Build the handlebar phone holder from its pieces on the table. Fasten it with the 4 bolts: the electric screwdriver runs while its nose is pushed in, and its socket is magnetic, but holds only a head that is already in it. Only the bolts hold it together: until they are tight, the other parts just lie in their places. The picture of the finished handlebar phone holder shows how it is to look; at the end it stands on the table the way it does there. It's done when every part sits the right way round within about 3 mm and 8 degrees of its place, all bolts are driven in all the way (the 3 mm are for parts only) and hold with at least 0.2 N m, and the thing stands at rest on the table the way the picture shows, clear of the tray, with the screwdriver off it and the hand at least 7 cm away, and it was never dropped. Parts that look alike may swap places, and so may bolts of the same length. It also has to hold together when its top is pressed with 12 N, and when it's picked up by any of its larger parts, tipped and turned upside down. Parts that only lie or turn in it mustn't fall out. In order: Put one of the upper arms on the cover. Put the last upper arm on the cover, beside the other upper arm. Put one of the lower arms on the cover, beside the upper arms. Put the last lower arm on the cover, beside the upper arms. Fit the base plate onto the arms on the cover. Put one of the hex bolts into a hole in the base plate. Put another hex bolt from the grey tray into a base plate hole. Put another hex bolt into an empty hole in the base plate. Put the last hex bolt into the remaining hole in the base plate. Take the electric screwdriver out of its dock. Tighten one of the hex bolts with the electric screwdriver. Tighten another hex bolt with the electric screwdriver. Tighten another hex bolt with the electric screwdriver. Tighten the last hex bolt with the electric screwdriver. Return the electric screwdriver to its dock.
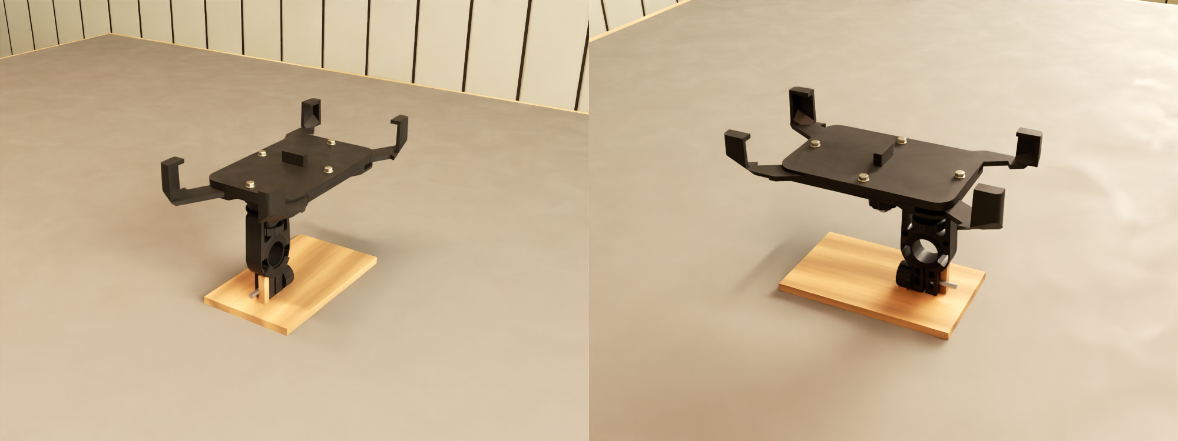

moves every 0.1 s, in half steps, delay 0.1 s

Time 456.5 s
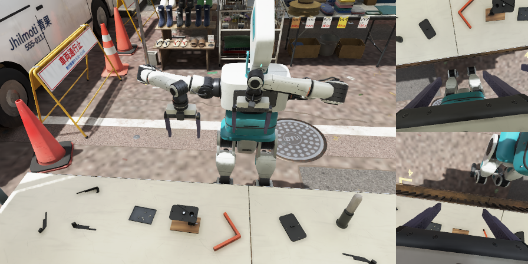C542 R474714483500600500599500488128e429661542 L549700471500600500401500512128e623644459

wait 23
R499500502 B500500497
R496500505500502500500 L496500500500502500500 B499500491
R492500512500504500500 L490500502500504500500 B499500484
R490500517500504500500 L487500505500504500500 B498500478
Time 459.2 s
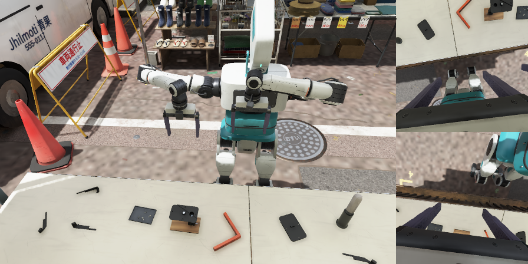C542 R472714487500600500599500483128e429663547 L546700472500600500401500516128e620644457

R488500516500506500500 L485500504500504500500 B498500471
R490500517500506500500 L485500504500506500500 B497500465
R491500520500506500500 L485500504500506500500 B497500459
R491500520 L486500507500506500500 B497500453
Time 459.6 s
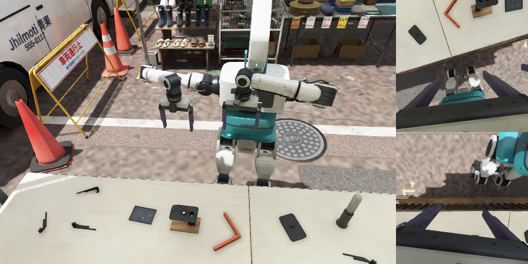C542 R464714503500600500595500469128e428671564 L536700476500600500405500530128e607644454

R491500518500504500500 L488500507500506500500 B496500448
R493500519502506501500 L488500506500506500500 B496500443
R493500519502506501500 L490500506 B495501438
R497500516500504500500 L490500506500504500500 B495501434
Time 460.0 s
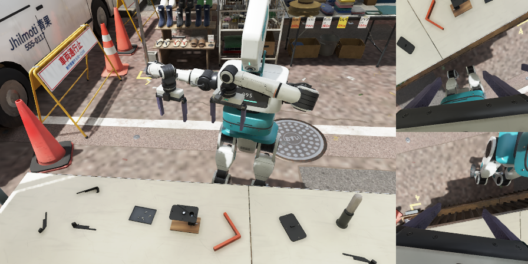C542 R458714527500600500586500449128e434679591 L522700486500600500413500550128e588644451

R522566557535502483500e500522504 L490500506 B495500430
R527570550534500479500 L492500507500504500500e493498506 B495500427
R520552532e506516512 L493502506 B494500424
R511514510503502495500 L495500506499504502500e497506507 B494501421
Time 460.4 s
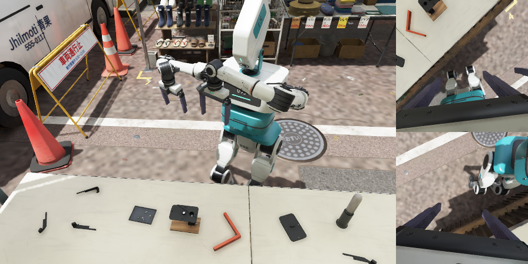C542 R462724561513598512572499431128e449685623 L509701501501600500429500570128e564643452

R507500503e504500506 L497498505 B494501420
R505504503 L498502504500502500500e497506505 B494501419
Re503498504 L496498503 B494500418
R502502501498500499500 L498500504e498504504 B494500418
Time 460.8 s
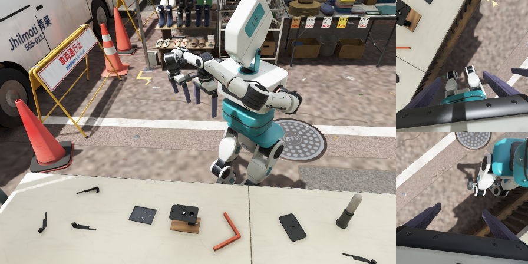C542 R471724589516598508551498414128e473686653 L500700520500600500451500587128e541643458

Re503496504 B494500418
B494501419
L501498498 B494501421
R498498499502500501500 L502502496 B495500423
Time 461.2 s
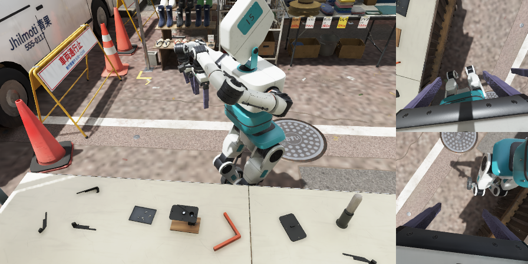C542 R488724616517598502525497403128e505686675 L496700543500600500477500597128e521643470

R496496500 L500500496500498500500 B495500425
R493496501503498499500 L498500495 B495500428
R496494500504498500500 L502500492500498500500 B495501432
R494492499 L502500490500496500500 B495501437
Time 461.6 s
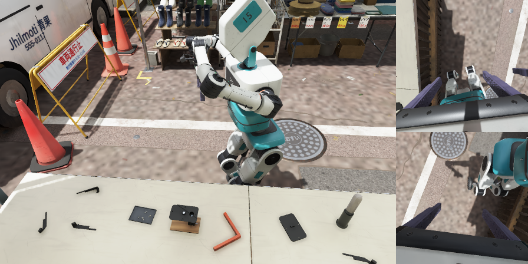C542 R502724632518598500507499400128e534683687 L497700557500600500495500600128e505643483

R490492502504500502500 L501500489 B495500441
R443432495499498539500 L500500491500496500500 B496500445
R443436490 L500500491500496500500 B497500451
R476478486499496511500 L500500487500496500500 B497500457
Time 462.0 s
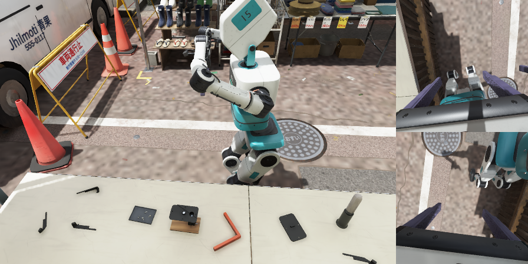C542 R510714644500600500491500400128e558679692 L501700568500600500509500600128e496643494

R484504488501494498500 L495500487500496500500 B497500462
R485502490501494498500e493470497 L495500487500494500500 B498500468
R484500488500496500500 L498500486500494500500e503504484 B498500475
R482500487499496502500e499462493 L497500483500494500500 B498500482
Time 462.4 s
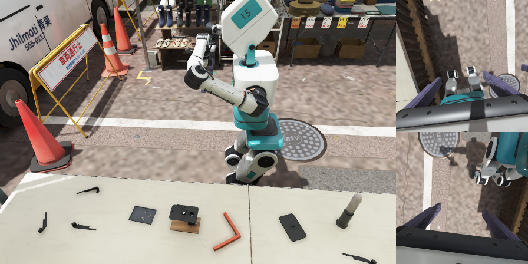C542 R517715647501600500484500401128e570674693 L503701573500600500515500599128e491643499

R482500487500494500500 L496500485500494500500 B499500488
R482496487500494500500 L496498485500494500500
R483502485500494500500 L496502485500496500500 B506500499
R485502490500496500500 L497500488500496500500 B515500500
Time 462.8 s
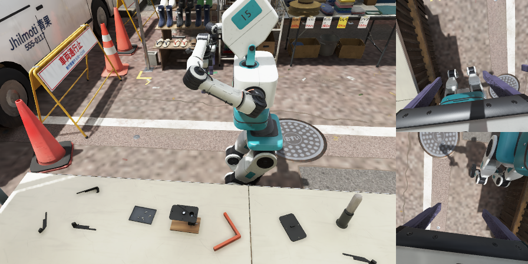C542 R515714646500600500487500401128e572664691 L502700571499600500513500599128e489644497

R489502495500498500500e498480495 L496500494 B521500500
R492502498 B515500500
R498498499499498502500 L501500498
hold
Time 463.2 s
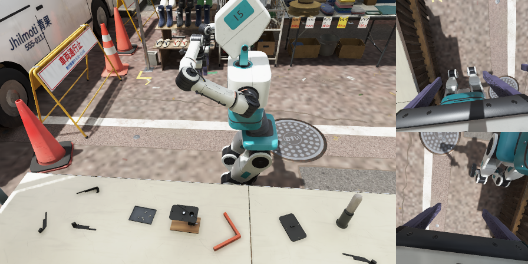C542 R507715646501600500488500401128e565661691 L494700571500600500512500599128e483644497

hold
hold
hold
hold
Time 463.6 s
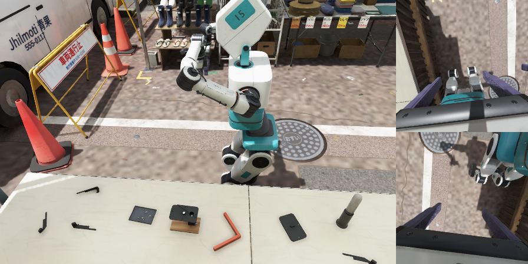C542 R507714646500600500488500401128e566662691 L495700570500600500512500599128e484644497

hold
hold
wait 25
R498500499 B501500504
R494500495500498500500 L498500495500498500500 B502500510
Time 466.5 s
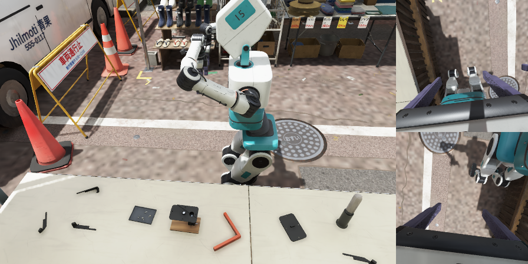C542 R507714646500600500489500401128e565662691 L495700570500600500511500599128e484644497

R486500491500496500500 L497500488500496500500 B503500517
R484500488500494500500 L498500486500494500500 B504500524
R485500486500494500500 L498500486500494500500 B506500530
R485500486500494500500 L498500486500494500500 B508500536
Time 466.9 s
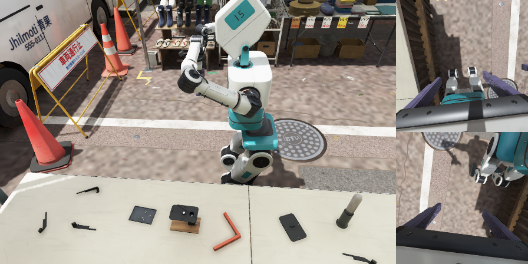C542 R496714638500600500500500400128e551656689 L492700562499600500500500600128e487644488

R483500485 L498500486500494500500 B509500542
R485500486500496500500 L499500484500496500500 B509501547
R487498485500494500500 L501500485500496500500 B510501553
R488498483499494502500 L502500486500494500500 B511501558
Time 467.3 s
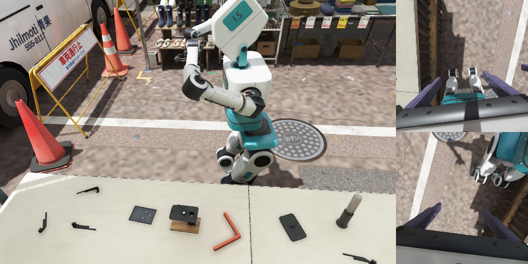C542 R480714626501600500515500401128e525651681 L488700550499600500485500599128e494644473

R489500486499496502500 L502500487 B512501562
R491500487500496500500 L502500490500496500500 B513501566
R493500488500496500500 L502500492500496500500 B514500571
R493500488500496500500 L502500492501496498500 B515500574
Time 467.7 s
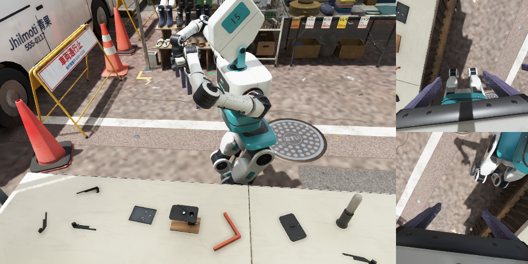C542 R460714603500600500538500407128e492647667 L486700532499600500462500593128e508644458

R494500490 L503500493 B515501576
R496500489499498502500 L504500491500498500500 B515502578
R501500489499496502500 L506500492 B516502580
R499500493e493504497 L504500495500498500500 B516501582
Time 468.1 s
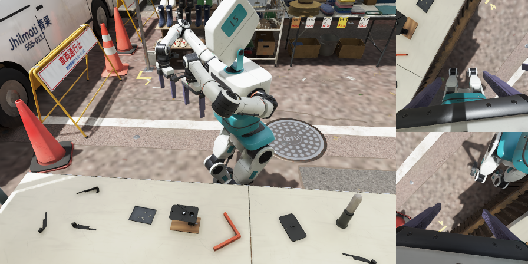C542 R445714573500600500561500420128e460645642 L489700511500600500439500580128e527644444

R498500495 B516501583
R499500497 L500500500498498499500 B516501582
B516501581
L500500500500500500500 B516501581
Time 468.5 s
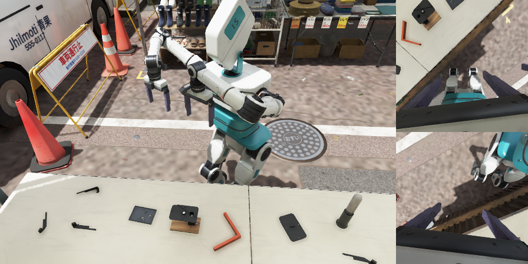C542 R437714539500600500579500439128e433646610 L496700491500600499420500561128e550644437

R499500502 B516501579
R500500504 L498500499 B515501577
R499500506 L497498501500502500500 B515501575
R498500508500502500500 L496498505 B514501572
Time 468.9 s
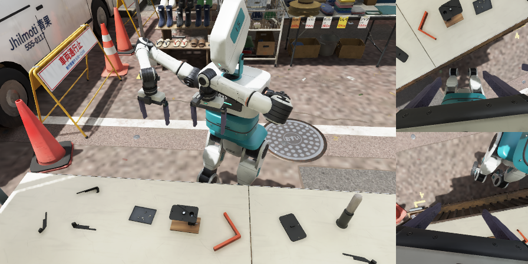C542 R438714508500600500592500460128e417647577 L506700475500600500408500540128e572644435

R498500508500504500500 L494500504500502500500 B513501568
R497500512 L494500504500504500500 B512501564
R494500513500504500500 L494500504500504500500 B512501559
R494500513 L491500505500504500500 B511500554
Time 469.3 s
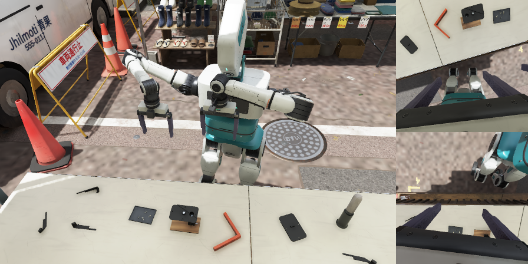C542 R444714484500600500598500478128e409648548 L517700464500600500402500522128e589644438

R491500514498504499500 L488500503500504500500 B510500549
R490500515498504499500 L488500503500504500500 B509500544
R490500515500504500500 L489500504500504500500 B507500538
R490500515502506501500 L490500502500504500500 B506500532
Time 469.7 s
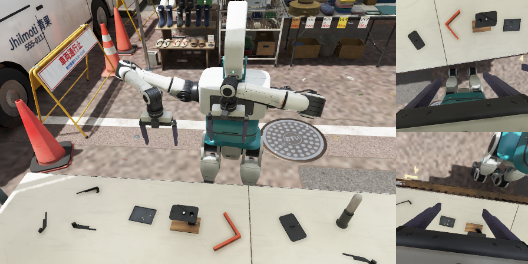C542 R449714469500600499599500490128e406652529 L524700458500600500401500511128e598644442

R490500517500506500500 L488500503498506499500 B505501526
R488500516500506500500 L486500502498506499500 B504501519
R487500518500506500500 L486500502500506500500 B503500512
R487500518500506500500 L483500503500506500500 B501499506
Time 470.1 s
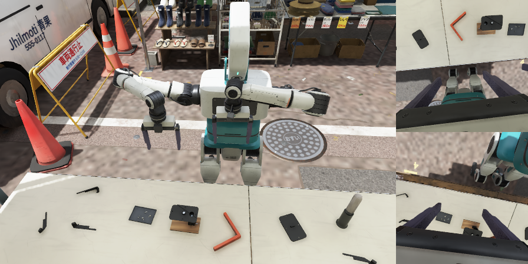C542 R451714464500600500600500492128e404657522 L527700455500600500400501507128e600644444

R485500517500506500500 L483500503500506500500
R489500515 L488500503
R494500508500502500500 L493500501500502500500
R496500505
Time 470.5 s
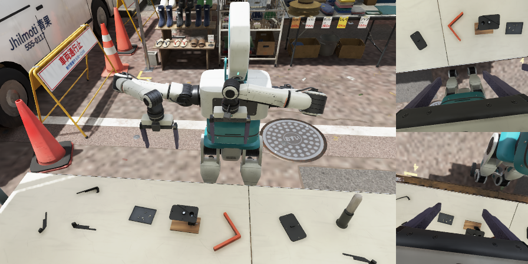C542 R449714467500600499599500489128e402662525 L524700455501600500401501511128e597644444

hold
hold
hold
hold
hold
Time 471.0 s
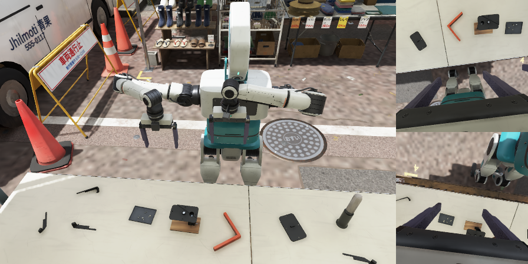C542 R448714467500600500599500489128e402663525 L524700455501600500401501511128e597644444

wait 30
R500500500500502500500
R498500499501504498500
R496500498499506497500
R495502497499508497500e498508508
R494502499500510496500
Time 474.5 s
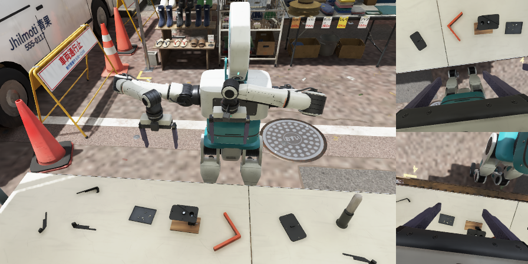C542 R448714467502600499599498486128e402664526 L524700455501600500401501511128e597645444

R495502497499512493500e497510512
R493504497499514493500
R491504496499516493500e498514510
R492506494500516491500
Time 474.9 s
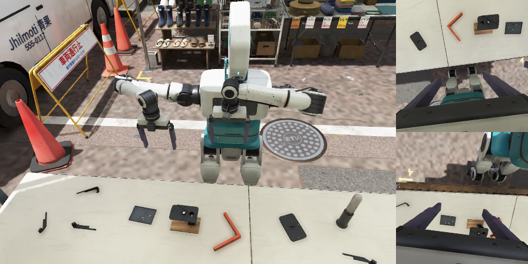C542 R446715466507600498597493476128e401667528 L524700456501600500401501511128e597644444

R493504492500518491500e498518510
R495506491501520489500e498516510
R496506489501520489500e498520508
R499510488502520487500e496526505
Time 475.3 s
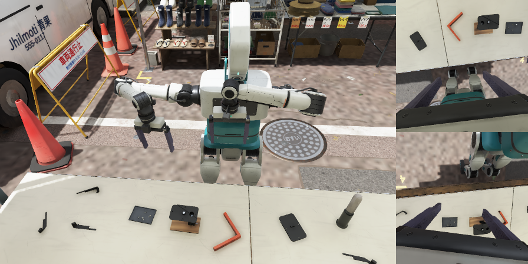C542 R445716464515599497590485460128e401672530 L524700455501600500401501511128e597645444

R502510487501518485500e496530503
R502510486502518487500
R506512483504518487500
R509512480504518487500e496536485
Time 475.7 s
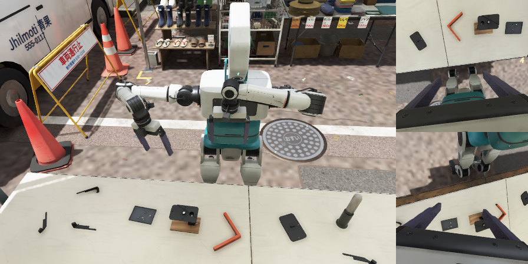C542 R445719461526597495582476447128e400676530 L524700455501600500401501511128e597645444

R512512479504516487500e497548479
R514512476504514487500e500534478 Le500500500
R518512476505514489500e499526473
R524502469508516488500e500520467
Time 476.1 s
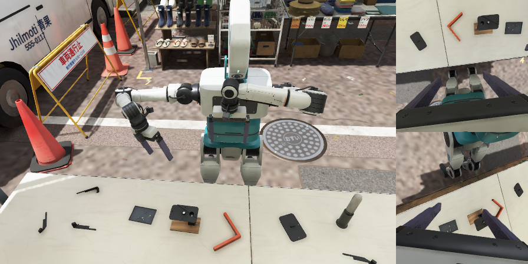C542 R448722456534594495573471438128e400685525 L524701455501600500401501511128e597644444

R525502466507514490500e501512461 Le499500502
R523510471507510494500e502506463
R523504471509510495500e503504461
R523504471508510497500e505496462
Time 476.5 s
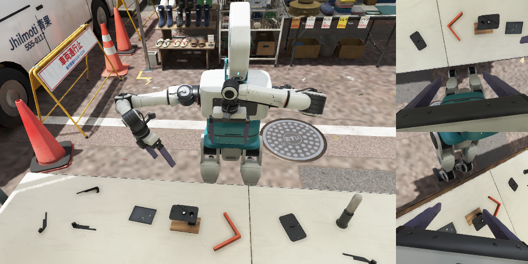C542 R453723450539592498566471431128e400687516 L524700455501600500401501511128e597644444

R520506472506510501500e505492462
R517502473507508503500e506486463
R515500474508508506500e507480461 Le499504502
R509502476507510508500e507474466
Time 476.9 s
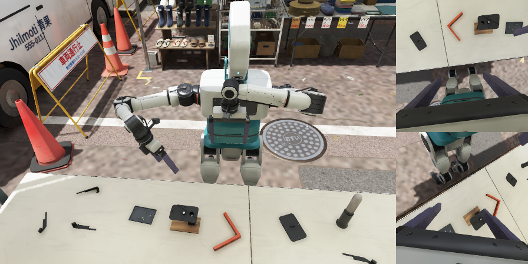C542 R457723444538593501561476425128e402684507 L524700455501600500401501511128e597644444

R505496476506510512500e508474469
R502496477505510513500e509466471 Le499502502
R497498479505512513500e509466476
R491492478503512512500e509466480
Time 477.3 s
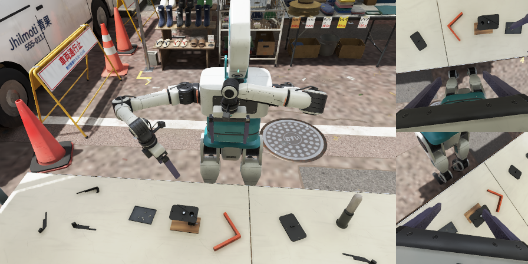C542 R458724438529596503557485419128e404678500 L524701456501600500401501511128e597644443

R487490481502512514500e510460485
R484492483501514516500e510462487
R482490482501514516500e511462490
R479488483500512513500e511464492
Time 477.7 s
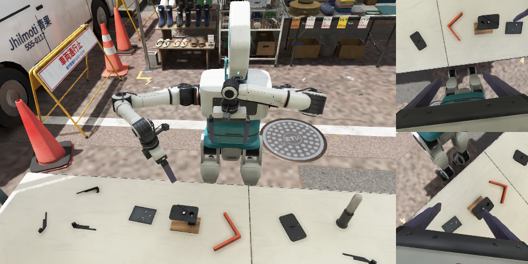C542 R455721434519598503549493413128e406669496 L524700455501600500401501511128e597645444

R477486487500512513500e509466495
R477486489500512513500e510466498
R477488489498512513500e509470500
R477488491499512511500
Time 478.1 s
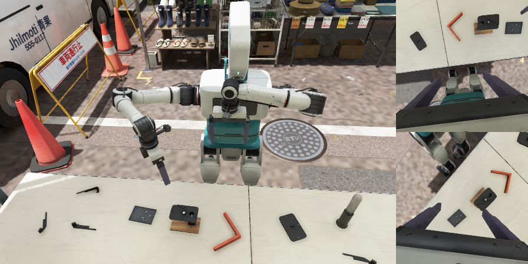C542 R449718431509600502541498409128e408662496 L524700455501600500401501511128e597645444

R478488494498510510500e507476503
R483490494498508508500
R487490496499506506500e505484503
R488494497500504504500
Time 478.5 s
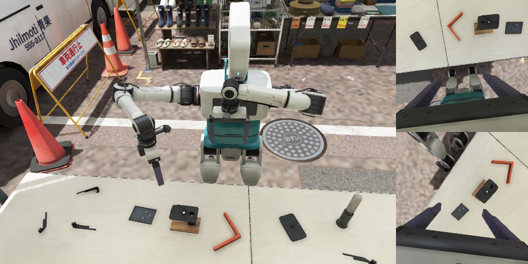C542 R445716430502600501534500406128e410657496 L524700455501600500401501511128e597645444

R492496498498504504500
hold
hold
hold
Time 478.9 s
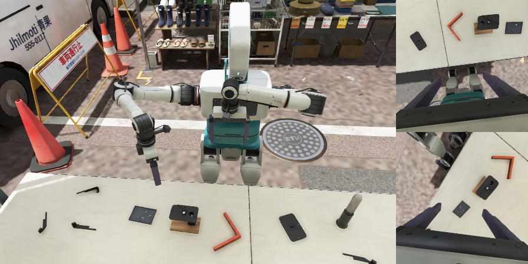C542 R444715430500600500532500405128e410657496 L524700455501600500401501511128e597645444

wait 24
R496502500502500501486 L499502497502496501488
R487508505 L499504493503490504500
R472516509501500503472 L496506485504480506476
R455526512501500503500 L493510477506470510500
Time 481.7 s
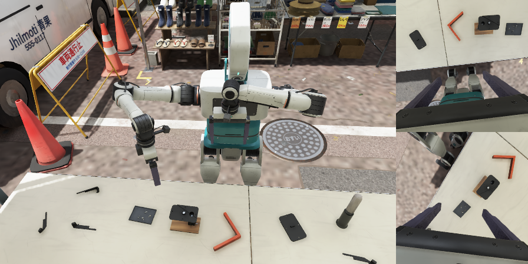C542 R442717430500600501532501405112e409658498 L524701454499600501400499505128e599646443

R438534515503500504486e482520529 L493514468511458514465
R424542519502500505500 L492518461514448518500
R417544520504500506486 L489518457516444517488
R414546523504500506500 L489518457519444516500e536522495
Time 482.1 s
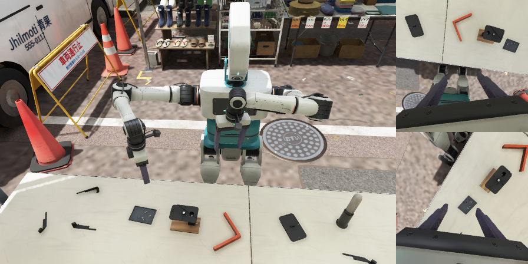C542 R427725434497600502532503405077e405664504 L522704447486599508405489470082e606651441

R415546521504500506486 L490516455521444517488
R416546522503500508500 L489516457524446516500
R417546520503500508487 L489518457527446513487
R415546521504500506500 L490518455528446511500
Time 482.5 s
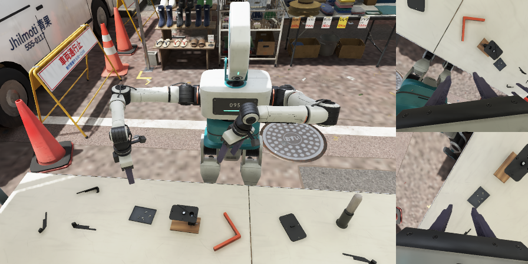C542 R406736440492600505532508406046e402671511 L519708436468593517432490427055e613657440

R415546521504500506486 L490516455530448512488
R416546522503500508500 L489516457532450511500
R416546522503500508490 L491516458534450507489
R415546521501500507500 L491516458536450508500e511524496
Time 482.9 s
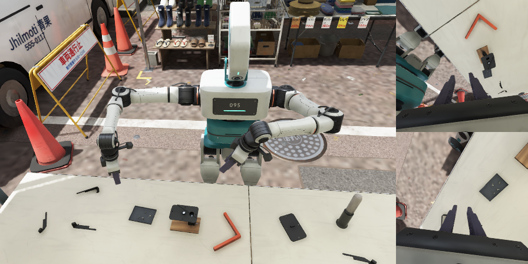C542 R389745445488599508532511406023e401676515 L517712427455586524462505408034e617665438

R415546521501500507500 L490516455539452507494
R416546522503500508500 L490516455541454506500
R416546522504500506500 L489516457541456506500
R415546521504500506500 L492516456544458505500
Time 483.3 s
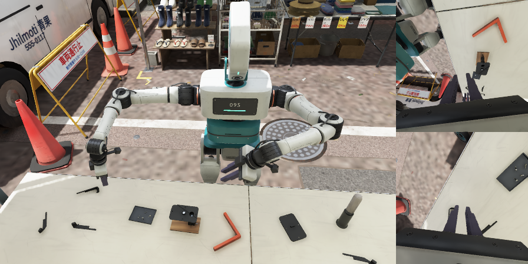C542 R368757451483598511531515406022e400678515 L514716416440574531500538407026e617671437

R420544519501500507500 L492514456547460504500
R428544517501500507500e501520483 L492514456547462503500
R439544515502500505500 L491512458546464502500e479526492
R455540512 L491510463541470502500
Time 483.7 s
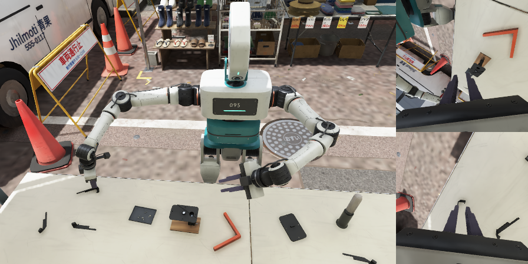C542 R353766455480597512530518406022e401681510 L513719408430562536521565427026e614679436

R469530510500500504500 L494510471533478500500
R485522504 L496508480522484500500
R496514500 L497502488511490501500
L500500496504496500500
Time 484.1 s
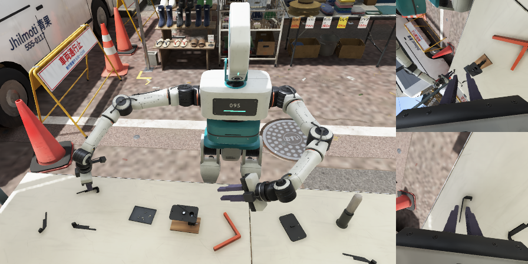C542 R347773457478597513530519407022e402682507 L511720402424553537531580449026e610682435

hold
hold
hold
hold
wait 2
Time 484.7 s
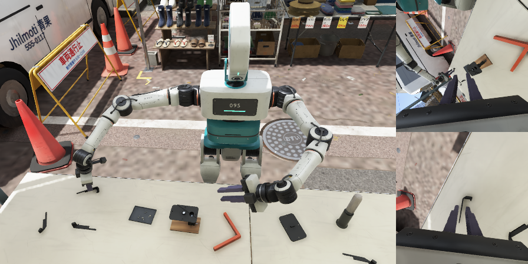C542 R347773457478597513530519407022e402682507 L512720402424553537531580449026e610682435

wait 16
R499504502
R496510503
R495516502
R495520502
R495522502
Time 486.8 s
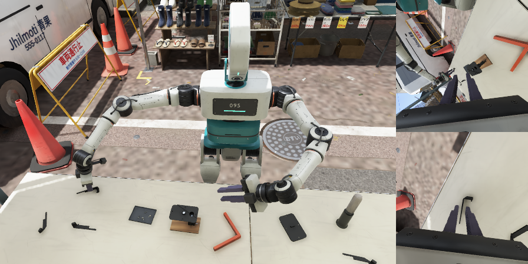C542 R347775457478597513530519407022e402684506 L511720402424553537531580449026e610682435

R494520504
R495514502
R497508501
hold
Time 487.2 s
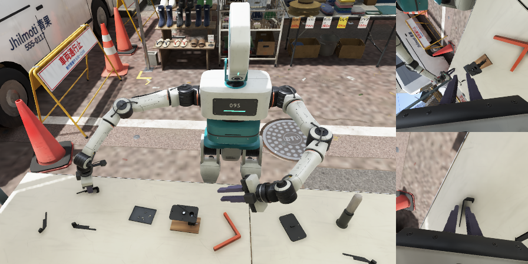C542 R345779458478597513530519406022e402685505 L511720402424553537531580449026e610682435

hold
R500500500500500500479
hold
hold
hold
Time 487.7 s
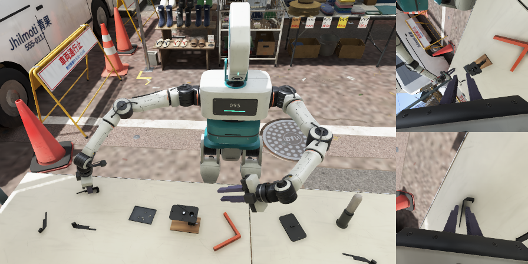C542 R345779458478597513530519406021e402685505 L512720402424553537531580449026e610682435

hold
hold
hold
hold
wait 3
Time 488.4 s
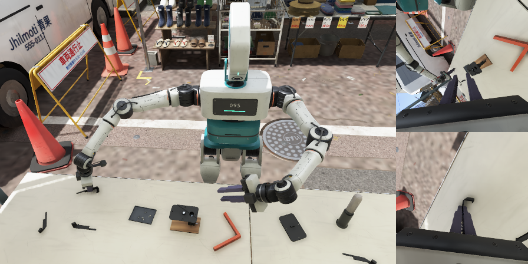C542 R345779458478597513530519406003e402685505 L512720402424553537531580449026e610682435

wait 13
R500494500
R500486500
R505474498
R515464496498500499500
R531460490495502502500
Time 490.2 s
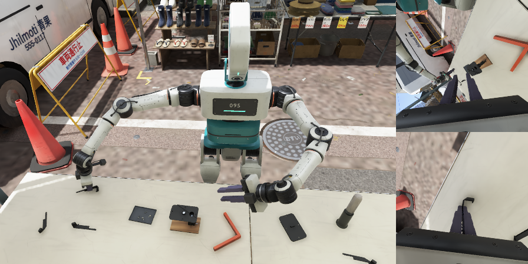C542 R346775457478597512530519406003e401683508 L511720402424553537531580449026e610682435

R549460486492502503500
R569466480489502504500
R583472475488502503500
R586474472486502502500
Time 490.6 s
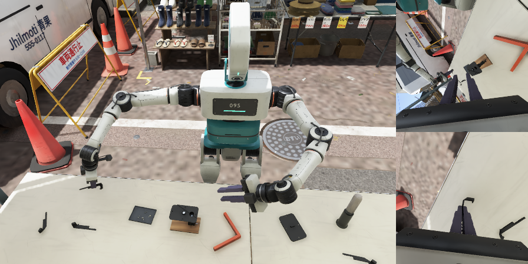C542 R359767453475597505528513405003e400682519 L512720402424553538531580449026e610682435

R589474471486502502500
R591476472485504504500
R591476472485504504500
R591476472486502502500
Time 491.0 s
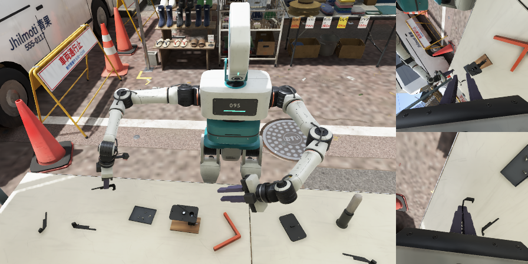C542 R379761447471596495526503403003e400683524 L512720402424553538531580449026e610682435

R591476472486502502500
R591474472486502502500
R591474472486502502500
R591474472486502502500
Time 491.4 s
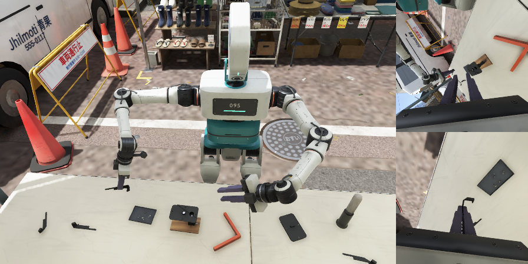C542 R399755440468593485524492403003e400682521 L511720402424553538531580449026e610682435

R591476472486502502500e503480461
R590474470484502501500
R592472471484502501500
R591474472486502502500e514478438
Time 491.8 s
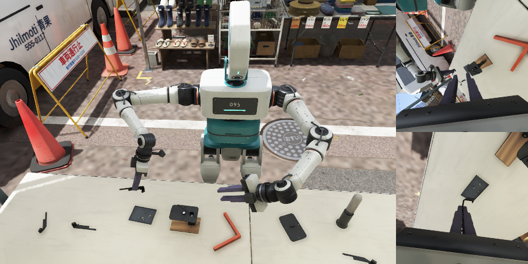C542 R419749433465590474523481404003e401678511 L512720402424554537531580449026e610682435

R588474473485502504500
R588472473483502503500
R588472473484502501500
R588472473487500500500
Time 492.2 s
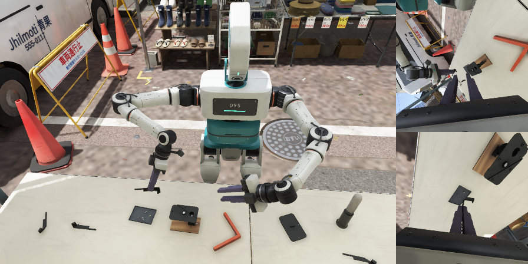C542 R439743427462585464522470407003e406673494 L511720402424553537531580449026e610682435

R590472474484500501500e548472419
R592472475484502501500
R591472472484502501500
R589474471484500501500
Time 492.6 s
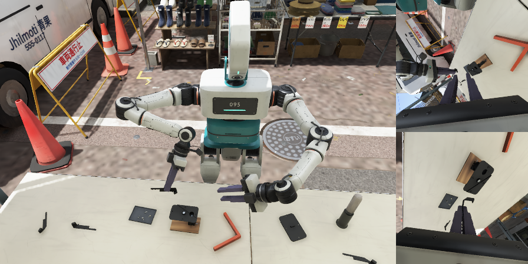C542 R459737421460580455521460411003e419667475 L512720402424554537531580449026e610682435

R592472471484500501500e578482433
R592472471484500501500
R591472472485500499500
R581474474485500499500e582468457
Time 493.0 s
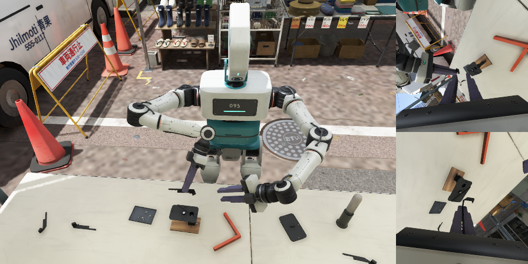C542 R479730414459573445522450416003e437664461 L512720402424553537531580449026e610682435

R568480479488500501500e576462470
R551484487491500500500
R533490491494500499500
R516494494 L498500499
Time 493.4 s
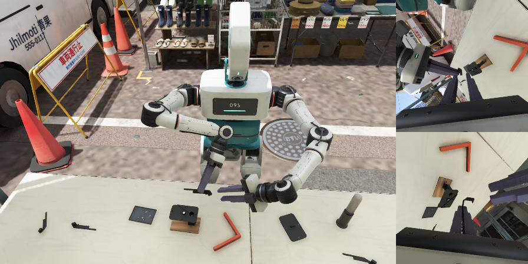C542 R493726410458568440521443421003e450659456 L512720402424553537531580449026e610682435

hold
hold
hold
hold
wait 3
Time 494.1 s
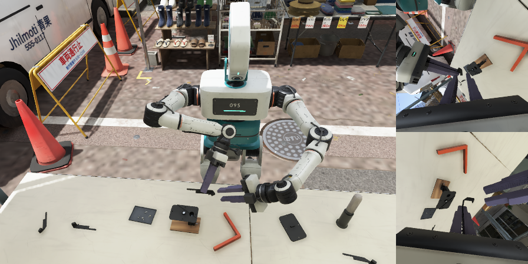C542 R494726410459568439521442421003e450659456 L511720402424553537531580449026e610682435

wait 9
L497502501
L494504504
L488508506
L483512507
L480514510
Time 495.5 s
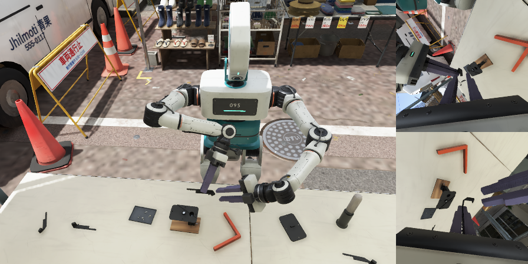C542 R494726410459568439521442421003e450659456 L509722403424553537531580449026e609683435

L479514512501500498500
L479514512
L479514512
L482510509
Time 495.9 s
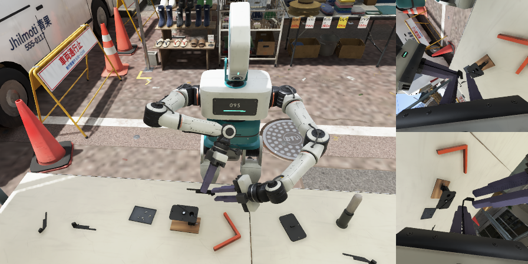C542 R494726410459568439521442421003e450659456 L504725405425554538532580449026e607684434

L488506506
L494504504
hold
hold
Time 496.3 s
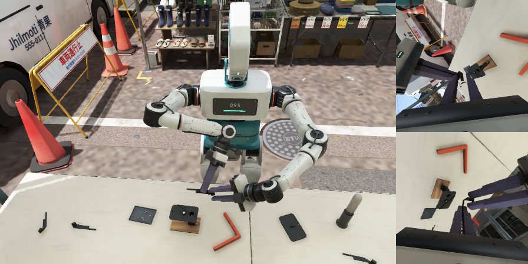C542 R494726410459568439521442421003e450659456 L503726406425554538532580449026e607685434

L500500500500500500474
hold
hold
hold
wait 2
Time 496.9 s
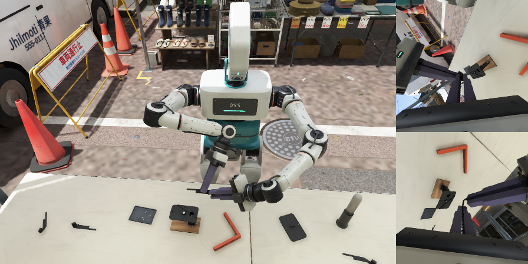C542 R494726410458568439521442421003e450659456 L502726406425554538532580450009e607685434

hold
hold
hold
hold
hold
R500500500500500500514
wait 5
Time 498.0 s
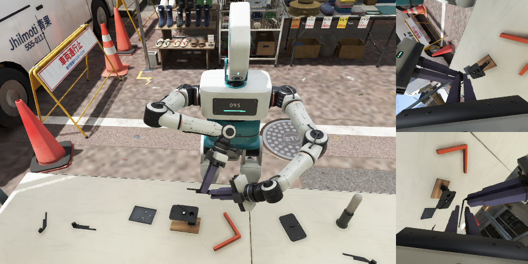C542 R494726410458568439521442421017e450659455 L503726406425554538532580449009e607685434

hold
hold
hold
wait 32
R502494505e505488503
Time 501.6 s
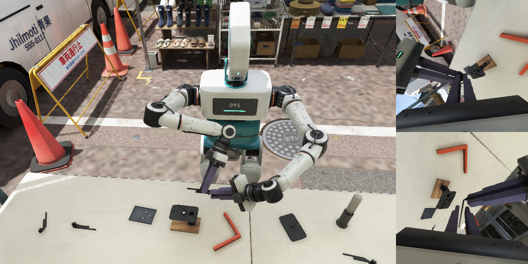C542 R494726410458568439521442421017e450659456 L503726406425554538532580449009e607685434

R508488511e511476505
R513478519e516462508 L500502500
R514470527503500499500e515452514 L497504496495502502500
R505466527510500494500e494450526 L493510492484508501500
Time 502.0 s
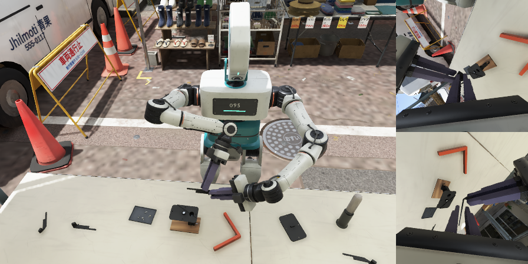C542 R496721414459568440521443421017e453651457 L502727406425554537531579448009e606685434

R491466524517500488500 L488518488472512502500
R465472519528500482500 L483526481461518503500
R446478512535500477500 L479534474450524503500
R440482505536500475500 L475536473445526503500
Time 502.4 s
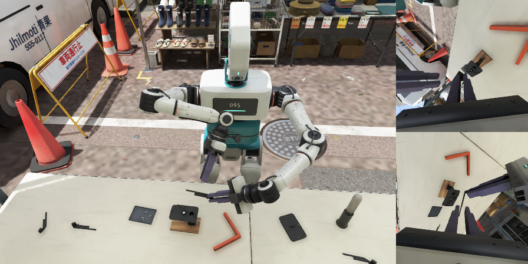C542 R490715418469583454515457411017e438648466 L499732402428562531520561424009e601685434

R444486502535500477500 L475538473444528502500
R458490500526500483500 L478538472445530500500
R471494500516500490500 L478538472446530497500
R487496500 L482538474453528497500
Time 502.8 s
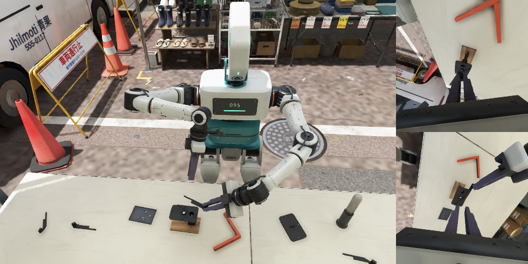C542 R481712418481594471510472404017e427653473 L494740397432571520502529404009e595686434

L484536477461524497500
L490534484472518498500
L494528490481510498500
L495520496492504498500
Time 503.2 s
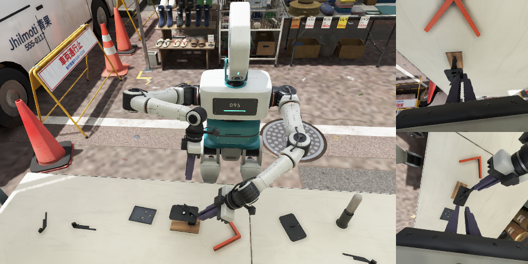C542 R480712418482595473510474404017e427653474 L491747393436576511485503401009e590688434

L498512499
hold
hold
hold
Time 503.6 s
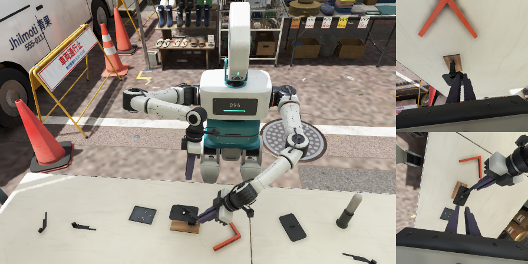C542 R480712418482594472510474404017e427653474 L490750392437577511485501401009e590689434

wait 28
L500502500
L498504499
L499508497
L499510497
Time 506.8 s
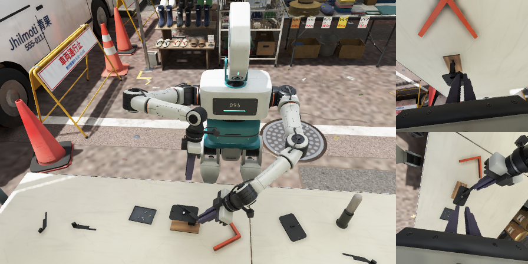C542 R480712418482594472510474404017e427653474 L490751392437577511485501401009e589690434

R500500500502500501500 L498510499498500499500
L500508500
L501506498
L499504497
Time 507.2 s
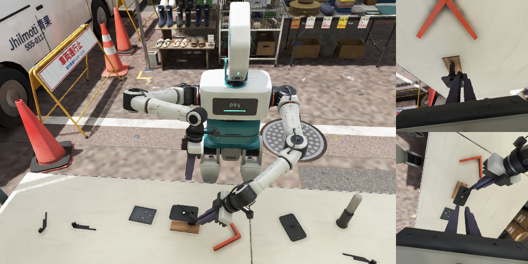C542 R480712418482595473510475404017e427653473 L490752392437577510485500401009e589690434

L497500496
L497500496
hold
L498502499498500499500
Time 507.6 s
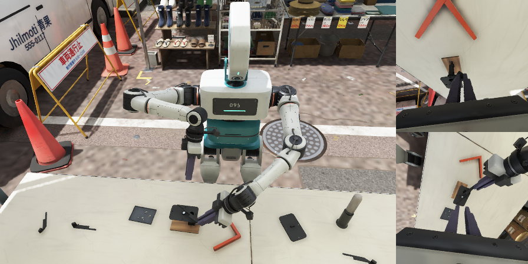C542 R480712418482595473510475404017e427653473 L490753391437577510484500401009e588691435

L499504497
hold
L500502500
hold
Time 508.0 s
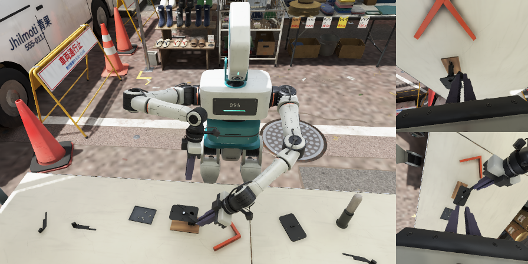C542 R480712418482595473510475404017e427653473 L489753391437577509485499401009e587691435

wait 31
L502500501
L501502503
L503502504
L504502502
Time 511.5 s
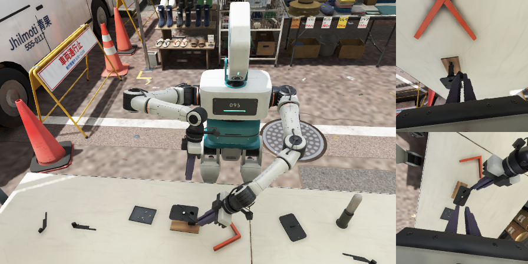C542 R480712418482595473510475404017e427653473 L490753391437577509485499401009e588691435

L502502501499500497500
hold
hold
hold
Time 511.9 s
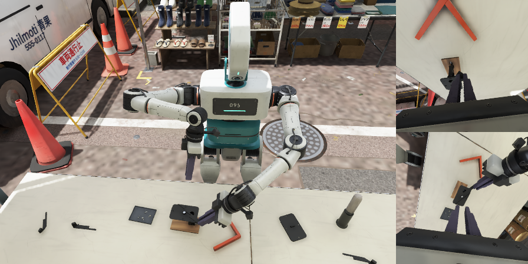C542 R480712418482595473510475404017e427653473 L490753391438578509485499401009e588691435

L497502501
L498502499501500503500
L500502500
L501502498
hold
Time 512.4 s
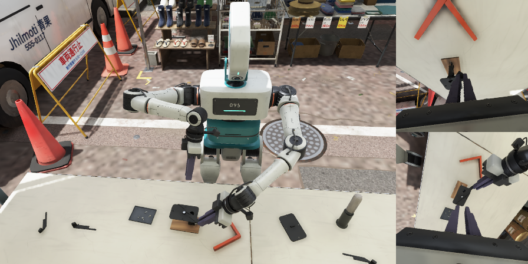C542 R480712418482595473510475404017e427653473 L490754391437577509485500401009e588691435

hold
L500502500500500500500
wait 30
L500500500500500500515
L500500500500500500512
hold
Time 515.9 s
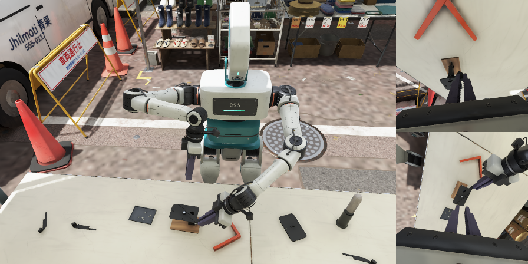C542 R480712418482595473510475404017e427653473 L490754391437577509485500401009e588692435

hold
hold
L500500500
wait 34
R498502499500500500504
R487506498 L504496500
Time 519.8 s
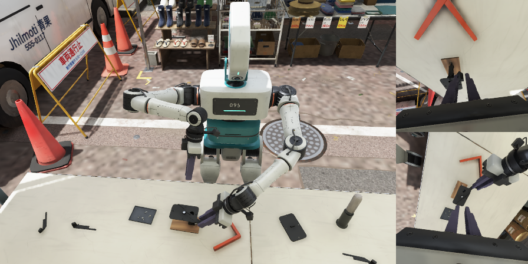C542 R480712418482595473510475404017e427653473 L490754391437577509485500401021e588692435

R474510499501500503500 L509490500
R455518496500498504500 L519482498
R436526494501496507503 L529476500
R419534493502496510500e463520531 L544476505
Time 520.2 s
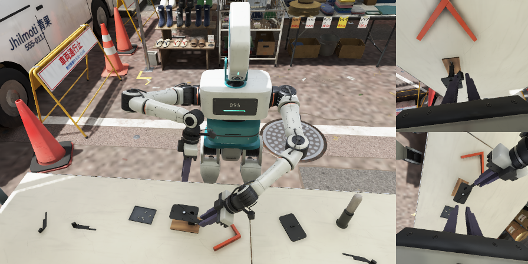C542 R472715418480594473511475404021e422656477 L493751391437577509485499401021e593689434

R409540492501496512500 L558478512e566476501
R403542494501496512500e460528538 L575486518
R401542493501496512500 L587494526
R401542493500496513505 L594500530e595490519
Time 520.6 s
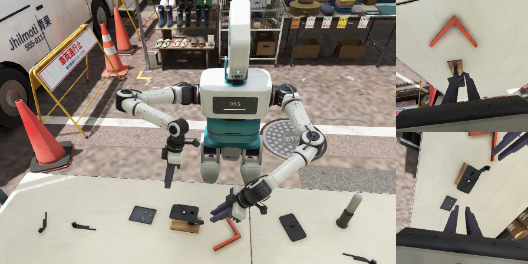C542 R452725417473593474517478404020e413663485 L507747394437577509485499401021e612686435

R404538492500496513500 L594496530
R404540492503496512500 L595498532
R403540489503496512503 L596496530
R403540489501496512500e482518529 L597498529
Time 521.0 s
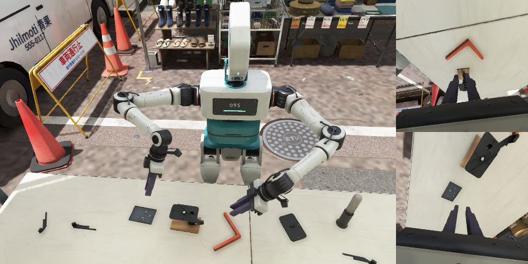C542 R430734415465590475522481404025e408669493 L529747401437577509485499401021e633684442

R404540492501496512500 L594498530
R403540494503496512500 L596498530
R403540494503496512500 L594500530
R404538492501496512500 L583500526
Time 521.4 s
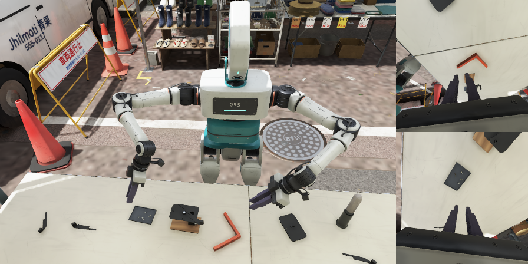C542 R405744413458587476527486405023e405673498 L553746407437577509485499401021e649684454

R404538492501498512500 L570500525
R402540491503498512505 L550498517
R402542491503496512500 L531500510
R404540492501496512500e501508498 L515500505
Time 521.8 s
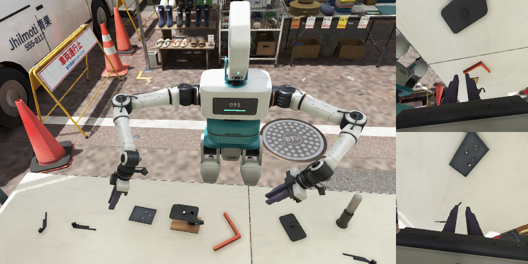C542 R383753412451584477530491405023e404677499 L565746411437577509485499401021e657684461

R403538494501496512500 Le500494500
R405536490501496512505
R406540488503496512505
R412542489504496511504
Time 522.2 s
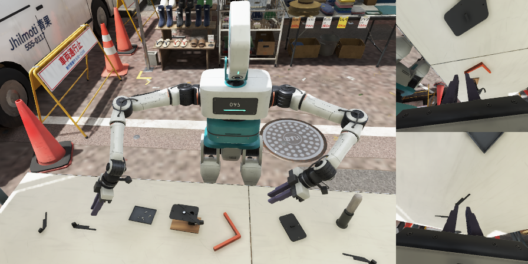C542 R364761411445580477533496406028e405679495 L565746411437577509485499401021e657684462

R420538491502498510497
R435534491499498506500 L500500500
R454530489500498504500
R471522491
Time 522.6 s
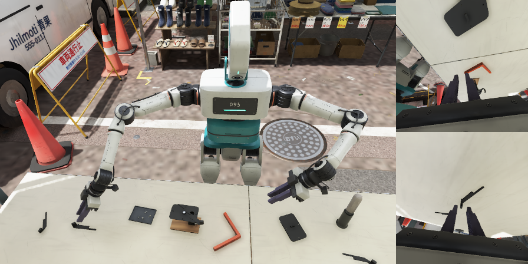C542 R346770410440577478535500406028e408685489 L565746411437577509485500401021e657684462

R486514491
R495506496
hold
hold
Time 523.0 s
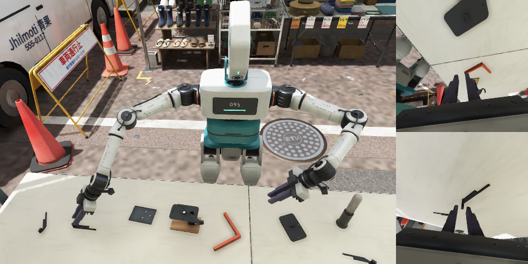C542 R344772409440577478535500406025e410687487 L565746411437577509485500401021e657684462

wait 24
R498502499
R496504498
R495508497
R491514496
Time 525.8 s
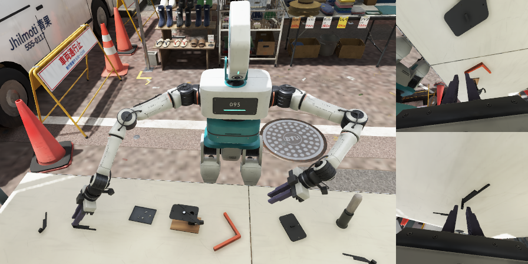C542 R344772408440577478535500406025e410688486 L565746411437577509485500401021e657684462

R487516496499500502500
R487516496
R487514496
R491512496
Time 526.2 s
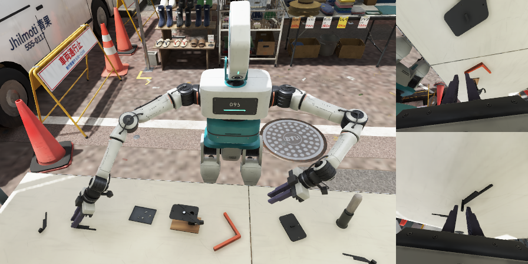C542 R341776407440577477535500406025e412692483 L565746411437577509485500401021e657684462

R495506496
R498502499
hold
hold
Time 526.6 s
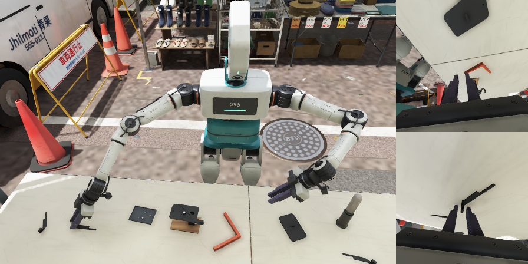C542 R340777407440576477535500406025e413693482 L565746411437577509485500401021e657684462

R498500499500500500475
hold
R500500500
hold
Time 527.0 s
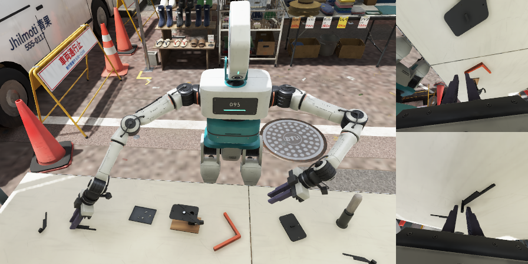C542 R340777407440576477535500406025e413693482 L565746411437577509485500401021e657684462

hold
hold
R500500500
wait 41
R500498500
R500492500
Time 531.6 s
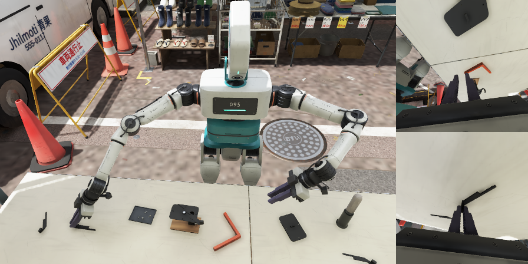C542 R340777407440576477535500406008e413693482 L565746411437577509485500401021e657684462

R500484500
R506472501
R516462503500502500500
R533456505501504498500
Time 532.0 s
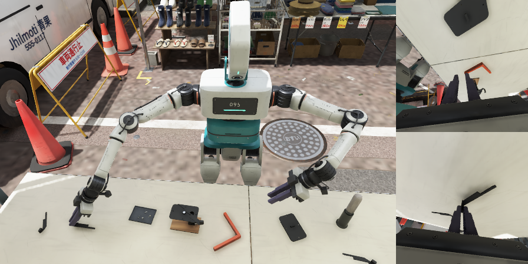C542 R343770407439576478534500406008e411688485 L565746411437577509485500401021e657684462

R549454508501508498500
R566458511500510500500
R579464511503512499500
R585466512503514499500
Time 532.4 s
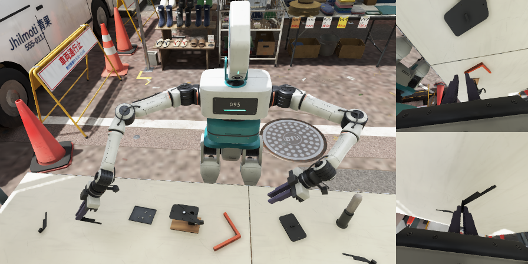C542 R356761409439577482528500404008e408681490 L565746411437577509485500401021e657684462

R590468512501514498500
R591472513501512498500
R593476513503512499500e510480485
R594478512502514501500
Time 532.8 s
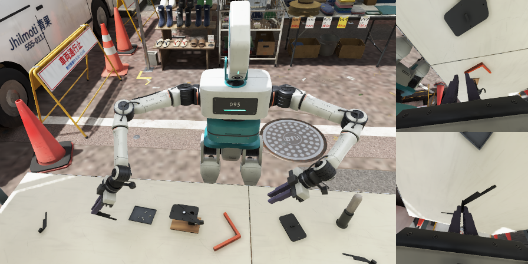C542 R376755411437577488519500402008e408676489 L565746411437577509485500401021e657684462

R594478512500514500500
R596480513501514498500
R596482513503514499500
R596484513502514501500e531484457
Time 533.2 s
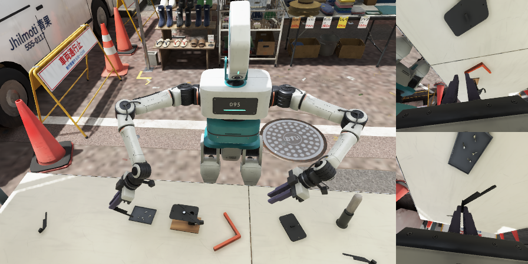C542 R397750414436577494509500400008e412674483 L565746411437577509485500401021e657684462

R598484513502514501500
R597484515502514501500
R595486514500514500500
R595490514500514500500
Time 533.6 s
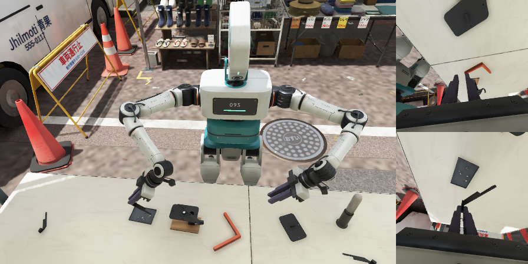C542 R418746416435576501499500400008e420671473 L565746411437577509485500401021e657684462

R596492513502514501500
R593496513502514501500e556496452
R591500513500512500500e564482455
R579504511500510500500e561480460
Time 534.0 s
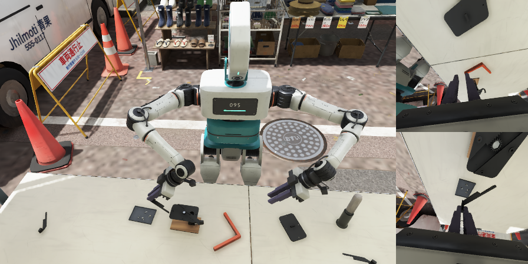C542 R439745419435575508489500401008e432669463 L565746411437577509485500401021e657684462

R566508509500510500500e555484469
R546514506500506500500
R525516503500504500500
R512516503
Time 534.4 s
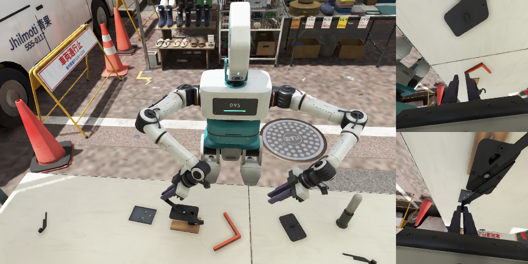C542 R450748420435575511483500401008e441669457 L565746411437577509485500401021e657684462

R504512500
hold
hold
hold
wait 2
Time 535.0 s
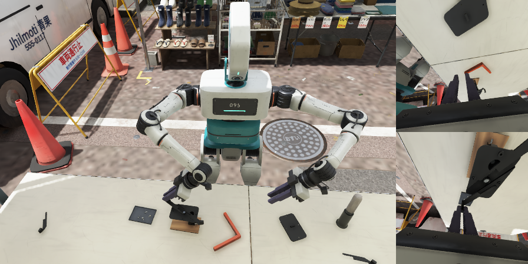C542 R451749420435575511483500401008e441669457 L565746411437577509485500401021e657684462

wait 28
R500502500
R500504500
R500506500
R499508502
R499510502
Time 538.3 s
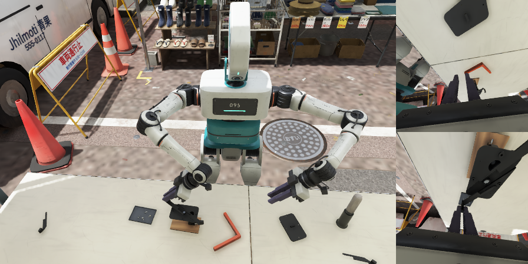C542 R451751420435575511483500401008e441670457 L565746411437577509485500401021e657684462

R500510500
R502506501
R504504502
hold
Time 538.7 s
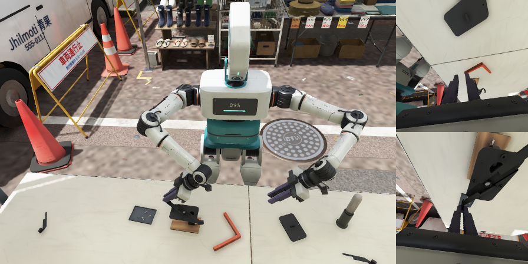C542 R451752421435575511483500401008e442671456 L565746411437577509485500401021e657684462

R501500503502500501500
R501500503
R501502503
R500504500
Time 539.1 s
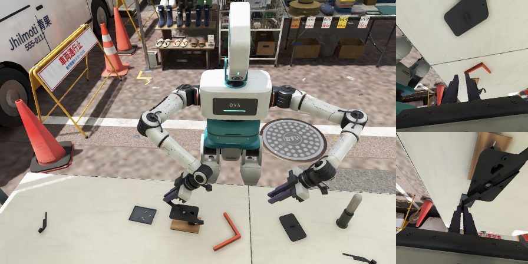C542 R451752421435575512483501401008e442671456 L565746411437577509485500401021e657684462

R500504500
hold
hold
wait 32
R498502499501500503500
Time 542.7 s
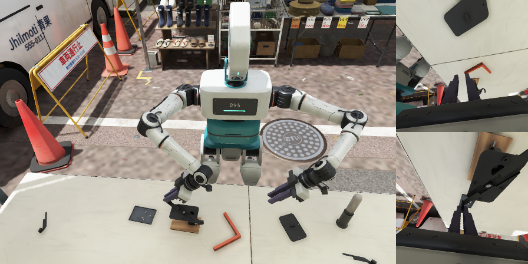C542 R451753421435575512483501401008e442672456 L565746411437577509485500401021e657684462

hold
hold
hold
R500502500502500501500
hold
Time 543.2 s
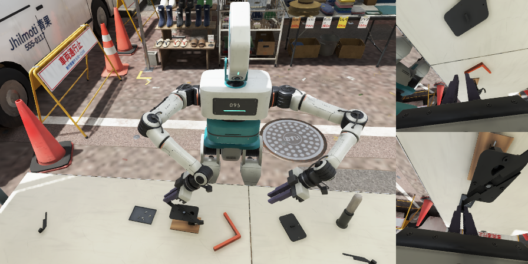C542 R451753421434574512483501401008e443672456 L565746411437577509485500401021e657684462

R501502498
R501502498
R500502500
R500502500498502499500
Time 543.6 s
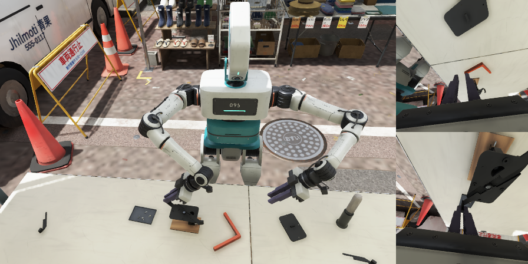C542 R451753421434574513483502401008e443672455 L565746411437577509485500401021e657684462

hold
R500502500498500499500
hold
hold
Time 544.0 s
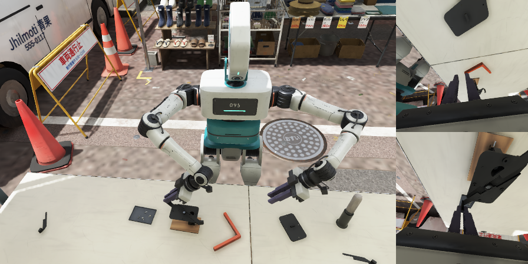C542 R451754421434574512483501401008e443672456 L565746411437577509485500401021e657684462

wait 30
R500500500500500500514
R500500500500500500512
hold
hold
hold
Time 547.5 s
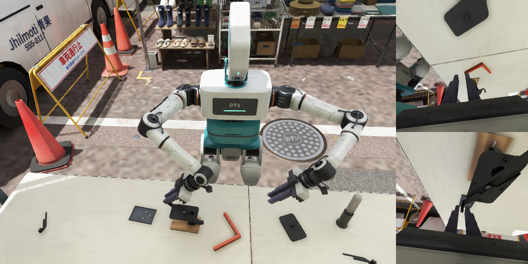C542 R451754421434574512483501401020e443672456 L565746411437577509485500401021e657684462

hold
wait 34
L504500497
R502496501 L510504489497502496500
R507492499 L517506477494502493504
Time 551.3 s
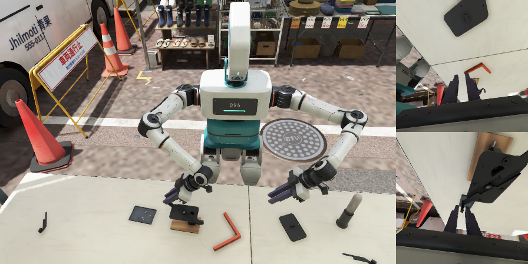C542 R451753421434574512483501401020e443672456 L566746410438578509484499401021e657684461

R514486498 L531510459492504489500
R519480498 L545514444487506485500
R519478498 L558516430483508481500
R516482499 L566520423483508476500e476486475
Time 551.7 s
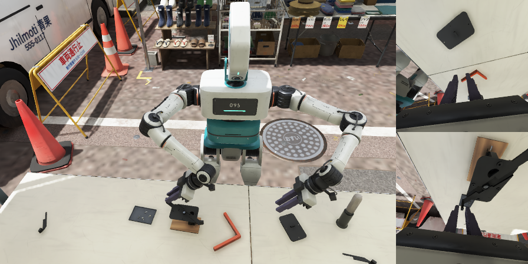C542 R455749420434574512483501401020e445670455 L577750396449586503478490403025e653684458

R512486497 L573522422482510474500
R508492497 L577524426480510473500
L584526431479510470500
R502498501 L587522433480512468500
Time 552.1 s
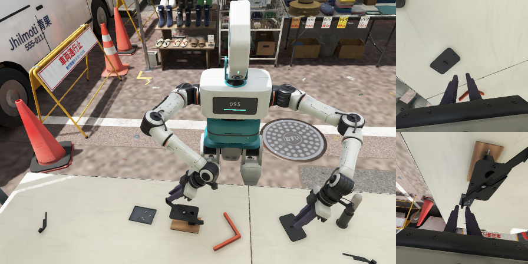C542 R457747420434574512483501401020e446669454 L595755380467594493467482407025e648682453

L592522437481514466500
L595522441481514465500
L597522444483514465500
L597522449484514464500
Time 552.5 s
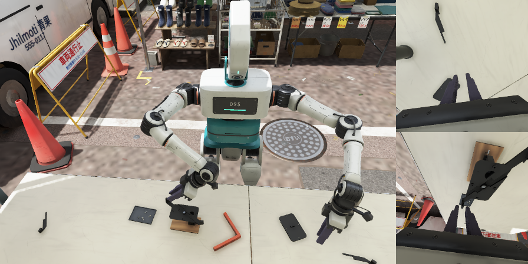C542 R457747420434574512483501401020e446669454 L616759367490598483452480414025e644682450

L603524456485514462500e490496493
L605522461486516460500
L607524471486516460500
L604526481488514461500
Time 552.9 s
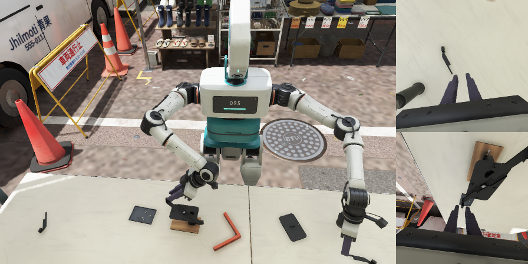C542 R457747420434574512483501402020e446668454 L636764359513596473439487422025e643682449

L601524488491512463500
L589524494494510466500
L568524497494508475500
L548524496496506485500
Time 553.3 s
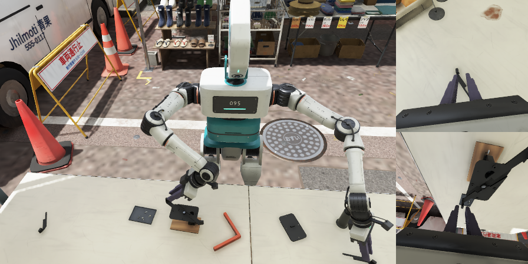C542 R457747420434574512483501401020e446668454 L656770357534588466431499428025e644685450

L528518498497502492500
L512514497
hold
hold
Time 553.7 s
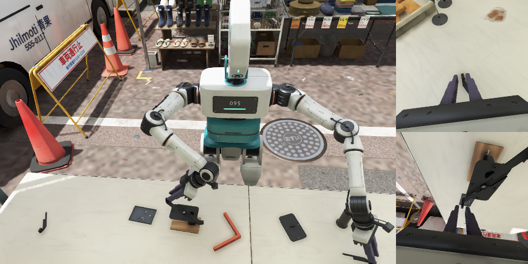C542 R457747420434574512483501401020e446668454 L659772356536587465430500428025e644687450

hold
L500500500
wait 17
L501504498
L504508497501502498500
L505514494
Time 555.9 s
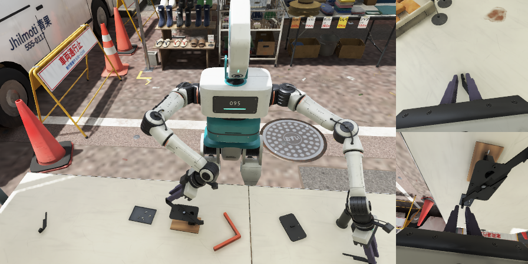C542 R457747420434574512483501401020e446668454 L659773356536586465430500429025e643687449

L508518493500500500500
L508518493
L508518493
L507514494
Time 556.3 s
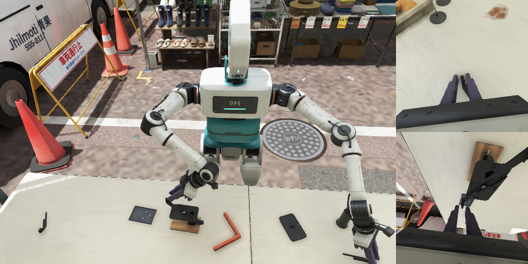C542 R457747420434574512483501401020e446668454 L661777354536587465430500429025e641690448

L504508495
hold
hold
L500500500500500500475
hold
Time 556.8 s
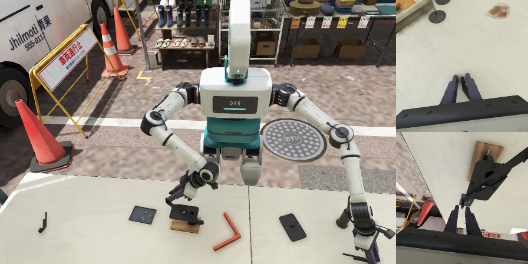C542 R457747420434574512483501401020e446668454 L661778354536586465430500429025e640691447

hold
hold
hold
hold
hold
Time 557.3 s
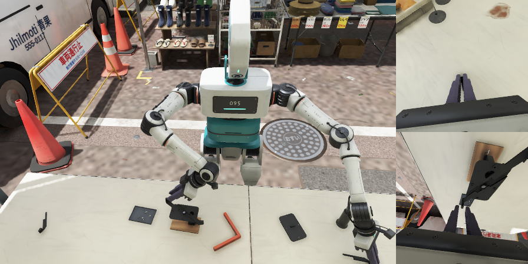C542 R457747420434574512483501401020e446668454 L661778354536586465430500429008e640691447

hold
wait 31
R499498502500500496500 L500494500
R501494507499500488500 L500488500
R504488515497500479500 L498472499
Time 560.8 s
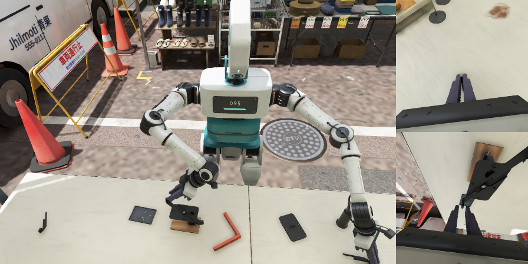C542 R457747421437577512483501401020e444667455 L661777354536586465430500429008e640691447

R508480521493500468500 L495456497
R508476526492500461500 L488438497502500501500
R507476528495500460500 L483422499503500504500
R508480521497500465500 L477414502506500505500
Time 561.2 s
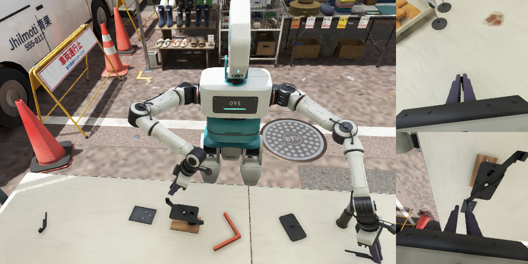C542 R459742426461592507483500401020e428664467 L659764353535587465430500429008e643684448

R507484514498500477500 L472412507508500506500
R503492508499500488500 L465412517507500508500
L462414528507500508500
L459424545509498509500
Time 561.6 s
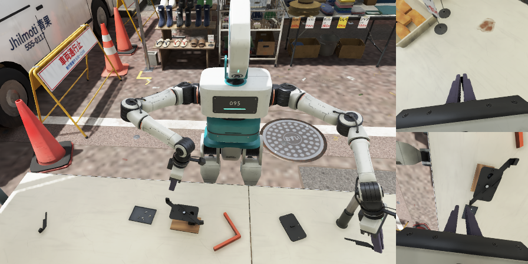C542 R460740428472596505483500401020e422664472 L651742358530591471430500429008e646674451

R500500500 L455434558511498510500
L455448572511500510500
L456464583511500510500
L459482591510500511500
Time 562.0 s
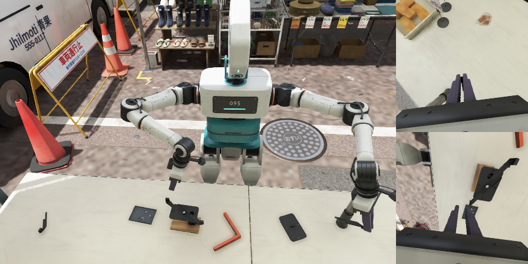C542 R460740428471596505483500401020e422664472 L641731375523594477430500429008e653669459

L462496595511500510500e539494549
L465512596509498509500
L471526597509498509500
L478534589507500508500
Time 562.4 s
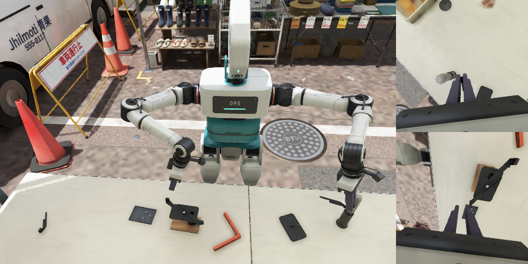C542 R460740428471596505483500401020e422664472 L634734396518597482430499429008e662670470

L483536578508500506500
L487530560
L490522540
L494514522504500502500
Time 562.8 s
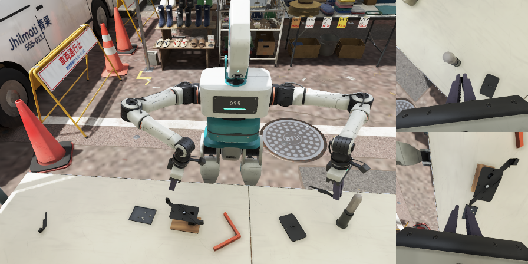C542 R460740428471596505483500401020e422664472 L632739407516597484430500429008e667673478

L498508508
hold
L500500500
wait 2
R497500501 L498500499 B499500497
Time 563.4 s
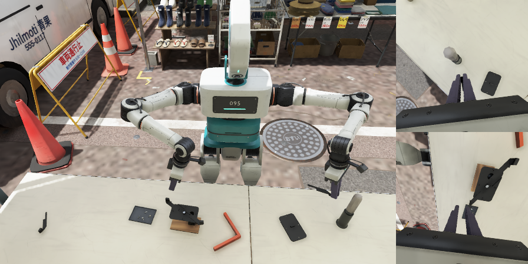C542 R460740428471596505483500401020e422664472 L632740408515598486430501429008e667673478

R494500504500502500500 L494500495 B498500491
R489500510500504500500 L485500489500504500500 B497500484
R482500514501506498500 L478500485500506500500 B496500478
R479500517501506498500 L475500483500506500500 B494500472
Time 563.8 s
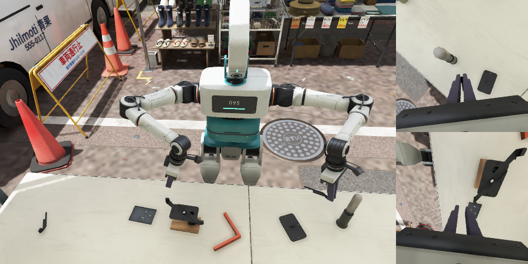C542 R453740435472596507476501403020e418664481 L624740403514598485425501434008e663673471

R481500517500506500500 L475498483498506499500 B493500465
R481500517499506502500 L475498483497506501500 B492500459
R482500518500504500500 L474500485499504502500 B491501453
R484500519500504500500 L475500488500504500500 B489501448
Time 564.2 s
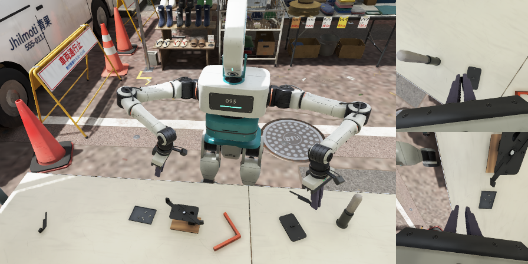C542 R439740454474596512461500408020e410665505 L602740394511598482415500447008e652672455

R487500518500506500500 L477500489500506500500e484488483 B488501443
R487500518500506500500 L475498492 B487500439
R488500516500504500500 L477498493500504500500 B487501434
R490500517500504500500 L478500494498504499500 B486501430
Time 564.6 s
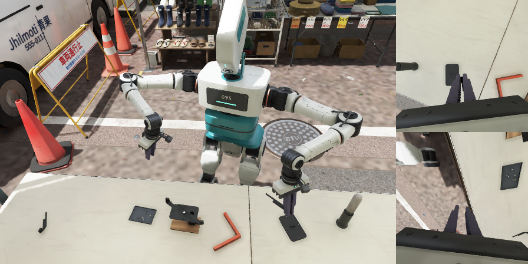C542 R424740489478596518438500421020e408665540 L566740389507598480405501470008e632670438

R492500516500504500500 L480500495497504501500 B485501427
R495500515 L483500499499504502500 B485501424
R497498512500502500500 L484500501 B484501422
R498498510502504501500 L488500501500502500500 B484501420
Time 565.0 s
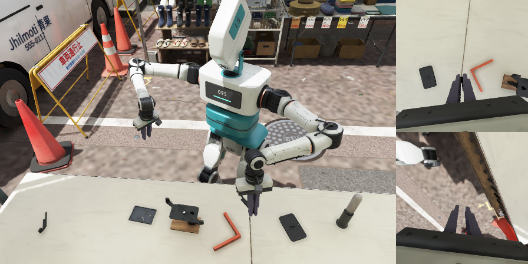C542 R418740522482596522422500437020e415666580 L534740393501598479400500493008e606670424

R498500508 L491500500500502500500 B484501419
R499500506 L493500501500502500500 B484501418
R500500504 L495500502 B483501418
B483502418
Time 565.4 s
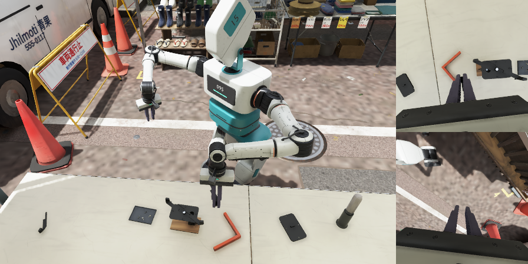C542 R422740562489596527408500460020e434666618 L499740406496598479402500519008e577669417

B483502419
R500500496 L504500497 B484501421
R498500495 L504500497 B485501423
R498500495 L506500496 B485501425
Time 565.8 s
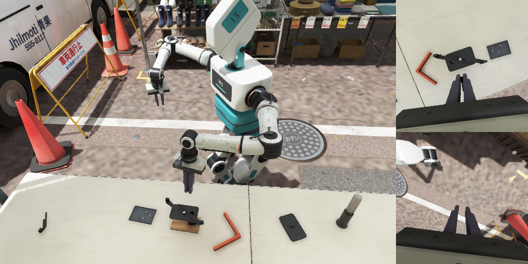C542 R435740596495596529401500484020e460666648 L472740427491598481410500543008e550669418

R499500493500498500500 L510500494500498500500 B485501428
R498498490 L511500492 B486501432
R495500487500496500500 L511500490500498500500 B487501435
R492500485 L513500486500496500500 B488501440
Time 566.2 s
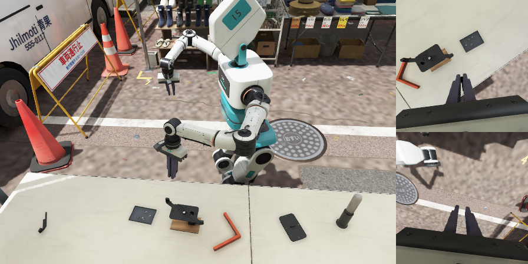C542 R452740621501596529400500504020e487666667 L455740447488598483420501560008e530670423

R492500485500496500500 L513500486500496500500 B489500445
R493500483500496500500 L516500485502496501500 B490500450
R490500484500496500500 L517500484500496500500 B491500455
R489500481500496500500 L517500479500494500500 B492501461
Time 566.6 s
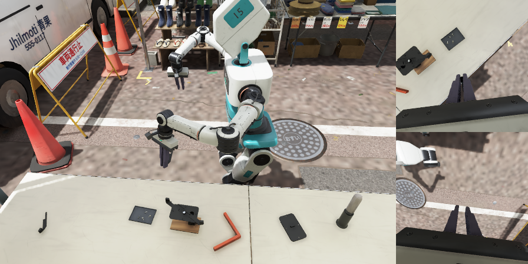C542 R467740636505596528402500518020e507665675 L446740464485598485429500571008e517671429

R487500481500494500500 L516502476500494500500 B494501468
R485500480500494500500 L518502476500496500500 B495500474
R483500481500496500500e481490480 L518500476500494500500 B496500480
R484500482500496500500 L517498477500494500500 B497500487
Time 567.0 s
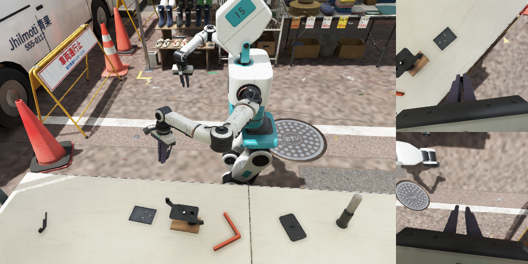C542 R471740639506596528402500521020e516664676 L445740467485598485431500573008e514672430

R483498479500494500500 L518500476500494500500 B499500494
R483500479500494500500 L518502476500494500500 B504500498
R486500482500494500500 L514500480 B513500500
R490502489 L508500488501498498500 B526500500
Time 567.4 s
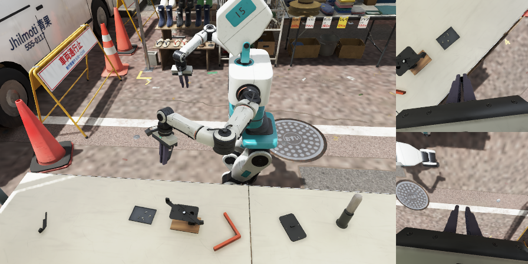C542 R467739636505596528402500518020e511664674 L446740464484598485430500571008e515673428

R493502497 L503502495 B538500500
R494502499 L499502497499498497500 B548500500
L499502497 B556500500
B560500500
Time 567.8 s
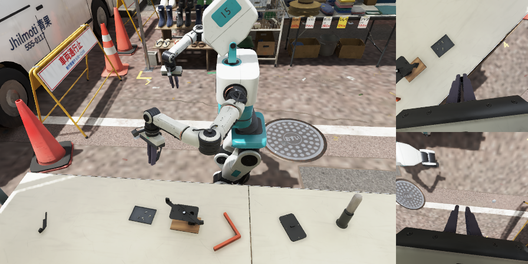C542 R443739638505596528402500517020e490664675 L423740465486598485429500570008e496673430

B561500500
B560500499
B556500499
B549500500
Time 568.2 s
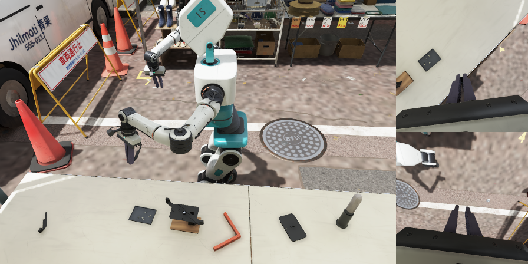C542 R416740641505596528402500518020e464664678 L396740468486598485429501570008e469673433

L502498501499500502500 B540500500
B529500500
B516500500
hold
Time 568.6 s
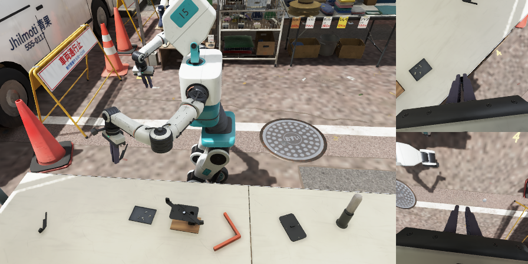C542 R405740642506596528402501518020e450664680 L385740470486598484429501570008e455673434

L503498499
hold
hold
R498502499
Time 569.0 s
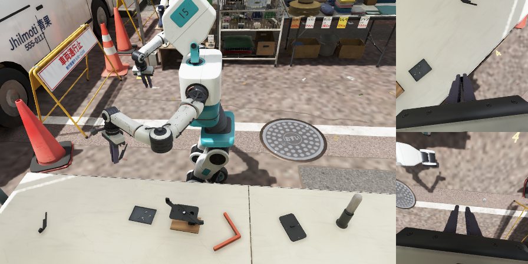C542 R406740642505596528402500518020e451664680 L386740470485598485429500570008e456673434

hold
hold
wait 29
R498500499 L501500498 B501500503
R494500493500498500500 L506500492500498500500 B502500509
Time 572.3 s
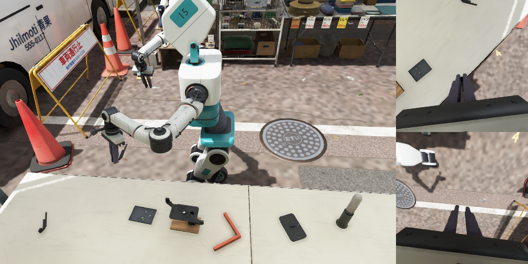C542 R406740642505596528402500517020e450664679 L386740470485598484429500570008e456673434

R489500486500496500500 L512500484500496500500 B503500517
R487500481500496500500 L517500479500494500500 B504500523
R488500479500494500500 L519500478500494500500 B506500529
R488500479500494500500 L521500479500496500500 B507500535
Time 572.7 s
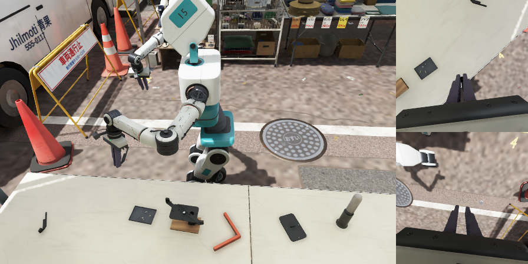C542 R398740633503596528400500509020e438664672 L393740459487598483423500563008e467675429

R486500478500494500500 L521500479500496500500 B508500542
R489500477500494500500 L521500479500494500500 B509501547
R491500478500494500500 L522500482501494498500 B511501552
R492500480 L521502483501494498500 B512501557
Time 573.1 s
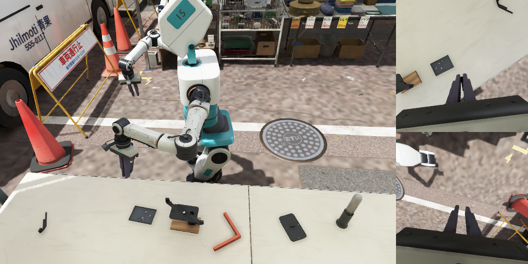C542 R383740612498596528400500491020e416664657 L409740441490598481413500549008e489676424

R492500480500496500500 L519502487500494500500 B512500562
R493500481499494502500 L520500490 B513501567
R497500483499496502500 L522500491500496500500 B514501570
R499500484500496500500 L518500491 B514501573
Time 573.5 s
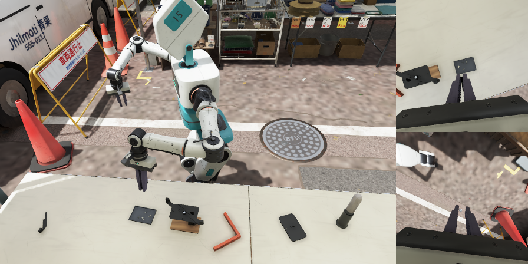C542 R369740582491596527405500468020e392664632 L434740422494598479404500528008e516678424

R498500486 L514500493499496497500 B515501576
R499500488500498500500 L515500496 B516501579
R501500489 L512502497500498500500 B516501580
R502500492499498502500 L510500498 B516501581
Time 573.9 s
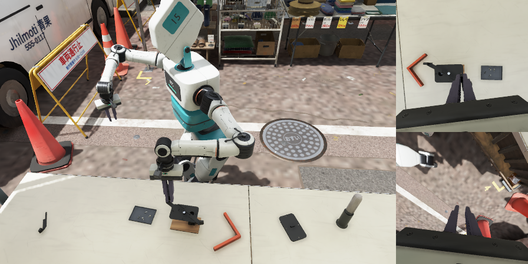C542 R362740546485596524417501445020e372664599 L467740408501598479400501501008e545679431

R503498495499498502500 L507498499500498500500 B516501582
R500500496500498500500 L504500500 B516501582
B516502582
B516502581
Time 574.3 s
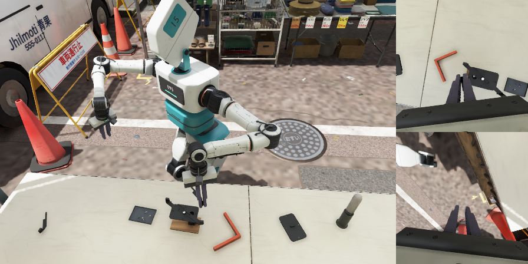C542 R365740504478596519437501423020e360664562 L506740402506598480404500472008e571679446

L500500500 B516501580
R497500505 L496500500 B515501577
R496500509 L492500498 B515501575
R494498508500502500500 L490500498500502500500 B514501572
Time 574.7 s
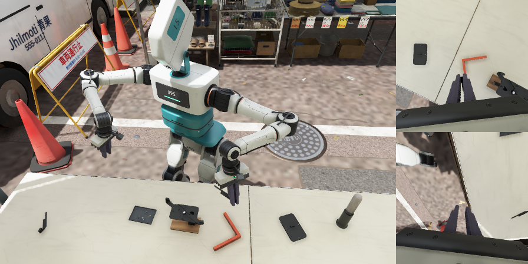C542 R375740475475596514455501411020e357664528 L534740405511598481412500452008e590679463

R494500508500504500500 L487500494500504500500 B513501568
R493500510 L486498493500504500500 B513501564
R490500511498502499500 L484498492 B512500560
R489500510500504500500 L483500490500504500500 B511500555
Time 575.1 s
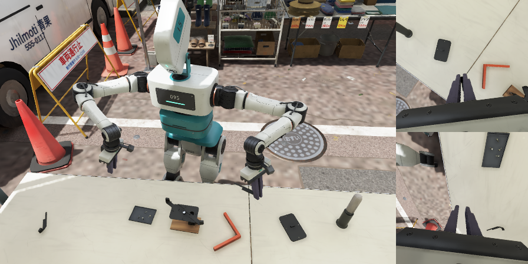C542 R388740451473596508472501404020e360664500 L557740412514598484423500437008e601678479

R485500513500504500500 L484500488 B510500550
R485500513500504500500 L484500488500504500500 B509501545
R485500513500506500500 L480500486500506500500 B507501539
R482500514499506502500 L479500483500506500500 B506500532
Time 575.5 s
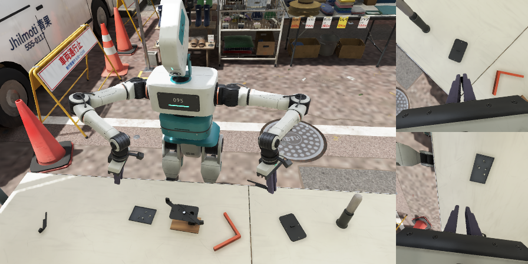C542 R399740437472596505484501401020e363664482 L571740419516598486431501428008e607677489

R480500515500504500500 L477500483500504500500 B505500526
R478500514500506500500 L476498482500504500500 B504500520
R480500515500506500500 L476500480500506500500 B503500513
R480500515500506500500 L476500480500506500500 B502500506
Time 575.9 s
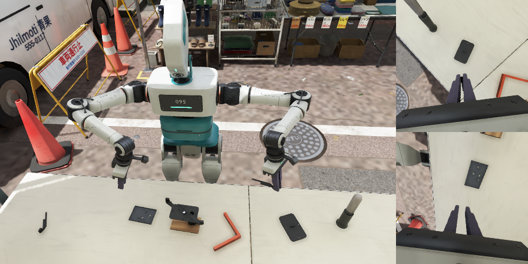C542 R402740432471596504487500401020e363664476 L575740420516598486433501425008e607675490

R480500515500506500500 L476498480498506499500
R482500514500504500500 L481500484498506499500
R489500508500502500500 L489500490
R494500504 L495500496
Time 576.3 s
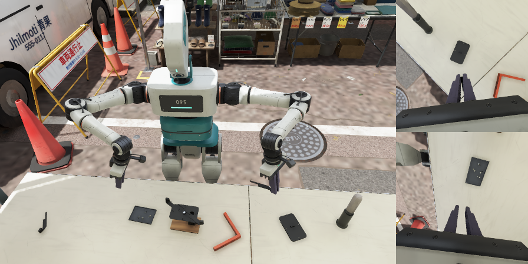C542 R398740435472596505484500401020e360665479 L571740416516598485431501428008e606674486

hold
L498500499
hold
hold
hold
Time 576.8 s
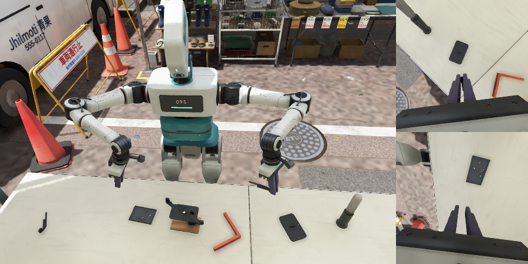C542 R398740435472596505483500401020e360665479 L570740416516598485431500428008e605674486

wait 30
L492498498499494502500
L483498499500486504500
L469496496498474508500
L455494492498462513500
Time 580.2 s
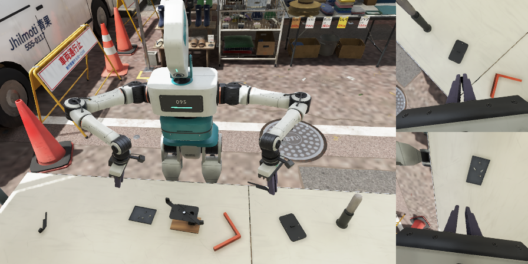C542 R398740435472596505483500401020e360665479 L568740415515598486436499423008e604674483

L443492490499452517500
L434492489499446517500
L432492490499442517500
L431494491500442518500
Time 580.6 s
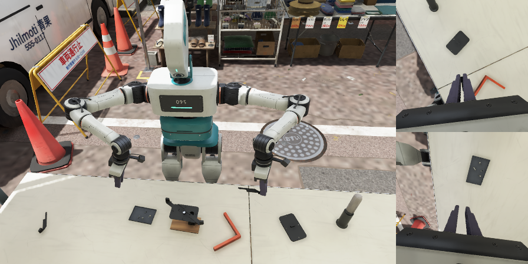C542 R398740435472596505484500401020e360665479 L553738413507599490476492403008e599672475

L431496491502442519500e476490466
L432496490503440517500
L430498489504440515500
L430500489506440516500
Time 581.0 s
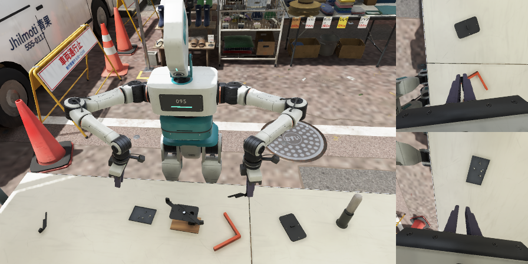C542 R398740435472596505484500401020e360664479 L537737411498600494523494403008e593671467

L431500491507440517500
L431500491508442515500e471494473
L432502490509442513500
L431502487509442513500
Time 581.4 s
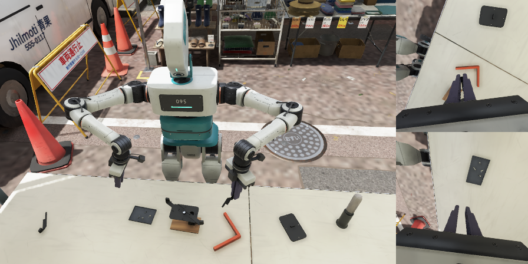C542 R398740435472596505484500401020e360665479 L524737410490599497559504419008e586670461

L430502489511442514500
L430502489514440513500
L430504489515440511500
L429504491516442512500
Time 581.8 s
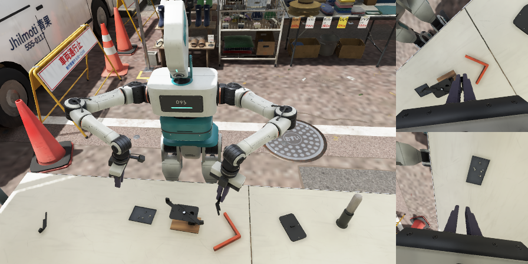C542 R398740435472596505484500401020e360665479 L508738407481598501587517455008e578671454

L429504491516442512500
L430504489517442510500
L430506489520444509500e458498478
L430506489522444510500
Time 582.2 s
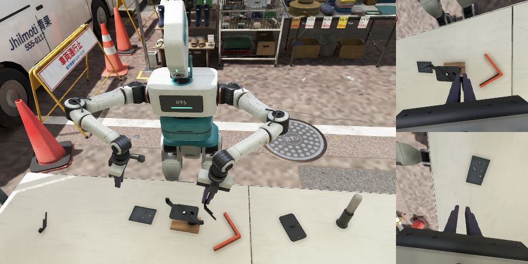C542 R398740435472596505484500401020e360665479 L492739405472596504596528500008e568672449

L432506490522444510500
L434508491523444509500
L434508491523444507500
L434508491525446508500
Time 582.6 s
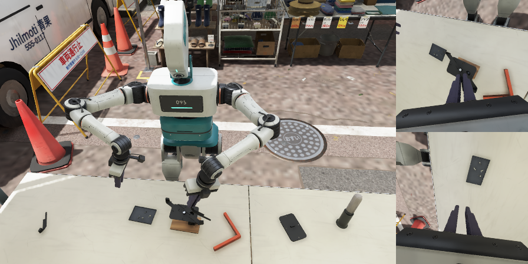C542 R398740435472596505484500401020e360665479 L477740403464593507584529545008e559673445

L434510491528446507500
L432512490528446507500
L429514491528446507500
L432516490529448505500
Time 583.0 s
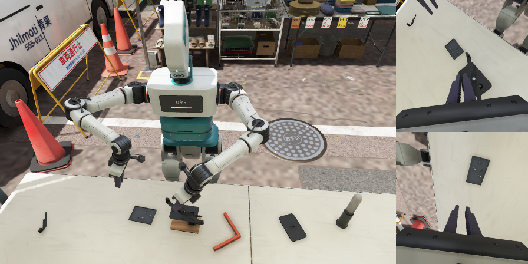C542 R398740435472596505484500401020e360665479 L462743402456589510556519580008e548677442

L441518489527454504500
L451520492522462504500
L467522495514474502500
L479520497508484502500
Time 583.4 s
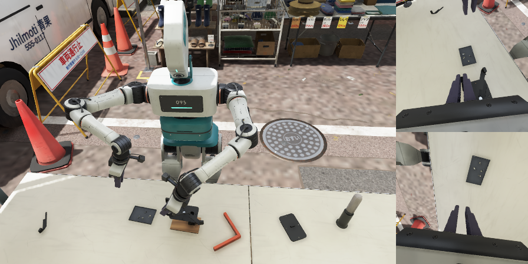C542 R398740435472596505484500401020e360665479 L449747400450586512527502596008e538681441

L490516498504492500500
L496512498
L500506500500500500500
hold
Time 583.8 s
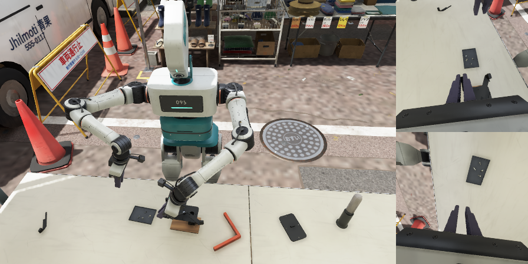C542 R398740435472596505484500401020e360665479 L447750400449585512522499598008e537682441

hold
hold
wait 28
L500504500
L500508500
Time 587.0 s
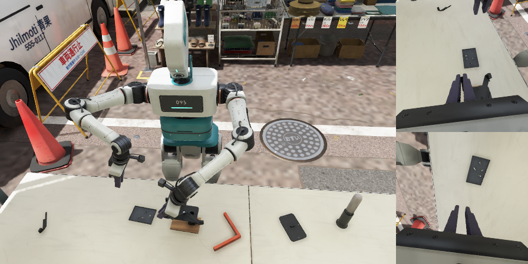C542 R398740435472596505484500401020e360665479 L447750400449585512522499598008e537682441

L500512500
L500512500
L500510500
L500508500500496500500
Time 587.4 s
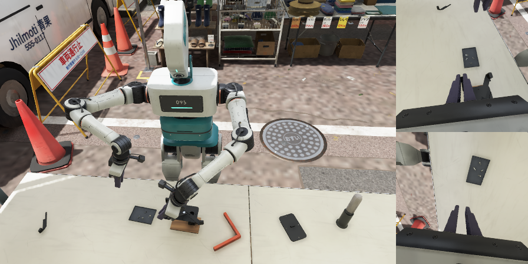C542 R398740435472596505484500401020e360665479 L447753400449585512522499598008e537684441

hold
L500502500497496501500
L500502500
L499504502500500500500
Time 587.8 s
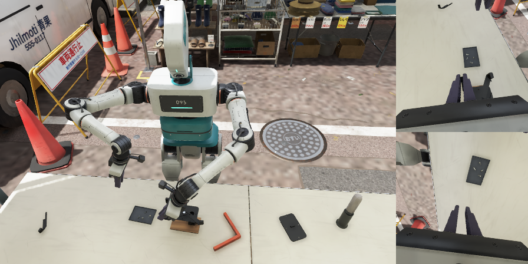C542 R398740435472596505484500401020e360665479 L447754400449585510519500598008e538683441

hold
L498504504502502501500
L498504504502504501500
L498504504502504501500
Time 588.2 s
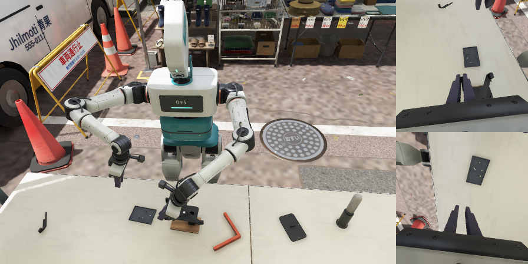C542 R398740435472596505483500401020e360665479 L447754400449585511520500598008e537684441

L498504504
hold
hold
L500502500500498500500
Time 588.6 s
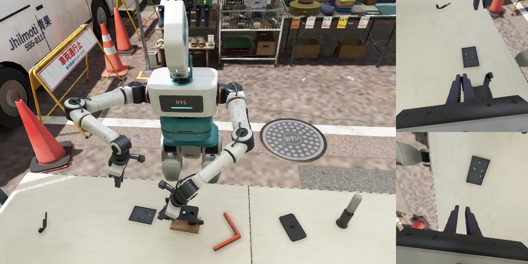C542 R398740435472596505484500401020e360665479 L447754400449585512522499598008e537684441

L501502498500496500500
hold
L500502500
hold
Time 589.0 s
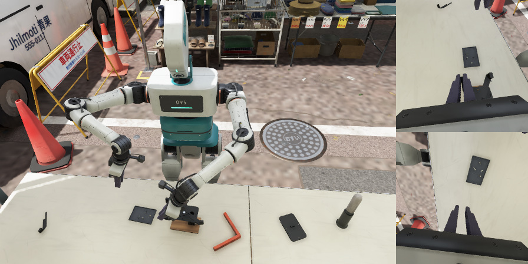C542 R398740435472596505484500401020e360665479 L447754400449585511520499598008e537684441

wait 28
L500502500499500502514
L500502500499500502512
hold
hold
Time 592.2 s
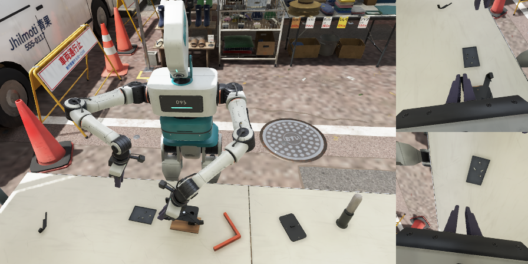C542 R398740435472596505484500401020e360665479 L447754400449585511520500598015e538684441

hold
hold
hold
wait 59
R496502498498504499500 L502496501
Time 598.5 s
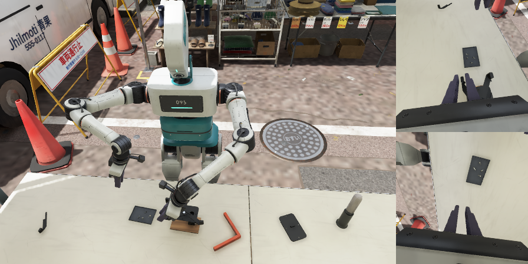C542 R398740435472596505484500401020e360665479 L447754400448585511520500598020e538684441

R490504498494512499500 L505490498
R482506496489524499500 L512482497
R477508493485534499500 L518474500
R469510490480544499500 L531468506
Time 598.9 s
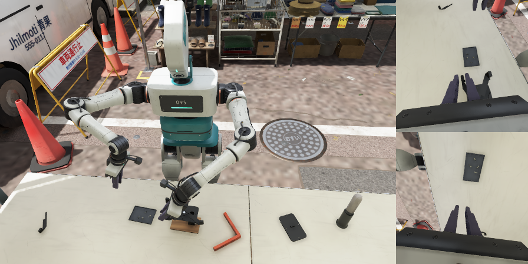C542 R393741434473596502463491408020e357666482 L451750400448585511520500598020e541682441

R461512488477552498504 L548464512
R460512487475554497500 L564466519
R460512487475556497500 L576468527
R460514486474556494500e477506529 L583470531
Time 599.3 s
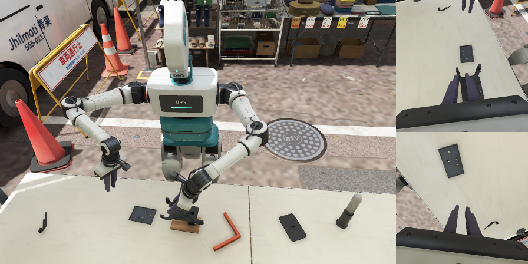C542 R384744431474596495428477435024e352669488 L466742404448585510520501598020e556677444

R460514486474556494500 L586470532
R460514487475556492500 L587472535
R460514487476556491500 L587474535
R460514487476556491500 L587472535
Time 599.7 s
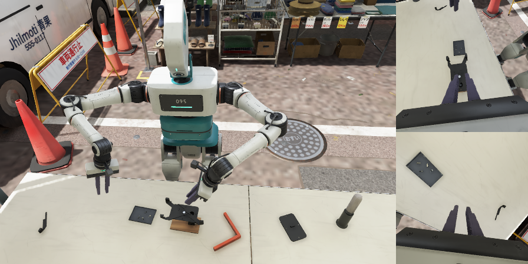C542 R376747428476596488408473471024e347671495 L483737411448585510520501598020e575673452

R459514489477556489503 L587470535
R460512487477554489500 L579472533
R459512485477554487500 L569478528
R459512485477556487500 L550486520
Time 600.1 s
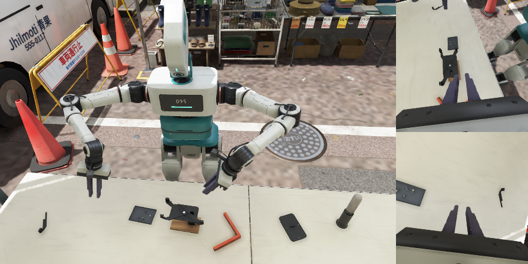C542 R366750425478595480404482522027e344675502 L502730418448585510520501598020e589672463

R460512487478556485503 L532490513
R460512487477554483497 L516494508
R458512486477554483500
R460514487479554483500
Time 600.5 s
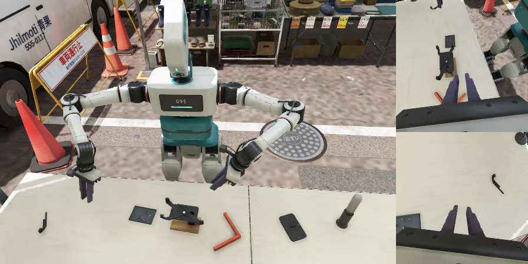C542 R358753423480594474418499558027e341677508 L505729419448585510520500598020e592672466

R460514486480554482508 L501500498
R460512487479554479500
R460512490479554479500
R460512487480554477500
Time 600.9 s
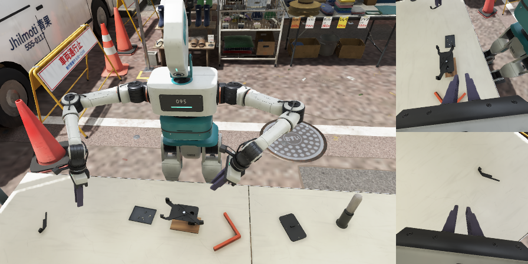C542 R348756420482592466456523587025e340680513 L505729419448585511520500598020e592672466

R460512486480552477500
R460514487481552475500
R460512487480552473500
R460512487482552474500e497498512
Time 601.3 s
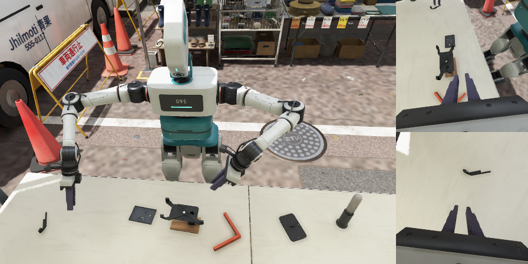C542 R340759418484590460494540592025e339681517 L505729419449585511520500598020e592672466

R460512487482552474500
R460512486481552471500
R459514489483550470500
R460512487483550470500
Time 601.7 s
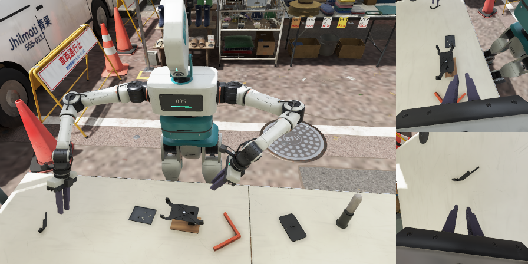C542 R331762415487587453538548579025e339682518 L505729419449585511520500598020e592671466

R460510487483550470500
R460510487482548467500
R460512487483548465500
R460512487485548466500
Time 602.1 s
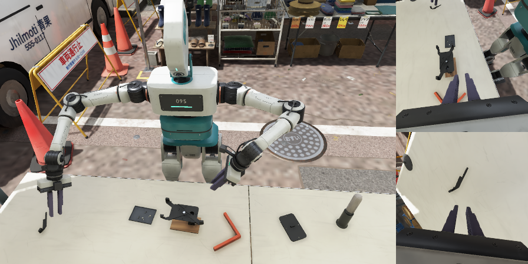C542 R322764412489584447576542550025e339683518 L505729419449585511520500598020e592671466

R462510486485548466500
R462510486484546464500
R460512487485546462500
R460514486488544465500
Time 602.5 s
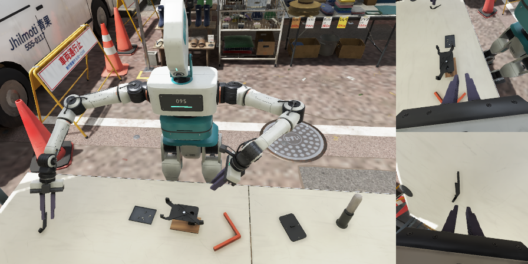C542 R311767409492579440598518510025e339686516 L505729419449585511520500598020e592671466

R466516484489538468500
R473518483490528475500
R479520483494520484500e508512473
R487516485498512490500
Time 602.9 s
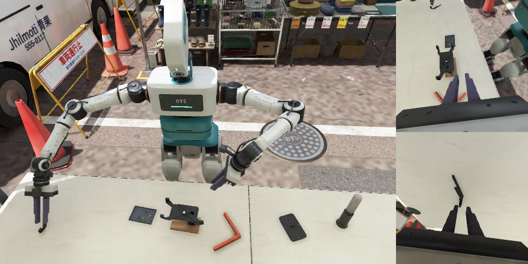C542 R306771405493577437599500489025e341690511 L505729419449585511520500598020e592672466

R494510488497504496500
R500508496
hold
hold
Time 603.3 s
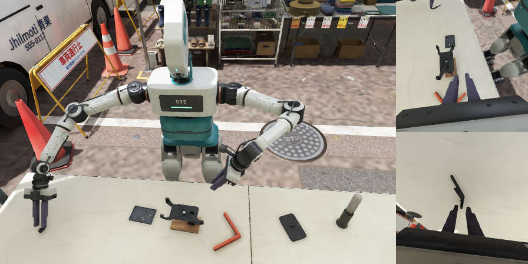C542 R306772404493576436599499488025e342691509 L505729419449585511520500598020e592672466

hold
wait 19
R498502499
R499504497
R500506496
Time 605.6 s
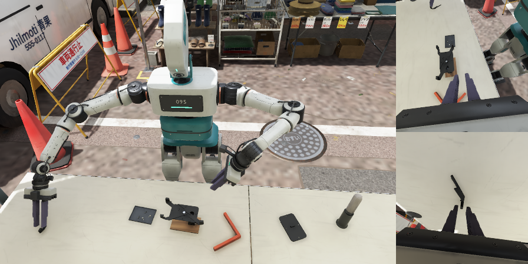C542 R306773404493576436599499488025e342691508 L505729419449585511520500598020e592672466

R498510490
R498514486502502501500
R498518486
R498518486
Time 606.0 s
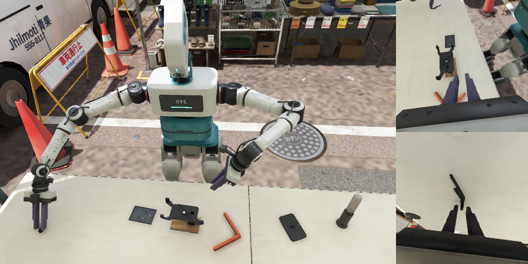C542 R305776401492577437599500488025e344694504 L505729419449585511520500598020e592672466

R498514490
R499508493
R499504497
hold
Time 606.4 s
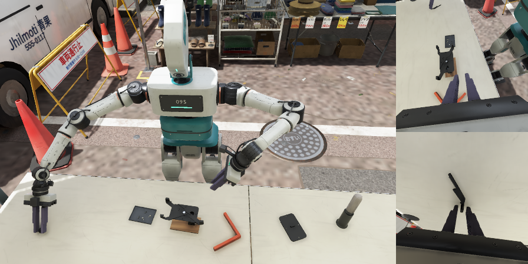C542 R305778400492577437599500488025e345696502 L505729419449585511520500598020e592672466

hold
R500500500500500500475
hold
hold
hold
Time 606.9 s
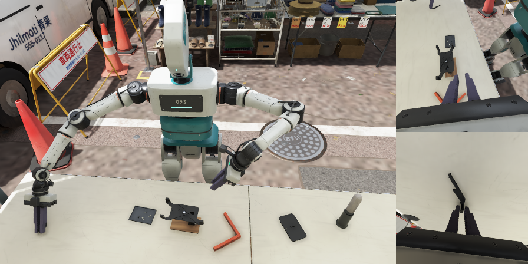C542 R305778400492577436599500487008e345696502 L505729419449585511520500598020e592672466

hold
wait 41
R500496500
R498488499
R504476497500498500500
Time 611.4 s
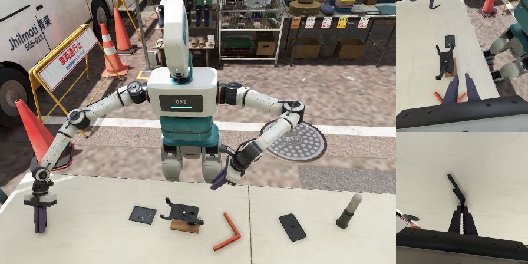C542 R305777400492577437599500487008e345695502 L505729419449585511520500598020e592672466

R513466495
R528458491502494501500
R548452487504488500500
R568454484506484501500
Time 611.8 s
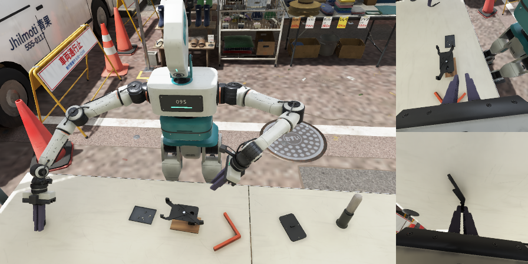C542 R311768398495578437600500493008e343689504 L505729419449585511520500598020e592672466

R585460481506482501500
R594464480506480501500
R597468482506478501500
R601470484506476501500
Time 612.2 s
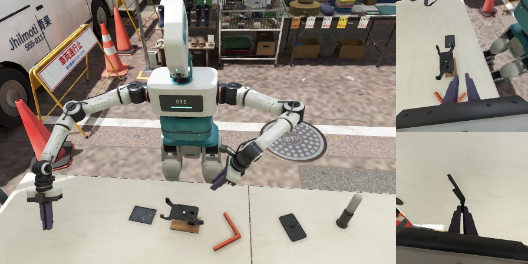C542 R328760394502580440600502505008e343684504 L505729419449585511520500598020e592672466

R602472486506476501500
R601474488504478500500
R602476491504478500500e509482480
R605478494504476500500 Le498494499
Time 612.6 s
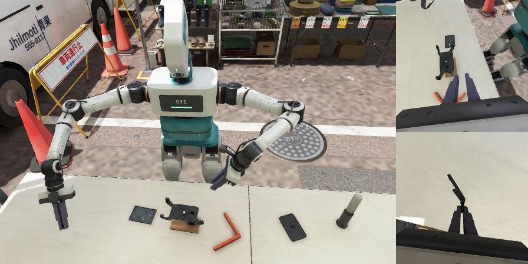C542 R353753390512583446597502525008e344681500 L505729419449585511520500598020e592671466

R606480497504476500500e511486477
R606482500504476497500 Le500506500
R606478502504476497500e515484474 L500498500500500500500
R606486506503474499500 Le498506499
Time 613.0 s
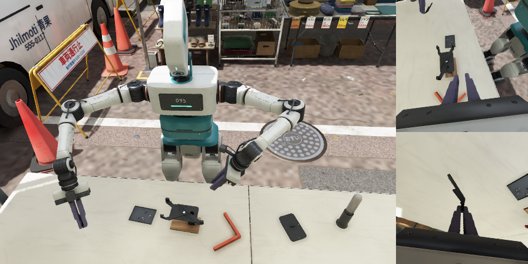C542 R377749390522585451591500542008e347679495 L505729419449585511520499598020e592670466

R607484504501474498500e518486471
R605488508503476499500 Le500508500
R605482508501476498500e523488466
R606490511502476496500
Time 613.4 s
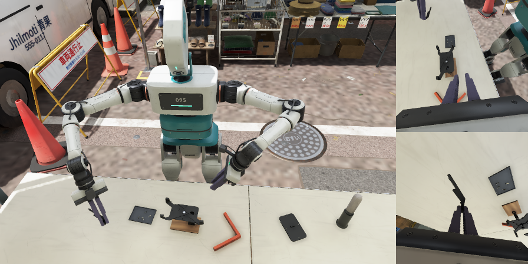C542 R401746391532585458581499559008e351677488 L505729419449585511520499598020e592671466

R607484509500476496500
R605490512499476497500
R605490512499476497500
R606492515500478496500
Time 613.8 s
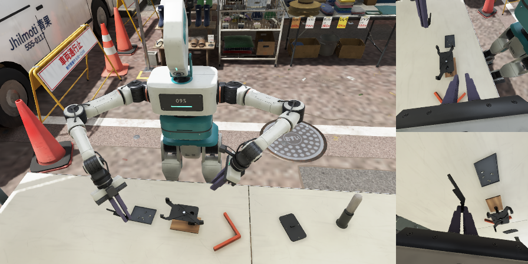C542 R421744393540584463570498571008e357676480 L505729419449585511520500598020e592671466

R605494517500478496500
R604496519497476496500e539496465
R603498520497476496500 Le500502500
R602498524498478495500e540506468
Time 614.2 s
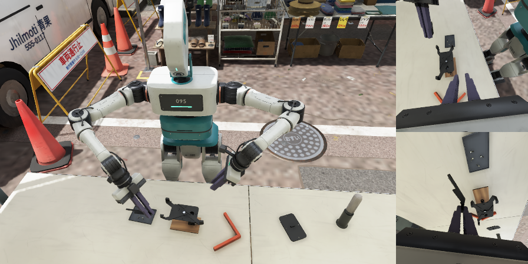C542 R445743396548583470556497583008e366676472 L505730419449585511520500598020e592672466

R602498527496478494500
R601506530496478494500
R602502529496478494500
R602506533496478494500
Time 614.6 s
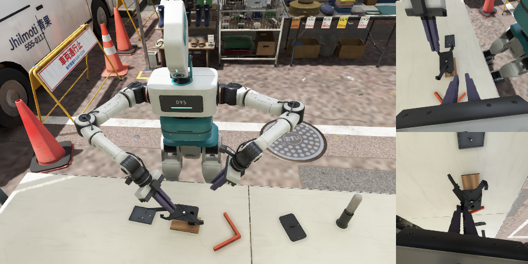C542 R468743402555580477541497591008e376678465 L505729419449585511520500598020e592672466

R600510537496480494500
R592514535496482494500
R578516533496484494500
R557518525496488494500
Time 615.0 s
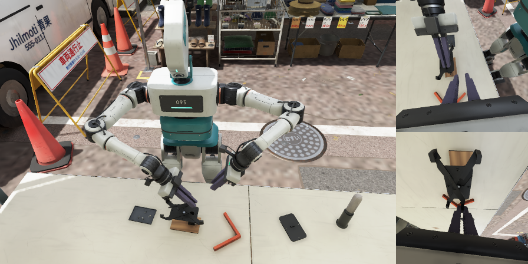C542 R489746409562577484527498596008e386682459 L505729419449585511520500598020e592672466

R536520517497492496500
R520520509
R507514503500498500500
R500508500
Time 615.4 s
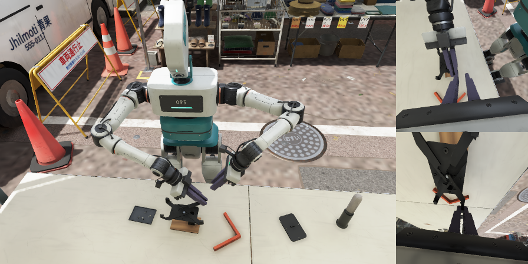C542 R497750412564576486522499598008e390685458 L505729419449585511520500598020e592672466

hold
hold
hold
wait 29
R500504500
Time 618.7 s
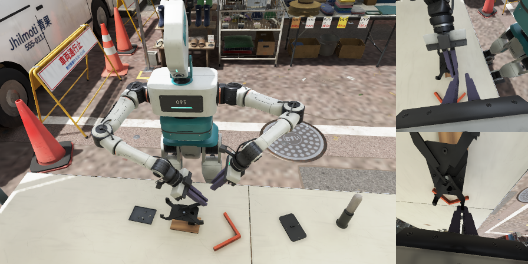C542 R497750412564576487521499598008e389686458 L505729419449585511520500598020e592672466

R502508501
R503510499498502499500
R501510498
R500508500501500498500
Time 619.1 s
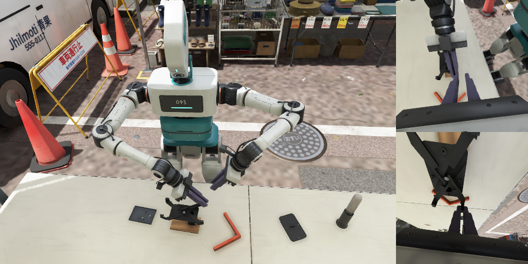C542 R497752412564575485522500598008e390686458 L505729419449585511520500598020e592672466

R503506499501496498500
hold
R500504500500498500500
hold
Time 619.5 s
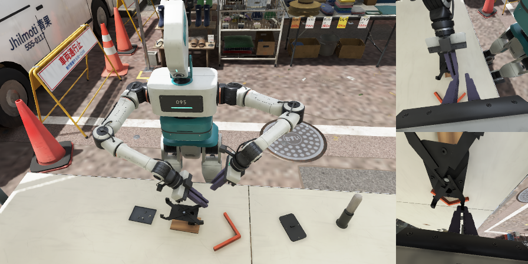C542 R497753412565575487520499598008e390688458 L505729419449585511520500598020e592672466

R498504499
R499504497
R499504497500502500500
R500504496500504500500
R500504496500504500500
hold
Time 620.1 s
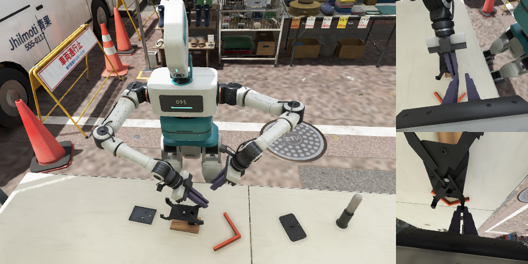C542 R497754412565575486522499598008e390688458 L505729419449585511520500598020e592672466

R500502500
R499502502500498500500
R499502502500496500500
R499502502
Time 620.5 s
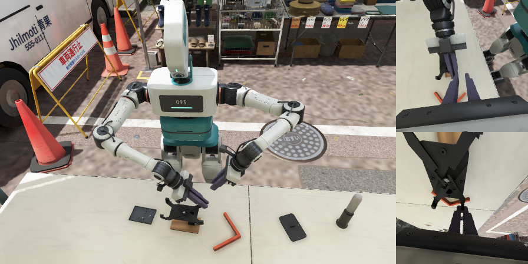C542 R497754412565575486521500598008e390688458 L505729419449585511520500598020e592672466

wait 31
R500502500500500500515
R500502500500500500512
hold
hold
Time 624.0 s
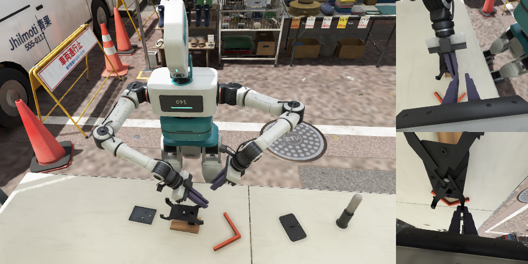C542 R497754412565575487521500598020e390688458 L505729419449585511520500598020e592672466

hold
hold
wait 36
R497498501 L505502498498504499500
R493492501 L514506498494510499504
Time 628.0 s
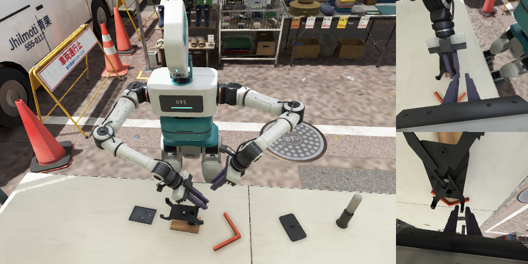C542 R497754412565575487521500598020e390688458 L505729419449585511521500598020e592672466

R486486502 L527514495487520498500
R478478505 L540520490480532495500
R465472508501500503500 L553526486477542493500e507502508
R449468509502500505500 L564530486472550493500
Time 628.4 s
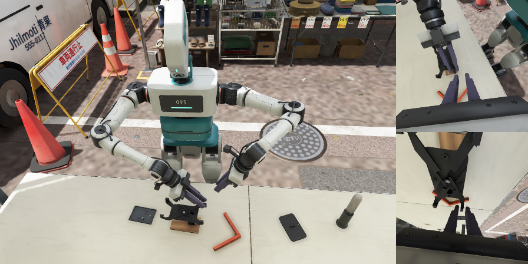C542 R493750413565575487521500598020e385685460 L512732417453588510539510591024e593673467

R435468511502498510500 L569532484470554493500
R420472515503498512500 L570532483472556493500
R410478517504500515500 L569530484473556492500
R405486519505500518500 L569532484473556492503
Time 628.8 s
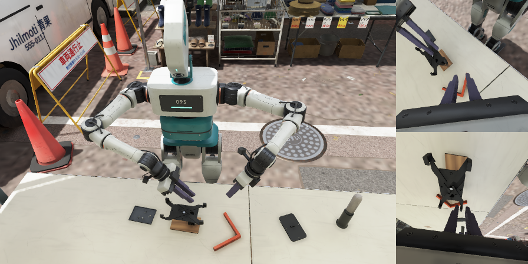C542 R477743416559580488521500598020e374678466 L528740413461592509573525564024e596676470

R402492520505500518500 L570532483475558492500
R400496519505500518500 L570532483477558491500
R400500519504498520500 L570530483478560490500
R403504518504498520500 L571530485480560491503
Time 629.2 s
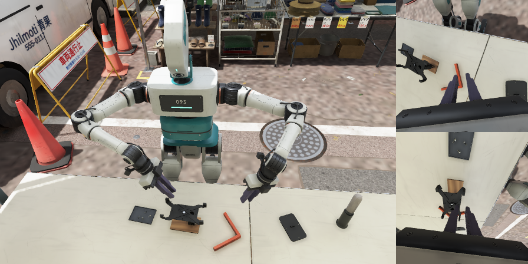C542 R456741420547587490521500598020e363674474 L543747409470595507594528521027e597678472

R403512518505500518500e465484536 L570530483482560491497
R403516518505500518500 L570530483483560490500e503500504
R411516520505500518500e471494533 L569530484483560490500
R422518516504500515500 L570530483485560490500e501502503
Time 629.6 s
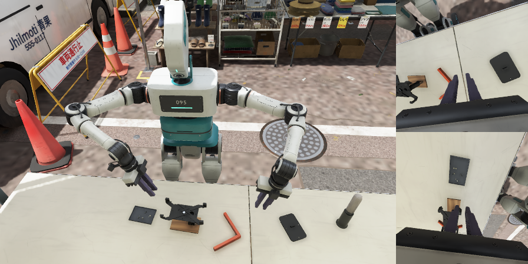C542 R434744425535593493521500598020e356671482 L559753405479598505594521473024e598680473

R439518511503500512500 L572532483487560490500
R462512506 L571528481488562488500
R480510506500500504500 L570532483490562489500
L569530484490562489500
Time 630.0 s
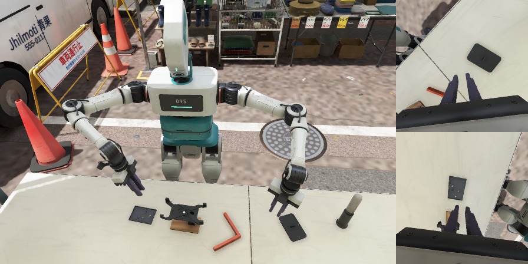C542 R423747428529596494521500598020e353671486 L577761401490599503568509427024e597681472

R498500499 L567532485493558488500
L562534485494552488500
L548534487495544491500
L534532490496532494500
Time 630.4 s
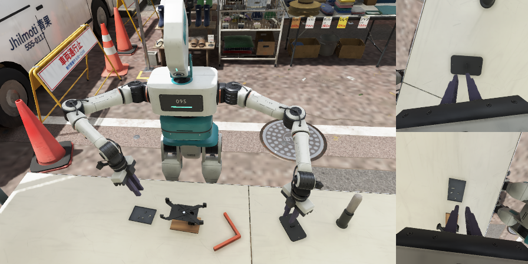C542 R422747428528596494521500598020e353671486 L589767398498600501537502407024e596684471

L520526494498518495500
L508520497
L502512501500502500500
L500504500
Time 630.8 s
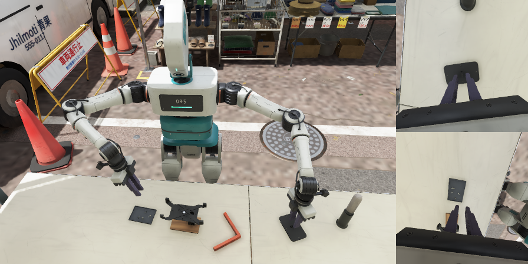C542 R422747427528596494521500598020e353671486 L593773397500600500526500403024e595686470

hold
hold
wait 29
L500498500
L500492500
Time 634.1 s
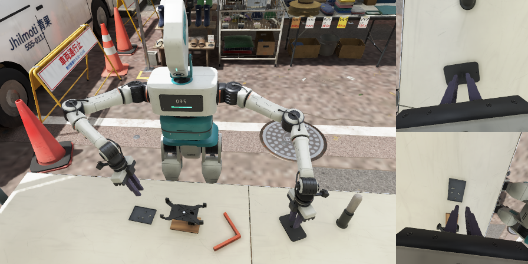C542 R422747427528596494521500598020e353671486 L592773397500600500526500403024e595686470

L500488500
L500490500
hold
L502502501
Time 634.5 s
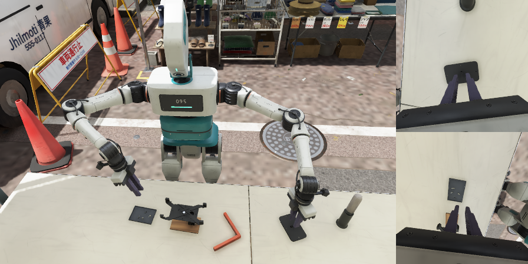C542 R422747427528596494521500598020e353671486 L592771397500600500526500403024e595685470

L502508501
L499510502
L498508499
hold
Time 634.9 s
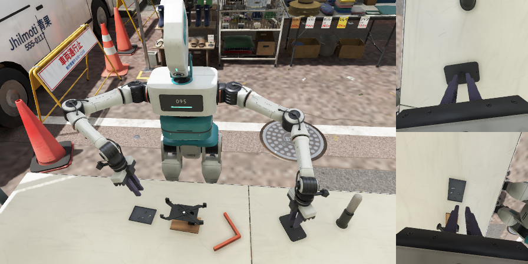C542 R422747427528596494521500598020e353671486 L592773397500600500526500403024e595686470

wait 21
L500502500
L500504500
L500508500
L499516502
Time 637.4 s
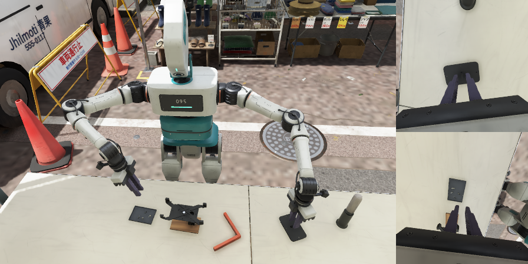C542 R422747427528596494521500598020e353671486 L592773397500600500526500403024e595686469

L499520502
L500522500
L500522500
L502516501
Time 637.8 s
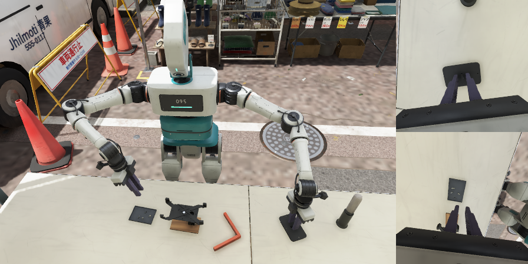C542 R422747427528596494521500598020e353671486 L592778397500600500526500403024e594688469

L502510501
hold
L500502500
L500500500500498500476
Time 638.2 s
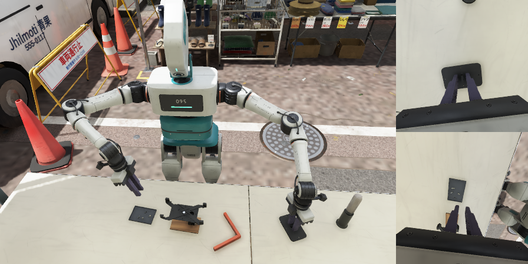C542 R422747427528596494521500598020e353671486 L592780397500600500526500403024e594689469

L500500500
hold
hold
hold
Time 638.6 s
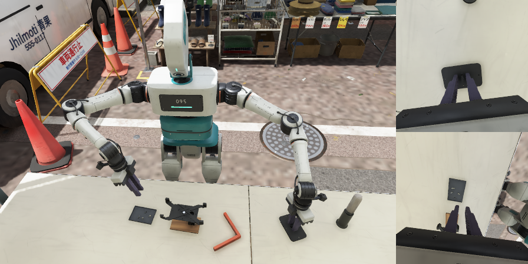C542 R422747427528596494521500598020e353671486 L592780397500600500527500404021e594689469

hold
hold
hold
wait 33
L500494500
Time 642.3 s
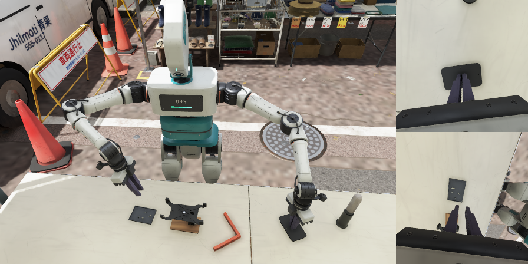C542 R422747427528596494521500598020e353671486 L592780397500600500527500404005e594689469

L500484500
L496470500500504500500
L487458500500508500500
L471450501500514500500
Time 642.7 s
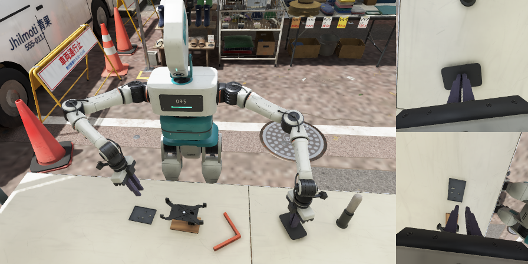C542 R422747427528596494521500598020e353671486 L591774397500600500524500403005e595686470

L454446503500520500500
L438446504500530500500e502474501
Re500504500 L425450504502538501500
L416456504502540501500e493480488
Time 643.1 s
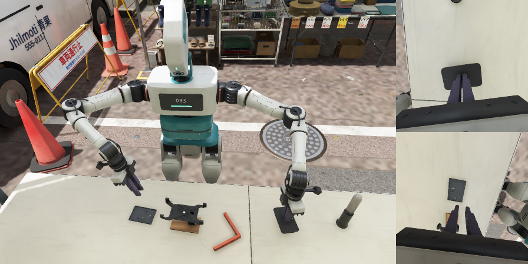C542 R422747427528596494521500598020e353671486 L578762398500600499501499400005e596682470

L411460506502542501500
L409458505500542500500
L410466508502544501500
L410468503502544501500
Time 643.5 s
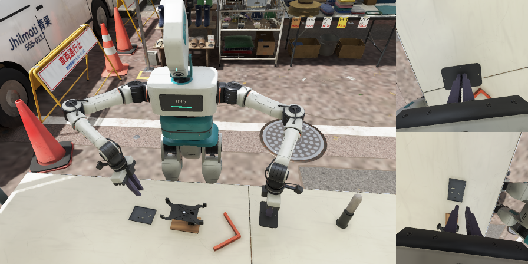C542 R422747427528596494521500598020e353672486 L558753400501600500469500405005e593678466

L408470503502544501500
L404474505500546500500
L404476505499546502500e463484467
L405478504499546502500
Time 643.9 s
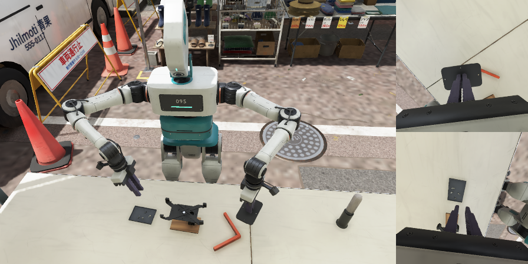C542 R422747427528596494521500598020e353672486 L537747401500600499438500422005e585675459

L404480505500546500500
L404482505502546501500
L404486505502546501500
R500500500 L404490505499546502500
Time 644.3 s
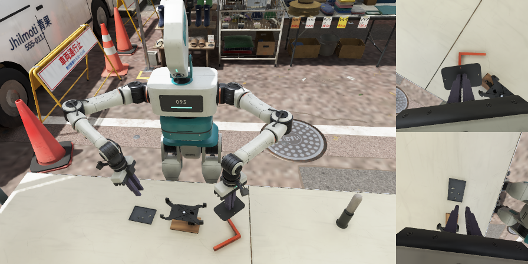C542 R422747427528596494521500598020e353672486 L516743403500600500414500449005e573674451

L404492507497546501500
L404496505500546500500
L403500505500546500500
L401506504499546502500e423498476
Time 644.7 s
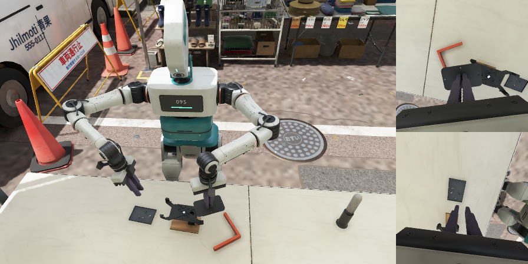C542 R422747428528596494521500598020e353672486 L494742404500600500402500483005e558674445

L404510505499544502500
L418514505500540500500
L434520504497532501500
L454524503497522501500
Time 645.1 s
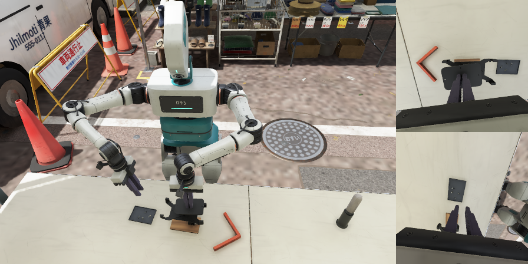C542 R422747427528596494521500598020e353673486 L475746406500600500401500513005e542675441

L473524501499514502500
L488524501
L497526501
L500522500500500500500
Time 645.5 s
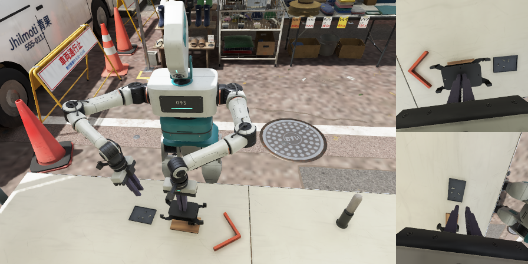C542 R422747427528596494521500598020e353673486 L472751406500600499402500519005e539678441

L500518500
L500514500
L502510501
hold
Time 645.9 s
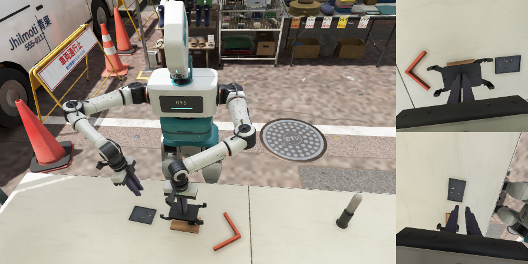C542 R422747428528596494521500598020e353673486 L472754406500600500402500519005e539680441

hold
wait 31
L500502500
L500502500498500499500
L500504500
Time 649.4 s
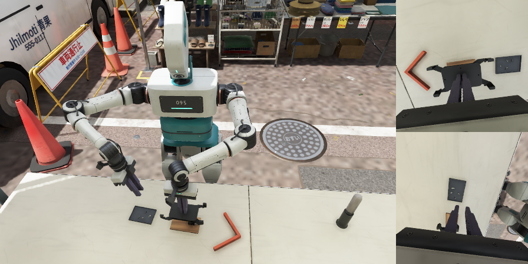C542 R422747427528596494521500598020e353673486 L472755406500600499402500519005e539680441

hold
L501502498
L501502498
L500504500
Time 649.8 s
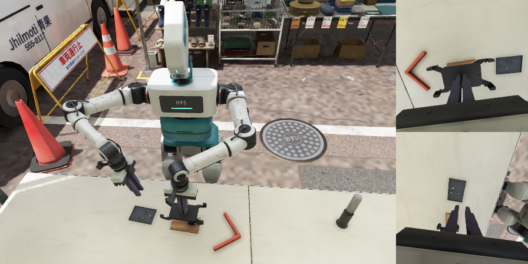C542 R422747428528596494521500598020e353673486 L472755406500600499402500519005e539680441

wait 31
L500500500500500500514
L500500500500500500512
hold
hold
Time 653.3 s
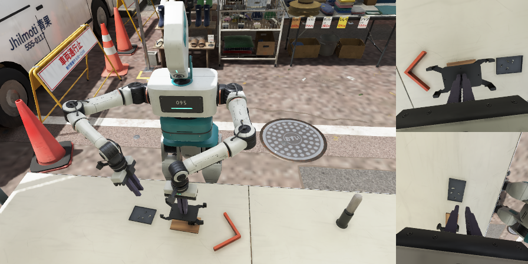C542 R422747428528596494521500598020e353673486 L472756406500600499402500519019e539680441

hold
hold
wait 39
R500504500499496502503 L500498500
R501510498497490505500 L500492500
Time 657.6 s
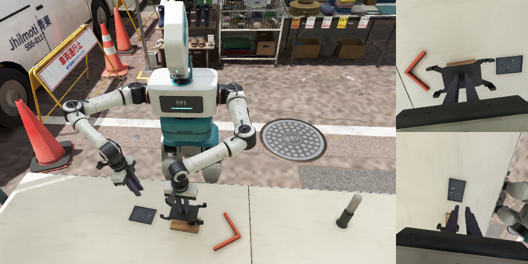C542 R422748428528596494520501598020e353673486 L472755406500600499402500519017e539680441

R501518494494480513496 L500484500
R502528492491470518500 L502474501
R502538490489460523490 L510466502
R503546488486452529500 L521462508
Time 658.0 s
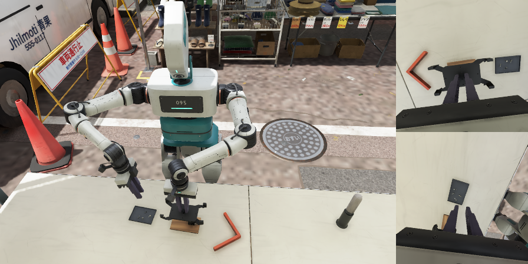C542 R422752426518598493502506600013e357673480 L473751406500600499402500519017e540677441

R503552488489446532500 L536460513
R503552488492446531500 L555462520
R502548487494448531500 L567464523
R499548488497454530500e549504463 L572466525
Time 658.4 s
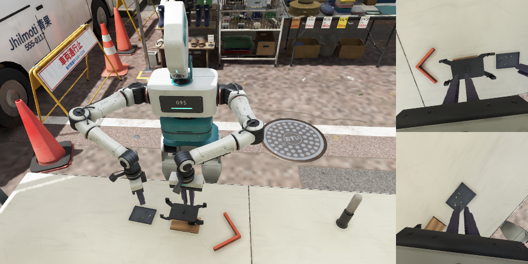C542 R423764423498599490460508591013e367675471 L482743409500600498402500519017e553673443

R498544490498464523500 L576466527
R498536490499474517500 L578464526
R498528495499484511500 L572466525e565480531
R497520496 L562472523
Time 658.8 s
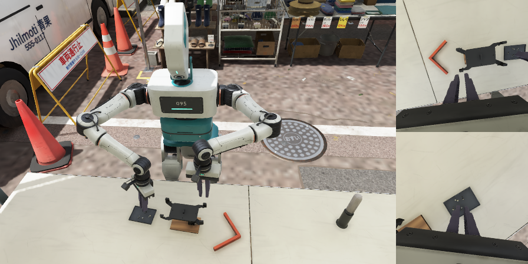C542 R422774421484598487436500577013e375677465 L501734416499600498402500519017e569670450

R499512497 L550480517
L534486512
L519492507
hold
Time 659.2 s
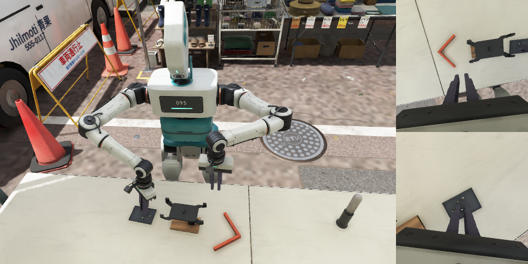C542 R422775421484598487436500577013e375677465 L509730418500600498402500519017e576669454

hold
hold
L500500500
hold
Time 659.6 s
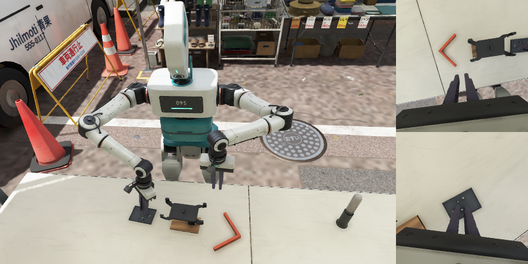C542 R422775421484598487436500577013e375677465 L509730418500600499402500519017e576669454

hold
hold
hold
hold
hold
hold
R500500500500498500500
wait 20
R500504500
R498508499
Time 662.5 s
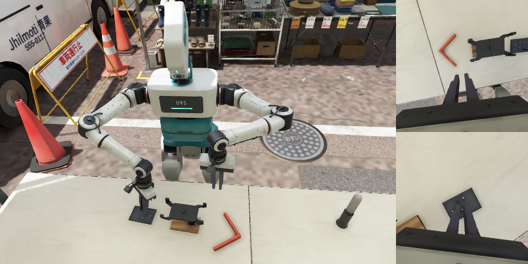C542 R422775421484598487436500577013e375678465 L509730418500600499402500519017e576669454

R498512499
R497516496
R497518496500502500500
R496516498
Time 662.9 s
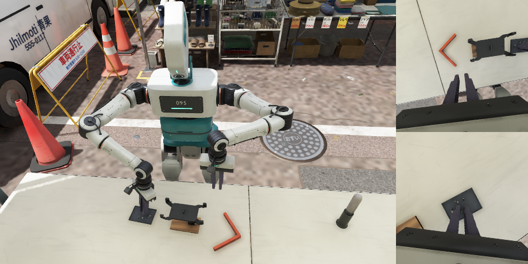C542 R422778420484598487436500577013e375679465 L509730418500600499402500519017e576669454

R498512499
R498506499
hold
R500502500
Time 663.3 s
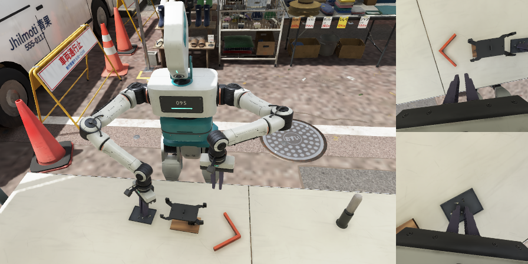C542 R421780420484598487436500577013e375680465 L509730418500600499402500519017e576669454

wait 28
R500502500500500500487
hold
hold
hold
hold
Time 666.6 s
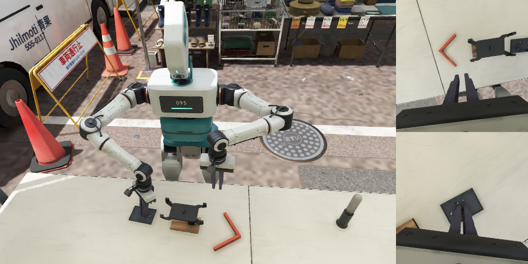C542 R421780420484598487436500577006e375680465 L509730418500600499402500519017e576669454

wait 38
R500496500
R500488500
R504472497499494497500
R510456498501488494500
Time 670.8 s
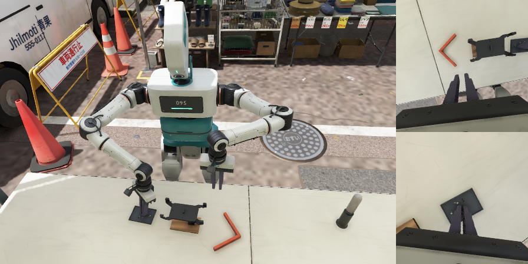C542 R422777420485598486435501576006e374679465 L509730418500600499402500519017e576669454

R519442498503478488500
R528432498504466482500
R535430497505456476500
R539432497502450472500
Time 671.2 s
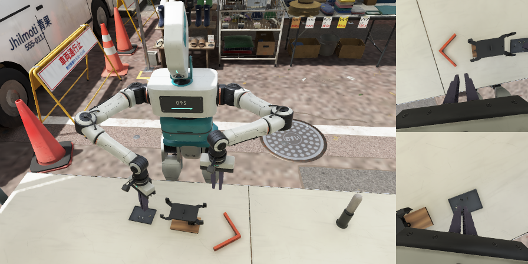C542 R426765420498599486421507561006e368674470 L509730418500600499402500519017e576669454

R542438496499448471500
R543444494494446471500e474500521
R543452494492446470500
R542458496488448470500
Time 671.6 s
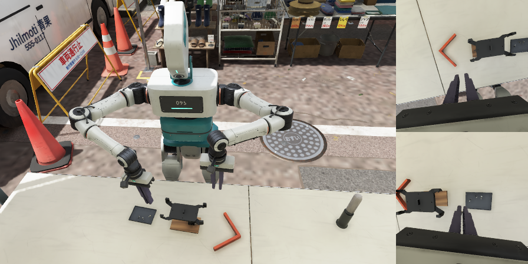C542 R436751418525596489407527525006e362674475 L509730418500600499402500519017e576668454

R541464497484448468500
R542466496482450469500
R540472495480452468500
R540476495475452468500
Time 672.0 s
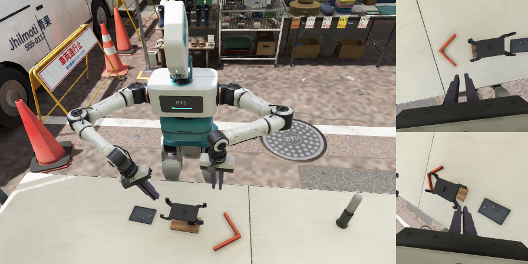C542 R445743417551586492414549485006e359681477 L509730418500600499402500519017e576668454

R538478494472456467500
R539478497470458466500
R539482497467460467500
R540486495465462466500
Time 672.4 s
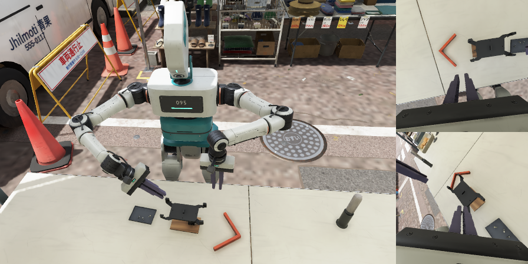C542 R454738416572569496440560447006e359691478 L509730418500600499402500519017e576668454

R538490494464464465500
R537494496459468465500
R537500498457472464500
R537506498457474464500
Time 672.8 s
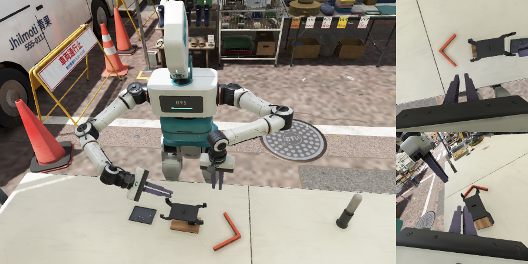C542 R463736415590544500477548416006e363704479 L509730418500600499402500519017e576668454

R537514496455478463500
R536520495454480462500 L500500500
R530526497457484464500
R528532498462488469500
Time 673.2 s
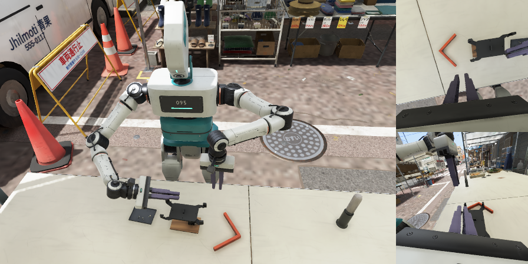C542 R471740414598518504501520402006e374720479 L509730418500600499402500519017e576668454

R523534498469492476500
R516534499479496483500
R509530500488498492500
R504526502
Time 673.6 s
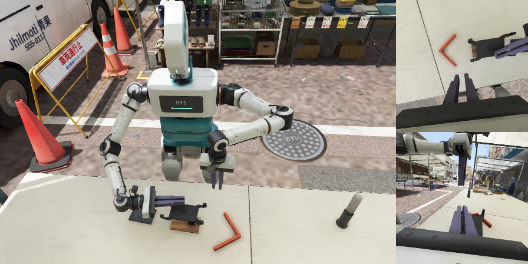C542 R474747413600505506506503400006e383728479 L509730418500600499402500519017e576668454

R500518500
R500514500500500500500
R500508500
hold
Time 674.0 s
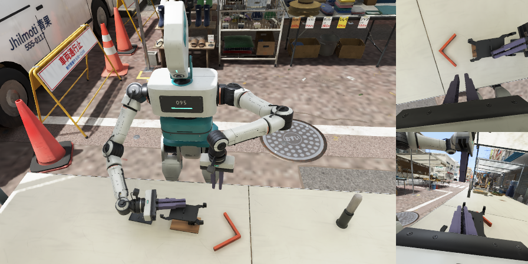C542 R474751413600505506506502400006e385729478 L509730418500600499402500519017e576668454

hold
hold
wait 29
R501502498
hold
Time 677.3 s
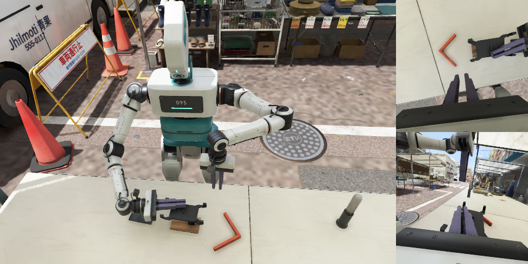C542 R474751413600505506506502400006e385729478 L509730418500600499402500519017e576668454

R500502500
R500504500
hold
R500504500
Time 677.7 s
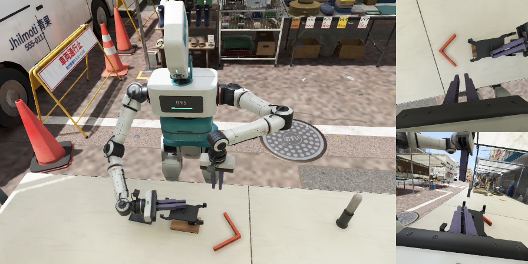C542 R474752413600505506506502400006e385729478 L509730418500600499402500519017e576668454

hold
R500502500
hold
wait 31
R500502500500500496500
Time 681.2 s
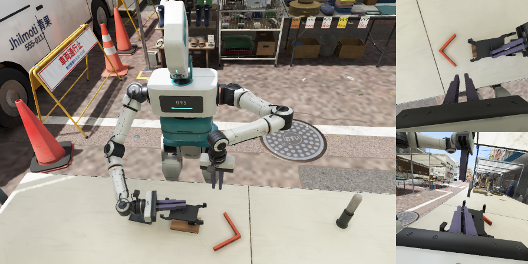C542 R474752413600505506506502400006e385729478 L509730418500600499402500519017e576668454

R500502500499500493500
R499500502497500492500
R498500499496500494500
hold
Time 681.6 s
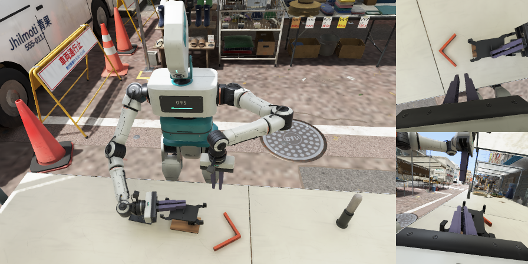C542 R474752413600501506506500400006e388730478 L509730418500600499402500519017e576668454

R500502500
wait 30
R500500500500500500514
R500500500500500500508
hold
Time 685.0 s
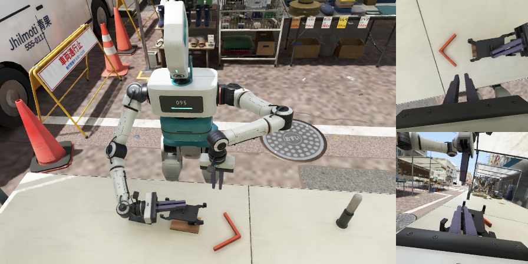C542 R474753413600500506506500400006e388731478 L509730418500600499402500519017e576668454

hold
hold
hold
hold
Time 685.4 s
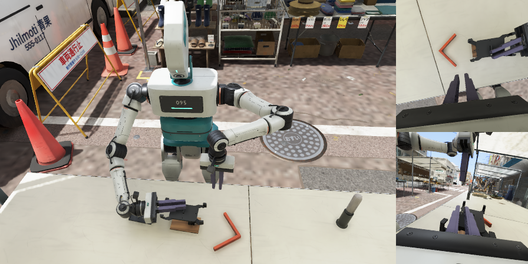C542 R474753413600500506506500400014e388731478 L509730418500600499402500519017e576668454

hold
hold
hold
hold
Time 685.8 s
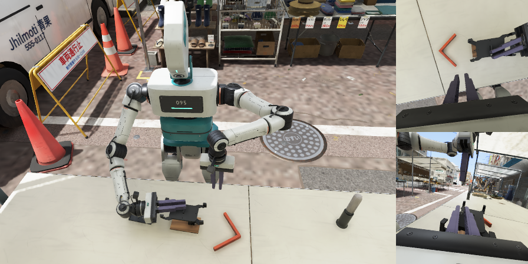C542 R474753413600500506506500400014e388731478 L509730418500600499402500519017e576668454

hold
hold
hold
hold
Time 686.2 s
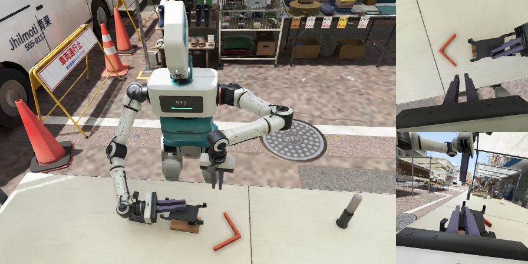C542 R474753413600500506506500400014e388731478 L509730418500600499402500519017e576668454

hold
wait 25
R500496500
R497490501
R491480500502500501500
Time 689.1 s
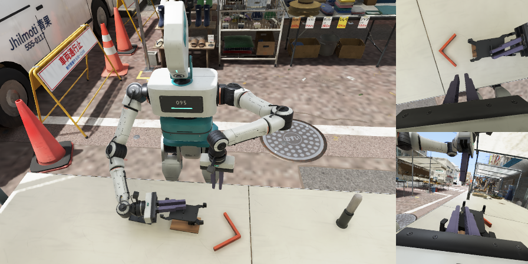C542 R474752413600500506506500400014e387730478 L509730418500600499402500519017e576668454

R487470500504500506500
R480458499507500514504
R471450501510502525500e434450499
R463452502513504537500
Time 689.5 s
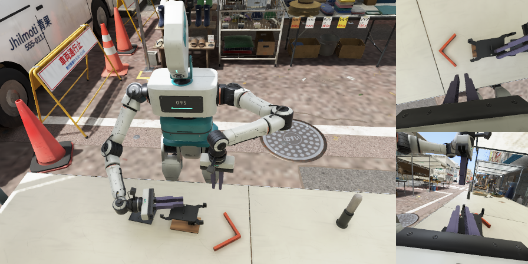C542 R471744413600508506506504400014e377724479 L509730418500600499402500519017e576668454

R458460504518504546500
R455472505520508552503
R451488505521510554500
R449504505520512556500
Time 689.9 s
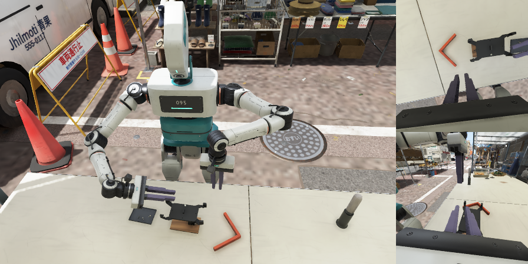C542 R461737414591542505496519402018e364705478 L509730418500600499402500519017e576668454

R447516504518514555500
R447526504516516554500
R445534505514520555500
R445542505514522555500
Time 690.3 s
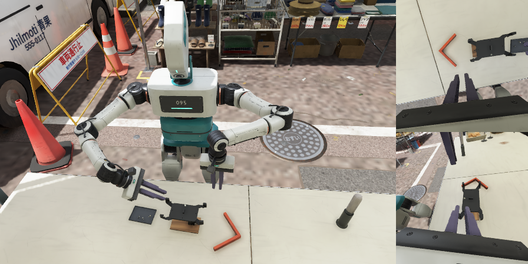C542 R449741416566575503475526407017e363691475 L509730418500600499402500519017e576668454

R443552504512522554504
R445564505507522554500
R446574505504524553500
R451580505502522547500
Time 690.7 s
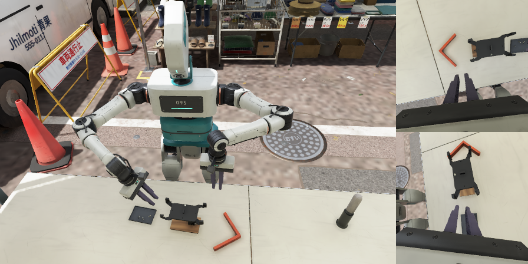C542 R437754417531595502449518416021e367685471 L509730418500600499402500519017e576668454

R459580503502518538500e531500477
R469574501501514529500
R478558500499510521500
R488542503498506513503
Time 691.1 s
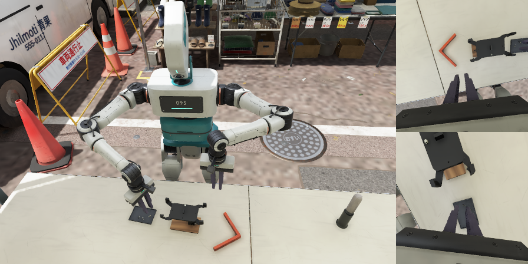C542 R428770418504600501436503423021e373687467 L509730418500600499402500519017e576669454

R496526500
R498512499
R500504500500500500494
hold
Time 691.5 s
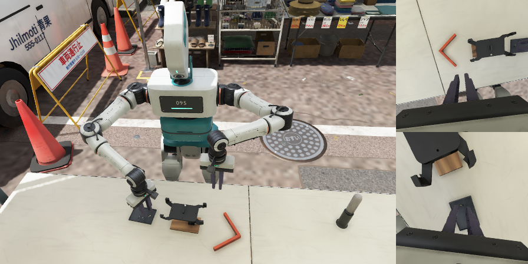C542 R427775418500600500434500425024e374688466 L509730418500600499402500519017e576669454

hold
R500500500500500500504
hold
hold
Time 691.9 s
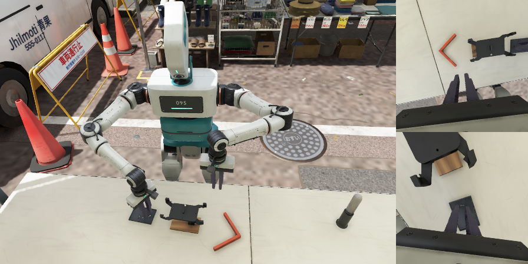C542 R427775418500600500434500425018e374688466 L509730418500600499402500519017e576669454

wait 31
R502502501500498500500
R503506499
R504510497500496500500
R504514497500496500500
R502518496
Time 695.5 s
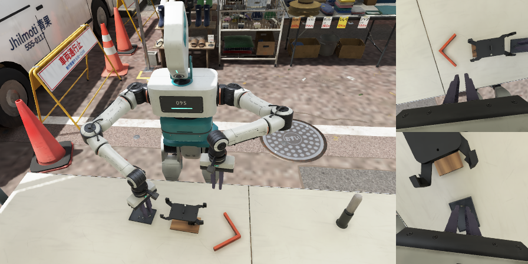C542 R428777417500600500436500423018e375689466 L509730418500600499402500519017e576669454

R501518498500498500500
R501514498
R500510500
R500506500
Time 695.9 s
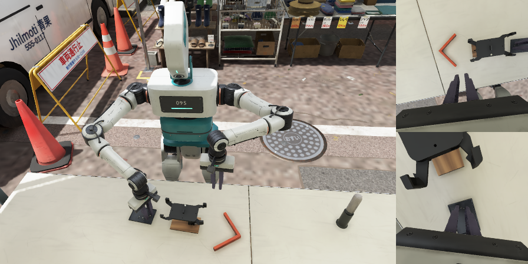C542 R428781417500600501437501422018e376691465 L509730418500600499402500519017e576669454

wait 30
R500502500500500500482
hold
hold
hold
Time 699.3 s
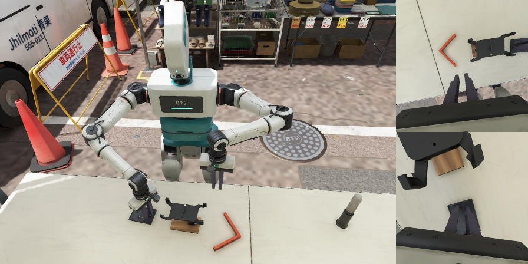C542 R428781417500600500437500422013e375691465 L509730418500600499402500519017e576669454

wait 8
R500498500
R499494502500502500500
R499488502500510500500
R498488504500522500500
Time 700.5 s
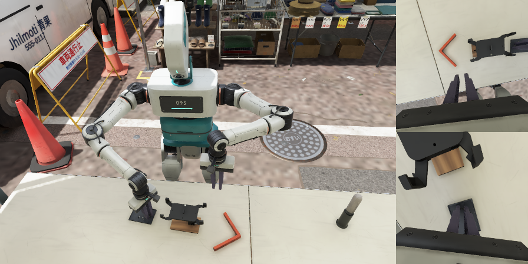C542 R428780417500600500436500423013e375690466 L509730418500600499402500519017e576669454

R496494505500538500500
R493498506500552500500
R494500508500556500500
R494500508500556500500
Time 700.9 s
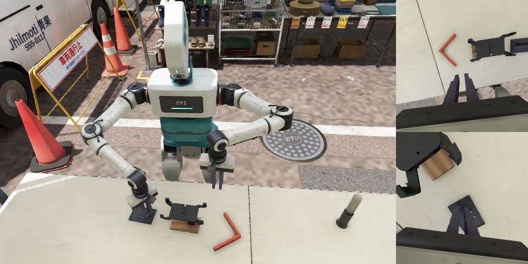C542 R427779419500600500412500452013e373690467 L509730418500600499402500519017e576669454

R495500506500556500500
R496502505500550500500
R496506505500534500500
R498510504500518500500
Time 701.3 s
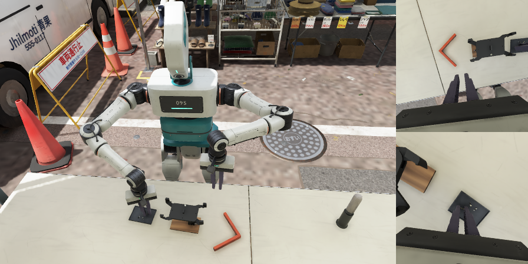C542 R426779420500600500401500484013e372691468 L509730418500600499402500519017e576669454

R500510500
R500508500
hold
hold
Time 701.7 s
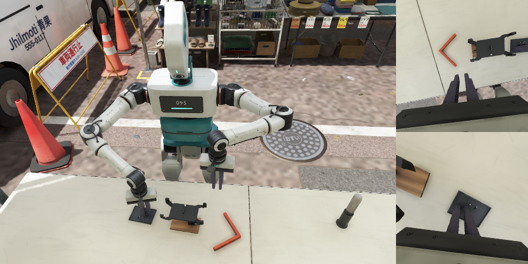C542 R426781420500600500401500489013e372692468 L509730418500600499402500519017e576669454

R500500500
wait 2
R500500500500502500515
R500500500500502500506
hold
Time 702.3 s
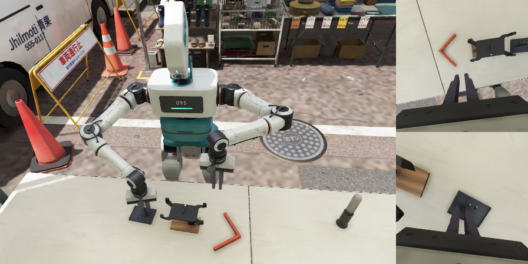C542 R426781420500600500400500490013e372692468 L509730418500600499402500519017e576669454

hold
hold
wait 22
R500498500
R500494500500498500503
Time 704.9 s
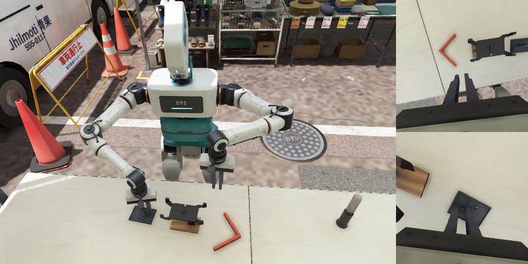C542 R426781420500600500400500490019e372692468 L509730418500600499402500519017e576669454

R500488500500494500503
R501486498500488500503
R503484499500476500503
R503484499500462500493
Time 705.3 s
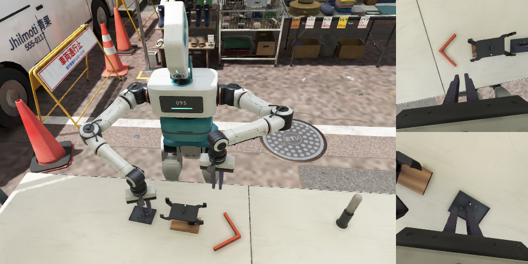C542 R426778420500600500402500479022e372690468 L509730418500600499402500519017e576669454

R503488499500452500500e502486496
R504490500500446500492
R505490498500442500500
R505490498500440500500
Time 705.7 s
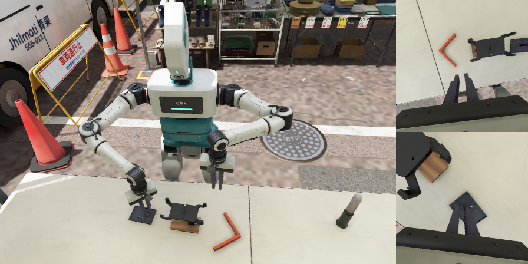C542 R427775420500600500418500442014e372688467 L509730418500600499402500519017e576669454

R505490498500440500500
R507490499500440500500
R505490498500440500500
R505492498500440500500
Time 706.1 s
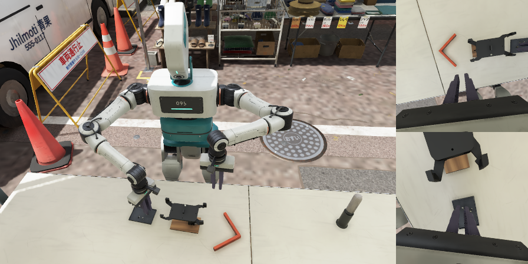C542 R428773419500600500453500412014e373687467 L509730418500600499402500519017e576669454

R504496500500444500500
R504500500500452500500
R503506499500462500500
R501512498502474501500
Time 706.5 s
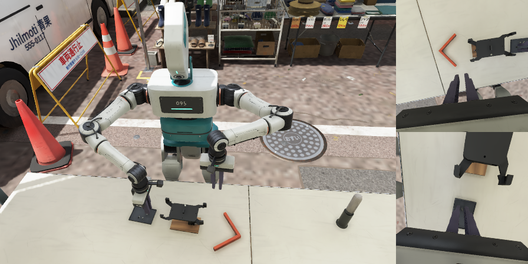C542 R429773419500600500489500401014e373687466 L509730418500600499402500519017e576669454

R501514498502486501500
R500512500
R500508500
hold
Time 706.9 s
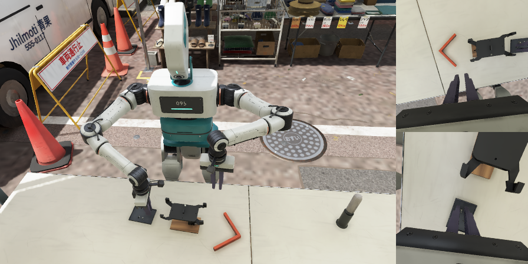C542 R429775419500600501495501400014e374689466 L509730418500600499402500519017e576669454

hold
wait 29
R500502500
R500506500500506500500
R500510500500510500500
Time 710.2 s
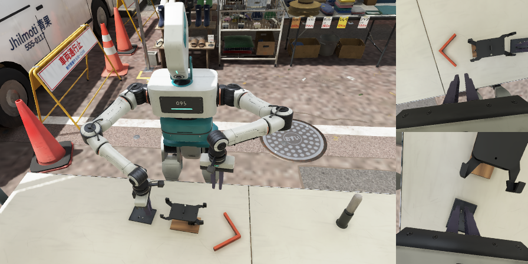C542 R429776419500600501492501400014e374689466 L509730418500600499402500519017e576669454

R500516500500512500500
R498518499498510499500
R499518497
R501514498500502500500
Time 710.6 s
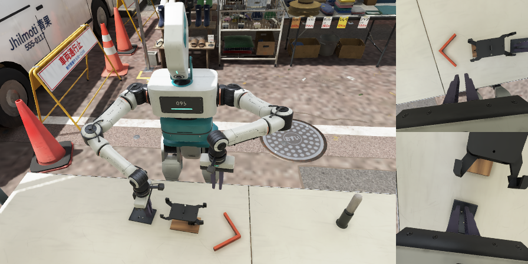C542 R429780419500600500487500401014e374691466 L509730418500600499402500519017e576669454

R500510500e505498498
R500506500
hold
hold
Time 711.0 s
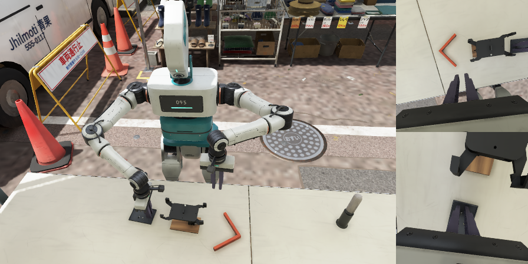C542 R429781418500600500486500401014e375691466 L509730418500600499402500519017e576668454

hold
hold
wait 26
R502502501500500500487
hold
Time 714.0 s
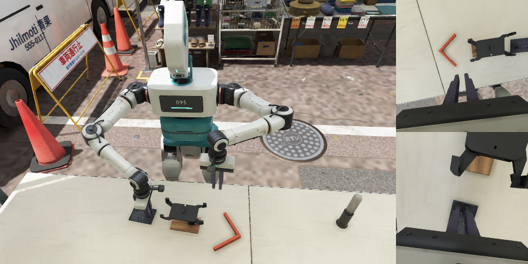C542 R429781418500600500486500401014e375691466 L509730418500600499402500519017e576668454

hold
hold
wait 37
R500494500
R502484501501500498500
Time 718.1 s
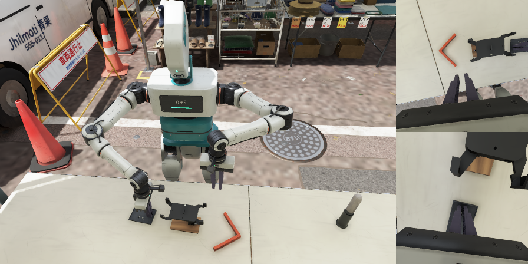C542 R429781419500600500486500401006e375690466 L509730418500600499402500519017e576668454

R507466499499500493500
R513452495499500488500
R524436487496500480500
R539426483495500469500
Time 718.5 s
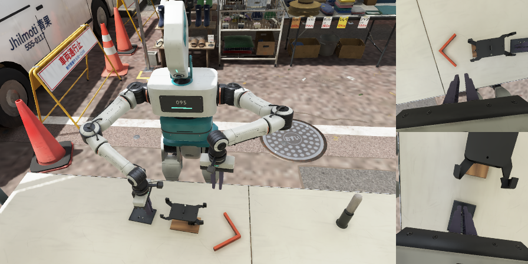C542 R431772418507600499486500401006e372687467 L509730418500600499402500519017e576668454

R552424478493500459500
R562426472493500450500
R567434470491500445500
R569440471490502442500
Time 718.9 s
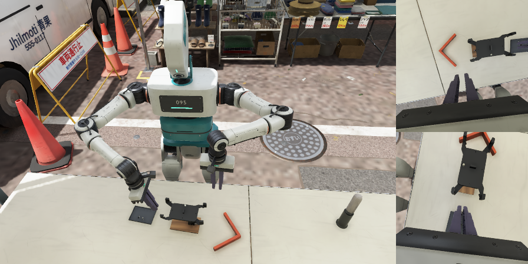C542 R443755412539592493486499401006e366689472 L509730418500600499402500519017e576668454

R568448468490502442500
R568458468490500442500
R568470468489500439500
R564482468489502439500
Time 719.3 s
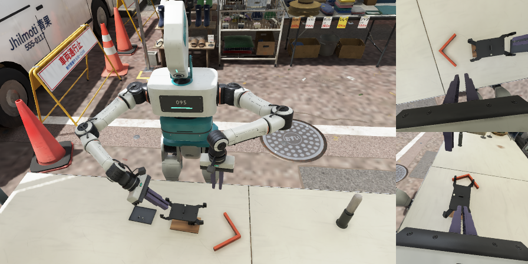C542 R460744404578561486484497401006e365701476 L509730418500600499402500519017e576668454

R555496473490502447500
R548508479492502456500
R534520485495502469500
R522526491496502480500
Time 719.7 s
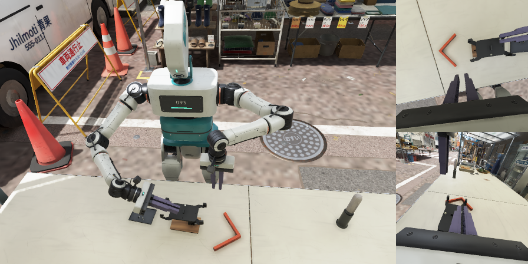C542 R470745399593533482482497402006e373718478 L509730418500600499402500519017e576668454

R511526496498500490500
R504522500499500497500
R500516500
R500510500
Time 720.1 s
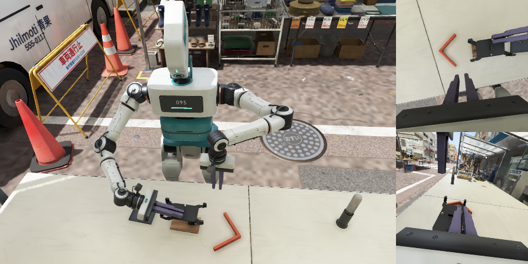C542 R472750398595526481481496402006e376722479 L509730418500600499402500519017e576668454

hold
hold
hold
R500500500
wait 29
R500502500
R501502498
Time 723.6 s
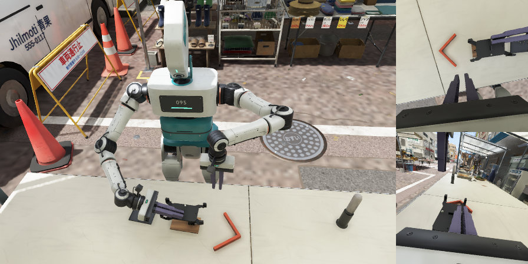C542 R472751398595526481481496402006e377723479 L509730418500600499402500519017e576668454

R503504499
hold
R500504500
hold
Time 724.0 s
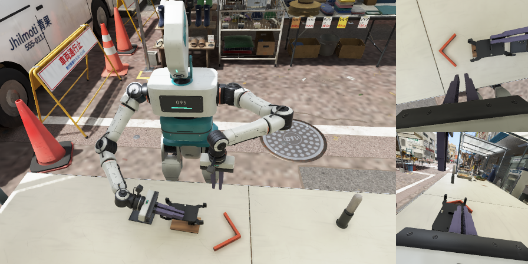C542 R472751398595526481481496402006e377723478 L509730418500600499402500519017e576668454

R500504500
hold
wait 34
R500500500
R500498500
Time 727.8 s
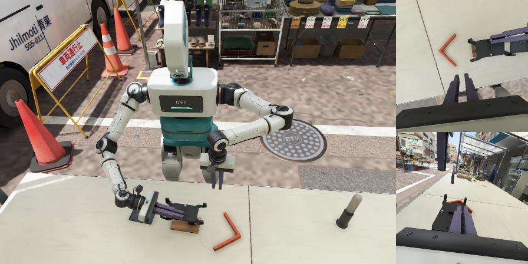C542 R472751398595526481481496402006e377723478 L509730418500600499402500519017e576668454

R499498502
hold
R499500502
R499502502
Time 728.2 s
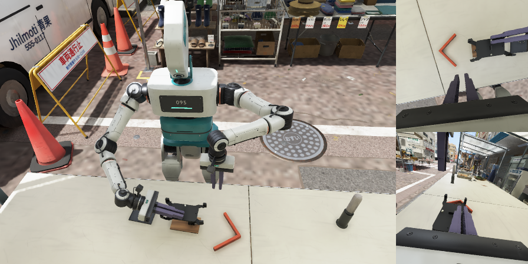C542 R472751398595526481481496402006e377723479 L509730418500600499402500519017e576668454

R500504500
hold
R500504500
hold
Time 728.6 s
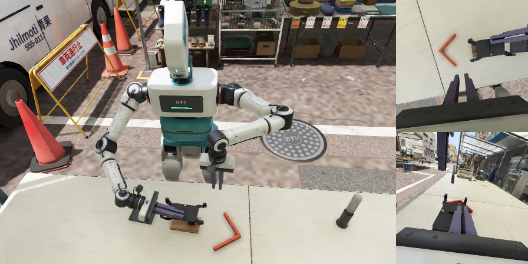C542 R472752398595526481481496402006e377723479 L509730418500600499402500519017e576668454

R500502500
hold
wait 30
R500500500503500499500
R500500500505500498500
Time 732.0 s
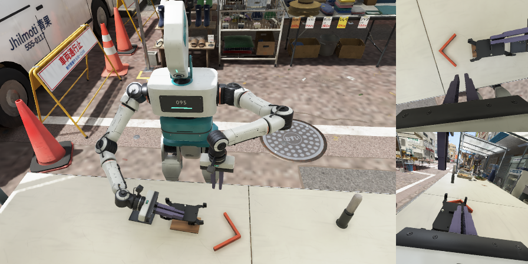C542 R472752398595526481481497402006e377723479 L509730418500600499402500519017e576668454

R500500500507500499500
R499500497508500497500
R499500497508500497500
R501500498507502499500
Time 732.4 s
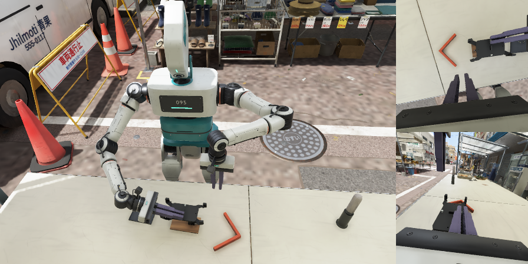C542 R472752398595525483481503402006e378723478 L509730418500600499402500519017e576668454

R501502498507502499500
R500502500
R500502500
R500502500
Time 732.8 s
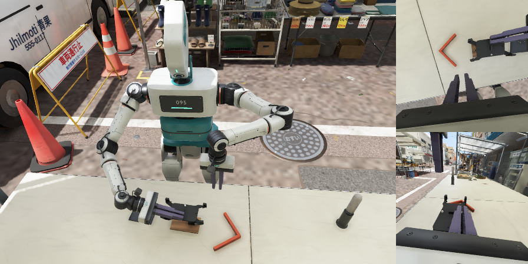C542 R472753398595526483481506402006e378723478 L509730418500600499402500519017e576668454

hold
hold
hold
hold
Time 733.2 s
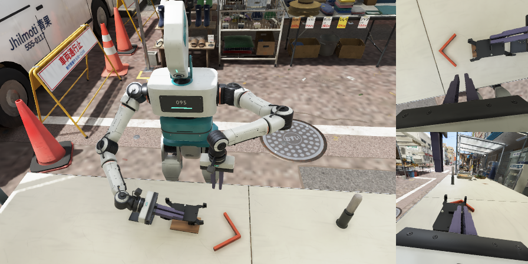C542 R472753398595525483481506402006e378723478 L509730418500600499402500519017e576668454

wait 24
R500500500500500500515
R500500500500500500508
hold
hold
hold
hold
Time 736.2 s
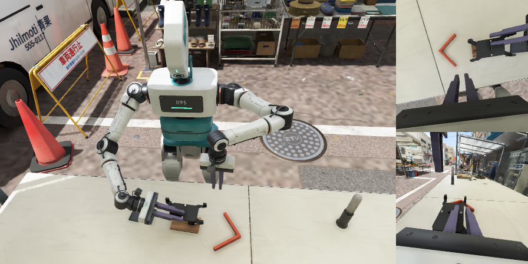C542 R472753398595525483481506402014e378723478 L509730418500600499402500519017e576668454

hold
hold
hold
hold
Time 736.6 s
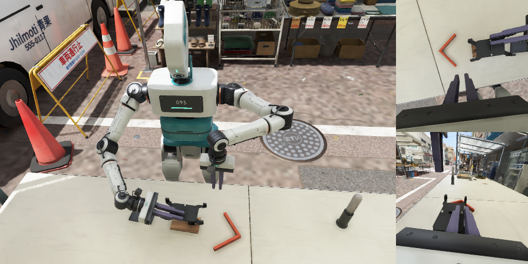C542 R472753398595525483481506402014e378723478 L509730418500600499402500519017e576668454

hold
hold
hold
hold
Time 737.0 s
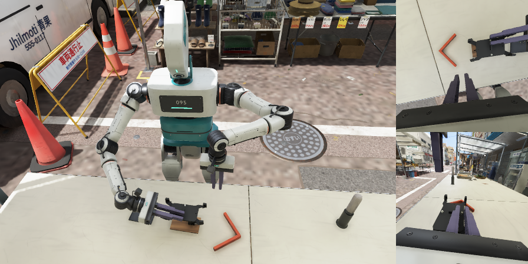C542 R472753398595525483481506402014e378723478 L509730418500600499402500519017e576668454

hold
hold
hold
hold
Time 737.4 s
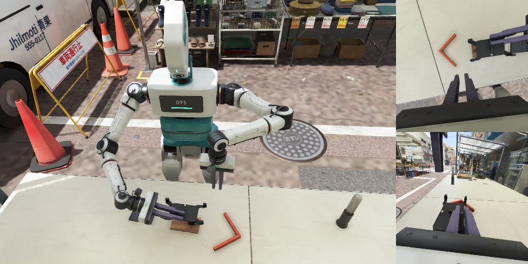C542 R472753398595525483481506402014e378723478 L509730418500600499402500519017e576668454

hold
hold
hold
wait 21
R500496500
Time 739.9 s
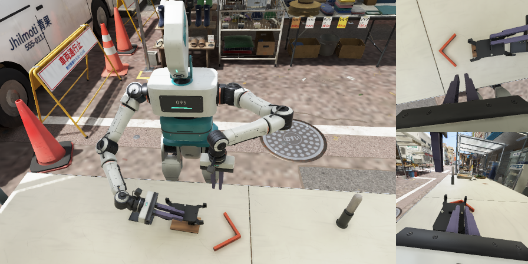C542 R472753398595525483481506402014e378723478 L509730418500600499402500519017e576668454

R497490501
R493480501502500501500
R486472502505502504500
R478468505511506510500e459464503
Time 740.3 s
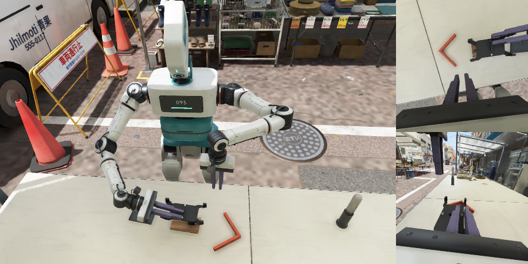C542 R470748398594528482479509403014e375721478 L509730418500600499402500519017e576668454

R469468510518512513500
R461474512526518519500
R456482514534524525500
R450492516540530528500
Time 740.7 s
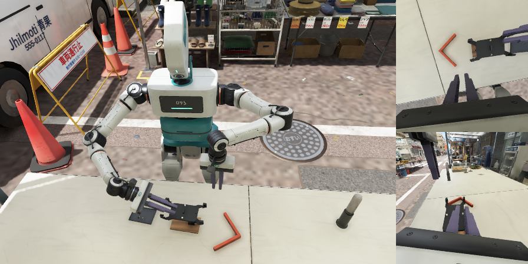C542 R461742401585548476461525411014e363707480 L509730418500600499402500519017e576669454

R446502516540534528500
R446510516538536527500
R447514514536538526500
R446520516534542527500e489432499
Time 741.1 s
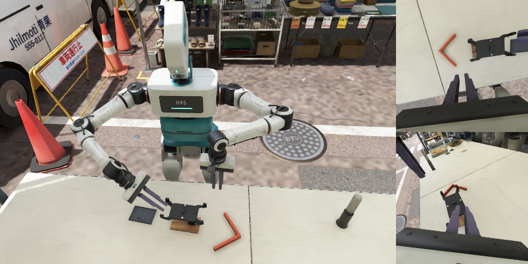C542 R449745405565570471432536436014e357690481 L509730418500600499402500519017e576669454

R443524517531544528500 Le500498500
R441526516529546527500e501454498
R443528517526548525500
R442540519523550526500
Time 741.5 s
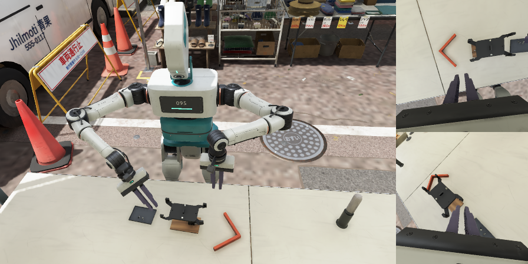C542 R437751409542586469411531467014e356679481 L509731419500600499402500519017e576669454

R443538517518550526500
R442546519515550525500
R443552517512552526500
R448556517509550524500
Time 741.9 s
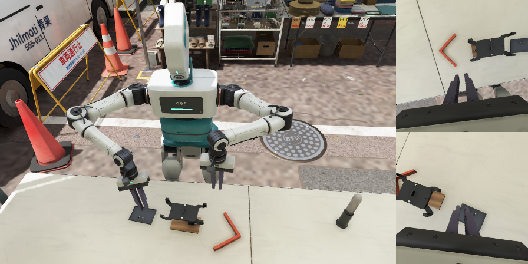C542 R424760413512595470401515507014e359677478 L509730418500600499402500519017e576669454

R452558513505544522500
R461554508503534517500
R473546505503524512500
R486532502501514507500
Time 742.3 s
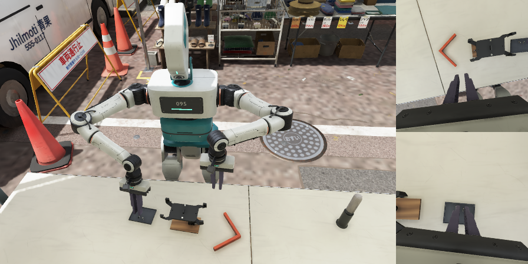C542 R416773415490596472406500535014e364680473 L509730418500600499402500519017e576669454

R494520499
R498510499
hold
hold
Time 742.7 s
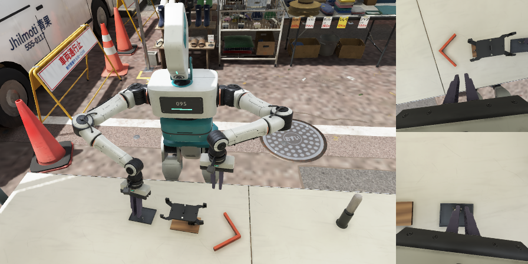C542 R415775415489596472407500535014e365682472 L509730418500600499402500519017e576669454

R500500500
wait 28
R500502500
R499504497
R499510497
R500514496500498500500
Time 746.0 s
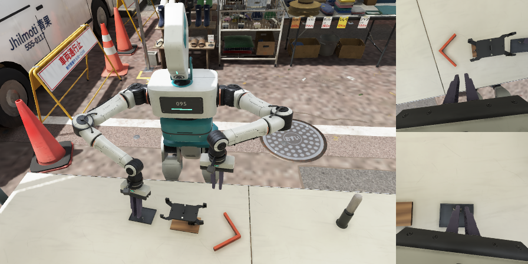C542 R415776415489596472407500535014e365682472 L509730418500600499402500519017e576669454

R498516495
R498516495500498500500
R498514495500498500500
R499510497
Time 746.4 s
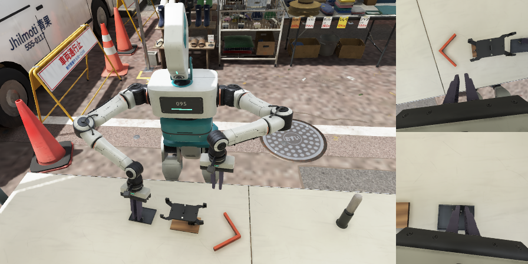C542 R414779414490596472406500534014e366684472 L509730418500600499402500519017e576669454

R501506498
hold
R500502500
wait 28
R500502500500500500486
hold
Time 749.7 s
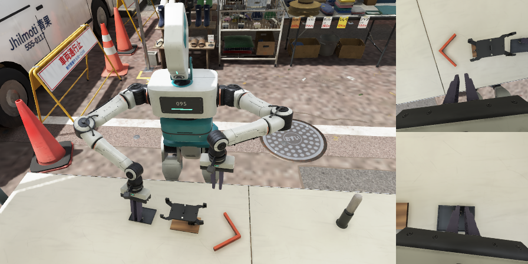C542 R414780413490595472406500534014e366685472 L509730418500600499402500519017e576669454

hold
hold
hold
hold
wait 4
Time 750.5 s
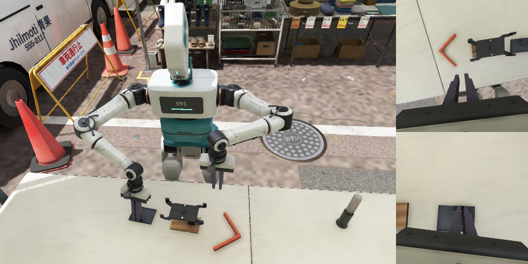C542 R415780413490595472406500534006e366685472 L509730418500600499402500519017e576669454

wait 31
R500500500
R500494500
R500484500500498500500
R505472498500492496500
R512462497500486491500
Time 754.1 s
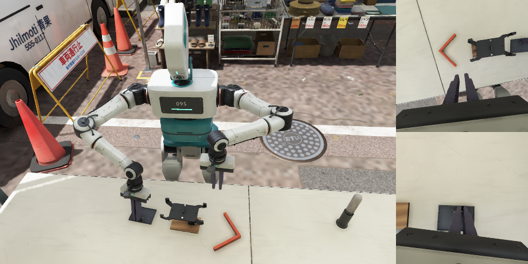C542 R415778413491596472405500532006e364683473 L509730418500600499402500519017e576669454

R520456494500474487500
R530456497498464481500
R537460496494456475500
R542462496491450472500e468498535
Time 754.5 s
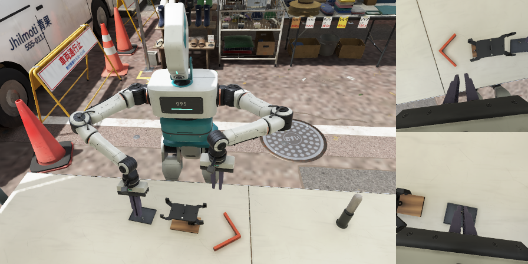C542 R420768412509595470401512510006e358681479 L509730418500600499402500519017e576669454

R544466496487448472500
R545468495482450472500
R545470495481450471500
R543470494479450470500
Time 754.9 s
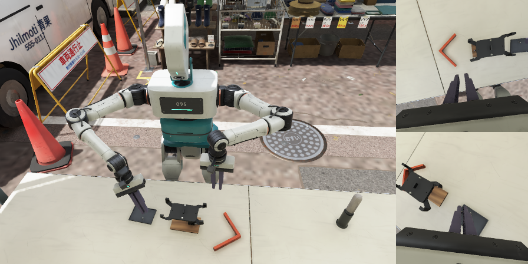C542 R430761411540586470410532470006e353684485 L509730418500600499402500519017e576669454

R542472496474452470500
R541472497470456470500
R541472497468458469500
R539474497465460470500
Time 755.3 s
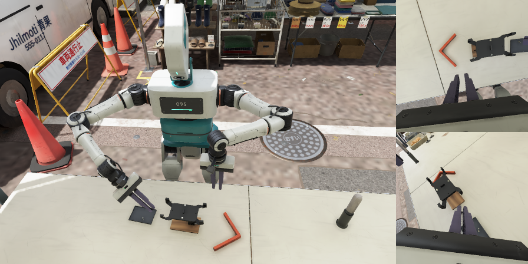C542 R439754410568568473435540435006e351694489 L509730418500600499402500519017e576669454

R541476497462462469500
R541478497460464468500
R538480498458468467500
R537480498458472467500
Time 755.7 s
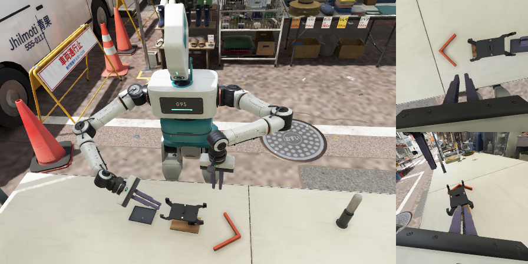C542 R449748409590538480469526408006e356709489 L509730418500600499402500519017e576669454

R536482499456476466500
R536486499455478465500
R531492499458482467500
R527500499465486472500
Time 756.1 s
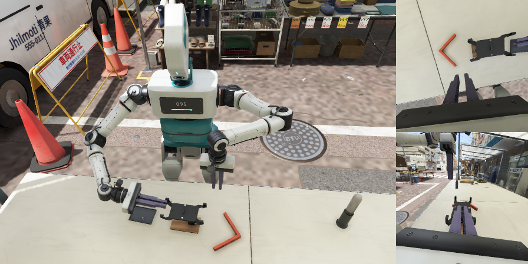C542 R456745409599512488487502401006e367724486 L509730418500600499402500519017e576669454

R521510499475492479500
R515518501484496488500
R507520499492498494500
R503520499
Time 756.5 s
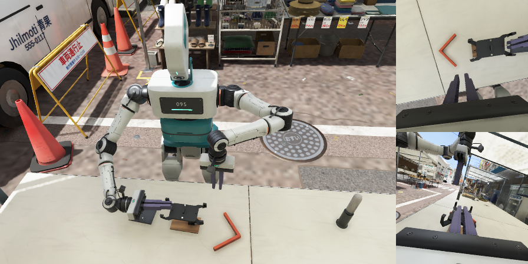C542 R460748409600496493492486401006e376730484 L509730418500600499402500519017e576669454

R500516500
R502510501
hold
R500502500
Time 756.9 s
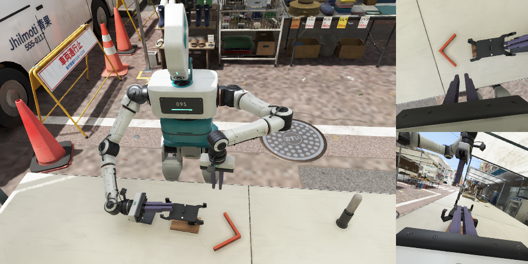C542 R460750409600496493492486401006e377731483 L509730418500600499402500519017e576669454

hold
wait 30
R500502500
R500504500
R500504500
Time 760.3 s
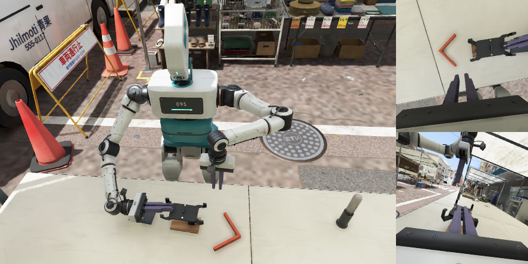C542 R460751408600496493492486401006e377731483 L509730418500600499402500519017e576669454

R500504500
hold
R500504500
hold
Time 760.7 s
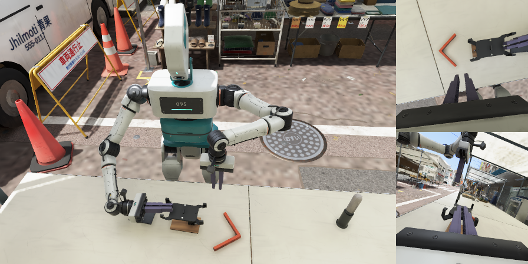C542 R460751408600495493492486401006e378731483 L509730418500600499402500519017e576669454

R500506500
hold
hold
hold
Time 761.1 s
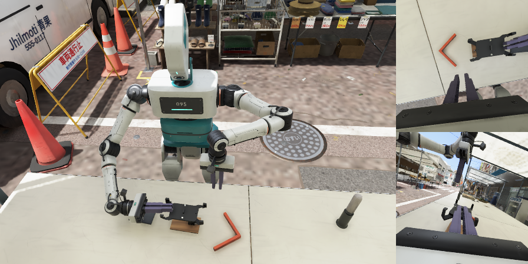C542 R460751408600495493492486401006e378731483 L509730418500600499402500519017e576669454

hold
hold
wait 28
R500502500
R500498500
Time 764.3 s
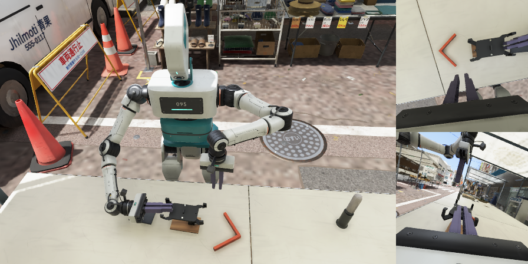C542 R460751408600495493492486401006e378731483 L509730418500600499402500519017e576669454

R499498502
hold
hold
R500502500
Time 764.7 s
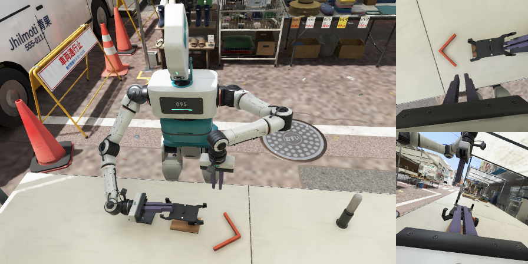C542 R460751409600496493492486401006e377731484 L509730418500600499402500519017e576669454

R500504500
hold
R500504500
hold
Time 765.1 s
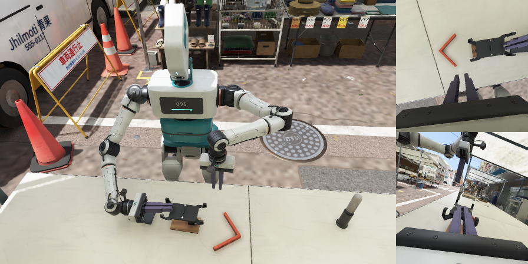C542 R460752409600496493492486401006e378731484 L509730418500600499402500519017e576669454

hold
hold
hold
R500500500
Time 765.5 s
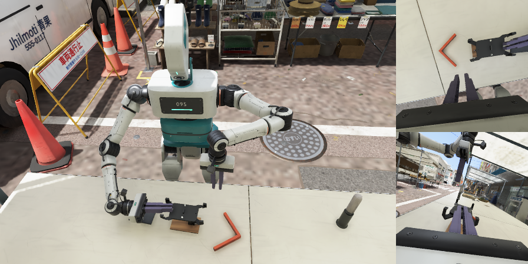C542 R460752409600496493492486401006e378731484 L509730418500600499402500519017e576669454

hold
hold
hold
hold
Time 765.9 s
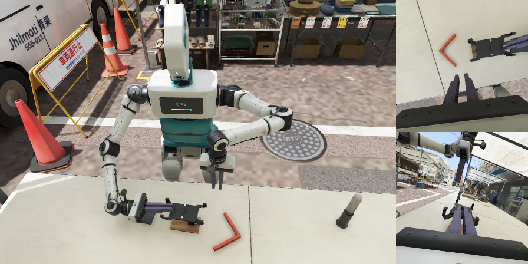C542 R460752409600496493492486401006e378731484 L509730418500600499402500519017e576669454

hold
hold
hold
hold
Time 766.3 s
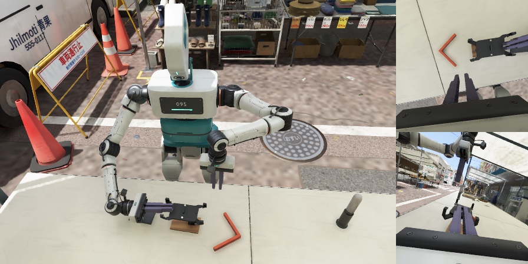C542 R460752409600496493492486401006e378731484 L509730418500600499402500519017e576669454

hold
hold
hold
hold
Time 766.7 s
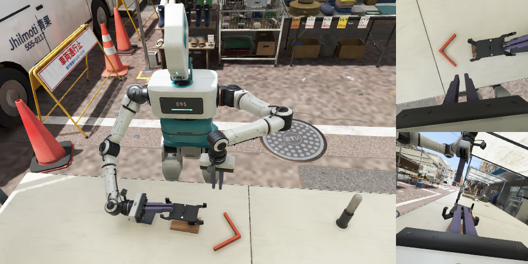C542 R460752409600496493492486401006e378731484 L509730418500600499402500519017e576669454

hold
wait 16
R500500500502500496500
R500500500504500495500
R500502500505500494500
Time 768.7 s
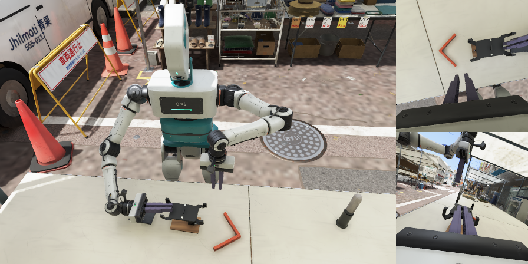C542 R460752409600494493492488401006e378732483 L509730418500600499402500519017e576669454

R498500499505500494500
R500500500504500495500
R500500500504500497500
R500502500
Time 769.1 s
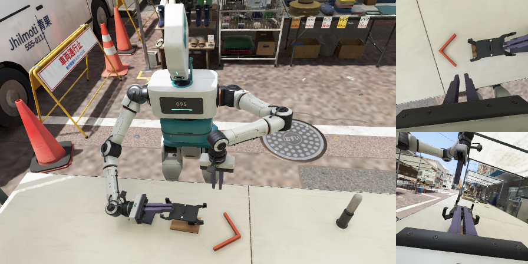C542 R460752409599491493492491401006e380733483 L509730418500600499402500519017e576669454

hold
hold
hold
hold
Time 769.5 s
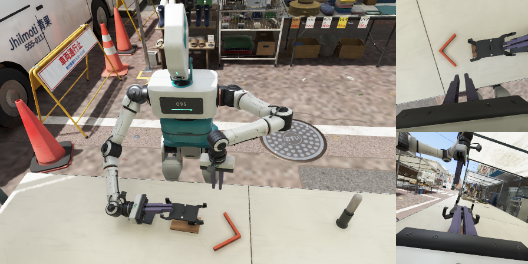C542 R460752409599490493492491401006e380733483 L509730418500600499402500519017e576669454

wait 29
R500500500502500501515
R500500500502500501508
hold
hold
hold
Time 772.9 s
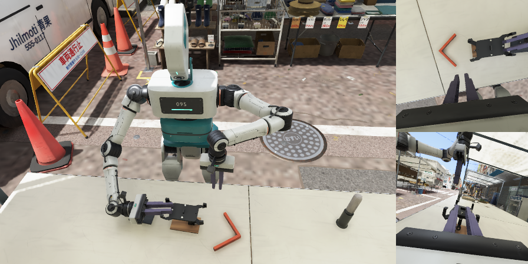C542 R460752409599491492492492401021e380733483 L509730418500600499402500519017e576669454

hold
hold
hold
hold
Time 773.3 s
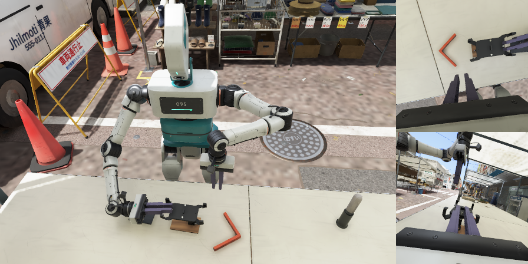C542 R460752409599491492492492401014e380733483 L509730418500600499402500519017e576669454

hold
hold
hold
hold
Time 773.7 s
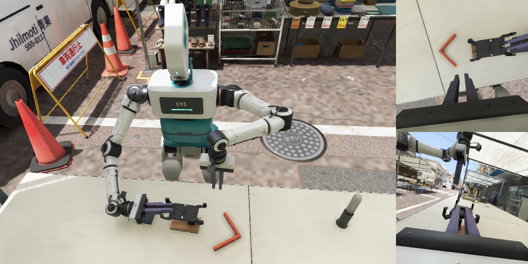C542 R460752409599491492492492401014e380733483 L509730418500600499402500519017e576669454

hold
hold
hold
hold
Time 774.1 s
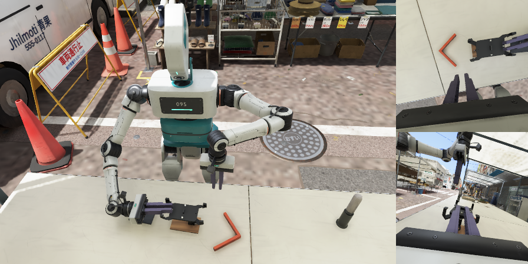C542 R460752409599491492492492401014e380733483 L509730418500600499402500519017e576669454

hold
hold
hold
hold
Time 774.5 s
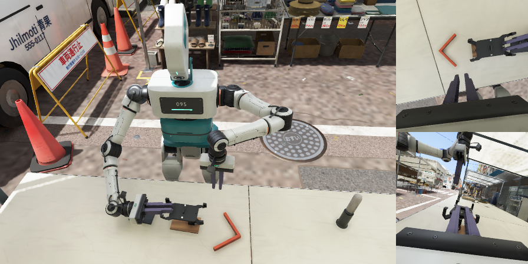C542 R460752409599491492492492401014e380733483 L509730418500600499402500519017e576669454

hold
hold
hold
hold
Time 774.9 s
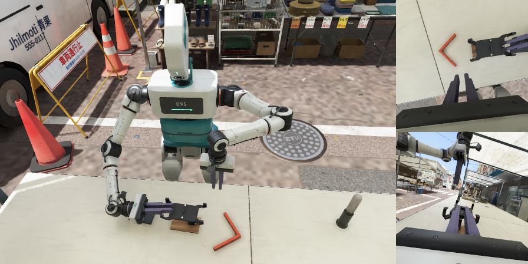C542 R460752409599491492492492401014e380733483 L509730418500600499402500519017e576669454

hold
hold
hold
hold
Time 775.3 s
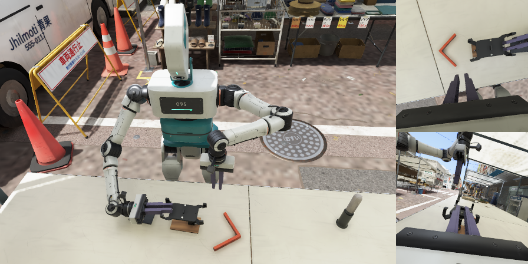C542 R460752409599491492492492401014e380733483 L509730418500600499402500519017e576669454

hold
hold
hold
hold
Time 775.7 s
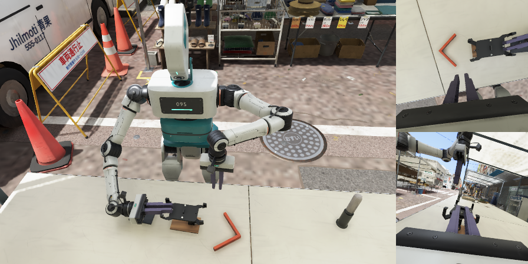C542 R460752409599491492492492401014e380733483 L509730418500600499402500519017e576669454

hold
hold
hold
hold
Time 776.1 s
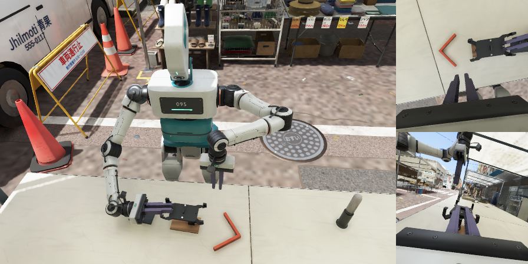C542 R460752409599491492492492401014e380733483 L509730418500600499402500519017e576669454

hold
hold
hold
hold
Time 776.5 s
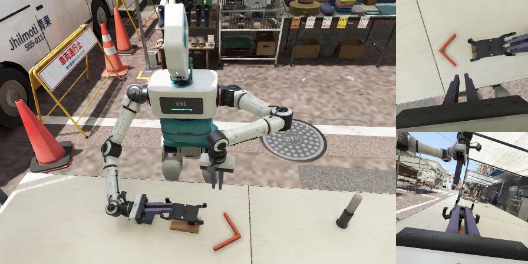C542 R460752409599491492492492401014e380733483 L509730418500600499402500519017e576669454

hold
hold
hold
hold
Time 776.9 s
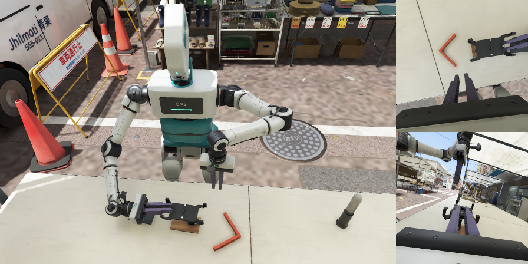C542 R460752409599491492492492401014e380733483 L509730418500600499402500519017e576669454

hold
R498494499
R494486499
R488482501503500504500
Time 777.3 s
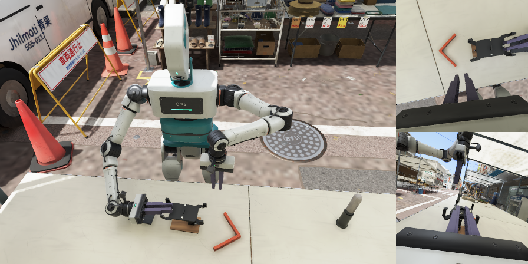C542 R459751409599491492492492401014e379732484 L509730418500600499402500519017e576669454

R484484501506500510500
R479492503514502522500e453462506
R473502505520502532500
R468516507527502542500
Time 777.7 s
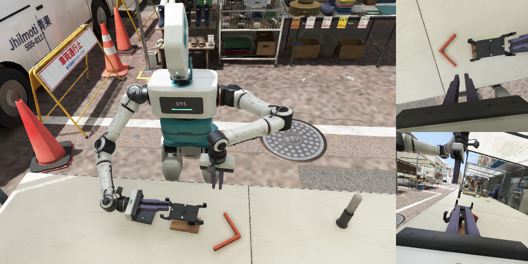C542 R455749409599507491491501400014e369725485 L509730418500600499402500519017e576669454

R463530507532506549503
R462532506533510551500
R462532506531510550500
R459532507531514552500
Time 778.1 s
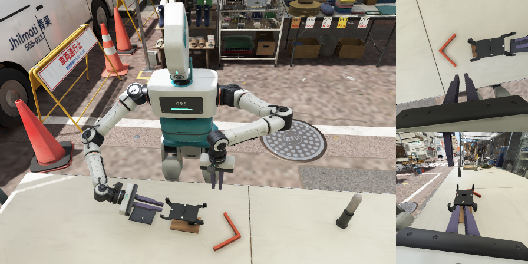C542 R446756411589545492481521404017e360710485 L509730418500600499402500519017e576669454

R458532509531518552495
R456530508529520551500
R455530507526520552500
R455530507523524553505
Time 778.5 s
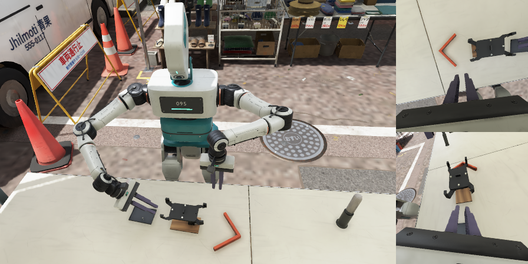C542 R435763413559581495454529416012e358697481 L509730418500600499402500519017e576669454

R455528507521526554500
R454524509516528554500
R454522509514528553500e532452465
R457524506511528547500
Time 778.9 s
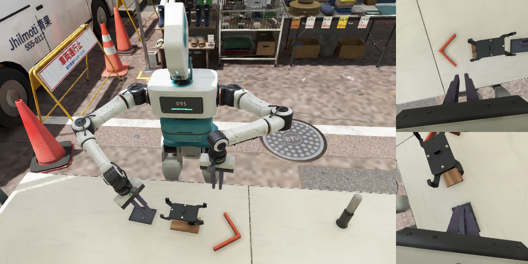C542 R426768415526596497431517430012e363686474 L509730418500600499402500519017e576670454

R463524504507524541500
R471524504505518531500
R481524502503512521500
R490520502501506512500
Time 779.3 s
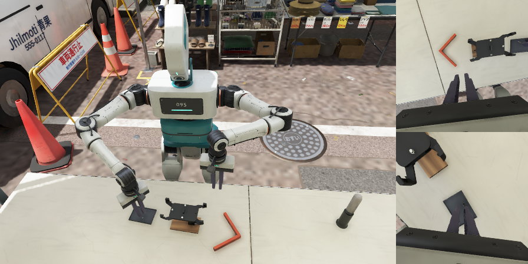C542 R420774416501600500419501442012e370683468 L509730418500600499402500519017e576670454

R499514502
hold
hold
hold
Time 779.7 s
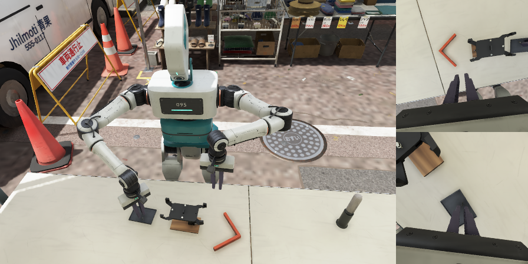C542 R420775416500600500419500442012e371684468 L509730418500600499402500519017e576670454

R500500500
hold
hold
hold
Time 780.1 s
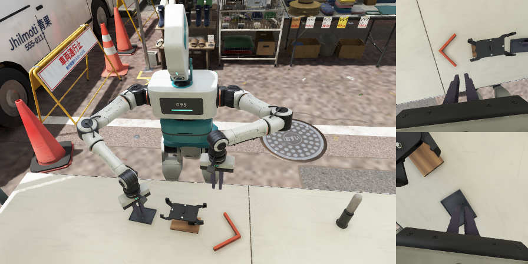C542 R420775416500600500419500442012e371684468 L509730418500600499402500519017e576670454

hold
hold
hold
hold
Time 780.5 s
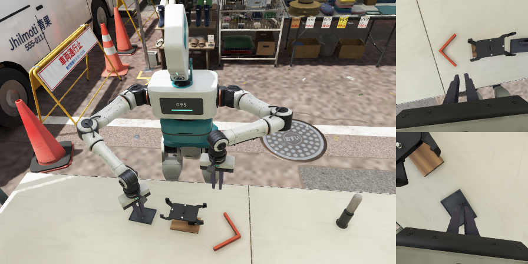C542 R420775416500600500419500442012e371684468 L509730418500600499402500519017e576670454

hold
hold
hold
hold
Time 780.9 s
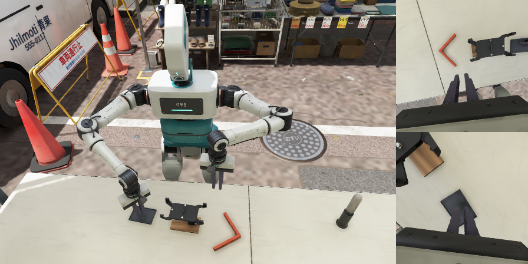C542 R419775416500600500419500442012e371684468 L509730418500600499402500519017e576670454

hold
hold
hold
hold
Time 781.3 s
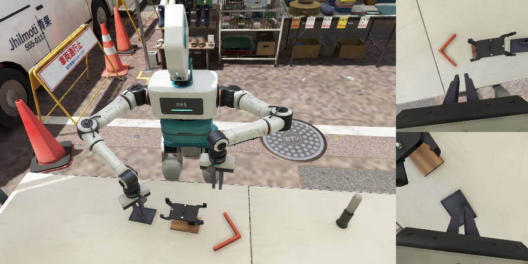C542 R419775416500600500419500442012e371684468 L509730418500600499402500519017e576670454

hold
hold
hold
hold
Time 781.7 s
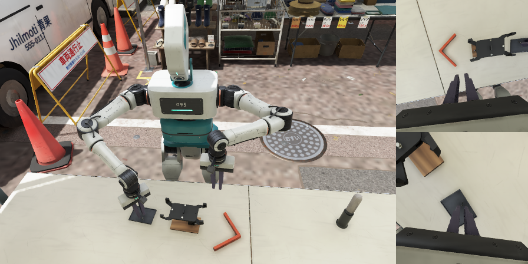C542 R420775416500600500419500442012e371684468 L509730418500600499402500519017e576670454

hold
hold
hold
hold
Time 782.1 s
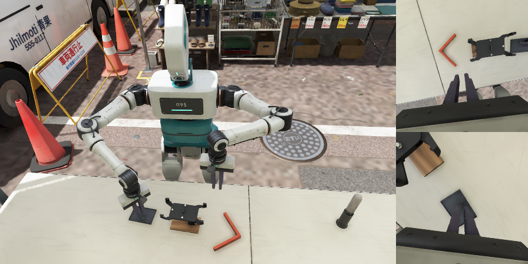C542 R420775416500600500419500442012e371684468 L509730418500600499402500519017e576670454

hold
hold
hold
hold
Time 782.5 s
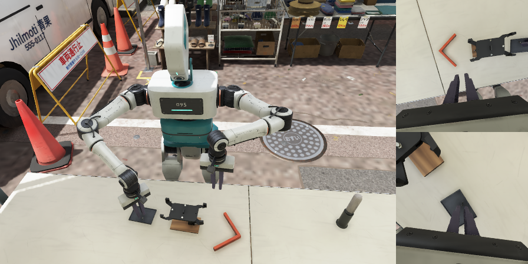C542 R420775416500600500419500442012e371684468 L509730418500600499402500519017e576670454

hold
hold
hold
R500504500
R500510500
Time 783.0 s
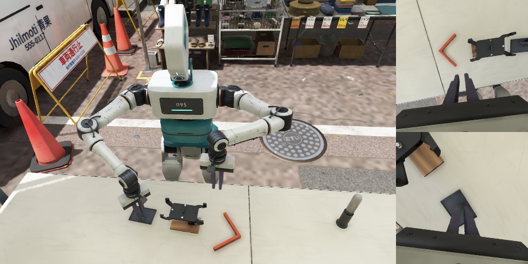C542 R420776416500600500419500442012e371684468 L509730418500600499402500519017e576670454

R500514500
R500516500
R500518500
R500516500
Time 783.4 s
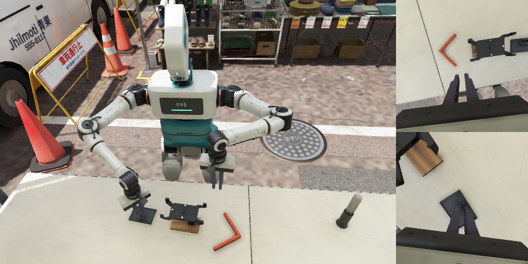C542 R420779416500600500419500442012e371686467 L509730418500600499402500519017e576670454

R500512500
hold
R498502499
hold
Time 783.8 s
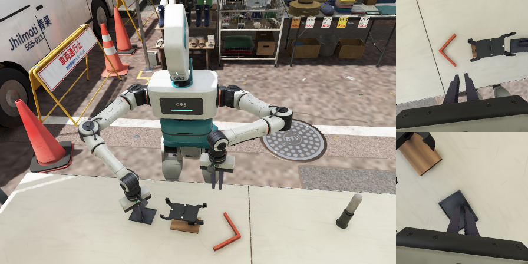C542 R419781416500600500419500442012e371687467 L509730418500600499402500519017e576670454

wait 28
R500502500500500500488
hold
hold
hold
hold
hold
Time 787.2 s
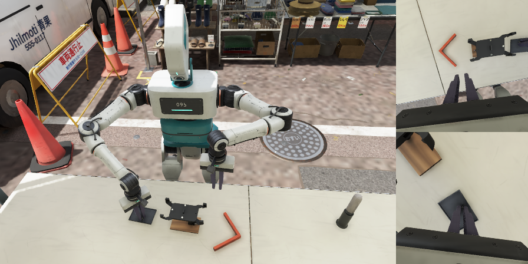C542 R419781416500600500419500442006e371687467 L509730418500600499402500519017e576670454

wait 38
R502496501
R503488499
R506474496501504498500
R512460497501512494500
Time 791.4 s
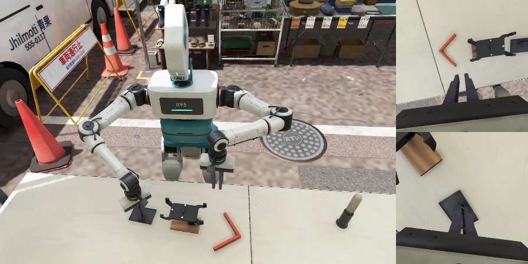C542 R420779416500600500419500442006e371686467 L509730418500600499402500519017e576670454

R525448499504524487500
R537442496507534481500
R548440492509542477500
R555442491510550474500
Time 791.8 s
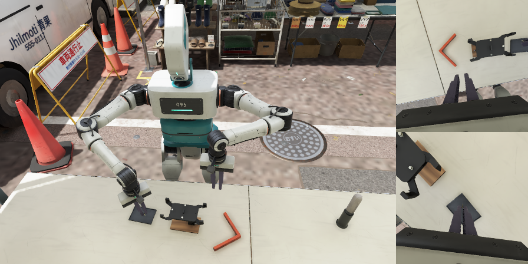C542 R428765415514599502407514465006e370682468 L509730418500600499402500519017e576670454

R560448491514552471500
R561454489516552470500
R561460489521552470500
R560464491523550471500
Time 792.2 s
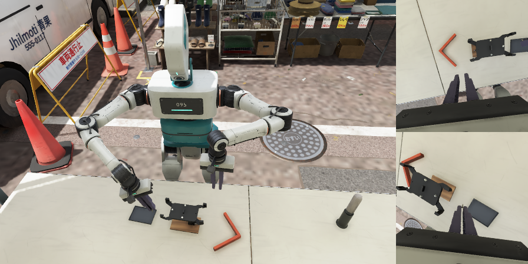C542 R440756412534594503406534501006e370683468 L509730418500600499402500519017e576670454

R561466489525550472500
R561468489529548472500e509506495
R561472489531546473500 Le500500500
R561476487533544473500e512516493
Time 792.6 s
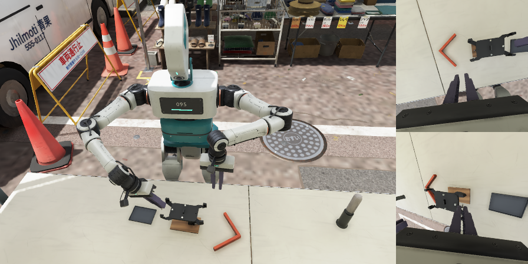C542 R453748410555583505424548543006e372685467 L509730418500600499402500519017e576669454

R561480489537542473500
R559474488538540472500
R560484491540538472500
R558490490544536472500
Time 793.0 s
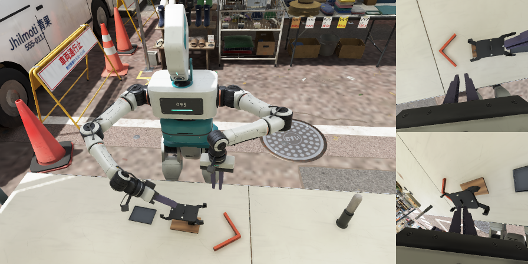C542 R467743407573568506454544577006e376690465 L509730418500600499402500519017e576670454

R558494490546532473500
R557500492546530473500
R553506492545528475500
R546512491542524478500
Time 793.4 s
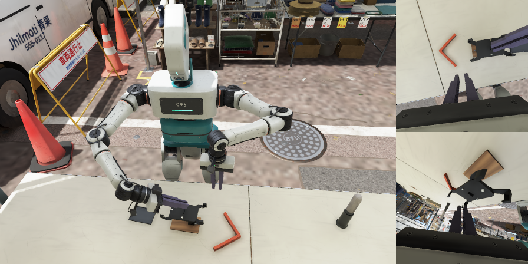C542 R480743405587549507482519597006e382699463 L509730418500600499402500519017e576670454

R537516491533516482500
R527524495524510487500
R517526497515508492500
R507524499
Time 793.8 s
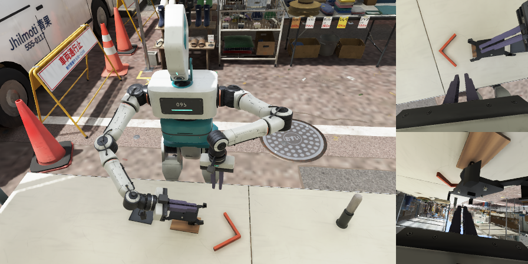C542 R487747403593536506494497600006e388707463 L509730418500600499402500519017e576670454

R500518500
R498512499
R500508500
hold
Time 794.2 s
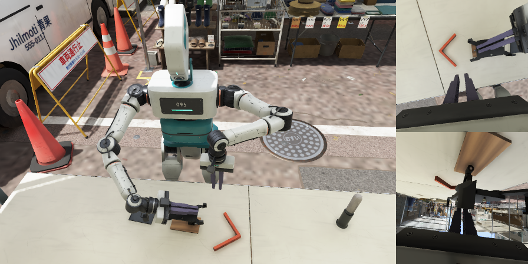C542 R487750403594535505496496600006e389709463 L509730418500600499402500519017e576670454

hold
hold
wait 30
R499502502
R499504502
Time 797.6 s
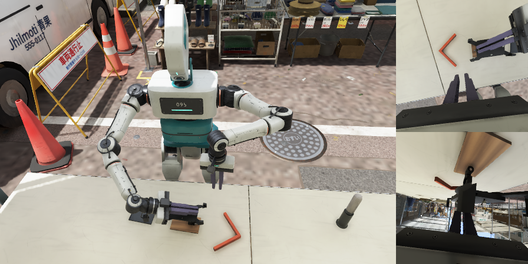C542 R487751403594535506496496600006e389709463 L509730418500600499402500519017e576670454

hold
R500502500
R500502500
R500504500
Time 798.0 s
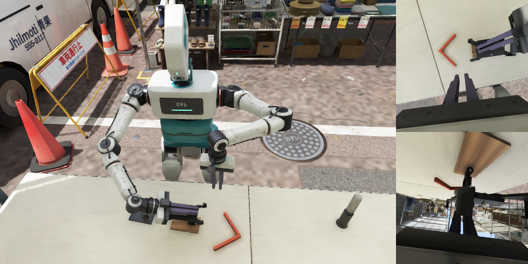C542 R487751403594535506496496600006e389709463 L509730418500600499402500519017e576670454

R500504500
R500504500
hold
hold
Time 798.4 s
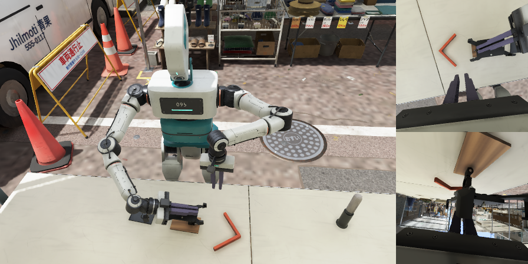C542 R487751403594535506496496600006e389709463 L509730418500600499402500519017e576670454

hold
hold
hold
hold
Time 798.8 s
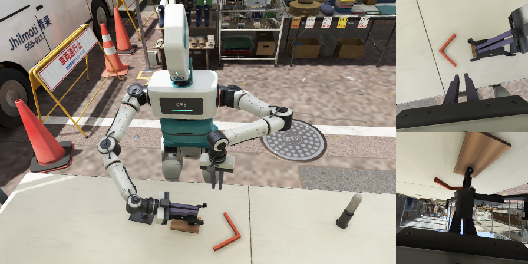C542 R487751403594535506496496600006e389709463 L509730418500600499402500519017e576670454

hold
hold
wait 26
R500500500
R500498500
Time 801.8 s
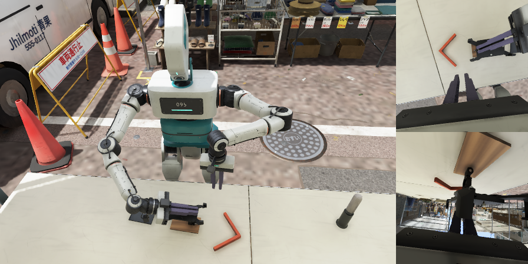C542 R487751403594535506496496600006e389709463 L509730418500600499402500519017e576670454

R502496501
R502498501
hold
R501502498
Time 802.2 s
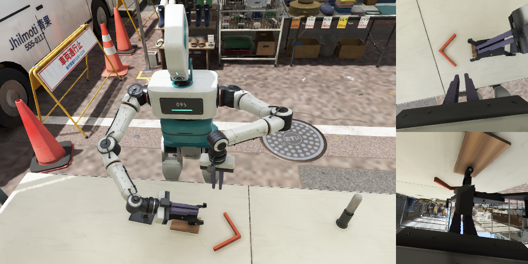C542 R487751403593535506496496600006e389709463 L509730418500600499402500519017e576670454

R501504498
hold
R500502500
R500502500
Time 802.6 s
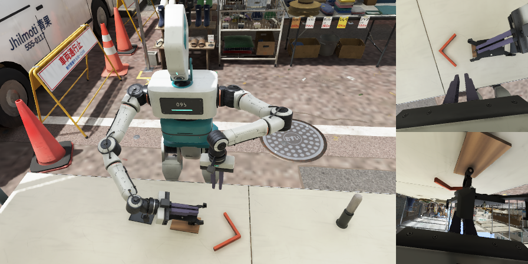C542 R487752403594535506496496600006e389709463 L509730418500600499402500519017e576670454

hold
hold
hold
hold
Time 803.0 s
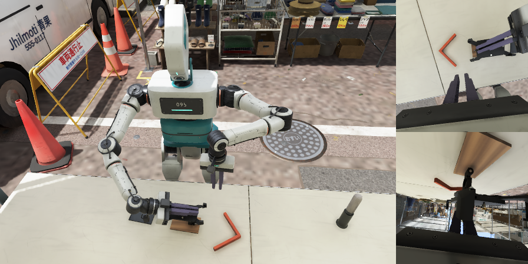C542 R487752403594535506496496600006e389709463 L509730418500600499402500519017e576670454

hold
hold
hold
hold
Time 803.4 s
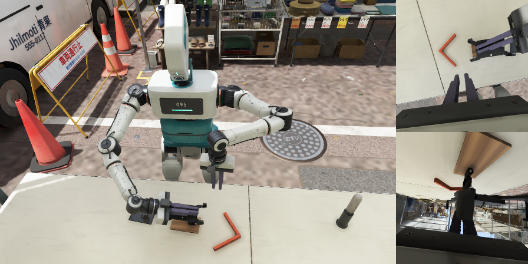C542 R487752403594535506496496600006e389709463 L509730418500600499402500519017e576670454

hold
hold
hold
hold
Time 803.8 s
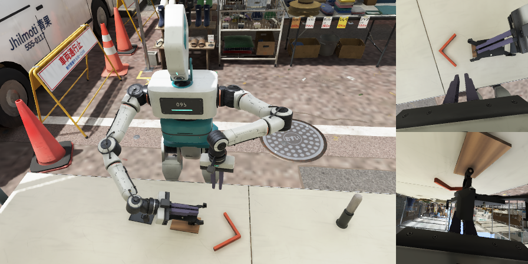C542 R487752403594535506496496600006e389709463 L509730418500600499402500519017e576670454

hold
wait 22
R500500500499500497500
R497500501497500492500
R497500501498500490500
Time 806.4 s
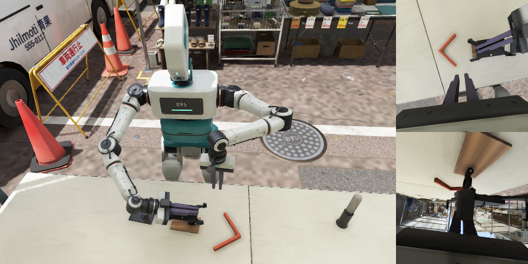C542 R487752403594534505495497600006e389711463 L509730418500600499402500519017e576670454

R498502499497500492500
R500502500498500495500
hold
R500502500
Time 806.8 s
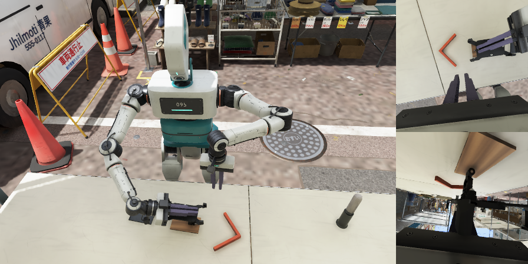C542 R487752403596529505495499600006e389713464 L509730418500600499402500519017e576670454

R500504500
hold
hold
hold
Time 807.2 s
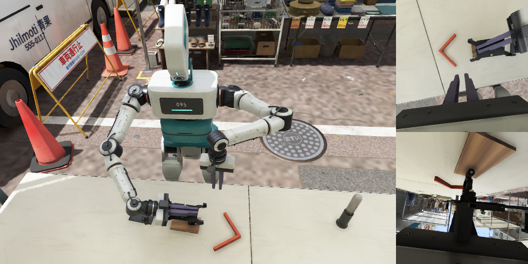C542 R487753403596529505495499600006e389713464 L509730418500600499402500519017e576670454

hold
hold
hold
hold
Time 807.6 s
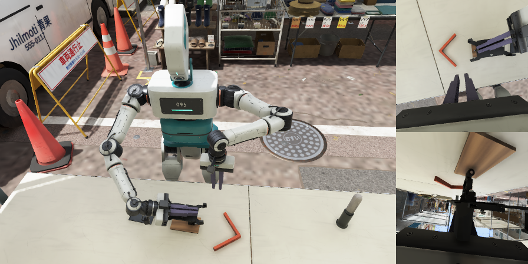C542 R487753403596529505495499600006e389713464 L509730418500600499402500519017e576670454

hold
hold
hold
hold
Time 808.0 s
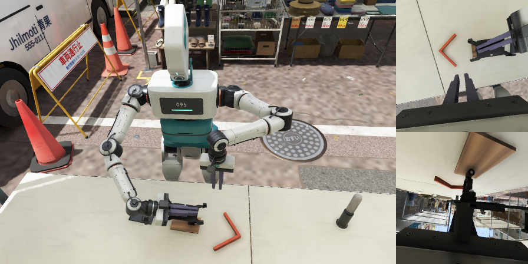C542 R487753403596529505495499600006e389713464 L509730418500600499402500519017e576670454

hold
hold
hold
hold
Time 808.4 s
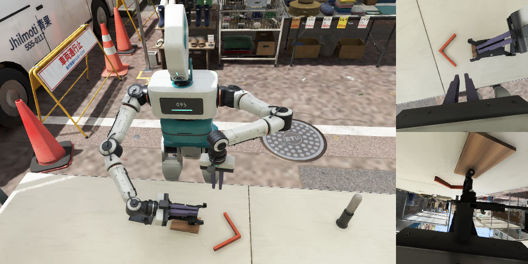C542 R487753403596529505495499600006e389713464 L509730418500600499402500519017e576670454

hold
hold
hold
hold
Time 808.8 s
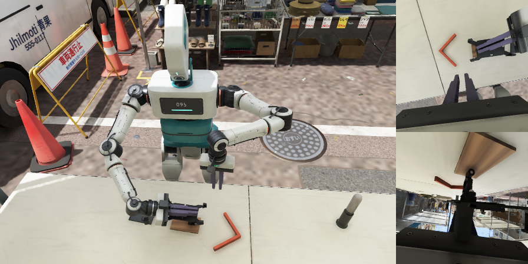C542 R487753403596529505495499600006e389713464 L509730418500600499402500519017e576670454

hold
hold
hold
hold
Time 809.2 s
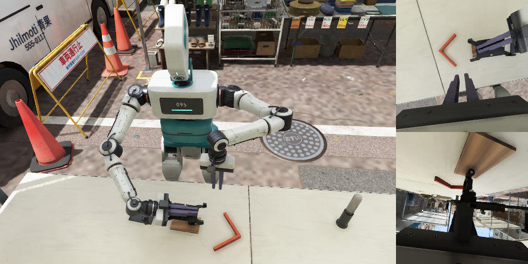C542 R487753403596529505495499600006e389713464 L509730418500600499402500519017e576670454

hold
hold
hold
hold
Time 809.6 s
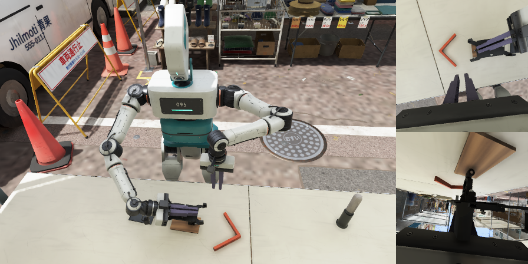C542 R487753403596529505495499600006e389713464 L509730418500600499402500519017e576670454

hold
hold
hold
hold
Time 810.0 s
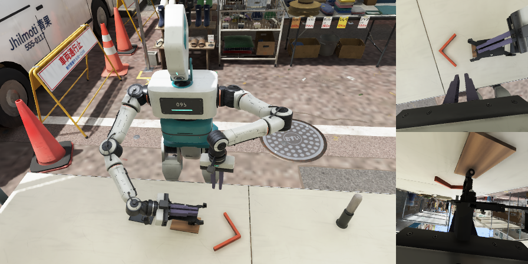C542 R487753403596529505495499600006e389713464 L509730418500600499402500519017e576670454

hold
hold
R500500500500500500515
R500500500500500500508
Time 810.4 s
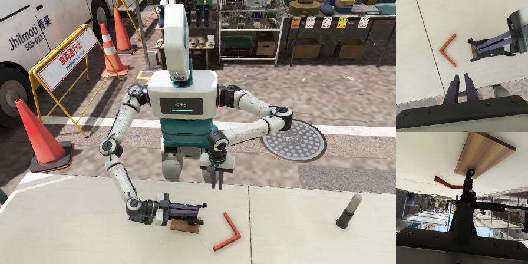C542 R487753403596529505495499600006e389713464 L509730418500600499402500519017e576670454

hold
hold
hold
hold
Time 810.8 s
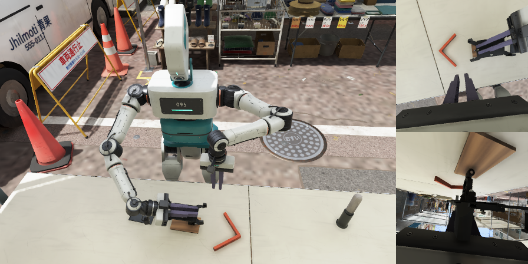C542 R487753403596529505495499600014e389713464 L509730418500600499402500519017e576670454

hold
hold
hold
hold
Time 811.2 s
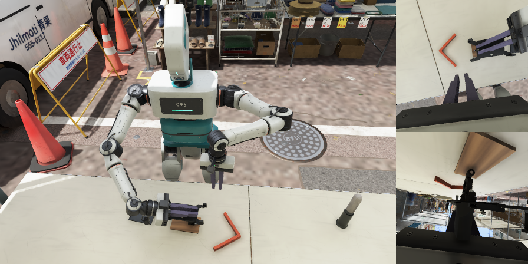C542 R487753403596529505495499600014e389713464 L509730418500600499402500519017e576670454

hold
hold
hold
hold
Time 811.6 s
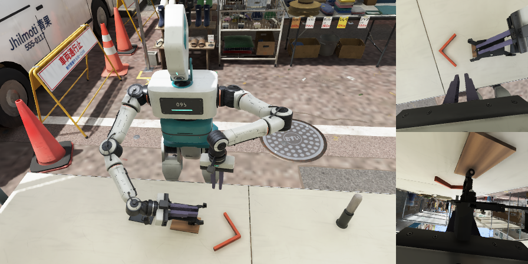C542 R487753403596529505495499600014e389713464 L509730418500600499402500519017e576670454

hold
hold
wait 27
R500498500 L503500504500498500503
R497494501 L513500510498492499500
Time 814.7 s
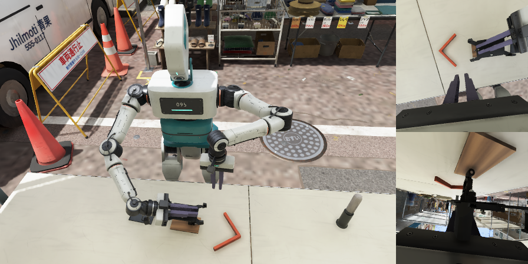C542 R487753403596529505495499600014e389713464 L509730418500600499402500519017e576670454

R496490500 L526500519498482499506
R496482500 L545502530496470500500
R494476499 L561504540493458501504
R493476501 L573502546493448501500
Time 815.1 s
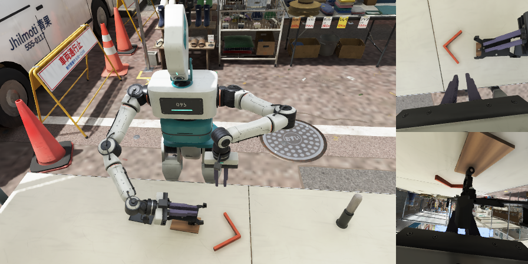C542 R486749403596529505495498600014e387711464 L519731425500600495400500496025e586671461

R493478501 L581502548493442501503
R494484499 L584502542493438501500
R496490498 L584502538492438503503
L585504532492438503500
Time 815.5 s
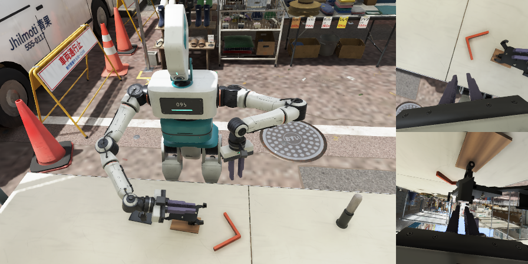C542 R485745403596529505495498600014e385709464 L535731433502599490410497457032e601674479

R500498500 L585504525491438505503
L585502521491440505500
L585502516490440506503
L584504509490440506500
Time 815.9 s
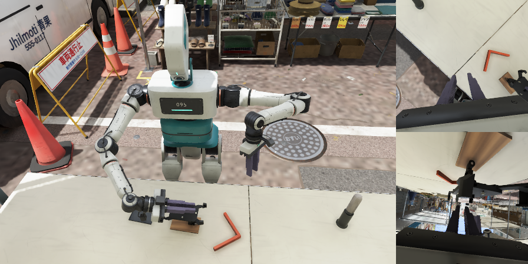C542 R485745403596529505495499600014e385709464 L554732438504599483440489421038e610680498

L582504506489440508503
L581502501489440508500
L582502499489440510503
L582504495488440512500e501524558
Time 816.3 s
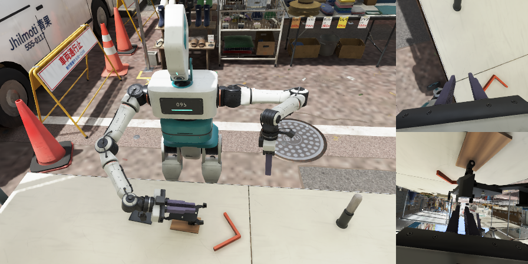C542 R485745403596529505495499600014e385709464 L575733439506597477489477403043e613685515

L581504492486440511503
L582502490488442512500
L581500488487442514503e496514536
L580502485486442515500
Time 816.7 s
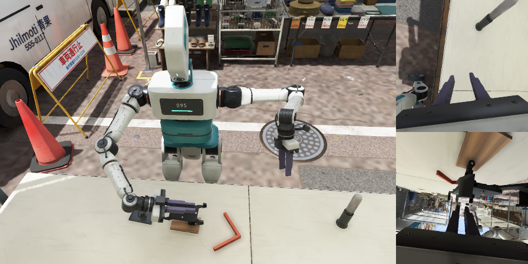C542 R484745403596529505495499600014e385710464 L591733437508595471530470409050e613689525

L580504481486442515500
L579504478486442515500
L579504473485442517500e498508504
L577504468485442517500
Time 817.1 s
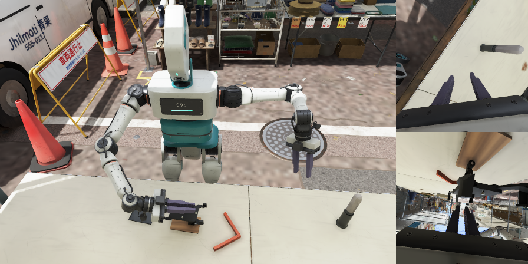C542 R485745403596529505495499600014e385710464 L609734432509593465570469436049e612690527

L579502460482444518505
L580502454482444518500
L580500449483444521500
L579500442483444521500
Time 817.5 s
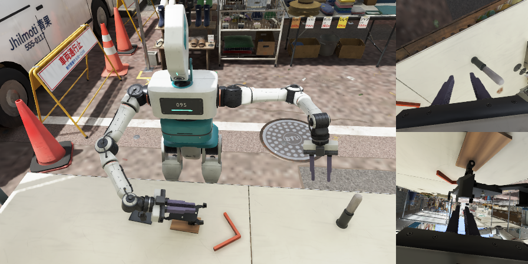C542 R485745403596529505495499600014e385709464 L627734422511590459594477476049e613689522

L574502438483448521497
L566504436483452521500
L556508438485460517500
L542512449490470511500
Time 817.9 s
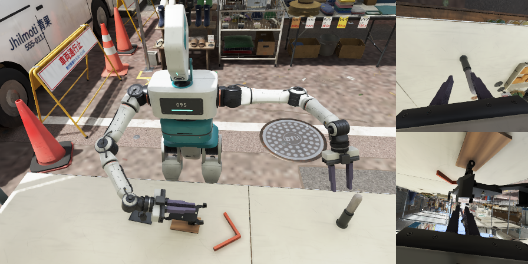C542 R485745403596529505495499600014e385709464 L644736407513587453598496520052e612685510

L529516463493480506500
L514514476495492502500
L504512487497498501500
hold
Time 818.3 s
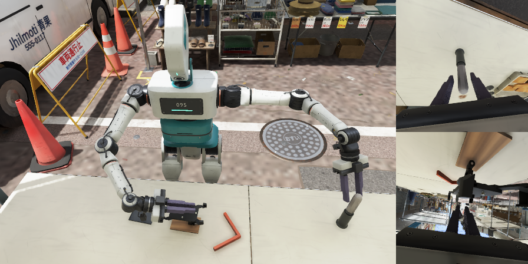C542 R485745403596529505495499600014e385709464 L648739402514586452596500528052e612683504

hold
hold
hold
hold
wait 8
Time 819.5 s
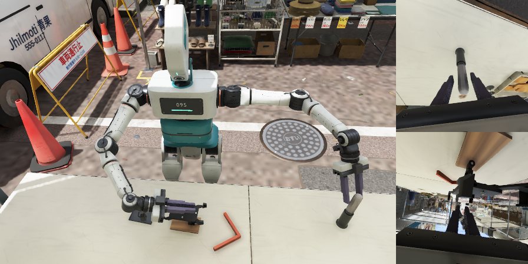C542 R485745403596529505495499600014e385709464 L648739401514586451596500529052e612683504

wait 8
L501502498
L503508495
L504518491
L505530485
L505534480
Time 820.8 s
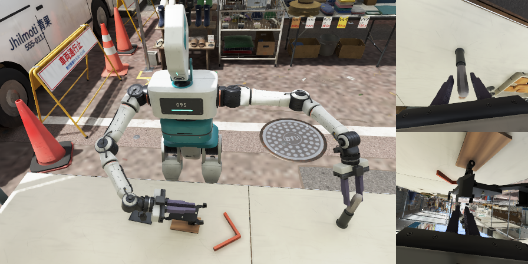C542 R485745403596529505495499600014e385709464 L649744399514586451596500529052e611683502

L505536480
L506532483
L503522488e494494480
L503514495
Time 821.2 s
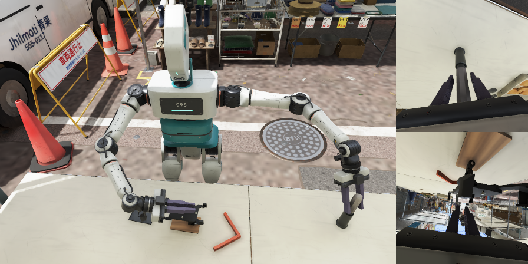C542 R484745403596529505495498600014e385709464 L650750395514586452596500529052e610683496

L502506496
hold
hold
L500498500500500500460
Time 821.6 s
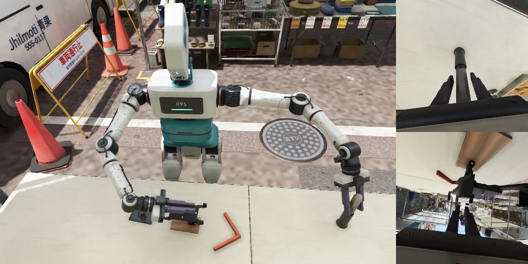C542 R485745403596529505495498600014e386709464 L650751395514586451596500529052e609683496

L499498502500500500460
L500500500500500500460
L500500500500500500460
L498500499500500500490
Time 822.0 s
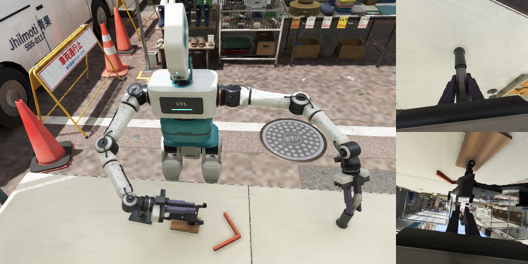C542 R485745403596529505495499600014e386709464 L650750395514586451596500529031e610683496

L498500499500500500490
L500500500500500500490
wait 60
R491496496494498499500 L498498499
R477494491485496499500 L498492499
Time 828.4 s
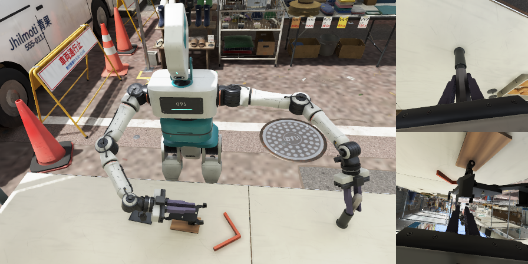C542 R484745403596529505495500600014e385709464 L650750395515586451596500529031e610683496

R461490484473492501500 L500480500
R447484477461490499500 L500464500
R435482473450486498500 L500446500
R429484473443484499503 L498434499
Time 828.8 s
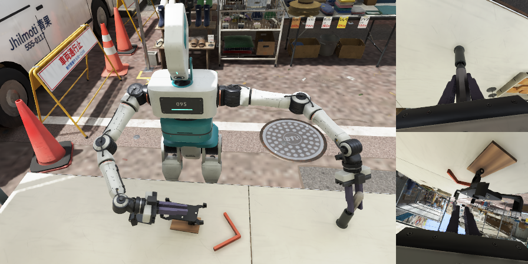C542 R473742399595530504487529595014e383707465 L650743395514586452596500529031e610682497

R431488474440484500500 L498424499
R435492478440482500500 L496420500
R443494484440482500500 L482428500502504501500
R450498489439482502496 L466442502502508501500
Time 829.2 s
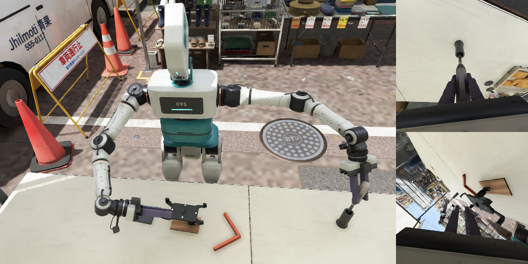C542 R458740394595532502475568569017e381706465 L648727395513587452596500527031e610679496

R452502493439482502500 L445460503503514499500
R456504495440480500500 L426476507504518500500
R461510497441480503500 L409488505506520501500
R466512502441480503500 L400494505506522501500
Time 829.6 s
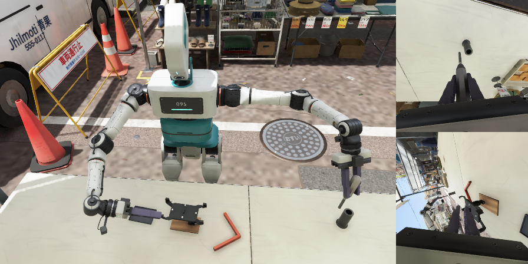C542 R448741393594535500466590527013e379706466 L633721396508588453599499515031e610679499

R468512502441480503500 L396498508506524501500
R471512504441480503500 L396496508506526501500
R474514508441478503500 L396496508506524501500
R474518508441478503500 L394496509505524503500
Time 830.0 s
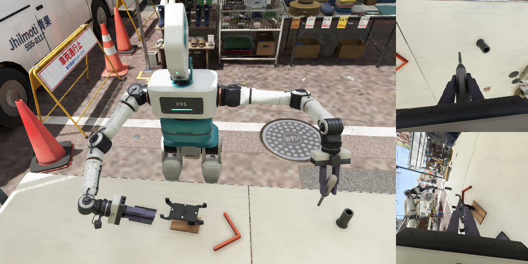C542 R442744394593538498463590479013e376708469 L610720398501590456600498497031e611680500

R476518509441478503500 L394496509504526502500
R482520514441476503500 L394496509504526502500
R488524516441476503500 L394496509504524502500e494488484
R491528518440478505500 L395496507504524502500
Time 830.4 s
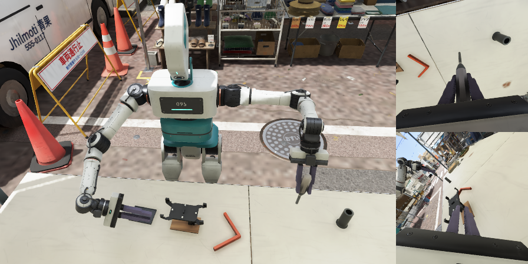C542 R438749396592540497468569436013e373711473 L587720401492591459598499478031e610679498

R496532522442478506500 L395494507503524504500
R502536528443476504500 L397496506503524504500e491484473
R510538531443476504500e477528529 L395496506501524503500
R515544534445476505500 L395494506499526502500e484482468
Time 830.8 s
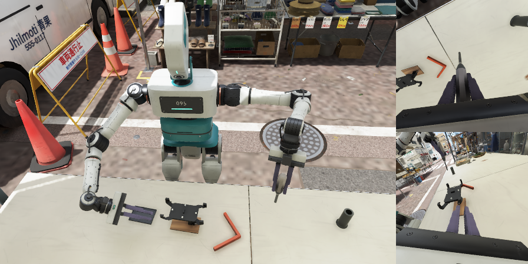C542 R439758403590542495482527405013e368716479 L560720403483592464591501458031e608676492

R524544534454478504500 L396494508501526503500
R532536526463484504500 L398490509501524503500
R541534517474490503500 L396496508499524502500
R547534509487494500500 L397496506498524504500
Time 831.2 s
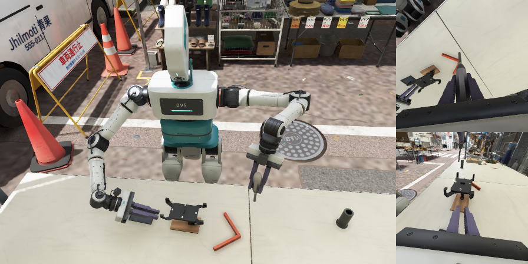C542 R447766408590543494492502400013e367722484 L537718405475591468581502442031e603672483

R551532504494496499500 L399494507498524504500
R553528501 L401492508498524504500e470478457
R552526498 L398492509498524504500
R550526497 L398494509497524505500
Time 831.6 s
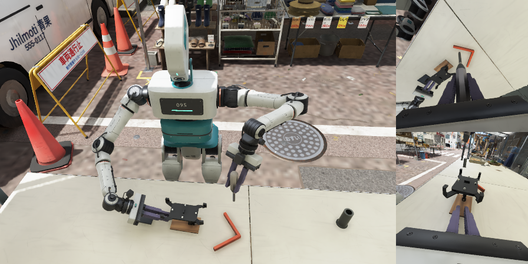C542 R457772408590543494494500400013e373726482 L517717407468590472571503429031e596667473

R546522497 L398494509496524505500
R538518498 L399492507496524505500e455482454
R527514499 L396492508496524505500
R516510499 L396494508496524505500
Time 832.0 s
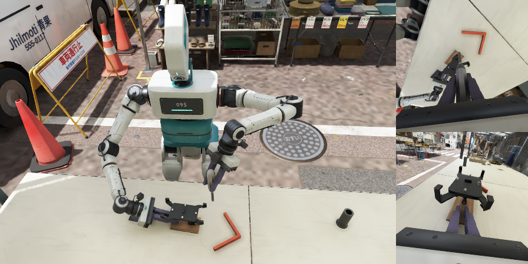C542 R465776407590543494494500400013e379728479 L494716409461589476556502417031e586664463

R509504500 L401494508496522505500
L410496508495520506500
L426500507495516506500e457496473
L446508505496512503500
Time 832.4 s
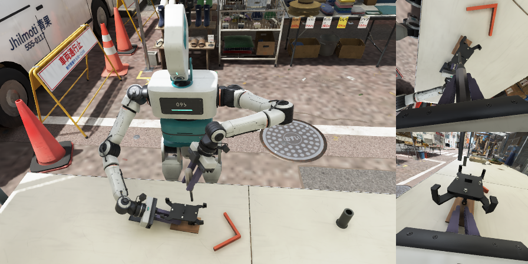C542 R467777407590543494493500400013e380729479 L474717411454586480543501410031e574663455

L468514502499508502500
L486518502499504502500
R500500500 L496520503
L501518503
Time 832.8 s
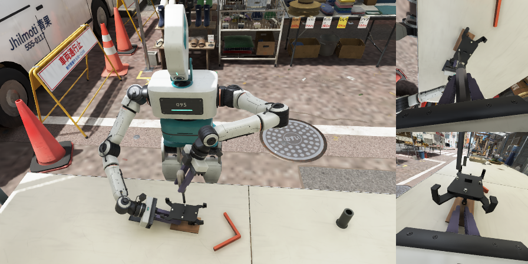C542 R467777407590543494493500400013e379729479 L469721412453586481539501408031e571665452

L502512501
L501508498
hold
hold
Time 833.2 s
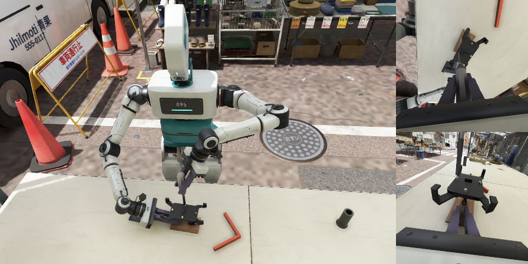C542 R467777407590543494493500400013e379729479 L469723411453586481539501408031e571666452

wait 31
R500502500
R500506500
R500506500
R500504500
R500506500
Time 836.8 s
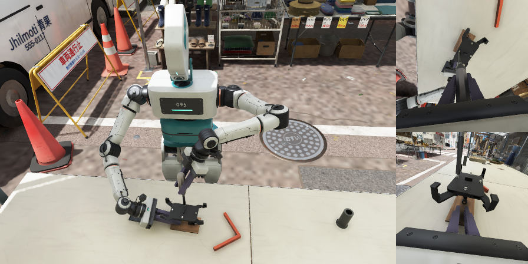C542 R467777407590543494493500400013e380729479 L469723411453586481539501408031e571666452

R500508500
R499510502
R499512502
hold
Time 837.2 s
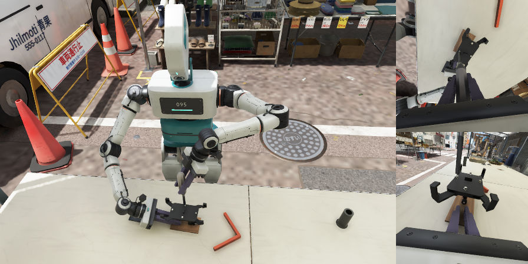C542 R467777407591542494493500400013e381729479 L469723411453586481539501408031e571666452

hold
hold
hold
hold
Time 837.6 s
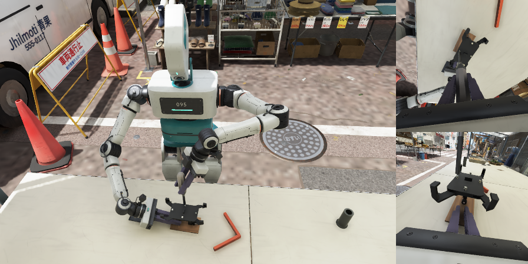C542 R467777407591542494493500400013e381730479 L469723411453586481539501408031e571666452

hold
R499514502
hold
hold
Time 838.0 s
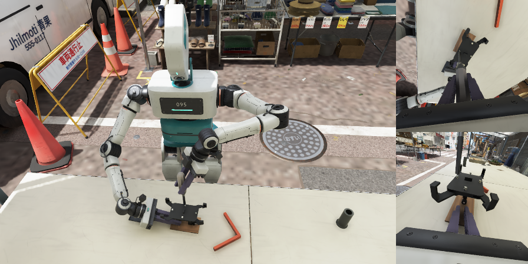C542 R467777407591542494493500400013e381730479 L469723411453586481539501408031e571666452

hold
hold
hold
hold
hold
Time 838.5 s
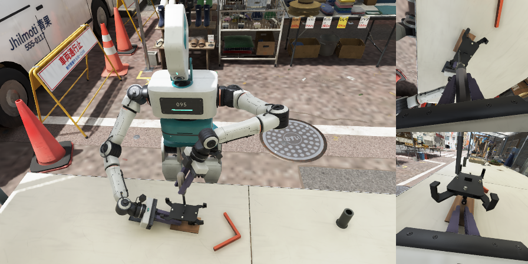C542 R467777407591542494493500400013e381730479 L469723411453586481539501408031e571666452

hold
hold
hold
hold
hold
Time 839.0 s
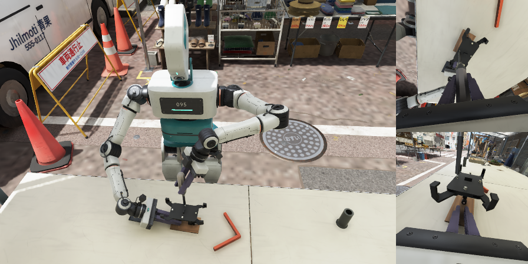C542 R467777407591542494493500400013e381730479 L469723411453586481539501408031e571666452

hold
hold
hold
hold
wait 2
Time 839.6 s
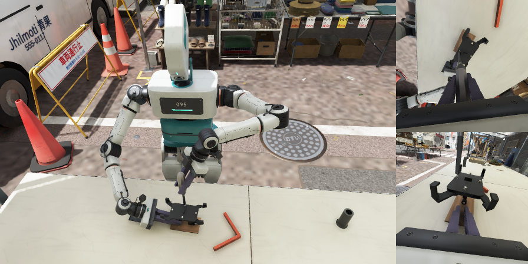C542 R467777407591542494493500400013e381730479 L469723411453586481539501408031e571666452

hold
hold
hold
hold
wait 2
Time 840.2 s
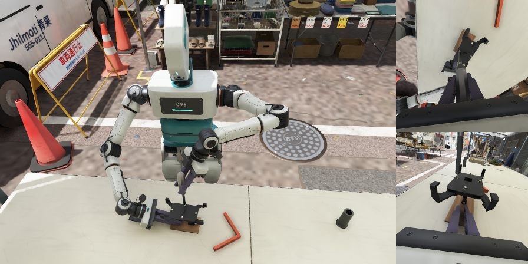C542 R467777407591542494493500400013e381730479 L469723411453586481539501408031e571666452

hold
hold
hold
hold
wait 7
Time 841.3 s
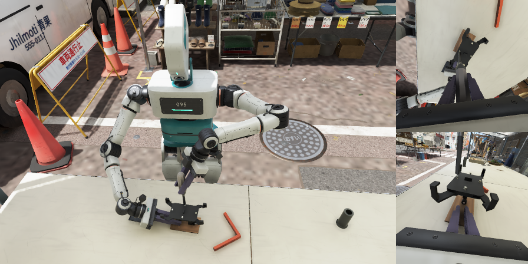C542 R467777407591542494493500400013e381730479 L469723411453586481539501408031e571666452

hold
hold
hold
hold
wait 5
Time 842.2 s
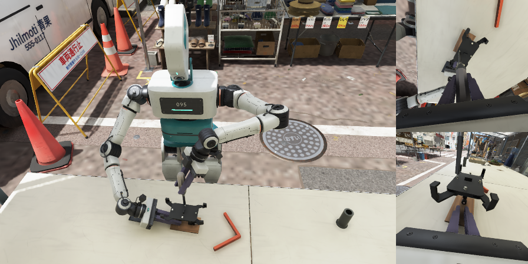C542 R467777407591542494493500400013e381730479 L469723411453586481539501408031e571666452

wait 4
L502500501
L502504501
L503508499501500498500
L501506498
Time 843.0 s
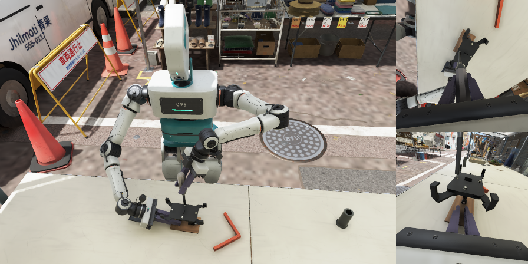C542 R467777407591542494493500400013e381730479 L470724412453586481539501408031e571666452

L501504498
hold
L503502499
L500504500
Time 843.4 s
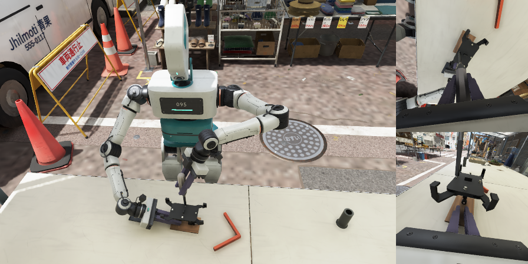C542 R467777407591542494493500400013e381730479 L470724411453586481539501408031e571666452

L500504500
hold
L500506500
hold
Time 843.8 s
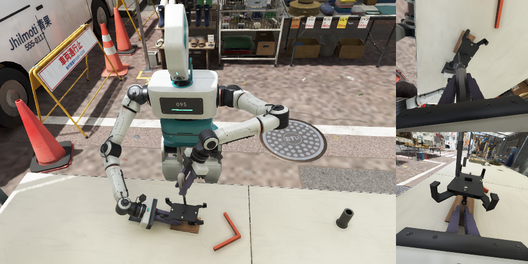C542 R467777407591542494493500400013e381730479 L470725411453586480539500408031e572666452

hold
hold
hold
hold
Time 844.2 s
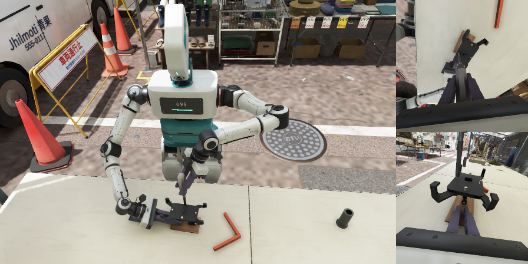C542 R467777407591542494493500400013e381730479 L470725411453586480539500408031e571666452

hold
hold
L500502500
L500496500
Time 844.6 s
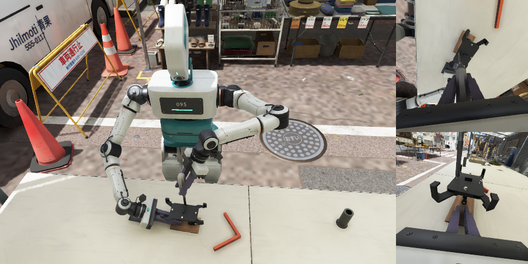C542 R467777407591542494493500400013e381730479 L470724411453586480539500408031e571666452

hold
L500498500
L503498499
L503500499
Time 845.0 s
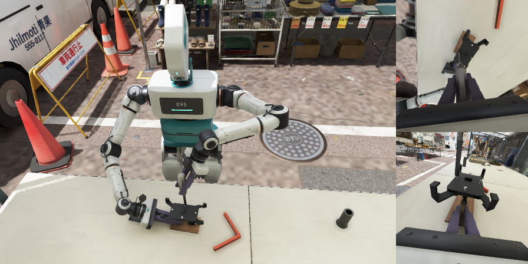C542 R467777407591542494493500400013e381730479 L470724412453586481539501408031e572666452

L501502498
hold
L498504499
L498506499
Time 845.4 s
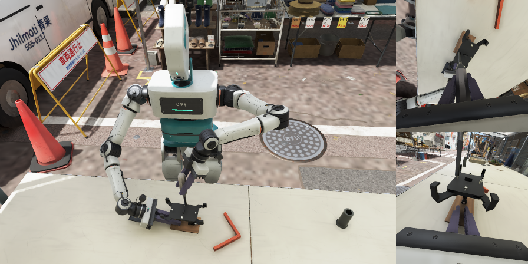C542 R467777407591542494493500400013e381730479 L470724412453586481539501408031e572666452

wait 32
L501506498
L500510500
L500512500
L500514500
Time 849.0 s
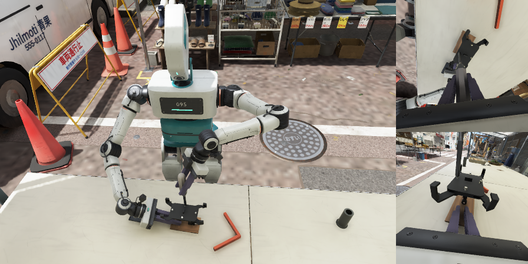C542 R467777407591542494493500400013e381730479 L470725411453586480539500408031e572667452

L500514500
L500514500
hold
L498512499
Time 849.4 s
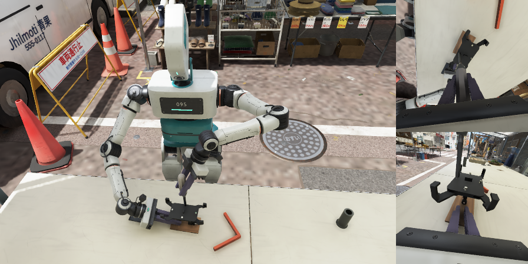C542 R467777407591542494493500400013e381730479 L470726411453586480539500408030e571667452

hold
hold
hold
L501510498
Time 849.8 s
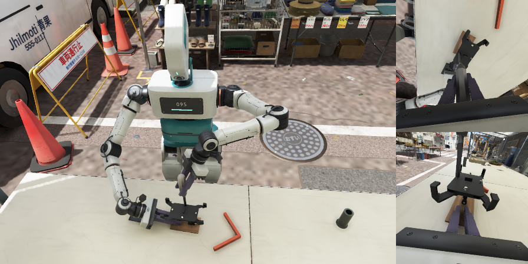C542 R467777407591542494493500400013e381730479 L470726411454586481539500408030e571667452

hold
hold
L501510498
L503510499
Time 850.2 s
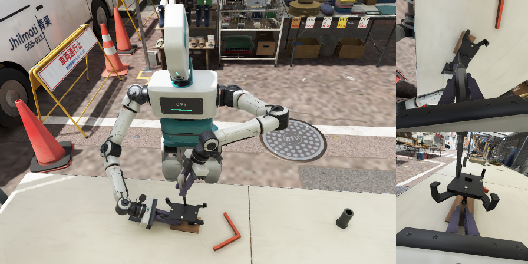C542 R467777407591542494493500400013e381730479 L470726411453586481539501408030e571667452

hold
L502510501
hold
L499510502
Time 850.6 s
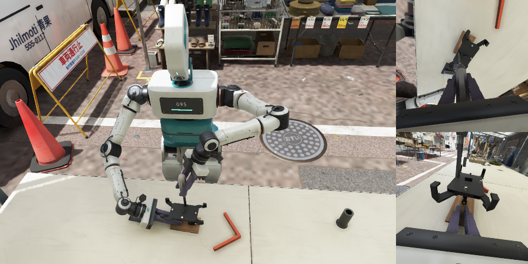C542 R467777407591542494493500400013e381730479 L470726411453586480539501408030e572667452

R497514501
hold
hold
L498508499
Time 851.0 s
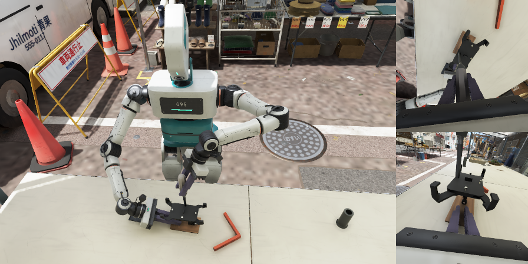C542 R467777407591542494493500400013e381730479 L470726411453586480539500408030e572667452

hold
L500508500
hold
L500510500
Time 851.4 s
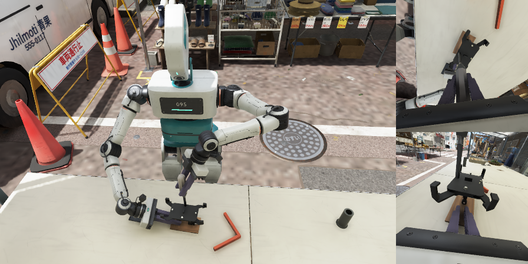C542 R467777407591542494493500400013e381730479 L470726411453586480539500408030e571667452

L500510500
hold
hold
hold
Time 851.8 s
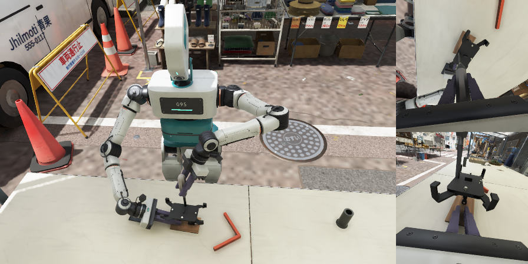C542 R467777407591542494493500400013e381730479 L470726411453586480539500408030e571667452

hold
hold
L500510500
hold
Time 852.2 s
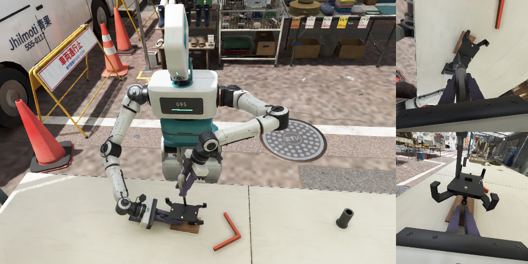C542 R467777407591542494493500400013e381730479 L470727411453586480539500408030e571667452

R497516501
hold
hold
hold
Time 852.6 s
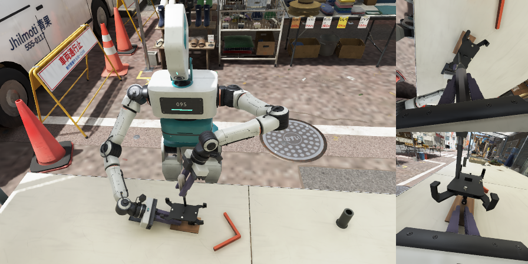C542 R467777407591542494493500400013e381730479 L470727411453586480539500408030e572667452

L500510500
hold
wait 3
L501510498
hold
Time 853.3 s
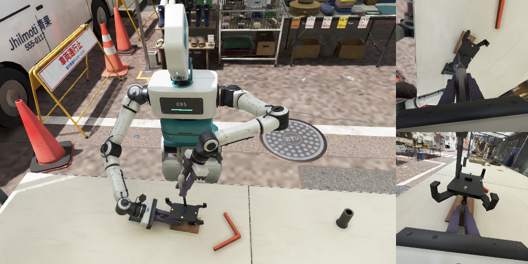C542 R467777407591541494493500400013e381730479 L470727411453586480539500408030e572667452

L500510500
L500512500
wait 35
L500508500
L500502500
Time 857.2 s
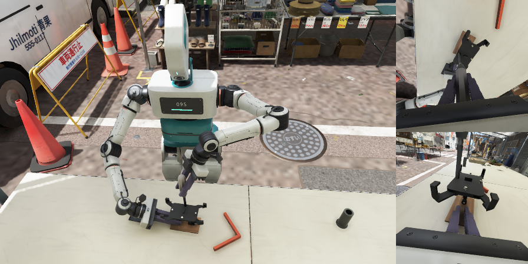C542 R467777407591542494493500400013e381730479 L470727411453586480539500408030e572667452

L500496500
L500490500
L500484500
L496476498
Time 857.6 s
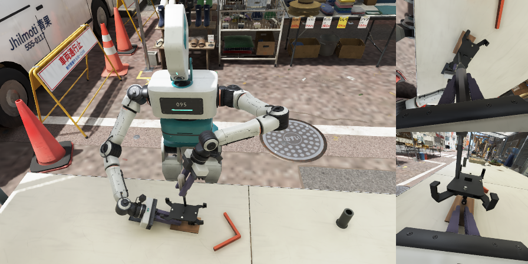C542 R467777407591541494493500400013e381730479 L470726411453586481539501408030e572667452

L485478495
L470486488e472484489
L455492483
L450496480
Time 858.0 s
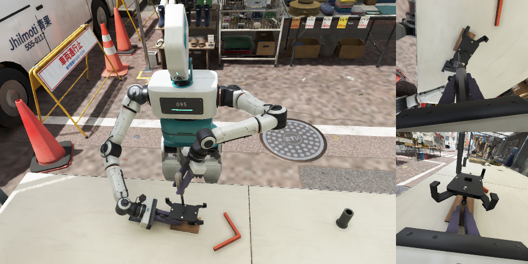C542 R467777407591542494493500400013e381729479 L465722410453586481539501408030e565664450

L454502485
L464506487
L482506491
L494504495
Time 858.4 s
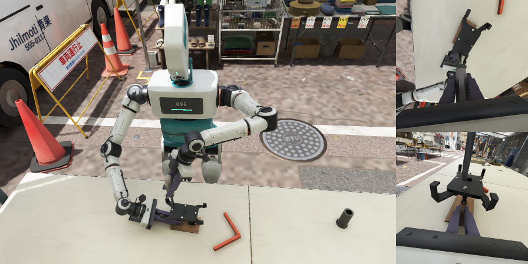C542 R467777407591541494493500400013e381730479 L456723407453587481539501408030e557665447

hold
L500500500
hold
hold
hold
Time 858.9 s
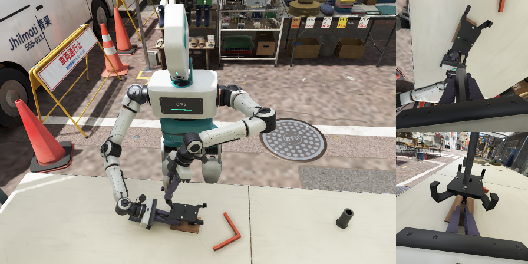C542 R467777407591541494493500400013e381730479 L456723407453586481539501408030e557665447

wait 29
L500502500
L500506500
L501508498
hold
L501504498
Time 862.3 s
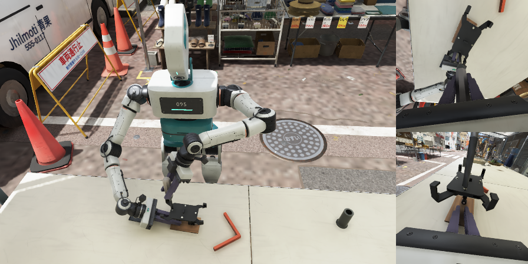C542 R467777407591541494493500400013e381730479 L456724407453586481539501408030e557665446

L500504500
hold
L501502498
L502504496
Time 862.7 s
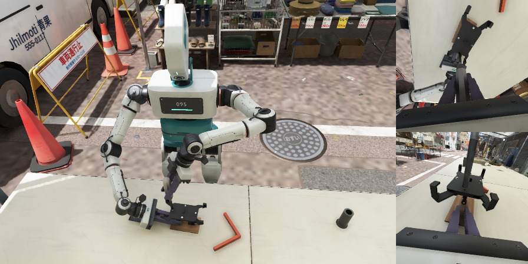C542 R467777407591541494493500400013e381730479 L456725407453586481539501408030e557665446

hold
L501506498
hold
L500508500
hold
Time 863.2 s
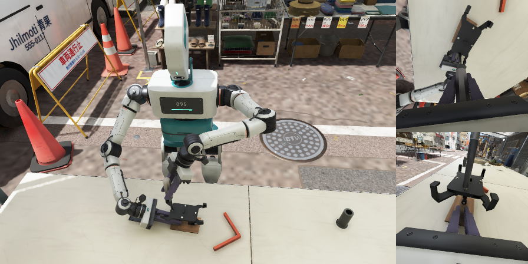C542 R467777407591541494493500400013e381730479 L456725407453586481539501408030e558666446

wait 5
L501508498
L501510498
L500512500
L500514500
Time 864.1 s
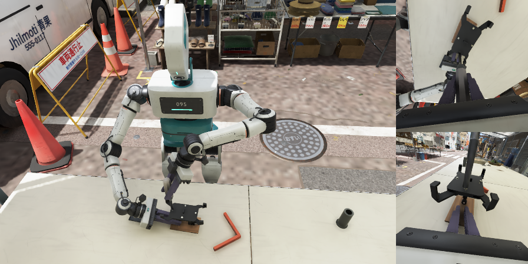C542 R467777407591541494493500400013e381730479 L456725407453586481539501408030e558666446

L500514500
L498514499
L497516501
hold
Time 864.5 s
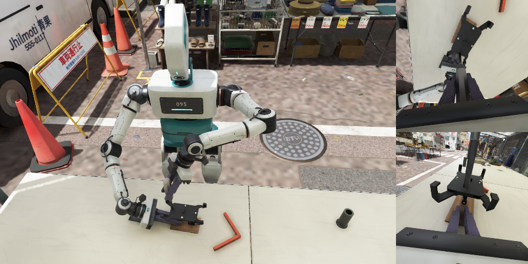C542 R467778407591542494493500400013e381730479 L456726407453586480539500408030e557666446

hold
L498510499
hold
L501510498
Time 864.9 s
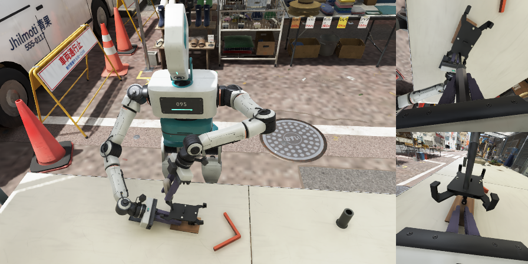C542 R467778407591541494493500400013e381730479 L456726407454586481539501408030e557666446

hold
hold
hold
hold
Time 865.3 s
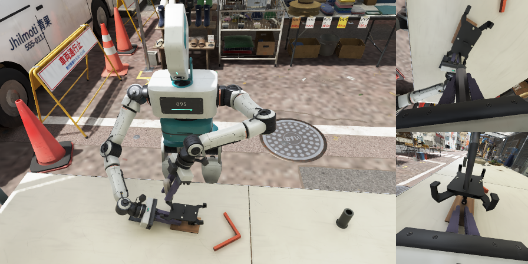C542 R467777407591541494493500400013e381730479 L456726406453586481539501408030e558666446

L502510501
hold
hold
hold
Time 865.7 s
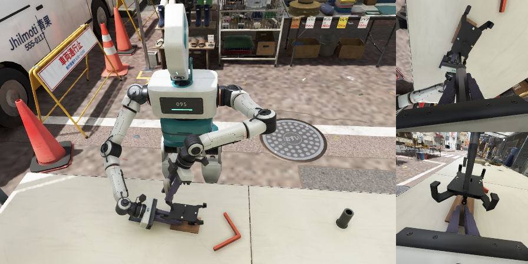C542 R467777407591541494493500400013e381730479 L456726407453586480539501408030e558666446

L499508502
hold
hold
hold
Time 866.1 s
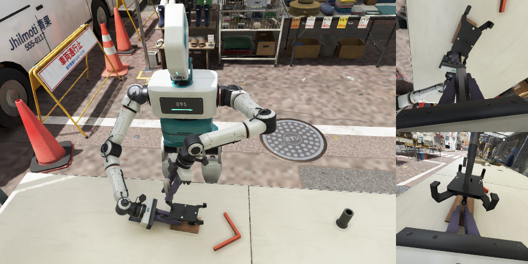C542 R467777407591541494493500400013e381730479 L456726407453586480539500408030e558666446

L500510500
hold
hold
hold
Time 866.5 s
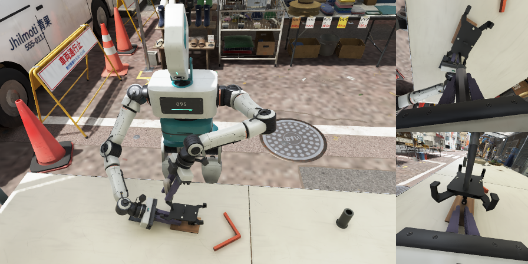C542 R467777407591541494493500400013e381730479 L456726407453586480539500408030e558666446

L500510500
hold
hold
hold
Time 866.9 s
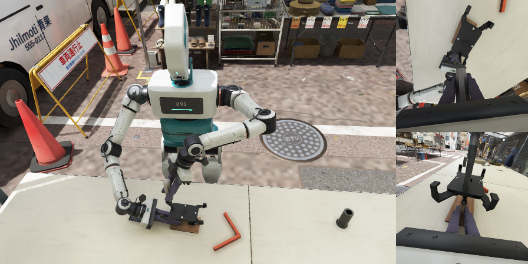C542 R467777407591541494493500400013e381730479 L456727407453586480539500408030e558667446

hold
hold
hold
L500510500
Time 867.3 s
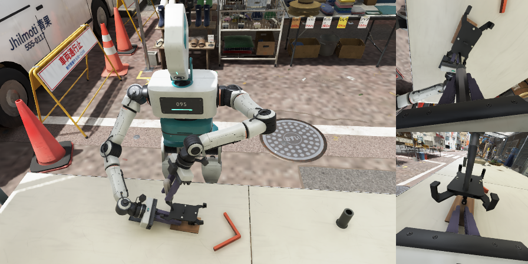C542 R467777407591541494493500400013e381730479 L456727407453586480540500408030e558666446

hold
hold
L500510500
hold
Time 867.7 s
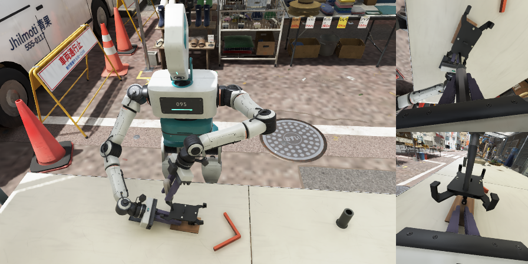C542 R467777407591541494493500400013e381730479 L456727407453586480539500408030e558667446

hold
hold
L500512500
hold
hold
hold
hold
L500512500
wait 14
L500510500
L500508500
L500502500
L500496500
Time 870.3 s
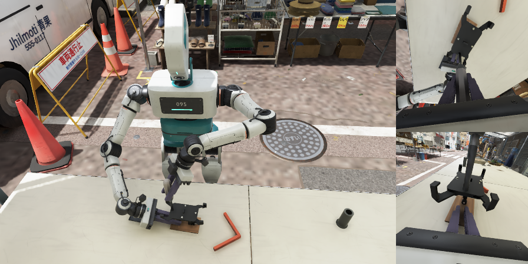C542 R467777407591541494493500400013e381730479 L456726407453586480539500408030e558666446

L500490500
L500484500
L504476495
L512476488
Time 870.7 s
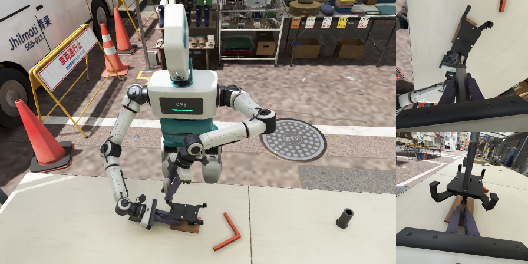C542 R467777407591541494493500400013e381730479 L456723406453586481539501408030e558665446

L525486476
L539492465
L541498464
L535504468
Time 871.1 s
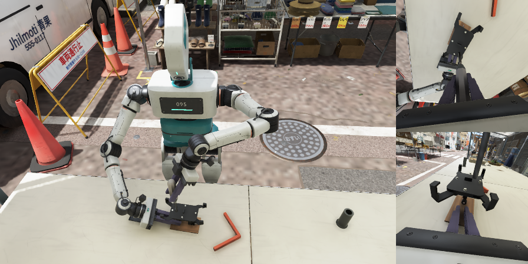C542 R467777407591541494493500400013e381730479 L463722400453586481539501408030e561667447

L524506478
L514504489
L504504495
L501502498
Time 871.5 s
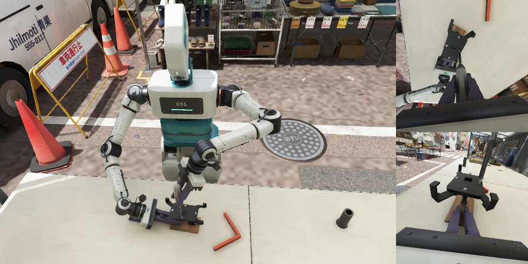C542 R467777407591541494493500400013e381730479 L467723397453586481539501408030e563668448

hold
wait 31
L501502498
L501506498
L501508498
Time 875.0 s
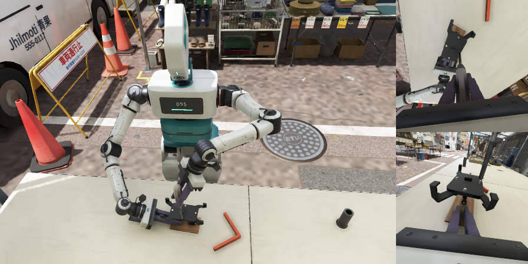C542 R467777407591541494493500400013e381730479 L467724397453586481539501408030e563668448

L500506500
hold
L500502500
hold
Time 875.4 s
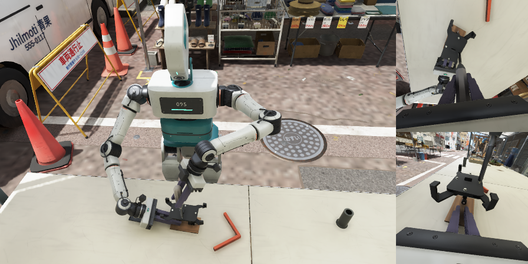C542 R467777407591541494493500400013e381730479 L467725397453586481539501408030e563669448

L501502498
hold
L501502498
L500502500
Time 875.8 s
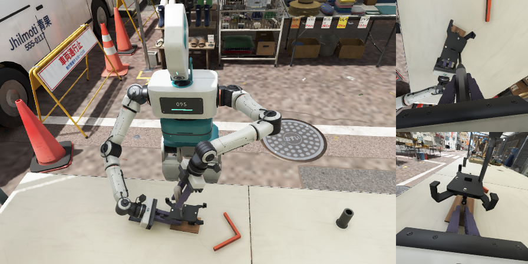C542 R467777407591541494493500400013e381730479 L467725397453586481539501408030e563669448

L500502500
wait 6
L500504500
L500506500
L500508500
L500510500
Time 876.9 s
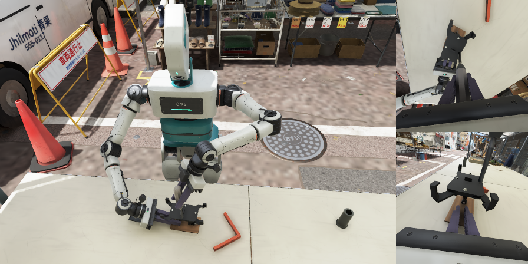C542 R467777407591541494493500400013e381730479 L467725397453586480539500408030e563669448

L502512501
L502514501
L500516500
hold
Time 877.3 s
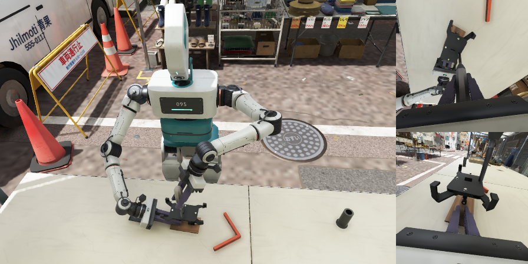C542 R467777407591541494493500400013e381730479 L467726397453586480539500408030e564670448

hold
hold
hold
hold
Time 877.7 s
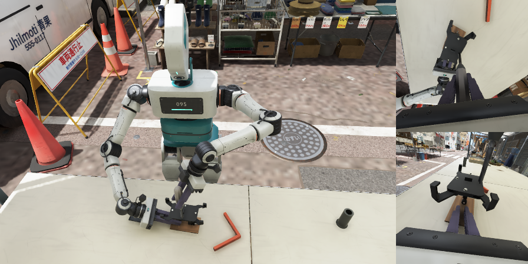C542 R467777407591541494493500400013e381730479 L467726397453586480539500408030e564670448

hold
Le499498502
L500514500
hold
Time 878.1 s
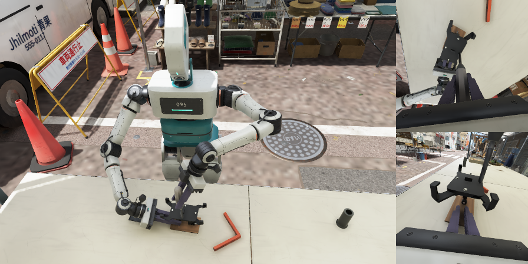C542 R467777407591541494493500400013e381730479 L467726397453586480539500408030e564669448

hold
hold
hold
L501514498
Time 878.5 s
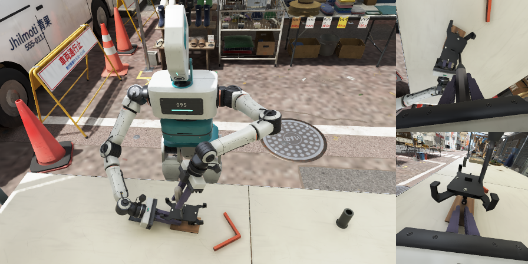C542 R467777407591541494493500400013e381730479 L467726397453586480539500408030e564669448

hold
hold
L500514500
hold
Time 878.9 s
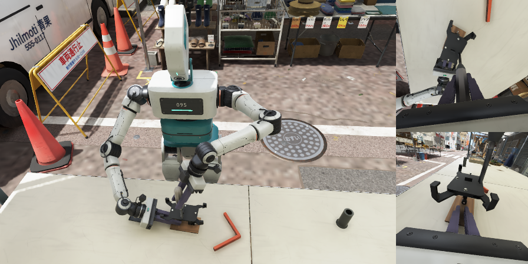C542 R467777407591542494493500400013e381730479 L467727397453586480539500408030e563669448

hold
hold
R497518501
hold
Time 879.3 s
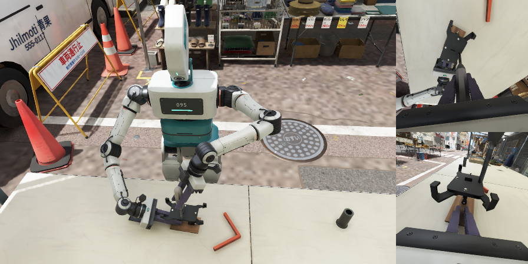C542 R467777407591541494493500400013e381730479 L467727397453586480539500408030e564669448

L500514500
hold
hold
hold
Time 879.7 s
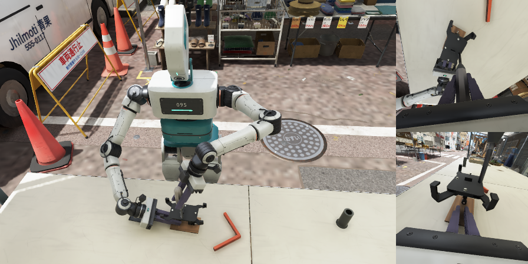C542 R467778407591541494493500400013e381730479 L467727397453586480539500408030e564669448

L500514500
hold
hold
hold
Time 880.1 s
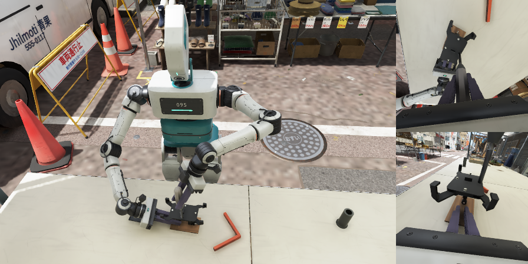C542 R467778407591541494493500400013e381730479 L467727397453586480539500408030e564669448

hold
hold
hold
hold
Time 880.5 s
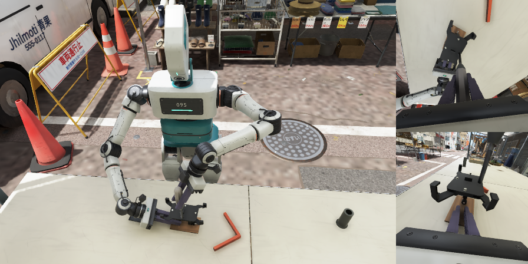C542 R467778407591541494493500400013e381730479 L467727397453586480540500408030e564669448

hold
hold
hold
L500510500
L500508500
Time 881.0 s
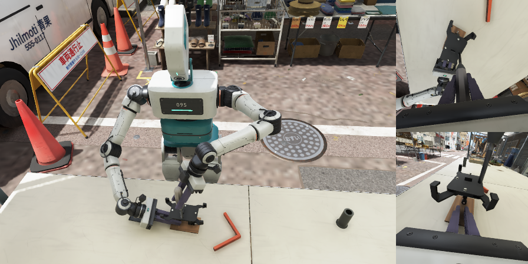C542 R467778407591541494493500400013e381730479 L467727397453586480539500408030e564669448

L501502498
L501496498
L500490500
L502482501
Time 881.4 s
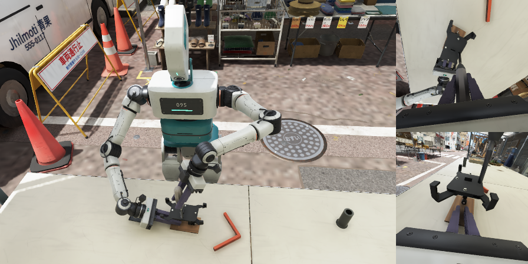C542 R467777407591541494493500400013e381730479 L467726397453586481539501408030e563669448

L508476502
R498516504 L520476505
R498516504 L535486510
L550492515
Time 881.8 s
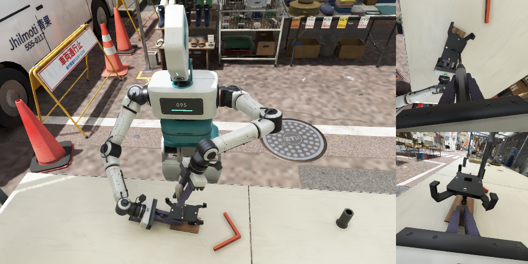C542 R467777407591541494493500400013e381730479 L470722398453586481539501408030e567668450

L552498516
L542504514500500500500
L527508508
L513508504
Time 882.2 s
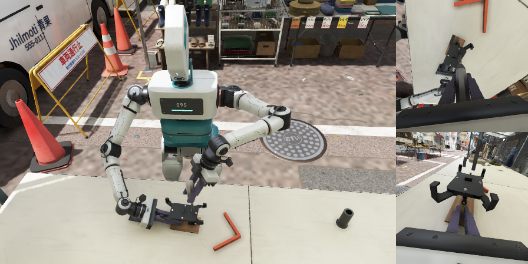C542 R467777407591541494493500400013e380730479 L480722401453586480539500408030e576669454

L506504501
hold
hold
hold
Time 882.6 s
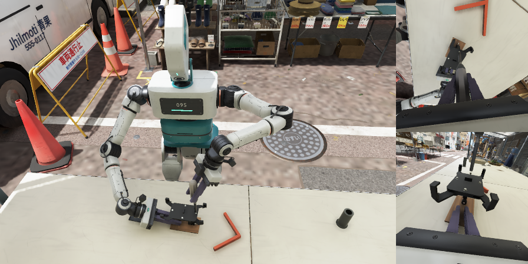C542 R467777407591541494493500400013e380730479 L481723401453586481539501408030e577669455

hold
hold
hold
hold
hold
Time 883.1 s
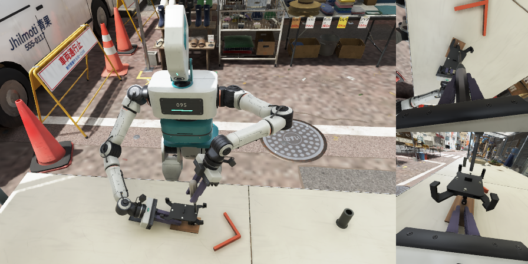C542 R467777407591541494493500400013e380730479 L481723401453586481539501408030e576669455

hold
hold
hold
hold
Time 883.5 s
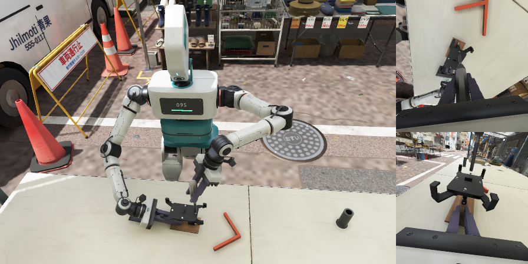C542 R467777407591541494493500400013e380730479 L481723401453586481539501408030e576669455

hold
hold
hold
hold
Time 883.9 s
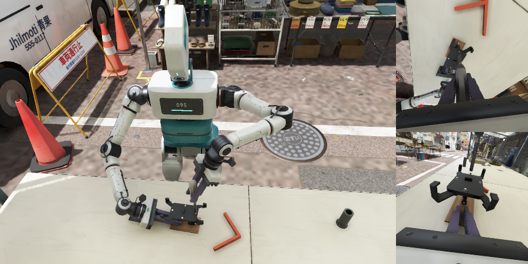C542 R467777407591541494493500400013e380730479 L481723401453586481539501408030e576669455

hold
hold
hold
hold
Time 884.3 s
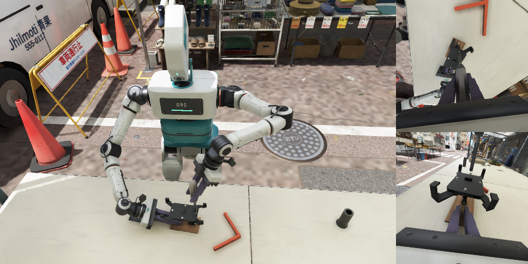C542 R467777407591541494493500400013e380730479 L481723401453586481539501408030e576669455

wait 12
L501502498
L500506500
L500506500
L500504500
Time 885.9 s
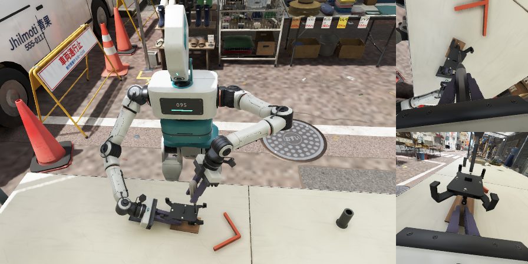C542 R467777407591541494493500400013e380730479 L481724401453586481539501408030e577670455

L501502498
L501502498
L500502500
L502504501
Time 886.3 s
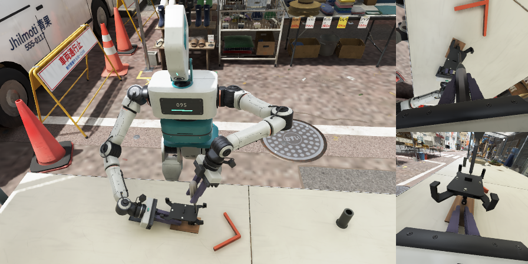C542 R467777407591541494493500400013e381730479 L481724401453586480539501408030e577670455

hold
L501506498
L501508498
hold
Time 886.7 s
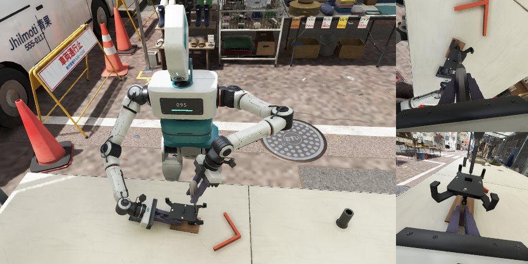C542 R467777407591541494493500400013e381730479 L482725401453586480539501408030e577670455

L500506500
hold
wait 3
L501508498
L501512498
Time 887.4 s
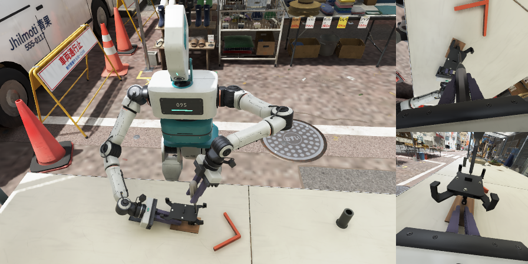C542 R467777407591541494493500400013e381730479 L482725402453586480539500408030e577670455

L501514498
L501514498
L500516500
L500516500
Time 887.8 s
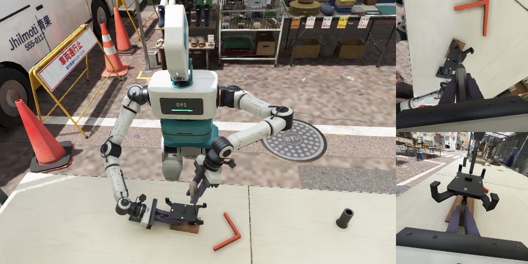C542 R467777407591541494493500400013e381730479 L482726401453586480539500408030e577671455

L499512497
hold
R497518501
L501512498
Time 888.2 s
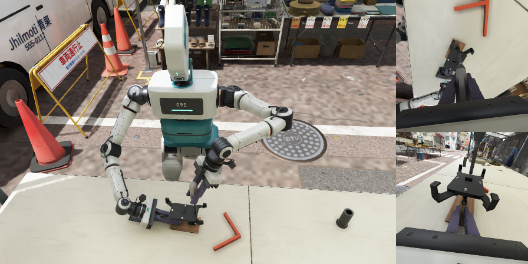C542 R467777407591541494493500400013e381730479 L482726401453586480540501408030e577671454

hold
hold
L501510498
L503510499
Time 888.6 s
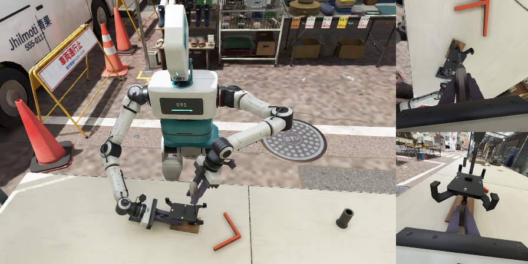C542 R467777407591541494493500400013e381730479 L482726401453586480540501408030e577671454

hold
L502512501
hold
L500512500
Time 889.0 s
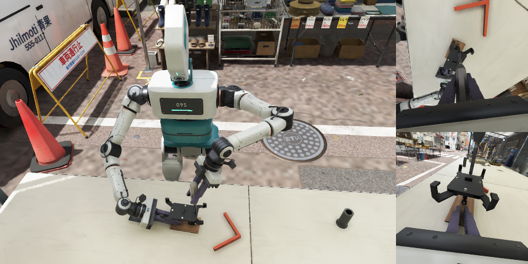C542 R467777407591541494493500400013e381730479 L482726402453586480539500408030e577671455

hold
L498510499
hold
L498510499
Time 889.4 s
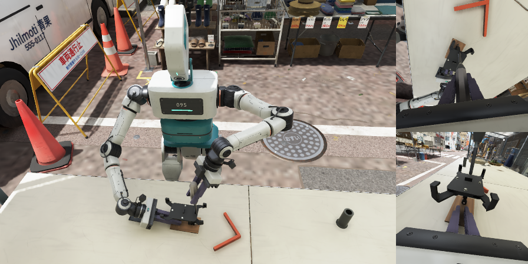C542 R467777407591541494493500400013e381730479 L482726401453586480540500408030e577671455

hold
hold
hold
L501510498
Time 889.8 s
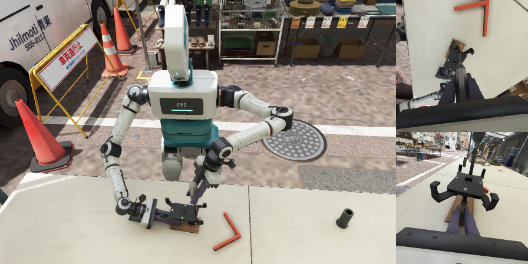C542 R467777407591541494493500400013e381730479 L482726401453586480540500408030e577671454

hold
hold
L500510500
hold
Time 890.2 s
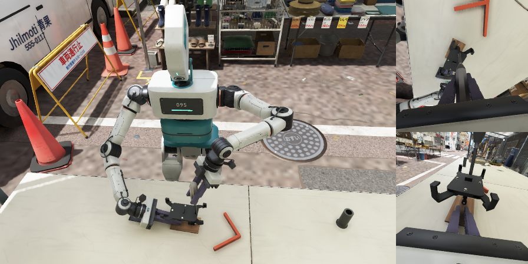C542 R467777407591541494493500400013e381730479 L482726401453586480540500408030e577671454

hold
L501510498
hold
hold
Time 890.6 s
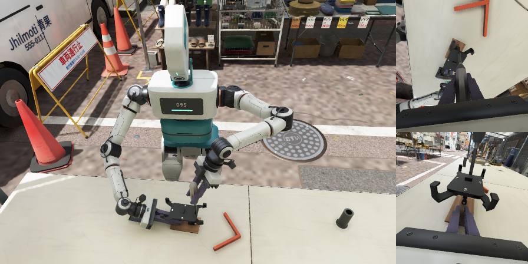C542 R467777407591541494493500400013e381730479 L482727401453586480539500408030e577671455

L500510500
Le500496500
hold
L500512500
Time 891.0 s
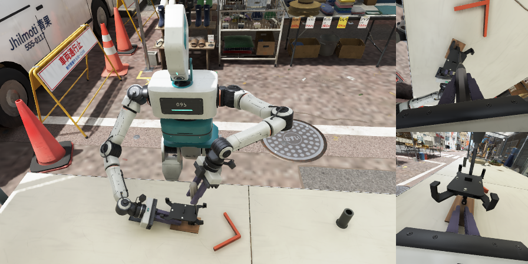C542 R467777407591541494493500400013e381730479 L482727401453586480541500409030e577670455

L500512500
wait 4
L500512500
hold
hold
hold
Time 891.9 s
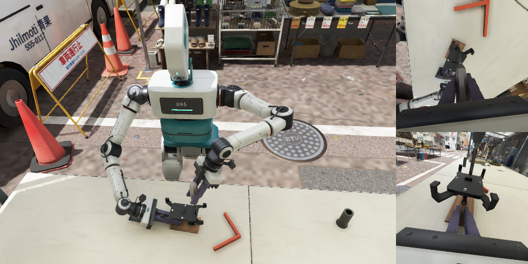C542 R467777407591541494493500400013e381730479 L482727402453586480540500408030e577670455

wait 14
L501512498
hold
hold
L500512500
hold
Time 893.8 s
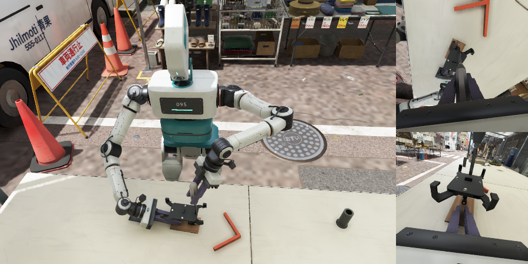C542 R467777407591541494493500400013e381730479 L482727401453586480539500408030e577670455

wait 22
L500510500
L500506500
L500500500
L501496498
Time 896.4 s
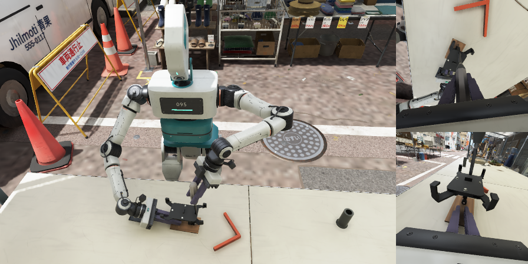C542 R467777407591541494493500400013e381730479 L482726402453586480539500408030e577670455

L503492499
L512484499503496499500
R496516503 L529480499503492499500
L550482497503488495500
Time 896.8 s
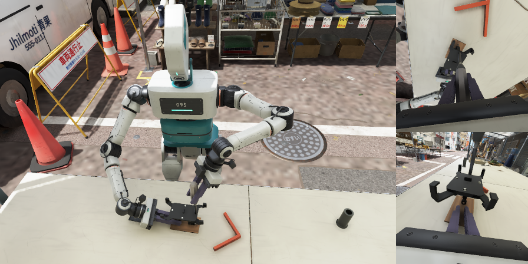C542 R467777407591541494493500400013e381730479 L483725401454586480541501409030e579669456

L568490497504482495500
L586494497506478496500
L598498498506476496500
L603500498505474494500e546498547
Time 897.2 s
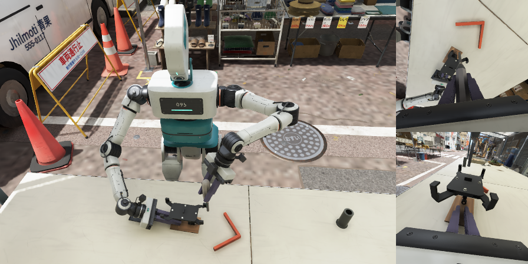C542 R467777407591541494493500400013e381730479 L503723401460589476556503417030e588669464

L601500497505472494500
L601498497504472495500
L604500496504472495500
L602498495504472495500
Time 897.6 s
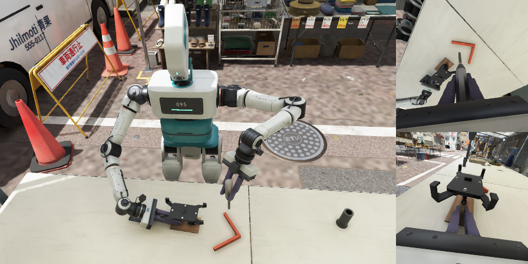C542 R467777407591541494493500400013e381730479 L526723400469591471573503432030e597671474

L599496496503474495500
L601496497502474496500e526506543
L604498496502472496500
L602498495502472496500
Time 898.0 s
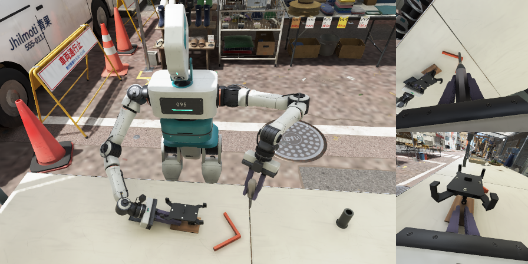C542 R467777407591541494493500400013e381730479 L546722399477592468584502446030e604673483

L602500495502472496500
L604500496499472497500
L603498498499472497500
L603496498499472497500
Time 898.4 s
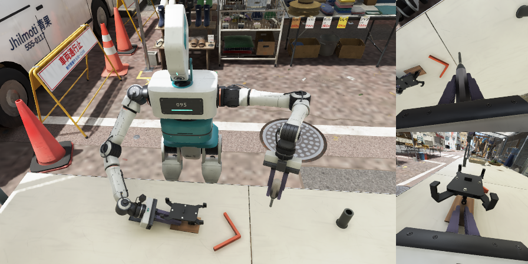C542 R467777407591541494493500400013e381730479 L569722398486592464594501465030e607676491

L601496497499472497500
L601496497497472496500
L601496497496472498500
L601496497496472498500
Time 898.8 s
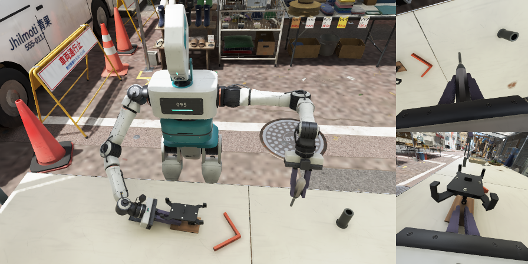C542 R467777407591541494493500400013e381730479 L595721397496592460599499489030e609678496

L601496497496472498500
L601496497495472497500
L601498497495472497500
L601498497494472499500e502496505
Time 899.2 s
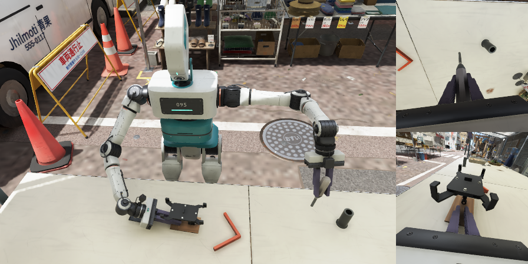C542 R467777407591541494493500400013e381730479 L615721397505590457600498508030e610680498

Re503502504 L601496497492474498500
L598498498492474498500
L595500496494474499500e497494492
Re500500500 L585502494494478499500
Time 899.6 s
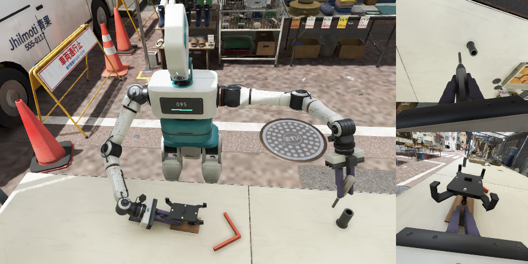C542 R467777407591542494493500400013e381730479 L640721396515588455595500531030e610679497

L564508495495484497500e496494489
Re497504501 L544510496496488498500
L521508497496494498500
L507510499
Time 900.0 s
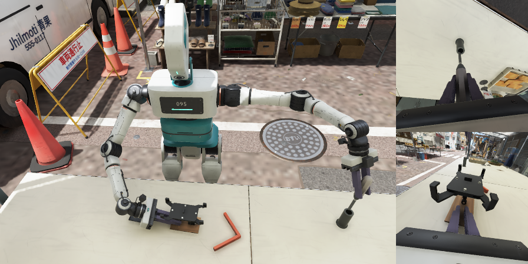C542 R467777407591541494493500400013e381730479 L651723395519586453592501539030e609679495

hold
hold
hold
hold
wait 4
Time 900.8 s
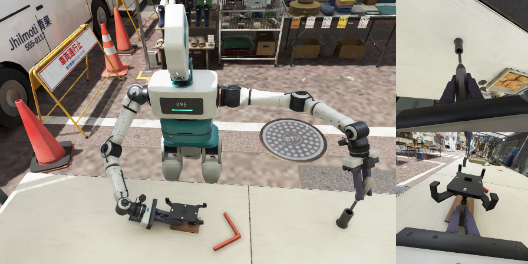C542 R467777407591541494493500400013e381730479 L651724395520586453592500539030e609679495

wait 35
R496514503
R497510501 L498502499
R497504501 L498508499
R499498502 L499514502
R500494500 L499520502
R500492500 L499526502
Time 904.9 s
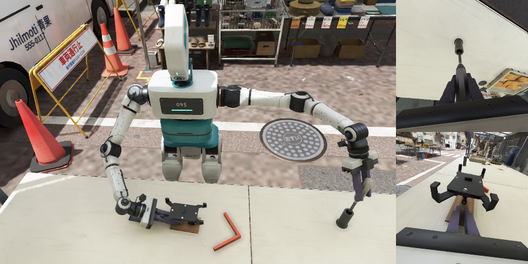C542 R467777407590543494493500400013e380730479 L651726395520586453592500539030e609680496

L499534502
L500540500499500502500
L500548500
L499552502
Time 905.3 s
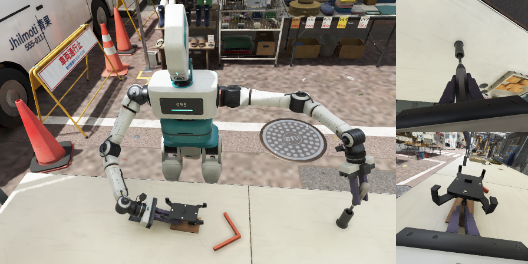C542 R467776407590543494493500400013e380729479 L651737395519586453592501539030e610682497

L499552502
L500546500
L500540500
L499528502
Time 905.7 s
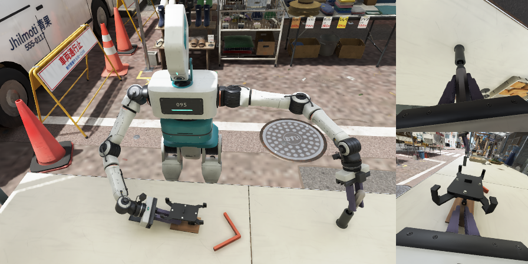C542 R467776407590543494493500400013e380729479 L651746395519586453592501539030e610683497

L499518502
L497508501
L498504499
hold
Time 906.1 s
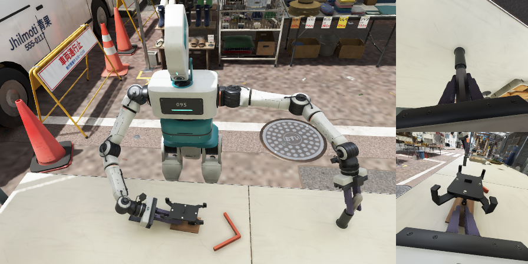C542 R467776407590543494493500400013e380729479 L651750395519586453592501539030e610684496

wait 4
L500502500500500500522
hold
hold
hold
L500500500
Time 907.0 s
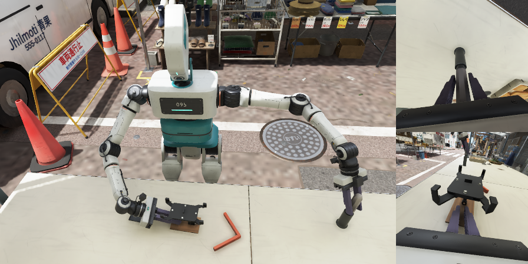C542 R467776407590543494493500400013e380729479 L650751395519586453592501539052e610684496

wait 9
R498500499
R491496500 L498492504
R480490499 L496482509
R464482501 L491468518
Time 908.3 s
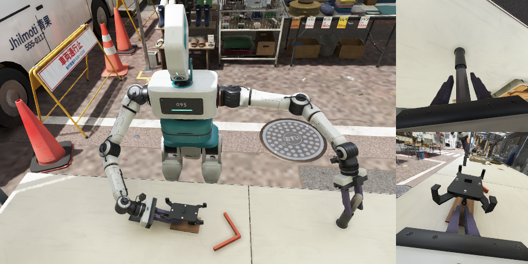C542 R465776407590543494493500400013e378729480 L650749396519586453592501539052e610684498

R450476503 L490458526
R437468506 L490452526
R430464507 L488454525
R425466504 L491464520
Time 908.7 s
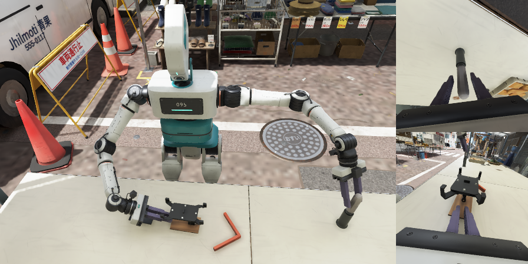C542 R453770408590543494493500400013e370725484 L648740401519586453592501539052e612683505

R420472504 L494478513
R413482505 L497492505
R412490504
R418496505
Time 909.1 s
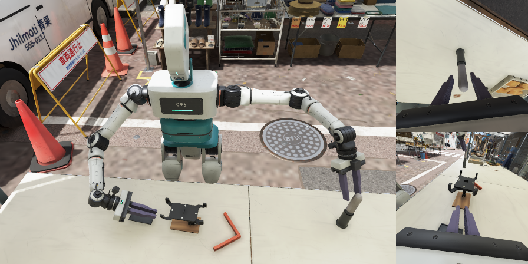C542 R435765410590543494493500400013e363721487 L647736404519586453592501539052e612683507

R429500506
R449500505
R468500502
R484500501
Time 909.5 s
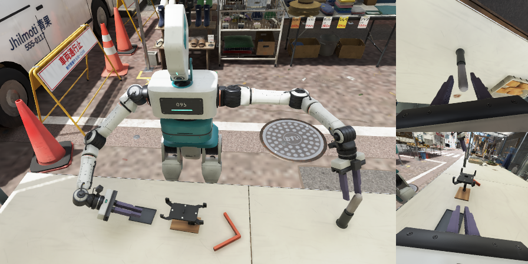C542 R421764411590543494493500400013e361719489 L647736404519586453592501539052e612683507

hold
hold
hold
hold
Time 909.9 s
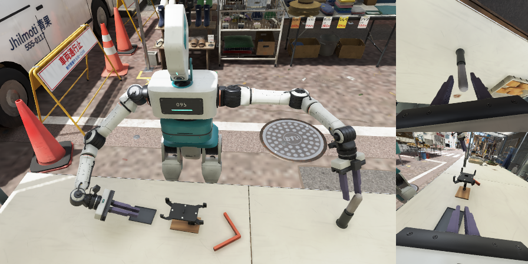C542 R419764411590543494493500400013e361719489 L647736404519586453592501539052e612683507

hold
hold
hold
hold
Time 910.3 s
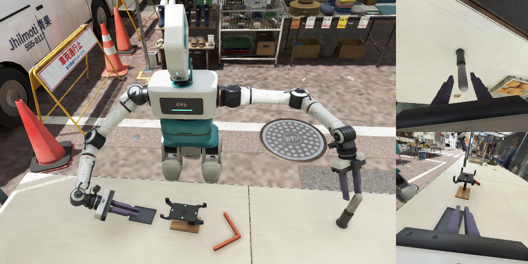C542 R420764411590543494493500400013e361719489 L647736404519586453592501539052e612683507

hold
hold
hold
hold
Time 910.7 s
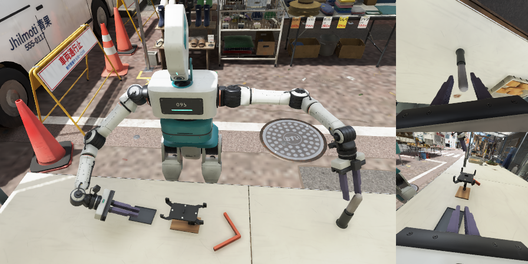C542 R420764411590543494493500400013e361719489 L647736404519586453592501539052e612683507

done
